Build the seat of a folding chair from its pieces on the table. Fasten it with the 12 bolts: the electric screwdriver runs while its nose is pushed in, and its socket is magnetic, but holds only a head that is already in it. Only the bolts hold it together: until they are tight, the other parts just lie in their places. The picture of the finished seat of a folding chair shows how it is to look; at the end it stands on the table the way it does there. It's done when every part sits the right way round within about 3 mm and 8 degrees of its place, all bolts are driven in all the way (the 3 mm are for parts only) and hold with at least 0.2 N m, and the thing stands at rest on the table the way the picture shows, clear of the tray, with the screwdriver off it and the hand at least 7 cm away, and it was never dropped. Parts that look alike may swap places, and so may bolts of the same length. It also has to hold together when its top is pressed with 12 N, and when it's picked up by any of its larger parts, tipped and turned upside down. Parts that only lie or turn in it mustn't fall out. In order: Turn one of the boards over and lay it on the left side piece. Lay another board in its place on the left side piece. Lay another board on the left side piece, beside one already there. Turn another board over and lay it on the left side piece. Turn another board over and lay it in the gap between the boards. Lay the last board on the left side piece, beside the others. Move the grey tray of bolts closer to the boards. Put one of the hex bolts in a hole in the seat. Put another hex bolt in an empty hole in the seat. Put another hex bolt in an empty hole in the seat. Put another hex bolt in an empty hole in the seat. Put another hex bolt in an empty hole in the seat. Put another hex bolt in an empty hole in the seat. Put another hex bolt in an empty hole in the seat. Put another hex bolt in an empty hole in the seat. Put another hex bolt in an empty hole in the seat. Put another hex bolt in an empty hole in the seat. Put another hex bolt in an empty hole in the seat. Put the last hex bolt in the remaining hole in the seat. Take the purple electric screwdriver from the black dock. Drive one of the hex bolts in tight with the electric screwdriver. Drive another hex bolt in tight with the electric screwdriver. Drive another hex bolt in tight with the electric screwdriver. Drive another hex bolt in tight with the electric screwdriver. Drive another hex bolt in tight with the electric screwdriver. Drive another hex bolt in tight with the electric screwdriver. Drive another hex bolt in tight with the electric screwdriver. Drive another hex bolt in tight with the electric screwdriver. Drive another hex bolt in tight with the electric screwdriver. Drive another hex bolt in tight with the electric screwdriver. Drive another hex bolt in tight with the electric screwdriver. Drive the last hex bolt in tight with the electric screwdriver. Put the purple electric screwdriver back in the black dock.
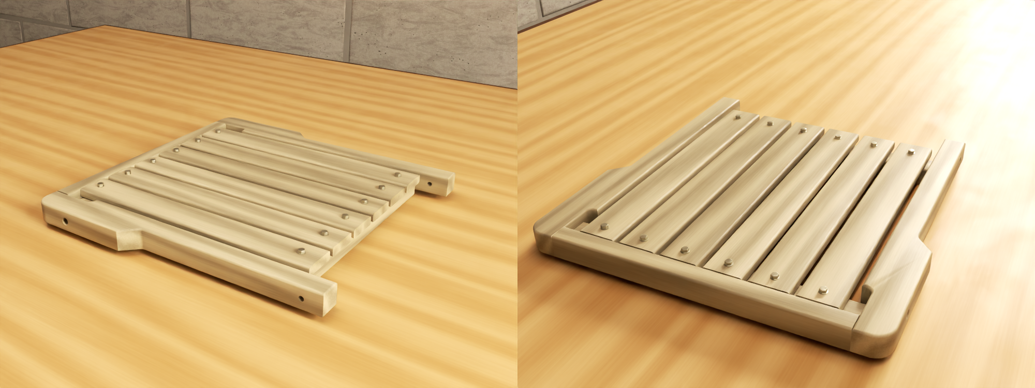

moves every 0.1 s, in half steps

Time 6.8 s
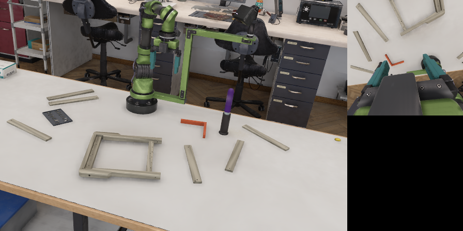C527 R499626599500600500404500529094e475580672

hold
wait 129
R503502497500500500460
R508510493500498500460
R518522484497494501460
R531538475497490501500
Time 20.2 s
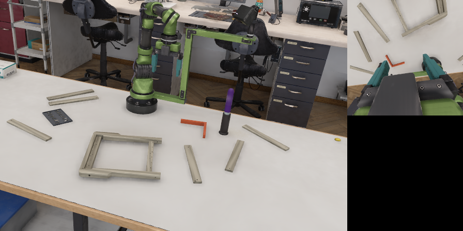C527 R502630597499600499404500526090e476580671

R543554467496486500500
R552566462496484500462
R555572457496484500500
R554576454494484499500
R551578455494484499500
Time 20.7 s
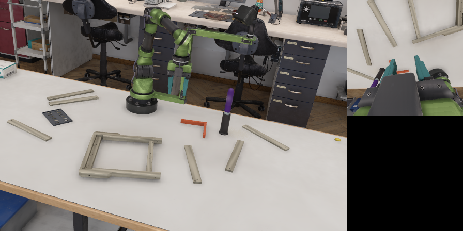C527 R516649585499600495401500512045e482583659

R548582458494484499500
R546586457494484499500
R546588457494486499500
R547588460496486500500
R544590465496486500500
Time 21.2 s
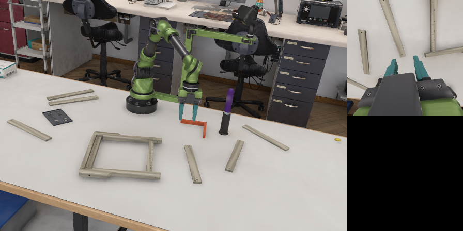C527 R528672574500600491400499498045e489590645

R540586470494486499500
R533576471494488499500
R524560476496492498500
R516538483498494499500
R511520490
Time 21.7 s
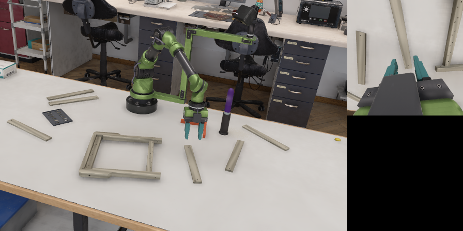C527 R535688568501599488401500489045e496599634

hold
hold
hold
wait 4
R499502502
R499508506
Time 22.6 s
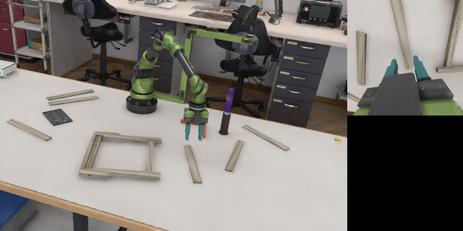C527 R536689568501599488401500489045e496600634

R499516517503500499500
R495528531506500501500
R492542542508500501500
R492552556511500500500
R491552559511500500500
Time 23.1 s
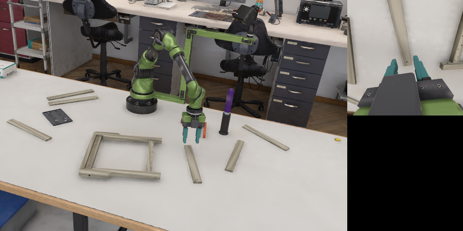C527 R534700579501600495401500489045e496599634

R491548553508500501500
R494542543506500501500
R495536531506500501500
R495530515
R497522507
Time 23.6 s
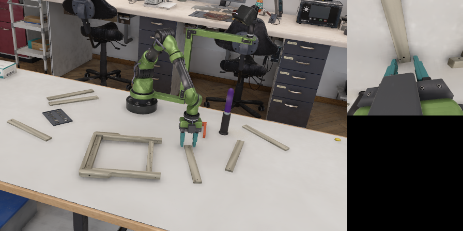C527 R532710588500600500401500489045e497600634

R499514502
R501508498
R501504498
hold
R500500500500500500497
R500500500500500500496
R500500500500500500509
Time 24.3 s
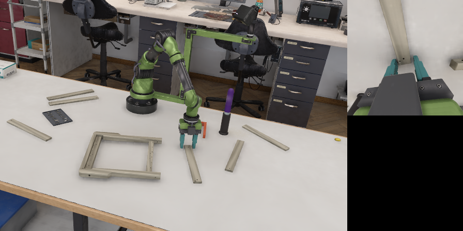C527 R532711588500600500401500489045e497601633

hold
R500500500500500500497
hold
hold
R500500500500500500497
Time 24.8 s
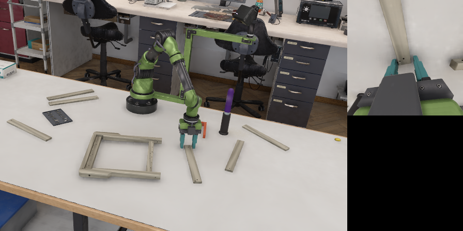C527 R532711588500600500401500489040e497601633

R500500500500500500497
R500500500500500500497
hold
R500500500500500500497
hold
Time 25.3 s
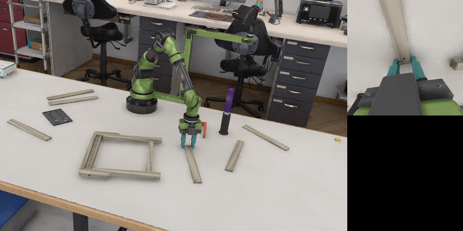C527 R532711588500600500401500489035e497601633

R500500500500500500497
hold
R500500500500500500497
hold
hold
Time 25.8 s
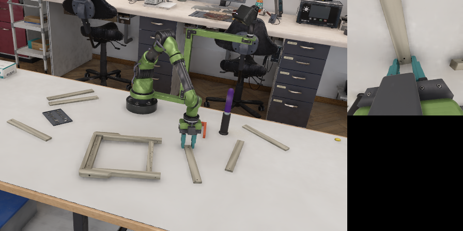C527 R532711588500600500401500489035e497601633

R500500500500500500497
hold
hold
hold
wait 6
R500496500
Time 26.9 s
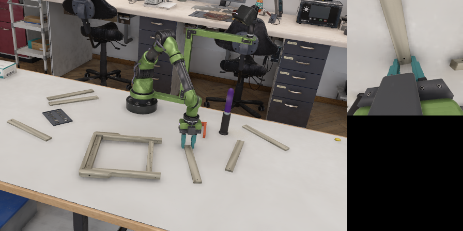C527 R532711588500600500401500489034e497601633

R501488498
R502474496
R499454493
R498436490
R499420488
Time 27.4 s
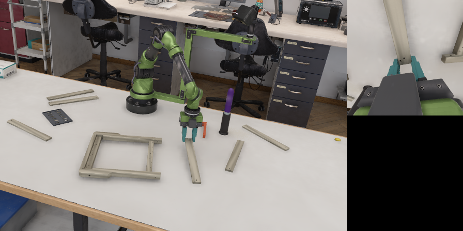C527 R532700586500600500401500489034e495597636

R499410487
R503408484
R506408481
R506408476
R504410471
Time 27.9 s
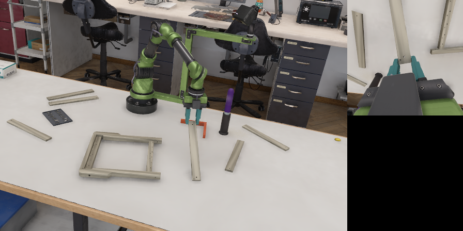C527 R533674581500600500401500489034e492593642

R502414466
R502422461
R504434462
R505450469
R505468480
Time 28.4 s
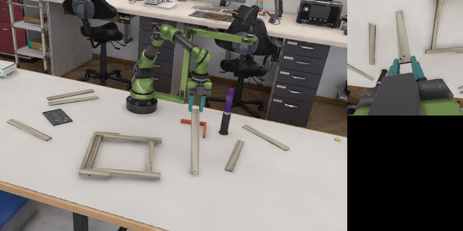C527 R534656572500600500401500489034e493595638

R501484487
R501494494
R501498498
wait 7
R500500500500500500497
R500494500
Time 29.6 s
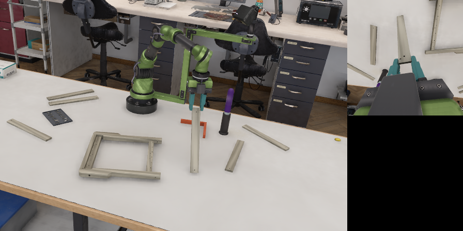C527 R534655571500600500401500490033e494596637

R502486501
R505472502502502501500
R508460506506506501500
R518454514513516499500
R532454526524530500500
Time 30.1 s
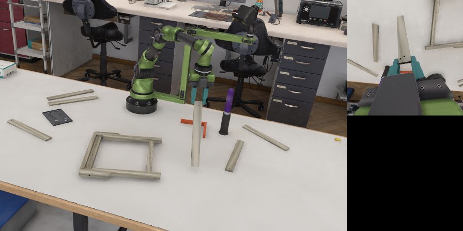C527 R537647572500600505400500496033e496598635

R548464535534540498500
R560478542539546496500
R566488547543552491500
R572494550544556485500
R566498547544556480500e474482499
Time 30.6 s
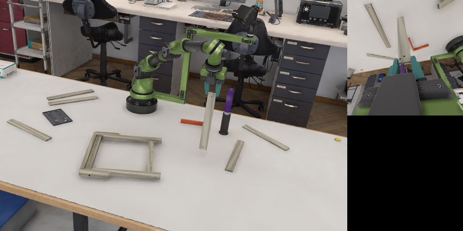C527 R553641584516591537408500539033e505612626

R560502542541554477500
R552504535536550474500
R534512517532544473500e450458519
R509522500528534471500
R479530479525522474500
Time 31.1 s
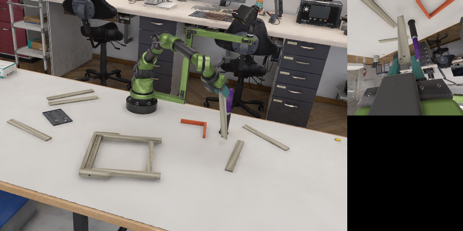C527 R563644591554568550432500573033e493603629

R455536462521510479500
R445538451514502484500
R443540446507500490500
R441544447500500500500
R440548449494500508500
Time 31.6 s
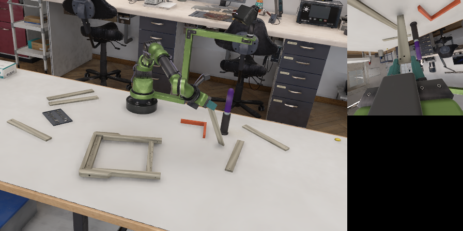C527 R549654578563555554435500576033e485611619

R441558451485500519500
R443568452476500529500
R448576455468500536497
R453582457464500541500
R458584461462500545500
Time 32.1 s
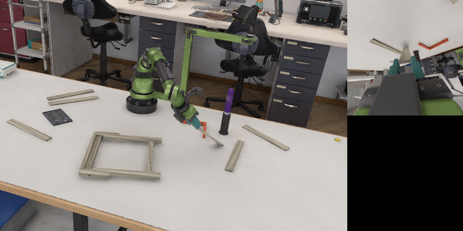C527 R535670566548577541435500576034e486615617

R461586465462500546500
R466588469462500545500
R472588474465500539500
R480582482470500533500
R485574489475500526500
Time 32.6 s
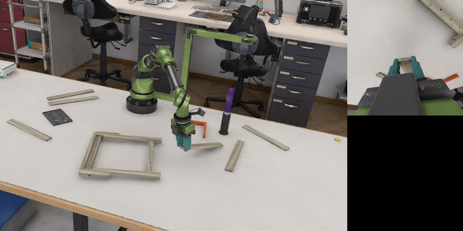C527 R525696558511599510435500576033e495612621

R488562492482500520500
R491548496490500513500
R495536498495500506500
R496526498497500503500
R496520498
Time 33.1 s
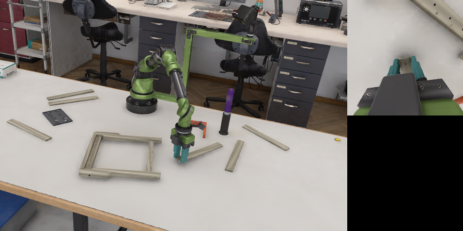C527 R523708556500600500435500576034e499615621

R498516499499500502500
R500510500
R500506500
hold
R500504500500500500515
R500504500500500500512
hold
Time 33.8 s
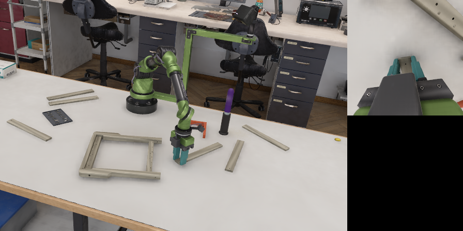C527 R523710556500600500435500576033e500616620

hold
R502502501
hold
hold
hold
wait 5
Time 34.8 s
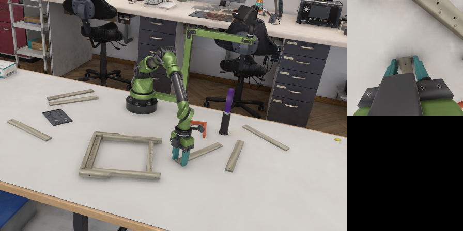C527 R523711556500600500435500576045e500616620

R500494500
R500486500
R499474502
R502462505
R510452511
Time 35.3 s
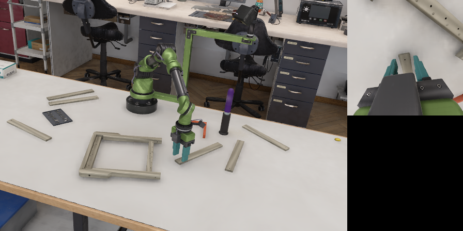C527 R523705557500600500435500576045e499613622

R521446521499500502500
R539450531497500503500
R556458541496500505500
R567464552495500506500
R570470560495500506500
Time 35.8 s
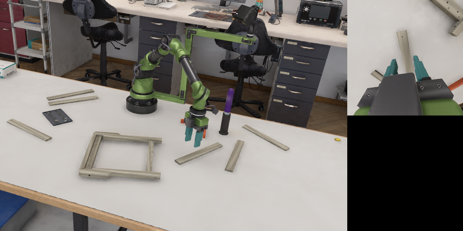C527 R535693566496600497435500576045e504605632

R572476563496500505500e519482535
R571482562498500505500e508488521
R563488555497500507500e506494511
R554494546496500505500e506500505
R538498532
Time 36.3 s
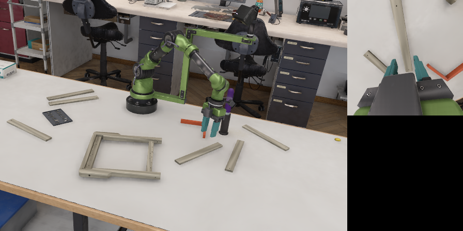C527 R554688583491599492435500576045e507602638

R522502519499500502500e504502502
R509502509
hold
R500500500
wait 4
R500504500
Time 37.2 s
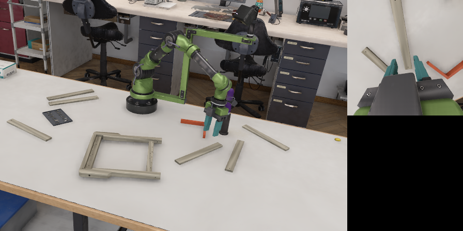C527 R556689584490599492435500576045e508603638

R500512500501500498500
R501526498504500495500e492508483
R499544497505500494500
R497558497506500492500
R500564500509500491500
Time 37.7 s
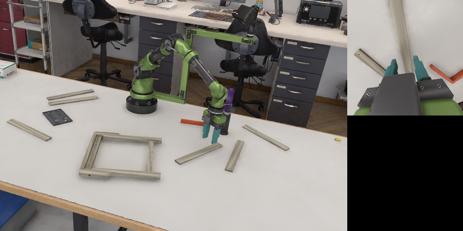C527 R555698584495600496435500576045e507606634

R499560502509500491500
R501548503505500494500
R502534501
R502522501
R501514503
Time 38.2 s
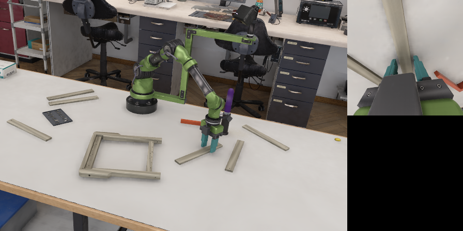C527 R556710584499600500435500576045e508611629

R500508500
R500504500
hold
R500500500
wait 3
R500500500501500498493
hold
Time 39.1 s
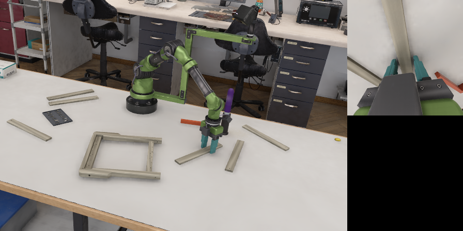C527 R556711584500600500435500576045e508611629

R500500500500500500500
R500500500500500500493
R500500500500500500493
R500500500500500500493
hold
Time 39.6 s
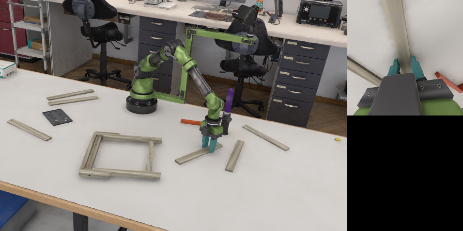C527 R556711584500600500435500576033e508611629

hold
R500500500500500500493
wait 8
R500494500
R499486502
R495472502500496500500
R487460501499492502500
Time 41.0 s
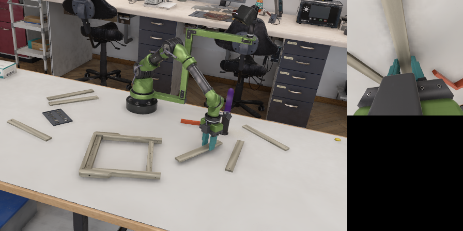C527 R555706585500600500434500575033e507609630

R469456495499480502500
R449460490500464500500
R426466489500450500500
R408472485502440501500
R398480483502434501500
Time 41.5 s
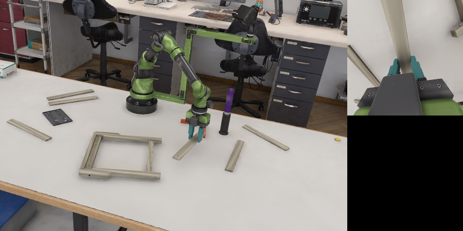C527 R536697582500600500409500541033e494600632

R393486480502434501500
R394488477500434500500
R398488474500434500500e435490499
R399488470499436502500
R400490468499436502500
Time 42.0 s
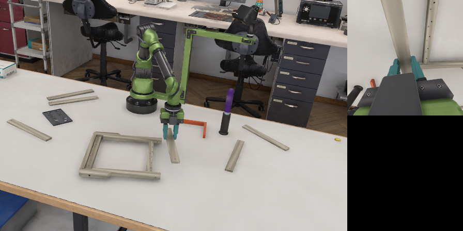C527 R508694575500600500402500481033e477596633

R400492464500436500500
R401494462500436500500
R402498460499436502500
R405502457499434502500
R405508453502434501500
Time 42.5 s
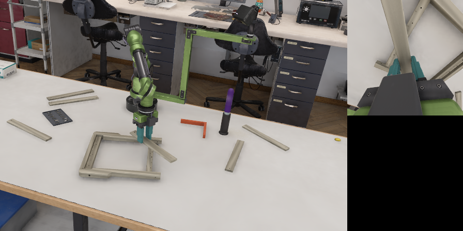C527 R482693564500600500431500428033e462599630

R407512447500434500500
R407514443500432500500
R409512439499432502500
R418514443497438501500
R432518452498444499500
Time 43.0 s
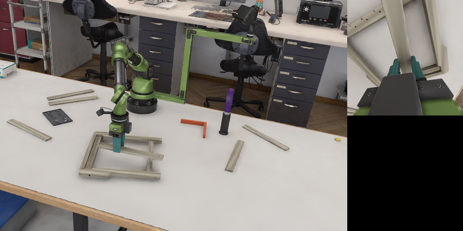C527 R460696550500600501478500402033e451611622

R451524463500458500500
R471528476499474502500
R485524489497488501500
R495514496498496499500
R500506500
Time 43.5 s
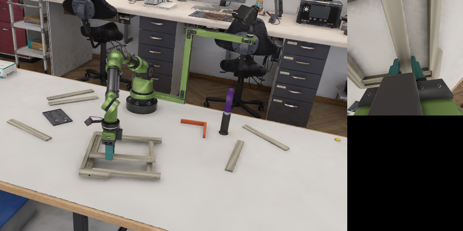C527 R452702544500600500501500400033e447619618

R500502500
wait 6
R501500498
R499500497
R497502497
R496508494
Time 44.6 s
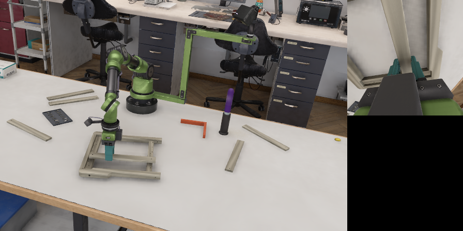C527 R451703544500600500501500400033e447620617

R494512493
R494512495
R495510496
R496508498
R496506498
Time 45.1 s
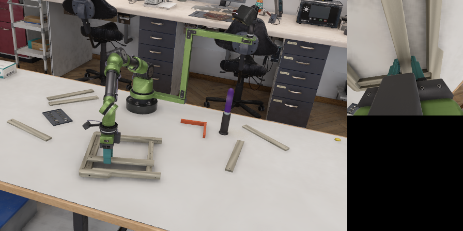C527 R450706543500600500501500400033e447622616

R498504499
hold
R500500500
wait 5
R500500500500500500514
R500500500500500500507
hold
hold
hold
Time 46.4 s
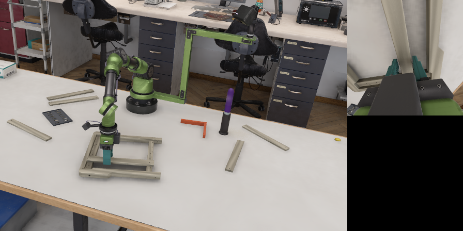C527 R450706542500600500501500400040e447623616

hold
hold
R502494501
R503484499
R505464498500500496500
R510444498500500491500
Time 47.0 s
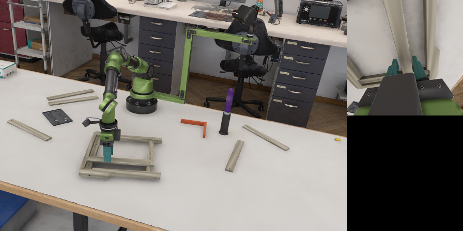C527 R451701542502600500501500400040e447621616

R511430500501500487500
R511424505501500487500
R509438504500500489500
R506458501500500491500
R504480500
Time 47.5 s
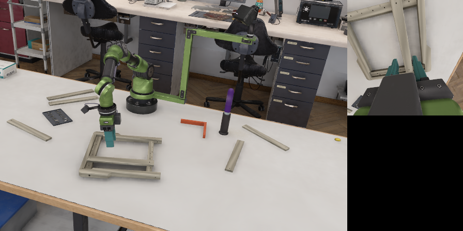C527 R453685543512599500501500400040e447616620

hold
hold
R500500500
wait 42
R500500500500500500505
R505500502500502500500
R515498505500506500500e496494505
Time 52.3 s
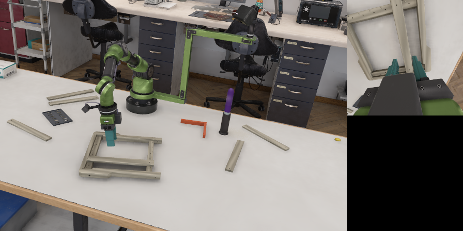C527 R454685543512599500500500400040e447616620

R533494510500514500500
R551494514500522500500
R573492522500530500500
R589488531500536500500
R596488535500538500500
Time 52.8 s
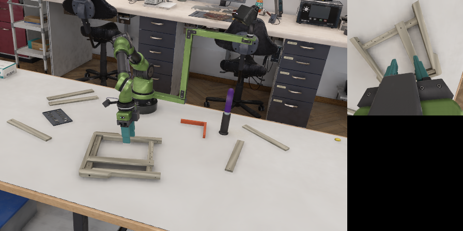C527 R472682549511599496474499403045e452608625

R594492534501540498500
R595494532501540498500
R596492530500540500500
R596492530500542500500
R595496532501542498500
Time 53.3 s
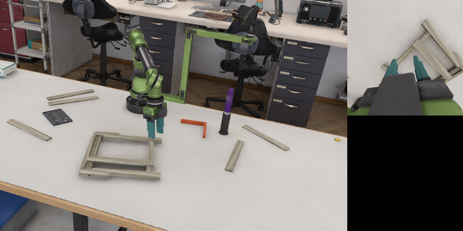C527 R499680557509599492440499420045e464599630

R597498533501540498500
R600498532500540500500
R600500532500540500500
R601502530500540500500
R601504530500540500500
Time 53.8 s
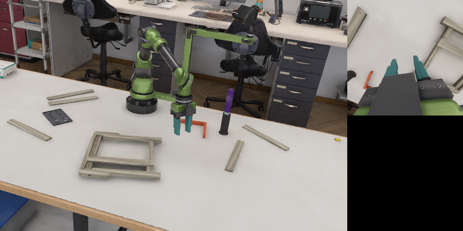C527 R526681566506599489415499448045e478597632

R600504532501540498500
R597506533501540498500
R594510534500540500500
R596512535500540500500
R598512535500540500500
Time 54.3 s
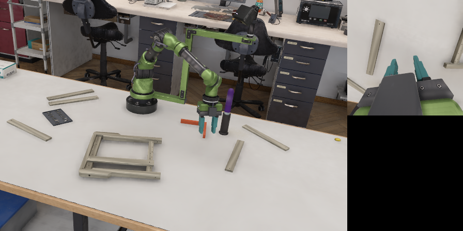C527 R552683575502599488401500483045e495601632

R596512535500540500500
R592514535500540500500
R592516535499538497500
R595520532499538497500e563554496
R591520526500536500500e560568488
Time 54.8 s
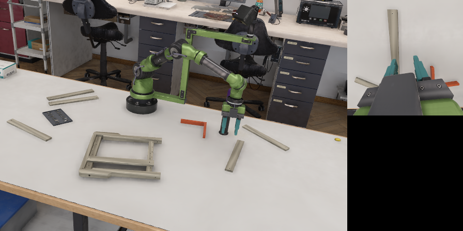C527 R578688584497599488402500519045e514612633

R581516521500532500500e559572491
R561510516498524499500
R539506511498516499500e530540502
R520502505500508500500
R506502501
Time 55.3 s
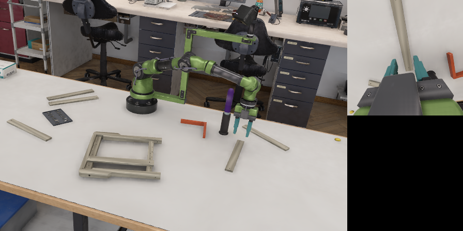C527 R590690588495599488407499536045e525626632

hold
R500500500
hold
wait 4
R500504500501500498500
R502512501503500499500
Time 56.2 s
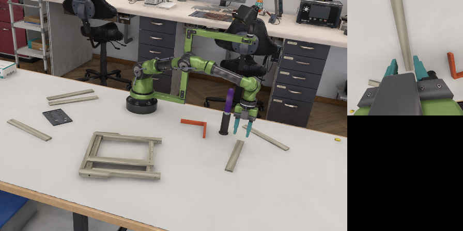C527 R590690588496599489406500535045e525626632

R501528503505500498500e494514484
R501546507508500497500e486524472
R499558508511500496500
R499560508511500494500
R499554506509500495500
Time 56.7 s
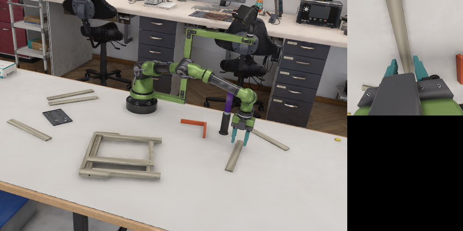C527 R590704589499600497406500535045e523631627

R499544506508500497500
R501530503
R500518500
R501510498
R498508499
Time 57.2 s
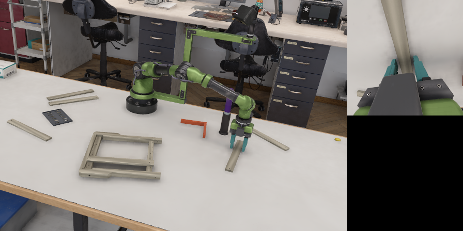C527 R590710590500600500407500536045e523635625

R498504499
hold
R500500500
hold
hold
hold
R500500500500500500493
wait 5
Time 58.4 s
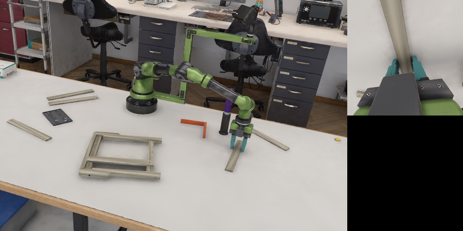C527 R590710590500600500407500536038e522635625

R500500500500500500493
hold
R500500500500500500493
hold
R500500500500500500493
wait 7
R500498500
R500492500
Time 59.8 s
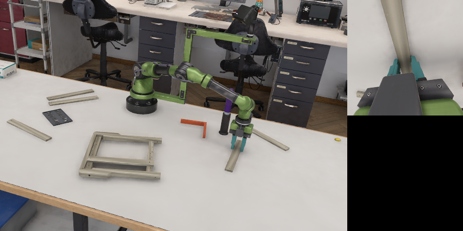C527 R590710590500600500407500535033e522635625

R498482499
R490468498500502500500
R480460495500506500500
R466458493500512500500
R450462493500516500500e451450487
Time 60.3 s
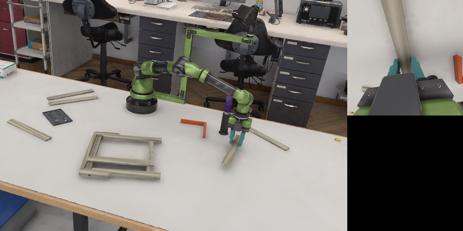C527 R585702589500600500408500540033e518628624

R431470493500522500500
R416476491501528503500
R409480488501530503500
R407482487500530500500
R408484489500530500500
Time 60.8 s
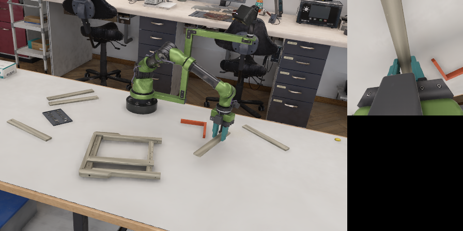C527 R566696586500600500419500559033e499612623

R409486492502528501500e435460508
R406490489502528501500
R402492484500530500500
R402494480499530502500
R402498480501530503500
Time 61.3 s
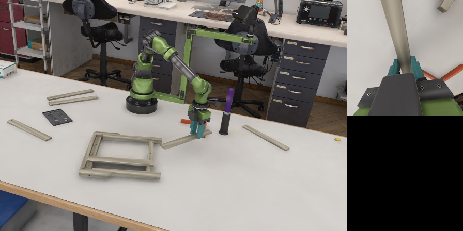C527 R538693582501600499441501581033e482602627

R402500484502530501500
R400498488500530500500e447478520
R401498486499530502500
R402500484500528500500
R399504481500528500500
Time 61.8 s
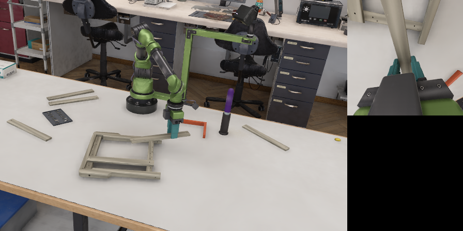C527 R513693579500600500463500593033e469596632

R397508480501530503500
R398512478499530502500
R402518480500528500500
R412522482500524500500e462510496
R429524488500520500500
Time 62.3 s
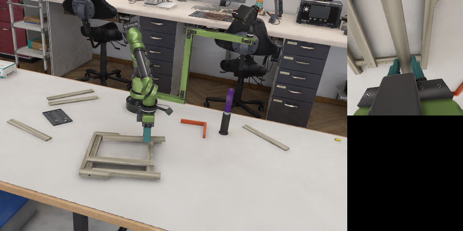C527 R484697573500600500491500600033e460597634

R450524493499514502500
R469524497499508502500
R486520498
R496512500
R500506500
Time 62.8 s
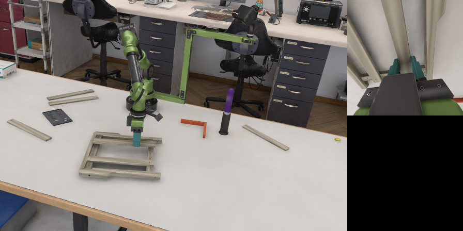C527 R476702572500600499499501600033e457599632

hold
hold
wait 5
R500502500
R500506500
R500512500
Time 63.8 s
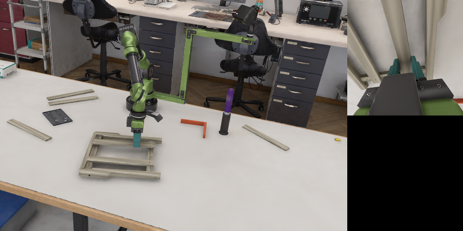C527 R476703572500600499499501600033e457599631

R501514498
R500510500
R498506499
hold
hold
R498502499
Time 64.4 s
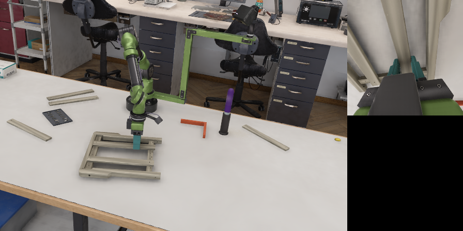C527 R476705572500600500499500600033e457600630

hold
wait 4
R500502500501500498514
R500502500501500498507
R500500500500500500500
R500500500
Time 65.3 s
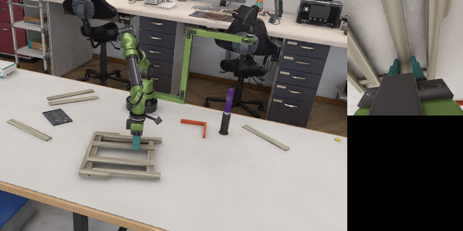C527 R476706572500600500499500600035e456600630

hold
hold
hold
R500494500
R498484499
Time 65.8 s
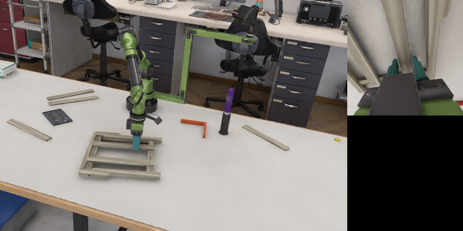C527 R476705572500600500499500600040e457600630

R496464500500500504500
R493444501500500509500
R490430502501500513500
R486426502501500513500
R488440501501500512500
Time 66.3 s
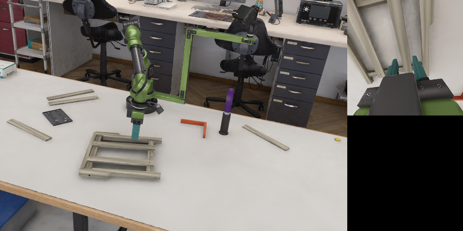C527 R474690572492600500499500600040e461594637

R494460499500500509500
R498480499
hold
hold
hold
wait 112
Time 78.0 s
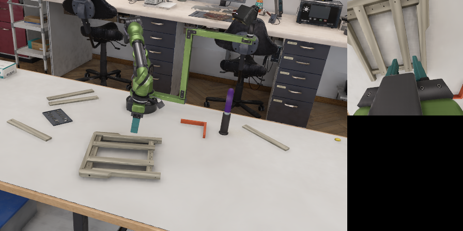C527 R473685572488599500499500600040e462592639

R496498500500500500505
R486496502500502500500
R469494506500506500500e485498509
R446490508500508500500
R425488510500510500500
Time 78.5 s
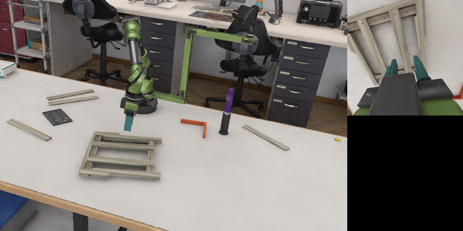C527 R464683573488599500503500600045e460591641

R411490513500514500500
R403490516500516500500
R400492518500514500500
R397492519500514500500
R397494519502516501500
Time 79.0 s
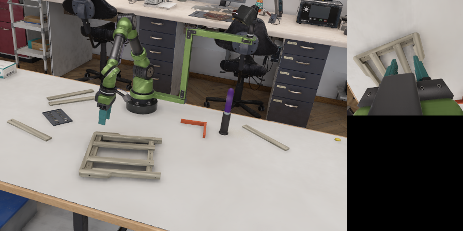C527 R437681578488599502517500598045e453590646

R397494519502516501500e465506509
R395498519500514500500
R396502517500514500500
R396506517499514502500
R395510519499516502500
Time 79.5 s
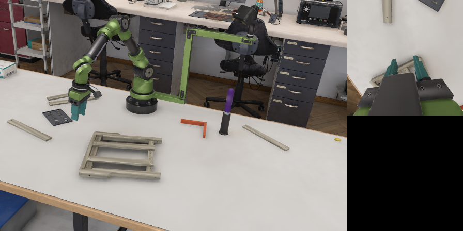C527 R409681583488599504531500595045e444593647

R397510519500516500500
R397510519500514500500
R396514521499514502500e450534495
R394520520499516502500
R397524519500516500500
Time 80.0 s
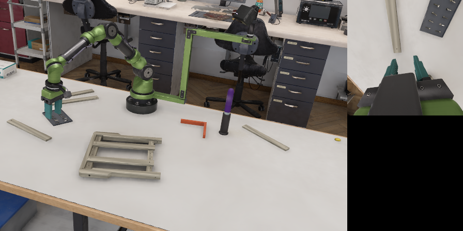C527 R380685588489599505545500589045e431602645

R403524516500514500500
R415522514499512502500
R433516512499508502500
R455510508500506500500
R474504504
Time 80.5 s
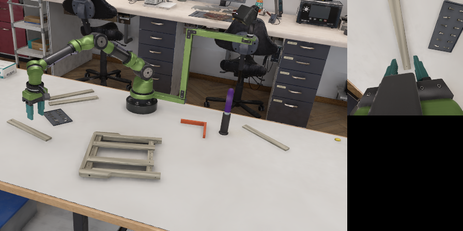C527 R363689592490599506552500585045e421614642

R490502502
hold
hold
hold
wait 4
R501504498
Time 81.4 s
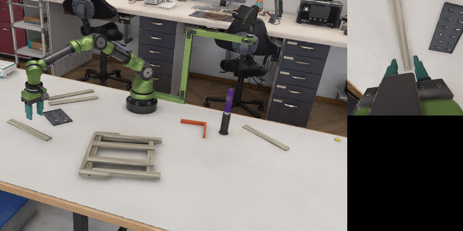C527 R362690592490599506552500585045e420614642

R501512498498502499500
R501528498497502497500
R501544498495500491500
R502556496493500490500
R504562495493500490500
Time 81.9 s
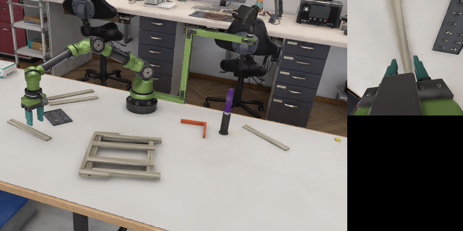C527 R362697591494600504553500585045e417619642

R504556495495500491500
R501542498496500494500e480526504
R498528499
R498518499
R501508498
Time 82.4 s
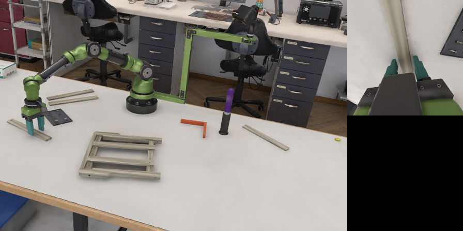C527 R362709591500600500553500585045e413625642

R501504498
R501502498
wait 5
R500500500500500500493
hold
hold
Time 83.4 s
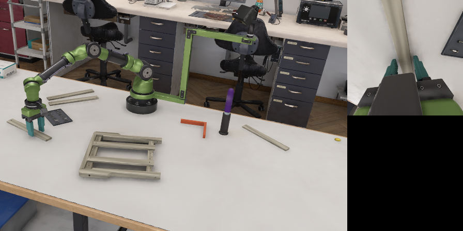C527 R362710590500600500553500585045e413625642

hold
hold
R500500500500500500493
hold
R500500500500500500493
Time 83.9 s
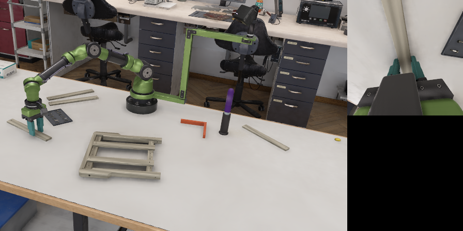C527 R362710590500600500553500585033e413625642

hold
R500500500500500500493
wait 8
R500496500
R500490500
R503480499
R508468497500498500500
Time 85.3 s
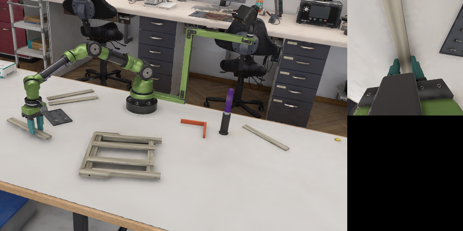C527 R363707590500600500553500585033e414624642

R520460489500496500500
R537460477500494500500
R554464467500492500500
R571472460501490498500
R583478456501488498500
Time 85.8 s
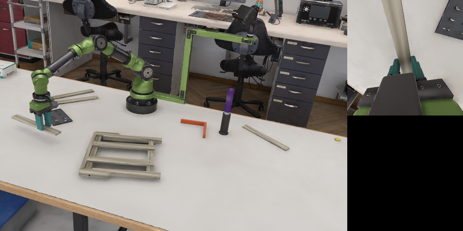C527 R377698582500600500546500589033e421616641

R592482456500488500500
R594484457500488500500e537470490
R597488454500488500500
R596490453500486500500
R592490456500486500500
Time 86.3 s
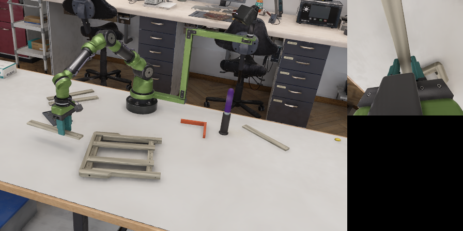C527 R402694570500600500535500594033e431608636

R589490459500488500500
R589494459500488500500e529498480
R590496457501488498500
R591500453501488498500
R595502450500486500500
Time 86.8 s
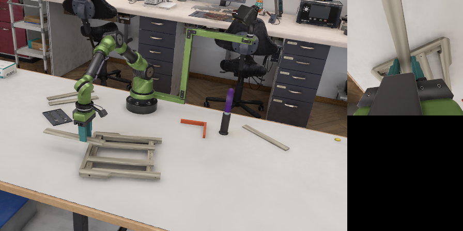C527 R427693558500600501524499597033e440608630

R594500452500486500500
R590496455500488500500
R589496454498488499500
R590500455498486499500
R594506457500486500500e538528464
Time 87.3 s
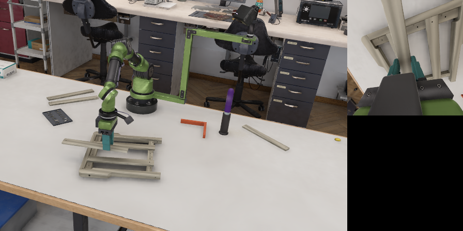C527 R452693545500600500511500599033e451612621

R593510459500488500500
R589510459500488500500
R580512459499488502500
R569520463498490499500
R553524471498492499500
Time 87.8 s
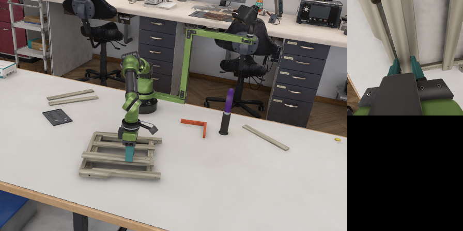C527 R474697535500600500501500600033e463623611

R532526482500494500500
R518524490
R508518497
R503510499
hold
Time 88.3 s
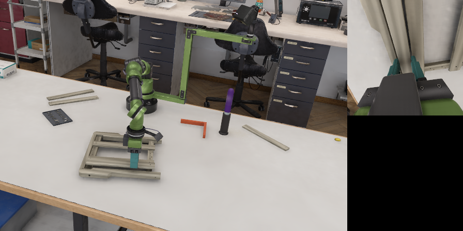C527 R477702533500600501499499600033e467628608

hold
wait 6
R500502500
R500506500
R497508501
R496510500
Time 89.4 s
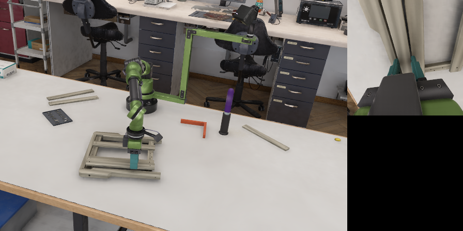C527 R477703533500600501499499600033e467629608

R496510500
R498508499
R500504500
R500502500
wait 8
R498500499
hold
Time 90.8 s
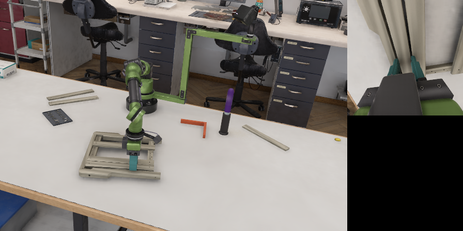C527 R477705533500600501499499600033e466630608

hold
hold
hold
hold
hold
hold
R500500500500500500514
R500500500500500500507
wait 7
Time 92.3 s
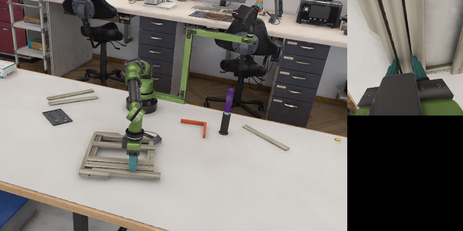C527 R477705533500600500499500600040e466630608

R498496499
R498488499499500502500
R496470498500500504500
R494450499499500506500
R491434500500500511500
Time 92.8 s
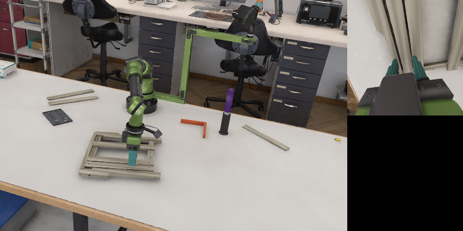C527 R475696533496600500499500600040e467627609

R490426502501500513500
R492436503500500511500
R492458503500500509500
R495478502
hold
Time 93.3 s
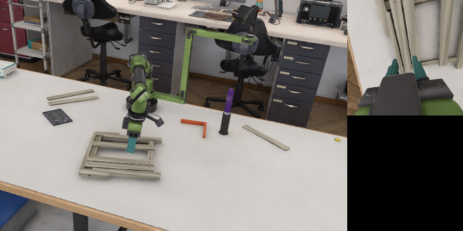C527 R473684533488599500499500600040e471623611

hold
hold
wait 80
R499500502500500500505
R493500510
R486498522500498500500e476466520
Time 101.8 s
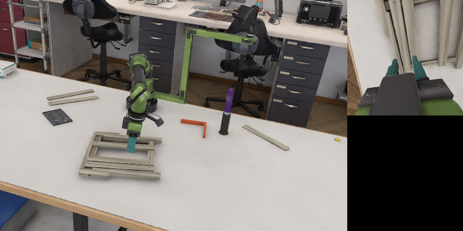C527 R473684534488599500499500600044e470622611

R477496540500496500500
R469492559500494500500
R462492575500492500500
R457492586500492500500
R454490591500492500500
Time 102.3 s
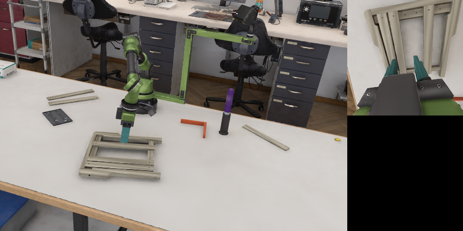C527 R464682551488599499493501600045e461603626

R454488593502492501500
R454490591502492501500
R455492590502490501500
R454496591503490499500
R452498592503492499500
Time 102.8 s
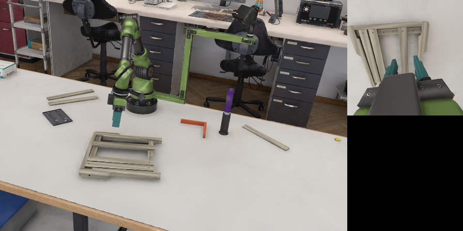C527 R452680576488599498485501599045e458589647

R447500593502492501500
R444500591502492501500
R441502587500492500500
R439504582500490500500
R436506579502490501500
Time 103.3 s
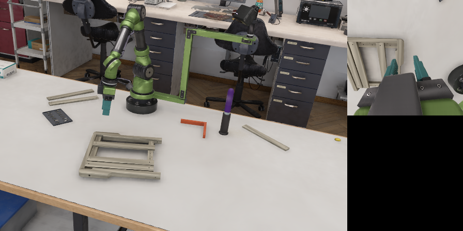C527 R436680600488599496476501597045e462582665

R434506578502492501500
R431504576502492501500
R429502575502490501500
R435500581500490500500
R440500585500492500500
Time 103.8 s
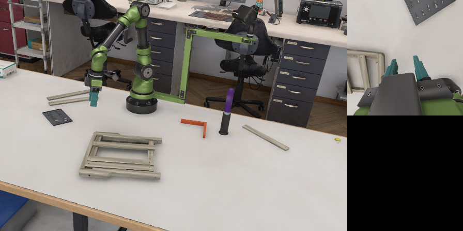C527 R418681621488599496468501595045e465580673

R442506586502492501500
R442510586502492501500
R443508588500492500500
R446506590500492500500
R453510591502492501500
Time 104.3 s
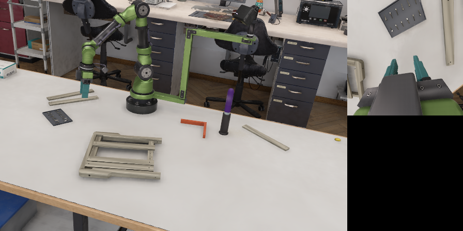C527 R404683643489599494462501593045e465580676

R458512593502492501500
R467512593502492501500
R475512594500492500500
R481514597500492500500e484502502
R482512597502492501500
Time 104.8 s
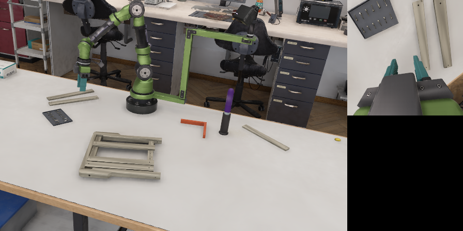C527 R395686668489599494455501590045e460581678

R485510587502492501500
R488510576502494501500e477504496
R493508550
R498504528500496500500
R501502513
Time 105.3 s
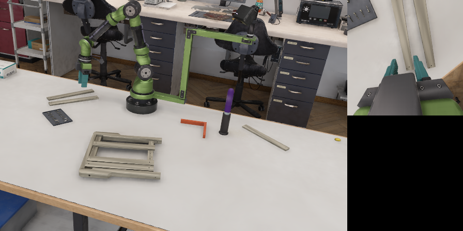C527 R392689688489599493450500587045e455582678

hold
R500500500
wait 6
R500502500
R505506502
R515512507501500498500
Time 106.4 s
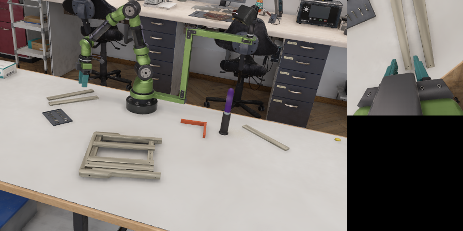C527 R392690688490599493450500587045e455582678

R525522513504500495500
R533536519505500494500
R541548525503500493500e475506487
R549554528504500491500
R546552525506500492500
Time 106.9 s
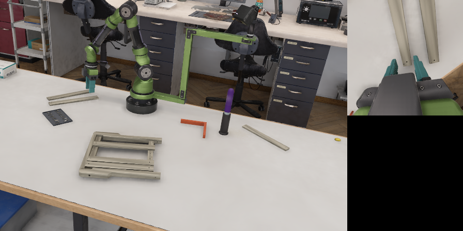C527 R402700694496600497450501586045e450583676

R540546523505500494500
R529536518504500495500e468512488
R517528512502500496500
R508522506501500498500
R503516503
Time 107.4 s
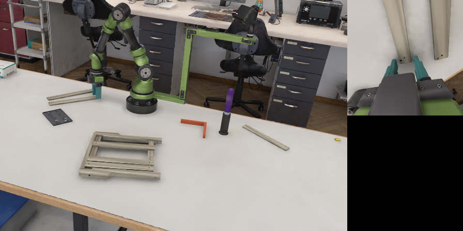C527 R409709698500600500450500587045e442586675

R499510502e487508490
R497506501
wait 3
R500500500500500500497
R500500500500500500496
R500500500500500500509
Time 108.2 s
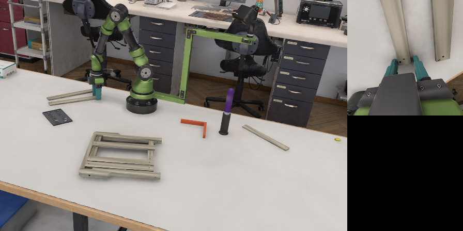C527 R409711698500600500450500587045e440587674

hold
hold
R500500500500500500497
R500500500500500500497
hold
hold
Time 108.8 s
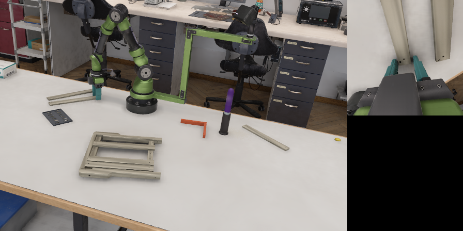C527 R409711698500600500450500587044e440587674

R500500500500500500509
R500500500500500500497
R500500500500500500497
hold
hold
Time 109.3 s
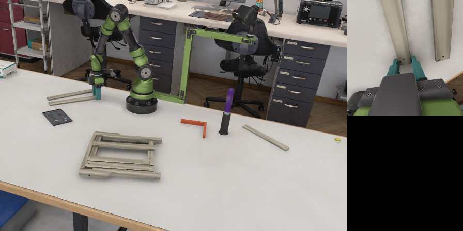C527 R409711698500600500450500587035e440587674

R500500500500500500497
hold
R500500500500500500497
hold
R500500500500500500497
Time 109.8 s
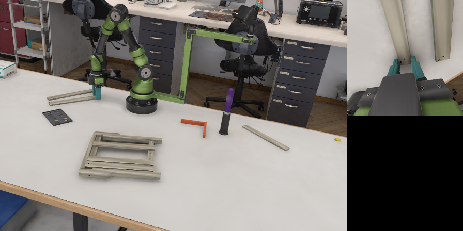C527 R409711698500600500450500587034e440587674

hold
R500500500500500500497
hold
hold
R500500500500500500497
hold
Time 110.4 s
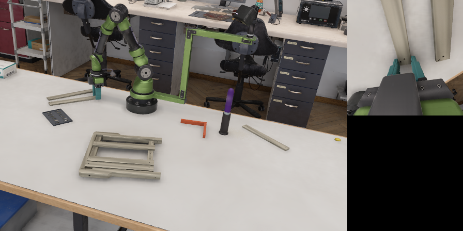C527 R409711698500600500450500587034e440587674

hold
R500500500500500500496
R500500500500500500509
R500496500
R498488499
R495472496
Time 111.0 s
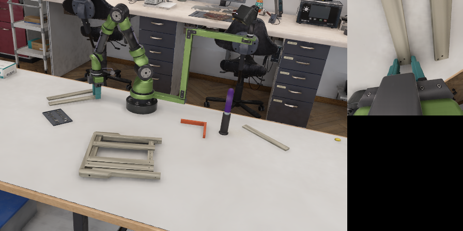C527 R408709698500600500450500587034e441587673

R493446492
R490426489
R484414486
R476408485
R467406485
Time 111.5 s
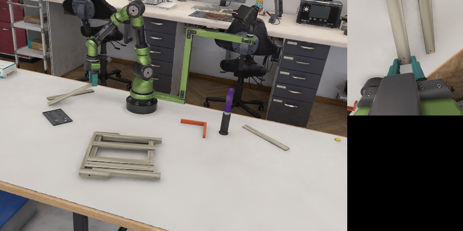C527 R404688695500600500450500587034e460581678

R462408483
R454410479
R446414474
R441422465
R440432458
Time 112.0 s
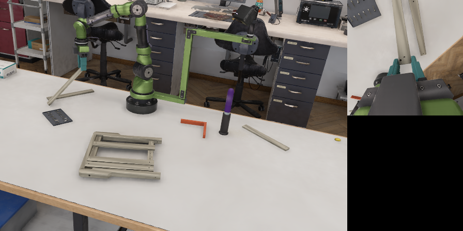C527 R390664688500600500450500587034e463580679

R441444460
R449456468
R463470479
R477482488
R490492493
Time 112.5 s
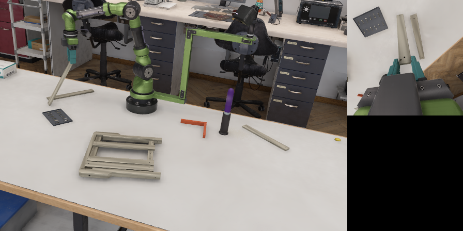C527 R380655682500600500450500587034e456582673

R497498497
hold
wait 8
R500496500500500500507
R498488499
R501474498501498498500
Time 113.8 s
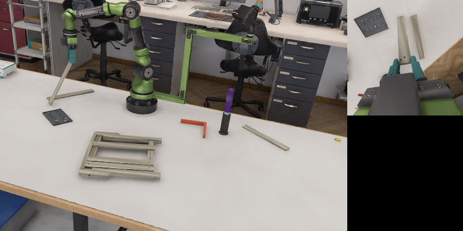C527 R380654681500600500450500587034e456582672

R508460493502494495500
R517454481507486490500
R533456466513476482500
R546460451520464474500
R556468433527454468500
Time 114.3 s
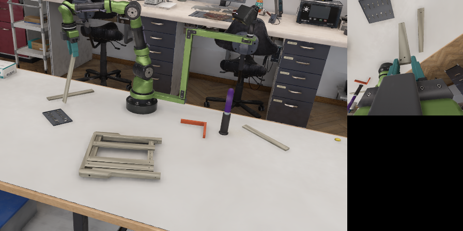C527 R387643674512599511435499576033e457582672

R561478427534450467500
R563486428538448469500
R564494430541448472500
R563504432543450478500
R557512431541456481500
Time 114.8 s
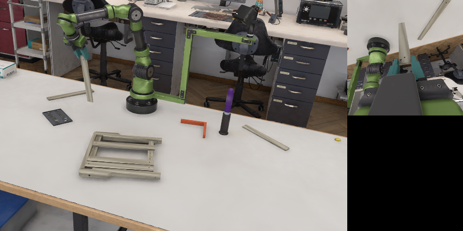C527 R403640655521582553407499537033e459583662

R544518428539464487500
R527526425535474490500
R509534421532484492500
R497540420527492494500
R493544418520498496500
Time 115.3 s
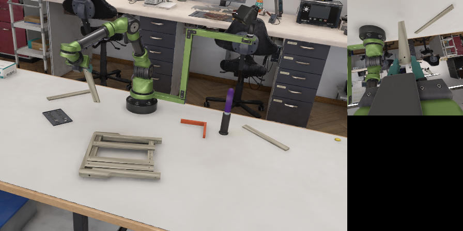C527 R409647634513559580401500516033e456593640

R492546420512500499500
R491546422502500501500
R491546423488500501500
R488550424474500504500
R484558427462500507500
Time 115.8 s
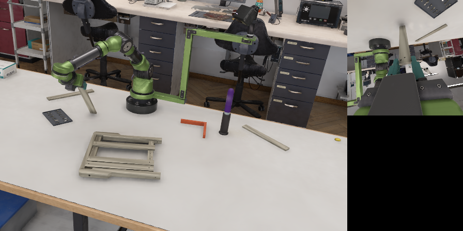C527 R407660613513561578401500516034e450608625

R484566429450500508500
R486576434443500509500
R490586440439502510500
R493590447439502510500
R495588454439502510500
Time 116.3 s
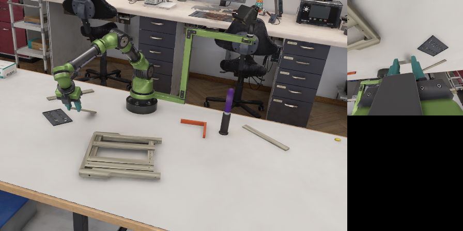C527 R404682596507591541401501515033e446604630

R494584460445502510500
R492578468453504507500
R494570475464502506500
R494558484473502506500
R493546490480502504500
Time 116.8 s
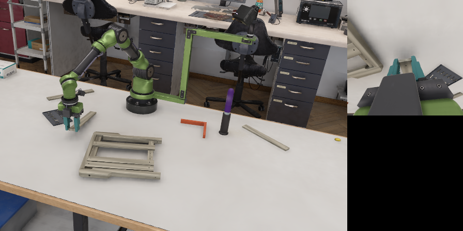C527 R403702589501600505401500515033e444601635

R495538496
R499530497496500500500
R498522499e500508491
R498516499
R500510500
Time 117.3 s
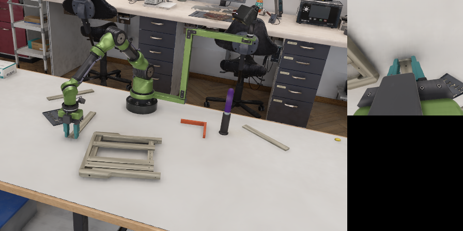C527 R402710588500600500401500516034e442604633

R500504500
hold
R500504500500500500514
R500504500500500500512
hold
hold
hold
R500500500
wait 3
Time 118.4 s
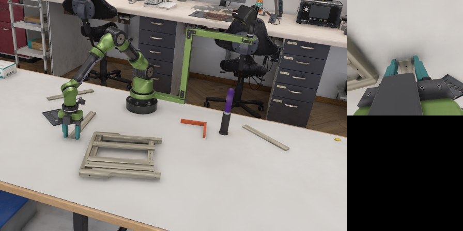C527 R402711588500600500401500516045e442604633

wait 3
R500498500
R500492500
R498482499
R500468500
R502458505
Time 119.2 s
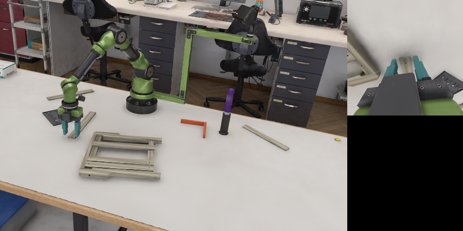C527 R402706588500600500401500516045e443602634

R504452520497500501500
R507450538
R509452557496500500500
R513458574496500500500
R513466587493500501500
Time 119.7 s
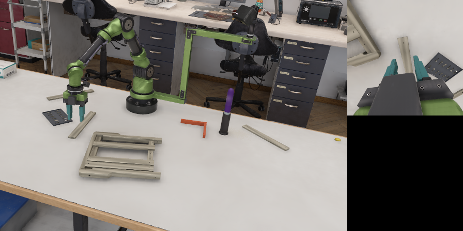C527 R405693602499600496401500516045e449591647

R515474594493500501500
R514478596493500501500
R512484591494500499500
R510492581496500500500
R508498565496500500500
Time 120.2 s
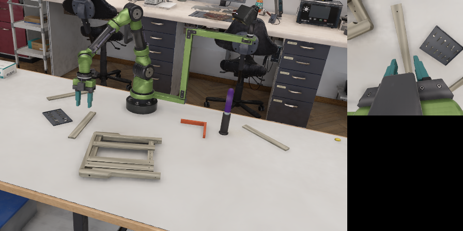C527 R408689626498599489401500516045e458582666

R507500543
R502500525
hold
R501500503500502500500
hold
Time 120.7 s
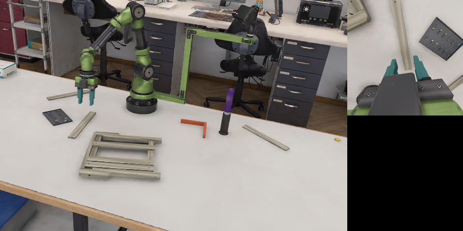C527 R409689631498599488401500516045e460581670

hold
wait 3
R500506500
R500514500503500499500
R502528501507500499500
R501544503509498500500
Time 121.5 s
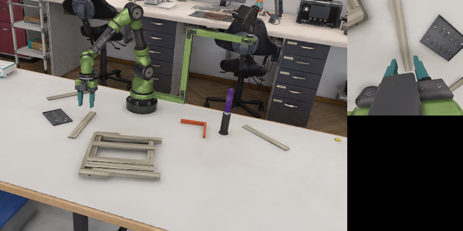C527 R409692631499600490401500517045e458582667

R502556505510500498500
R503562508512500499500
R502558505511500500500
R501546503507500499500
R500530500
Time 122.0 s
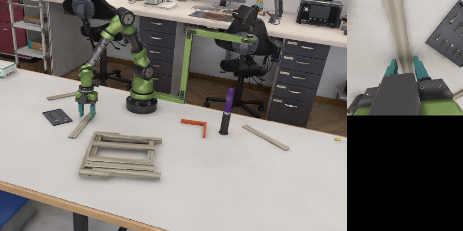C527 R410708632500600499401501516045e449587657

R498518499
R500510500
R501506498
hold
R500502500
hold
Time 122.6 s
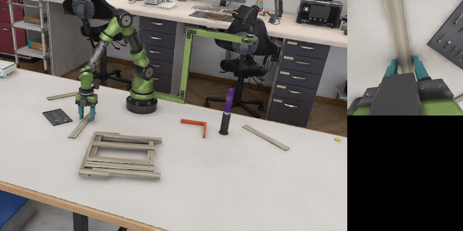C527 R410710632500600499401500516045e447588655

hold
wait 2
R500500500502500501493
hold
R500500500500500500500
hold
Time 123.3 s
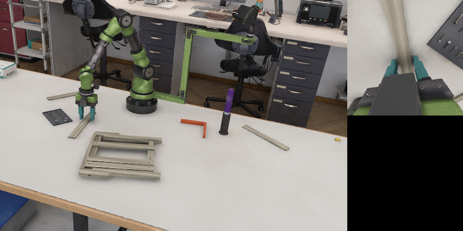C527 R410710632500600500401500516045e447589655

hold
hold
hold
R500500500500500500493
hold
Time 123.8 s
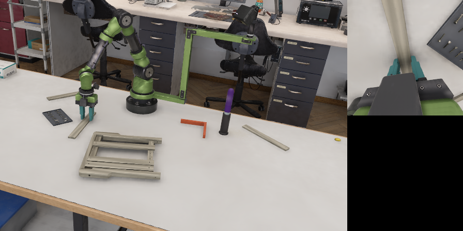C527 R410710632500600500401500516033e447589655

R500500500500500500493
hold
R500500500500500500493
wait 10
R500494500
R501484498
R502470495500496500500
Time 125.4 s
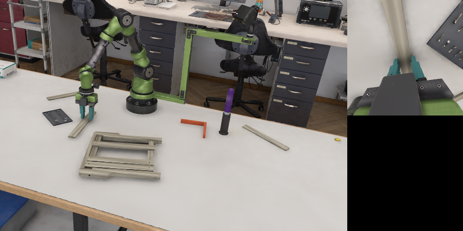C527 R410708632500600500401500516033e448588656

R505460489500490500500
R512456473500478500500
R521460453500466500500
R530466433500454500500
R538474421500444500500
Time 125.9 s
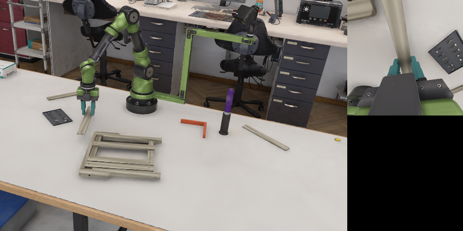C527 R414698622500600500400500491033e455585658

R541478413500438500500
R544482408498438499500
R546488402498440499500
R547494401500440500500
R547498401500440500500
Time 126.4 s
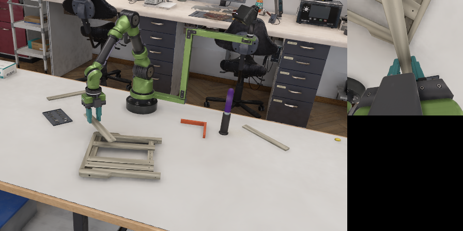C527 R426694597500600501422500438033e455588650

R547500401498440499500
R548500403498442499500
R549500406498444499500
R552504405498446499500
R554508404498448499500
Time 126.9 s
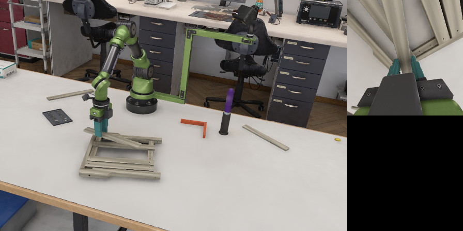C527 R439694570500600500465501406033e454597635

R553514412498452499500
R549518425497456501500
R537524447497468501500
R523528464500480500500
R508524482500490500500
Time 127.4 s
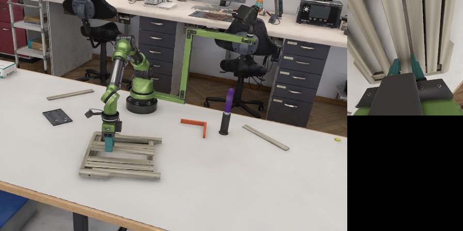C527 R451700552500600500500500400033e455609622

R502516495
hold
hold
hold
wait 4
R500502500
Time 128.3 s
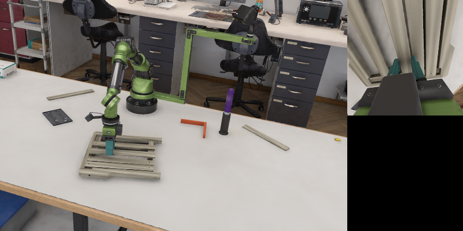C527 R451702552500600500501500400033e455610621

R500504500
R498506499
R498506499
R497508501
R499508502
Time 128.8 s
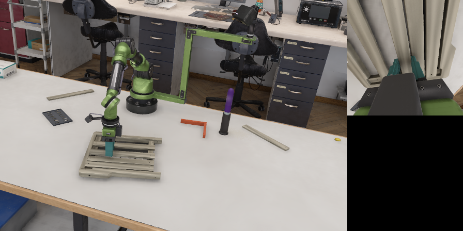C527 R451703552500600500501500400033e455610621

R499508502
hold
hold
hold
hold
R500500500
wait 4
R497500501
hold
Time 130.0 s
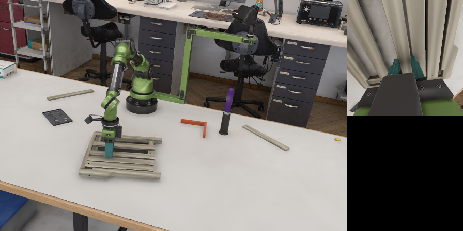C527 R450705552500600500501500400033e455611621

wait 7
R500500500500500500515
R500500500500500500507
hold
hold
hold
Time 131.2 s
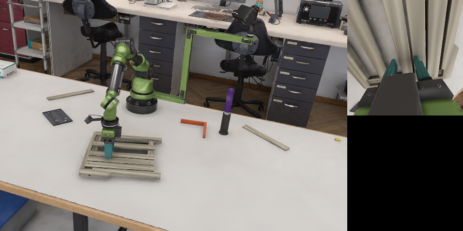C527 R450705552500600500501500400048e455611621

hold
hold
R500492500
R502482501499500497500
R504460500501500494500
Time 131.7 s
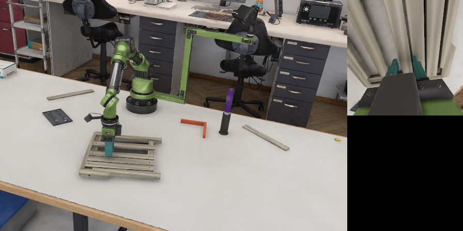C527 R450702552501600500501500400040e454610622

R508442501501500492500
R510430498499500488500
R511428496499500487500
R510444498500500489500
R509464500501500492500
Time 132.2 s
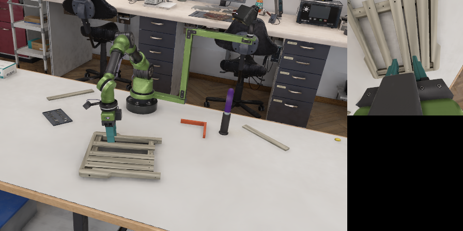C527 R453685552511599500501500400040e454605626

R503482499
hold
hold
hold
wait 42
R501500503500500500505
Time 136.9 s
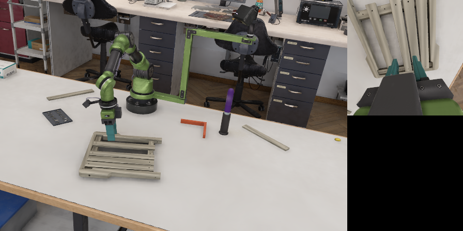C527 R453684552512599500501500400040e453605626

R498500510500504500500
R490500522500510500500
R479496541500520500500
R472492562500528500500
R462492579500536500500
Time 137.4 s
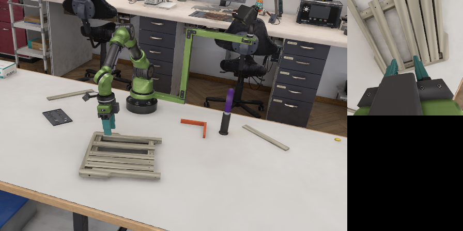C527 R448683563512599498484500401045e453599634

R455492590500542500500
R455492596500546500500
R457492597502546501500
R451492594503546499500
R444492591501548498500
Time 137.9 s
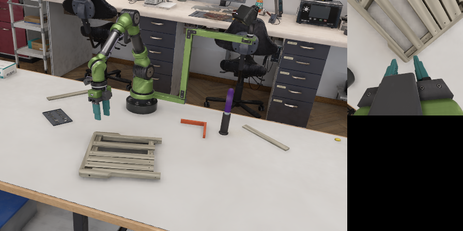C527 R435681588510599493444500417045e456586653

R441496592500548500500
R443500593502548501500
R442502590503546499500
R436500588503546499500
R431498585502544501500
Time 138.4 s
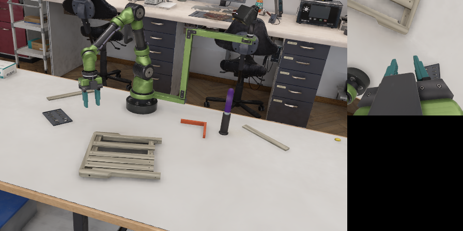C527 R419680613506599489413500450045e460582666

R429500584500542500500
R430500583500542500500
R428502582502542501500
R432504583502540501500
R441506587500540500500
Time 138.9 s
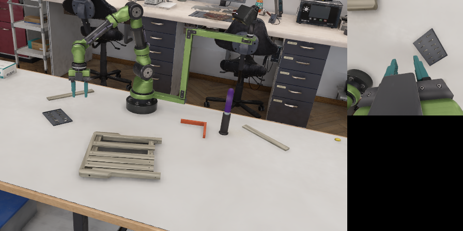C527 R400681636502599488401500487045e458582671

R453508591500540500500
R460508594502538501500
R466508599502538501500
R468510604502538501500
R471510603500540500500
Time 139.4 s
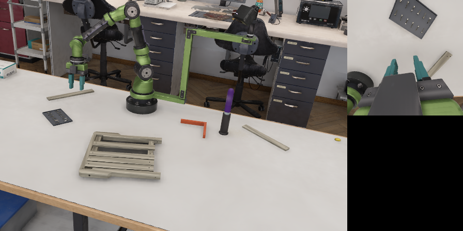C527 R391683660498599488402500520045e456582675

R474510602500540500500
R478510602502542501500
R482512604502542501500e476506500
R483512600500544500500
R485510596500546500500e466512493
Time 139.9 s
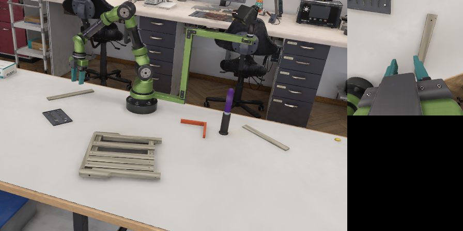C527 R385686690493599490420501561045e449583676

R489512592502544501500
R493514578502538501500e461516489
R495510559500528500500
R496506533500516500500e478510490
R499502517502508501500
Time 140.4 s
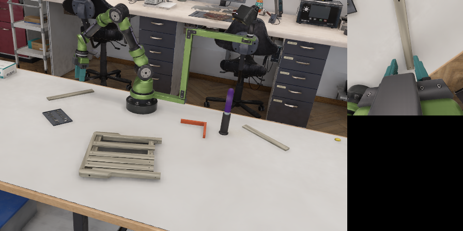C527 R383689706490599492439500579045e441587674

hold
hold
hold
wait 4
R503506503
R509512509501500498500
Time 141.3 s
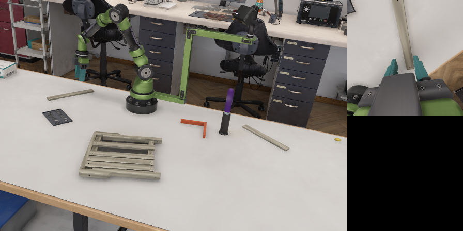C527 R383689707490599493440500580045e440587674

R519524517502500495500e482508496
R527536528503500493500e473514492
R536546536505500494500e466518493
R544550539508500493500e462522492
R545550538506500492500e457528487
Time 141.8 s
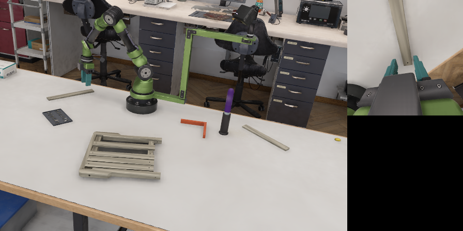C527 R390698714495600496440500580045e433591672

R538548532505500494500e458528492
R529542524504500495500e465526495
R519532515503500497500e468524492
R507522508
R501516503e483516490
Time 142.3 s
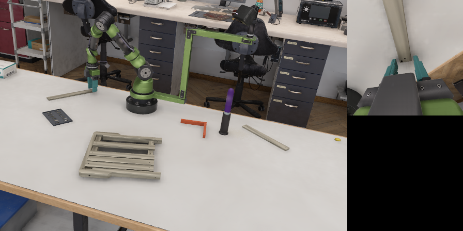C527 R398709720500600500440500580045e424598671

R500510500
R499506497e490512489
R498504499
hold
R500500500
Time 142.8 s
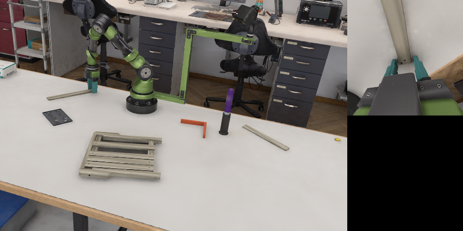C527 R398711720500600500440500580045e421600669

R500500500500500500497
hold
hold
R500500500500500500509
R500500500500500500497
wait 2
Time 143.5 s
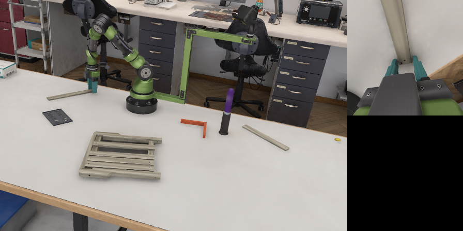C527 R398711720500600500440500580044e421600669

hold
hold
R500500500500500500497
hold
R500500500500500500497
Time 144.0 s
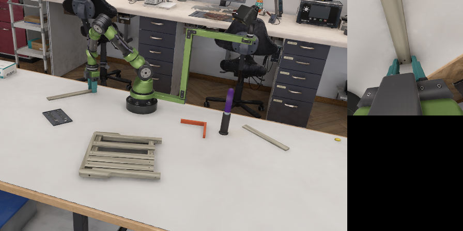C527 R398711720500600500440500580036e421600669

hold
hold
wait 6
R501496498
R502484496
R500468496
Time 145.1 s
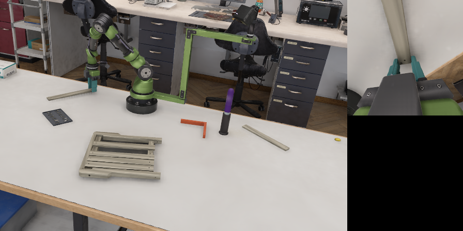C527 R398709720500600500440500580034e423599668

R494446495
R488424492
R483408488e551468479
R477402483
R469404477
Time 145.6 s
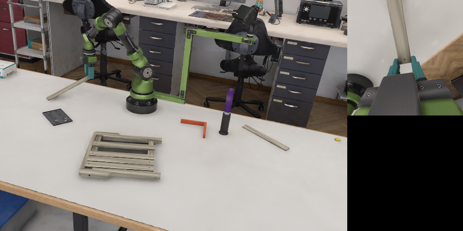C527 R394686716500600500440500580034e435591664

R461410474
R456416467e522492486
R450420460
R444422455
R442428454
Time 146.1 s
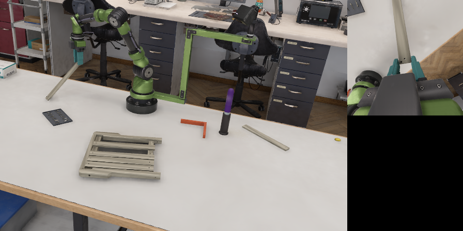C527 R381664707500600500440500580034e441589661

R444440455
R451454463
R465472475
R479486488
hold
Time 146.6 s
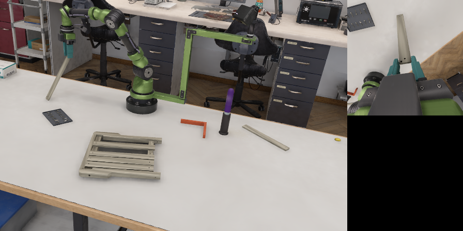C527 R371655700500600500440500580034e438591659

hold
R498500499
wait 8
R500498500500500500497
R500490500
R500480500500498500500
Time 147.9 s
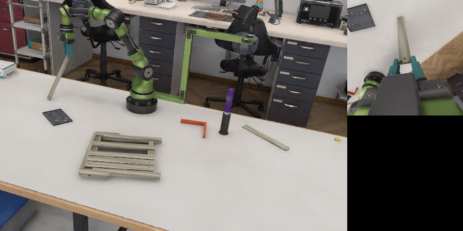C527 R371653700500600500439500580034e438591660

R502466496502494496500e500500500
R507458490505486494500
R512460477512470488500
R518466464518456484500
R524474456524444480500
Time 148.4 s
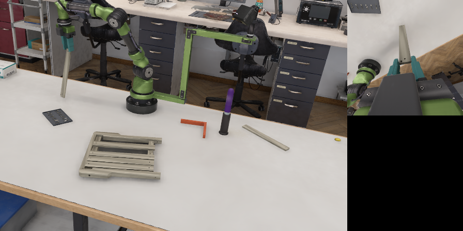C527 R374643694508599512421499561033e441590659

R528482451529436480500
R530488448533434484500e557486475
R532492449536434488500
R531496450538434493500
R529498450537434497500
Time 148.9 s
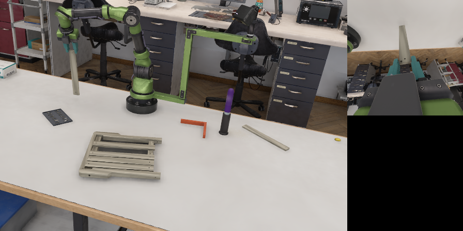C527 R382641680500588548400499502033e458585656

R531502450537434501500e566470573
R533506451537436506500
R530510443535444509500
R531516437532456512500
R534524434529472513500
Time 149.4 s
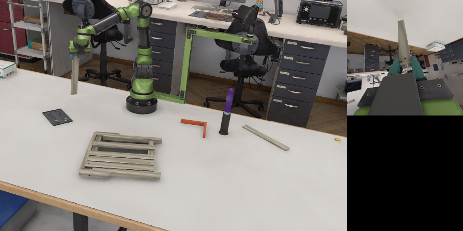C527 R391644664465567565412500453033e468580674

R537530433527486514500
R539534432521494512500
R542538431513498506500
R542544431
R539548432495502498500
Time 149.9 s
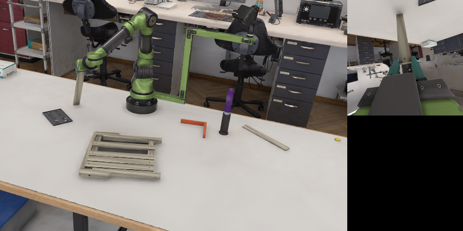C527 R402654646457555572414500449033e475585653

R538554434483502490500
R540562435471500482500
R540572439461500476500
R538582445451500472500
R529588450448500470500
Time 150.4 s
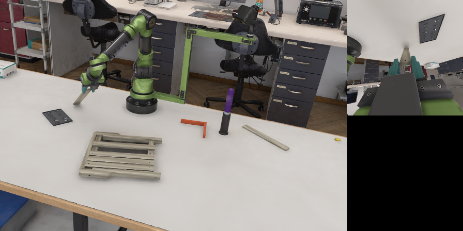C527 R412673629470581550414500449034e474586649

R524588452446500469500
R522590457449500468500
R521588463451500472500
R515584472458500477500
R509574480464500482500
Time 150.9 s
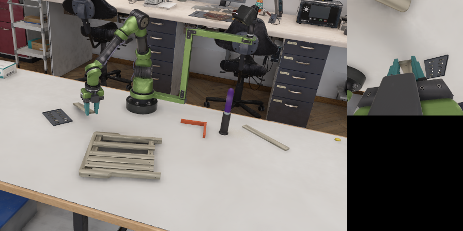C527 R418695620492599515414501449033e466587649

R505562485473500486500
R502550490483500490500
R502540495489500495500
R503530497
R501522498
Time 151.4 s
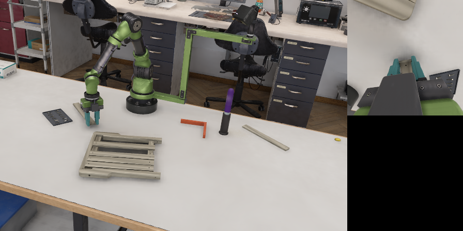C527 R419709617500600500414500449034e459590644

R498516499
R498510499
R501506498
R501502498498500499500
R500500500498500499512
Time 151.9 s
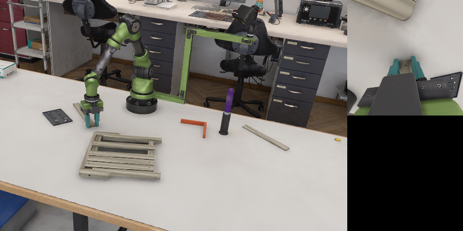C527 R419711617500600500414500449033e458591643

R500500500500500500500
hold
hold
hold
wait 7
R500498500
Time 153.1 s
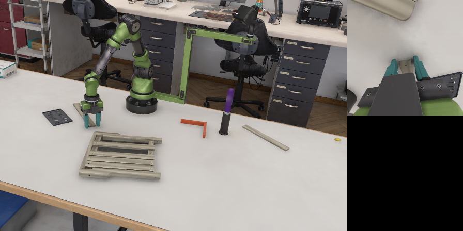C527 R419711617500600500414500449045e458591643

R500494500
R500486500
R499474502
R498462504e519486522
R492452512
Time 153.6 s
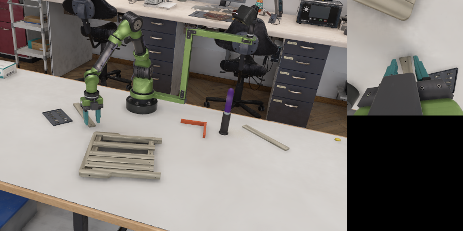C527 R419705617500600500414500449045e460589646

R485448524498500499500
R473454540497500497500
R463462558495500496500
R455468570493500497500
R451472579493500497500
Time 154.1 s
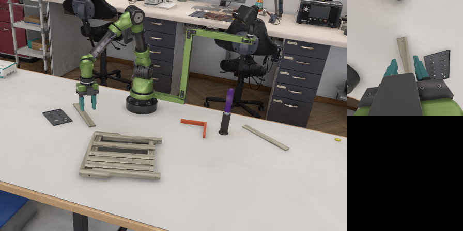C527 R411693630502600496414500449045e460584659

R451480583495500496500
R454486582495500496500
R460490574495500498500
R467492564495500498500
R478496545
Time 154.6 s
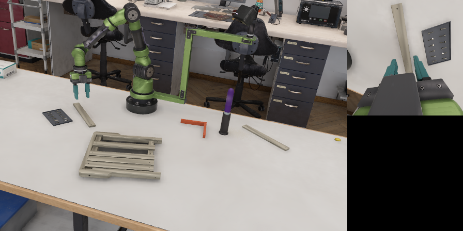C527 R399689650506599490414500449045e455583665

R488498527
R494500513500500500500
hold
hold
R500500500
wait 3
R500502500
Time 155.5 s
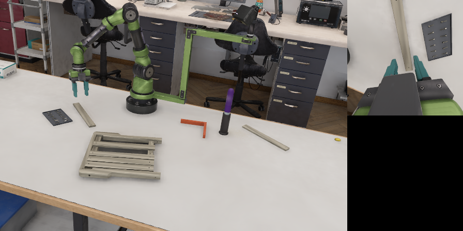C527 R398689654506599489414500449045e454583666

R500508500
R497518501504500502500
R497536503507500503500
R497552503509500504500
R498560504510500507500
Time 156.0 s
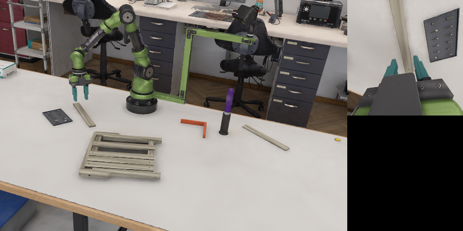C527 R397697655504600494414500449045e450586661

R498560505510500507500
R498552505506500505500e474522464
R497540503505500504500
R497524501
R497514501
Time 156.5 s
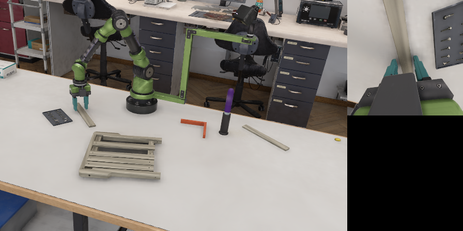C527 R396709656500600500414500449045e444590653

R498508499
R498504499
R500502500
hold
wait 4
R500498500
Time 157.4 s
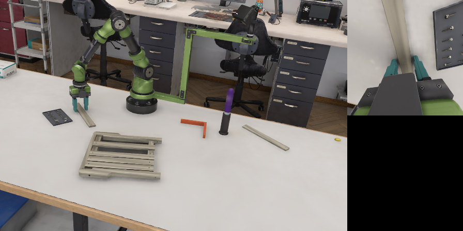C527 R396710656500600500414500449045e443591653

hold
R500498500
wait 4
R500500500500500500493
hold
hold
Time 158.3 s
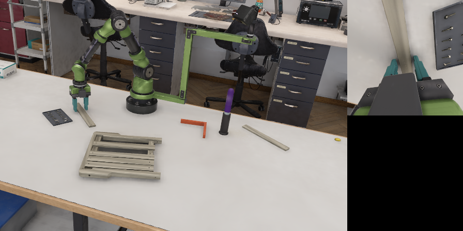C527 R396710656500600500414500449043e443591653

hold
R500500500500500500493
hold
R500500500500500500493
hold
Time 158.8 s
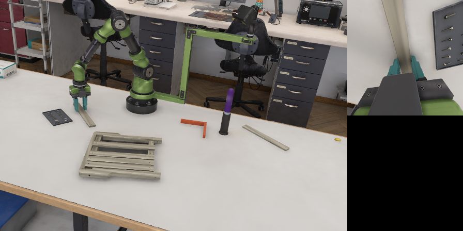C527 R396710656500600500414500449033e443591653

R500500500500500500493
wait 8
R500494500
R500486500
R506474496500504500500
R512464492500508500500
R525458478500520500500
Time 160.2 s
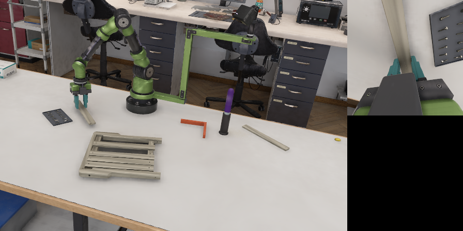C527 R397705655499600500413499451033e448588655

R541460462501532498500
R556468448501542498500
R568478441500548500500
R575486435500552500500
R580488431499554497500
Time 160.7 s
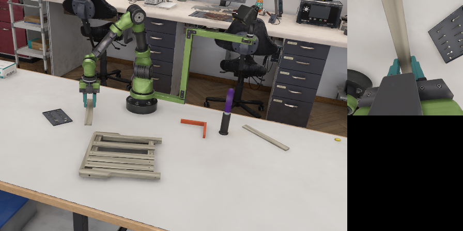C527 R413697641499600501401499488033e463583659

R578486430499554497500
R576484429498554499500
R577484427498552499500
R578484423500552500500
R577486421501552498500e534504482
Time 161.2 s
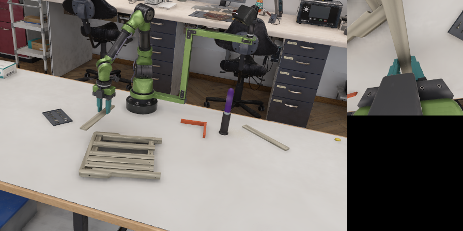C527 R434693621499600501407499537033e472582662

R573488421499552497500
R568492417498552499500
R566498411498550499500
R567502410498550499500
R565502413500550500500
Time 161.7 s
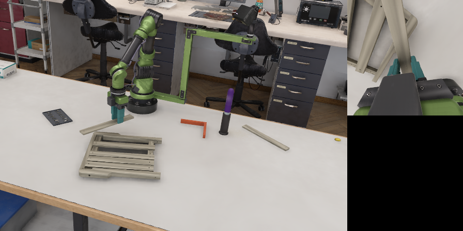C527 R453692598500600501434500575033e483586651

R565506415500550500500e558538445
R563512414498550499500
R559514413498550499500
R555514411498550499500
R549516417498544499500
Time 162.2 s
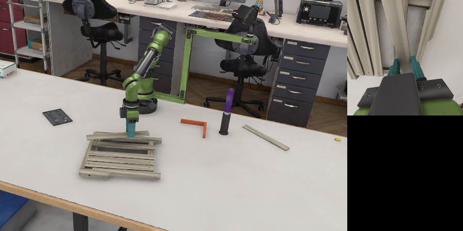C527 R470694574500600501476499597033e497599636

R539518428498538499500
R526524448498530499500
R513528466500518500500
R505524485500508500500
R502516496
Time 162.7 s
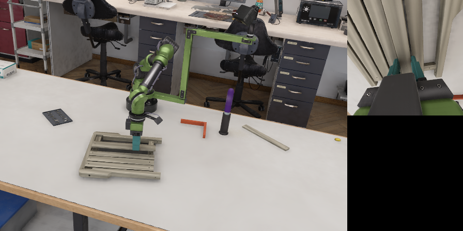C527 R477701562501600501499499600033e502609627

hold
hold
R498500499499500502500
hold
hold
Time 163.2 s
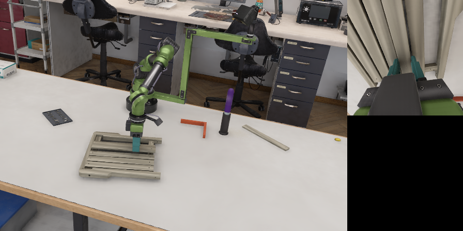C527 R477702562500600500499500600033e502610626

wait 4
R500502500
R499506502
R497510501
R497510501
R498508499
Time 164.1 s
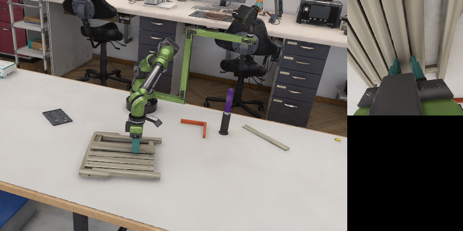C527 R476703562500600500499500600033e502610626

R498504499
R498502499
hold
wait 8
R500502500
hold
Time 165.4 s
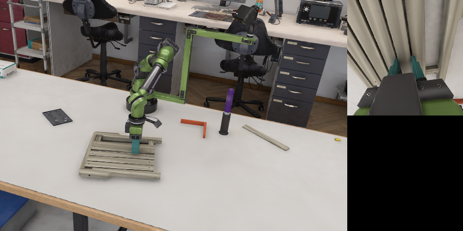C527 R476704562500600500499500600033e502611626

hold
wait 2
R500500500500500500515
R500500500500500500507
hold
hold
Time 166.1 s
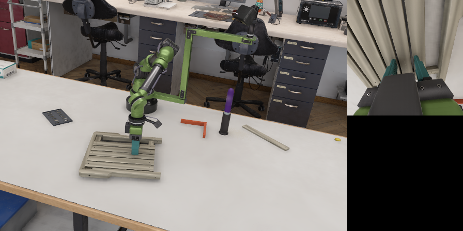C527 R476705562500600500499500600048e502611625

hold
hold
hold
R500496500
R497488501
R497470501498500504500
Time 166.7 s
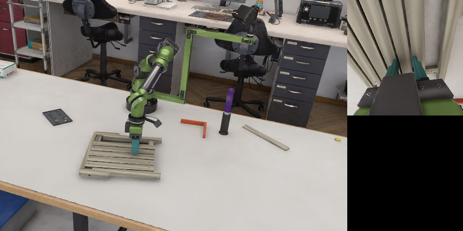C527 R476703562500600500499500600040e502610626

R496450500499500508500
R494436499501500512500
R492428499501500513500
R494438499500500511500
R496458500500500509500e495484515
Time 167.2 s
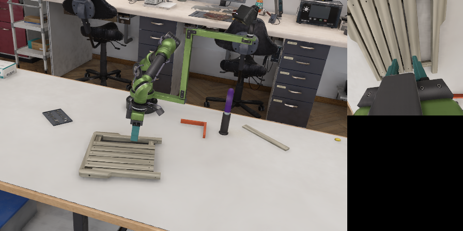C527 R474687562491600500499500600040e503605632

R496478500
hold
hold
R500500500
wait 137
R502500501499498502508
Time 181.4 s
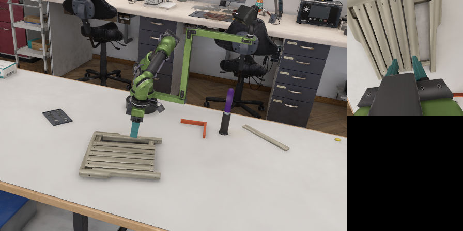C527 R474684562488599500499500600040e502603633

R510498502499492502500e497492507
R524498506501482503500e489482515
R548496511499466506500e488472527
R571494517499452508500e487466538
R589490521498440510500e485464544
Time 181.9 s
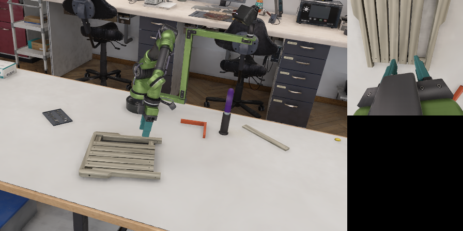C527 R486683565484599495469500595048e500598639

R599486518495432511500e484466541
R605482516493428510500e482472536
R603480516493426510500e481478529
R601482515491426509500e481482522
R603482516490428507500e484486517
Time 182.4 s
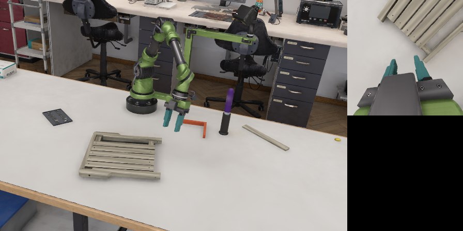C527 R514679569484596476416500554048e495591647

R607486515489428504500
R609490516488428503500e500494511
R608492518488428501500
R604490518489428500500
R604488518487428499500
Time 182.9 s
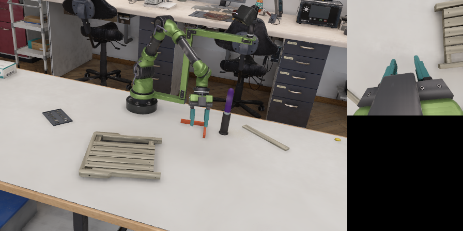C527 R543676574504592461401500488048e495589650

R604488518488428497500
R605486514489428495500
R606482513490428493500
R607484515491432491500
R606486517491438491500
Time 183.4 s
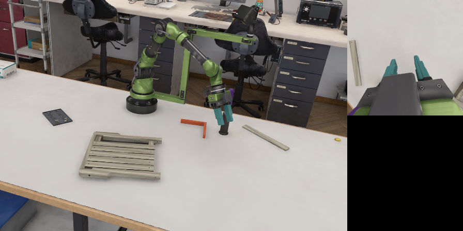C527 R572671578535587465429500430048e496592645

R603490516493454492500
R597492513496470494500
R592496511498486495500
R589498507
R592498504499502497500e559548485
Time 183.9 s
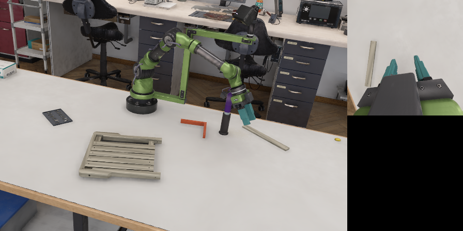C527 R595670581544585470444500417048e506601638

R594496501497504497500e558560478
R591498502e560568479
R587502506497504497500e563574487
R574508516497508497500e554562498
R555514529497510497500
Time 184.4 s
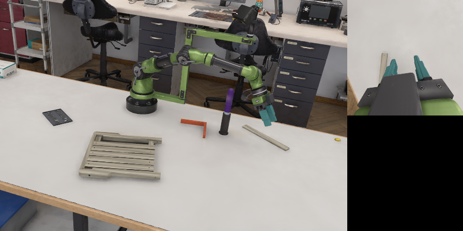C527 R620671584544583466439500421048e523619635

R534516546499512497500e520510513
R519518561499514497500e502494510
R508520569497516497500e496484509
R502522573496518498500e496486509
R500524572498518499500e502498505
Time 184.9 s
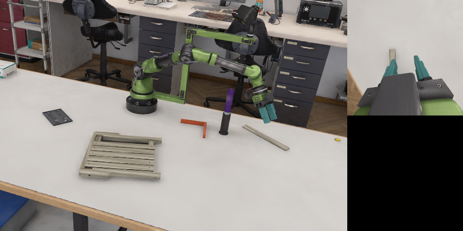C527 R624676602540581458428500430048e525618638

R505522572499518497500e507510499
R506520570499518497500e512522497
R502520569498516499500e514528493
R495524564498512499500e511524494
R490530561498508499500e507520494
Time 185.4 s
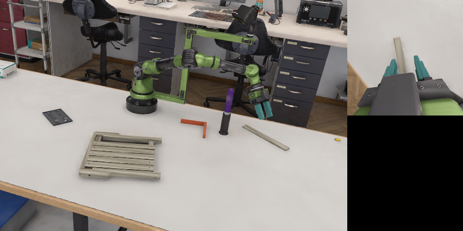C527 R624683620535580452419500441048e527623637

R480534559498502499500e499516487
R472536558498496499500e492516479
R471536555498494499500
R471536550500494500500
R470534548500494500500
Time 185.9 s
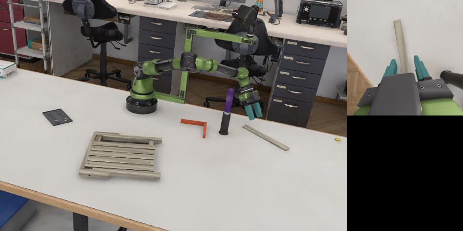C527 R617691634538579452421500438048e526626634

R470530543500496500500
R477522531500496500500
R487514518
R494506508
R498502504
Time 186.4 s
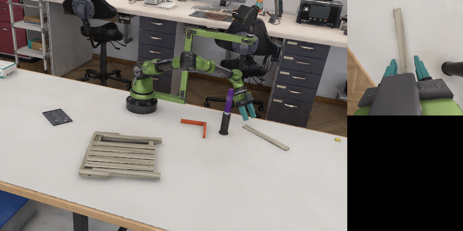C527 R612696642539579453423500436048e525625633

hold
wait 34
R500502500
R500508500
R500518500e504516495
R502528501
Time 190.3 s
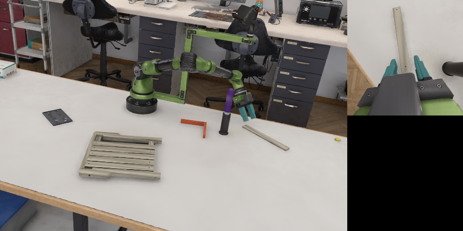C527 R612698641539579453423500436048e526626633

R504536502
R506538505e513534495
R506536505e512540492
R504526502
R500516500
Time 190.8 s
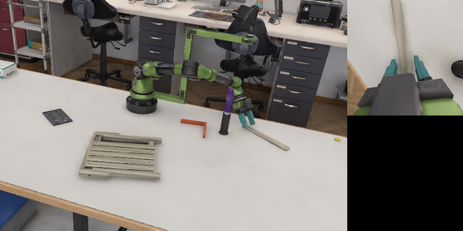C527 R614707642539579453423500436048e529634632

R500510500
R502506501
hold
hold
R500500500500500500460
R500500500498500499460
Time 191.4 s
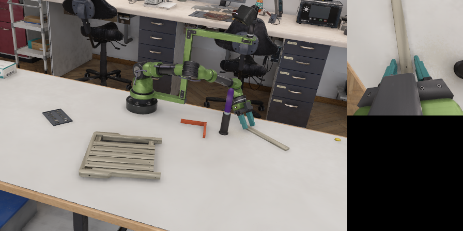C527 R614709642539579453423500436048e529635632

R500500500498500499460
R500500500500500500500
R500498500500500500460
R500498500500500500490
R500500500500500500490
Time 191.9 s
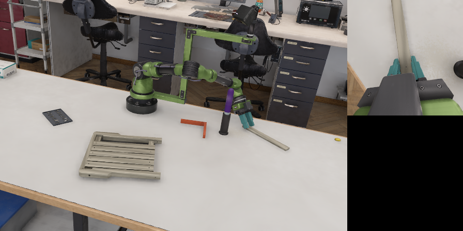C527 R614709642539579452423500436033e529635632

R500500500500500500490
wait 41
R498494499
R497486501
R496472500
R496460498e488480497
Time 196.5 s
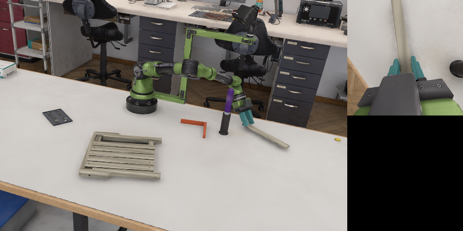C527 R613705642539579453423500436033e528632632

R501450494
R507444485
R517444472
R525448463
R534452458
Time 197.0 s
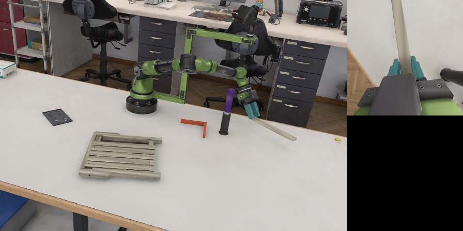C527 R617690636539579453423500436033e526627632

R538452455e505502504
R538452454
R534454449498498499500
R525458443498496499500
R514462439501494498500
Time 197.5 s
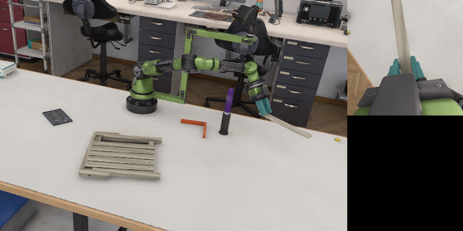C527 R626678622540579453424500435033e527627634

R504466434501492498500
R497470429498490499500
R494474425498492499500e480508476
R492478424498492499500
R494480425500492500500
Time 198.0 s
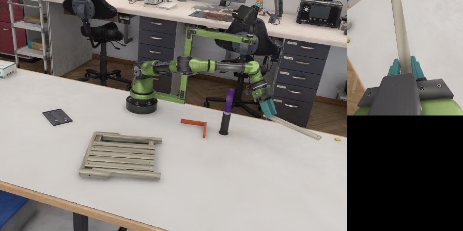C527 R625671602544579457430500429033e522628628

R496478426500490500500
R498476427500492500500
R497478429498492499500
R486486434
R467494441e476508476
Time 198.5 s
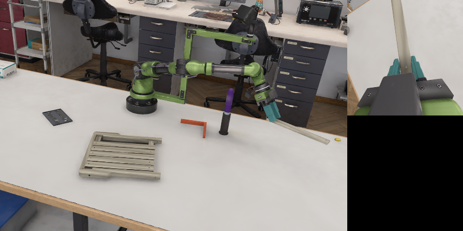C527 R622666583546579460435500424033e521630626

R444506453501508498500
R424518464501514498500
R410522471500518500500
R405526473499518502500
R401528475500520500500e418486472
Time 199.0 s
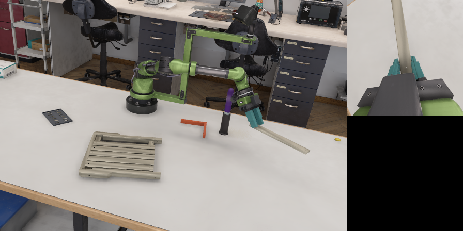C527 R600671574541578453425500434033e502626615

R401530477502520501500
R403526476502520501500
R406524475502520501500
R407526478500522500500e437490494
R407528487499526502500
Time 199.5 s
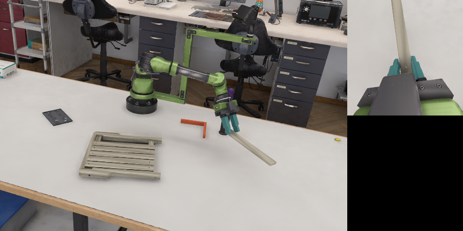C527 R574678568531578446413500450033e481623611

R405534501499536502500e453486503
R406540515500544500500
R410542530500552500500
R412544544502558501500
R416544550502558501500e505486509
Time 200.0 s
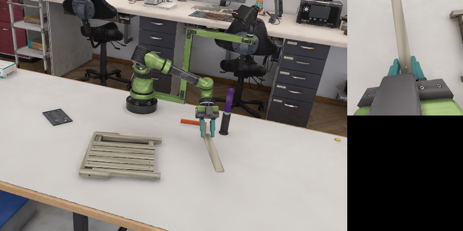C527 R551688574508579439401501488033e473618614

R423546549500554500500
R439552538499544502500
R457556527501532503500
R478556514502518501500
R493552506
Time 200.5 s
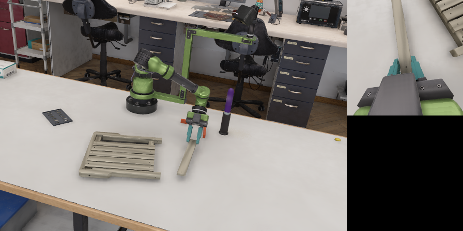C527 R537704583485579440403500524033e477620612

R500538500500502500500e508528486
R501524498
R503512499
R502506501500498500514
R500504500500498500512
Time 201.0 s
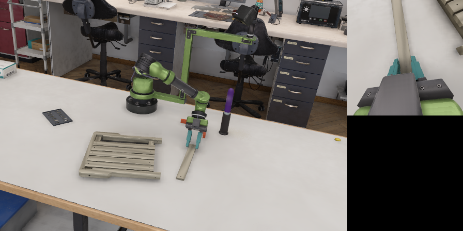C527 R537709582485579440403500524033e478624610

hold
hold
hold
hold
R500498500
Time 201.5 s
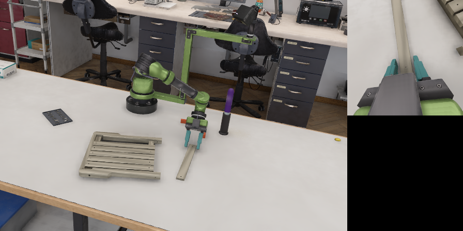C527 R537709582485579440403500524045e478624610

R500494500503500499500
R501488498505500498500
R500478496508500497500
R497468492512500499500
R494464489514500498500
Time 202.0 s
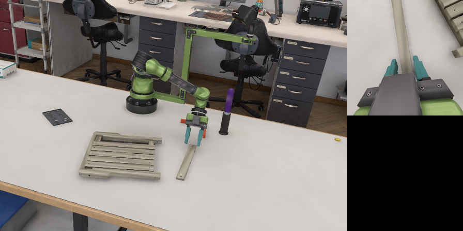C527 R536703581487583446403500524045e475622611

R495466487512500497500
R498474490510500498500
R500484496507500499500
hold
hold
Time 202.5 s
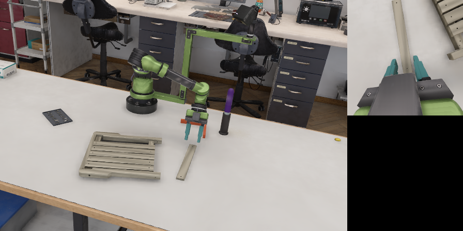C527 R536698579488587452403500524045e470620612

hold
hold
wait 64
Re510480511
Re523456526
Re532446536
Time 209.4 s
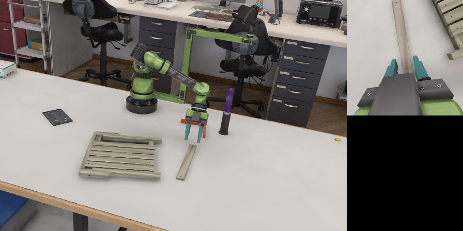C527 R536698579488587452403500524045e473616615

Re535448540
Re537452541
Re537456541
Re538462541
Re538466541
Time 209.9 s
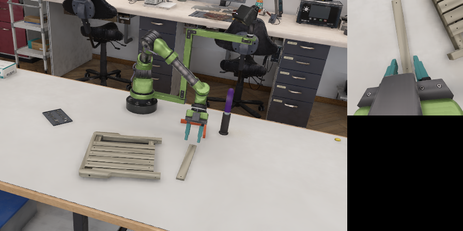C527 R536698579488587452403500524045e483603626

Re538470541
Re535478535
hold
hold
hold
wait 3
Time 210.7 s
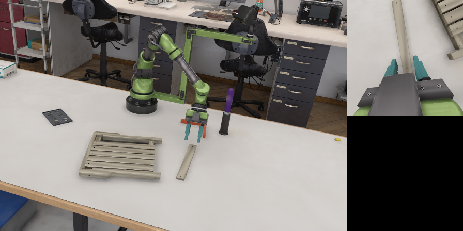C527 R536698579488587452403500524045e489598632

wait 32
R499502497505500498500
R498506495512500497500
R498516486525500494500
R497526477539500491500
R493532471547502488500
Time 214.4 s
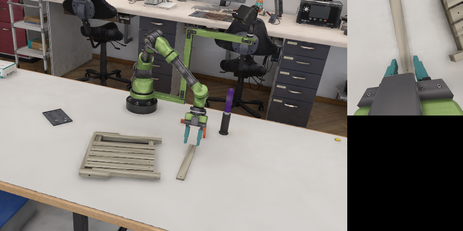C527 R535702576491594468403499524045e484603626

R493534471550500487500
R497530477541500488500
R498524484527500493500
R499516493515498496500
R497512497
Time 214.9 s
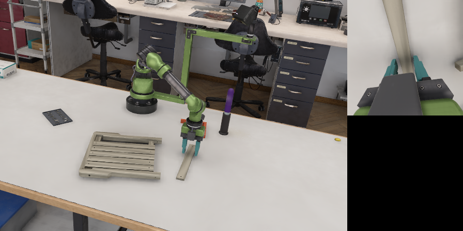C527 R534709571500600500403500524045e480617614

R498508499
R500506500
hold
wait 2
R501500498
hold
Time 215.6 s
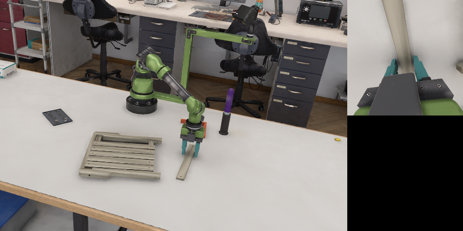C527 R534710571500600500403500524045e480618614

R500500500
hold
R500500500500500500493
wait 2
R500500500500500500493
hold
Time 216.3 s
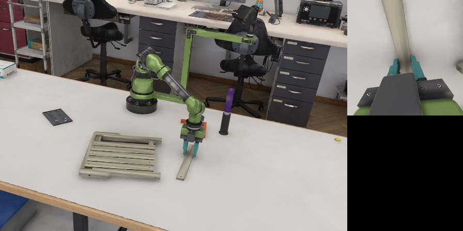C527 R534710571500600500403500524033e480618614

R500500500500500500493
hold
R500500500500500500493
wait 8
R500498500
R500492500
R500482500500502500500
R497470501500504500500
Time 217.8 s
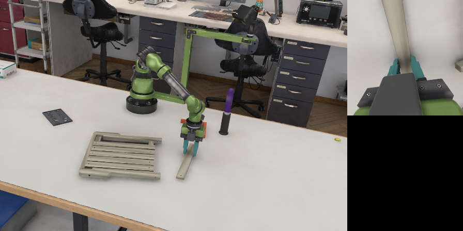C527 R534709571500600500403500524033e480617614

R489462504500510500500
R474458510500520500500
R459460514500530500500
R444468517500540500500
R437476518500546500500e459462532
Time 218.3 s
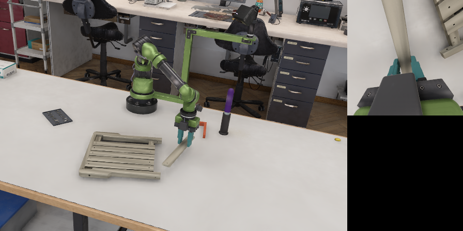C527 R526698574500600500411500546033e473607621

R428484518500550500500
R424488518502552501500
R423490516501554503500
R421490515499554502500
R415492512500552500500e466474537
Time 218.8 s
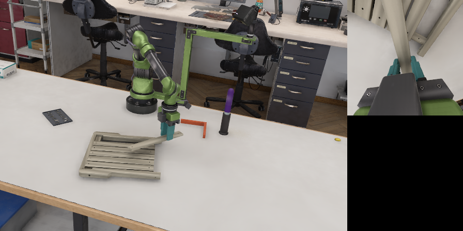C527 R505695578500600500444500583033e464598631

R412496511502552501500
R413502509502552501500
R415508508500550500500
R425516506500544500500
R438522505500536500500
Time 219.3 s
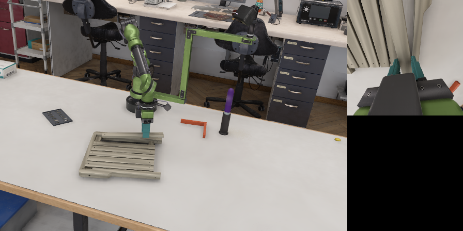C527 R484695581500600500484500599033e457594639

R459526503499524502500
R478526501499512502500
R493520501
R500512500
R502506501500500500500
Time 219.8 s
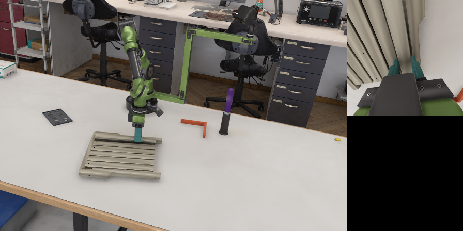C527 R477702581500600500499500600033e455595638

hold
hold
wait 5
R499502497
R498506499
R497508501
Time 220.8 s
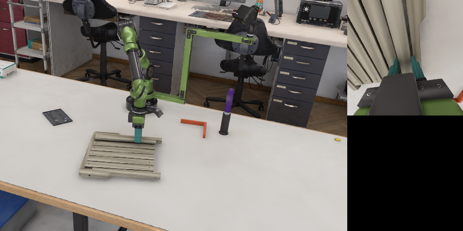C527 R477703581500600500499500600033e455595637

R497508501
R498508499
R500506500
R500504500e493504497
hold
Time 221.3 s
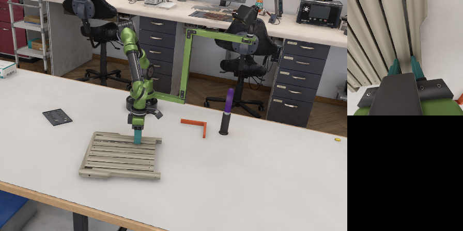C527 R476704581500600500499500600033e454596636

hold
hold
hold
hold
hold
hold
hold
hold
R500498500
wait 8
R498500499
hold
hold
hold
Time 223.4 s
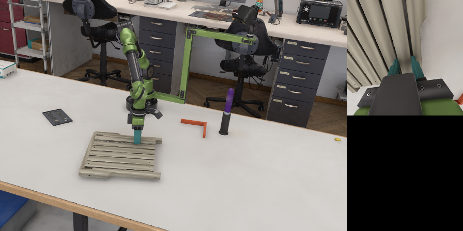C527 R476704581500600500499500600033e454596636

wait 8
R497500501
hold
R500500500
hold
R500500500500500500514
R500500500500500500507
hold
hold
hold
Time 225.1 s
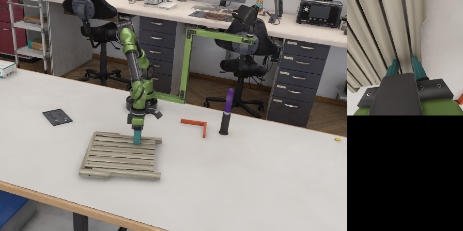C527 R476704581500600500499500600040e454596636

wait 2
R500494500
R499482502501500503500
R496460500499500506500
R494440499500500509500
R491428500501500512500
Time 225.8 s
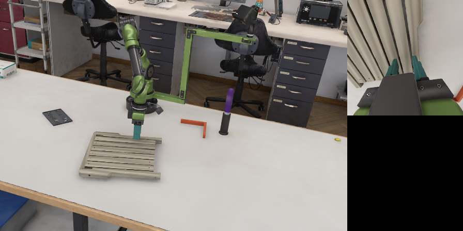C527 R475696581496600500499500600040e457593640

R490428502501500513500
R490446502500500511500
R492466503499500506500
R496484500500500504500
hold
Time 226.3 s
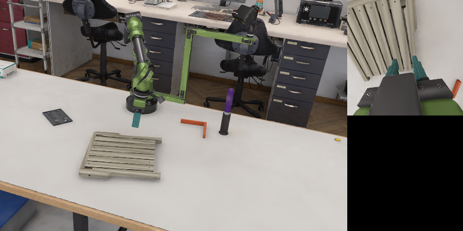C527 R473684582488599500499500600040e461588647

hold
hold
hold
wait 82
R499500502500498500527
R490500507500494500500
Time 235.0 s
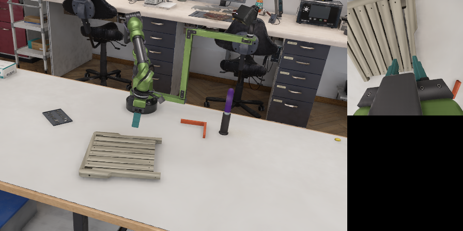C527 R473684582487599500498500600040e461588647

R479498512501488498500
R460496521501474498500
R442496531501462498500
R424496538499452497500e485484553
R410496543501444498500
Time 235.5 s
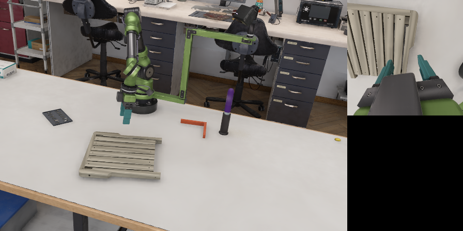C527 R458683590490599496466500594067e458585656

R406498548502440496500
R409500547502440496500
R407500546503440499500
R406498548503440499500
R406500548503440499500
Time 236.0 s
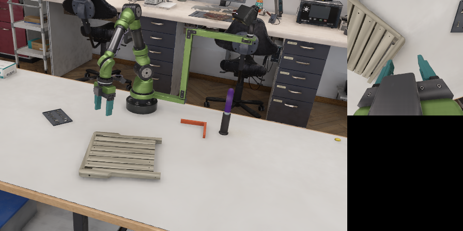C527 R432682603496600494421501562067e456583667

R409504547503440499500e482502511
R411508548504440500500e479504502
R410512549504440500500e476506496
R406516548504440500500
R404518547504440502500e459514493
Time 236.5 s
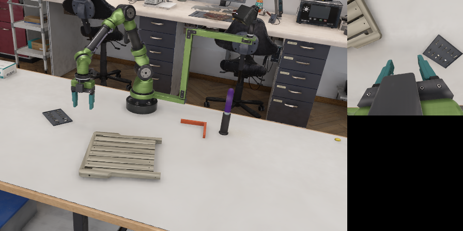C527 R407686616500600496401501511067e449584668

R405518550504440502500e461516489
R411520548502440501500e458518490
R411522546502440501500e457522489
R414522545503442503500
R424522538503448503500e461524489
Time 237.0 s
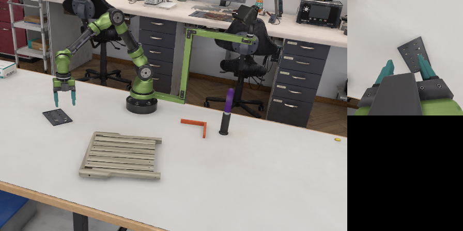C527 R383691628501600498409500458067e437590666

R434520534503456503500
R454514523501468503500
R468508517502482501500e484510497
R484502506502492501500
hold
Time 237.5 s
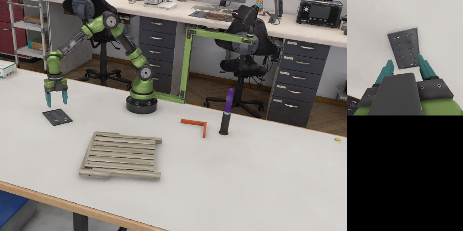C527 R374694633501600500420501440067e430594665

R500500500499500502500
hold
hold
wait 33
R500502500
R500510500
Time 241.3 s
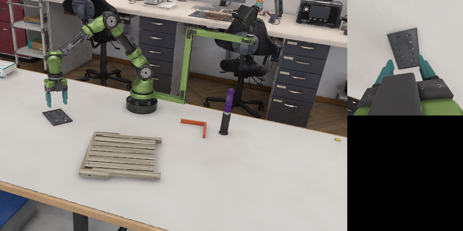C527 R374694633500600500420500440067e431594665

R502522501500498500500
R501538498
R502548496
R502550495500498500500
R501544494
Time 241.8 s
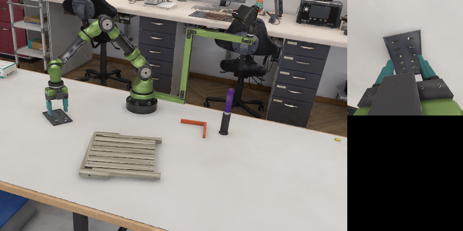C527 R374704632500600500421500439067e426598663

R500532496
R501520498
R500512500
R500510500
R498506499
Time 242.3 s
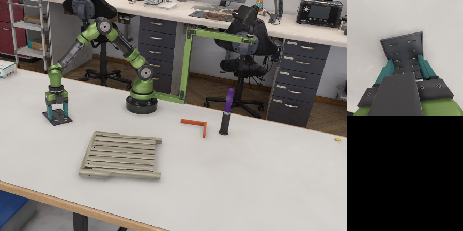C527 R374710632500600500421500438067e424600661

hold
hold
hold
hold
hold
hold
R499506497
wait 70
R499504497
R499502497
R499496497
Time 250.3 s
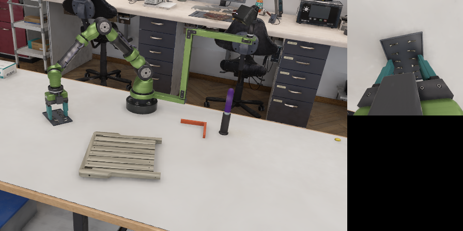C527 R374710632501600501421501439067e423601661

R499494497
R500494500
R501496503
hold
hold
R500500500500500500497
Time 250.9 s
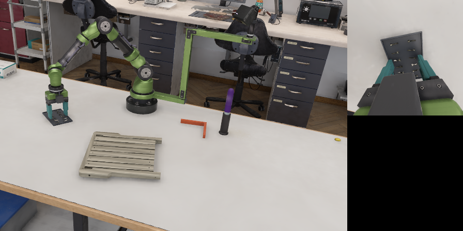C527 R374709632500600500421500438067e424600662

hold
hold
R500502500
hold
R500506500
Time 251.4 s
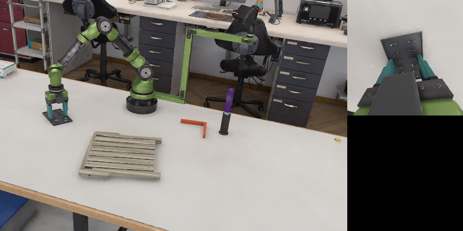C527 R374709632500600500421500438064e424600662

R500508500
R500506500
R500504500
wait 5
R500500500500500500530
hold
hold
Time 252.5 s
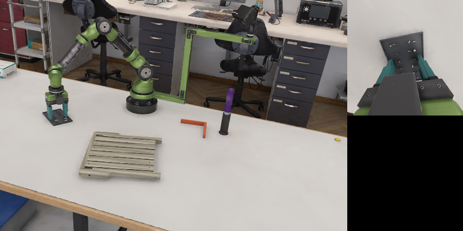C527 R374710632500600500421500438064e423600661

hold
hold
R501500503501500498500
hold
hold
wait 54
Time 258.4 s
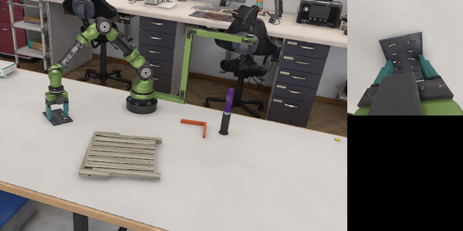C527 R374710632500600499421499438072e423600661

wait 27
R499496502
R499492502
R500488500
R500484496500504500500
R503482493500508500500
R506482492500514500500
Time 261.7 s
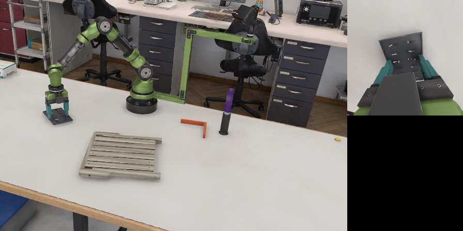C527 R374709631500600500420500441072e424600661

R509482489500518500500
R513480486500522500500
R516482485500526500500
R519486482502530501500
R522490481502534501500
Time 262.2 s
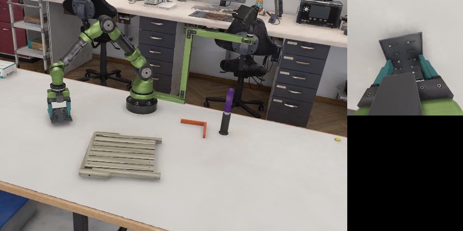C527 R378706628500600500408500460072e428597659

R523492482500536500500
R523492484500536500500
R523492482500536500500
R522492481500536500500
R522494481500536500500
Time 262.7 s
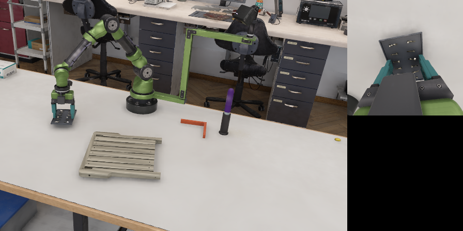C527 R385705623500600499400500494072e433596655

R521496483500536500500
R523498484500536500500
R523498484502536501500
R521498483500536500500
R519498482500536500500
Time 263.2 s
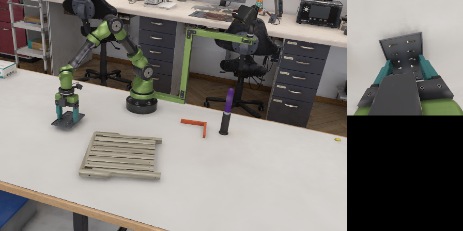C527 R390705619499600500403500525072e437595651

R519500482500534500500
R521502483500530500500
R517504488500526500500
R513504491501522498500
R510506492501518498500
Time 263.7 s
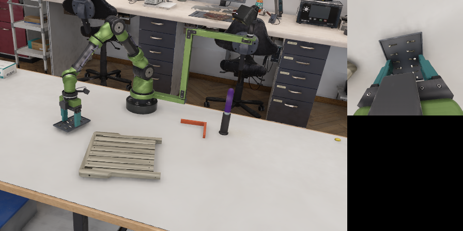C527 R395708614500600500416500554072e440595647

R508506493502512501500
R505508498502508501500
R503506499500504500500
R503504499
R501500498
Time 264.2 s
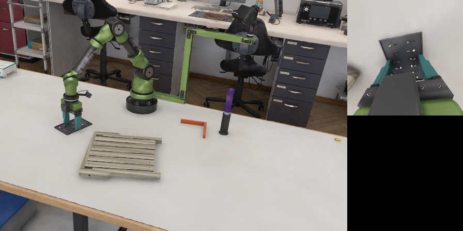C527 R396710613499600500420499560072e440597645

R500500500
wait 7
R500500500500500500495
hold
hold
hold
hold
hold
R500498500
R500494500
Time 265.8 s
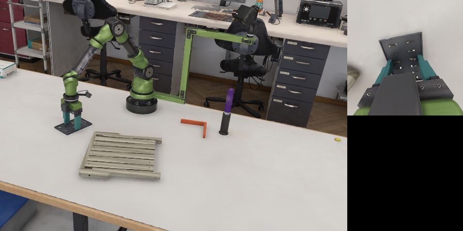C527 R396710613499600500420499560067e440597645

R500488500501498498500
R500478500503494497500
R502472501510484493460
R506472501520470489460
R509478500529458484460
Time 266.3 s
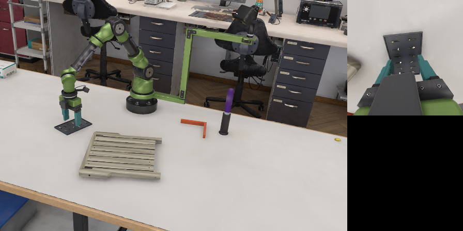C527 R397704613504600508413499550062e441596645

R508484501538446484460
R506488501543438487464
R507490499548438491500
R508490497547438497500
R508492497547438503500
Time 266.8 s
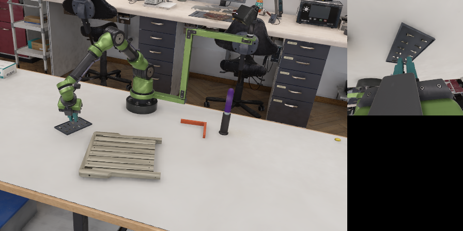C527 R399701613498588548400500496012e442605632

R508494497547438508500
R509496495546438514500
R509500495541442516500
R511504496532452517500
R509508495522466514500
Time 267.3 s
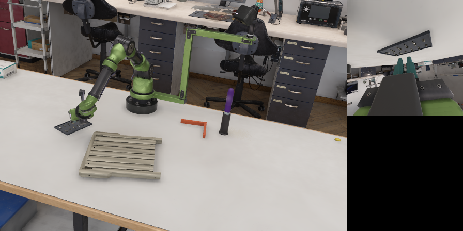C527 R401700612456561566417500445012e455610621

R505512498513480510500
R503512499506490505500
hold
hold
hold
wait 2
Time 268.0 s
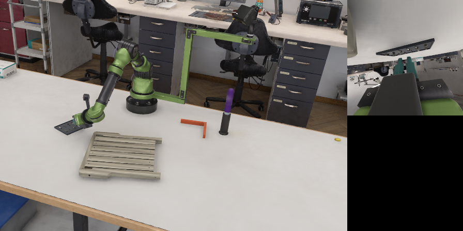C527 R402702611447555565423500437012e458613618

hold
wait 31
R497500503
R491502509
R485506519
R477508527
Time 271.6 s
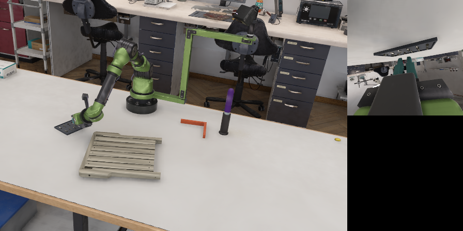C527 R400703614447555565423500437012e457612619

R474510532500498500500
R476514533
R482514525
R488512517
R494510508
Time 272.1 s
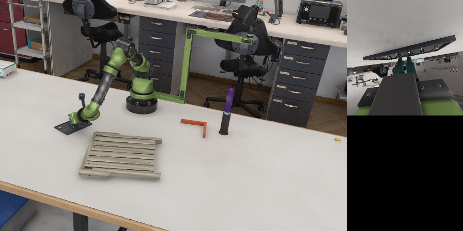C527 R395706621447555564423500436012e454612620

R497508503
R498506499
R500504500
R500502500
hold
R500500500500500500488
R500500500
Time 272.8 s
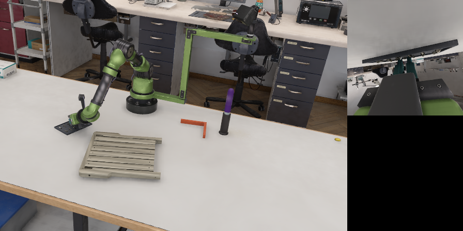C527 R394708621447555564423500436012e454613619

hold
hold
hold
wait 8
R500496500
R500490500
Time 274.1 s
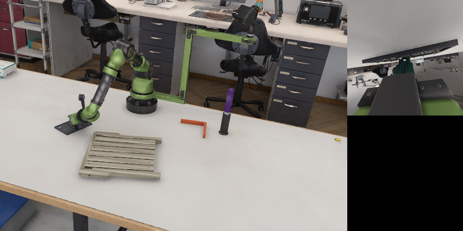C527 R394707621447555564423500436006e454613619

R503480499498498499500
R510468498496498498500
R525458494494494495500
R543454487490490489500
R564458474484486482500
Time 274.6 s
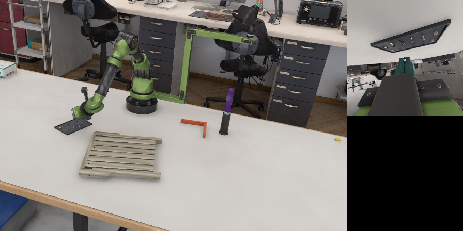C527 R400698619446560559426500432006e458603627

R582466464480482476500
R590472461479480473500
R591474460479478469500
R591478458480478467500
R590482455482478468500
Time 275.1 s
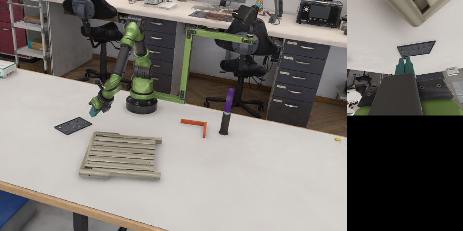C527 R423690609456583535441503419006e464590643

R590486455484476467500
R587490458485476465500
R590492461485476465500
R596492462488476464500
R598494463490476463500
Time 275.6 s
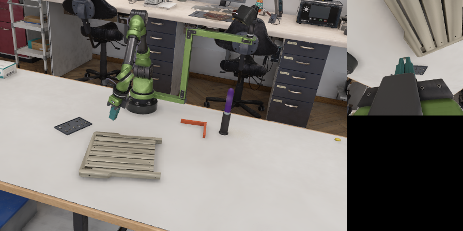C527 R446688599476596517461506408006e466586651

R595496464490476463500
R594500466493476462500
R593504465496476461500
R592510462498476462500
R592516462499476464500
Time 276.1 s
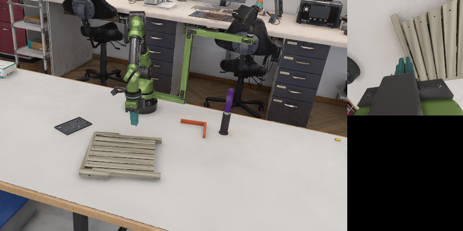C527 R472687589508599509486510402006e464587647

R580518468499478469500
R564520474501482474500
R541520481501490483500
R522516490500496491500
R509510495
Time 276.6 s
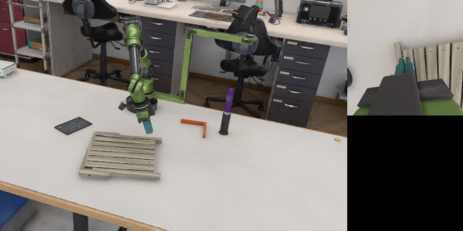C527 R489692582529595512504511401006e461593638

hold
hold
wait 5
R498502499
R498508499
R497518501
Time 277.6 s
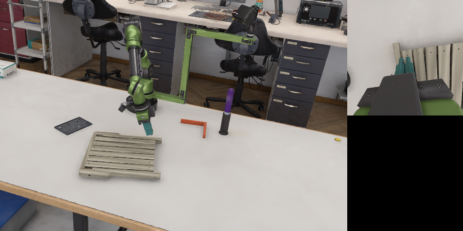C527 R489694582529595512504511401006e461594637

R499530502
R499532502
R499526502
R499518502
R500512500
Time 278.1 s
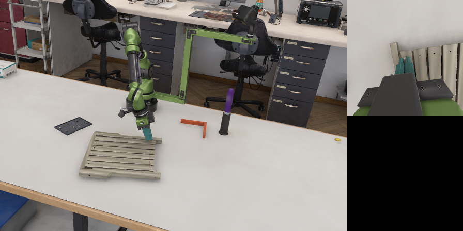C527 R489701582529595512504511401006e460596634

R500508500
R498506499
R500506500
hold
R502504501
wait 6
R503502499
R503500499
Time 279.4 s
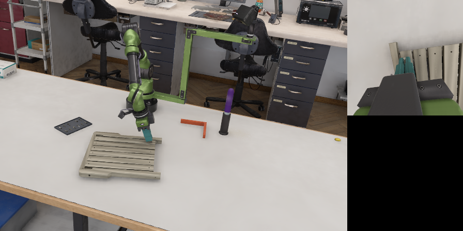C527 R489702582529595512504511401006e460597633

R503498499
R500496500
hold
R498500499
R500504500
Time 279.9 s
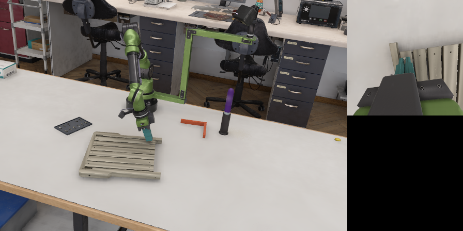C527 R489702582529595512504511401006e460597633

R500504500
R500504500
hold
R499504502
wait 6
R499502502
R499500502
R500498500
R500496500
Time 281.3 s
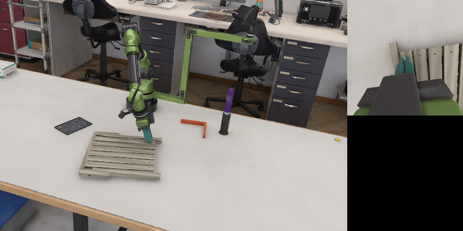C527 R489702582529595512504511401006e460597633

R500496500
hold
R501500498
R501502498
R503504499
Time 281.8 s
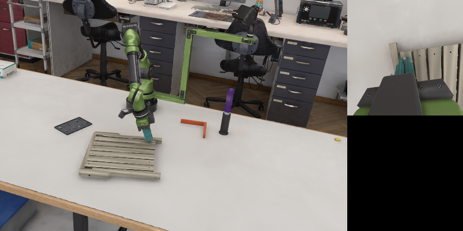C527 R489702582529595512504511401006e460597633

R502504501
R500502500
R498502499
hold
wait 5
R500502500
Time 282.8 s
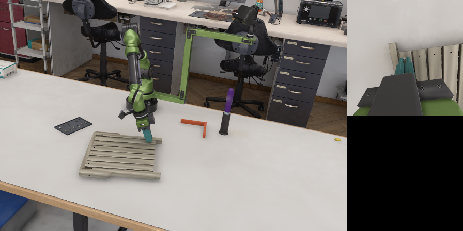C527 R489702582529595512504511401006e460597633

hold
R500504500
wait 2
R500500500500500500514
R500500500500500500504
hold
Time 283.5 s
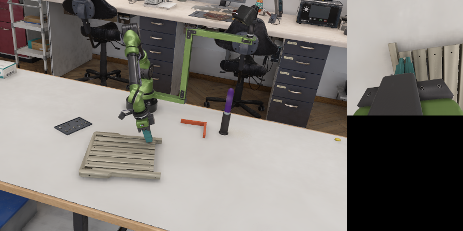C527 R489703582529595512504511401006e460597633

hold
hold
hold
hold
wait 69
R500494500
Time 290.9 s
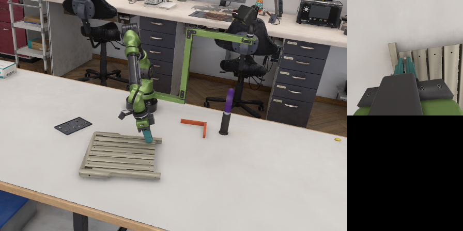C527 R489703582529595512504511401010e460597633

R500488500
R497478501
R489470504500502504505
R474466510499508513500
R455468517500512520500
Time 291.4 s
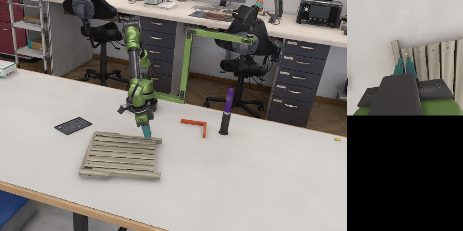C527 R486696583526596510501510401015e461594637

R429472525500516529497
R411478532501522538500
R405486536501524542500
R406492539504524544500
R406496539507522543500
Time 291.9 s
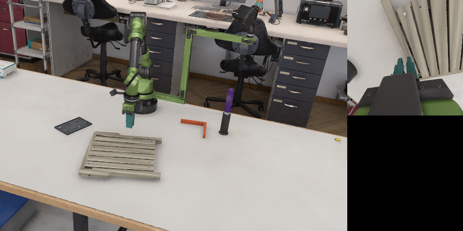C527 R464691591494599509478508403012e466587648

R404500538509522543500
R403502535511524544500
R403504531512522542500
R404508533512522541500
R408510540515522540500
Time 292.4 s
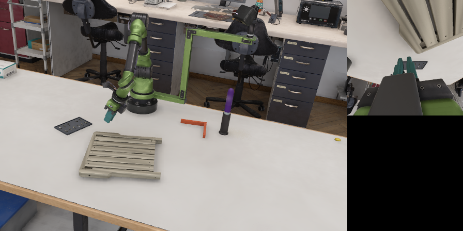C527 R438692601460589523456504410012e468589645

R411514546518520539500
R415518547520520538500
R413522547521520536500
R416526541520518533500
R430528534518516528500
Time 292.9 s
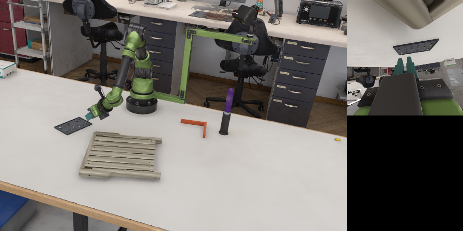C527 R414697613441565547439501421012e466598630

R449528525514512522500
R471522516508506512500
R488514508504502506500
R497508503
hold
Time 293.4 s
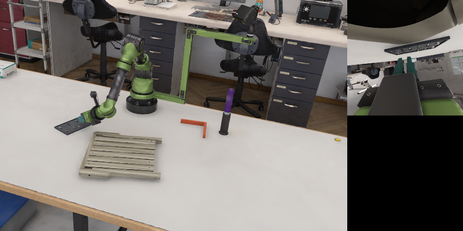C527 R406702617437554555434500425012e465606622

hold
hold
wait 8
R498500504
R495502506
R484506515500498500500
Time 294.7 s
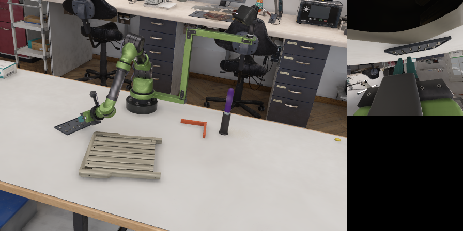C527 R406702618437555555434500425012e464606623

R476510524500496500500
R472512529500494500500
R470514528500494500500
R477514522
R485512513
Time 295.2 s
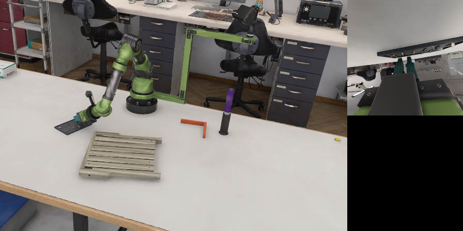C527 R399706625435555553437500422012e461606623

R493510506
R497510501500498500500
R498506499
R498504499
hold
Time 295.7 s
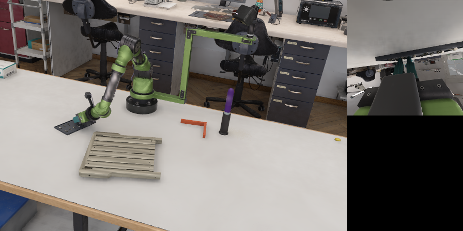C527 R398708625434554552438500422012e461608622

hold
R500500500500500500488
hold
hold
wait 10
R500498500
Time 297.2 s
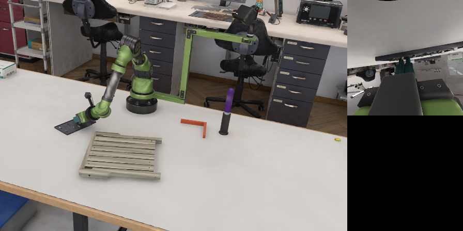C527 R398708625434554552438500422006e461608622

R502492501
R504480500499500497500
R509468495497498497500
R521460488494496493500
R539458476492492488500
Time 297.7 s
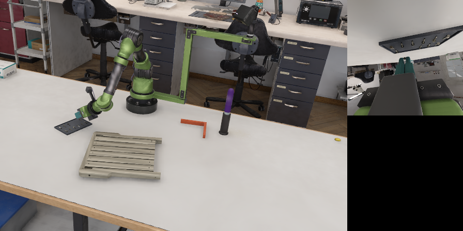C527 R401700623435559549440500420006e462602627

R559460465488490479500
R575464455484486473500
R585470448483484470500
R588476445483482468500
R588478445484482467500
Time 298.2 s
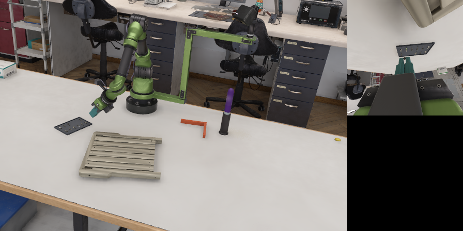C527 R423692610448580530453502412006e467589643

R589480444487482466500
R591484444488482464500
R591486449488482464500
R589488452488482464500
R588494452490482463500
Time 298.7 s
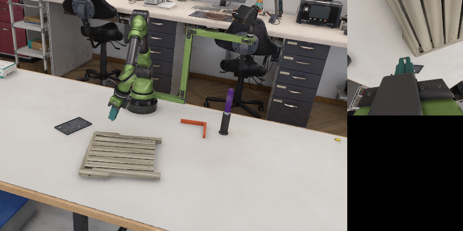C527 R447687596474596513470504405006e468586651

R590496451492482464500
R593496450492482464500
R594500446495482463500
R592506443496482461500
R589510444498482462500
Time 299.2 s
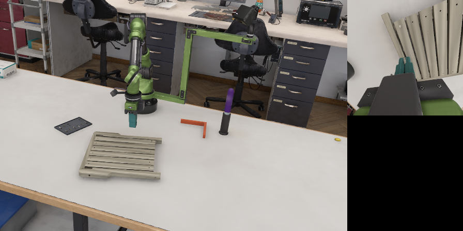C527 R470687583503600506487507401006e466588645

R586514445497480463500
R577518451500482467500
R560520464501488474500
R541518477499492482500
R520516489500496491500
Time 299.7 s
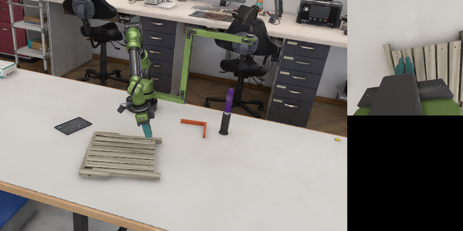C527 R489692572529595508503508400006e462596633

R507512494500498496500
R501506498
hold
hold
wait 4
R500504500
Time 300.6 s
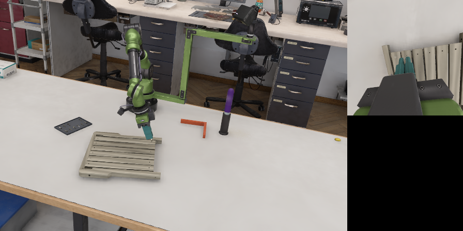C527 R490693572530595508504508400006e462597632

R502510501
R501520503
R501530503
R502532501
R501524498
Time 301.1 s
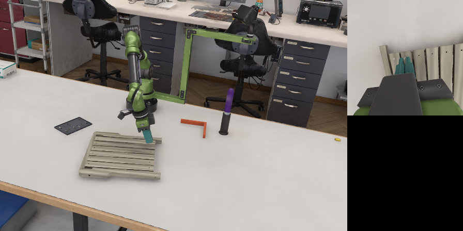C527 R490698572530595509504508400006e461599630

R499516497
R498510499
R500506500
R500506500
R498504499
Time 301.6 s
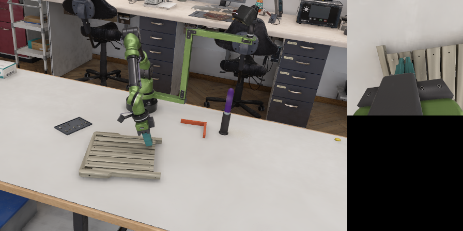C527 R490702572530595508504508400006e461601628

R498502499
R500502500
hold
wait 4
R500502500
hold
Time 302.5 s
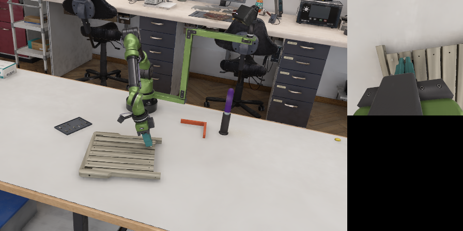C527 R490702572530595508504508400006e461601628

R500502500
R500502500
R500502500
R500502500500500500515
R500500500500500500504
R500500500
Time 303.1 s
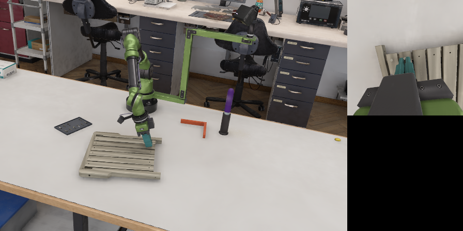C527 R490703572530595508504508400007e461601628

hold
hold
hold
hold
hold
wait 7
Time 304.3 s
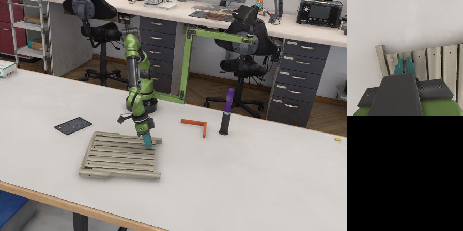C527 R490703572530595508504508400010e461601628

R500496500
R500492500
R497482501
R494472504501502503505
R481468513502504510500
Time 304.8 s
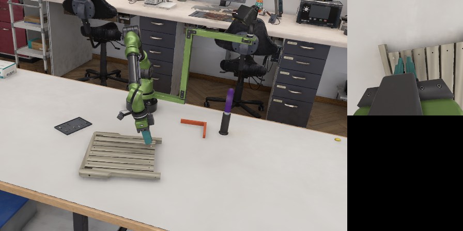C527 R488698572528596508503508400010e461599630

R461468524503508519500
R438472536504512530500
R417478548508516541497
R407486555511520544500
R405492556512522547500
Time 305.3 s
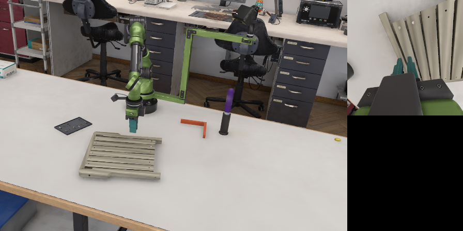C527 R471692583501599511488511401015e466591640

R405496556514522548507
R406500554516522547500
R407504555519522546500
R411506556519522546500
R410510554522522545500
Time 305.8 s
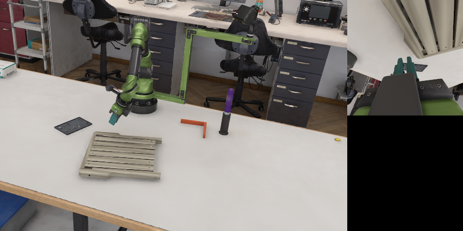C527 R444692599462587531460515410012e470591640

R409514551522524543500
R412520550523524541500
R419524549523524541500
R429526545521520536500
R443526540518516528500
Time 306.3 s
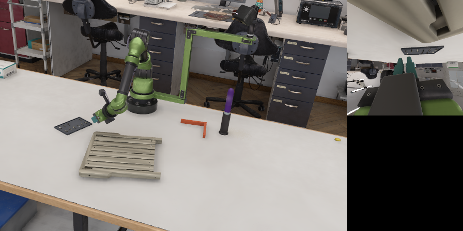C527 R422698612444561557437513424012e470601626

R461522528512510517500
R480516515507506510500
R492508507
hold
hold
hold
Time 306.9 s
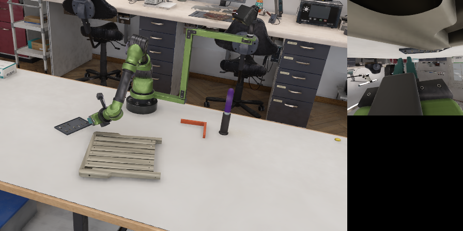C527 R418701615443554562433512427012e469607621

hold
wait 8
R497500503
R492502507
R484506517
R474510523503498499500
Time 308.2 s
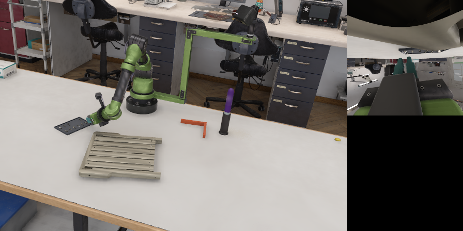C527 R416702617443554562433512427012e468607622

R469514525
R471516526
R477516522
R484512517501498498500
R490510508
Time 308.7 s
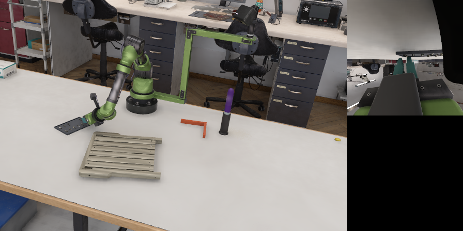C527 R409706623443554562434514426012e465608621

R497508503500500500500
R500506500
R503504499
hold
hold
R500500500500500500488
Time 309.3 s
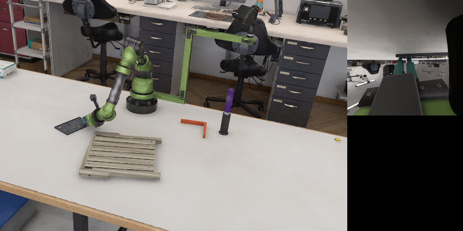C527 R409707624443554562434514426012e464609620

hold
hold
hold
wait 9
R500498500
R500492500
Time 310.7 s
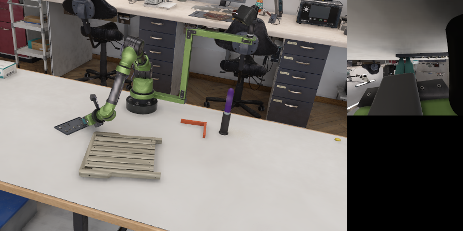C527 R409707624443554562434514426006e464609620

R503480499
R507468494499498497500
R519462482494496493500
R534460469491492487500
R550460457488488479500
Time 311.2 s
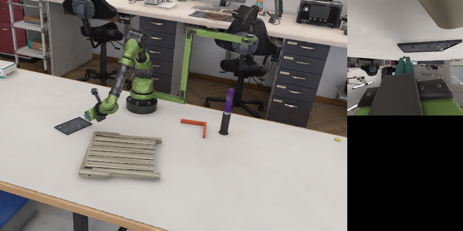C527 R413699620444560557437515423006e467601627

R564464445486486474500
R572470442483484470500
R577474445483482468500
R578480449484482467500
R579484450483482464500
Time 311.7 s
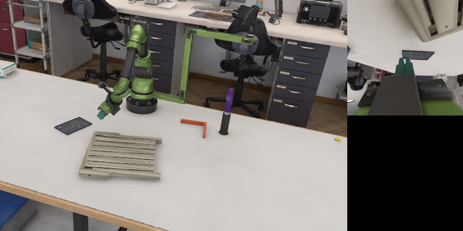C527 R433691605456581539455518412006e469592639

R580486448483484464500
R580488444485484465500
R578490439487484466500
R580492435488484464500
R581496433486484463500
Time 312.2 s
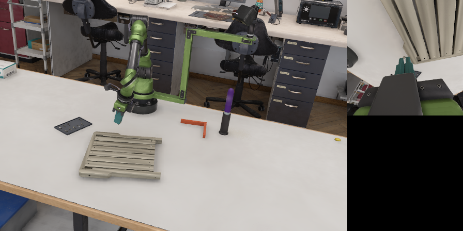C527 R455687589481596522475517405006e468590642

R576500433488484464500
R575502435489484462500
R575504440491486461500
R575506441490486463500
R575512441492486464500
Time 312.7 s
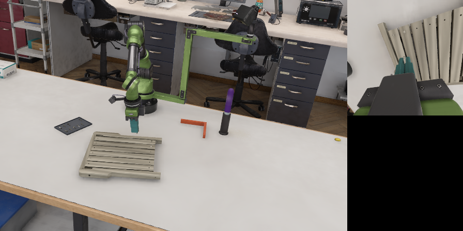C527 R476688572513598512495513401006e464595634

R567518449494488469500
R553522460496492474500
R536520474497496483500
R517518486499498493500
R505510494
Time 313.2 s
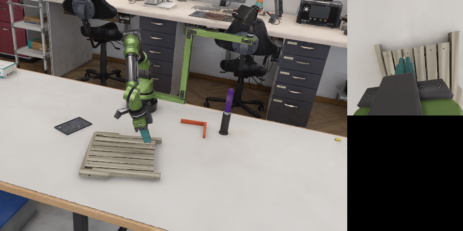C527 R488692563531594510504510401006e461603626

R501506498
R500502500500500500500
hold
hold
R500500500
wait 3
R500506500e505500498
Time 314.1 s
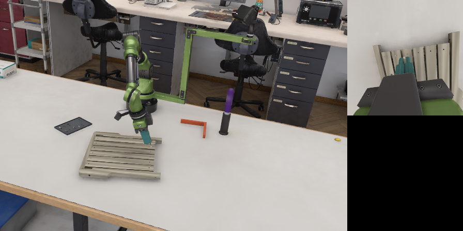C527 R488693562531594511504510401006e461604625

R501514498
R502524501
R499530502
R500528500
R501520498
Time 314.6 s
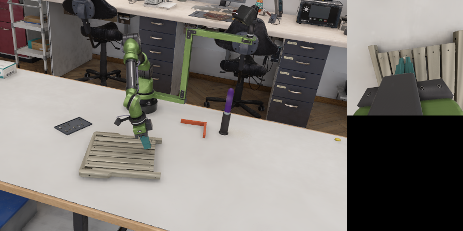C527 R488700562531594511504510401006e462606623

R503512499
R503508499
R501506498
R500506500
R500504500
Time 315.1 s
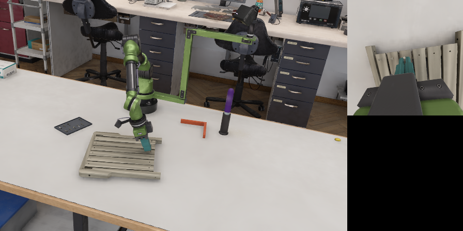C527 R489702562531594511504510401006e462607622

R502502501
hold
R500502500
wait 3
R500500500
hold
R502502501
hold
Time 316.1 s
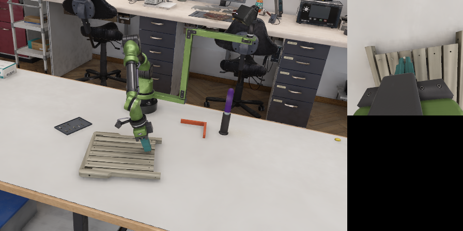C527 R489702562531594510504510401006e462607622

R503502499
hold
R500502500500500500514
R500500500501500498504
hold
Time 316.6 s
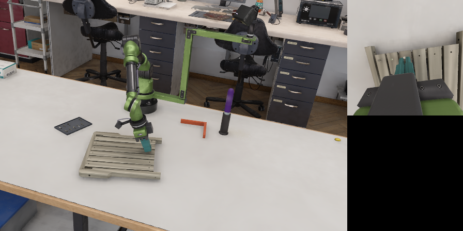C527 R489703562532594511504510401006e462608622

hold
hold
hold
hold
hold
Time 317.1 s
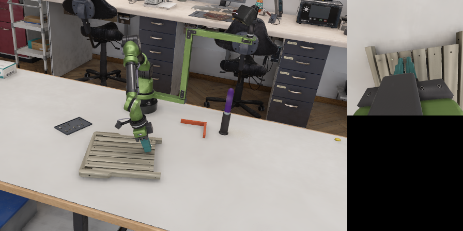C527 R489703562532594511504510401009e462608622

hold
hold
hold
hold
hold
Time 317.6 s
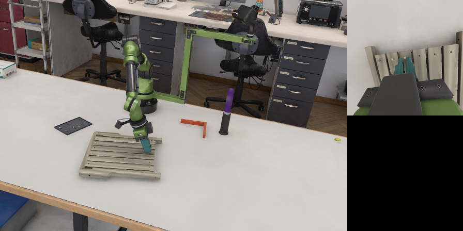C527 R489703562532594511504510401009e462608622

hold
hold
hold
hold
hold
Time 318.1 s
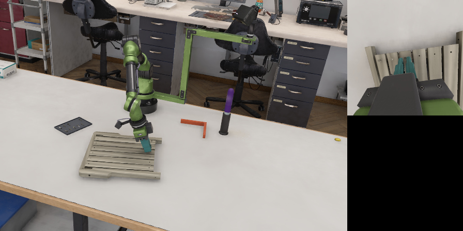C527 R489703562532594511504510401009e462608622

hold
hold
hold
hold
hold
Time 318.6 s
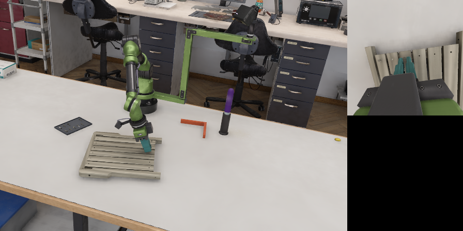C527 R489703562532594511504510401009e462608622

hold
hold
hold
hold
hold
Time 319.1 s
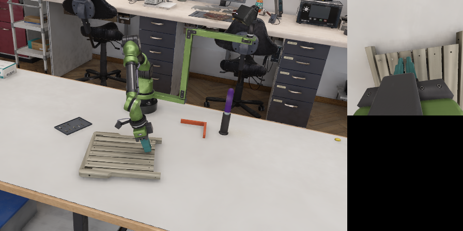C527 R489703562532594511504510401009e462608622

hold
hold
hold
hold
hold
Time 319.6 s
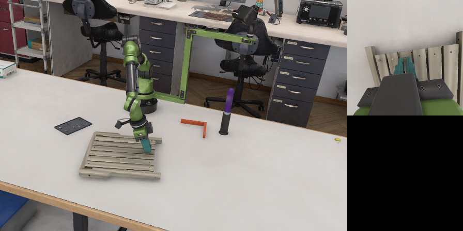C527 R489703562532594511504510401009e462608622

hold
hold
hold
hold
hold
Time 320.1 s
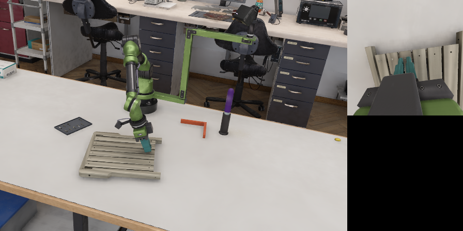C527 R489703562532594511504510401009e462608622

hold
hold
hold
hold
hold
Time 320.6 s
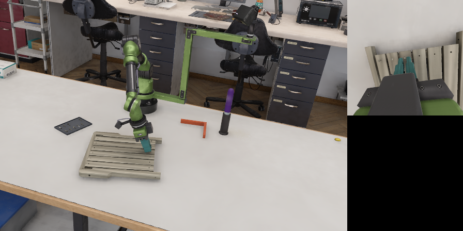C527 R489703562532594511504510401009e462608622

hold
hold
hold
hold
hold
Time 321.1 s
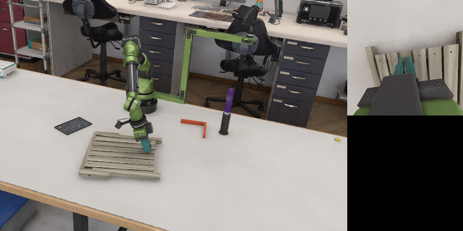C527 R489703562532594511504510401009e462608622

hold
hold
hold
hold
hold
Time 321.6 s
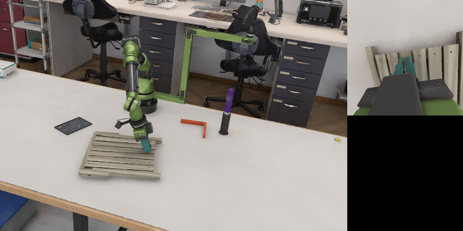C527 R489703562532594511504510401009e462608622

hold
hold
hold
hold
hold
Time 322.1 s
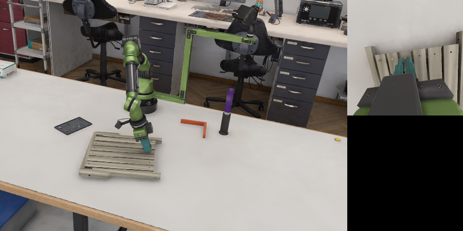C527 R489703562532594511504510401009e462608622

hold
hold
hold
hold
hold
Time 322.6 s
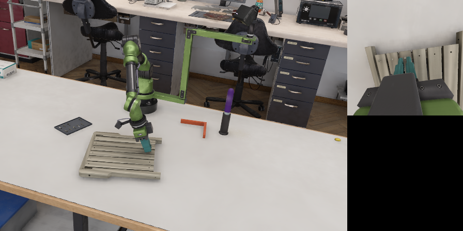C527 R489703562532594511504510401009e462608622

hold
hold
hold
hold
hold
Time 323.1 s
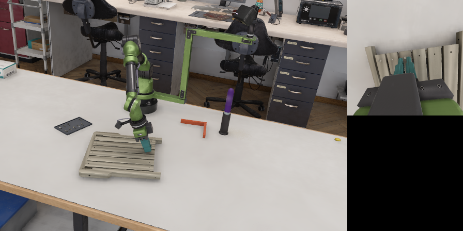C527 R489703562532594511504510401009e462608622

hold
hold
hold
hold
hold
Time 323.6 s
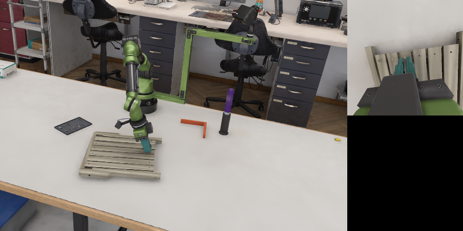C527 R489703562532594511504510401009e462608622

hold
hold
hold
hold
hold
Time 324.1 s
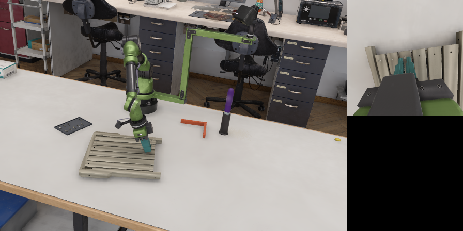C527 R489703562532594511504510401009e462608622

R500496500
R500490500
R497480501499500502500
R492472503498502504506
R475468511498508510500
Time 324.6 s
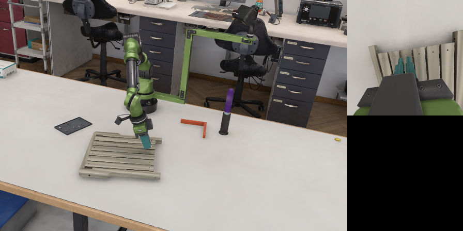C527 R488698563530595510503509400010e462605624

R455468517497516516500
R433472527496522524496
R413478533494526532500
R405482536496530538500
R401484539500530539507
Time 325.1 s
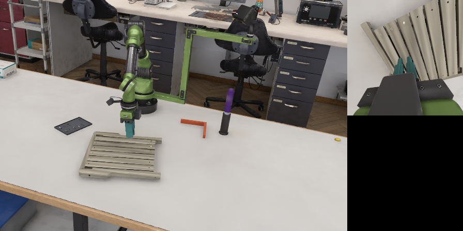C527 R467691571504600501478502403012e465594636

R401490539502530540500
R401498539503528541500
R404500538506528540500
R406500534507528538500
R407502535509526539500
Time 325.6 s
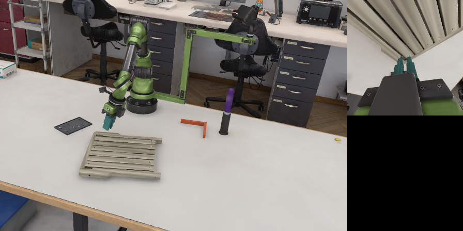C527 R440690581469595509453493412012e469591639

R407506537513526539500
R407508535516526538500
R406510532517524536500
R405514532518522534500e506544448
R405518532520522533500
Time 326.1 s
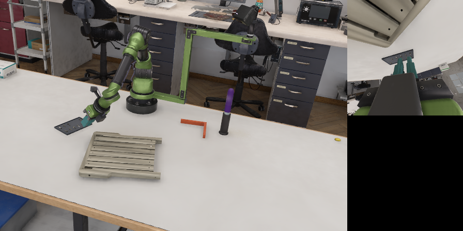C527 R415693590445577532438487423012e470599629

R405522530522522530500
R408526529523522528500
R422526526521518522500
R438526520516512518500
R459520512510506511500
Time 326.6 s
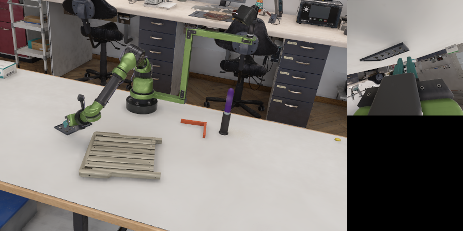C527 R394700597437556554428486432012e466617614

R480514506506502505500
R492508503
hold
hold
hold
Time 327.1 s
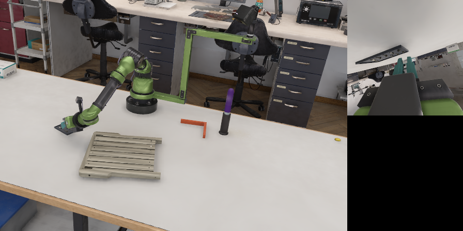C527 R392701598437554556428487432012e465620613

hold
hold
hold
hold
hold
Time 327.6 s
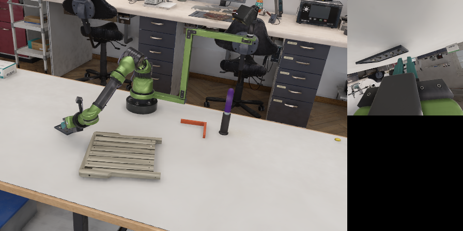C527 R392701598437554556428487432012e465620613

hold
hold
hold
hold
R498500504500502500500
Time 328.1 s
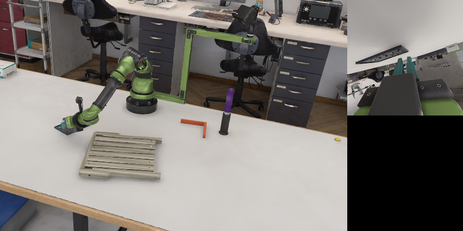C527 R392701598437554556428487432012e465620613

R495502506
R489506515
R482510525500502500500
R476512529
R475514531500502500500
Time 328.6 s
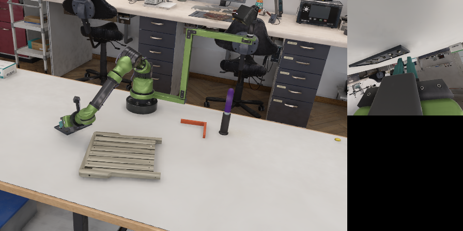C527 R388704603438554557427487433012e463620613

R477516527
R486516518
R491514509
R497510503
R500506500
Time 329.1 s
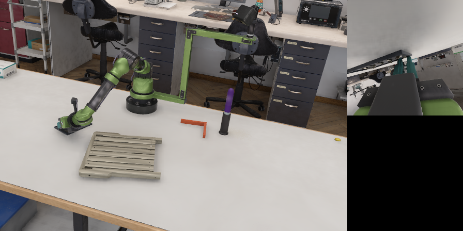C527 R385707607438554557427487433012e460621613

R500502500
hold
hold
R500500500500500500488
hold
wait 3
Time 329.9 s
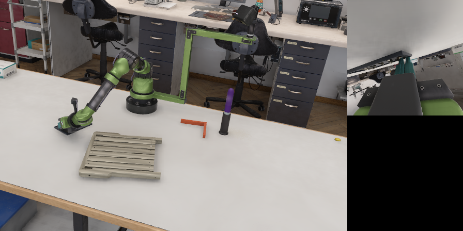C527 R385707607438554557427487433006e460622613

hold
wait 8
R500494500
R499488502
R503476499498504499500
R507464494495510496500
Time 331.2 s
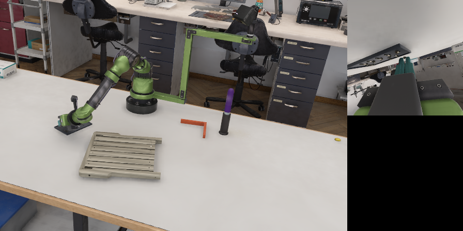C527 R385703607440555558425486435006e460620613

R519458482488524492500
R532456468480538487500
R546462457471552482500
R554470452463564481500
R559478447457570483500
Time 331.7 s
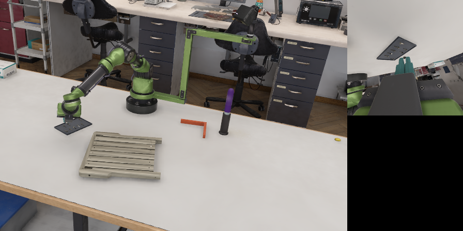C527 R396693597476577559403487478006e455616617

R560480446454570486500
R562482445451568491500
R564484445451568498500
R562488445453568503500
R561492446453566507500
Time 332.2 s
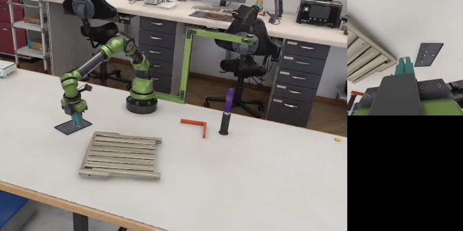C527 R413689582506597523410495544006e453607624

R562496445453564512500
R561500442455562517500
R566504442459560523500
R567508444463558525500
R558512454470548524500
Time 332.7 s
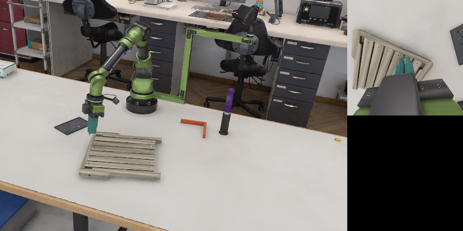C527 R431690567489598485447507584006e470596633

R542516464478536519500
R525516478488522512500
R511512490495510506500
R503506497
hold
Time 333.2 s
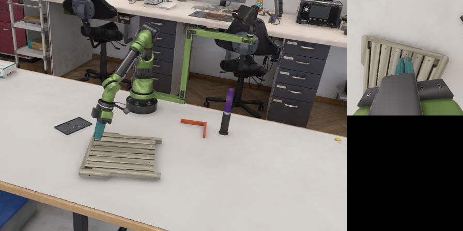C527 R435693563478595479459510590006e479597632

R498502499500500500500
hold
R500500500
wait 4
R500502500
R500510500
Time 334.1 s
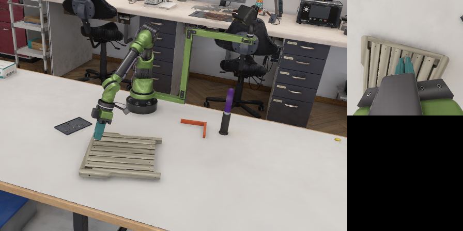C527 R435694563478595479459510590006e479597632

R500518500
R501528498
R501530498
R500524500
R499518502
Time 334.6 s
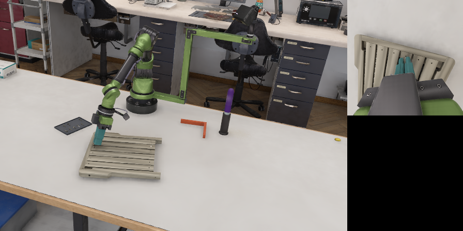C527 R435700562478595479459510590006e479599629

R499512502
R499506502
R499504502
R499506502
R501506503
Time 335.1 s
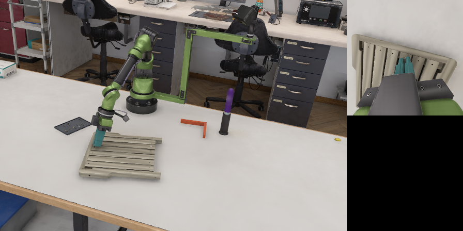C527 R435702563478595479458511590006e479600628

R502504501
hold
hold
hold
hold
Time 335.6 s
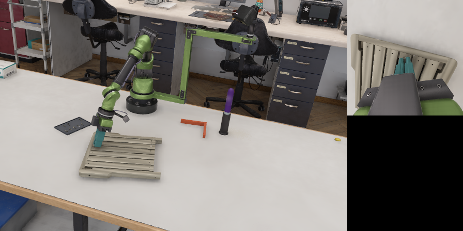C527 R435703563478595479459510590006e479600628

hold
hold
hold
R502502501
R500502500
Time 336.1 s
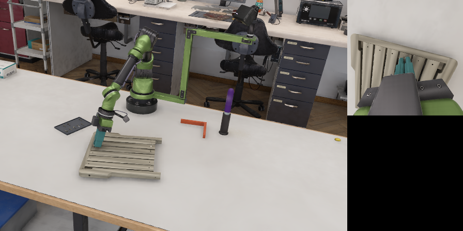C527 R435703563478595479459510590006e479600628

hold
R500500500500500500514
R500500500500500500504
hold
hold
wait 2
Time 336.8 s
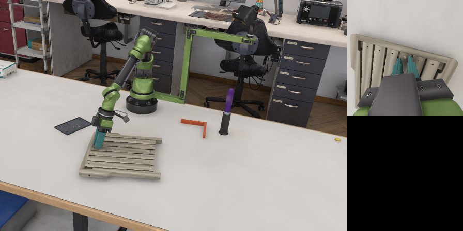C527 R435703563478595479459510590010e479601628

hold
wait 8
R500496500
R499492502
R498480505501502498500
R493470510502504495506
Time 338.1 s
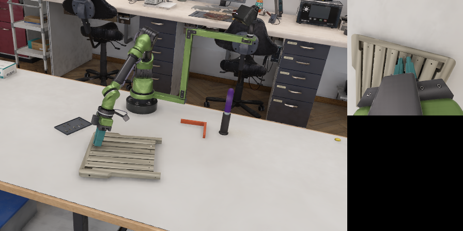C527 R435702563479595479459510591009e479599629

R480464520507512485500
R465468535511524476500e468492508
R451474550513534462497
R439484562515540452500
R436490570511544446500
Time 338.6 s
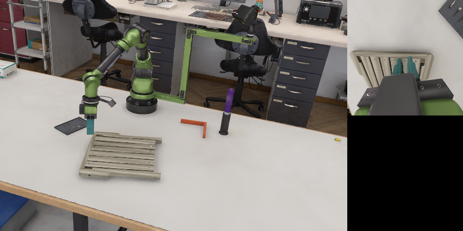C527 R425693574502600491485509599015e466598631

R437494572508544444507
R434500573503544444500
R431510570498542446500
R429512569493540448500
R429510569490540449500
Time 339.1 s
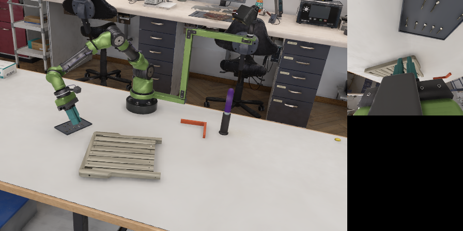C527 R406694593547586482529504596012e439605634

R429514569486540452500
R433522566481538454500
R443526558480532461500
R453526547484526471500
R469522530489516482500
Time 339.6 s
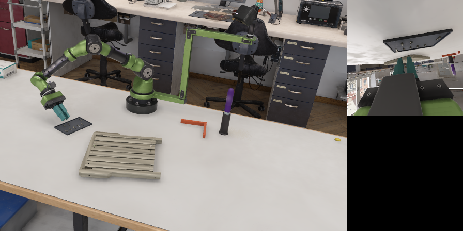C527 R390699610565559453558501581012e414620646

R484518515493508490500
R493510506
hold
hold
hold
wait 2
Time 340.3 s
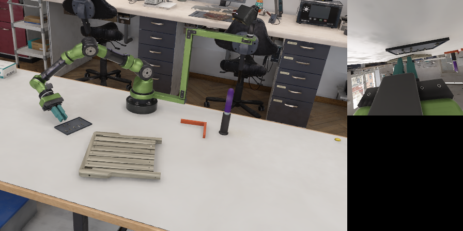C527 R387702612566555449561501579012e411623648

hold
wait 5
R503502497
R509504495
R517506486
R526508477
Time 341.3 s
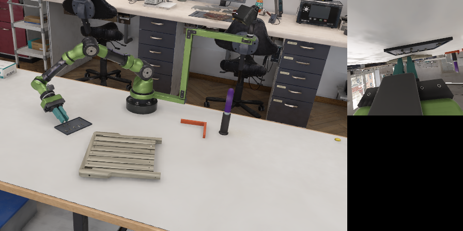C527 R390703609566555449561501579012e412623647

R531512475500498500500
R531514475
R525514478
R517512488
R507512494
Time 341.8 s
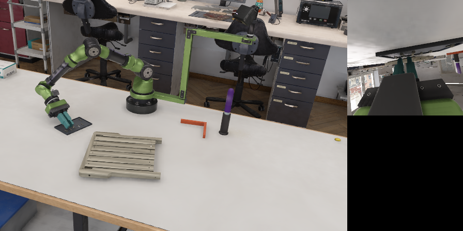C527 R397706604566555449561500580012e415622643

R501510498
R500508500
R500506500
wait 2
R500502500500500500488
hold
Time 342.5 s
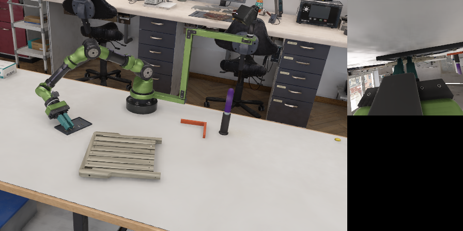C527 R397708604567555449561501580012e414623642

hold
hold
hold
hold
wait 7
R500496500
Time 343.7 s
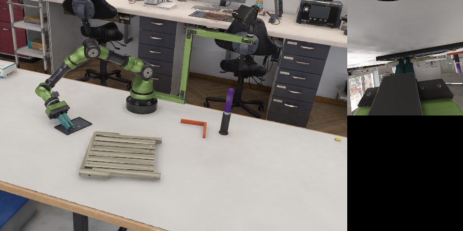C527 R397708604567554449561500580006e414623642

R502490501
R503478499502498501500
R504468495505496504500e521476492
R514460489509492515500
R531458481516486527500
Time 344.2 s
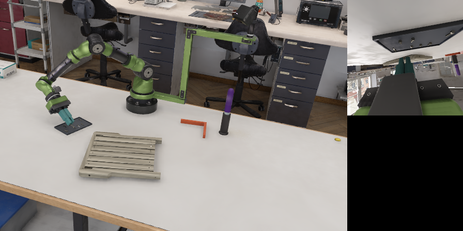C527 R399700603564562455557501582006e419617641

R549460469521478540500
R560464459525474551500
R565468457527470558500
R566474460524468563500
R567482458519468565500
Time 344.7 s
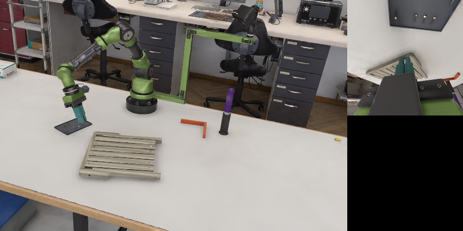C527 R416691592529594485532505595006e451598635

R568488456514468566500
R567494458509468563500
R568498461505468562500
R560504470502474554500
R546510477500480539500
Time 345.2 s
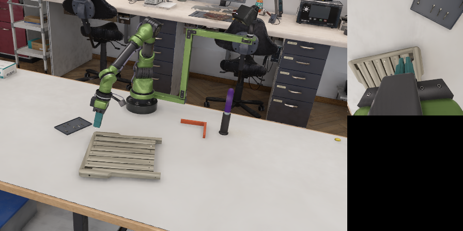C527 R433691582478597493501508600006e481592639

R526514485498488523500
R511514494500494511500
hold
R502502501
R502500501500500500500
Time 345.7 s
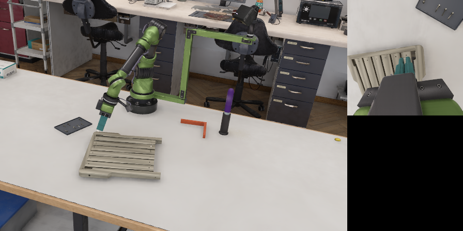C527 R435693581471595491496508600006e487593639

hold
hold
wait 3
R500506500
R499514497
R499522497
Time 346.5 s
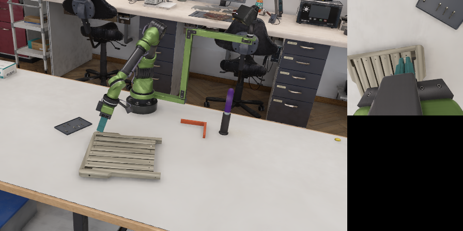C527 R435695581470595491496508600006e487594638

R496530498
R497530501
R498522499
R500514500
R500510500
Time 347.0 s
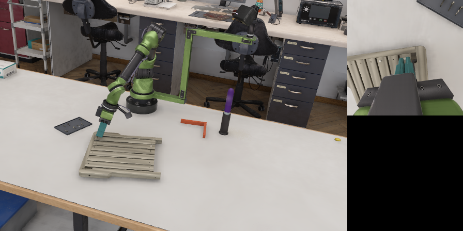C527 R434701581470595491496508600006e487597634

R501508503
R501506503
hold
hold
hold
hold
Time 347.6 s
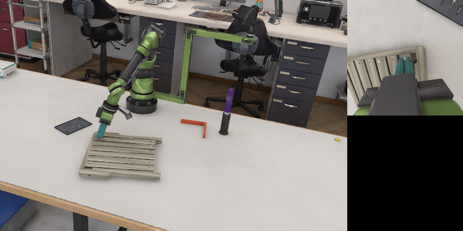C527 R435702581470595491496509600006e487597634

hold
hold
hold
R501502503
R501504503
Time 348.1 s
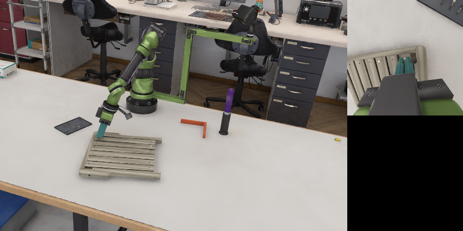C527 R435702581470595491496509600006e487597634

hold
R501504503
hold
hold
R502502501500500500515
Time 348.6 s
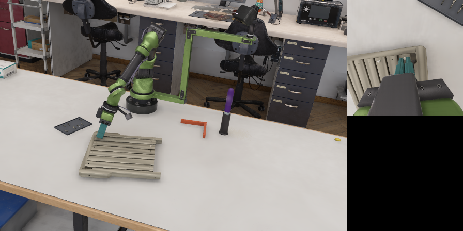C527 R435703581470595490496509600006e487597633

R502502501500500500504
hold
hold
hold
R500500500
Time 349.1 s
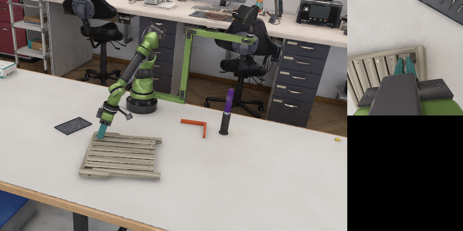C527 R435703581470595491496509600010e487597633

hold
hold
hold
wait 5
R500496500
R500492500
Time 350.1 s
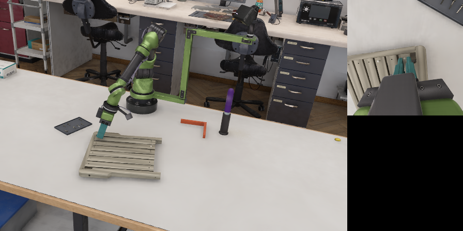C527 R435702581470595490496509600010e487597634

R499484502501502498500
R497476503502502496505
R490470508500506489500
R478470521501512478500
R462476531500520465500e440484512
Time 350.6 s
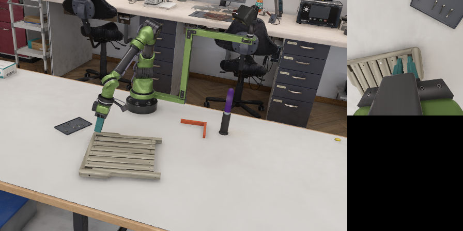C527 R432696584478597493502508600015e482593637

R447484540499528453497
R437492546495532447500
R432500553491534443500
R431504557486532443500
R431506557483532444500
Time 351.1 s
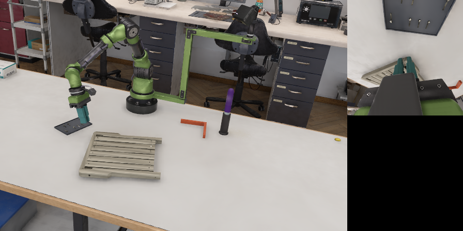C527 R414695598528594484536505593012e456595637

R433510557483532446500
R431514557479530449500
R433516551476530452500
R435518547472528455500
R444520543475524463500
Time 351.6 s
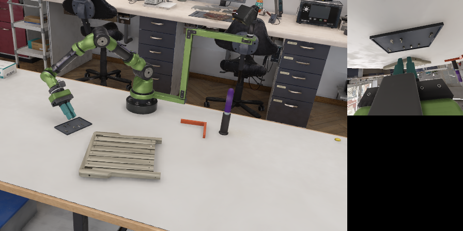C527 R396699612558567454562501579012e425609643

R458522536480520471500
R474518523486514483500
R485514513491508491500
R493508506
hold
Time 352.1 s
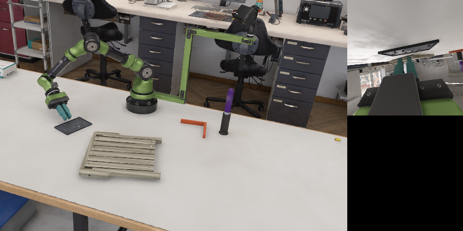C527 R391702617561555443568501573012e413618650

hold
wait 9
R502500501
R508502497
R513504491
R522506481
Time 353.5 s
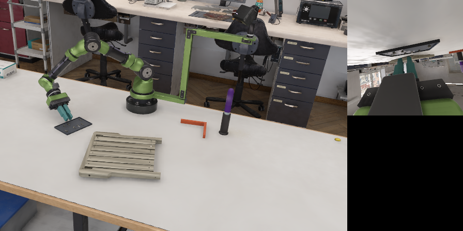C527 R393703615561555443568501573012e413618649

R527508475
R530512472
R527516475
R518516484
R512514492
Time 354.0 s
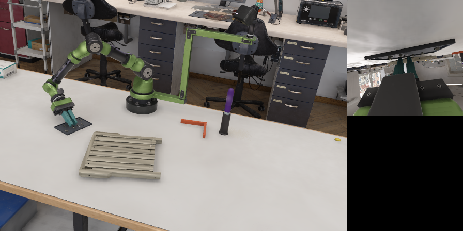C527 R399707609561555443568501573012e416617645

R506510496
R503508499
hold
hold
hold
R502504501501500498488
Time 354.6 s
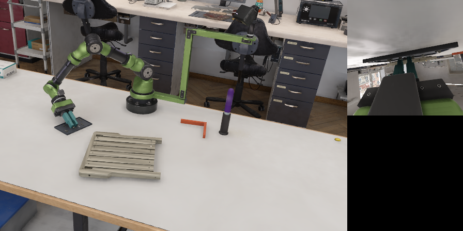C527 R400708609561555443568501573012e416618644

hold
hold
R499504502
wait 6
R499502502
R499498502
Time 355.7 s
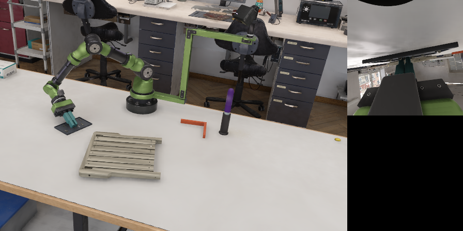C527 R400708609561554443568500573006e416618644

R499490502
R503476497503498503500
R508464493506494507500
R518456480510488516500
R529454465517482525500
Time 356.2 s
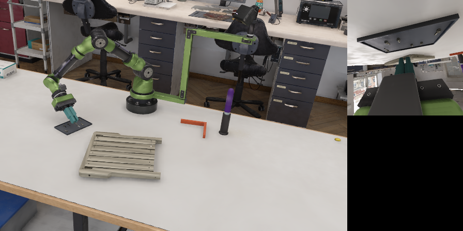C527 R403699606559563450564501577006e422611643

R544460452527476538500
R553468441530470546500
R558472434528466554500
R559474432527464558500e624462477
R562480431520464562500
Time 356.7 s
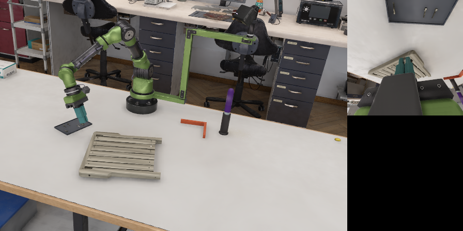C527 R417691589530594485536504593006e452597635

R563486432516464562500
R563494434513464565500
R560502435509464563500
R552508447503468552500
R541510463500476539500
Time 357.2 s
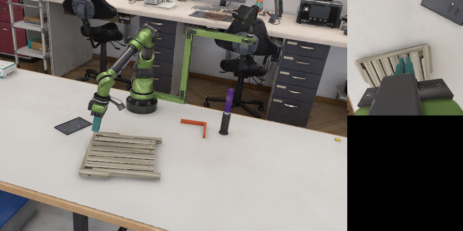C527 R432691574482598494505507600006e480596633

R524512480498484523500
R510512492500492511500
R501508498500498504500
hold
hold
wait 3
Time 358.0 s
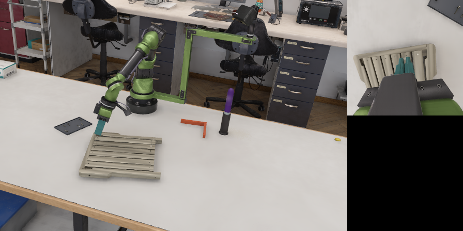C527 R435693571471595492496507600006e487598632

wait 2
R500502500
R500510500
R502518501
R500528500
R500532500
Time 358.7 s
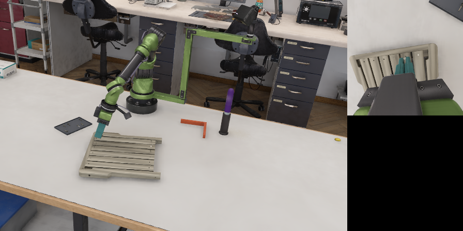C527 R435696571471595492496507600006e487599631

R500528500
R501520498
R500512500
R499506502
R499504502
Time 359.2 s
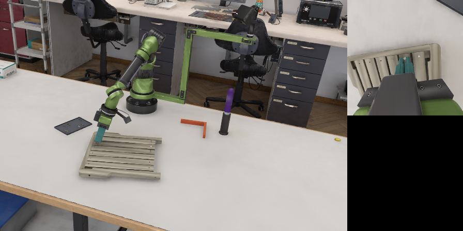C527 R435701571471595492496507600006e487601628

R500504500
R502504501
R500506500
hold
hold
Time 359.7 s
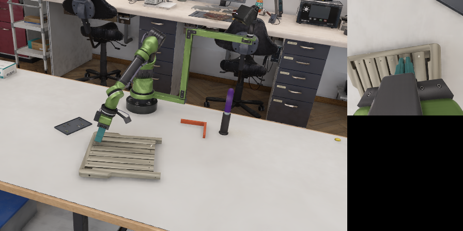C527 R435701571471595492496507600006e487601628

hold
hold
hold
hold
R500504500
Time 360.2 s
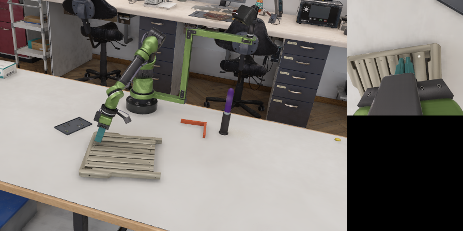C527 R435701571471595492496507600006e487601628

R500500500
R500498500
hold
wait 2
R500500500
R499504502
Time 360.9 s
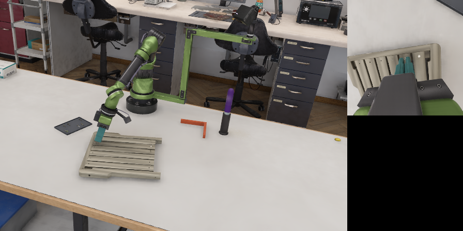C527 R435701571471595492496507600006e487601628

R500506500
hold
R500506500
hold
hold
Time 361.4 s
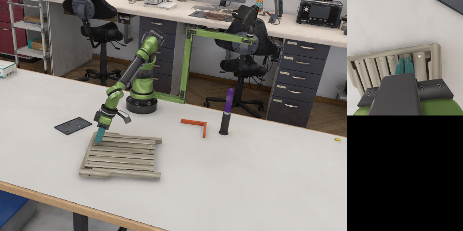C527 R435702571471595492496507600006e487601628

hold
hold
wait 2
R501504503
R502502501
R502500501
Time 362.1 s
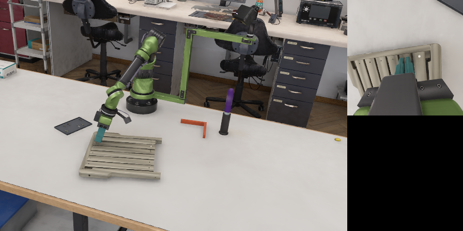C527 R435702571471595492496507600006e487601628

R502498501
R500498500
R498498499
hold
R500502500
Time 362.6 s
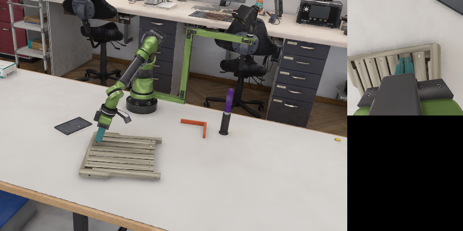C527 R435701571471595492496507600006e487601628

R500504500
R499504502
R500504500
hold
R500506500
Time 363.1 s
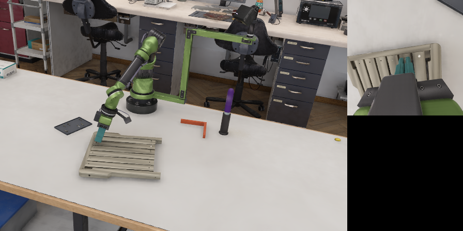C527 R435702571471595492496507600006e487601628

hold
hold
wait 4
R500504500
R500500500
R498498499
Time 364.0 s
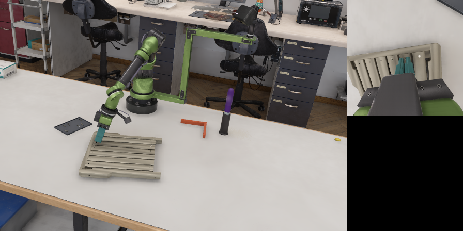C527 R435702571471595492496507600006e487601628

hold
hold
R500502500
hold
R502504501
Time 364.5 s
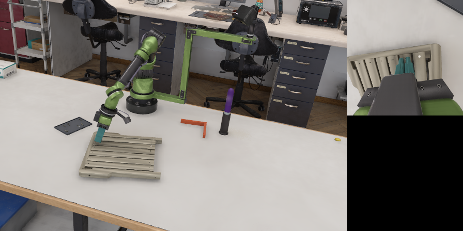C527 R435702571471595492496507600006e486602628

R502504501
R501506503
hold
hold
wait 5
R500502500
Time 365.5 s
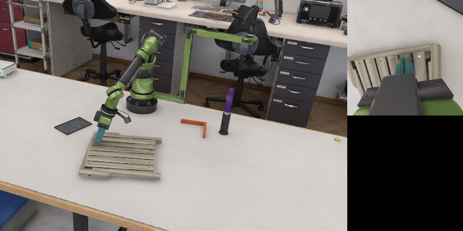C527 R435702571471595492496507600006e487601628

R500500500
R501498498
R501496498
hold
R500500500
hold
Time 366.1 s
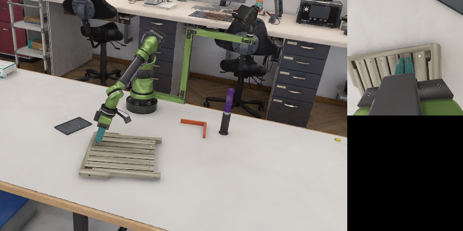C527 R435701571471595492496507600006e487601628

R502504501
R502504501
R499504502
hold
R497504501
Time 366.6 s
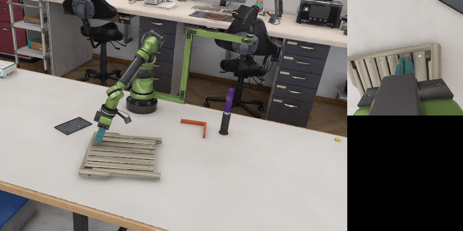C527 R435702571471595492496507600006e487601628

hold
hold
hold
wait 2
R497502501
R497500501
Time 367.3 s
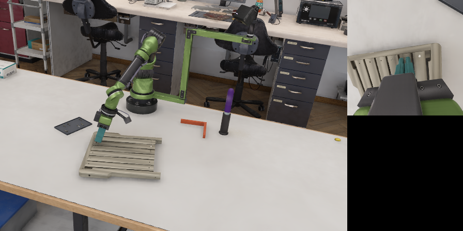C527 R435702571471595492496507600006e486601628

hold
R500496500
hold
hold
R498502499
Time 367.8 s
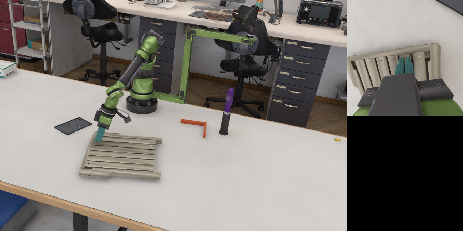C527 R435701571471595492496507600006e486601628

R500504500
R502504501
R501504503
hold
R499504502
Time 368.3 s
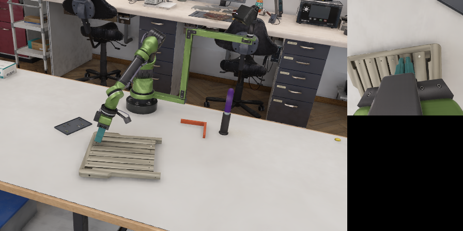C527 R435702571471595492496507600006e487601628

hold
hold
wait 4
R500502500
hold
R501498498
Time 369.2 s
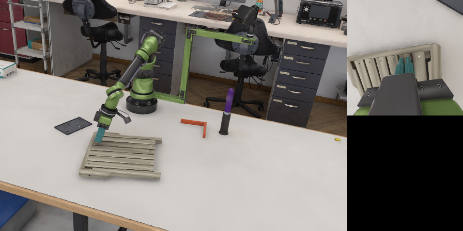C527 R435702571471595492496507600006e487601628

R501496498
hold
hold
hold
R500502500
R500504500
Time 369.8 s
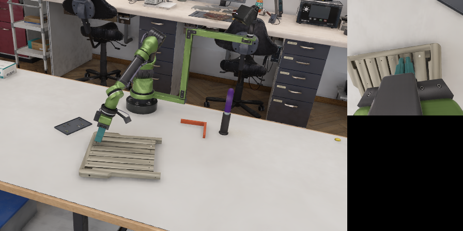C527 R435701571471595492496507600006e486601628

R500506500
hold
hold
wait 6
R502502501
R502500501
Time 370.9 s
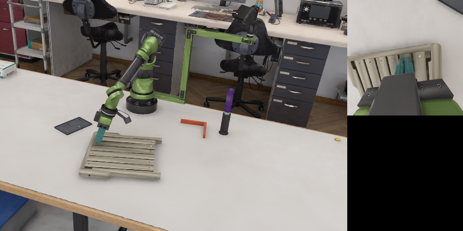C527 R435702571471595492496507600006e487602628

R500496500
hold
R498496499
R498500499
R498504499
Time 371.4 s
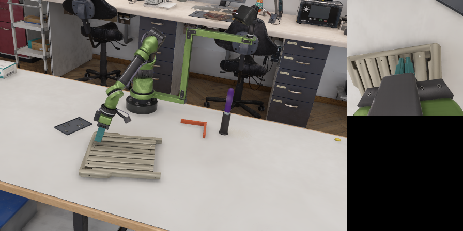C527 R435701571471595492496507600006e486601628

hold
R499504502
R501504503
R501506503
hold
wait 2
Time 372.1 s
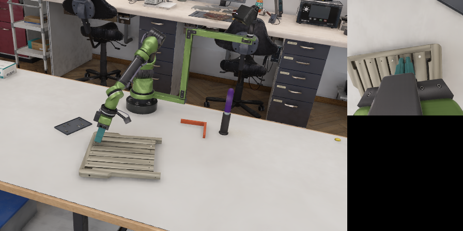C527 R434702571471595492496508600006e487601628

hold
hold
hold
R501504503
hold
R501500503
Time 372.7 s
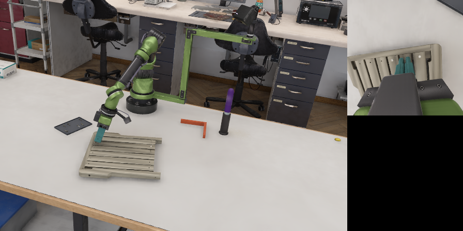C527 R434702571471595492496508600006e487601628

R501498503
R499498502
R499498502
hold
R501500498
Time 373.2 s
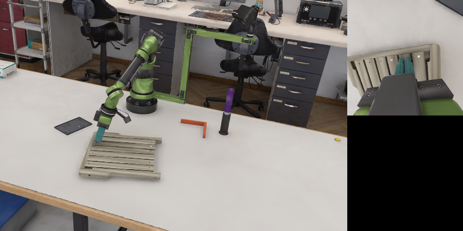C527 R435701572471595492496507600006e486601628

R499502497
R500504500
R499504502
hold
hold
hold
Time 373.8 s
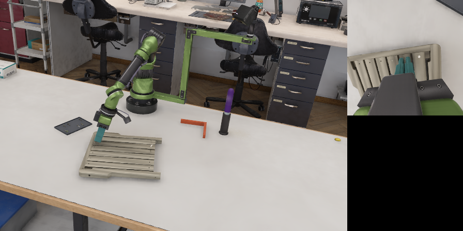C527 R434702571471595492496507600006e486601628

hold
hold
hold
hold
R500502500
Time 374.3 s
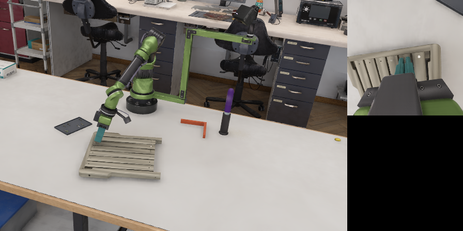C527 R434702571471595492496507600006e486601628

R500500500
R500498500
R498496499
R498496499
hold
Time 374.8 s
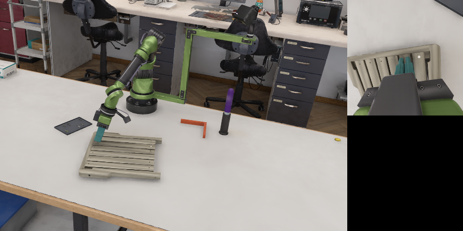C527 R434701571471595492496507600006e486601628

R499502502
hold
R500504500
hold
R501502498
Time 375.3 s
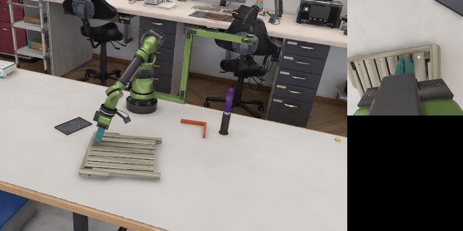C527 R434702572471595492496507600006e486601628

hold
hold
hold
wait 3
R502502501
R503502499
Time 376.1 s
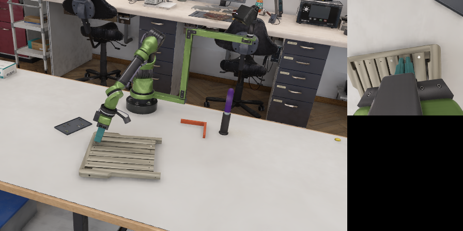C527 R434702571471595492496507600006e486601628

R503500499
R503498499
R501496498
R499496497
hold
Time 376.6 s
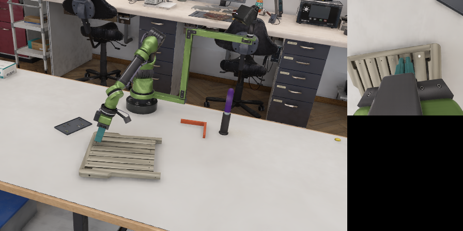C527 R435701571471595492496507600006e486601628

R499502502
R499504502
R500506500
R500506500
hold
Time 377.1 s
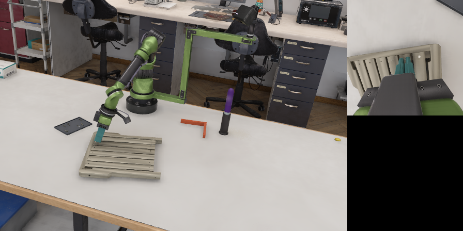C527 R434702571471595492497507600006e486601628

R501506503
hold
hold
hold
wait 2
R499504502
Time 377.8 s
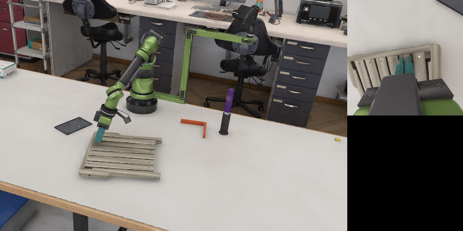C527 R434702571471595492496507600006e486601628

R499502502
R500500500
R500496500
R501496498
R503498497
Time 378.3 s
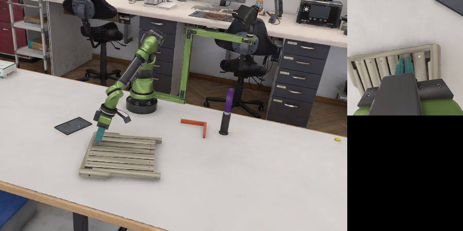C527 R435701571471595492496507600006e486601628

hold
R498502499
R497504501
R500504500
R500504500
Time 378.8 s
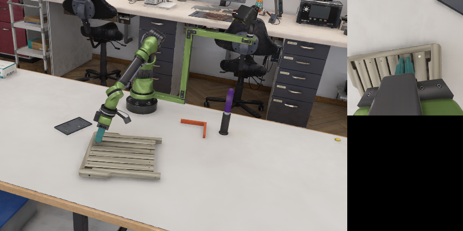C527 R435702571471595492497507600006e486602628

hold
hold
hold
hold
hold
hold
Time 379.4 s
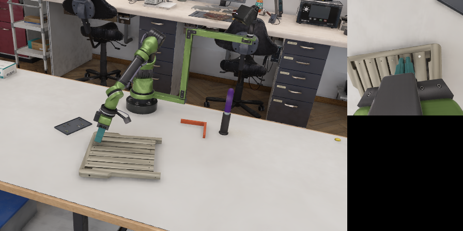C527 R435702571471595492496507600006e486602628

hold
hold
hold
hold
hold
hold
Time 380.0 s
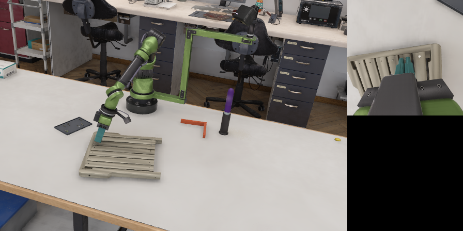C527 R435702571471595492496507600006e486602628

hold
hold
hold
hold
hold
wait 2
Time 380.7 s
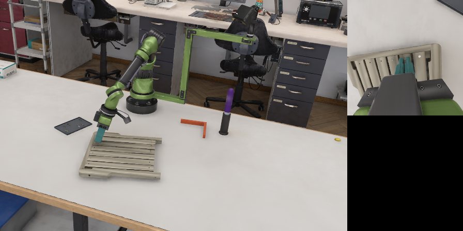C527 R435702571471595492496507600006e486602628

hold
hold
hold
hold
hold
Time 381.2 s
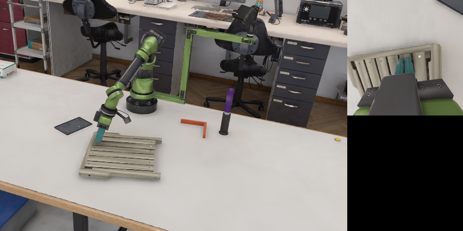C527 R435702571471595492496507600006e486602628

hold
hold
hold
hold
hold
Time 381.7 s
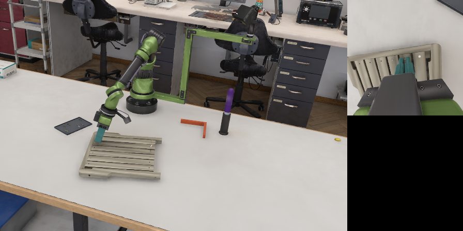C527 R435702571471595492496507600006e486602628

hold
hold
hold
hold
hold
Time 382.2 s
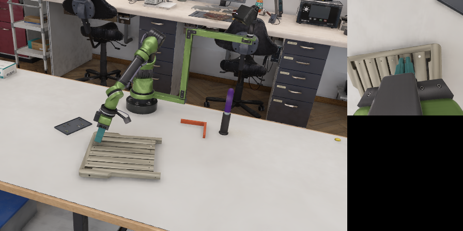C527 R435702571471595492496507600006e486602628

hold
hold
hold
hold
hold
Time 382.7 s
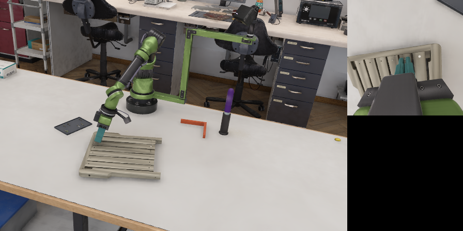C527 R435702571471595492496507600006e486602628

hold
hold
hold
hold
hold
hold
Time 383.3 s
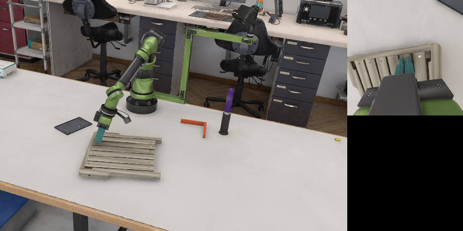C527 R435702571471595492496507600006e486602628

hold
hold
hold
hold
hold
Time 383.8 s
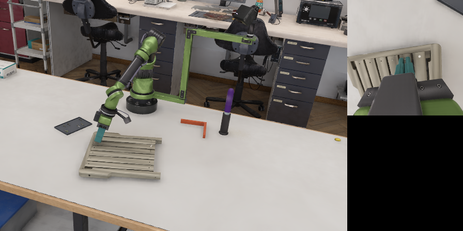C527 R435702571471595492496507600006e486602628

hold
hold
hold
hold
hold
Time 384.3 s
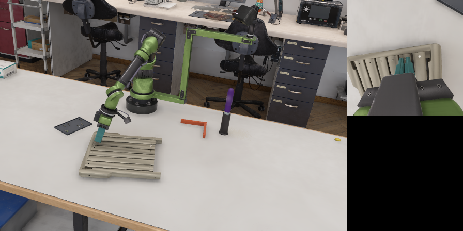C527 R435702571471595492496507600006e486602628

hold
hold
hold
hold
hold
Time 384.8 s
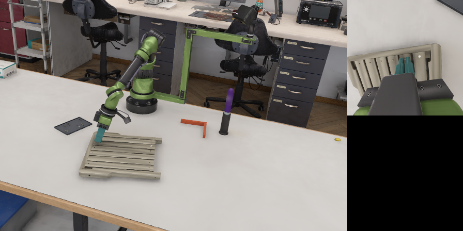C527 R435702571471595492496507600006e486602628

hold
hold
hold
hold
hold
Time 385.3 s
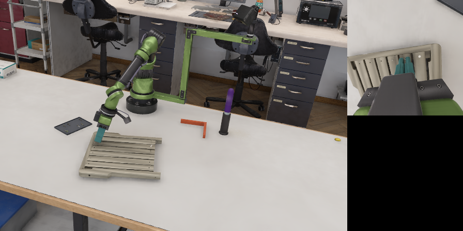C527 R435702571471595492496507600006e486602628

hold
hold
hold
hold
hold
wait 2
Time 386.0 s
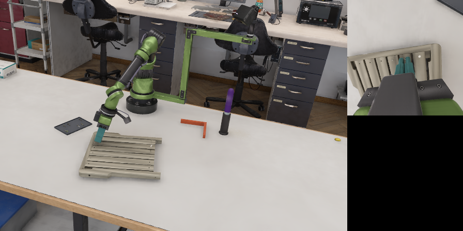C527 R435702571471595492496507600006e486602628

hold
hold
hold
R501500498
R501496498
R502484501
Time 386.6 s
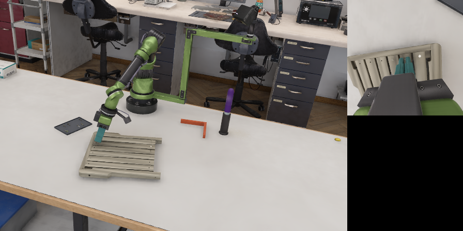C527 R435701571471595492496507600006e486602628

R502474501
R502468501
R502468501
R502476501
R498486499
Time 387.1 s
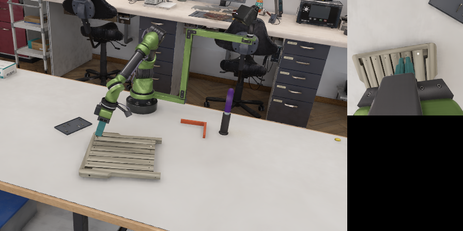C527 R435694571471595492496507600006e487598632

R498494499
hold
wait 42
R499500502495498498500
R497502501490498498500
R498504499485496495500
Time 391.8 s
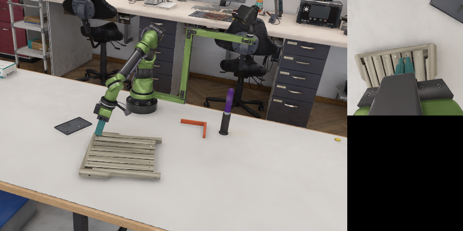C527 R435693571472595489496510599006e486597633

R501506498481494494500
R500504500484496493500
R500502500489498495500
hold
hold
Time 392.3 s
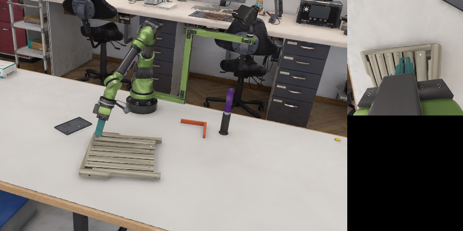C527 R435694571477594476493523597006e481593637

hold
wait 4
R500504500
R500508500
R499514502
R499522502
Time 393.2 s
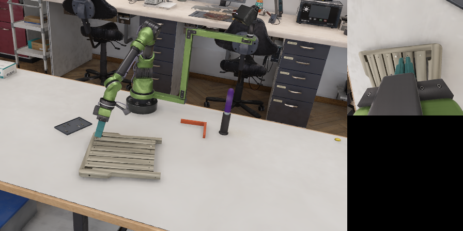C527 R435697571477594476493523597006e481594636

R500526500
R502522501
R500514500
R498510499
R498508499
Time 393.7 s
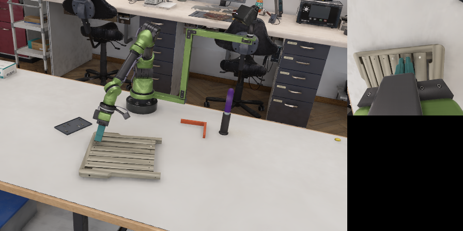C527 R435701571477594476493523597006e480596634

R500506500
R502504501
hold
hold
hold
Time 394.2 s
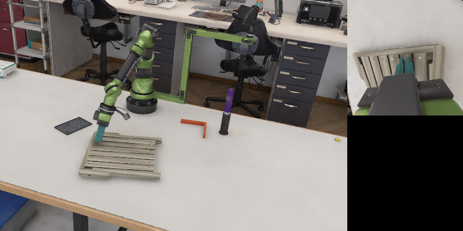C527 R435702571477594476493523597006e480596633

hold
hold
hold
hold
R502502501
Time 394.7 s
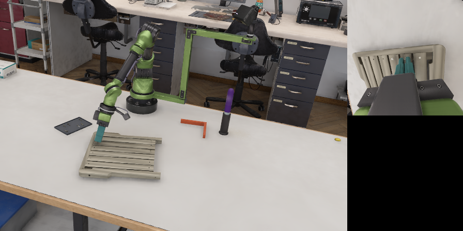C527 R435702571477594476493523597006e480596633

R503502499
R503504499
R501504498
hold
R500500500500500500514
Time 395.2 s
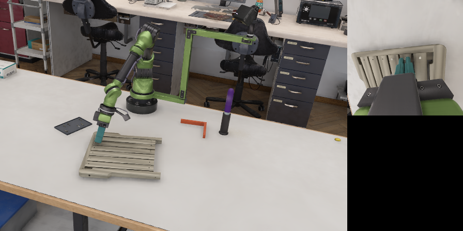C527 R435703571477594476493523597006e480597632

R500500500500500500504
hold
hold
hold
hold
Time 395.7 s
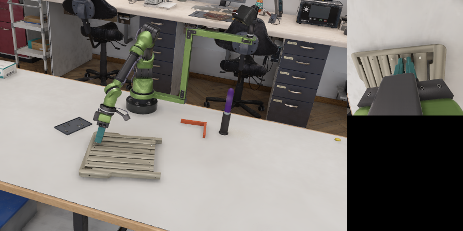C527 R435703571477594476493523597010e480597632

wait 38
R500498500
R500494500
R502488501
R500480504499502497500
R494472508501502494505
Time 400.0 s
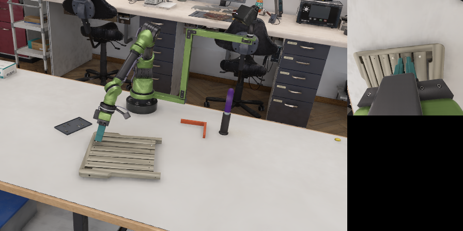C527 R435700571477594476494523597010e480595634

R482470520502508486500
R471472535504514476500
R458482554506522461500
R448488567505526450497
R444492571500526445500
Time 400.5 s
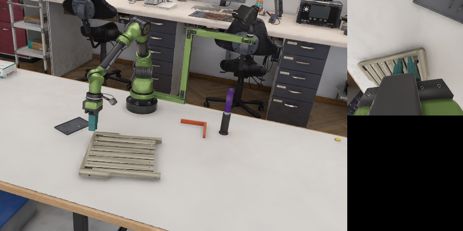C527 R426694583502598482515518597015e466591640

R439496571498526446500e419514501
R437502572496526446500
R434504573492524446500
R439506571489522447500
R445510569487522450500
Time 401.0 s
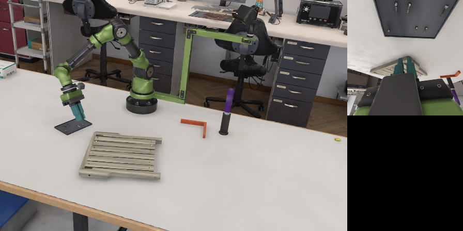C527 R409694602544585471544508590012e441598641

R445516569484520453500
R446520570483520455500
R453524560484516462500
R462526545486512472500
R477522527490508482500
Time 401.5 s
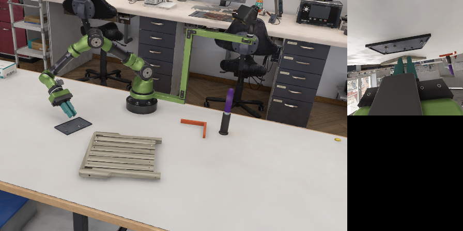C527 R396700619565558451559501581012e416614650

R490516513495504491500
R496508505
hold
R500500500
hold
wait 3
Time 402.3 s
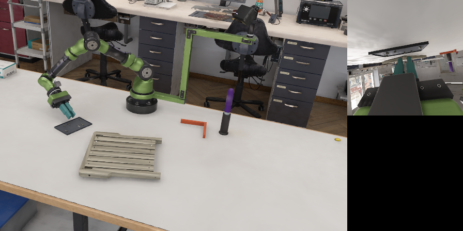C527 R394702621566555449561500579012e412617652

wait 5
R503500497
R507502494
R515504487500502500500
R525510478
R531512475500502500500
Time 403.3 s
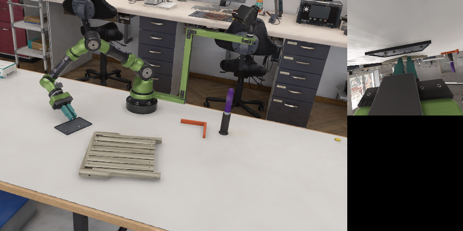C527 R397703619566555449561500579012e414616650

R532514477500504500500
R526514481
R518514489
R510512493
R505510498
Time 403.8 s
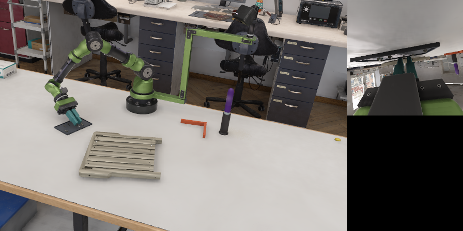C527 R404707614565555447563500578012e416616647

R501506498
R500504500
hold
hold
R500500500500500500488
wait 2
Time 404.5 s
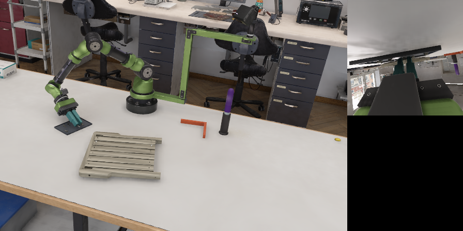C527 R404708613565555447563500578012e416617646

hold
hold
hold
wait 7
R500496500
R500490500
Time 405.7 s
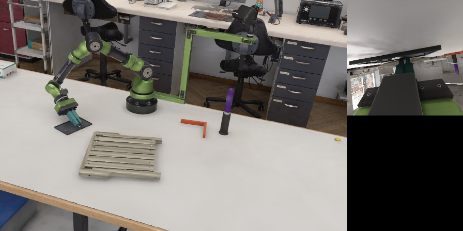C527 R404707613565555447563500578006e416616646

R501480498502498501500
R501468492503496503500
R508460477506490511500
R521458459513482519500
R531460441518472528500
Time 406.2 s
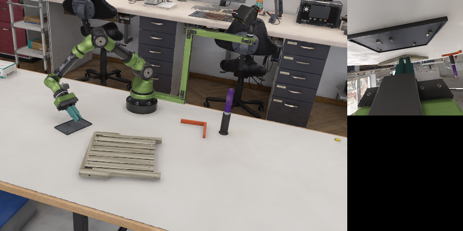C527 R406699608564563456557501582006e424609644

R536462429520466538500
R541468420519462546500
R542476416515460549500
R546482413513460550500
R546486411509458552500
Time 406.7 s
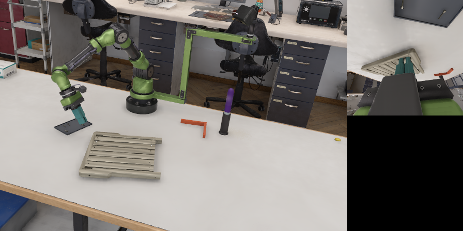C527 R417691587541590488523503597006e448600634

R547490409504456554500
R547490409500456555500
R547492409494456557500
R547498409490454557500
R542506420487458549500
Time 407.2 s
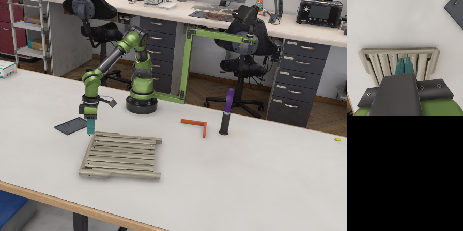C527 R430689562493600494479505598006e470601627

R534516439487466538500
R519520463489478526500
R511518481494488513500
R505512494498496504500
hold
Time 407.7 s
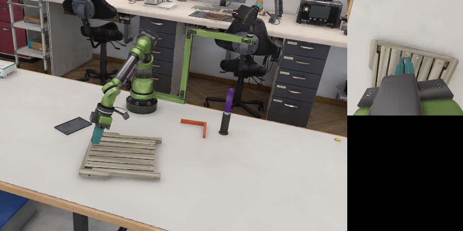C527 R435693552474595483460505591006e478603625

R499502502500500500500
hold
R500500500
hold
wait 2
R500504500
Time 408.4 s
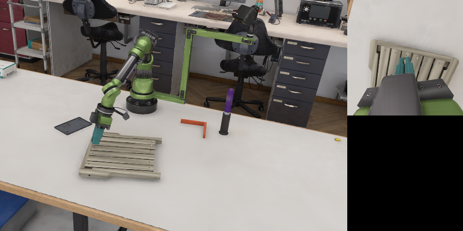C527 R435693553474595483460505591006e478603625

R497512501
R497522501
R499530502
R500530500
R500526500
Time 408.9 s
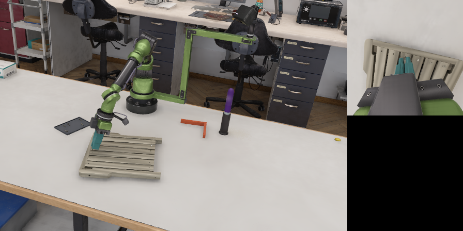C527 R435700553474595483460505591006e478605623

R498516499
R498510499
R500506500
R500506500
hold
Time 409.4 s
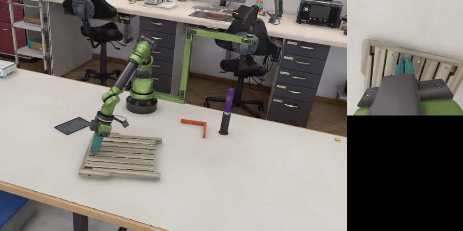C527 R435702553474595483460505591006e478606622

R498504499
hold
hold
hold
hold
hold
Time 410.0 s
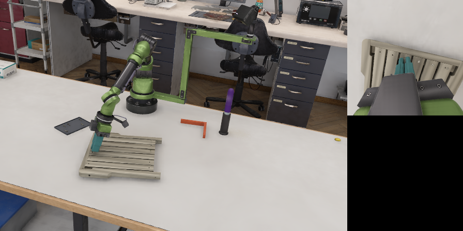C527 R435702553475595483460505592006e478606622

hold
hold
R499500502
R499498502
R500496500
R502496501
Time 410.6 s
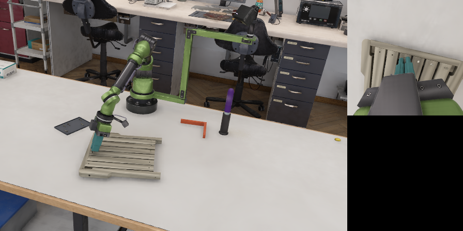C527 R435702553474595483460505591006e478606622

hold
R500500500
R498504499
R500506500
R502506501
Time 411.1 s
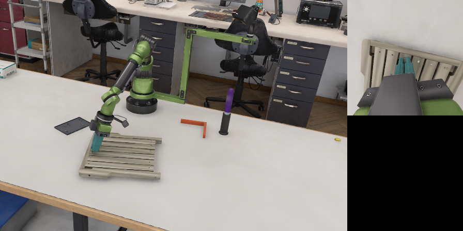C527 R435702553474595483460505591006e478606622

hold
R500504500
hold
hold
hold
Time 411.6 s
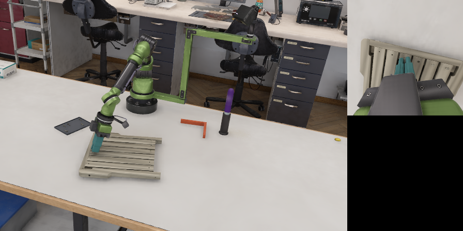C527 R435702553474595483460505591006e478607622

hold
hold
hold
R500502500
R500504500
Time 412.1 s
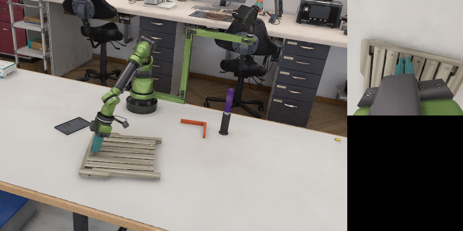C527 R435703553474595483460505591006e478607622

hold
R499502502
hold
R500500500500500500514
R500500500500500500504
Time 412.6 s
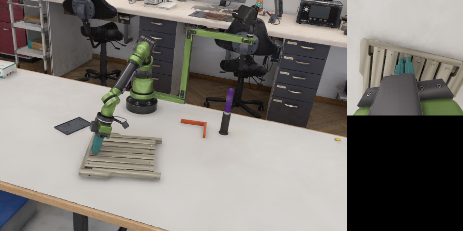C527 R435703553475595483460506591006e478607622

hold
hold
R500500500
hold
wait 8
R500498500
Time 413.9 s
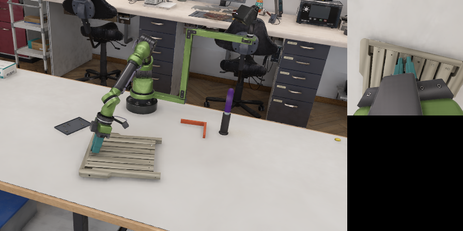C527 R435703553475595483460506591010e478607622

R498492499
R497484501
R498474505501502498505
R495468520504510491500
R486466535507516484500e486480518
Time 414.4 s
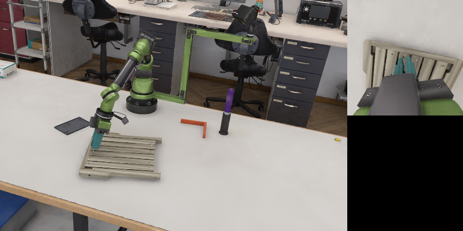C527 R434698555477596485463506593015e477604624

R475472557510524474497
R467478573511532466500
R463484582510538458500
R460490585509540456500
R458494584505540454500
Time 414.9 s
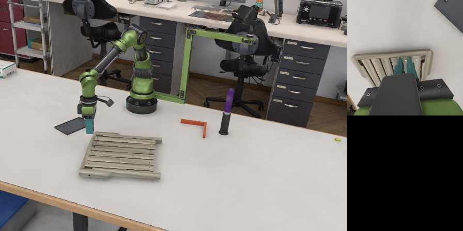C527 R425692574507600496494504600012e464599630

R459498580501538454500
R459502582497538457500
R457508586495536458500
R457510586492536459500
R458512584490536458500
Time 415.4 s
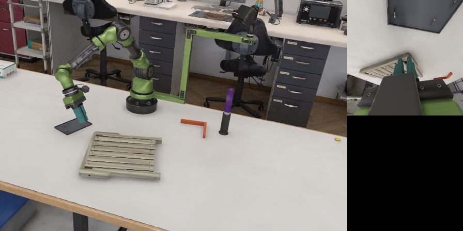C527 R414693597543589483531503595012e445598638

R459514582487534461500
R460518579483534464500
R459518576482534466500
R458520578482532468500
R463520569482526472500
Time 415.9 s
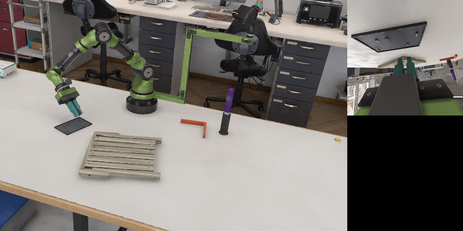C527 R403698619560566454560501580012e424606648

R470522552485522480500
R482520531491514487500
R492516514494506493500
R498510505498502499500
R499504502
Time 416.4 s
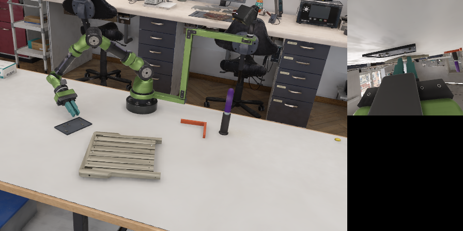C527 R398702626561554442569500572012e414613655

hold
hold
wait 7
R501500498
R506500496
R514502489500502500500
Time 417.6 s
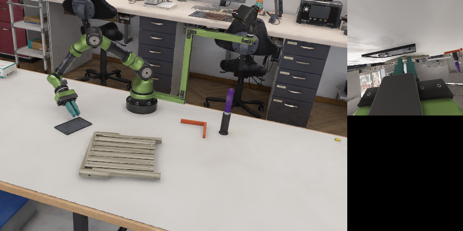C527 R399702626560555442569501572012e415612654

R522508479500504500500
R530512472500504500500
R531516470500504500500
R527516475
R519514482500502500500
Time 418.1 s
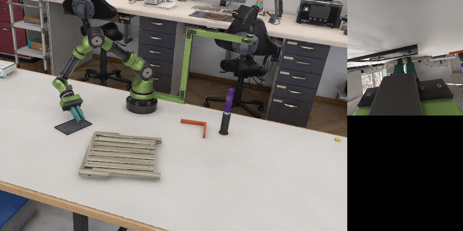C527 R406706619558555440571501570012e418611650

R511512490
R504510495
R501508498
R500506500
hold
hold
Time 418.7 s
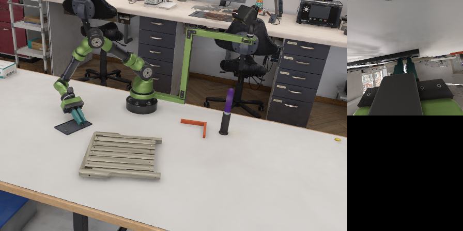C527 R407708618558554440572501570012e418612649

R500504500500500500488
hold
hold
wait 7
R499502502
R499496502
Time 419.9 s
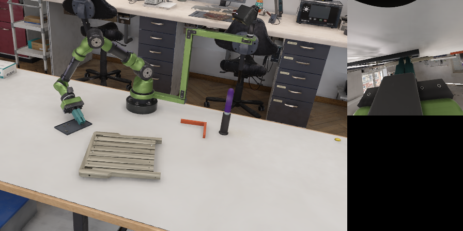C527 R407708618558554439572500570006e417613649

R500488500502500501500
R502474495502498501500
R503464488505494504500
R509460471508488510500
R515460452514480517500
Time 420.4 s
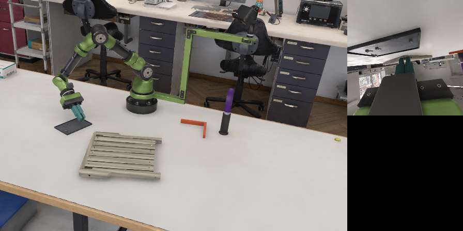C527 R408701615559559444569501573006e424607648

R522464431519472526500
R525468415521466531500
R528472408521462536500
R529474406518462539500
R533478407514462541500
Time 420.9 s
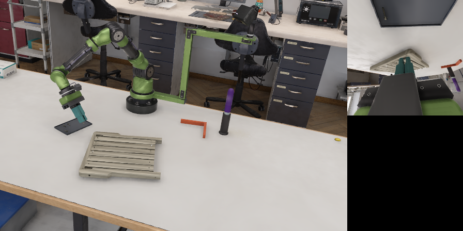C527 R414693595552581473545502589006e443600637

R535480408511460544500e573500458
R537484407508460545500
R540490406505458546500
R539496408500456548500
R537500407496456549500
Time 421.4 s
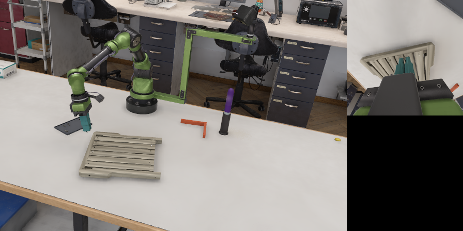C527 R425689567514599495502505600006e461602627

R537506407491456549500
R540510411488456547500
R534516425486462540500
R523520440489472530500
R512518464492482518500
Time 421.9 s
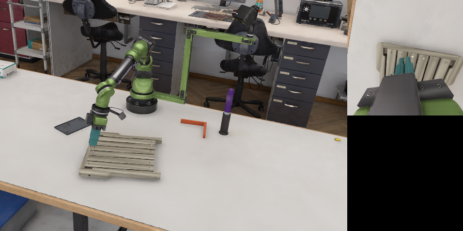C527 R434692545479597484464507593006e476608620

R505514485
R500508496499498502500
hold
hold
hold
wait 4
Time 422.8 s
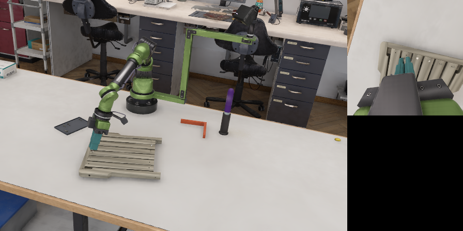C527 R435693543476595482460507591006e478609619

R500506500
R500514500
R500524500
R503532499
R501530498
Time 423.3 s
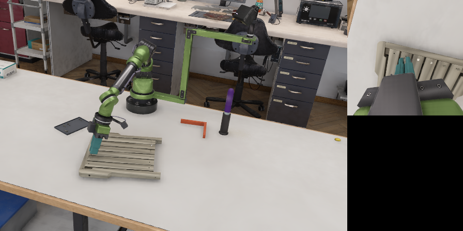C527 R435699543476595482460507591006e478611618

R500522500
R500514500
R500508500
R497506501
R497506501
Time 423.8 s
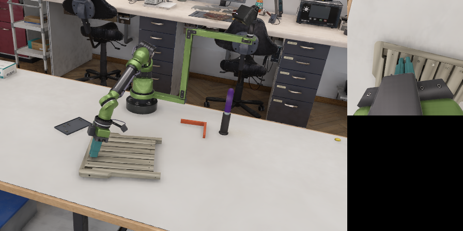C527 R435702543476595482460507591006e477613617

R498506499
R500504500
hold
hold
hold
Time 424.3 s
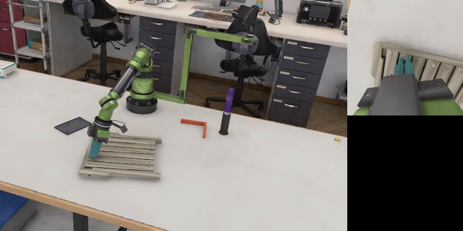C527 R435703543476595482460507591006e477613617

hold
hold
hold
hold
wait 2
R498502499
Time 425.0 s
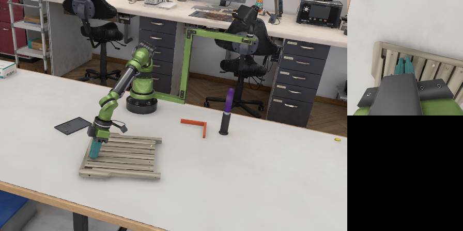C527 R435703543476595482460507591006e477613617

hold
hold
R499500502500500500514
R499500502500500500504
hold
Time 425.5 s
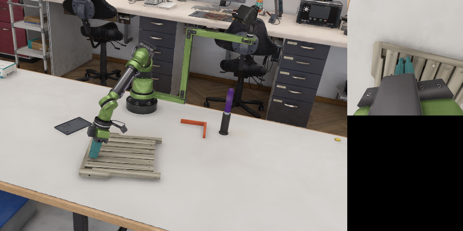C527 R435703543476596482460507591010e477613617

hold
hold
hold
hold
hold
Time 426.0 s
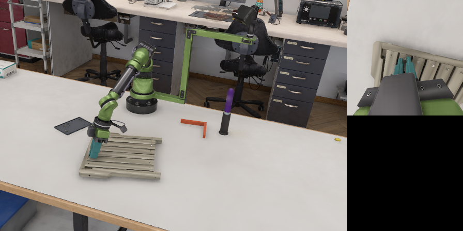C527 R435703543476596482460507591010e477613617

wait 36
R498496499
R498492499
R499482502
R497472507501502498505
R489466519503508493500
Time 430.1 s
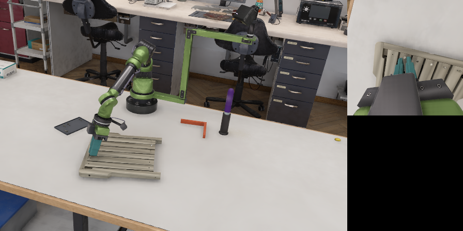C527 R435699544477596482460507592010e477611618

R478464534507516485500
R468470551509524475500
R459480567510530467505
R451486575510534463497
R447488575508536462500
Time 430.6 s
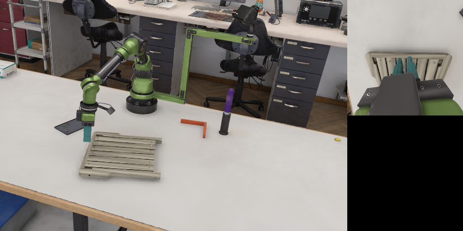C527 R425692559498600493485507599015e465605623

R443490578506536461500
R440490580502536461507
R441498579500536461500
R443504573498534462500
R443508573495534463500
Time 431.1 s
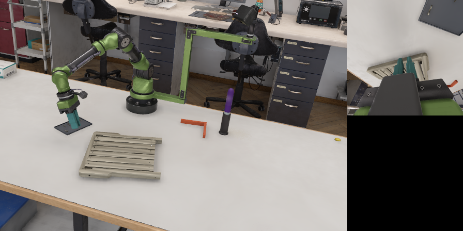C527 R409691579531594489520504598012e447604630

R444508576492534464500
R446508577490532465500
R446508577489532466500
R444512576486532467500
R444514576483532468500
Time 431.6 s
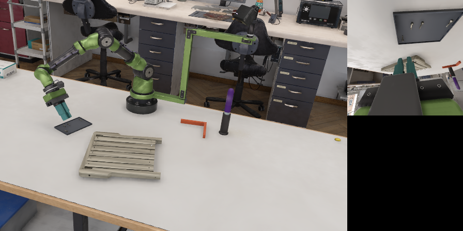C527 R394693600553578467550502586012e427609640

R445518574483530470500
R446522570482528472500
R454526558484524477500
R464528545486520483500
R479524528489514491500
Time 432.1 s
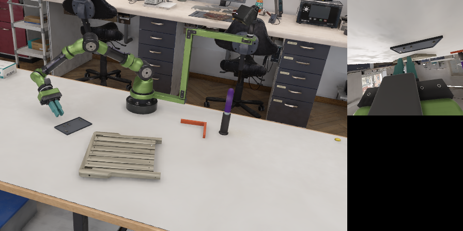C527 R381699617558557442570500571012e410620654

R489516515495506496500
R498508505
R499504502500500500500
hold
hold
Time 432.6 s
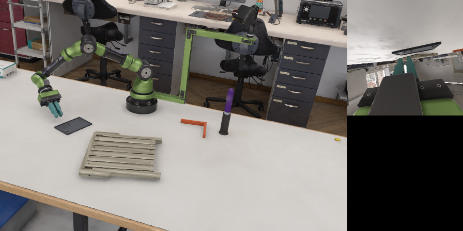C527 R380702619558554439572500569012e408623656

hold
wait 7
R504500495
R509502489
R518506480
R524510471
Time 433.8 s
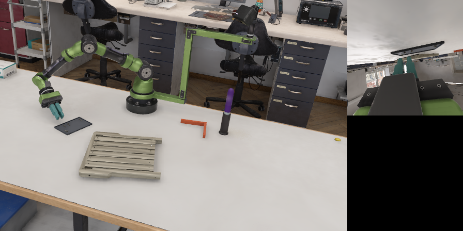C527 R383703616558554439572500569012e409622654

R527514468e513500471
R526516472
R520516480
R512514488
R507512494
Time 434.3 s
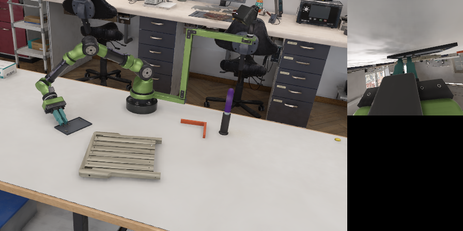C527 R388707610558554439572500569012e411622648

R503508497
R500506500
hold
R499502502
R500502500500500500488
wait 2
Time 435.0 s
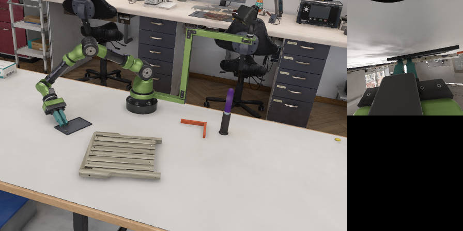C527 R388708610558554439572500569012e411623648

hold
hold
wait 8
R500498500
R500492500
R501480498502498501500
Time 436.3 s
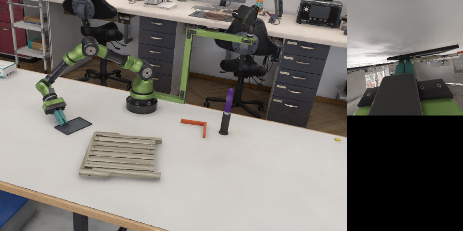C527 R388707610558554439572500569006e411622648

R503468493504496502500
R509460480506494507500
R520458465509486513500
R530462448513478519500
R537468431517474525500
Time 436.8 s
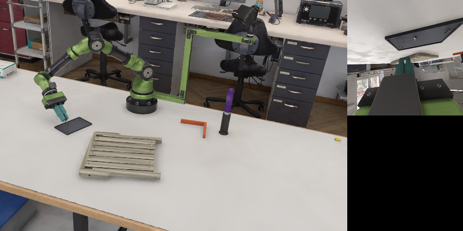C527 R391698605558562447566501575006e420614643

R543472419519470531500
R546476413518468534500
R548480414514468537500
R549482417511468538500
R550482417509466539500
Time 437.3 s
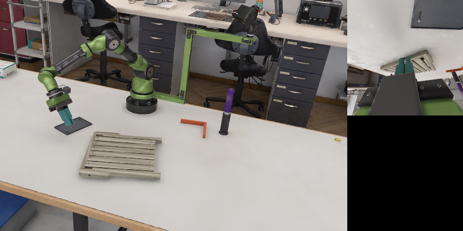C527 R404691580544587477538505592006e439608631

R554484419507464538500
R557488418504464539500
R556494420501464542500
R558500421498462543500
R559502417494462543500
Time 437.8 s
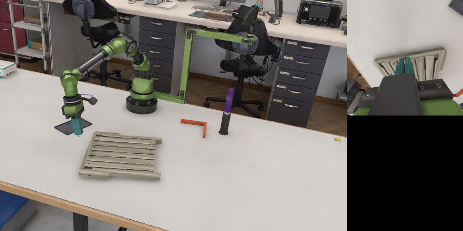C527 R420688558513599490501510600006e457608622

R560506415490462542500
R557510416488460541500
R551512422487462538500
R539518438486470531500
R523518458489480519500
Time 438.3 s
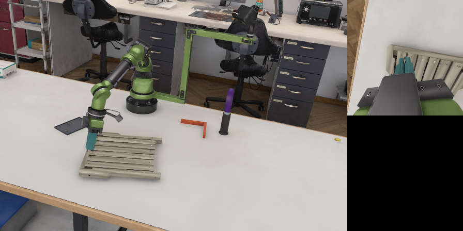C527 R434691537482596479463513592006e473612617

R512516477493490510500
R507510490
R501506498499498502500
hold
hold
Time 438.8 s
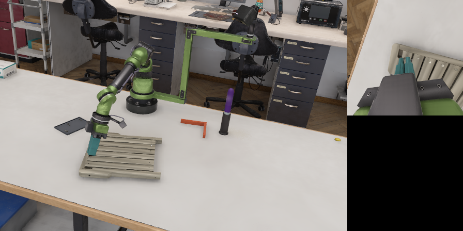C527 R435694534479594475458514589006e475614616

hold
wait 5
R500506500
R500512500
R498524499
R499530497
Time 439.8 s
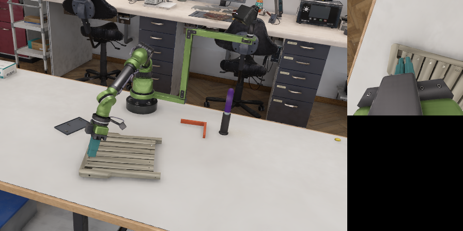C527 R435697534479594475458514590006e475615615

R499526497
R500520500
R500514500
R500508500
R499504497
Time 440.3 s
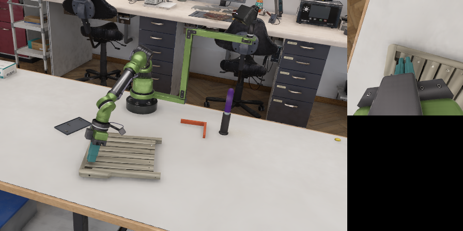C527 R435701534479594475458514589006e475617614

R500506500
R500506500
hold
R500500500
hold
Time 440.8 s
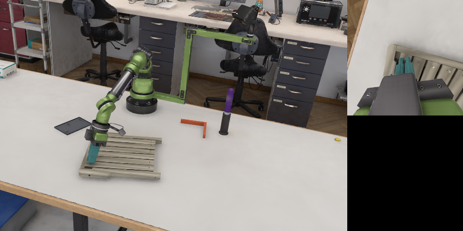C527 R435702533479594475458514589006e475617614

hold
hold
hold
hold
hold
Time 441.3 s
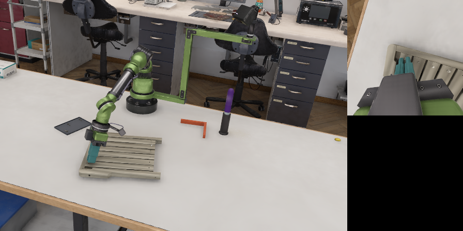C527 R435702533479594475458514589006e475617614

R500502500
hold
R500504500
hold
R498500499500500500514
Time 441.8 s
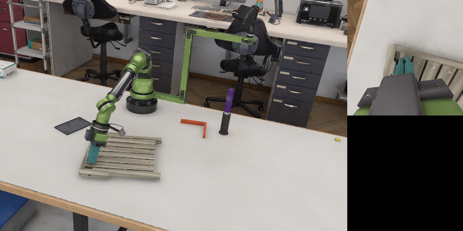C527 R435703533479594475458514589006e475618614

R498500499500500500504
hold
hold
R500500500
hold
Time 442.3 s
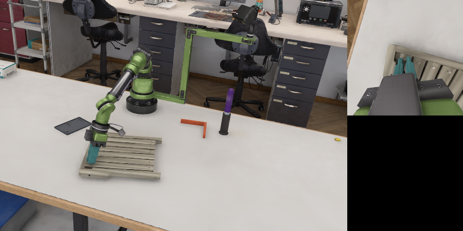C527 R435703533479594475458514589010e475618613

hold
hold
hold
hold
hold
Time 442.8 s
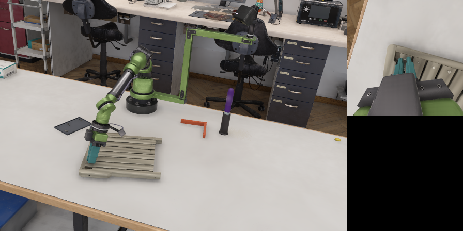C527 R435703533479594475458514589010e475618613

hold
hold
hold
R500498500
R500494500
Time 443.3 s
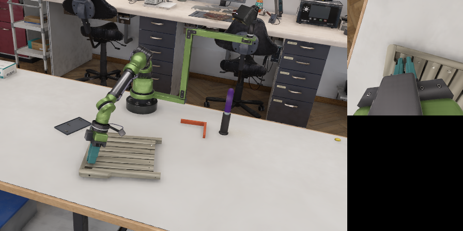C527 R435703533479594475458514589010e475618614

R500488500
R498478504
R495470511502504496505
R487466525505512489500
R477466540507518484500
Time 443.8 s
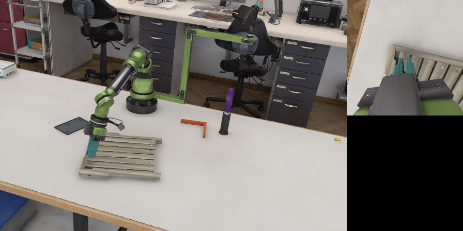C527 R434697536481596477462514591010e474614616

R468474560511526476500
R461482577513532471497
R457486586510534467500
R456488588509534465500e457474527
R453494589507534464507
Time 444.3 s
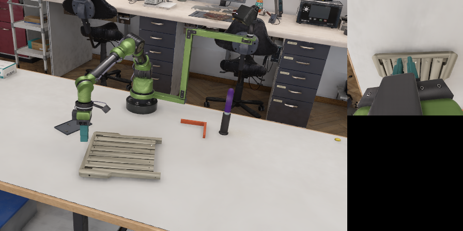C527 R423691556503599488493512599015e463606622

R452498586505534465500
R452498586503534464500
R453500584500534465500
R453502580498534466500
R454504578496532465500
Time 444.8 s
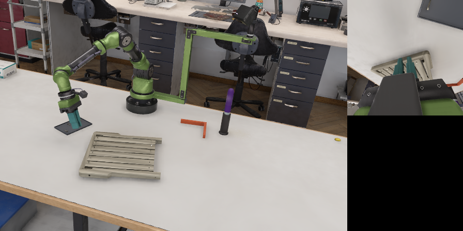C527 R410691579531594484528507596012e448603631

R451508579493530466500
R450510581491530467500
R451510579488530468500
R452510577486530472500
R456516579486530472500
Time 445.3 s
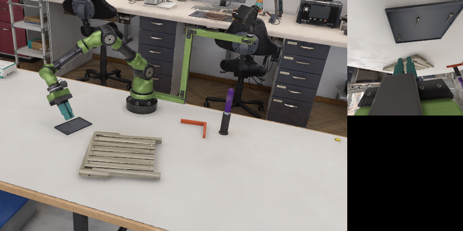C527 R399693599549580465553504584012e431606641

R456520579484530473500
R456526579483528475500
R458526573482526477500
R465524559484520482500
R474522543488516488500
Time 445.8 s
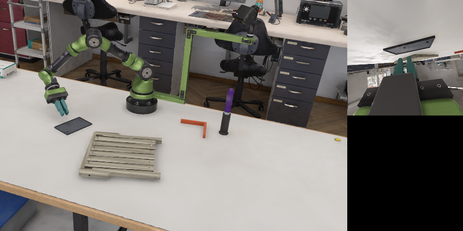C527 R386699621554558439575500566012e414615654

R485518524
R492512512497504497500
hold
hold
hold
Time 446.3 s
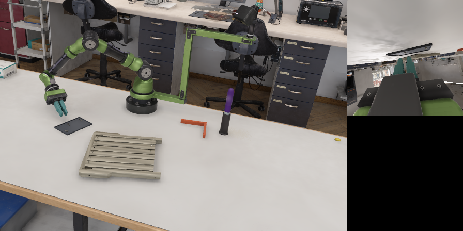C527 R384702624553554434578500563012e410618657

hold
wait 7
R503502497
R508502493
R514506482
R521510472
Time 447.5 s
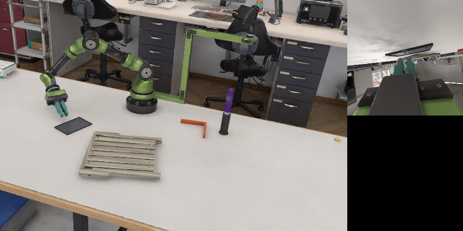C527 R386703622553554435578500563012e411617655

R526512468500498500500
R525514469
R520514476
R514512484
R508512493
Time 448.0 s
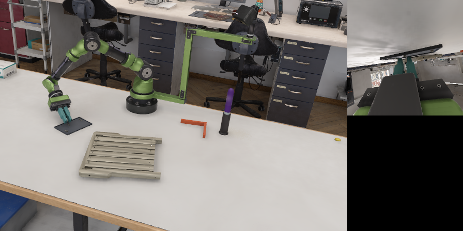C527 R391706615553554435577500563012e413618651

R502510496
R500506500
R500504500
R500504500
R500502500500500500488
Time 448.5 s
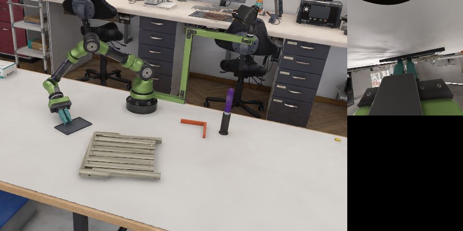C527 R392708615553554435577500563012e412619650

hold
hold
hold
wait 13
R499498502
R499490502
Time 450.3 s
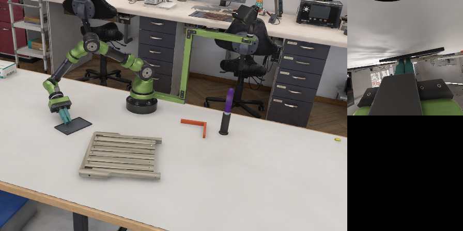C527 R391707615553554435577500563006e412618651

R503476497501496503500
R509464491503492503500
R520460480506480505500
R535462470509466509500
R553470456510450516500
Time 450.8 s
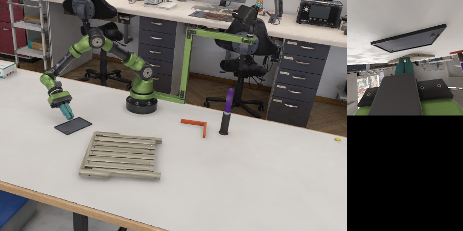C527 R397698610561561449563501577006e418612648

R564476445512440521500
R573478441511434525500e563480447
R578476439507432527500
R579476441503432528500
R577480445499434526500
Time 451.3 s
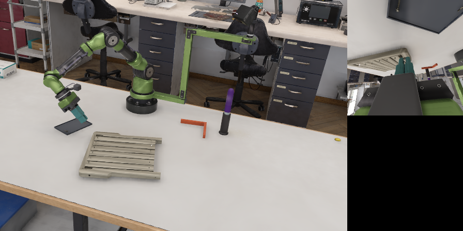C527 R418692594561579494505503600006e435606636

R577482447497434527500
R578482448492434527500
R579484450489432526500
R578488454486432522500
R578492454484432521500
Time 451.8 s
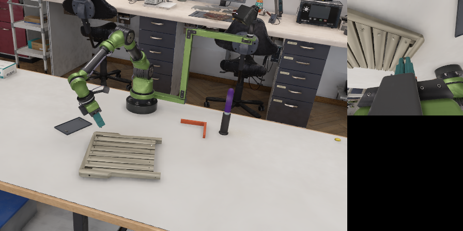C527 R439688580535592517444506582006e452601631

R580494455480432520500
R579496452475430517500
R575496450475430513500
R574496452474430510500
R575496455471430507500
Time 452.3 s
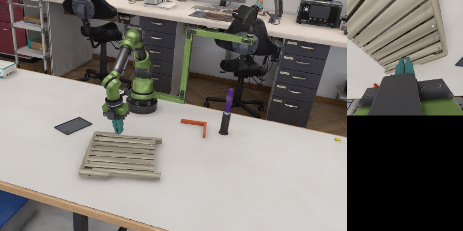C527 R460687567512599510404509528006e465598631

R576498453471432502500
R573500450472430498500
R568504447472430494500
R567506449474430490500
R567512449475432487500
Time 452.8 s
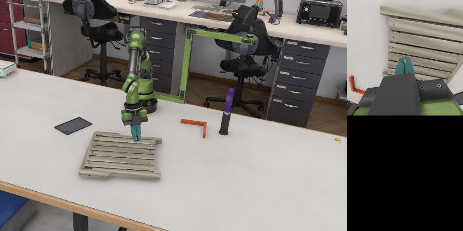C527 R479688554516598493409512460006e467599629

R566516451476434485500
R552518458480446487500
R536518468486460487500
R522516481493476492500
R510512492497488497500
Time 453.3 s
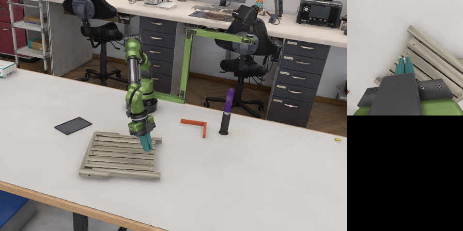C527 R490692545529595489433512427006e463607622

R503508497
hold
hold
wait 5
R500506500
R501514498
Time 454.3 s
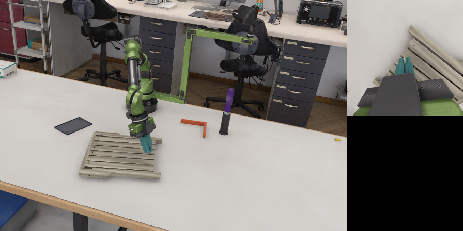C527 R490693545530595489433512426006e463608621

R501526498
R500532500
R500530500
R501520498
R501512498
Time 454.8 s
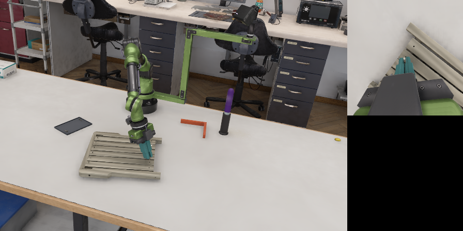C527 R490700544530595489433513426006e463610619

R502508501
R501506503
R500506500
R500504500
R500504500
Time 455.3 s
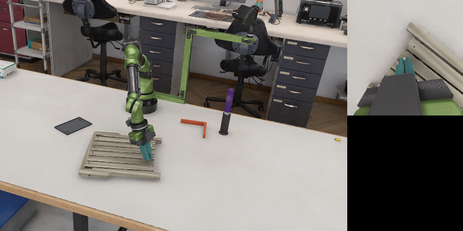C527 R490702545530595489433513426006e463611619

hold
hold
hold
hold
hold
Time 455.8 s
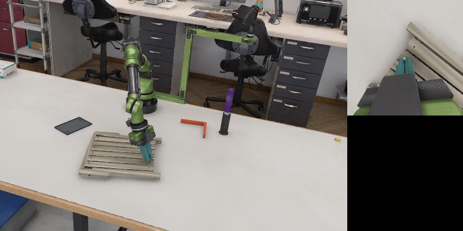C527 R490702545530595489433513426006e463611619

R500500500
R500502500
hold
R500504500
hold
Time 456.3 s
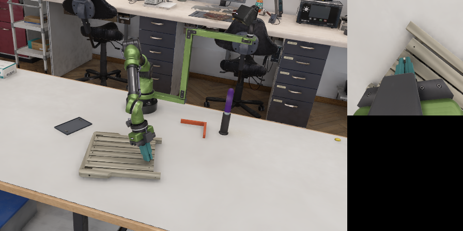C527 R490703545530595489433513426006e463611618

hold
R500500500500500500514
R500500500500500500504
hold
hold
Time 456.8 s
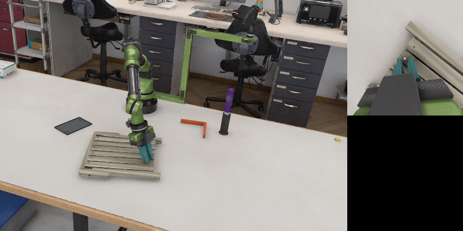C527 R490703545530595489433513426010e463612618

hold
hold
hold
hold
hold
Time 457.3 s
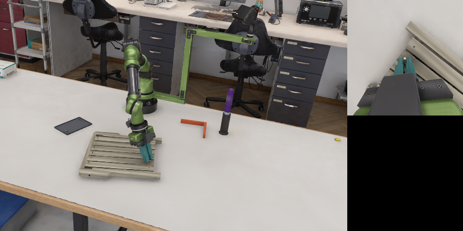C527 R490703545530595489433513426010e463612618

hold
hold
hold
hold
hold
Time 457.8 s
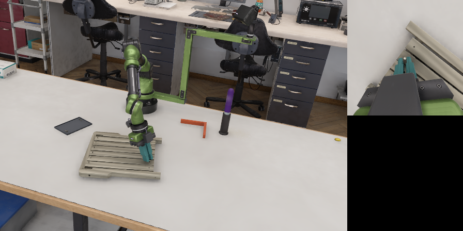C527 R490703545530595489433513426010e463612618

hold
hold
hold
hold
hold
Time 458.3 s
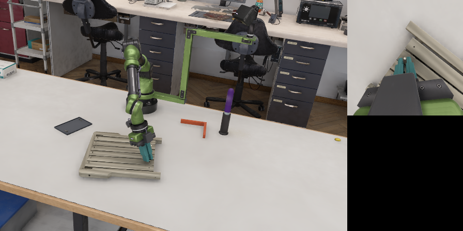C527 R490703545530595489433513426010e463612618

hold
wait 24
R500496500
R500492500
R499482502
R496474505502500501505
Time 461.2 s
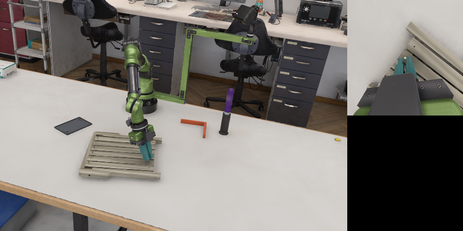C527 R490701545530595489433513426010e463611619

R482470511504502506500
R462470520507502514500
R442474531512504521500
R425480539516506527505
R414484545519506531497
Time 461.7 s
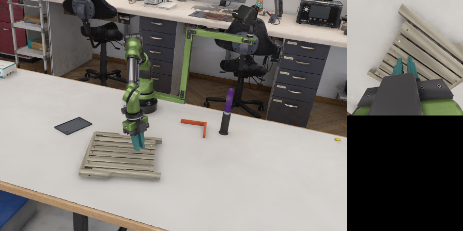C527 R478694551515599497430509430015e464605624

R409484547520506533500
R406488548520504533500
R410490549520504533500
R414494549522504534500
R414498549523502532500
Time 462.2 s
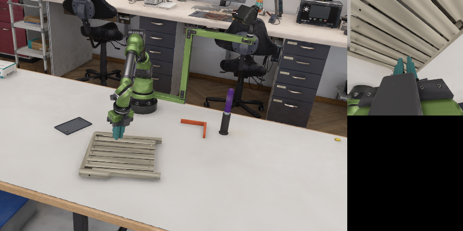C527 R454690564485598515425499434012e467602626

R412504550523502532500
R412506550523502532500
R412508548523500532500
R412508548525500531500
R413512547525500531500
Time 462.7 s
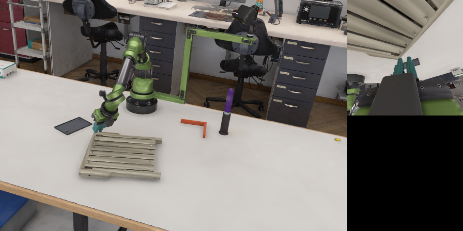C527 R430692578459584535426492433012e467605623

R413516547524500530500
R412522544523498528500
R409524540523498526500
R420526536522498523500
R439526529518498519500
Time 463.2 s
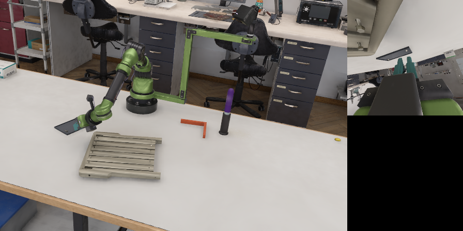C527 R407698589440561551429488430012e466614616

R462522520512498512500
R481516513506498507500
R493510506
hold
hold
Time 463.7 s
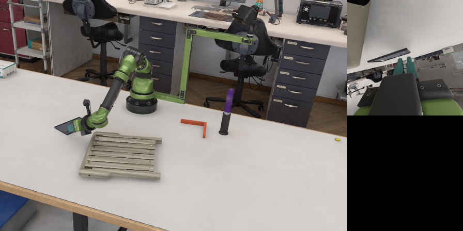C527 R401701592435554553431488429012e465619613

R500500500
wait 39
R499500502
R495498506502498501500
R488498512
R479504521500496500500
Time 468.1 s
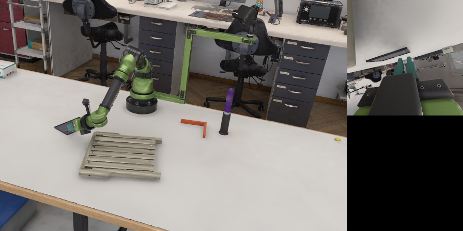C527 R399701594435554553432488428012e465618614

R472510527498494499500
R471514526
R473518521500496500500
R482520516
R489516510
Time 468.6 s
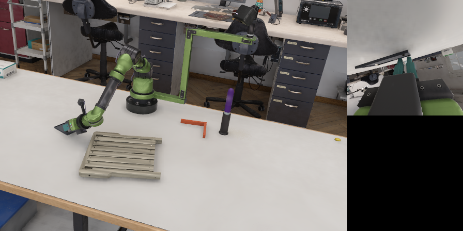C527 R393706600433554550435488425012e462617615

R496510505
R499508502
hold
hold
R501502498
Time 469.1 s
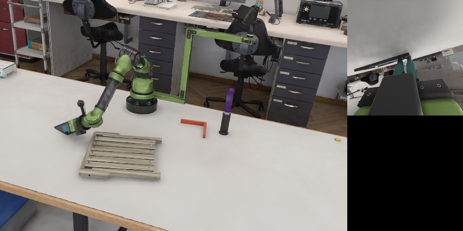C527 R393707600433554550435488425012e461618614

R501502498500500500488
R500500500
hold
hold
hold
hold
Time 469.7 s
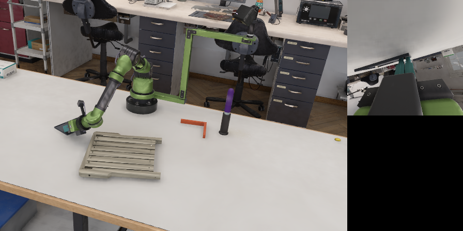C527 R393707600433554550434488425006e461618614

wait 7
R500496500
R501488498
R503476497
R508466497499498497500
R525460489494496493500
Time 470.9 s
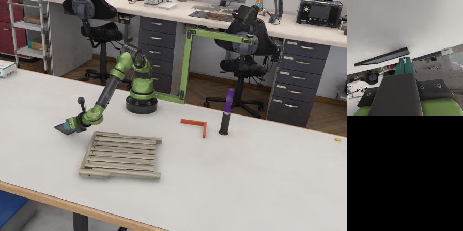C527 R393702600433555550435488425006e462615616

R544458480490492489500
R565462472484488482500
R580470468481484478500
R588476465481482474500
R590478461482482472500
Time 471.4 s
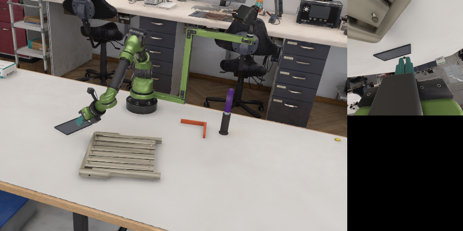C527 R409694593437570534442487420006e467600628

R587480458483480470500
R582484458485480469500
R582486458485480469500
R585486457488480468500
R586488455489480466500
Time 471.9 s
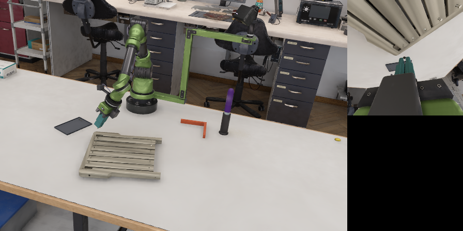C527 R435689581458590511456490411006e468592638

R583488452491478467500
R583492452493478466500
R588494452493478466500
R587498453494478464500
R587500453496476465500
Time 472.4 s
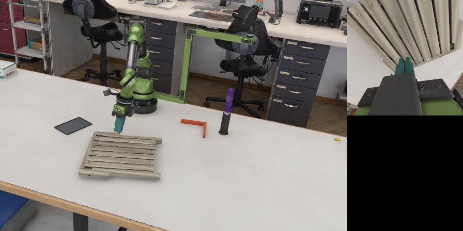C527 R458687568488599499473495404006e465593637

R584502454498476466500
R585506457500476465500
R582510458500476465500
R581512462501478468500
R567514469503482473500
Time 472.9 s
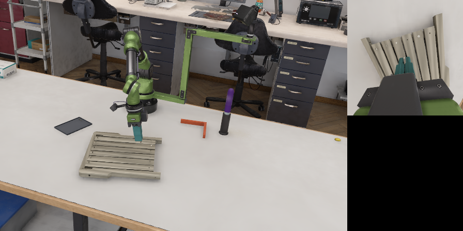C527 R481688556519598500494501400006e461601628

R549518474503486479500
R529518484501490487500
R514516493
R507510499
hold
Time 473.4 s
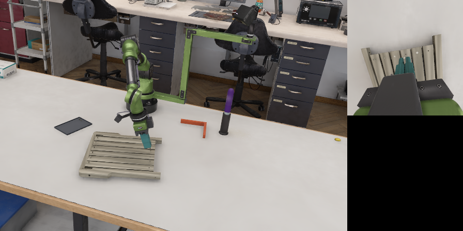C527 R489692553529596503502503400006e460608622

hold
hold
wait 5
R500506500
R502514501
R502524501
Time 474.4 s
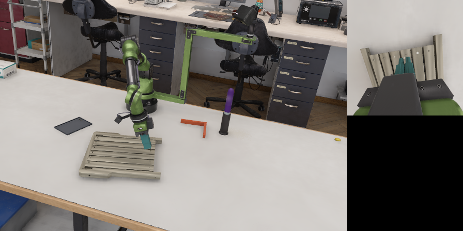C527 R489694553529596503502503400006e460608621

R500534500
R500532500
R501524498
R501516498
R501508498
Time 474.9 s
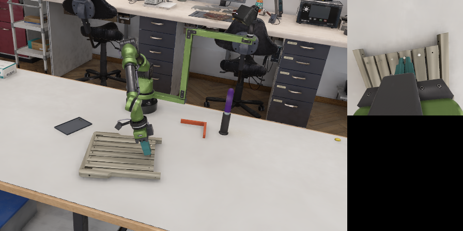C527 R489701553529596503502503400006e460611619

R500504500
R500504500
R500504500
hold
R500502500
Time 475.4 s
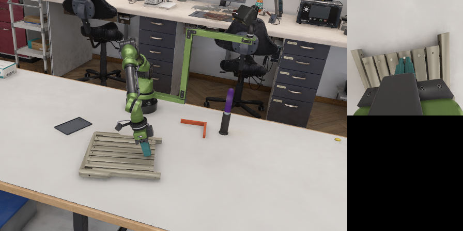C527 R489702553529596503502503400006e460612619

hold
hold
hold
hold
hold
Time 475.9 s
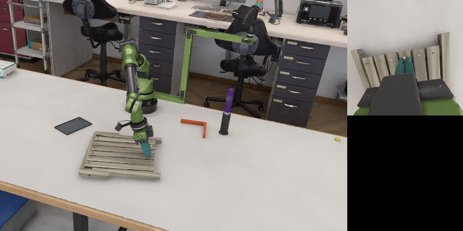C527 R489702553529596503502503400006e460612619

hold
R500502500
hold
R500502500
hold
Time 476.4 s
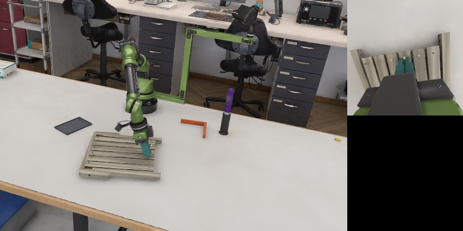C527 R489702553529596503502503400006e460612619

R500502500500500500515
R500500500500500500504
hold
hold
hold
hold
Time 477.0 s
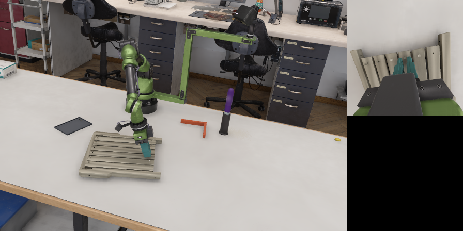C527 R489703553529596503502503400013e460612619

hold
hold
hold
hold
hold
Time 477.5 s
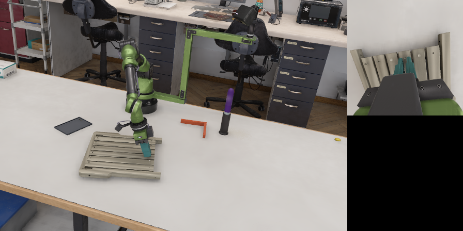C527 R489702553529596503502503400010e460612619

hold
hold
hold
hold
hold
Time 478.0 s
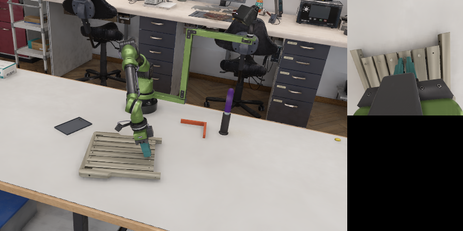C527 R489703553529596503502503400010e460612619

hold
hold
hold
hold
hold
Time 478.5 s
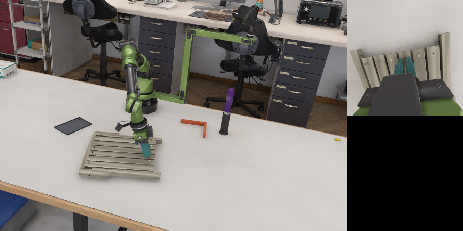C527 R489703553529596503502503400010e460612619

hold
hold
hold
hold
hold
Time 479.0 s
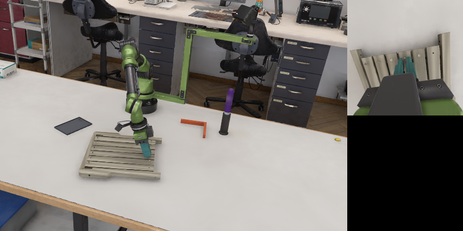C527 R489703553529596503502503400010e460612619

hold
hold
hold
hold
hold
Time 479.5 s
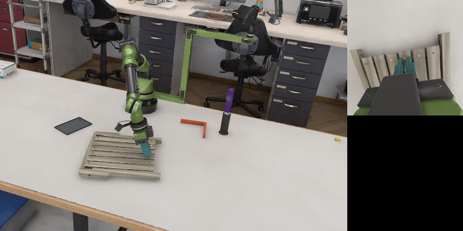C527 R489703553529596503502503400010e460612619

hold
hold
hold
hold
hold
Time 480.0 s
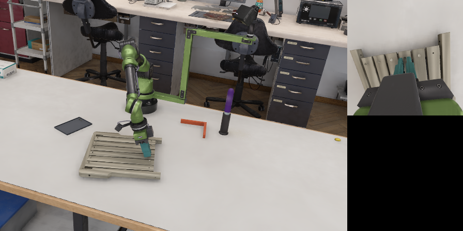C527 R489703553529596503502503400010e460612619

hold
hold
hold
hold
hold
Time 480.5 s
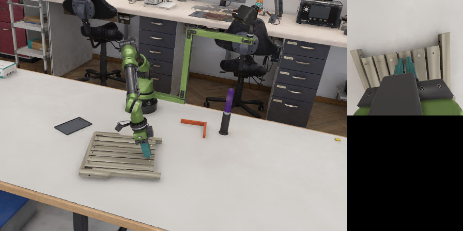C527 R489703553529596503502503400010e460612619

hold
hold
hold
hold
hold
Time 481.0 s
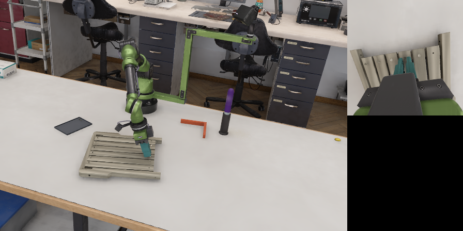C527 R489703553529596503502503400010e460612619

R499496502
R497488501
R497478501500502500500
R496470505499508502505
R486468518499520506500
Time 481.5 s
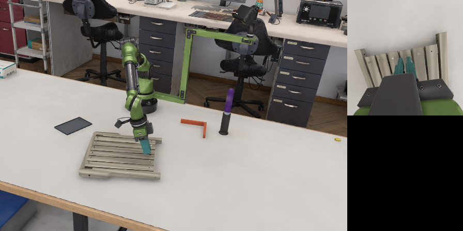C527 R489698553529596502499502400010e460609621

R471472531500534511500
R456478544502552516497
R448486551503564519500
R446488557505568522500
R445490559510570522500
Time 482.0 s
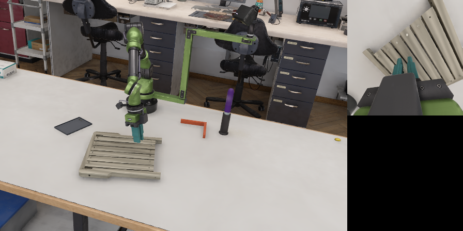C527 R479693564515599494458500409015e465595635

R447490559512572521500
R448492558513572519500
R448494558516572518500
R448498558519572515500
R447498555521572512500
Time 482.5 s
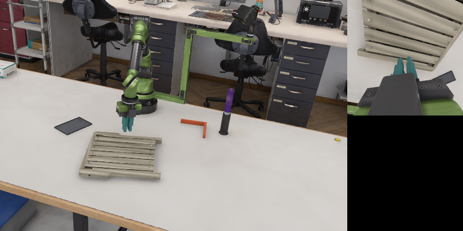C527 R463691581494600505408496462012e470590642

R447500555522572510500
R446500552523570508500
R445500550524570504500
R443500544524570500500
R444502541523570497500
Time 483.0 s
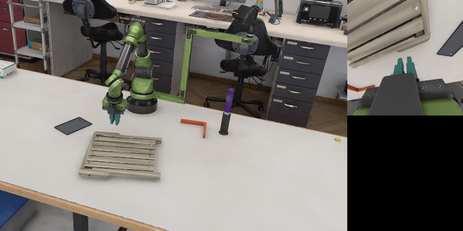C527 R449691594498596527402492520012e467592639

R444500543523570493500
R443500544522570490500
R441502544518568489500
R440504541517568486500
R437506542516568483500
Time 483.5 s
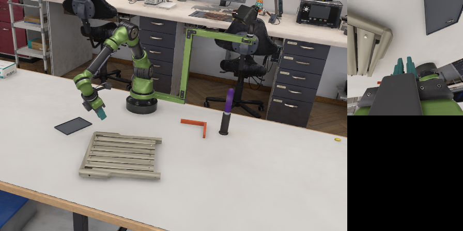C527 R432691606533587537439490579012e454597634

R435510543513570482500
R433512542509570480500
R434512540507568479500
R435512541504568477500
R439512543501568478500
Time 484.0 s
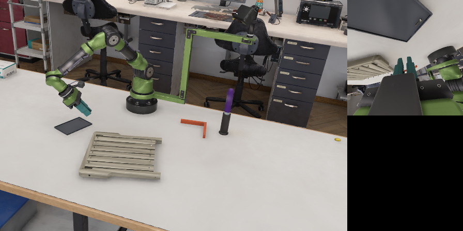C527 R414694618566574511498488599012e434606637

R438512549498568479500
R438516555495566478500
R441518557492566479500e437532548
R448518551490562482500
R457518542491552487500
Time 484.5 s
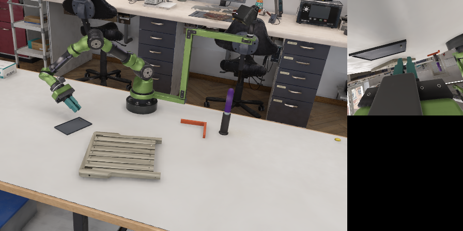C527 R398698632571559463554488583012e416614649

R468518532491538491500
R481514518495522496500
R492510507499510497500
hold
R500502500
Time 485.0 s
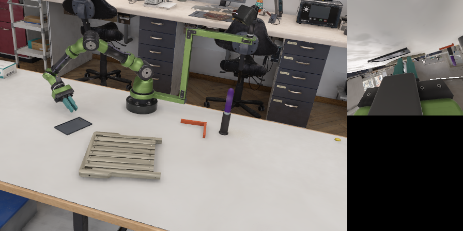C527 R393701637565554446569488571012e411617654

hold
hold
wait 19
R504502495
R511504490500498500500
R522508481
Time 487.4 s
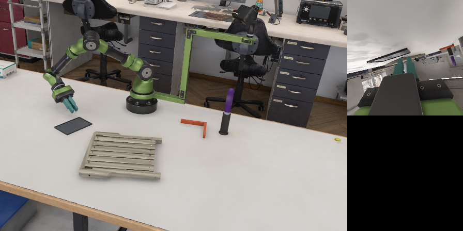C527 R394702636565554447569488572012e412617653

R529514476500496500500
R532514473
R529514474500496500500
R520512480
R509512489
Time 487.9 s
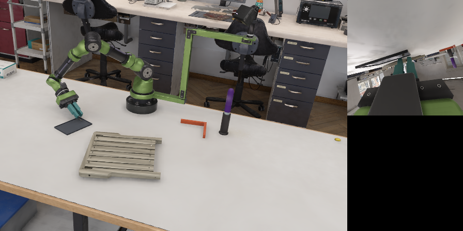C527 R402705629567554449566488574012e415617648

R504510495
R501510498
hold
R497504501
hold
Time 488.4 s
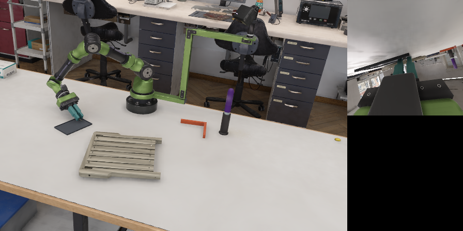C527 R402707628567554449566488574013e414618647

hold
R499502502499500502488
hold
hold
hold
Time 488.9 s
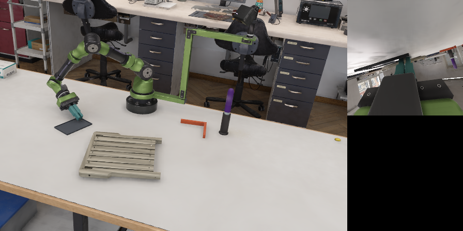C527 R402707629567554449566488574006e414618647

R498502499
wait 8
R500500500
R500496500
R500488500
R503474497502496501500
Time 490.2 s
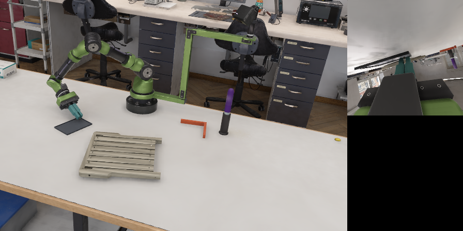C527 R402706628567554449566489574006e415617647

R507464490504490502500
R516464474505478504500
R529470460507464510500e542478464
R545472448510450516500
R556472440510438522500
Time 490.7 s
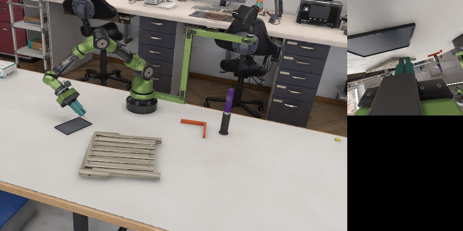C527 R410697619573564476540488591006e425611641

R562476436507432523500
R564482435505432524500
R565484433500432524500
R566482431496432524500
R569484435491432525500
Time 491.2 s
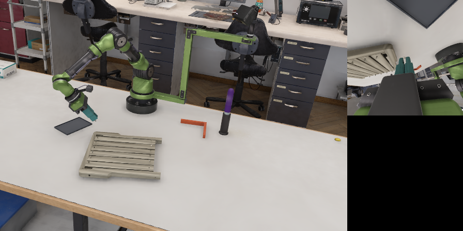C527 R428692600556580520479490597006e444605631

R572488438489432524500
R572490438486430522500
R570490437482430520500
R566490436481430518500
R562492436478430514500
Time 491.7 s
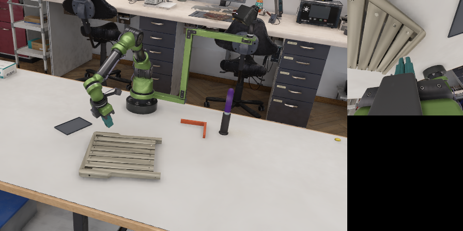C527 R446689583520592533425493566006e462601628

R561492438475430511500
R561494438475430506500
R560494439474430504500
R559498443473430501500
R557498442473428497500
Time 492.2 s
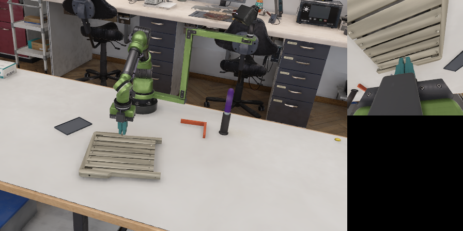C527 R463688567499599515400498505006e472599629

R555500441475428493500
R555502437474428489500
R555504432476428485500
R555506432480428482500
R554508434482428481500
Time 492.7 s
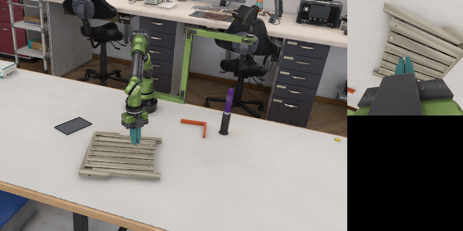C527 R478688549509599495420504440006e470603625

R551510435483428479500
R549510439487430476500
R540512450491442481500
R531518461494456484500
R518518475496474489500
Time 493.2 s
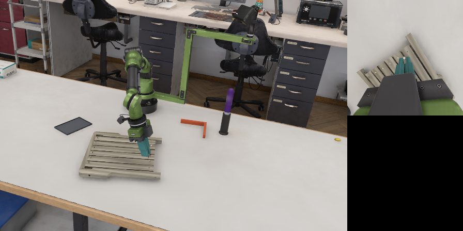C527 R489692535529596497463508407006e466618614

R508514488500488496500
R504508495
hold
hold
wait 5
R500502500
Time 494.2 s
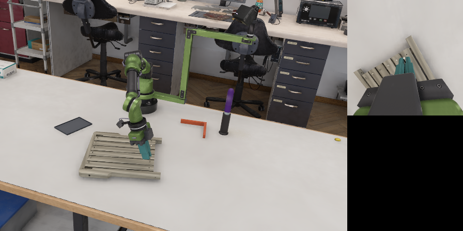C527 R489694535529596498466508406006e466622612

R498508499
R500516500
R500528500
R500532500
R500528500
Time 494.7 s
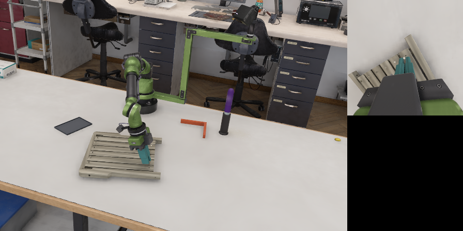C527 R489700534529596498466508406006e465624611

R501518498
R501512498
R502508501
R502508501
hold
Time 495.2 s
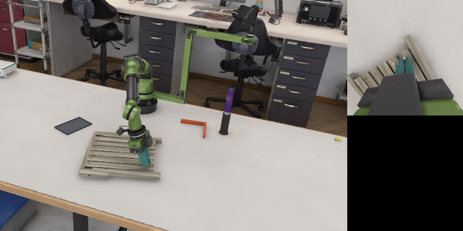C527 R489702534529596497466508406006e465625610

R500506500
hold
hold
hold
hold
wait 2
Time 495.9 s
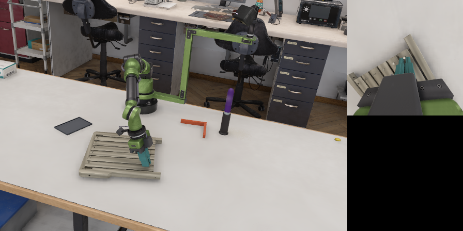C527 R489702534530595497466508406006e465625610

hold
R502504501
R503502499
R504498500
hold
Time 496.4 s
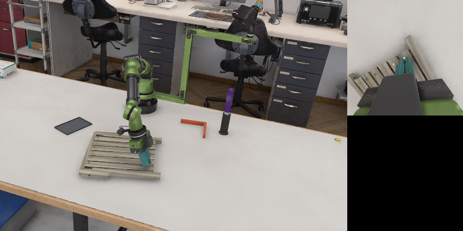C527 R490702534529596498466508406006e466625610

R499498502
hold
R498502499
R500504500
R500504500
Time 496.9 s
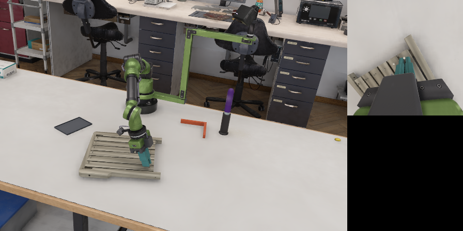C527 R490702534530595497466508406006e465625610

R500504500
R501506498
hold
hold
hold
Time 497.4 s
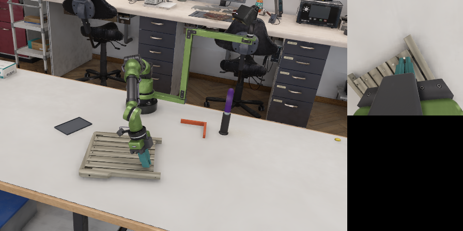C527 R490703534529596498466508406006e466626610

hold
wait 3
R501502503
hold
R502504501
hold
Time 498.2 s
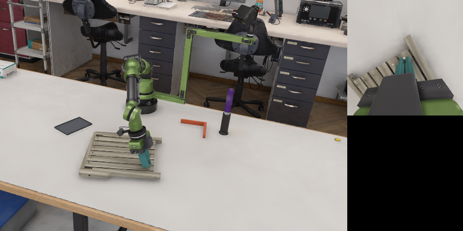C527 R490703534529596497466508406006e465625610

R502502501501500498514
R502500501501500498504
hold
hold
hold
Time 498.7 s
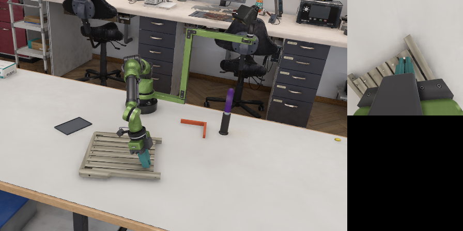C527 R490703534530595498465508407006e465626610

hold
hold
hold
hold
hold
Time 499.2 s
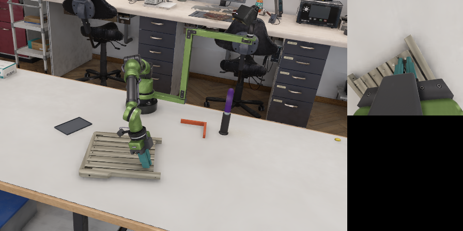C527 R490703534530595498466509406010e465626610

hold
hold
hold
hold
hold
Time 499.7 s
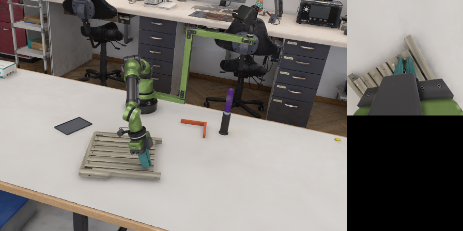C527 R490703534530595498466509406010e465626610

hold
hold
hold
hold
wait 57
R500498500
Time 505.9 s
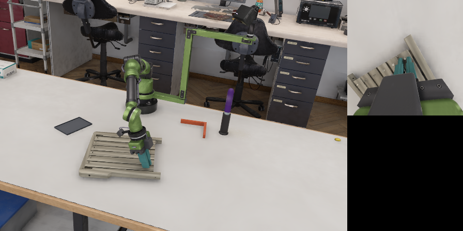C527 R490703534530595498466509406010e465626610

R500490500
R503480503500498500500
R511468509500496500500
R521458521500490500540
R534448533497482501540
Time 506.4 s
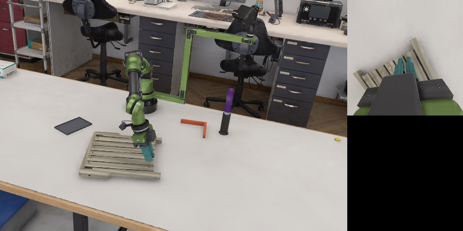C527 R492696536530595499469508405010e466621612

R545446542497476501540
R556448551500470500538
R561450560500466500500
R564448566498466499500
R566448567498466499500
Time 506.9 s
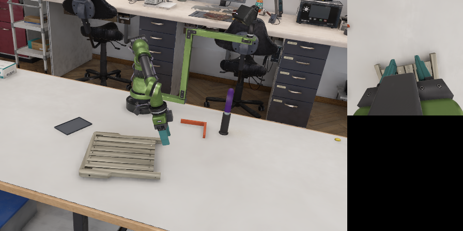C527 R509681553529595505499506400052e470607621

R568454568500464500500
R568458568500464500500
R566458567500464500500
R568460568499464497500
R569466571499464497500e526476529
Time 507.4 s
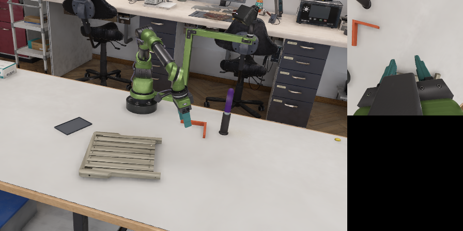C527 R527669571527595514533504406052e475599630

R571466571500464500500
R572460570500464500500
R571458567499464497500
R572462565499464497500
R571464567499464497500
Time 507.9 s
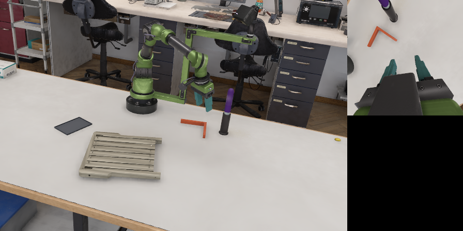C527 R547659590522595521563503422052e483595636

R568466568501462498500
R565468569501462498500
R568470568499464497500
R570472569499462497500
R566474572501462498500
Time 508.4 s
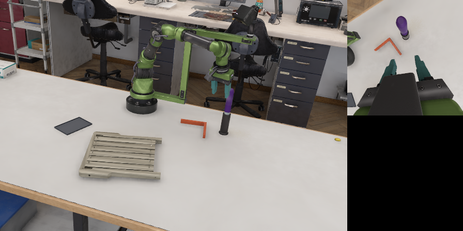C527 R564651607515595527584501446052e492595638

R563478570501464498500
R558480561501468498500
R548484550499476497500
R531490534499484497500
R516494518500490500500
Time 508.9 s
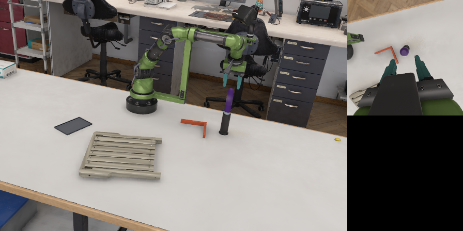C527 R578646622509595530596500471052e502598639

R506496507
hold
R500500500
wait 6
R502504501
R501512503
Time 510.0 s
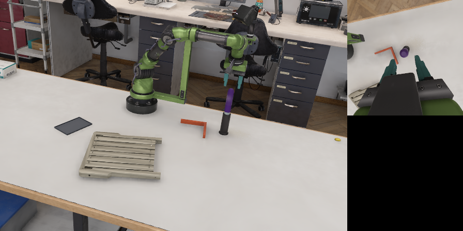C527 R578646623508595530596500472052e503599639

R500526509
R501540513
R502554516
R502562516
R502560514
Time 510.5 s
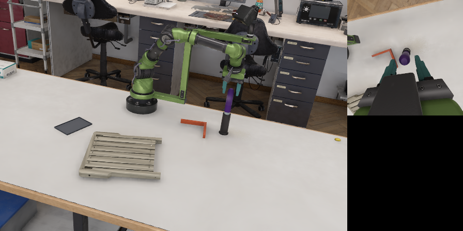C527 R579658626508595530596500472052e502599639

R505552513
R506540511
R502528510
R501520507
R501514503
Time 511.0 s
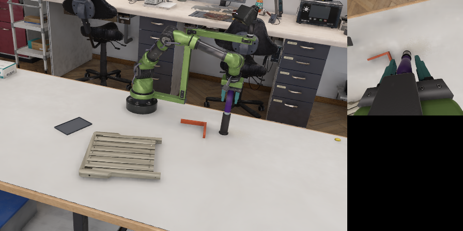C527 R579668629508595530596500472052e502600637

hold
R500502500
R500500500500500500460
R500500500500500500460
R500500500500500500460
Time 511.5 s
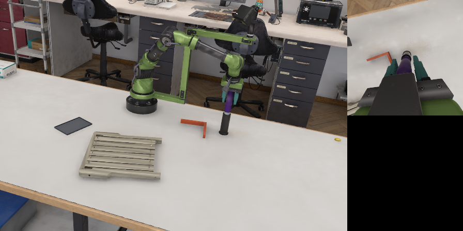C527 R580669629508595530596500472036e503600637

R500500500500500500460
R500500500500500500490
R500500500500500500490
R500500500500500500490
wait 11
R500498500
R500494500
R500484500
R500470500
R499456502
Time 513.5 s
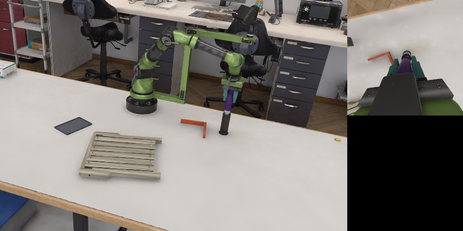C527 R580666629508595530596500472034e502599638

R499444502
R502432501
R502424501
R496422498
R493426497501502498500
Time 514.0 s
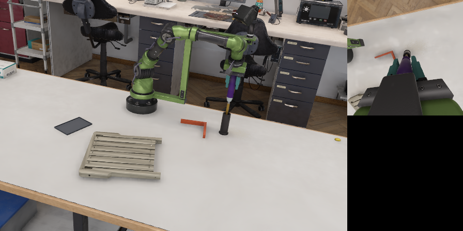C527 R579648629508595530596500472034e502597641

R480436491501510498500
R461450480500518500500
R440466467500526500500
R424484455500532500500
R413496450501538503500
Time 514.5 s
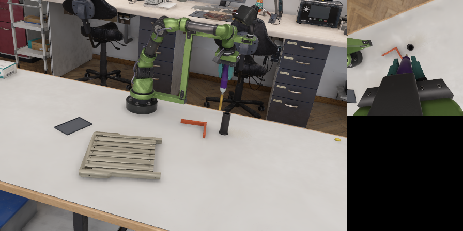C527 R567637622515595528589499454034e491590646

R405504448501540503500
R405510448500540500500
R406514447500540500500
R408516446499538502500
R406518445499538502500
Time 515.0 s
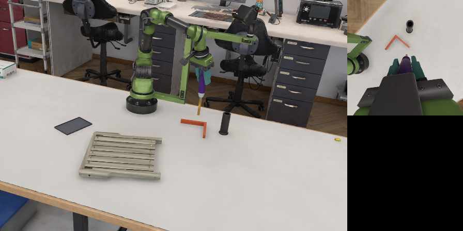C527 R541640608524595521566500425034e478584657

R404520446499540502500
R402522449500540500500
R406524451500538500500
R409528448501538503500
R409532448501538503500
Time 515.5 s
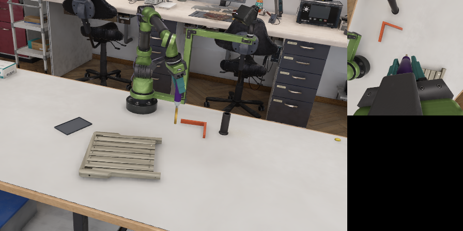C527 R516647594529595511534500406034e473582661

R407534447500538500500
R412534452500536500500
R425532462500530500500
R444526473499522502500
R467518481499514502500
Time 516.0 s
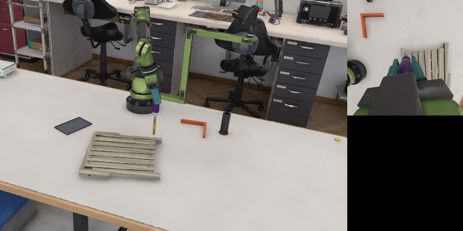C527 R494656583531595502504500400034e469583657

R485510489500506500500
R495504496500502500500
hold
hold
hold
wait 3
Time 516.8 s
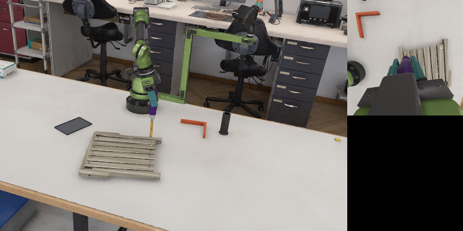C527 R493657581531595501502500400034e468584656

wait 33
R502504501
R503510499
R504516500
R504516500
R504512500
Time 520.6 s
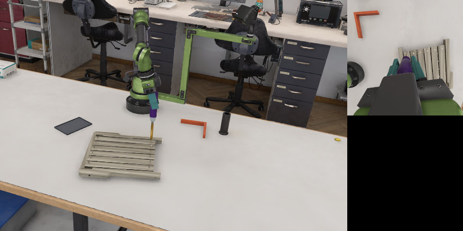C527 R493661581531595501502500400034e468584655

R503508499
R502504501
R500502500
R500504500
hold
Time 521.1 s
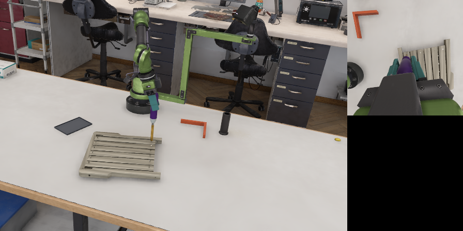C527 R494662581531595501502500400034e468584655

R500506500
hold
R500508500
R502508501
hold
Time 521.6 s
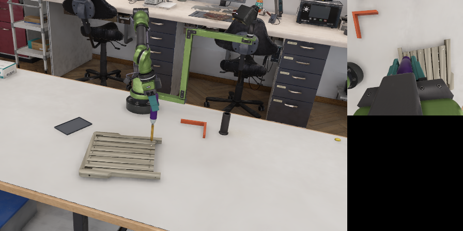C527 R494662581531595501501500400034e468584654

hold
hold
hold
hold
hold
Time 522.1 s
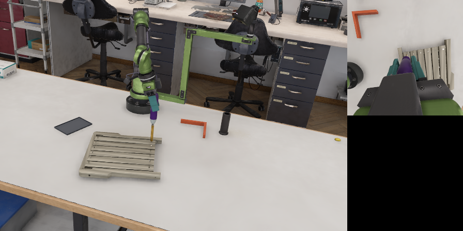C527 R494663581530595501502500400034e468584654

hold
hold
hold
R500506500
R500508500
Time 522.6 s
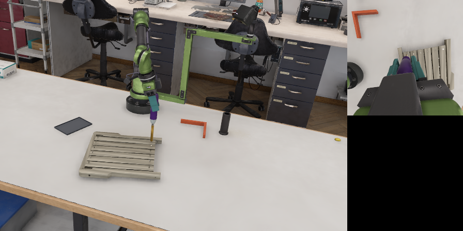C527 R494663581530595501502500400034e468584654

hold
hold
hold
hold
hold
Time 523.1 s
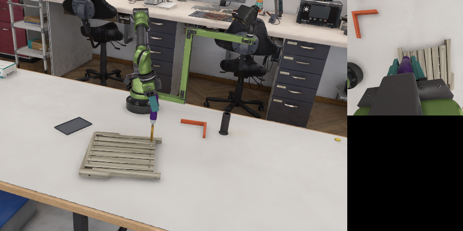C527 R494663581530595501502500400034e468584654

hold
hold
hold
hold
hold
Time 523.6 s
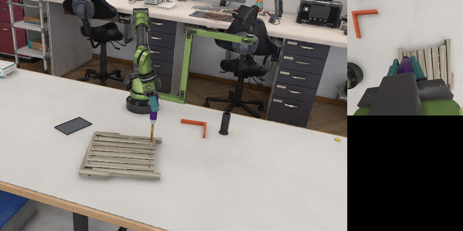C527 R494663581530595501501500400034e468584654

hold
R500506500
R500508500
hold
hold
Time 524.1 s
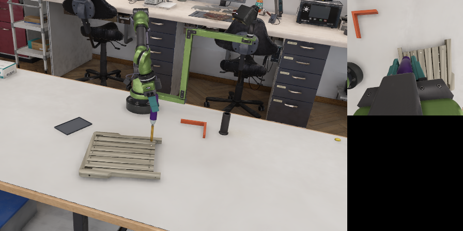C527 R494663581531595501502500400034e468584654

hold
hold
hold
hold
hold
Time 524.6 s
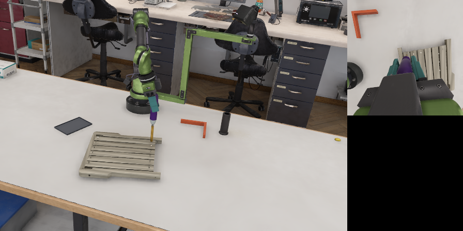C527 R494663581531595501502500400034e468584654

hold
hold
hold
R502506501
hold
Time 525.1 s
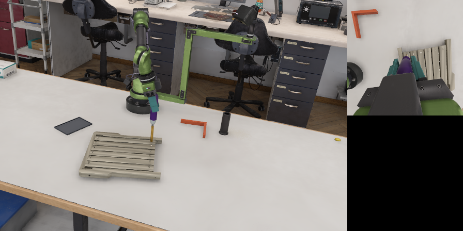C527 R494663581530595501501500400034e468584654

R501506503
hold
hold
R502508501
hold
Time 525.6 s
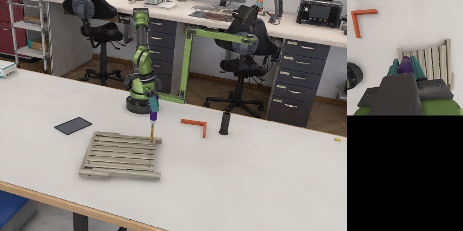C527 R494663581530595500501500400034e468584654

hold
hold
R502508501
hold
R499508502
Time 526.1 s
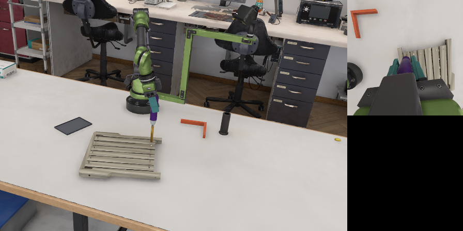C527 R494664581530595500501500400034e468584654

hold
R502508501
R502508501
hold
hold
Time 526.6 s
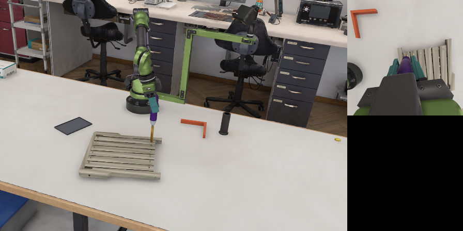C527 R494664581530595500501500400034e468584654

hold
R500508500
hold
hold
hold
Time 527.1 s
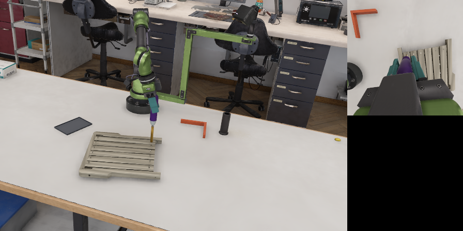C527 R494664581530595501501500400034e468584654

R500508500
hold
R500508500
hold
hold
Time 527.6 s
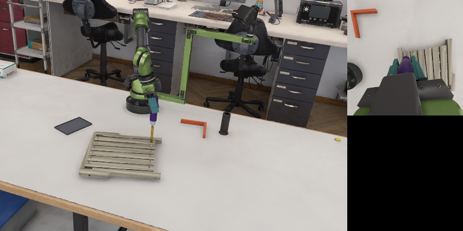C527 R494665581530595501502500400034e468585654

hold
hold
hold
hold
hold
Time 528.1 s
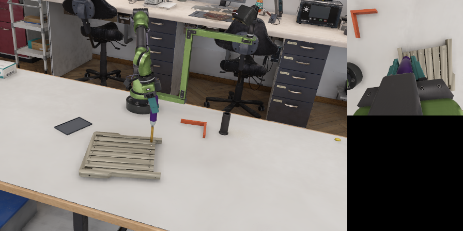C527 R494665581531595501502500400034e468585654

hold
R502506501
R502504501
R493502501501500494500
R482500501499500487500
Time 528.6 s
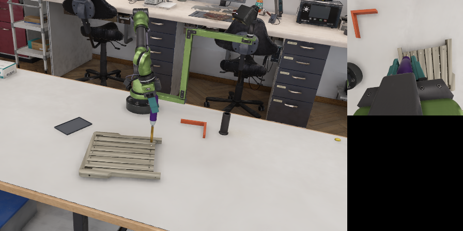C527 R493664581532595501502500400034e468584654

R471502502499500478500
R460504502499500473500
R453508501501500470500
R453512503500500467500
R454514504499500469500
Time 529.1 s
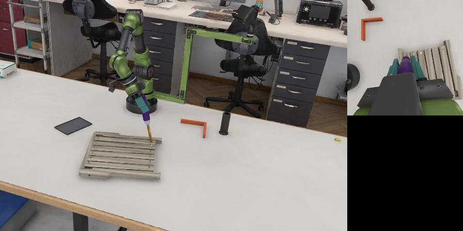C527 R483665581556583500501499400034e460586652

R459514503500500471500
R467510500501500478500
R478504499502500486500
R487494499
R492482499
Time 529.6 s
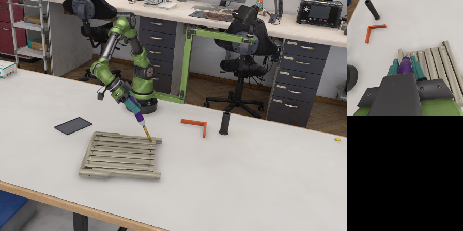C527 R475666581570572500501499400034e452589649

R502474495499498506500
R515470491499500513500
R531470485500500520500
R541472481501500527500
R550476476499500532500
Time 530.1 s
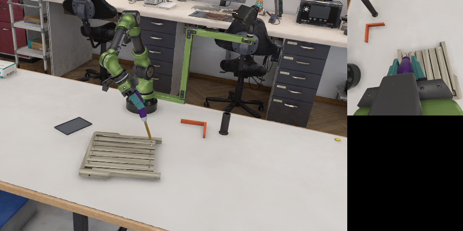C527 R481659578558581500502499400034e458587651

R552484473500500535500
R549490474499500532500
R543496478499502526500
R532500483500502520500
R519504491500500511500
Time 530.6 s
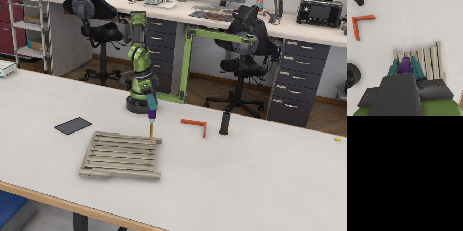C527 R493657572534594500501500400034e466587648

R509502495500500504500
R503500499
hold
hold
R500498500
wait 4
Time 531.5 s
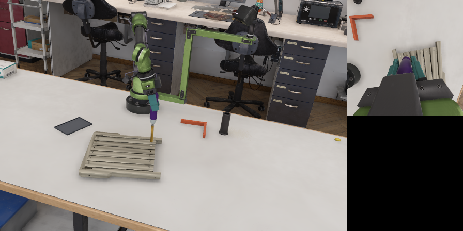C527 R494658572532595500501500400034e467587648

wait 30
R501504498
R499510497
R500516500
R500516500
R500514500
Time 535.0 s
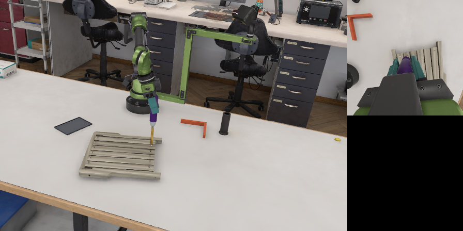C527 R494660572532595500501500400034e467588647

R499508502
R499504502
R500504500
R500502500
R502502501
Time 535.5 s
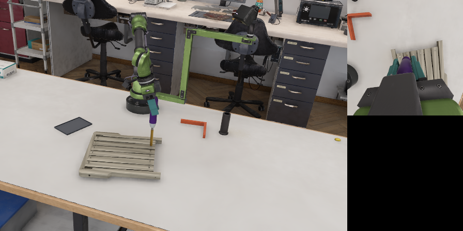C527 R494662572531595500501500400034e467588646

hold
R500504500
R500506500
R499506502
R499506502
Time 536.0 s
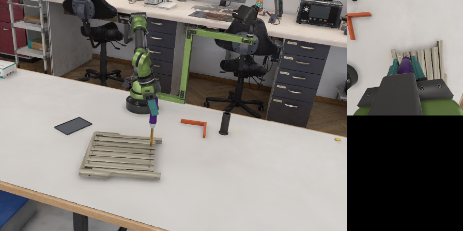C527 R494663572531595500501499400034e467588646

hold
hold
hold
hold
hold
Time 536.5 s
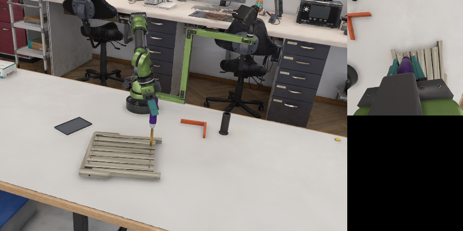C527 R494663572532595500501499400034e467588646

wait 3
R500506500
R503508499
R503510499
hold
hold
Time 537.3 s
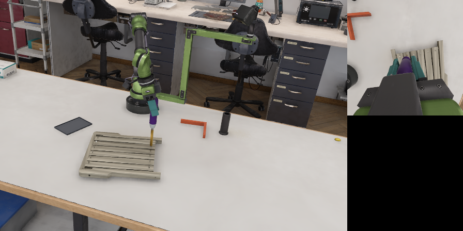C527 R494663572531595500501500400034e467588646

hold
hold
hold
hold
hold
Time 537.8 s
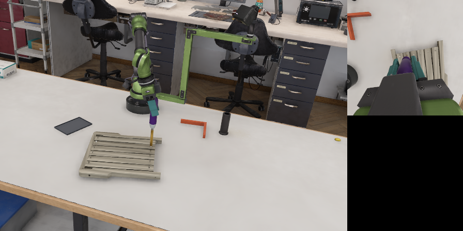C527 R494663572531595500501500400034e467588646

hold
hold
hold
hold
R502508501
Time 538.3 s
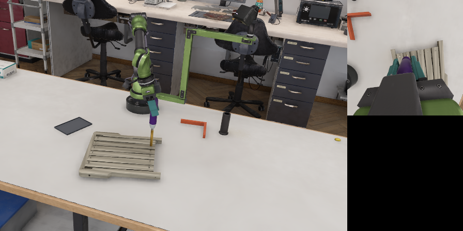C527 R494663572531595500501500400034e467588646

R501508503
hold
R500508500
hold
hold
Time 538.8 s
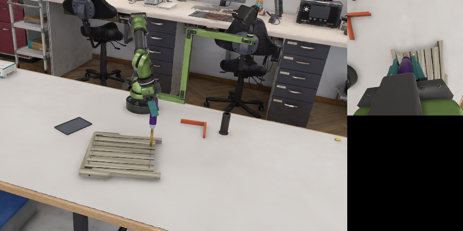C527 R494664572531595500501500400034e467588646

hold
hold
R499508502
R498508499
hold
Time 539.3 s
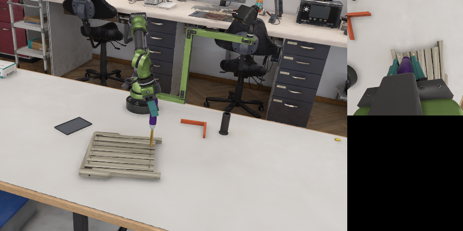C527 R494664572532595500501500400034e466588646

hold
hold
R502508501
hold
hold
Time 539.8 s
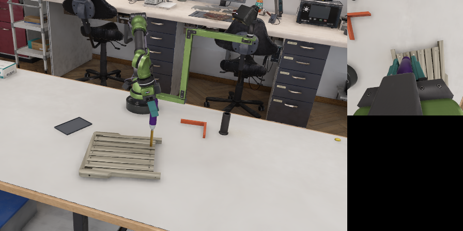C527 R494664572531595500501500400034e466588646

hold
R502508501
hold
hold
hold
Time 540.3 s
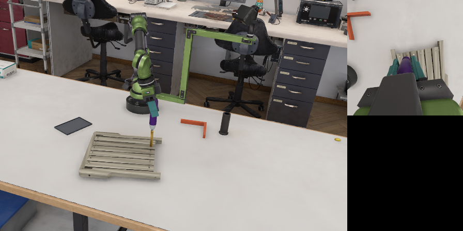C527 R494664572531595500501500400034e467588646

hold
R500508500
hold
hold
R500508500
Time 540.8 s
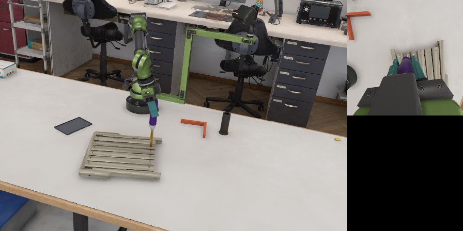C527 R494664572531595500501500400034e466588646

R500510500
hold
R501508498
hold
hold
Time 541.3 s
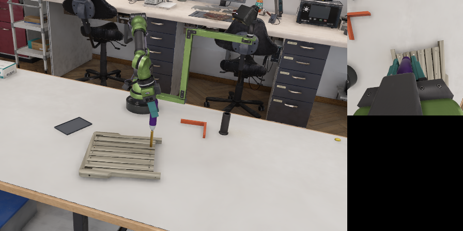C527 R494665571531595501502500400034e466588645

hold
hold
hold
hold
hold
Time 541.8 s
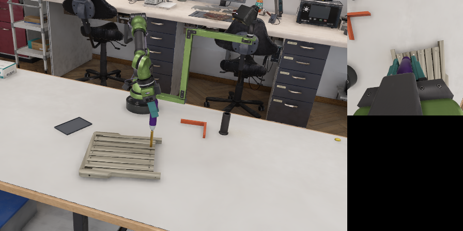C527 R494665571531595500501500400034e466588645

R500506500
R502504501
R496502500500500496500
R487498501500500489500
R474498499499500482500
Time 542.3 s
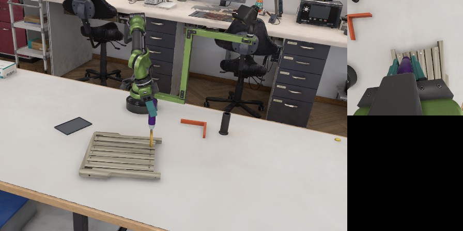C527 R492664571536593500501500400034e465588646

R465500500501500474500
R460502497501500470500
R455506497500500467500
R456510500500500467500
R460512502499502469500e463518485
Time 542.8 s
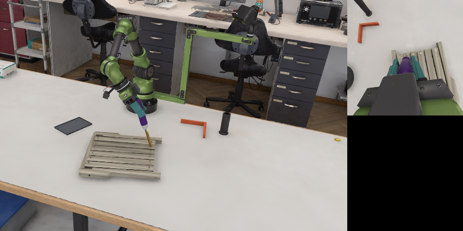C527 R480665571562578500501500400034e454591644

R468510503500500476500
R477506503499500482500
R484498502500500491500
R489486500
R497476497503500503500
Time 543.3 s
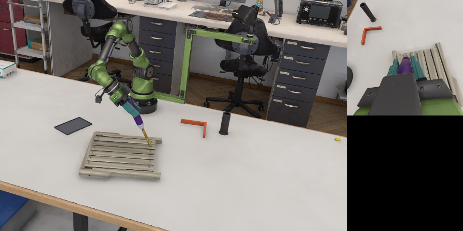C527 R475665572570571500501499400034e449594642

R509470491502500510500
R522470486498500519500
R537474481499500526500
R547478477499500532500
R553482475500500535500
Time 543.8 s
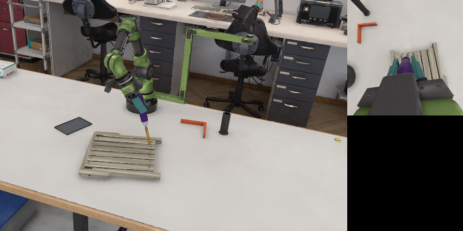C527 R484658567552585500501499400034e457591643

R551488475499500532500
R546494477498500528500
R534498482499502522500
R523500488500500515500
R512502492
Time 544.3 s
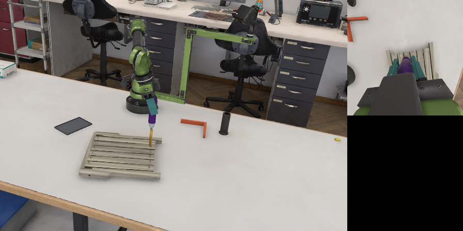C527 R494657562533595500501499400034e466592639

R503500497499500502500
R500498500
hold
hold
R500500500502500501500
hold
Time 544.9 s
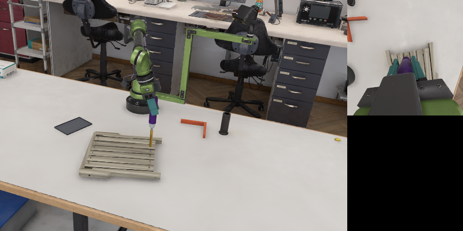C527 R494657562532595500501499400034e467592639

R500498500
R500500500
R501506503
R501512503498500499500
R502514501
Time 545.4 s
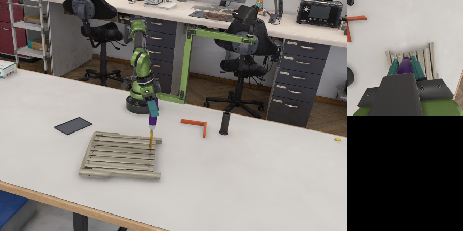C527 R494659562532595499501499400034e467592639

R501514503
R501510503
R500506500
R500504500
R500504500
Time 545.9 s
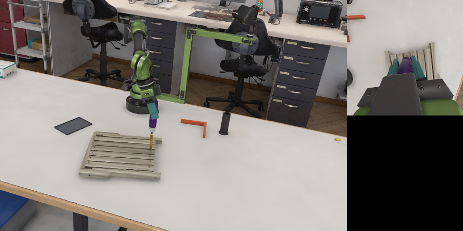C527 R494662562532595499501499400034e467592639

R499504502
R500504500
R500506500
hold
R500508500
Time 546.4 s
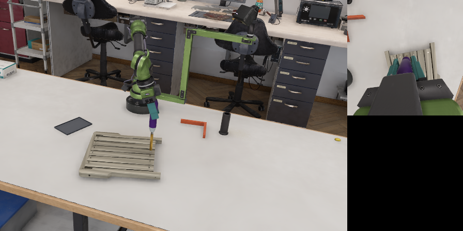C527 R494662562532595499501499400034e467592639

hold
R500508500
hold
hold
hold
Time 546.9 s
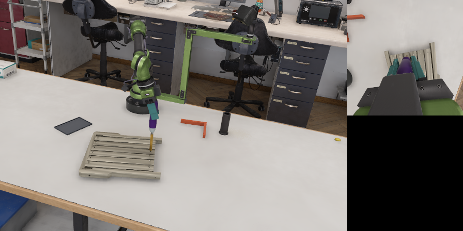C527 R494662562532595499501499400034e467592639

R502506501
hold
hold
R500504500501500498500
hold
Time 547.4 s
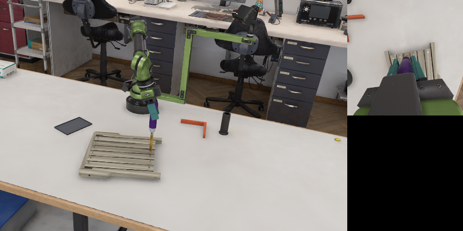C527 R494663562532595499501499400034e467592638

R502508501
R502510501
hold
hold
hold
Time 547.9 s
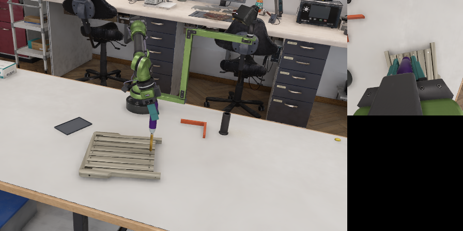C527 R494663562532595499501499400034e467592638

hold
hold
hold
hold
hold
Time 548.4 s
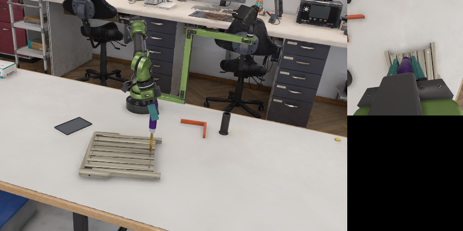C527 R494663562532595499501499400034e467592638

hold
hold
hold
R499508502
hold
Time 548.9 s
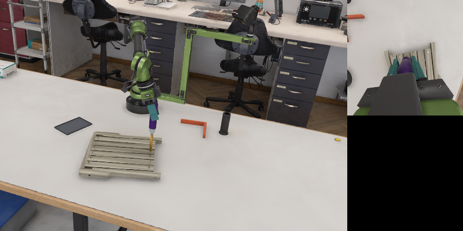C527 R494663562532595499501499400034e467592638

R500508500
hold
hold
hold
hold
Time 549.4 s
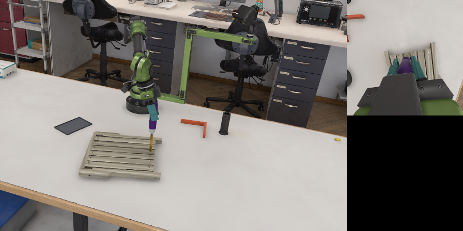C527 R494664562532595499501499400034e466592638

hold
R501508503
hold
hold
R500508500
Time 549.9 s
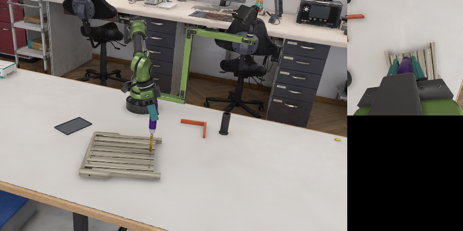C527 R494664562532595499501499400034e466592638

hold
hold
R502508501
hold
R502508501
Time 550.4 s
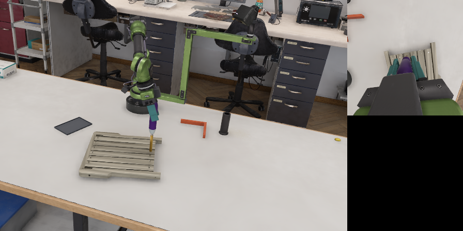C527 R494664562532595499501499400034e466592638

R502508501
hold
R502508501
hold
R502508501
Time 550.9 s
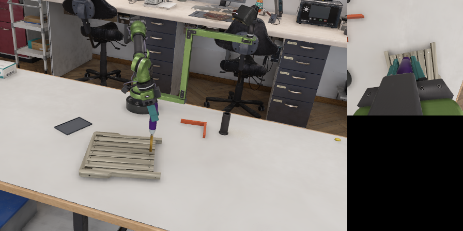C527 R494664562532595499501499400034e467593638

hold
hold
hold
R502508501
hold
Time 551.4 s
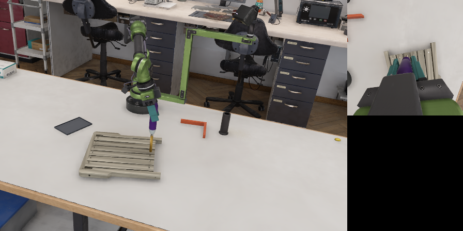C527 R494664562532595499501499400034e467593638

R502508501
R502508501
hold
hold
hold
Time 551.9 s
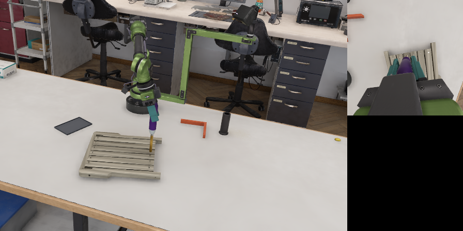C527 R494665562532595499501499400034e467593638

hold
hold
hold
hold
R502506501
R500504500
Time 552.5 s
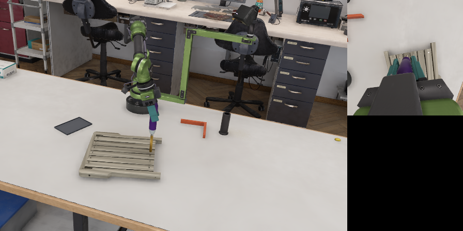C527 R494665562532595499501499400034e467593638

R494502499501500494500
R487500501499500488500
R476498500499500482500
R465498500499500473500
R457502498500500467500
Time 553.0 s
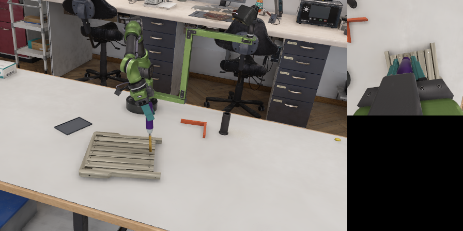C527 R489664562545589499501499400034e461593638

R452506498500500467500
R454508499500500467500
R456510500501500470500
R465508500499500478500
R476504500500500485500
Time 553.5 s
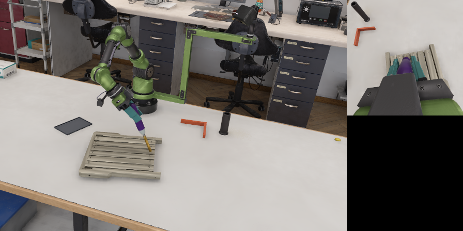C527 R477666562569572499500499400034e448599636

R483494499501500494500
R489484500
R499474497500500504500
R510470492500500511500
R524470485500500520500
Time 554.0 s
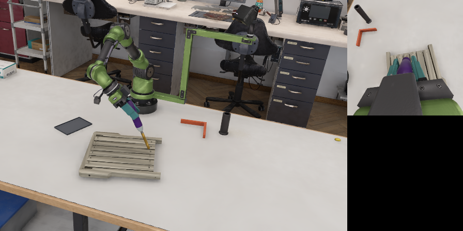C527 R476662561568573499501499400034e448599636

R539472480499500526500
R550478476499500532500
R555484474500500535500
R553490475500500533500
R545498478500500529500
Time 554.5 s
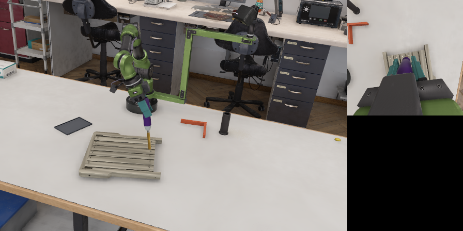C527 R488657556546589500501499400034e461597633

R533502484500500520500
R521502492499500513500
R509502495
hold
hold
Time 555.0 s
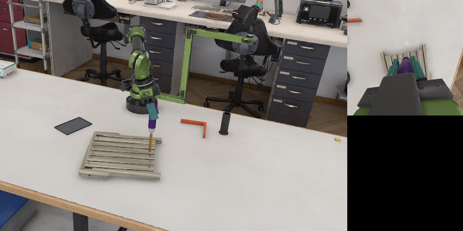C527 R494657553533594499501499400034e466598630

R500498500500500500500
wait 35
R502502501
R502506501
R503512499
R501516498
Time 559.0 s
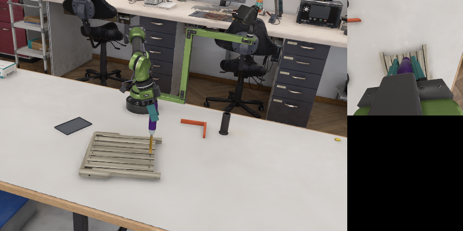C527 R494659552533594499501499400034e466598630

R501516498
R500510500
R500506500
R500504500
R500504500
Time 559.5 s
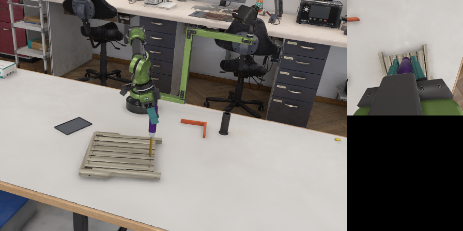C527 R494662552533594499501499400034e466599630

R500504500
R500502500
R501504498
R502506501
hold
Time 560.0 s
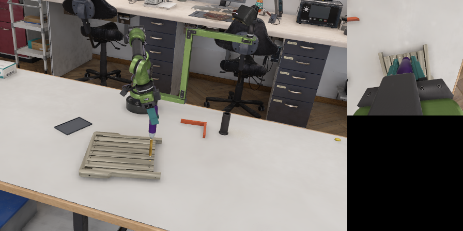C527 R495663552533594499501499400034e466599629

R499506502
hold
R500506500
hold
hold
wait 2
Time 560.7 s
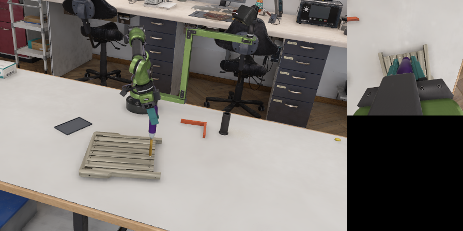C527 R495663553533594499501499400034e466599630

hold
hold
hold
R500508500
hold
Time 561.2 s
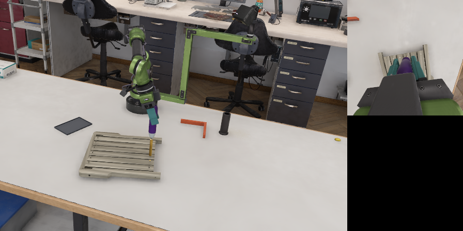C527 R495663553533594499501499400034e466599630

R498508499
hold
R500508500
hold
hold
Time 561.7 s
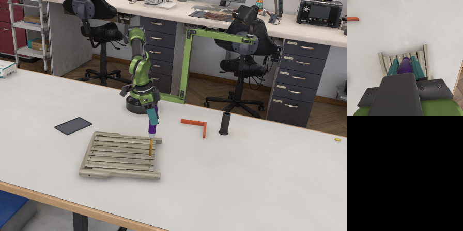C527 R494663552533594499501499400034e466599630

hold
hold
hold
hold
hold
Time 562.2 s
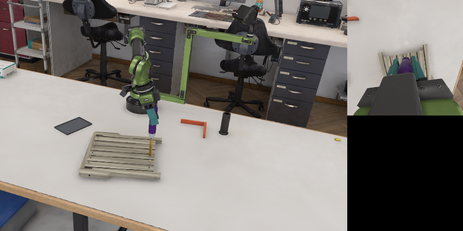C527 R494663552533594499501499400034e466599630

R500508500
hold
R500508500
R500508500
R502508501
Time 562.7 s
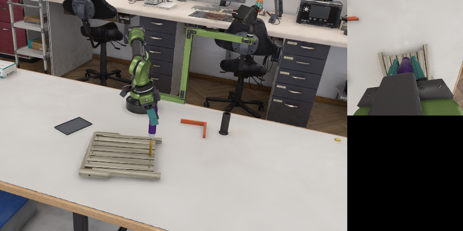C527 R494663552533594499501499400034e466599629

hold
R502508501
hold
R501508498
hold
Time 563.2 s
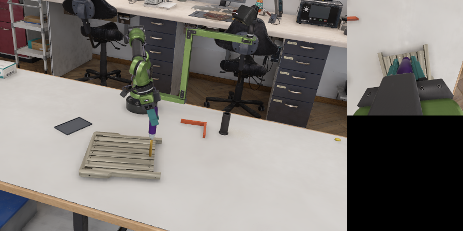C527 R495664552533594500501499400034e466599629

R500508500
hold
hold
R500508500
hold
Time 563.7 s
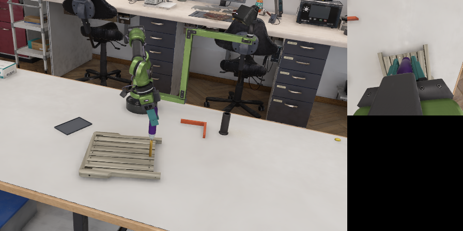C527 R495664552533594499501499400034e466599629

hold
hold
R500508500
hold
R500508500
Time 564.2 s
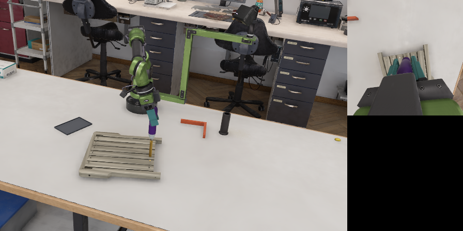C527 R495664552533594499501499400034e466599629

hold
hold
hold
R501508503
hold
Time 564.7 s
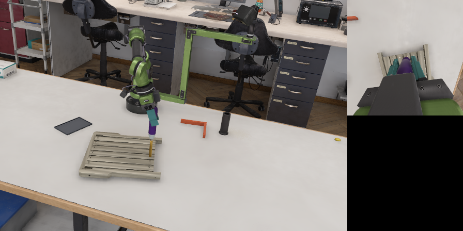C527 R495664553533594499501499400034e466599630

R500510500
hold
R502508501
hold
R502508501
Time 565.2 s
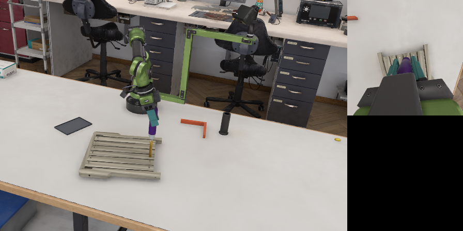C527 R495664553533594499502499400034e466599630

R502508501
hold
hold
hold
hold
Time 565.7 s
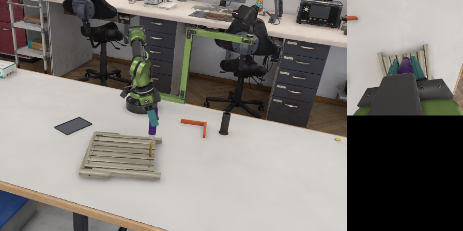C527 R495664553533594499501499400034e466599630

hold
hold
hold
R501506498501500498500
R496502498500500496500
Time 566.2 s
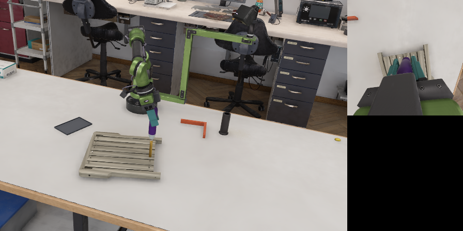C527 R495664552533594500501499400034e466599629

R489500500500500489500
R478498499499500482500
R468498499499500473500
R461502498499500469500
R459506499500500467500
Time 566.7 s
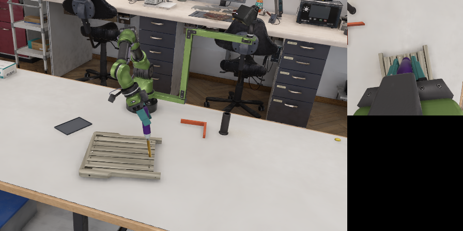C527 R486664552552585500501499400034e458601629

R459510499500500467500
R459510499500500467500
R463510499499500473500
R473506501500500480500
R482500501499500488500
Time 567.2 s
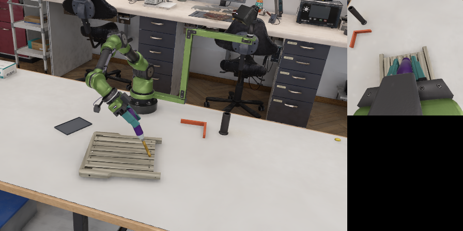C527 R477666552571570499501498400034e445607628

R487488499
R495476498501500503500
R505470494500500509500
R519468487501500518500
R535474481499500526500
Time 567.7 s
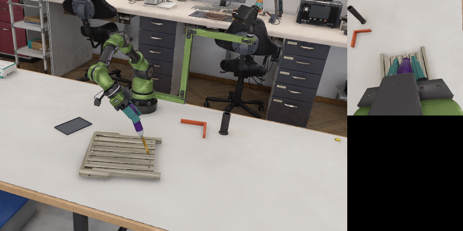C527 R479660550565576500501499400034e448606628

R548478476499500532500
R552484473500500535500
R551490475500500533500
R547498479500500529500
R538500484499502522500
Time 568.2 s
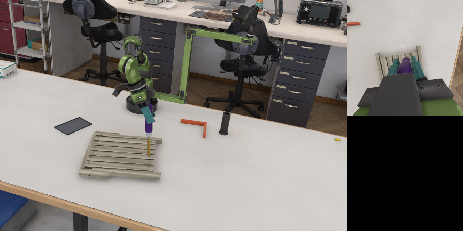C527 R492657544539592500501499400034e463607622

R524502491501502513500
R511502494499500506500
hold
R500498500499500502500
hold
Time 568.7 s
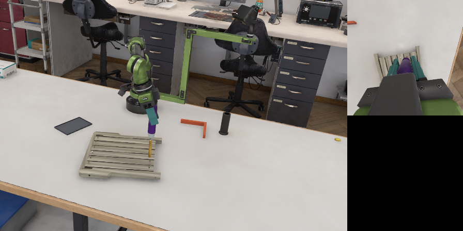C527 R494658543534594499501499400034e467608621

hold
hold
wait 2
R501502498
R503510499
R504514500
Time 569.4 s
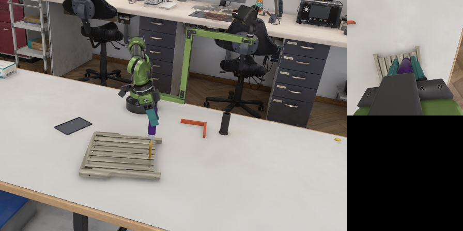C527 R495659543535594499501499400034e468608621

R503514499
R499512497
R500510500
R500506500
R500504500
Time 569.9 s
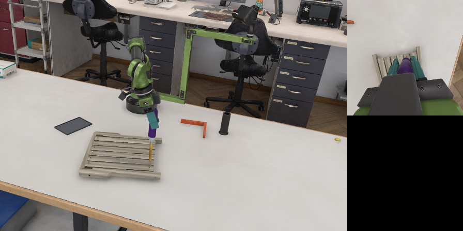C527 R495662543535594499501499400034e467608621

R500506500
hold
R500508500
hold
R500508500
R500510500
hold
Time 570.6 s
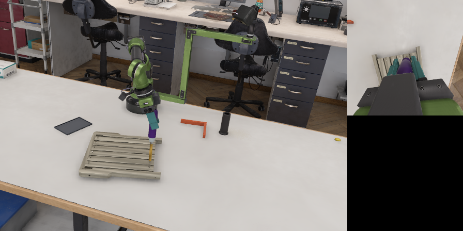C527 R495662543535594499501499400034e467608621

R500508500
hold
hold
hold
hold
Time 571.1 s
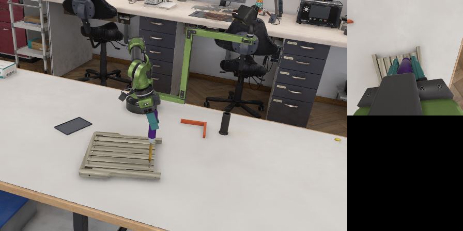C527 R495663543534594499501499400034e467608621

hold
hold
hold
hold
R502508501
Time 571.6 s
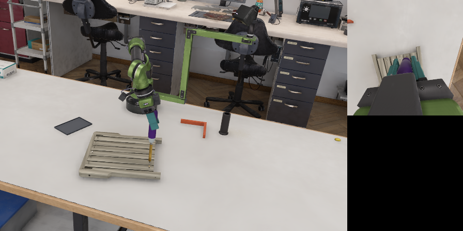C527 R495663543534594499501499400034e467608621

R502510501
R502510501
hold
hold
hold
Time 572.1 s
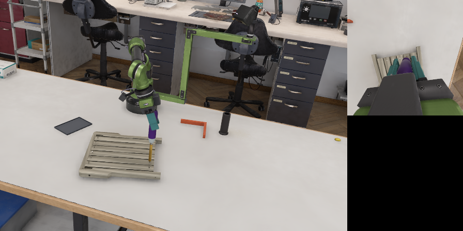C527 R495663543534594499501499400034e467608621

hold
hold
hold
hold
hold
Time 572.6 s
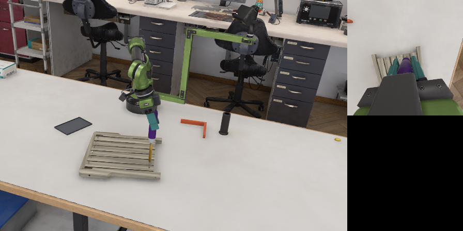C527 R495663543534594499501499400034e467608621

hold
hold
R502510501
hold
hold
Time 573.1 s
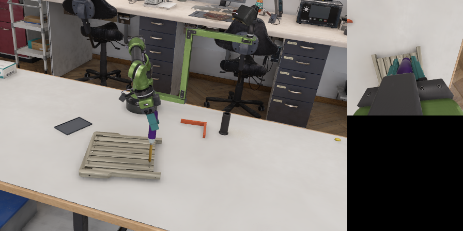C527 R495663543534594499501499400034e467608621

hold
hold
R500508500
hold
hold
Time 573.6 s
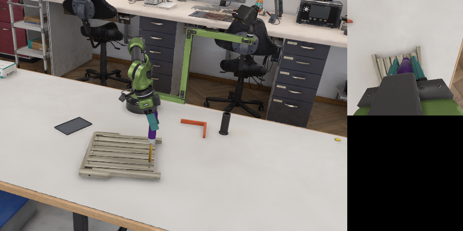C527 R495663543534594499501499400034e467608621

R500508500
hold
R500510500
hold
hold
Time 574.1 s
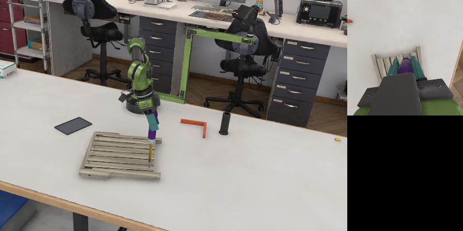C527 R495664543534594499501499400034e467608621

hold
R500510500
hold
hold
hold
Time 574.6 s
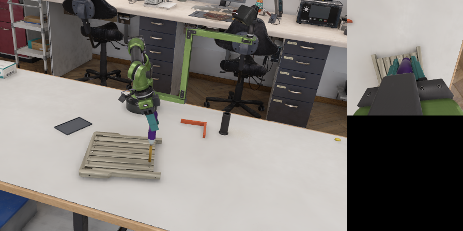C527 R495664543534594499501499400034e467608621

hold
R502510501
hold
hold
hold
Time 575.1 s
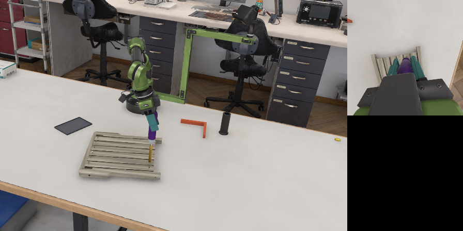C527 R495664543534594499501499400034e467608621

hold
hold
R500510500
hold
hold
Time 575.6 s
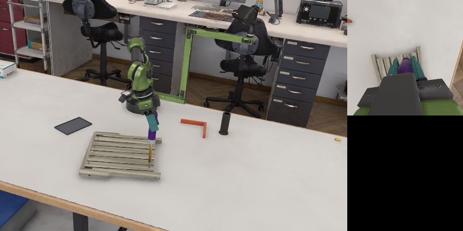C527 R495664543534594499501499400034e467608621

R500510500
hold
hold
hold
hold
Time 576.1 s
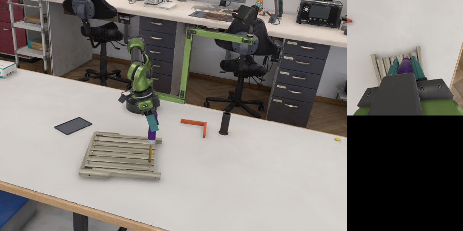C527 R495665543535594499501499400034e467608621

hold
hold
hold
hold
hold
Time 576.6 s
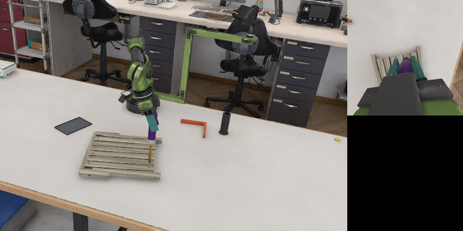C527 R495665543535594499501499400034e467608621

R500508500
R500504500
R494502499500500496500
R487500501500500489500
R474500499499500482500
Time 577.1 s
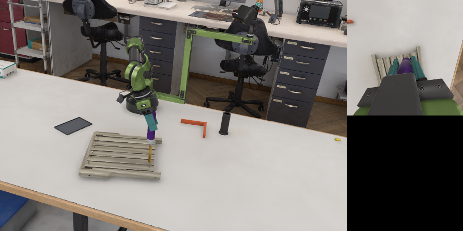C527 R493664543538592499501499400034e465608621

R465502500500500476500
R457506498501500470500
R454508499500500467500
R456510500500500467500
R461512500501500470500
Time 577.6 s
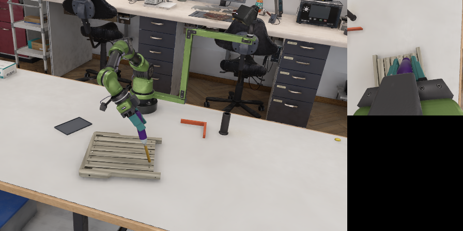C527 R483664543560580499500499400034e451612621

R467512500500500476500
R476508500499500482500
R484498502500500491500
R488488501
R496478500501502503500
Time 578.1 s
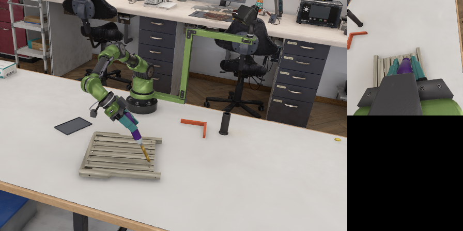C527 R476666543573569499500498400034e445617620

R506474496501506507500
R519472493501510513500
R527472493500516520500
R536476488502520525500
R541482481504522526500
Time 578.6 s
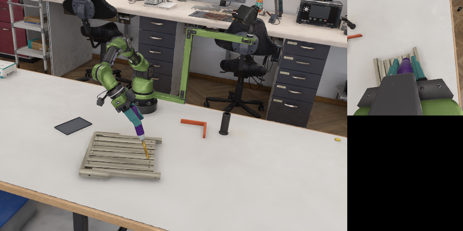C527 R481659541561579492488499401034e452609623

R541488477506522527500
R540492474506522527500
R538496473505520524500
R533500475504518521500
R523502482504512515500
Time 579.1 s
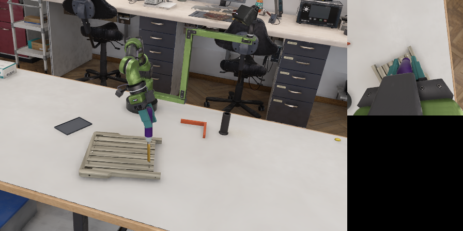C527 R492657534538591486470498405034e466609620

R514502489503508508500
R508500493
hold
R500498500
hold
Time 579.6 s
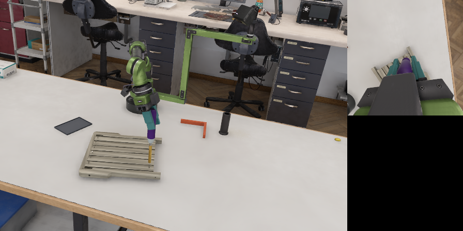C527 R494658532534593486466499406034e469611618

hold
hold
hold
hold
hold
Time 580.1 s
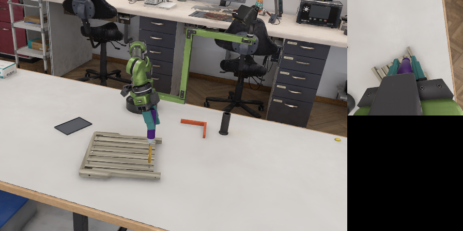C527 R494658533534593486466499406034e469611618

hold
hold
hold
hold
hold
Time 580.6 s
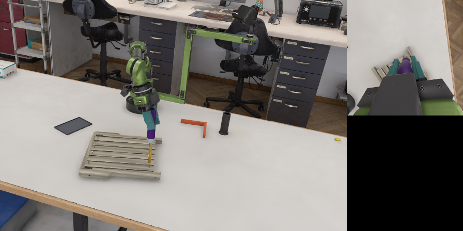C527 R494658533534593486466499406034e469611618

hold
hold
hold
hold
hold
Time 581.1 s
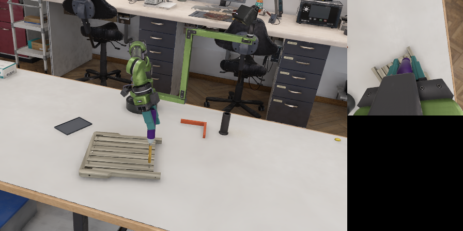C527 R494658533534593486466499406034e469611618

hold
hold
hold
hold
hold
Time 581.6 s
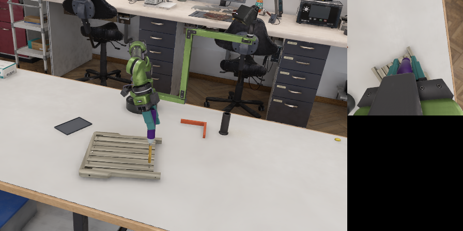C527 R494658533534593486466499406034e469611618

hold
hold
hold
hold
hold
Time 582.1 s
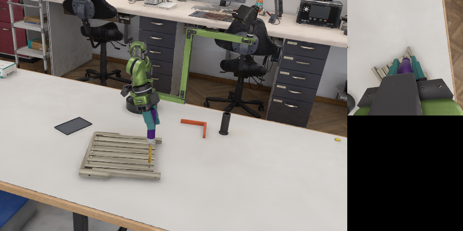C527 R494658533534593486466499406034e469611618

hold
hold
hold
hold
hold
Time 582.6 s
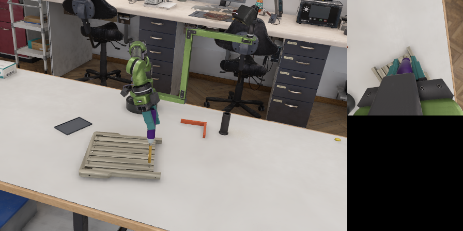C527 R494658533534593486466499406034e469611618

hold
hold
hold
hold
hold
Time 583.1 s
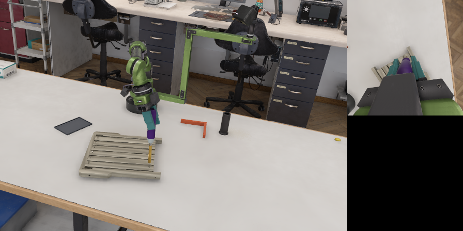C527 R494658533534593486466499406034e469611618

R500502500
R500508500
R502512501
R500512500
R500512500
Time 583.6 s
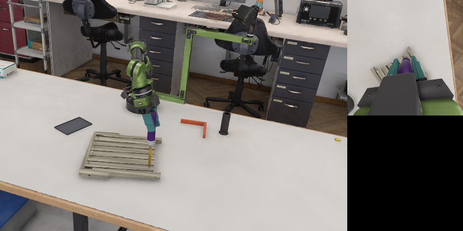C527 R494660533534593486467499406034e469611618

R501510498
R500506500
R500504500
R500504500
R500506500
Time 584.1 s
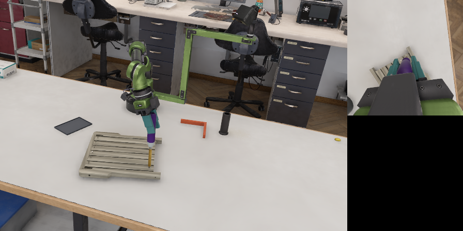C527 R494662532534593486466498406034e469611618

R502508501
R502508501
R502508501
R500510500
R500510500
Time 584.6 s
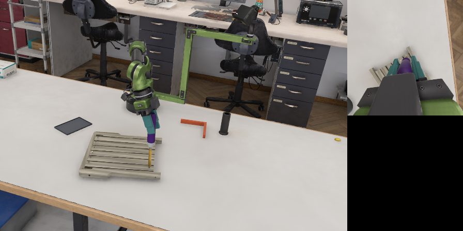C527 R494662532534593486466498406034e469611618

R500510500
hold
hold
hold
hold
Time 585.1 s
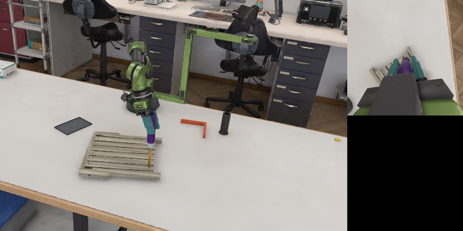C527 R494662532534593486466498406034e469611618

hold
hold
hold
hold
R501508498
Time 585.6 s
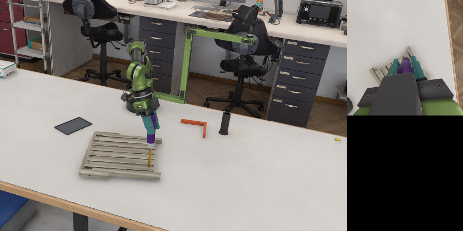C527 R494662532534593486466498406034e469611618

R501510498
hold
hold
hold
hold
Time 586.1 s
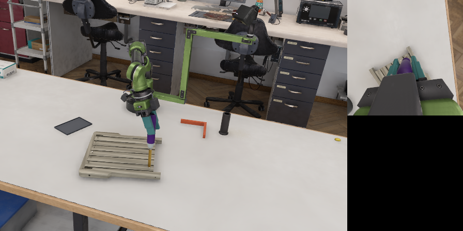C527 R494663532534593486466499406034e469611618

hold
hold
hold
hold
hold
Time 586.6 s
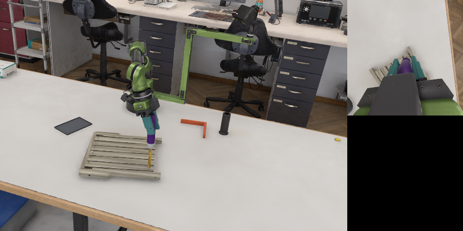C527 R494663532534593486466498406034e469611618

hold
R502510501
hold
hold
hold
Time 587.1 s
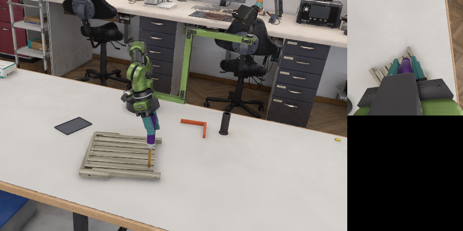C527 R494663532534593486466498406034e469611618

hold
hold
hold
hold
hold
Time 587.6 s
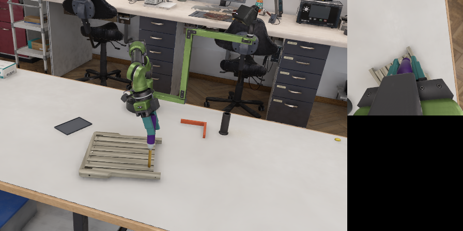C527 R494663532534593486466498406034e469611618

hold
hold
hold
R503508499
R503510499
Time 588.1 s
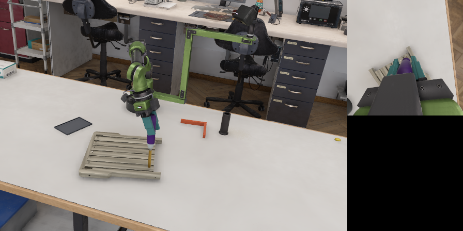C527 R494663532534593486466498406034e469611618

R500512500
R500510500
hold
hold
hold
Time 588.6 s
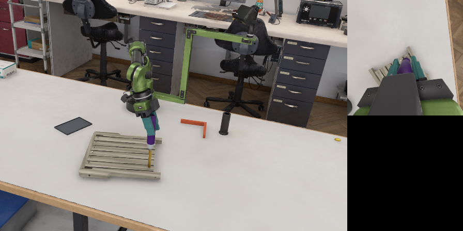C527 R494664532534593486466498406034e469611618

hold
hold
hold
R500510500
hold
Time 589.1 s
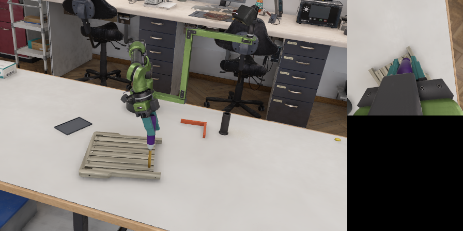C527 R494664532534593486466498406034e469611618

hold
hold
hold
hold
hold
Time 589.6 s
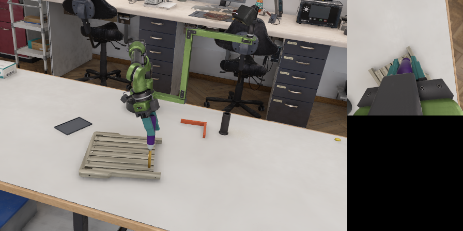C527 R494664532534593486466498406034e469611618

hold
hold
R500510500
hold
R500510500
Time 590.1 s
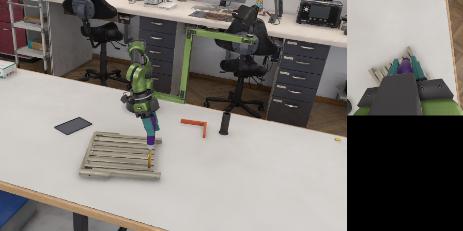C527 R494664532534593486466498406034e468611618

hold
R501510498
hold
hold
hold
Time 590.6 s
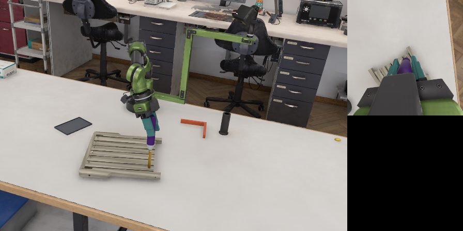C527 R494664532534593486467499406034e469611618

hold
hold
hold
hold
hold
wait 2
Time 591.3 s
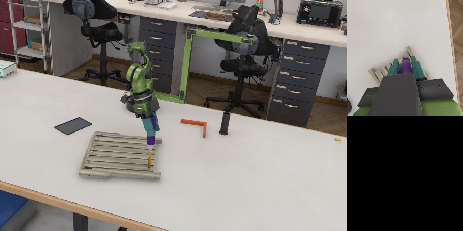C527 R494664532534593486466499406034e469611618

R500506500
R498504499501500498500
R492502499501500494500
R483500499501502487500
R470500498501502478500
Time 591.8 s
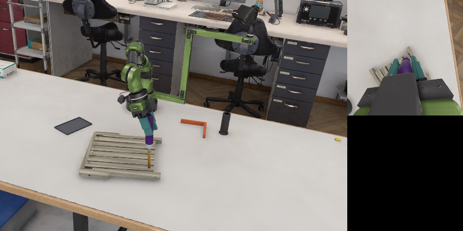C527 R491664532540591487466501406034e466612618

R462504496502500472500
R458506496502500470500
R457508498501500470500
R455510502499500469500
R459510503498500471500
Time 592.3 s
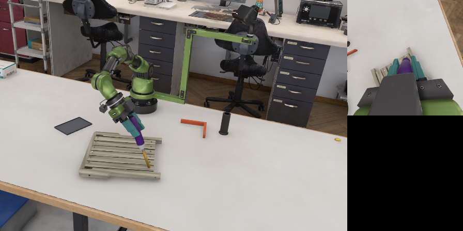C527 R480665532565575487468511406034e452618617

R468508503499500478500
R478504501500500485500
R483494499
R487484501501500498500
R486478502500504500500
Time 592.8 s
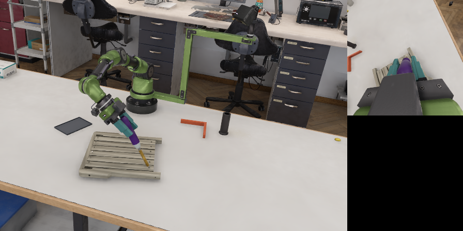C527 R474664532572568487469515406034e447622616

R482476505499512502500e500466520
R480476511500520504500
R478478514501528507500
R474480514503534508500
R471480516505538509500
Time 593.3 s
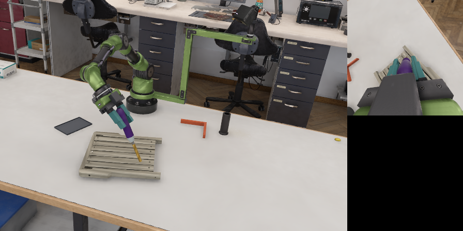C527 R468659535563572471446513417034e447608626

R471482516504538511500
R475484513504538511500
R474488508505538509500
R474490504506538507500
R475490502507538508500
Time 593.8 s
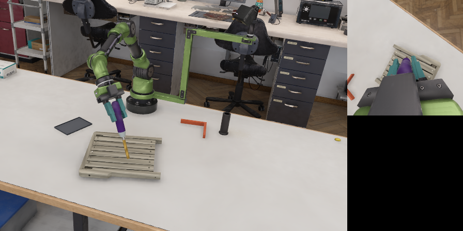C527 R461656538542579455419510442034e453596637

R475490502507538508500
R474492499507538508500
R470494498507538508500
R471496496508538506500
R471496496508538506500
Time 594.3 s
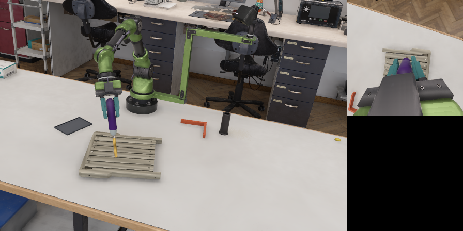C527 R454654537519585450403507476034e460592640

R472496494508538506500
R471498491508538506500
R467502490509538504500
R465502491509538504500
R463502490510538502500
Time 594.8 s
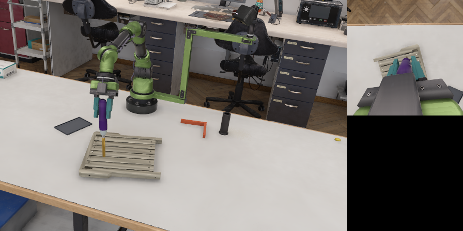C527 R445654535497589455401503512034e465594636

R461504489510538502500
R457506487510538502500
R459506488508536501500
R463508490508532501500
R470506489506526501500
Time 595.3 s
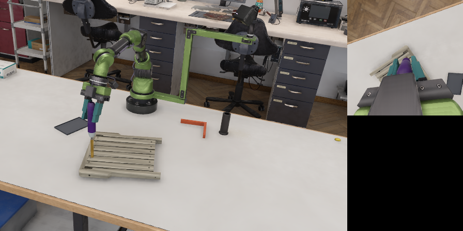C527 R434657532483593466410499544034e467602626

R480506491504518500500
R489504495502510501500
hold
R500498500
hold
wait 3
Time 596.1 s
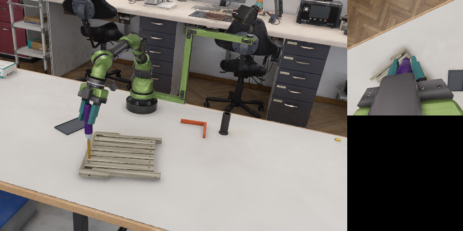C527 R432657531481593469413499549034e466605623

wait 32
R500502500
R498508499
R498514499
R500516500
R502514501
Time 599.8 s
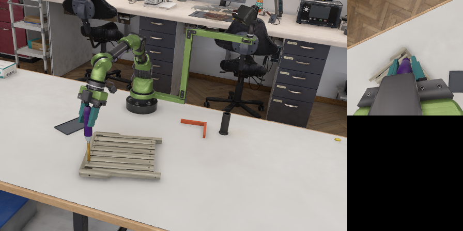C527 R432660531481593469413499549034e466606623

R502510501
R500506500
hold
R500506500
hold
R500508500
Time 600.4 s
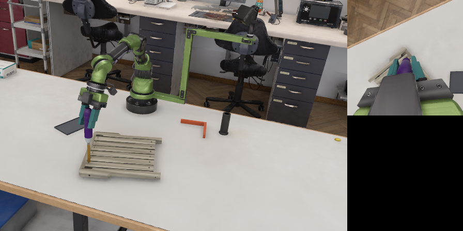C527 R432662531481593468413498549034e466605623

R500510500
R498510499
R499512497
hold
R500508500
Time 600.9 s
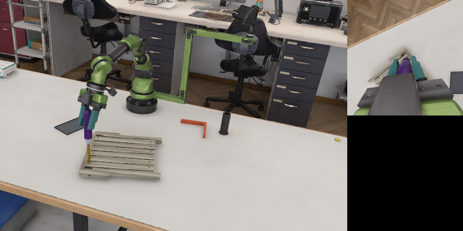C527 R432663530481593469413498549034e466606622

R500510500
hold
hold
hold
hold
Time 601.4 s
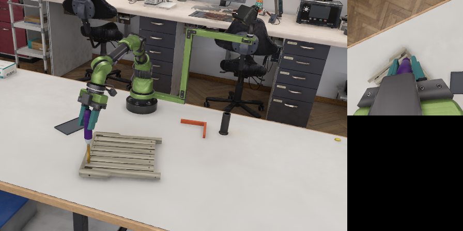C527 R432663530481593469413498549034e466606622

hold
hold
hold
R498508499
R498510499
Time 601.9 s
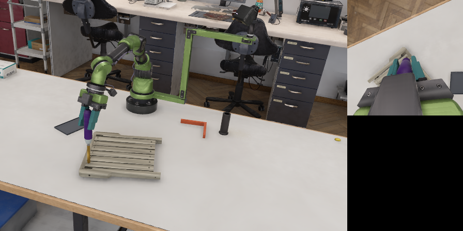C527 R432663530481593469413498549034e466606622

hold
hold
hold
hold
hold
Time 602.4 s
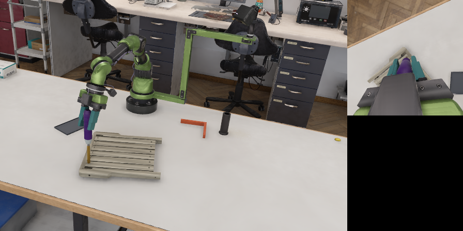C527 R432663530481593469413499549034e466606622

hold
hold
hold
hold
hold
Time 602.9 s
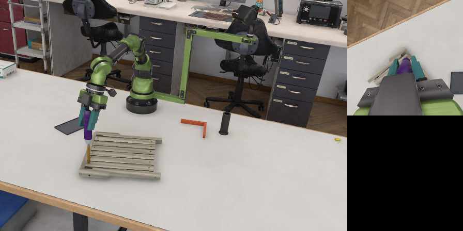C527 R432663530481593469413499549034e466606622

R500508500
R500510500
hold
R501510498
hold
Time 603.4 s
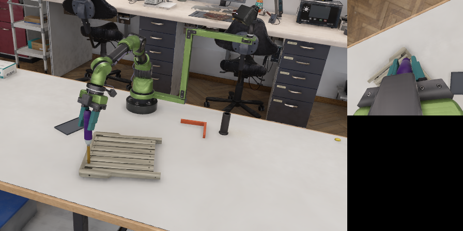C527 R432664530481593469413498549034e466606622

R500508500
hold
R499510502
hold
hold
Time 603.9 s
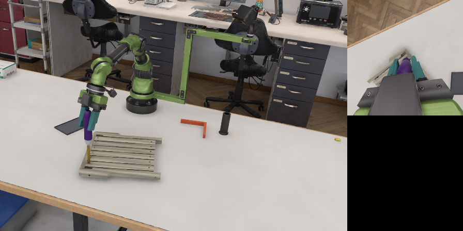C527 R432664530481593468413499549034e466606623

hold
R498510499
hold
hold
R500510500
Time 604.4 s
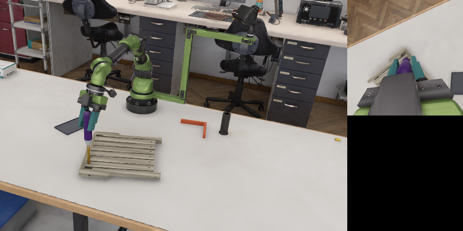C527 R432664530481593469413499549034e466606622

hold
hold
hold
hold
hold
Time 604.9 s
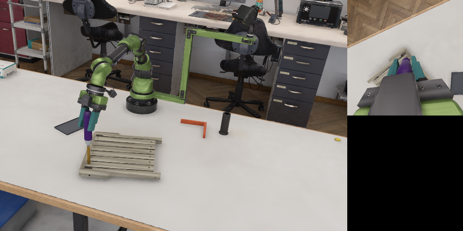C527 R432664530481593469413499549034e466606622

hold
R498508499
R498508499
R498510499
hold
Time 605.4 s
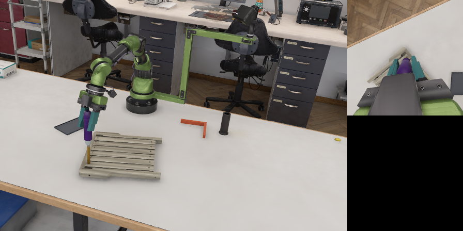C527 R432664530481593469413499549034e466606622

hold
R500512500
hold
hold
R498510499
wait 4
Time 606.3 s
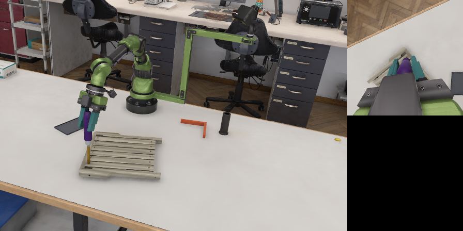C527 R432664530481593469413499549034e466606622

hold
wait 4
R497506501
R491502505498500495500
R483500508495500491500
R475502511492500483500
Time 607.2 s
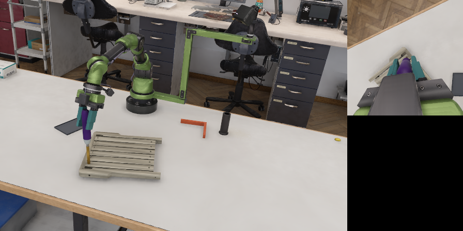C527 R430664531486593466413505549034e464605624

R467504514489500480500
R463506519487500476500
R462508520486500474500
R462512522486502474500
R464512521487502476500
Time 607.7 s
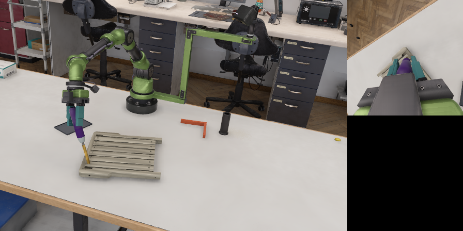C527 R420666537509588453418533547034e452602630

R472510518489500482500
R478508514491500487500
R484498510494500493500
R488488508
R496478505
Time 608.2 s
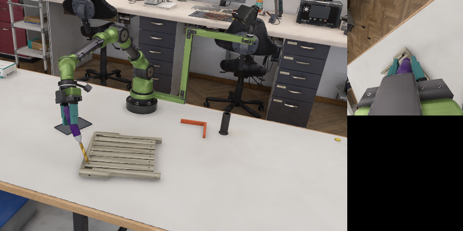C527 R415666540517584448421543544034e445601634

R502472505503502503500
R512470503507502510500
R522472501510500516500
R532476501514498522500
R541478501516498527500
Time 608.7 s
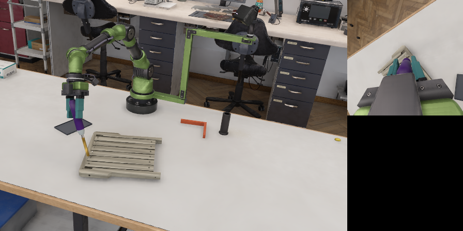C527 R421659540504590456416527547034e452598634

R547484499516500529500
R545490498514500528500
R538492499513500525500
R530494501511502520500
R522500501507500514500
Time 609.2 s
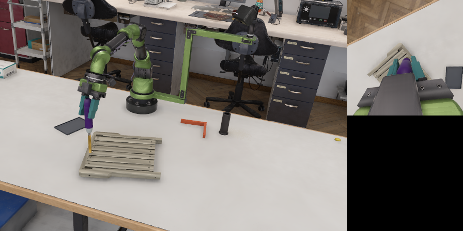C527 R431657540482593467413501549034e465597633

R513504501504500506500
R504502500501500503500
hold
hold
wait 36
R500506500
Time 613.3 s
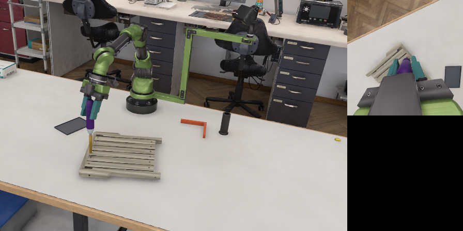C527 R432658540480593468413499549034e467597632

R500512500
R501516498
R501514498
R500512500
R499506502
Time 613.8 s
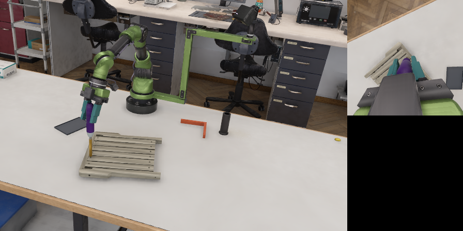C527 R432662540480593468413499549034e467597632

R500502500
R500502500
R500502500
R500502500
R500504500
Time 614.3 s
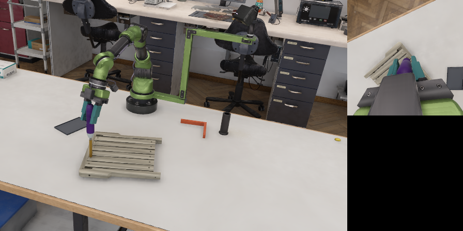C527 R432662540481593468413499549034e467597631

R501506498
R501508498
hold
R500508500
hold
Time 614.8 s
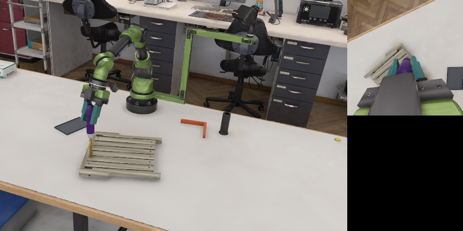C527 R432662540480593468413499549034e467597631

hold
hold
hold
hold
hold
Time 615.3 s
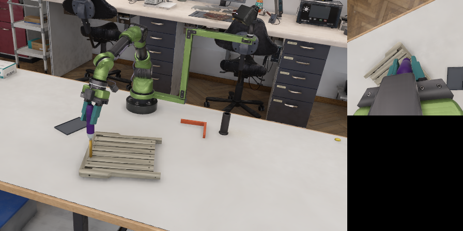C527 R432663540480593468413499549034e467597631

hold
hold
R498508499
R500510500
R500510500
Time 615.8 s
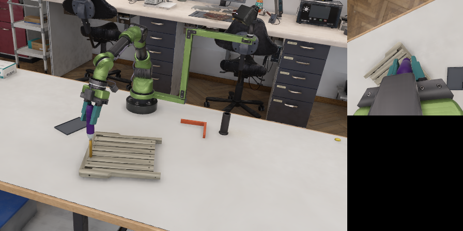C527 R432663540481593468413499549034e467597631

R500510500
hold
hold
hold
hold
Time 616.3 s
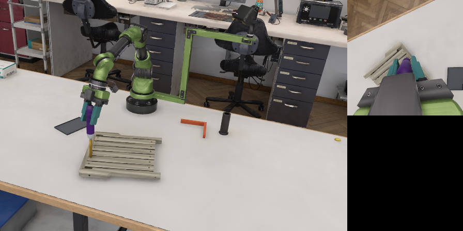C527 R432663540481593468413499549034e467597631

hold
hold
hold
hold
hold
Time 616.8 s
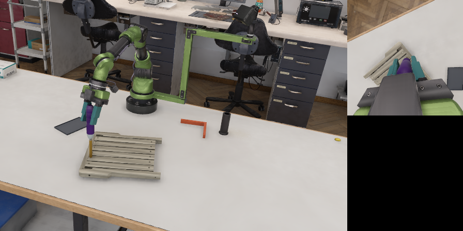C527 R432663540481593468413499549034e467597631

R500508500
R502510501
hold
hold
R500510500
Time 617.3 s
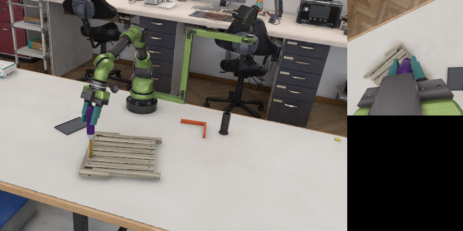C527 R432663540480593468413499549034e467597631

hold
R498508499
hold
hold
hold
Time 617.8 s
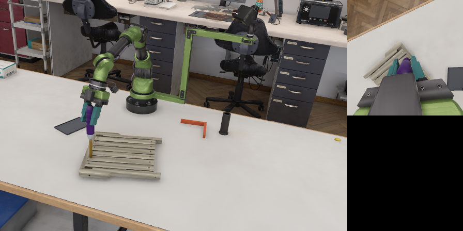C527 R432663540481593468413499549034e467597631

R499510502
hold
R500510500
hold
hold
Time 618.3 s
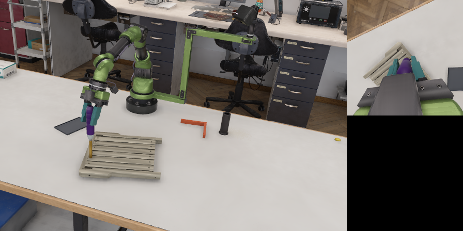C527 R432664540481593468413499549034e467597631

hold
R498510499
hold
hold
R500510500
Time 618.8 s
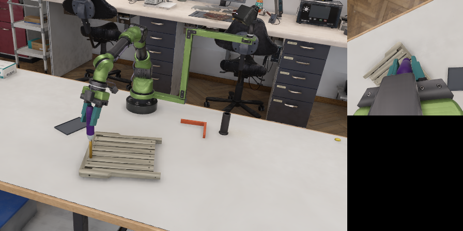C527 R432664540481593468413499549034e467598631

hold
hold
hold
hold
hold
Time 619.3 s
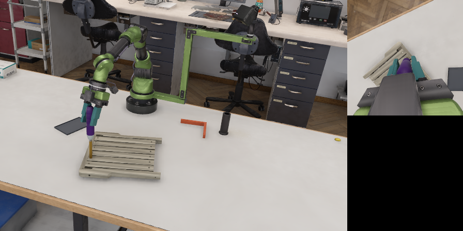C527 R432664540481593468413499549034e467598631

hold
R499510502
hold
hold
R498510499
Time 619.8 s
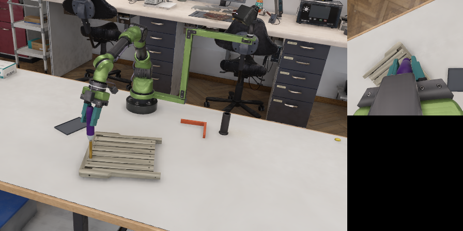C527 R432664540481593467413499549034e467597631

hold
hold
hold
hold
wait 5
R499508502
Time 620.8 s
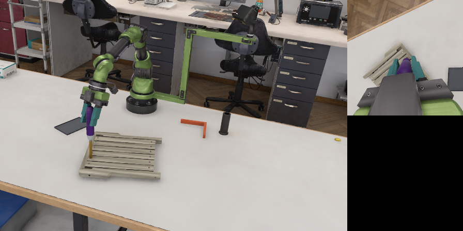C527 R432664540481593468413499549034e467598631

R499506502
R497504503499500497500
R489500504497500492500
R480502511493500486500
R472504514491500481500
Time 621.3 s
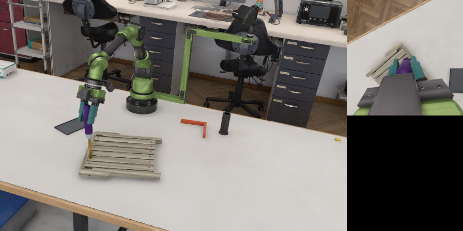C527 R429664542488592464413508549034e464596633

R466506518488500477500
R463508519487502475500
R463510519486502474500
R465512519485500476500
R469510519486500478500
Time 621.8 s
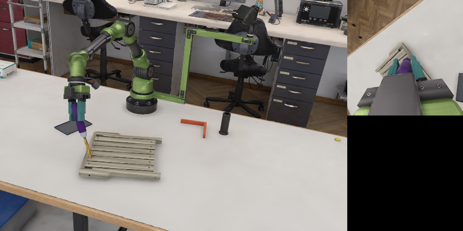C527 R419666547510587451418535546034e451595639

R475508517490502484500
R482502511493502490500
R488492508497500497500
R493482506
R498476504501500503500
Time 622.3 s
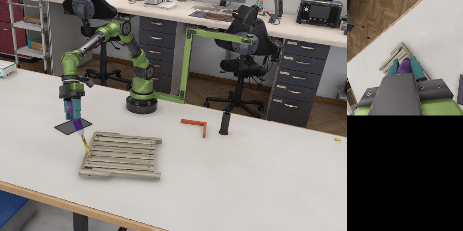C527 R415665549515584448421542545034e447595642

R507472503506500507500
R519468502509500513500
R529470500512500521500
R539476500515500524500
R544482500516500527500
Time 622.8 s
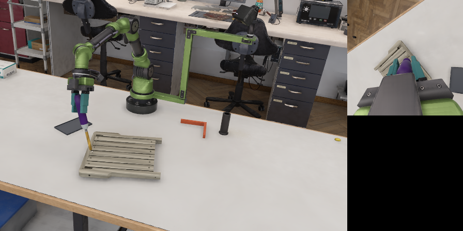C527 R423658550500591458415523548034e456592642

R544488500514500528500
R541492501513500525500
R536498503511500520500
R525500503507500514500
R513502501505498509500
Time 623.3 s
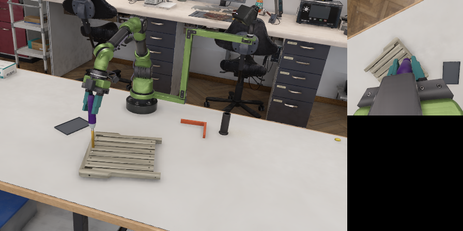C527 R432657550482592466413501549034e466590642

R504500500502498505500
hold
R500498500
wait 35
R500500500
R500506500
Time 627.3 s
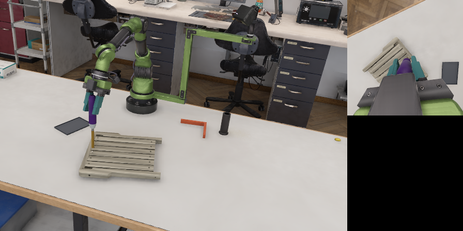C527 R432657550481592467413500549034e466590642

R501512498
R499516497
R499516497
R501512498
R502508501
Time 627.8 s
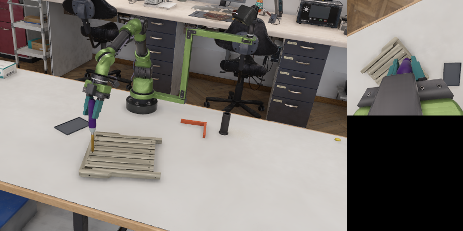C527 R432662549481592467413500549034e466591640

hold
R500500500
R500500500
R500502500
R500504500
R500506500
R500508500
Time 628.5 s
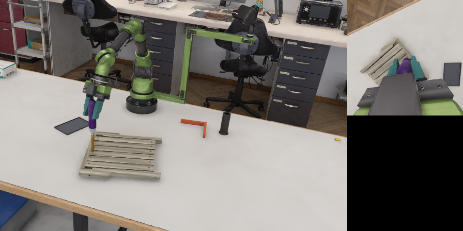C527 R432662549481592467413499549034e466591640

R500508500
R500508500
R500508500
hold
R500508500
hold
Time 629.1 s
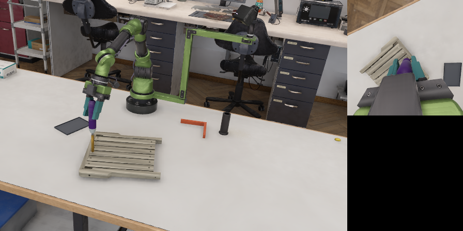C527 R432662549481592467413499549034e466591640

hold
hold
hold
hold
R499510502
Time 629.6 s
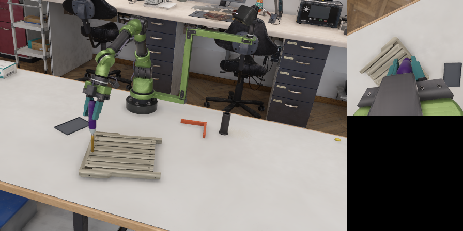C527 R432663549481592467413499549034e466591640

R499512502
hold
R500510500
hold
hold
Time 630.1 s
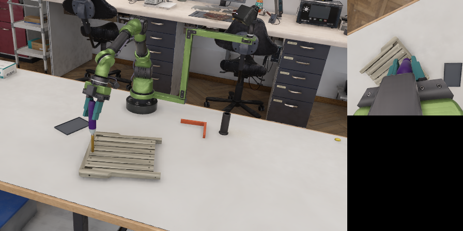C527 R432663549481592467413500549034e466591640

hold
hold
hold
hold
hold
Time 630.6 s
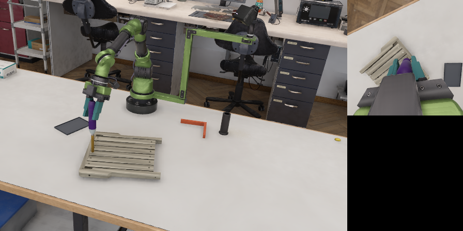C527 R432663549481592467413500548034e466591640

hold
hold
R500510500
R500512500
hold
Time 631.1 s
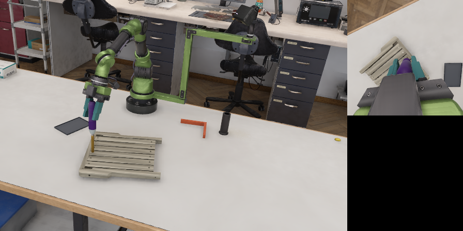C527 R432663549481592467413500549034e466591640

hold
R498510499
hold
hold
hold
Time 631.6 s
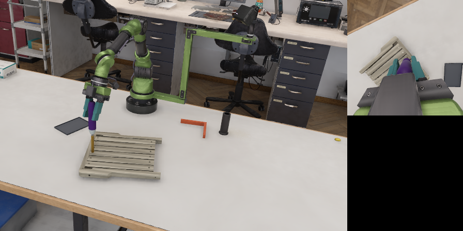C527 R432664549481593467413500549034e466591640

hold
hold
hold
hold
R499510502
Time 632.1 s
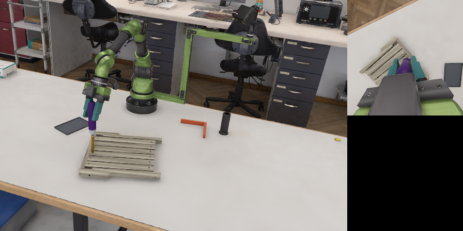C527 R432664549481593467413500549034e466591640

hold
hold
hold
R500508500
R501508498
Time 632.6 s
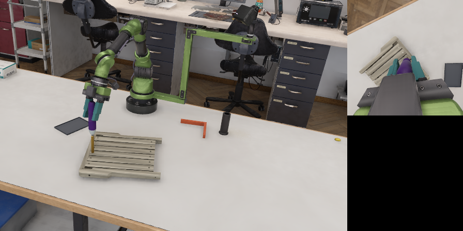C527 R432664550481592467413500549034e466591640

hold
hold
R501508498
hold
R500508500
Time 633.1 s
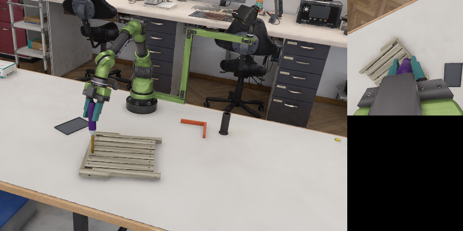C527 R432664549481593467413499549034e466592640

R500510500
hold
hold
R499508502
hold
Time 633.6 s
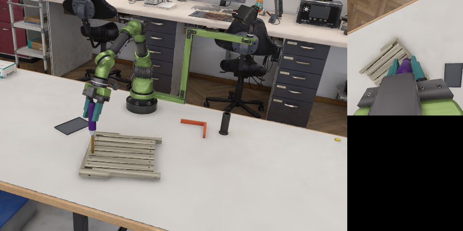C527 R432664549481592467413500548034e466591640

R499510502
hold
hold
hold
hold
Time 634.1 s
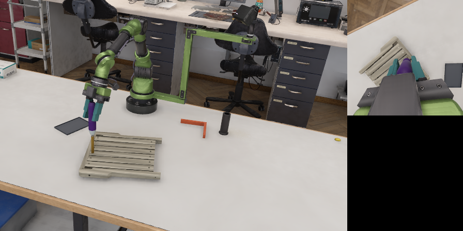C527 R432664549481592466413500548034e466591640

R500510500
hold
hold
hold
R500508500
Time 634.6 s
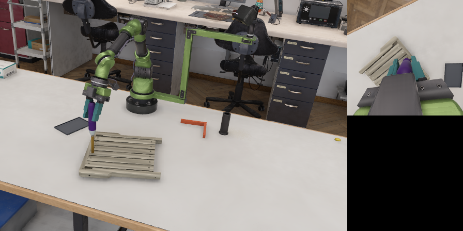C527 R432665549481592467413500549034e466591640

R499504502501500498500
R494502499500500496500
R486500498500498489500
R477500496499498482500
R469502497500498476500
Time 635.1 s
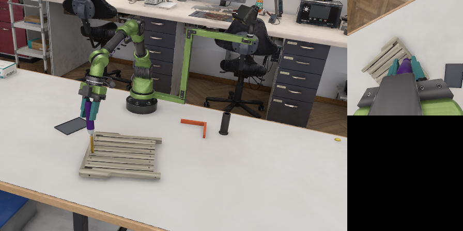C527 R428664549489594467412507548034e462593639

R462504496500500471500
R457508498501500470500
R456510500499502469500
R458512501498502471500
R464512501497502477500
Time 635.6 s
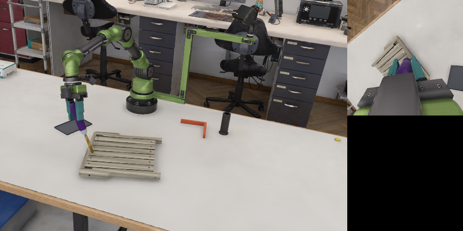C527 R418666549516593468418531548034e447601634

R473508501497502483500
R481500503498502490500
R488490501
R495482502
R500476504500500504500
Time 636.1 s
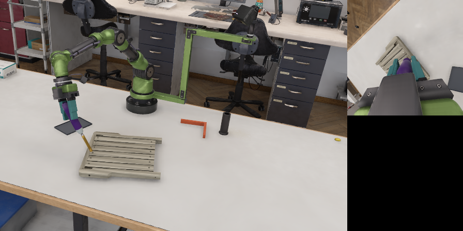C527 R413666550524591466421539548034e442604633

R514472508501500513500
R527470512500498520500
R540472518501498527500
R544476524501498531500
R550480525501500531500
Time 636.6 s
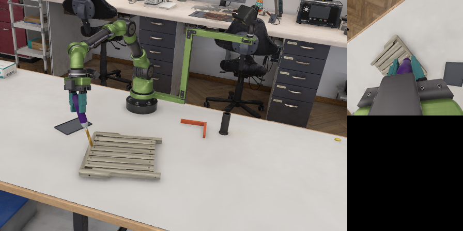C527 R421659553505594467415521547034e454593640

R548486526499502530500
R545492522498500528500
R537496519499500522500
R525500513501502513500
R511502509500502509500
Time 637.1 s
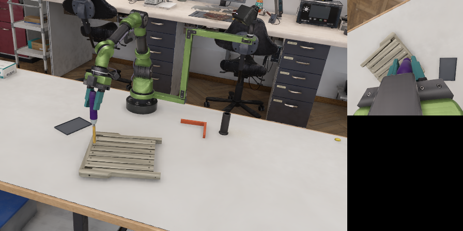C527 R431657559483592466412502548034e466586650

hold
hold
hold
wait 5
R502500501
R502506501
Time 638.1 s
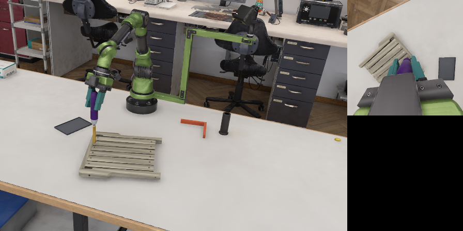C527 R432658559481592466413500549034e467586650

R502510501
R502514501
R500514500
R500510500
R499506502
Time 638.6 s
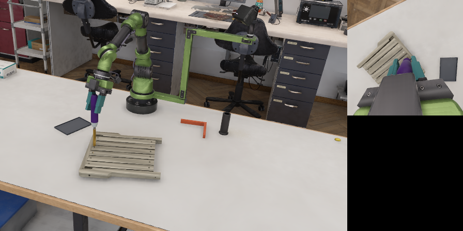C527 R432661559481592466413500549034e466586650

R499504502
R501504503
R500504500
R500502500
R500504500
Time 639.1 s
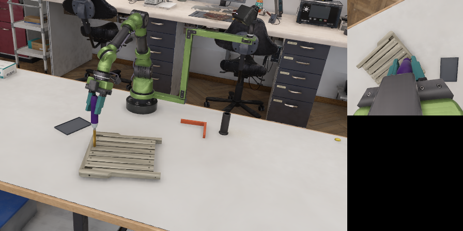C527 R432662560481592466413500549034e466586650

hold
R500506500
R501508498
R499508497
hold
hold
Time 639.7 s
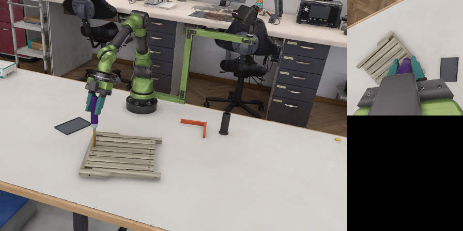C527 R432662559482592466413500549034e466587649

hold
hold
hold
hold
hold
R500506500
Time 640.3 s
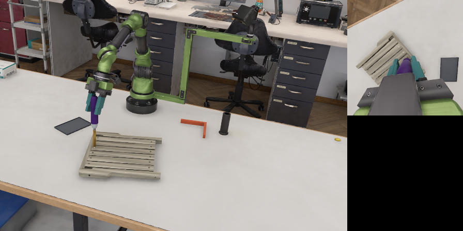C527 R432663559482592466413500549034e466587649

R500508500
hold
R500508500
hold
hold
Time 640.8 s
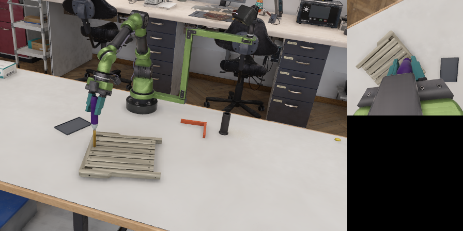C527 R432663559481592466413500549034e466587649

hold
hold
hold
hold
hold
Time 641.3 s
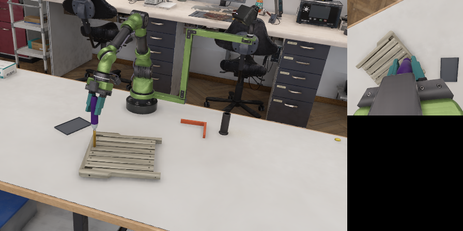C527 R432663559481592466413500549034e466587649

hold
hold
R500508500
hold
R500510500
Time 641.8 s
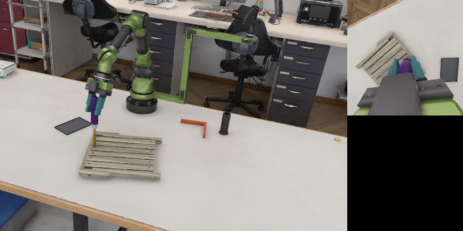C527 R432663559481592466413500549034e466587649

hold
hold
hold
hold
hold
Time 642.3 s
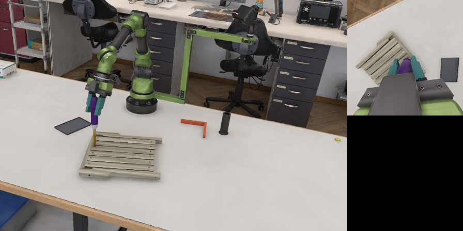C527 R432663559481592466413500548034e466587649

R500508500
hold
R500510500
hold
hold
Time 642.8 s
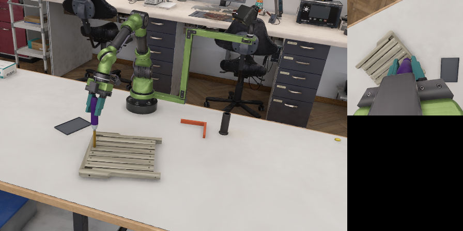C527 R432664559481592466413500548034e466587649

hold
R498510499
hold
hold
hold
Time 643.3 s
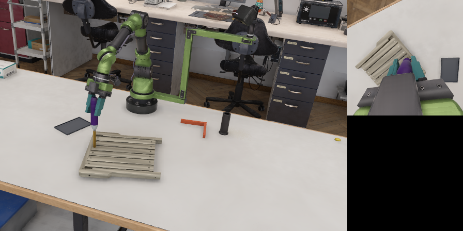C527 R432664559482592466413500549034e466587649

hold
R500510500
hold
hold
R498510499
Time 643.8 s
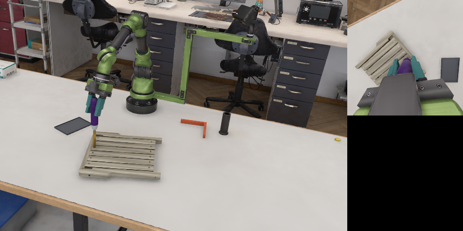C527 R432664559482592466413500549034e466587649

hold
hold
hold
R500510500
R502510501
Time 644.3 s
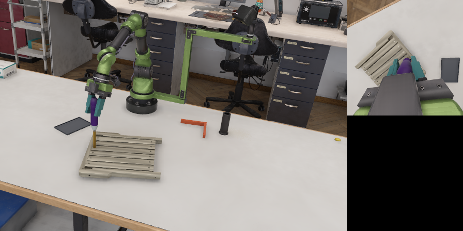C527 R432664559482592466413500549034e466587648

hold
R500508500
hold
hold
hold
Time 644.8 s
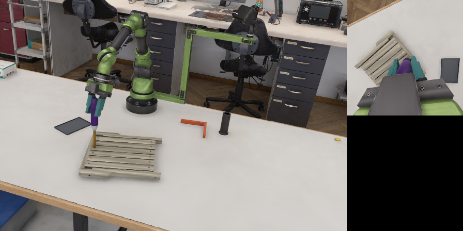C527 R432664559482592466412500548034e466587649

hold
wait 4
R500506500
R498504499
R492502499500500496500
R483500499500500489500
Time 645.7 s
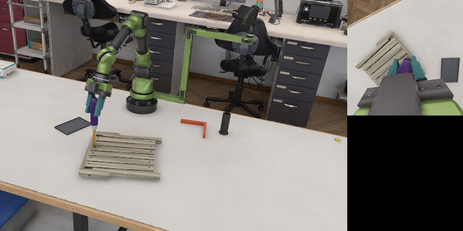C527 R431664559483593466413502548034e466587648

R472502498502498481500
R464506497501498474500
R458508501501500470500
R455512502499502469500
R455512502499502469500
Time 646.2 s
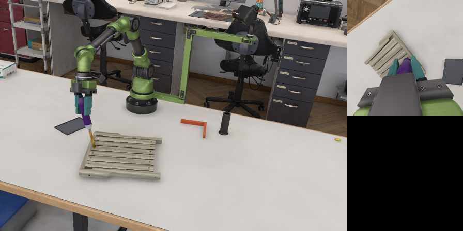C527 R423665559504594467414520548034e454591644

R458512501498502471500
R465508500499502478500
R474502499498502484500
R484492502
R490484502
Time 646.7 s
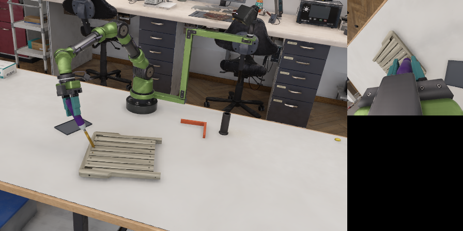C527 R413667559524591466422539549034e444597640

R501476503500498504500
R512472508501498512500
R527468512502498521500
R540468518500498529500
R549472522500500533500
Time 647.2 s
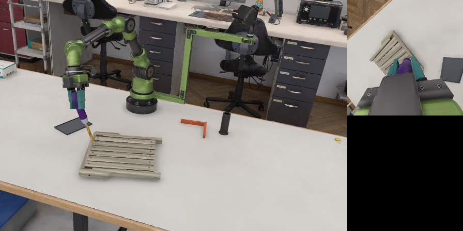C527 R418660562511594466416527547034e453591646

R552478526500500533500
R548488524501500531500
R544496524501502527500
R533500519500502520500
R518502513500500511500
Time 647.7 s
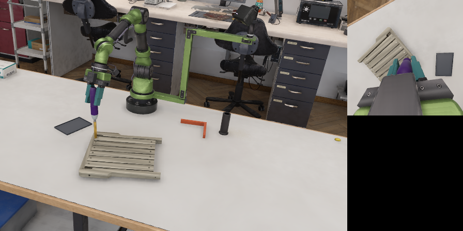C527 R430657568485593466413503548034e466583658

R508502506
hold
R502498501500500500500
R500498500
hold
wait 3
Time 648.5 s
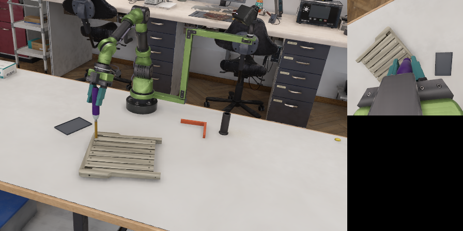C527 R432657569483593466412502548034e467583659

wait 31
R500504500
R499510502
R501514503
R502514501
R500512500
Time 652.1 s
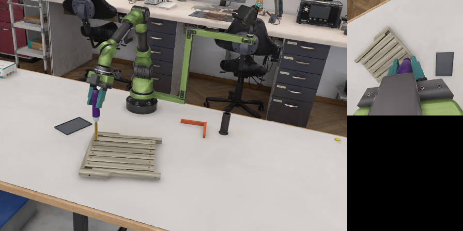C527 R432660569483593466412502548034e466583658

R500510500
R500506500
R500504500
R500506500
R500508500
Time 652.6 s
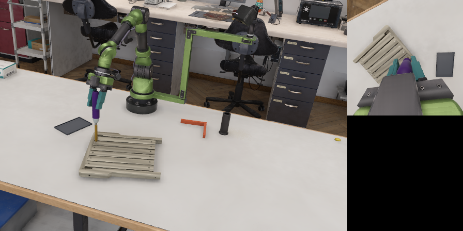C527 R432661569483593466412501548034e466583657

R500508500
R498508499
R498510499
hold
R500510500
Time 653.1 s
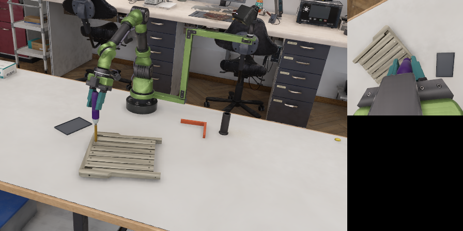C527 R431662569483593466412502548034e466584657

hold
hold
hold
hold
hold
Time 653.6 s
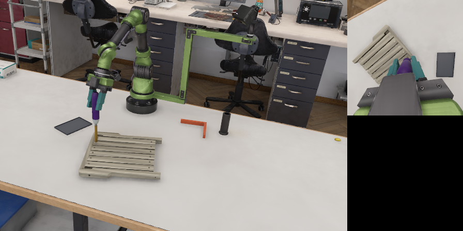C527 R431663569483593466412502548034e466584657

hold
hold
hold
R500508500
hold
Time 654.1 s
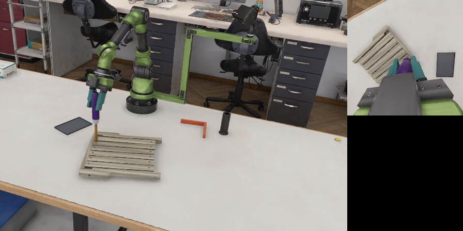C527 R431663569483593466412502548034e466584657

R501510498
hold
hold
hold
hold
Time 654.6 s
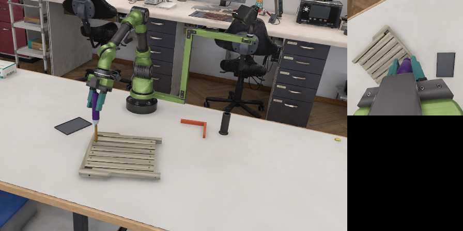C527 R431663569483593467412501548034e466584657

hold
hold
hold
hold
hold
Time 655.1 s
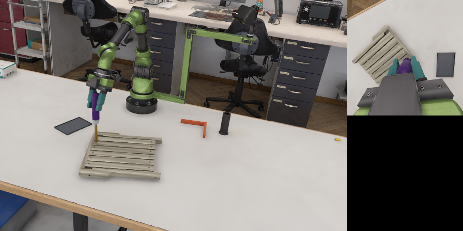C527 R431663569483593467412501548034e466584657

hold
R500508500
R500510500
hold
hold
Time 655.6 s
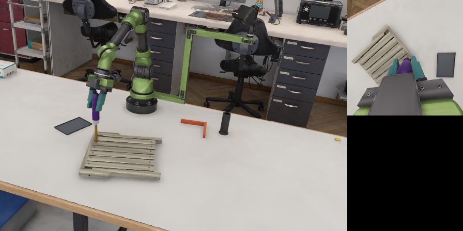C527 R431663569483593467412501548034e466584657

hold
R498508499
hold
R500508500
hold
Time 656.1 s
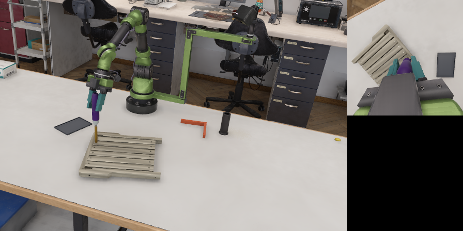C527 R431664569483593467412502548034e466584656

hold
hold
hold
hold
hold
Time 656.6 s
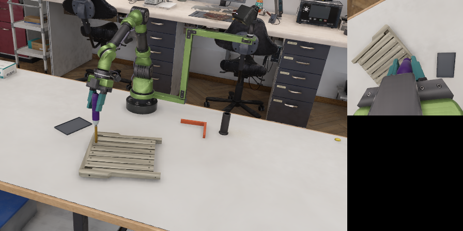C527 R431664569483593467412501548034e466584657

R500508500
hold
R500508500
hold
R500510500
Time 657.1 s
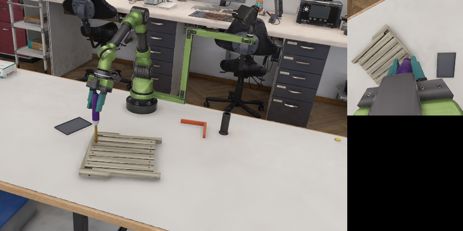C527 R431664569483593466412501548034e466584656

hold
R502510501
hold
hold
R500510500
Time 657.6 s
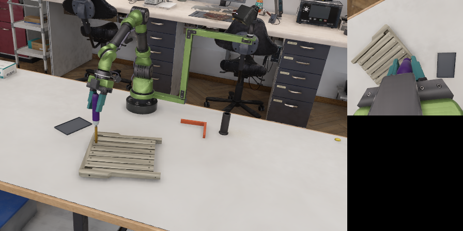C527 R432664569483593466412501548034e466584657

hold
R500508500
hold
R499508502
hold
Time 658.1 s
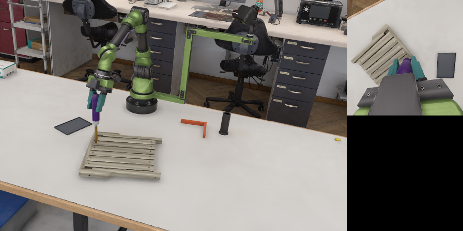C527 R431664569483593466412501548034e466584657

R500510500
hold
hold
R500508500
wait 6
R500508500
R498506499
R494502499500500496500
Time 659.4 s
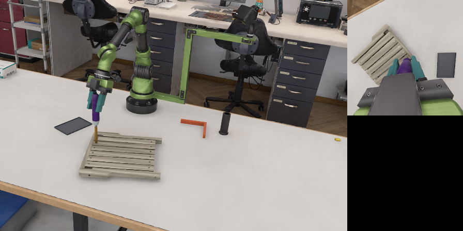C527 R431664569483593466412501548034e466584656

R486500498500500489500
R477502498501500483500
R466504498500498476500
R460506497501498470500
R455508497500500467500
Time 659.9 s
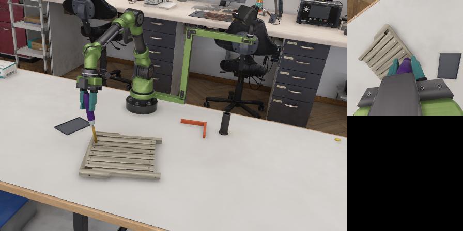C527 R424664568502595467414518547034e459586652

R454512499499502469500
R460514502498502471500
R466512502498502475500
R476506500498502484500
R485496500500502491500
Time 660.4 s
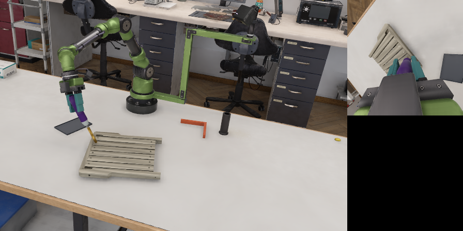C527 R414668569525591467421539548034e446593646

R491484500
R498476504498500504500
R507470508500500511500
R522468514500500520500
R537470521501498527500
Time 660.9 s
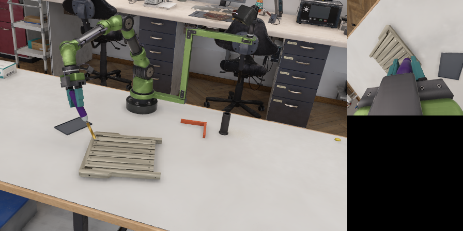C527 R415662570519592466419534548034e450590649

R548474524501498531500
R552480526501500536500
R552486526500500533500
R546492525500502529500
R535498520499502522500
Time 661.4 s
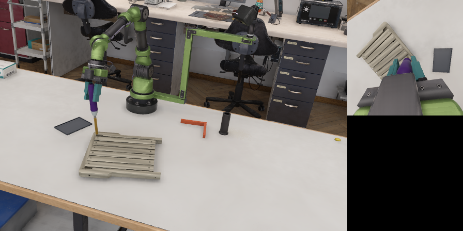C527 R428657577490594467413507548034e466582664

R522500510499500513500
R511500505499500506500
R505500502
hold
hold
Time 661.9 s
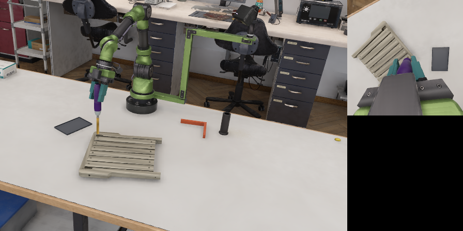C527 R432658578483593466412502548034e468581667

hold
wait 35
R502504501
R502510501
R499514502
R499514502
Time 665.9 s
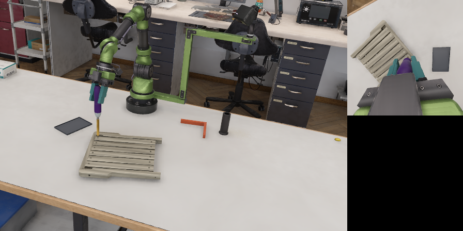C527 R432660579483593466412502548034e468581667

R497512501
R497508501
hold
R500502500
R500504500
R500506500
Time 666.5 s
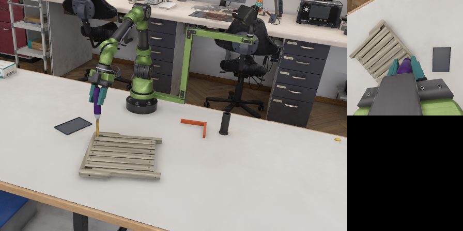C527 R431661579484593466412502548034e467581666

R502508501
hold
R502508501
hold
R499510502
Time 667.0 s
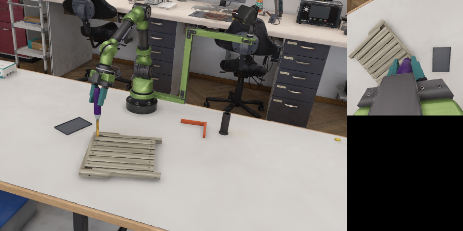C527 R431662579483593466412502548034e468581666

hold
hold
hold
hold
hold
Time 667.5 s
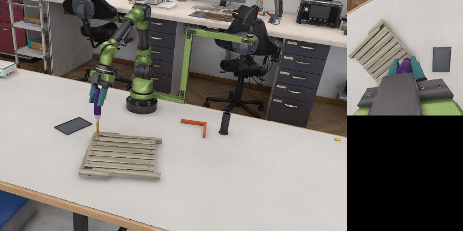C527 R431662579484593466412502548034e467581666

hold
hold
hold
R503508499
R503510499
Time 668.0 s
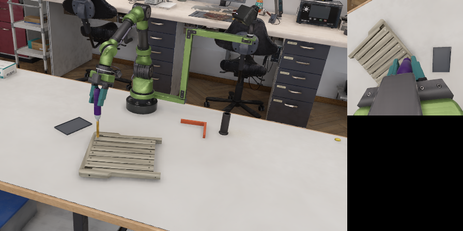C527 R431663579483593466412502548034e467581666

hold
hold
hold
hold
hold
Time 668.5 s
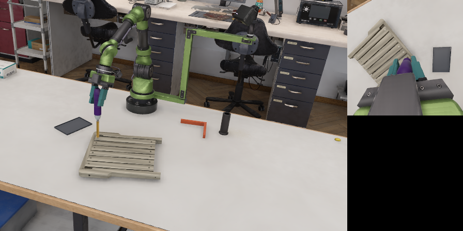C527 R431663579483593466412502548034e467581665

hold
hold
hold
hold
hold
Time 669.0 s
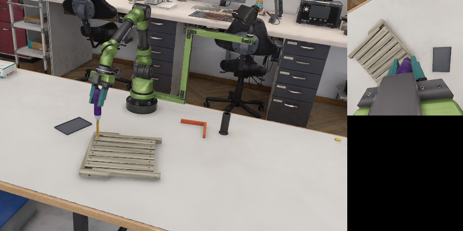C527 R431663579483593466412502548034e467581665

hold
R502508501
hold
hold
hold
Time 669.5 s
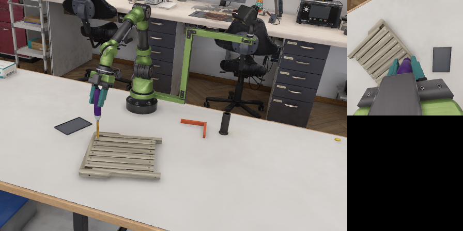C527 R431663579483593466412502548034e467581666

hold
hold
hold
hold
hold
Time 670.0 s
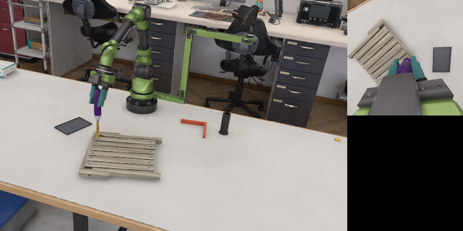C527 R431663579483593466412502548034e467581666

hold
hold
hold
R500508500
R500510500
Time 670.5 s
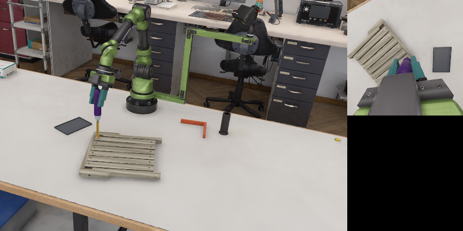C527 R431663579483593466412502548034e467581665

hold
hold
hold
hold
R500508500
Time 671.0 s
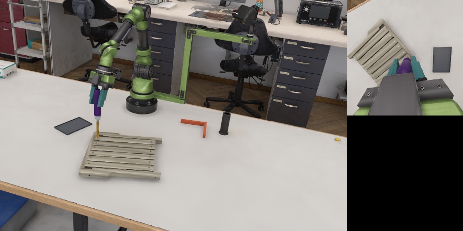C527 R431663579483593466412502548034e467581665

hold
R501508498
hold
hold
R500508500
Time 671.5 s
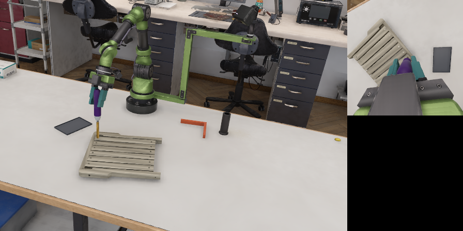C527 R431664579483593467412502548034e467581665

hold
R500508500
R500508500
hold
R500508500
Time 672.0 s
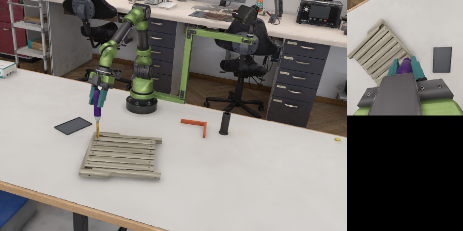C527 R431664579484593466412502548034e467581665

R501508498
hold
R500508500
hold
R500508500
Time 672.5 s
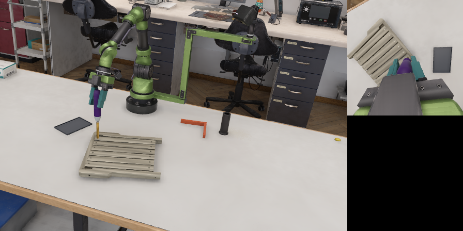C527 R431664579484593466412502548034e467581665

hold
R500510500
hold
hold
hold
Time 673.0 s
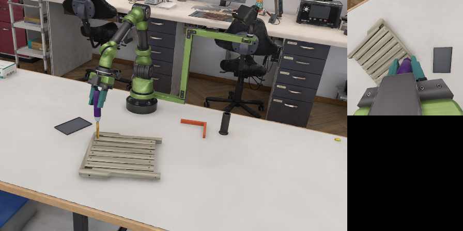C527 R431664579484593466412502548034e467582665

R502508501
hold
hold
hold
hold
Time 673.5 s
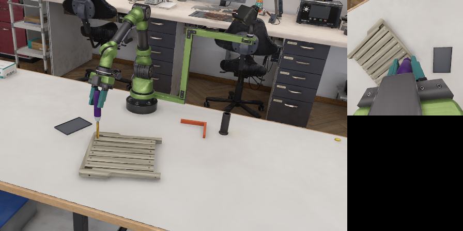C527 R431664579483593466412502548034e467581665

hold
hold
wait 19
R503506499
R506504496502500501500
R510502492506500505500
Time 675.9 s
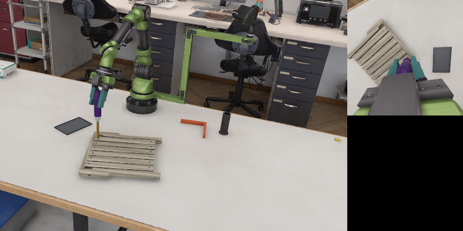C527 R432664578482593468412500548034e467582664

R518502484511500509500
R524506476516500514500
R530510472519500517500
R533512471520500520500
R535514472519500522500
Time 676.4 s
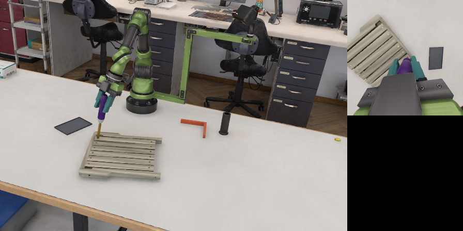C527 R439665571465592484415476546034e469584654

R534514474517500521500
R530514476514498517500
R524510480511498514500
R517502486507500510500
R511492490
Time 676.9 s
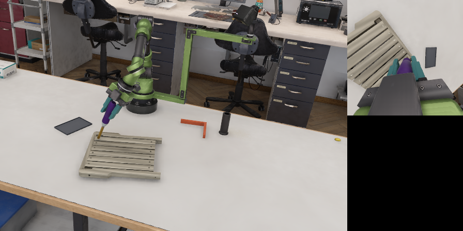C527 R445667566452588494419459542034e474590642

R511484496500498500500
R519478502500492500500
R534474511500486500500
R549472522499478497500
R561472534498472495500
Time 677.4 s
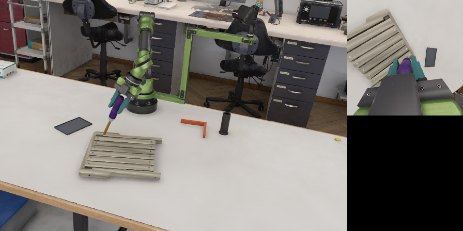C527 R454661569455588487414461532034e475587648

R572474544498466495500
R580474547498464495500
R580470547498462495500
R577468543499462493500
R572470539499464493500
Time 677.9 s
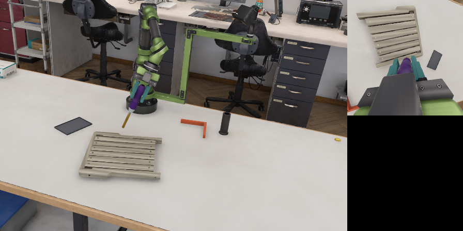C527 R475653581467590471406466501034e475581669

R569474536501464494500
R568478533501462494500
R568482533501462494500
R566484534501462494500
R565484536501462494500
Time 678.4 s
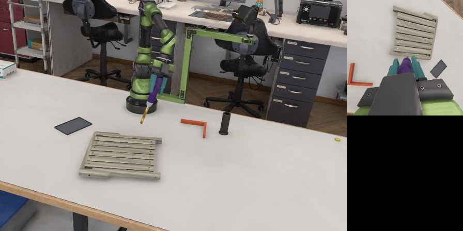C527 R493648591485592463410472468034e474580681

R565482536501462492500
R565482536503462493500
R565482536502462495500
R564482538501462494500
R563484541502462495500
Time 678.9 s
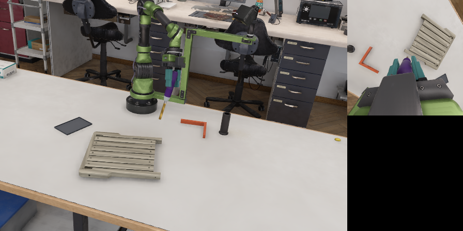C527 R509644600502593462424477440034e471580689

R559484540504462495500
R561486536505462494500
R559486535503462493500
R559486535504462495500
R560484533504462495500
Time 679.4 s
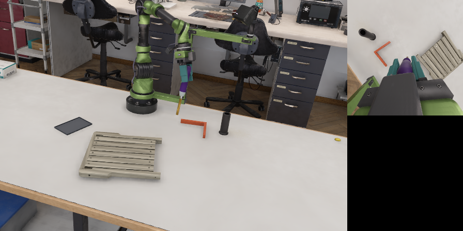C527 R527640611521593471452484414034e469580690

R563486531504462495500
R563488526506462496500
R562490523506462496500
R558490522506462496500
R557490524506462496500
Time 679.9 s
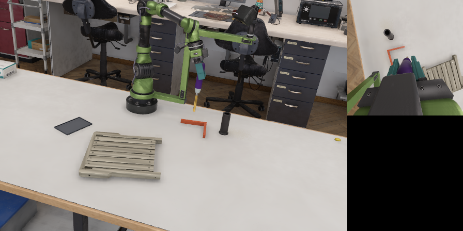C527 R544638618532594486485490402034e472580684

R559490524506462496500
R562490523505462498500
R564494522505462498500
R565498521505462498500
R566500519507462499500
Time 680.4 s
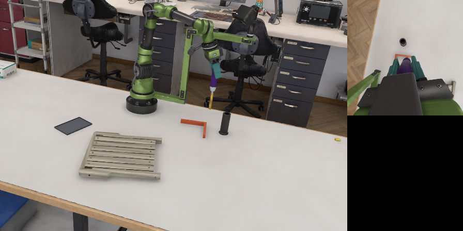C527 R561636624536593504521496402034e480580673

R569498518507462499500
R567500517507462499500
R564502518507464499500e544522441
R555506514504470500500
R543510506503476499500
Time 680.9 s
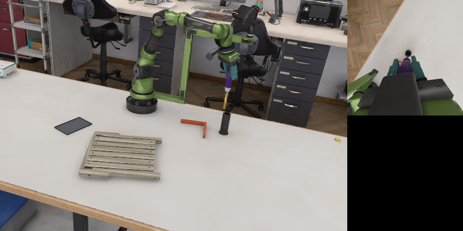C527 R578638628531593520552501414034e492586658

R528512506503484499500
R514512504e506510481
R505508502500498500500
hold
hold
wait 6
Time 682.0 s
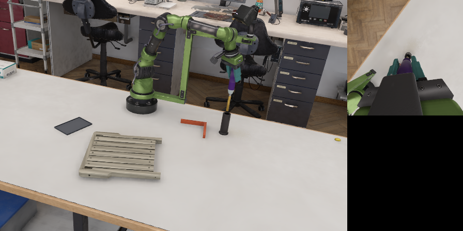C527 R581640629530592523556502417034e495588653

R500502500
R500506500
R502514501498500499500
R502522501
R501532503498502499500
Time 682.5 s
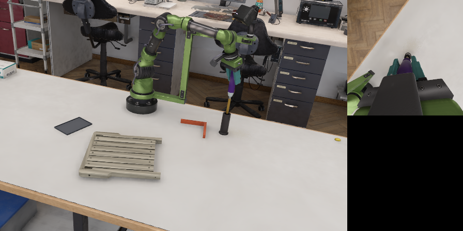C527 R581644629531593522556501417034e495588653

R500540500
R498548499
R498554499
R499558502
R499556502
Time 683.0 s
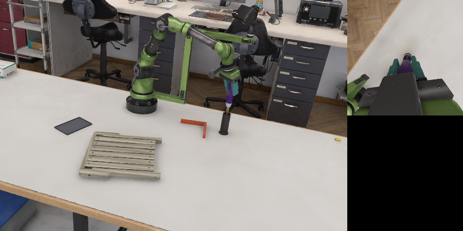C527 R581657629531593521555501417034e496589652

R500546500
R499536497
R499528497
R498520499
R500514500
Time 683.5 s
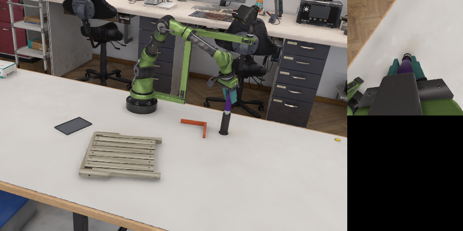C527 R581668629531593521555501417034e497590650

R502512501
R502508501
R500504500
hold
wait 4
R500502500501500498522
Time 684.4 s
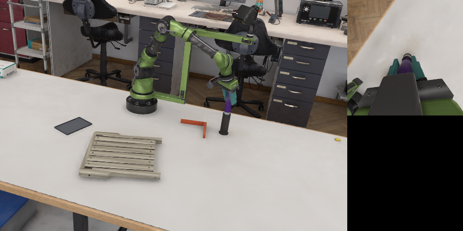C527 R581669629531593521555501417034e497591649

hold
hold
hold
hold
hold
R500498500
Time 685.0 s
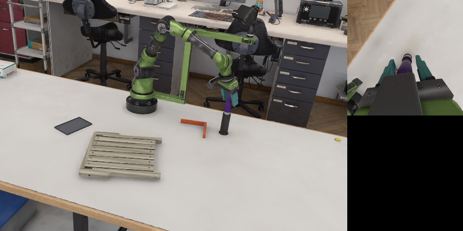C527 R581669629532592522555501417056e497591649

R496490498
R493476497
R486458492
R482442487
R480430487
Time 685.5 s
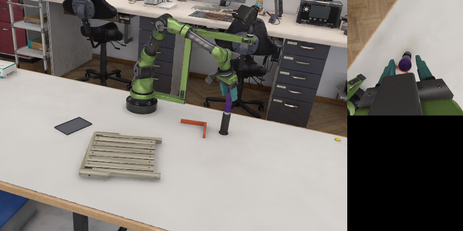C527 R578661627532592522555500417056e494589651

R480424487
R482428487
R484438491
R488458492
R493476497
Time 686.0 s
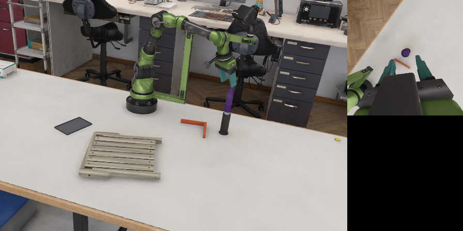C527 R574643624532592522555500417056e490586654

R498490499
R500498500
hold
hold
hold
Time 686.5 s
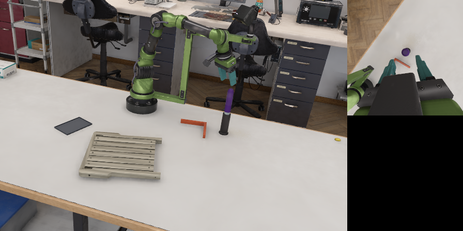C527 R573642624532592522555501417056e490586655

hold
hold
hold
hold
hold
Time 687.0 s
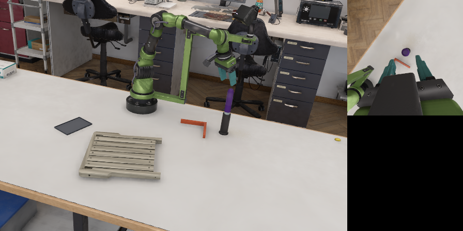C527 R573642624532592522555501417056e490586655

done
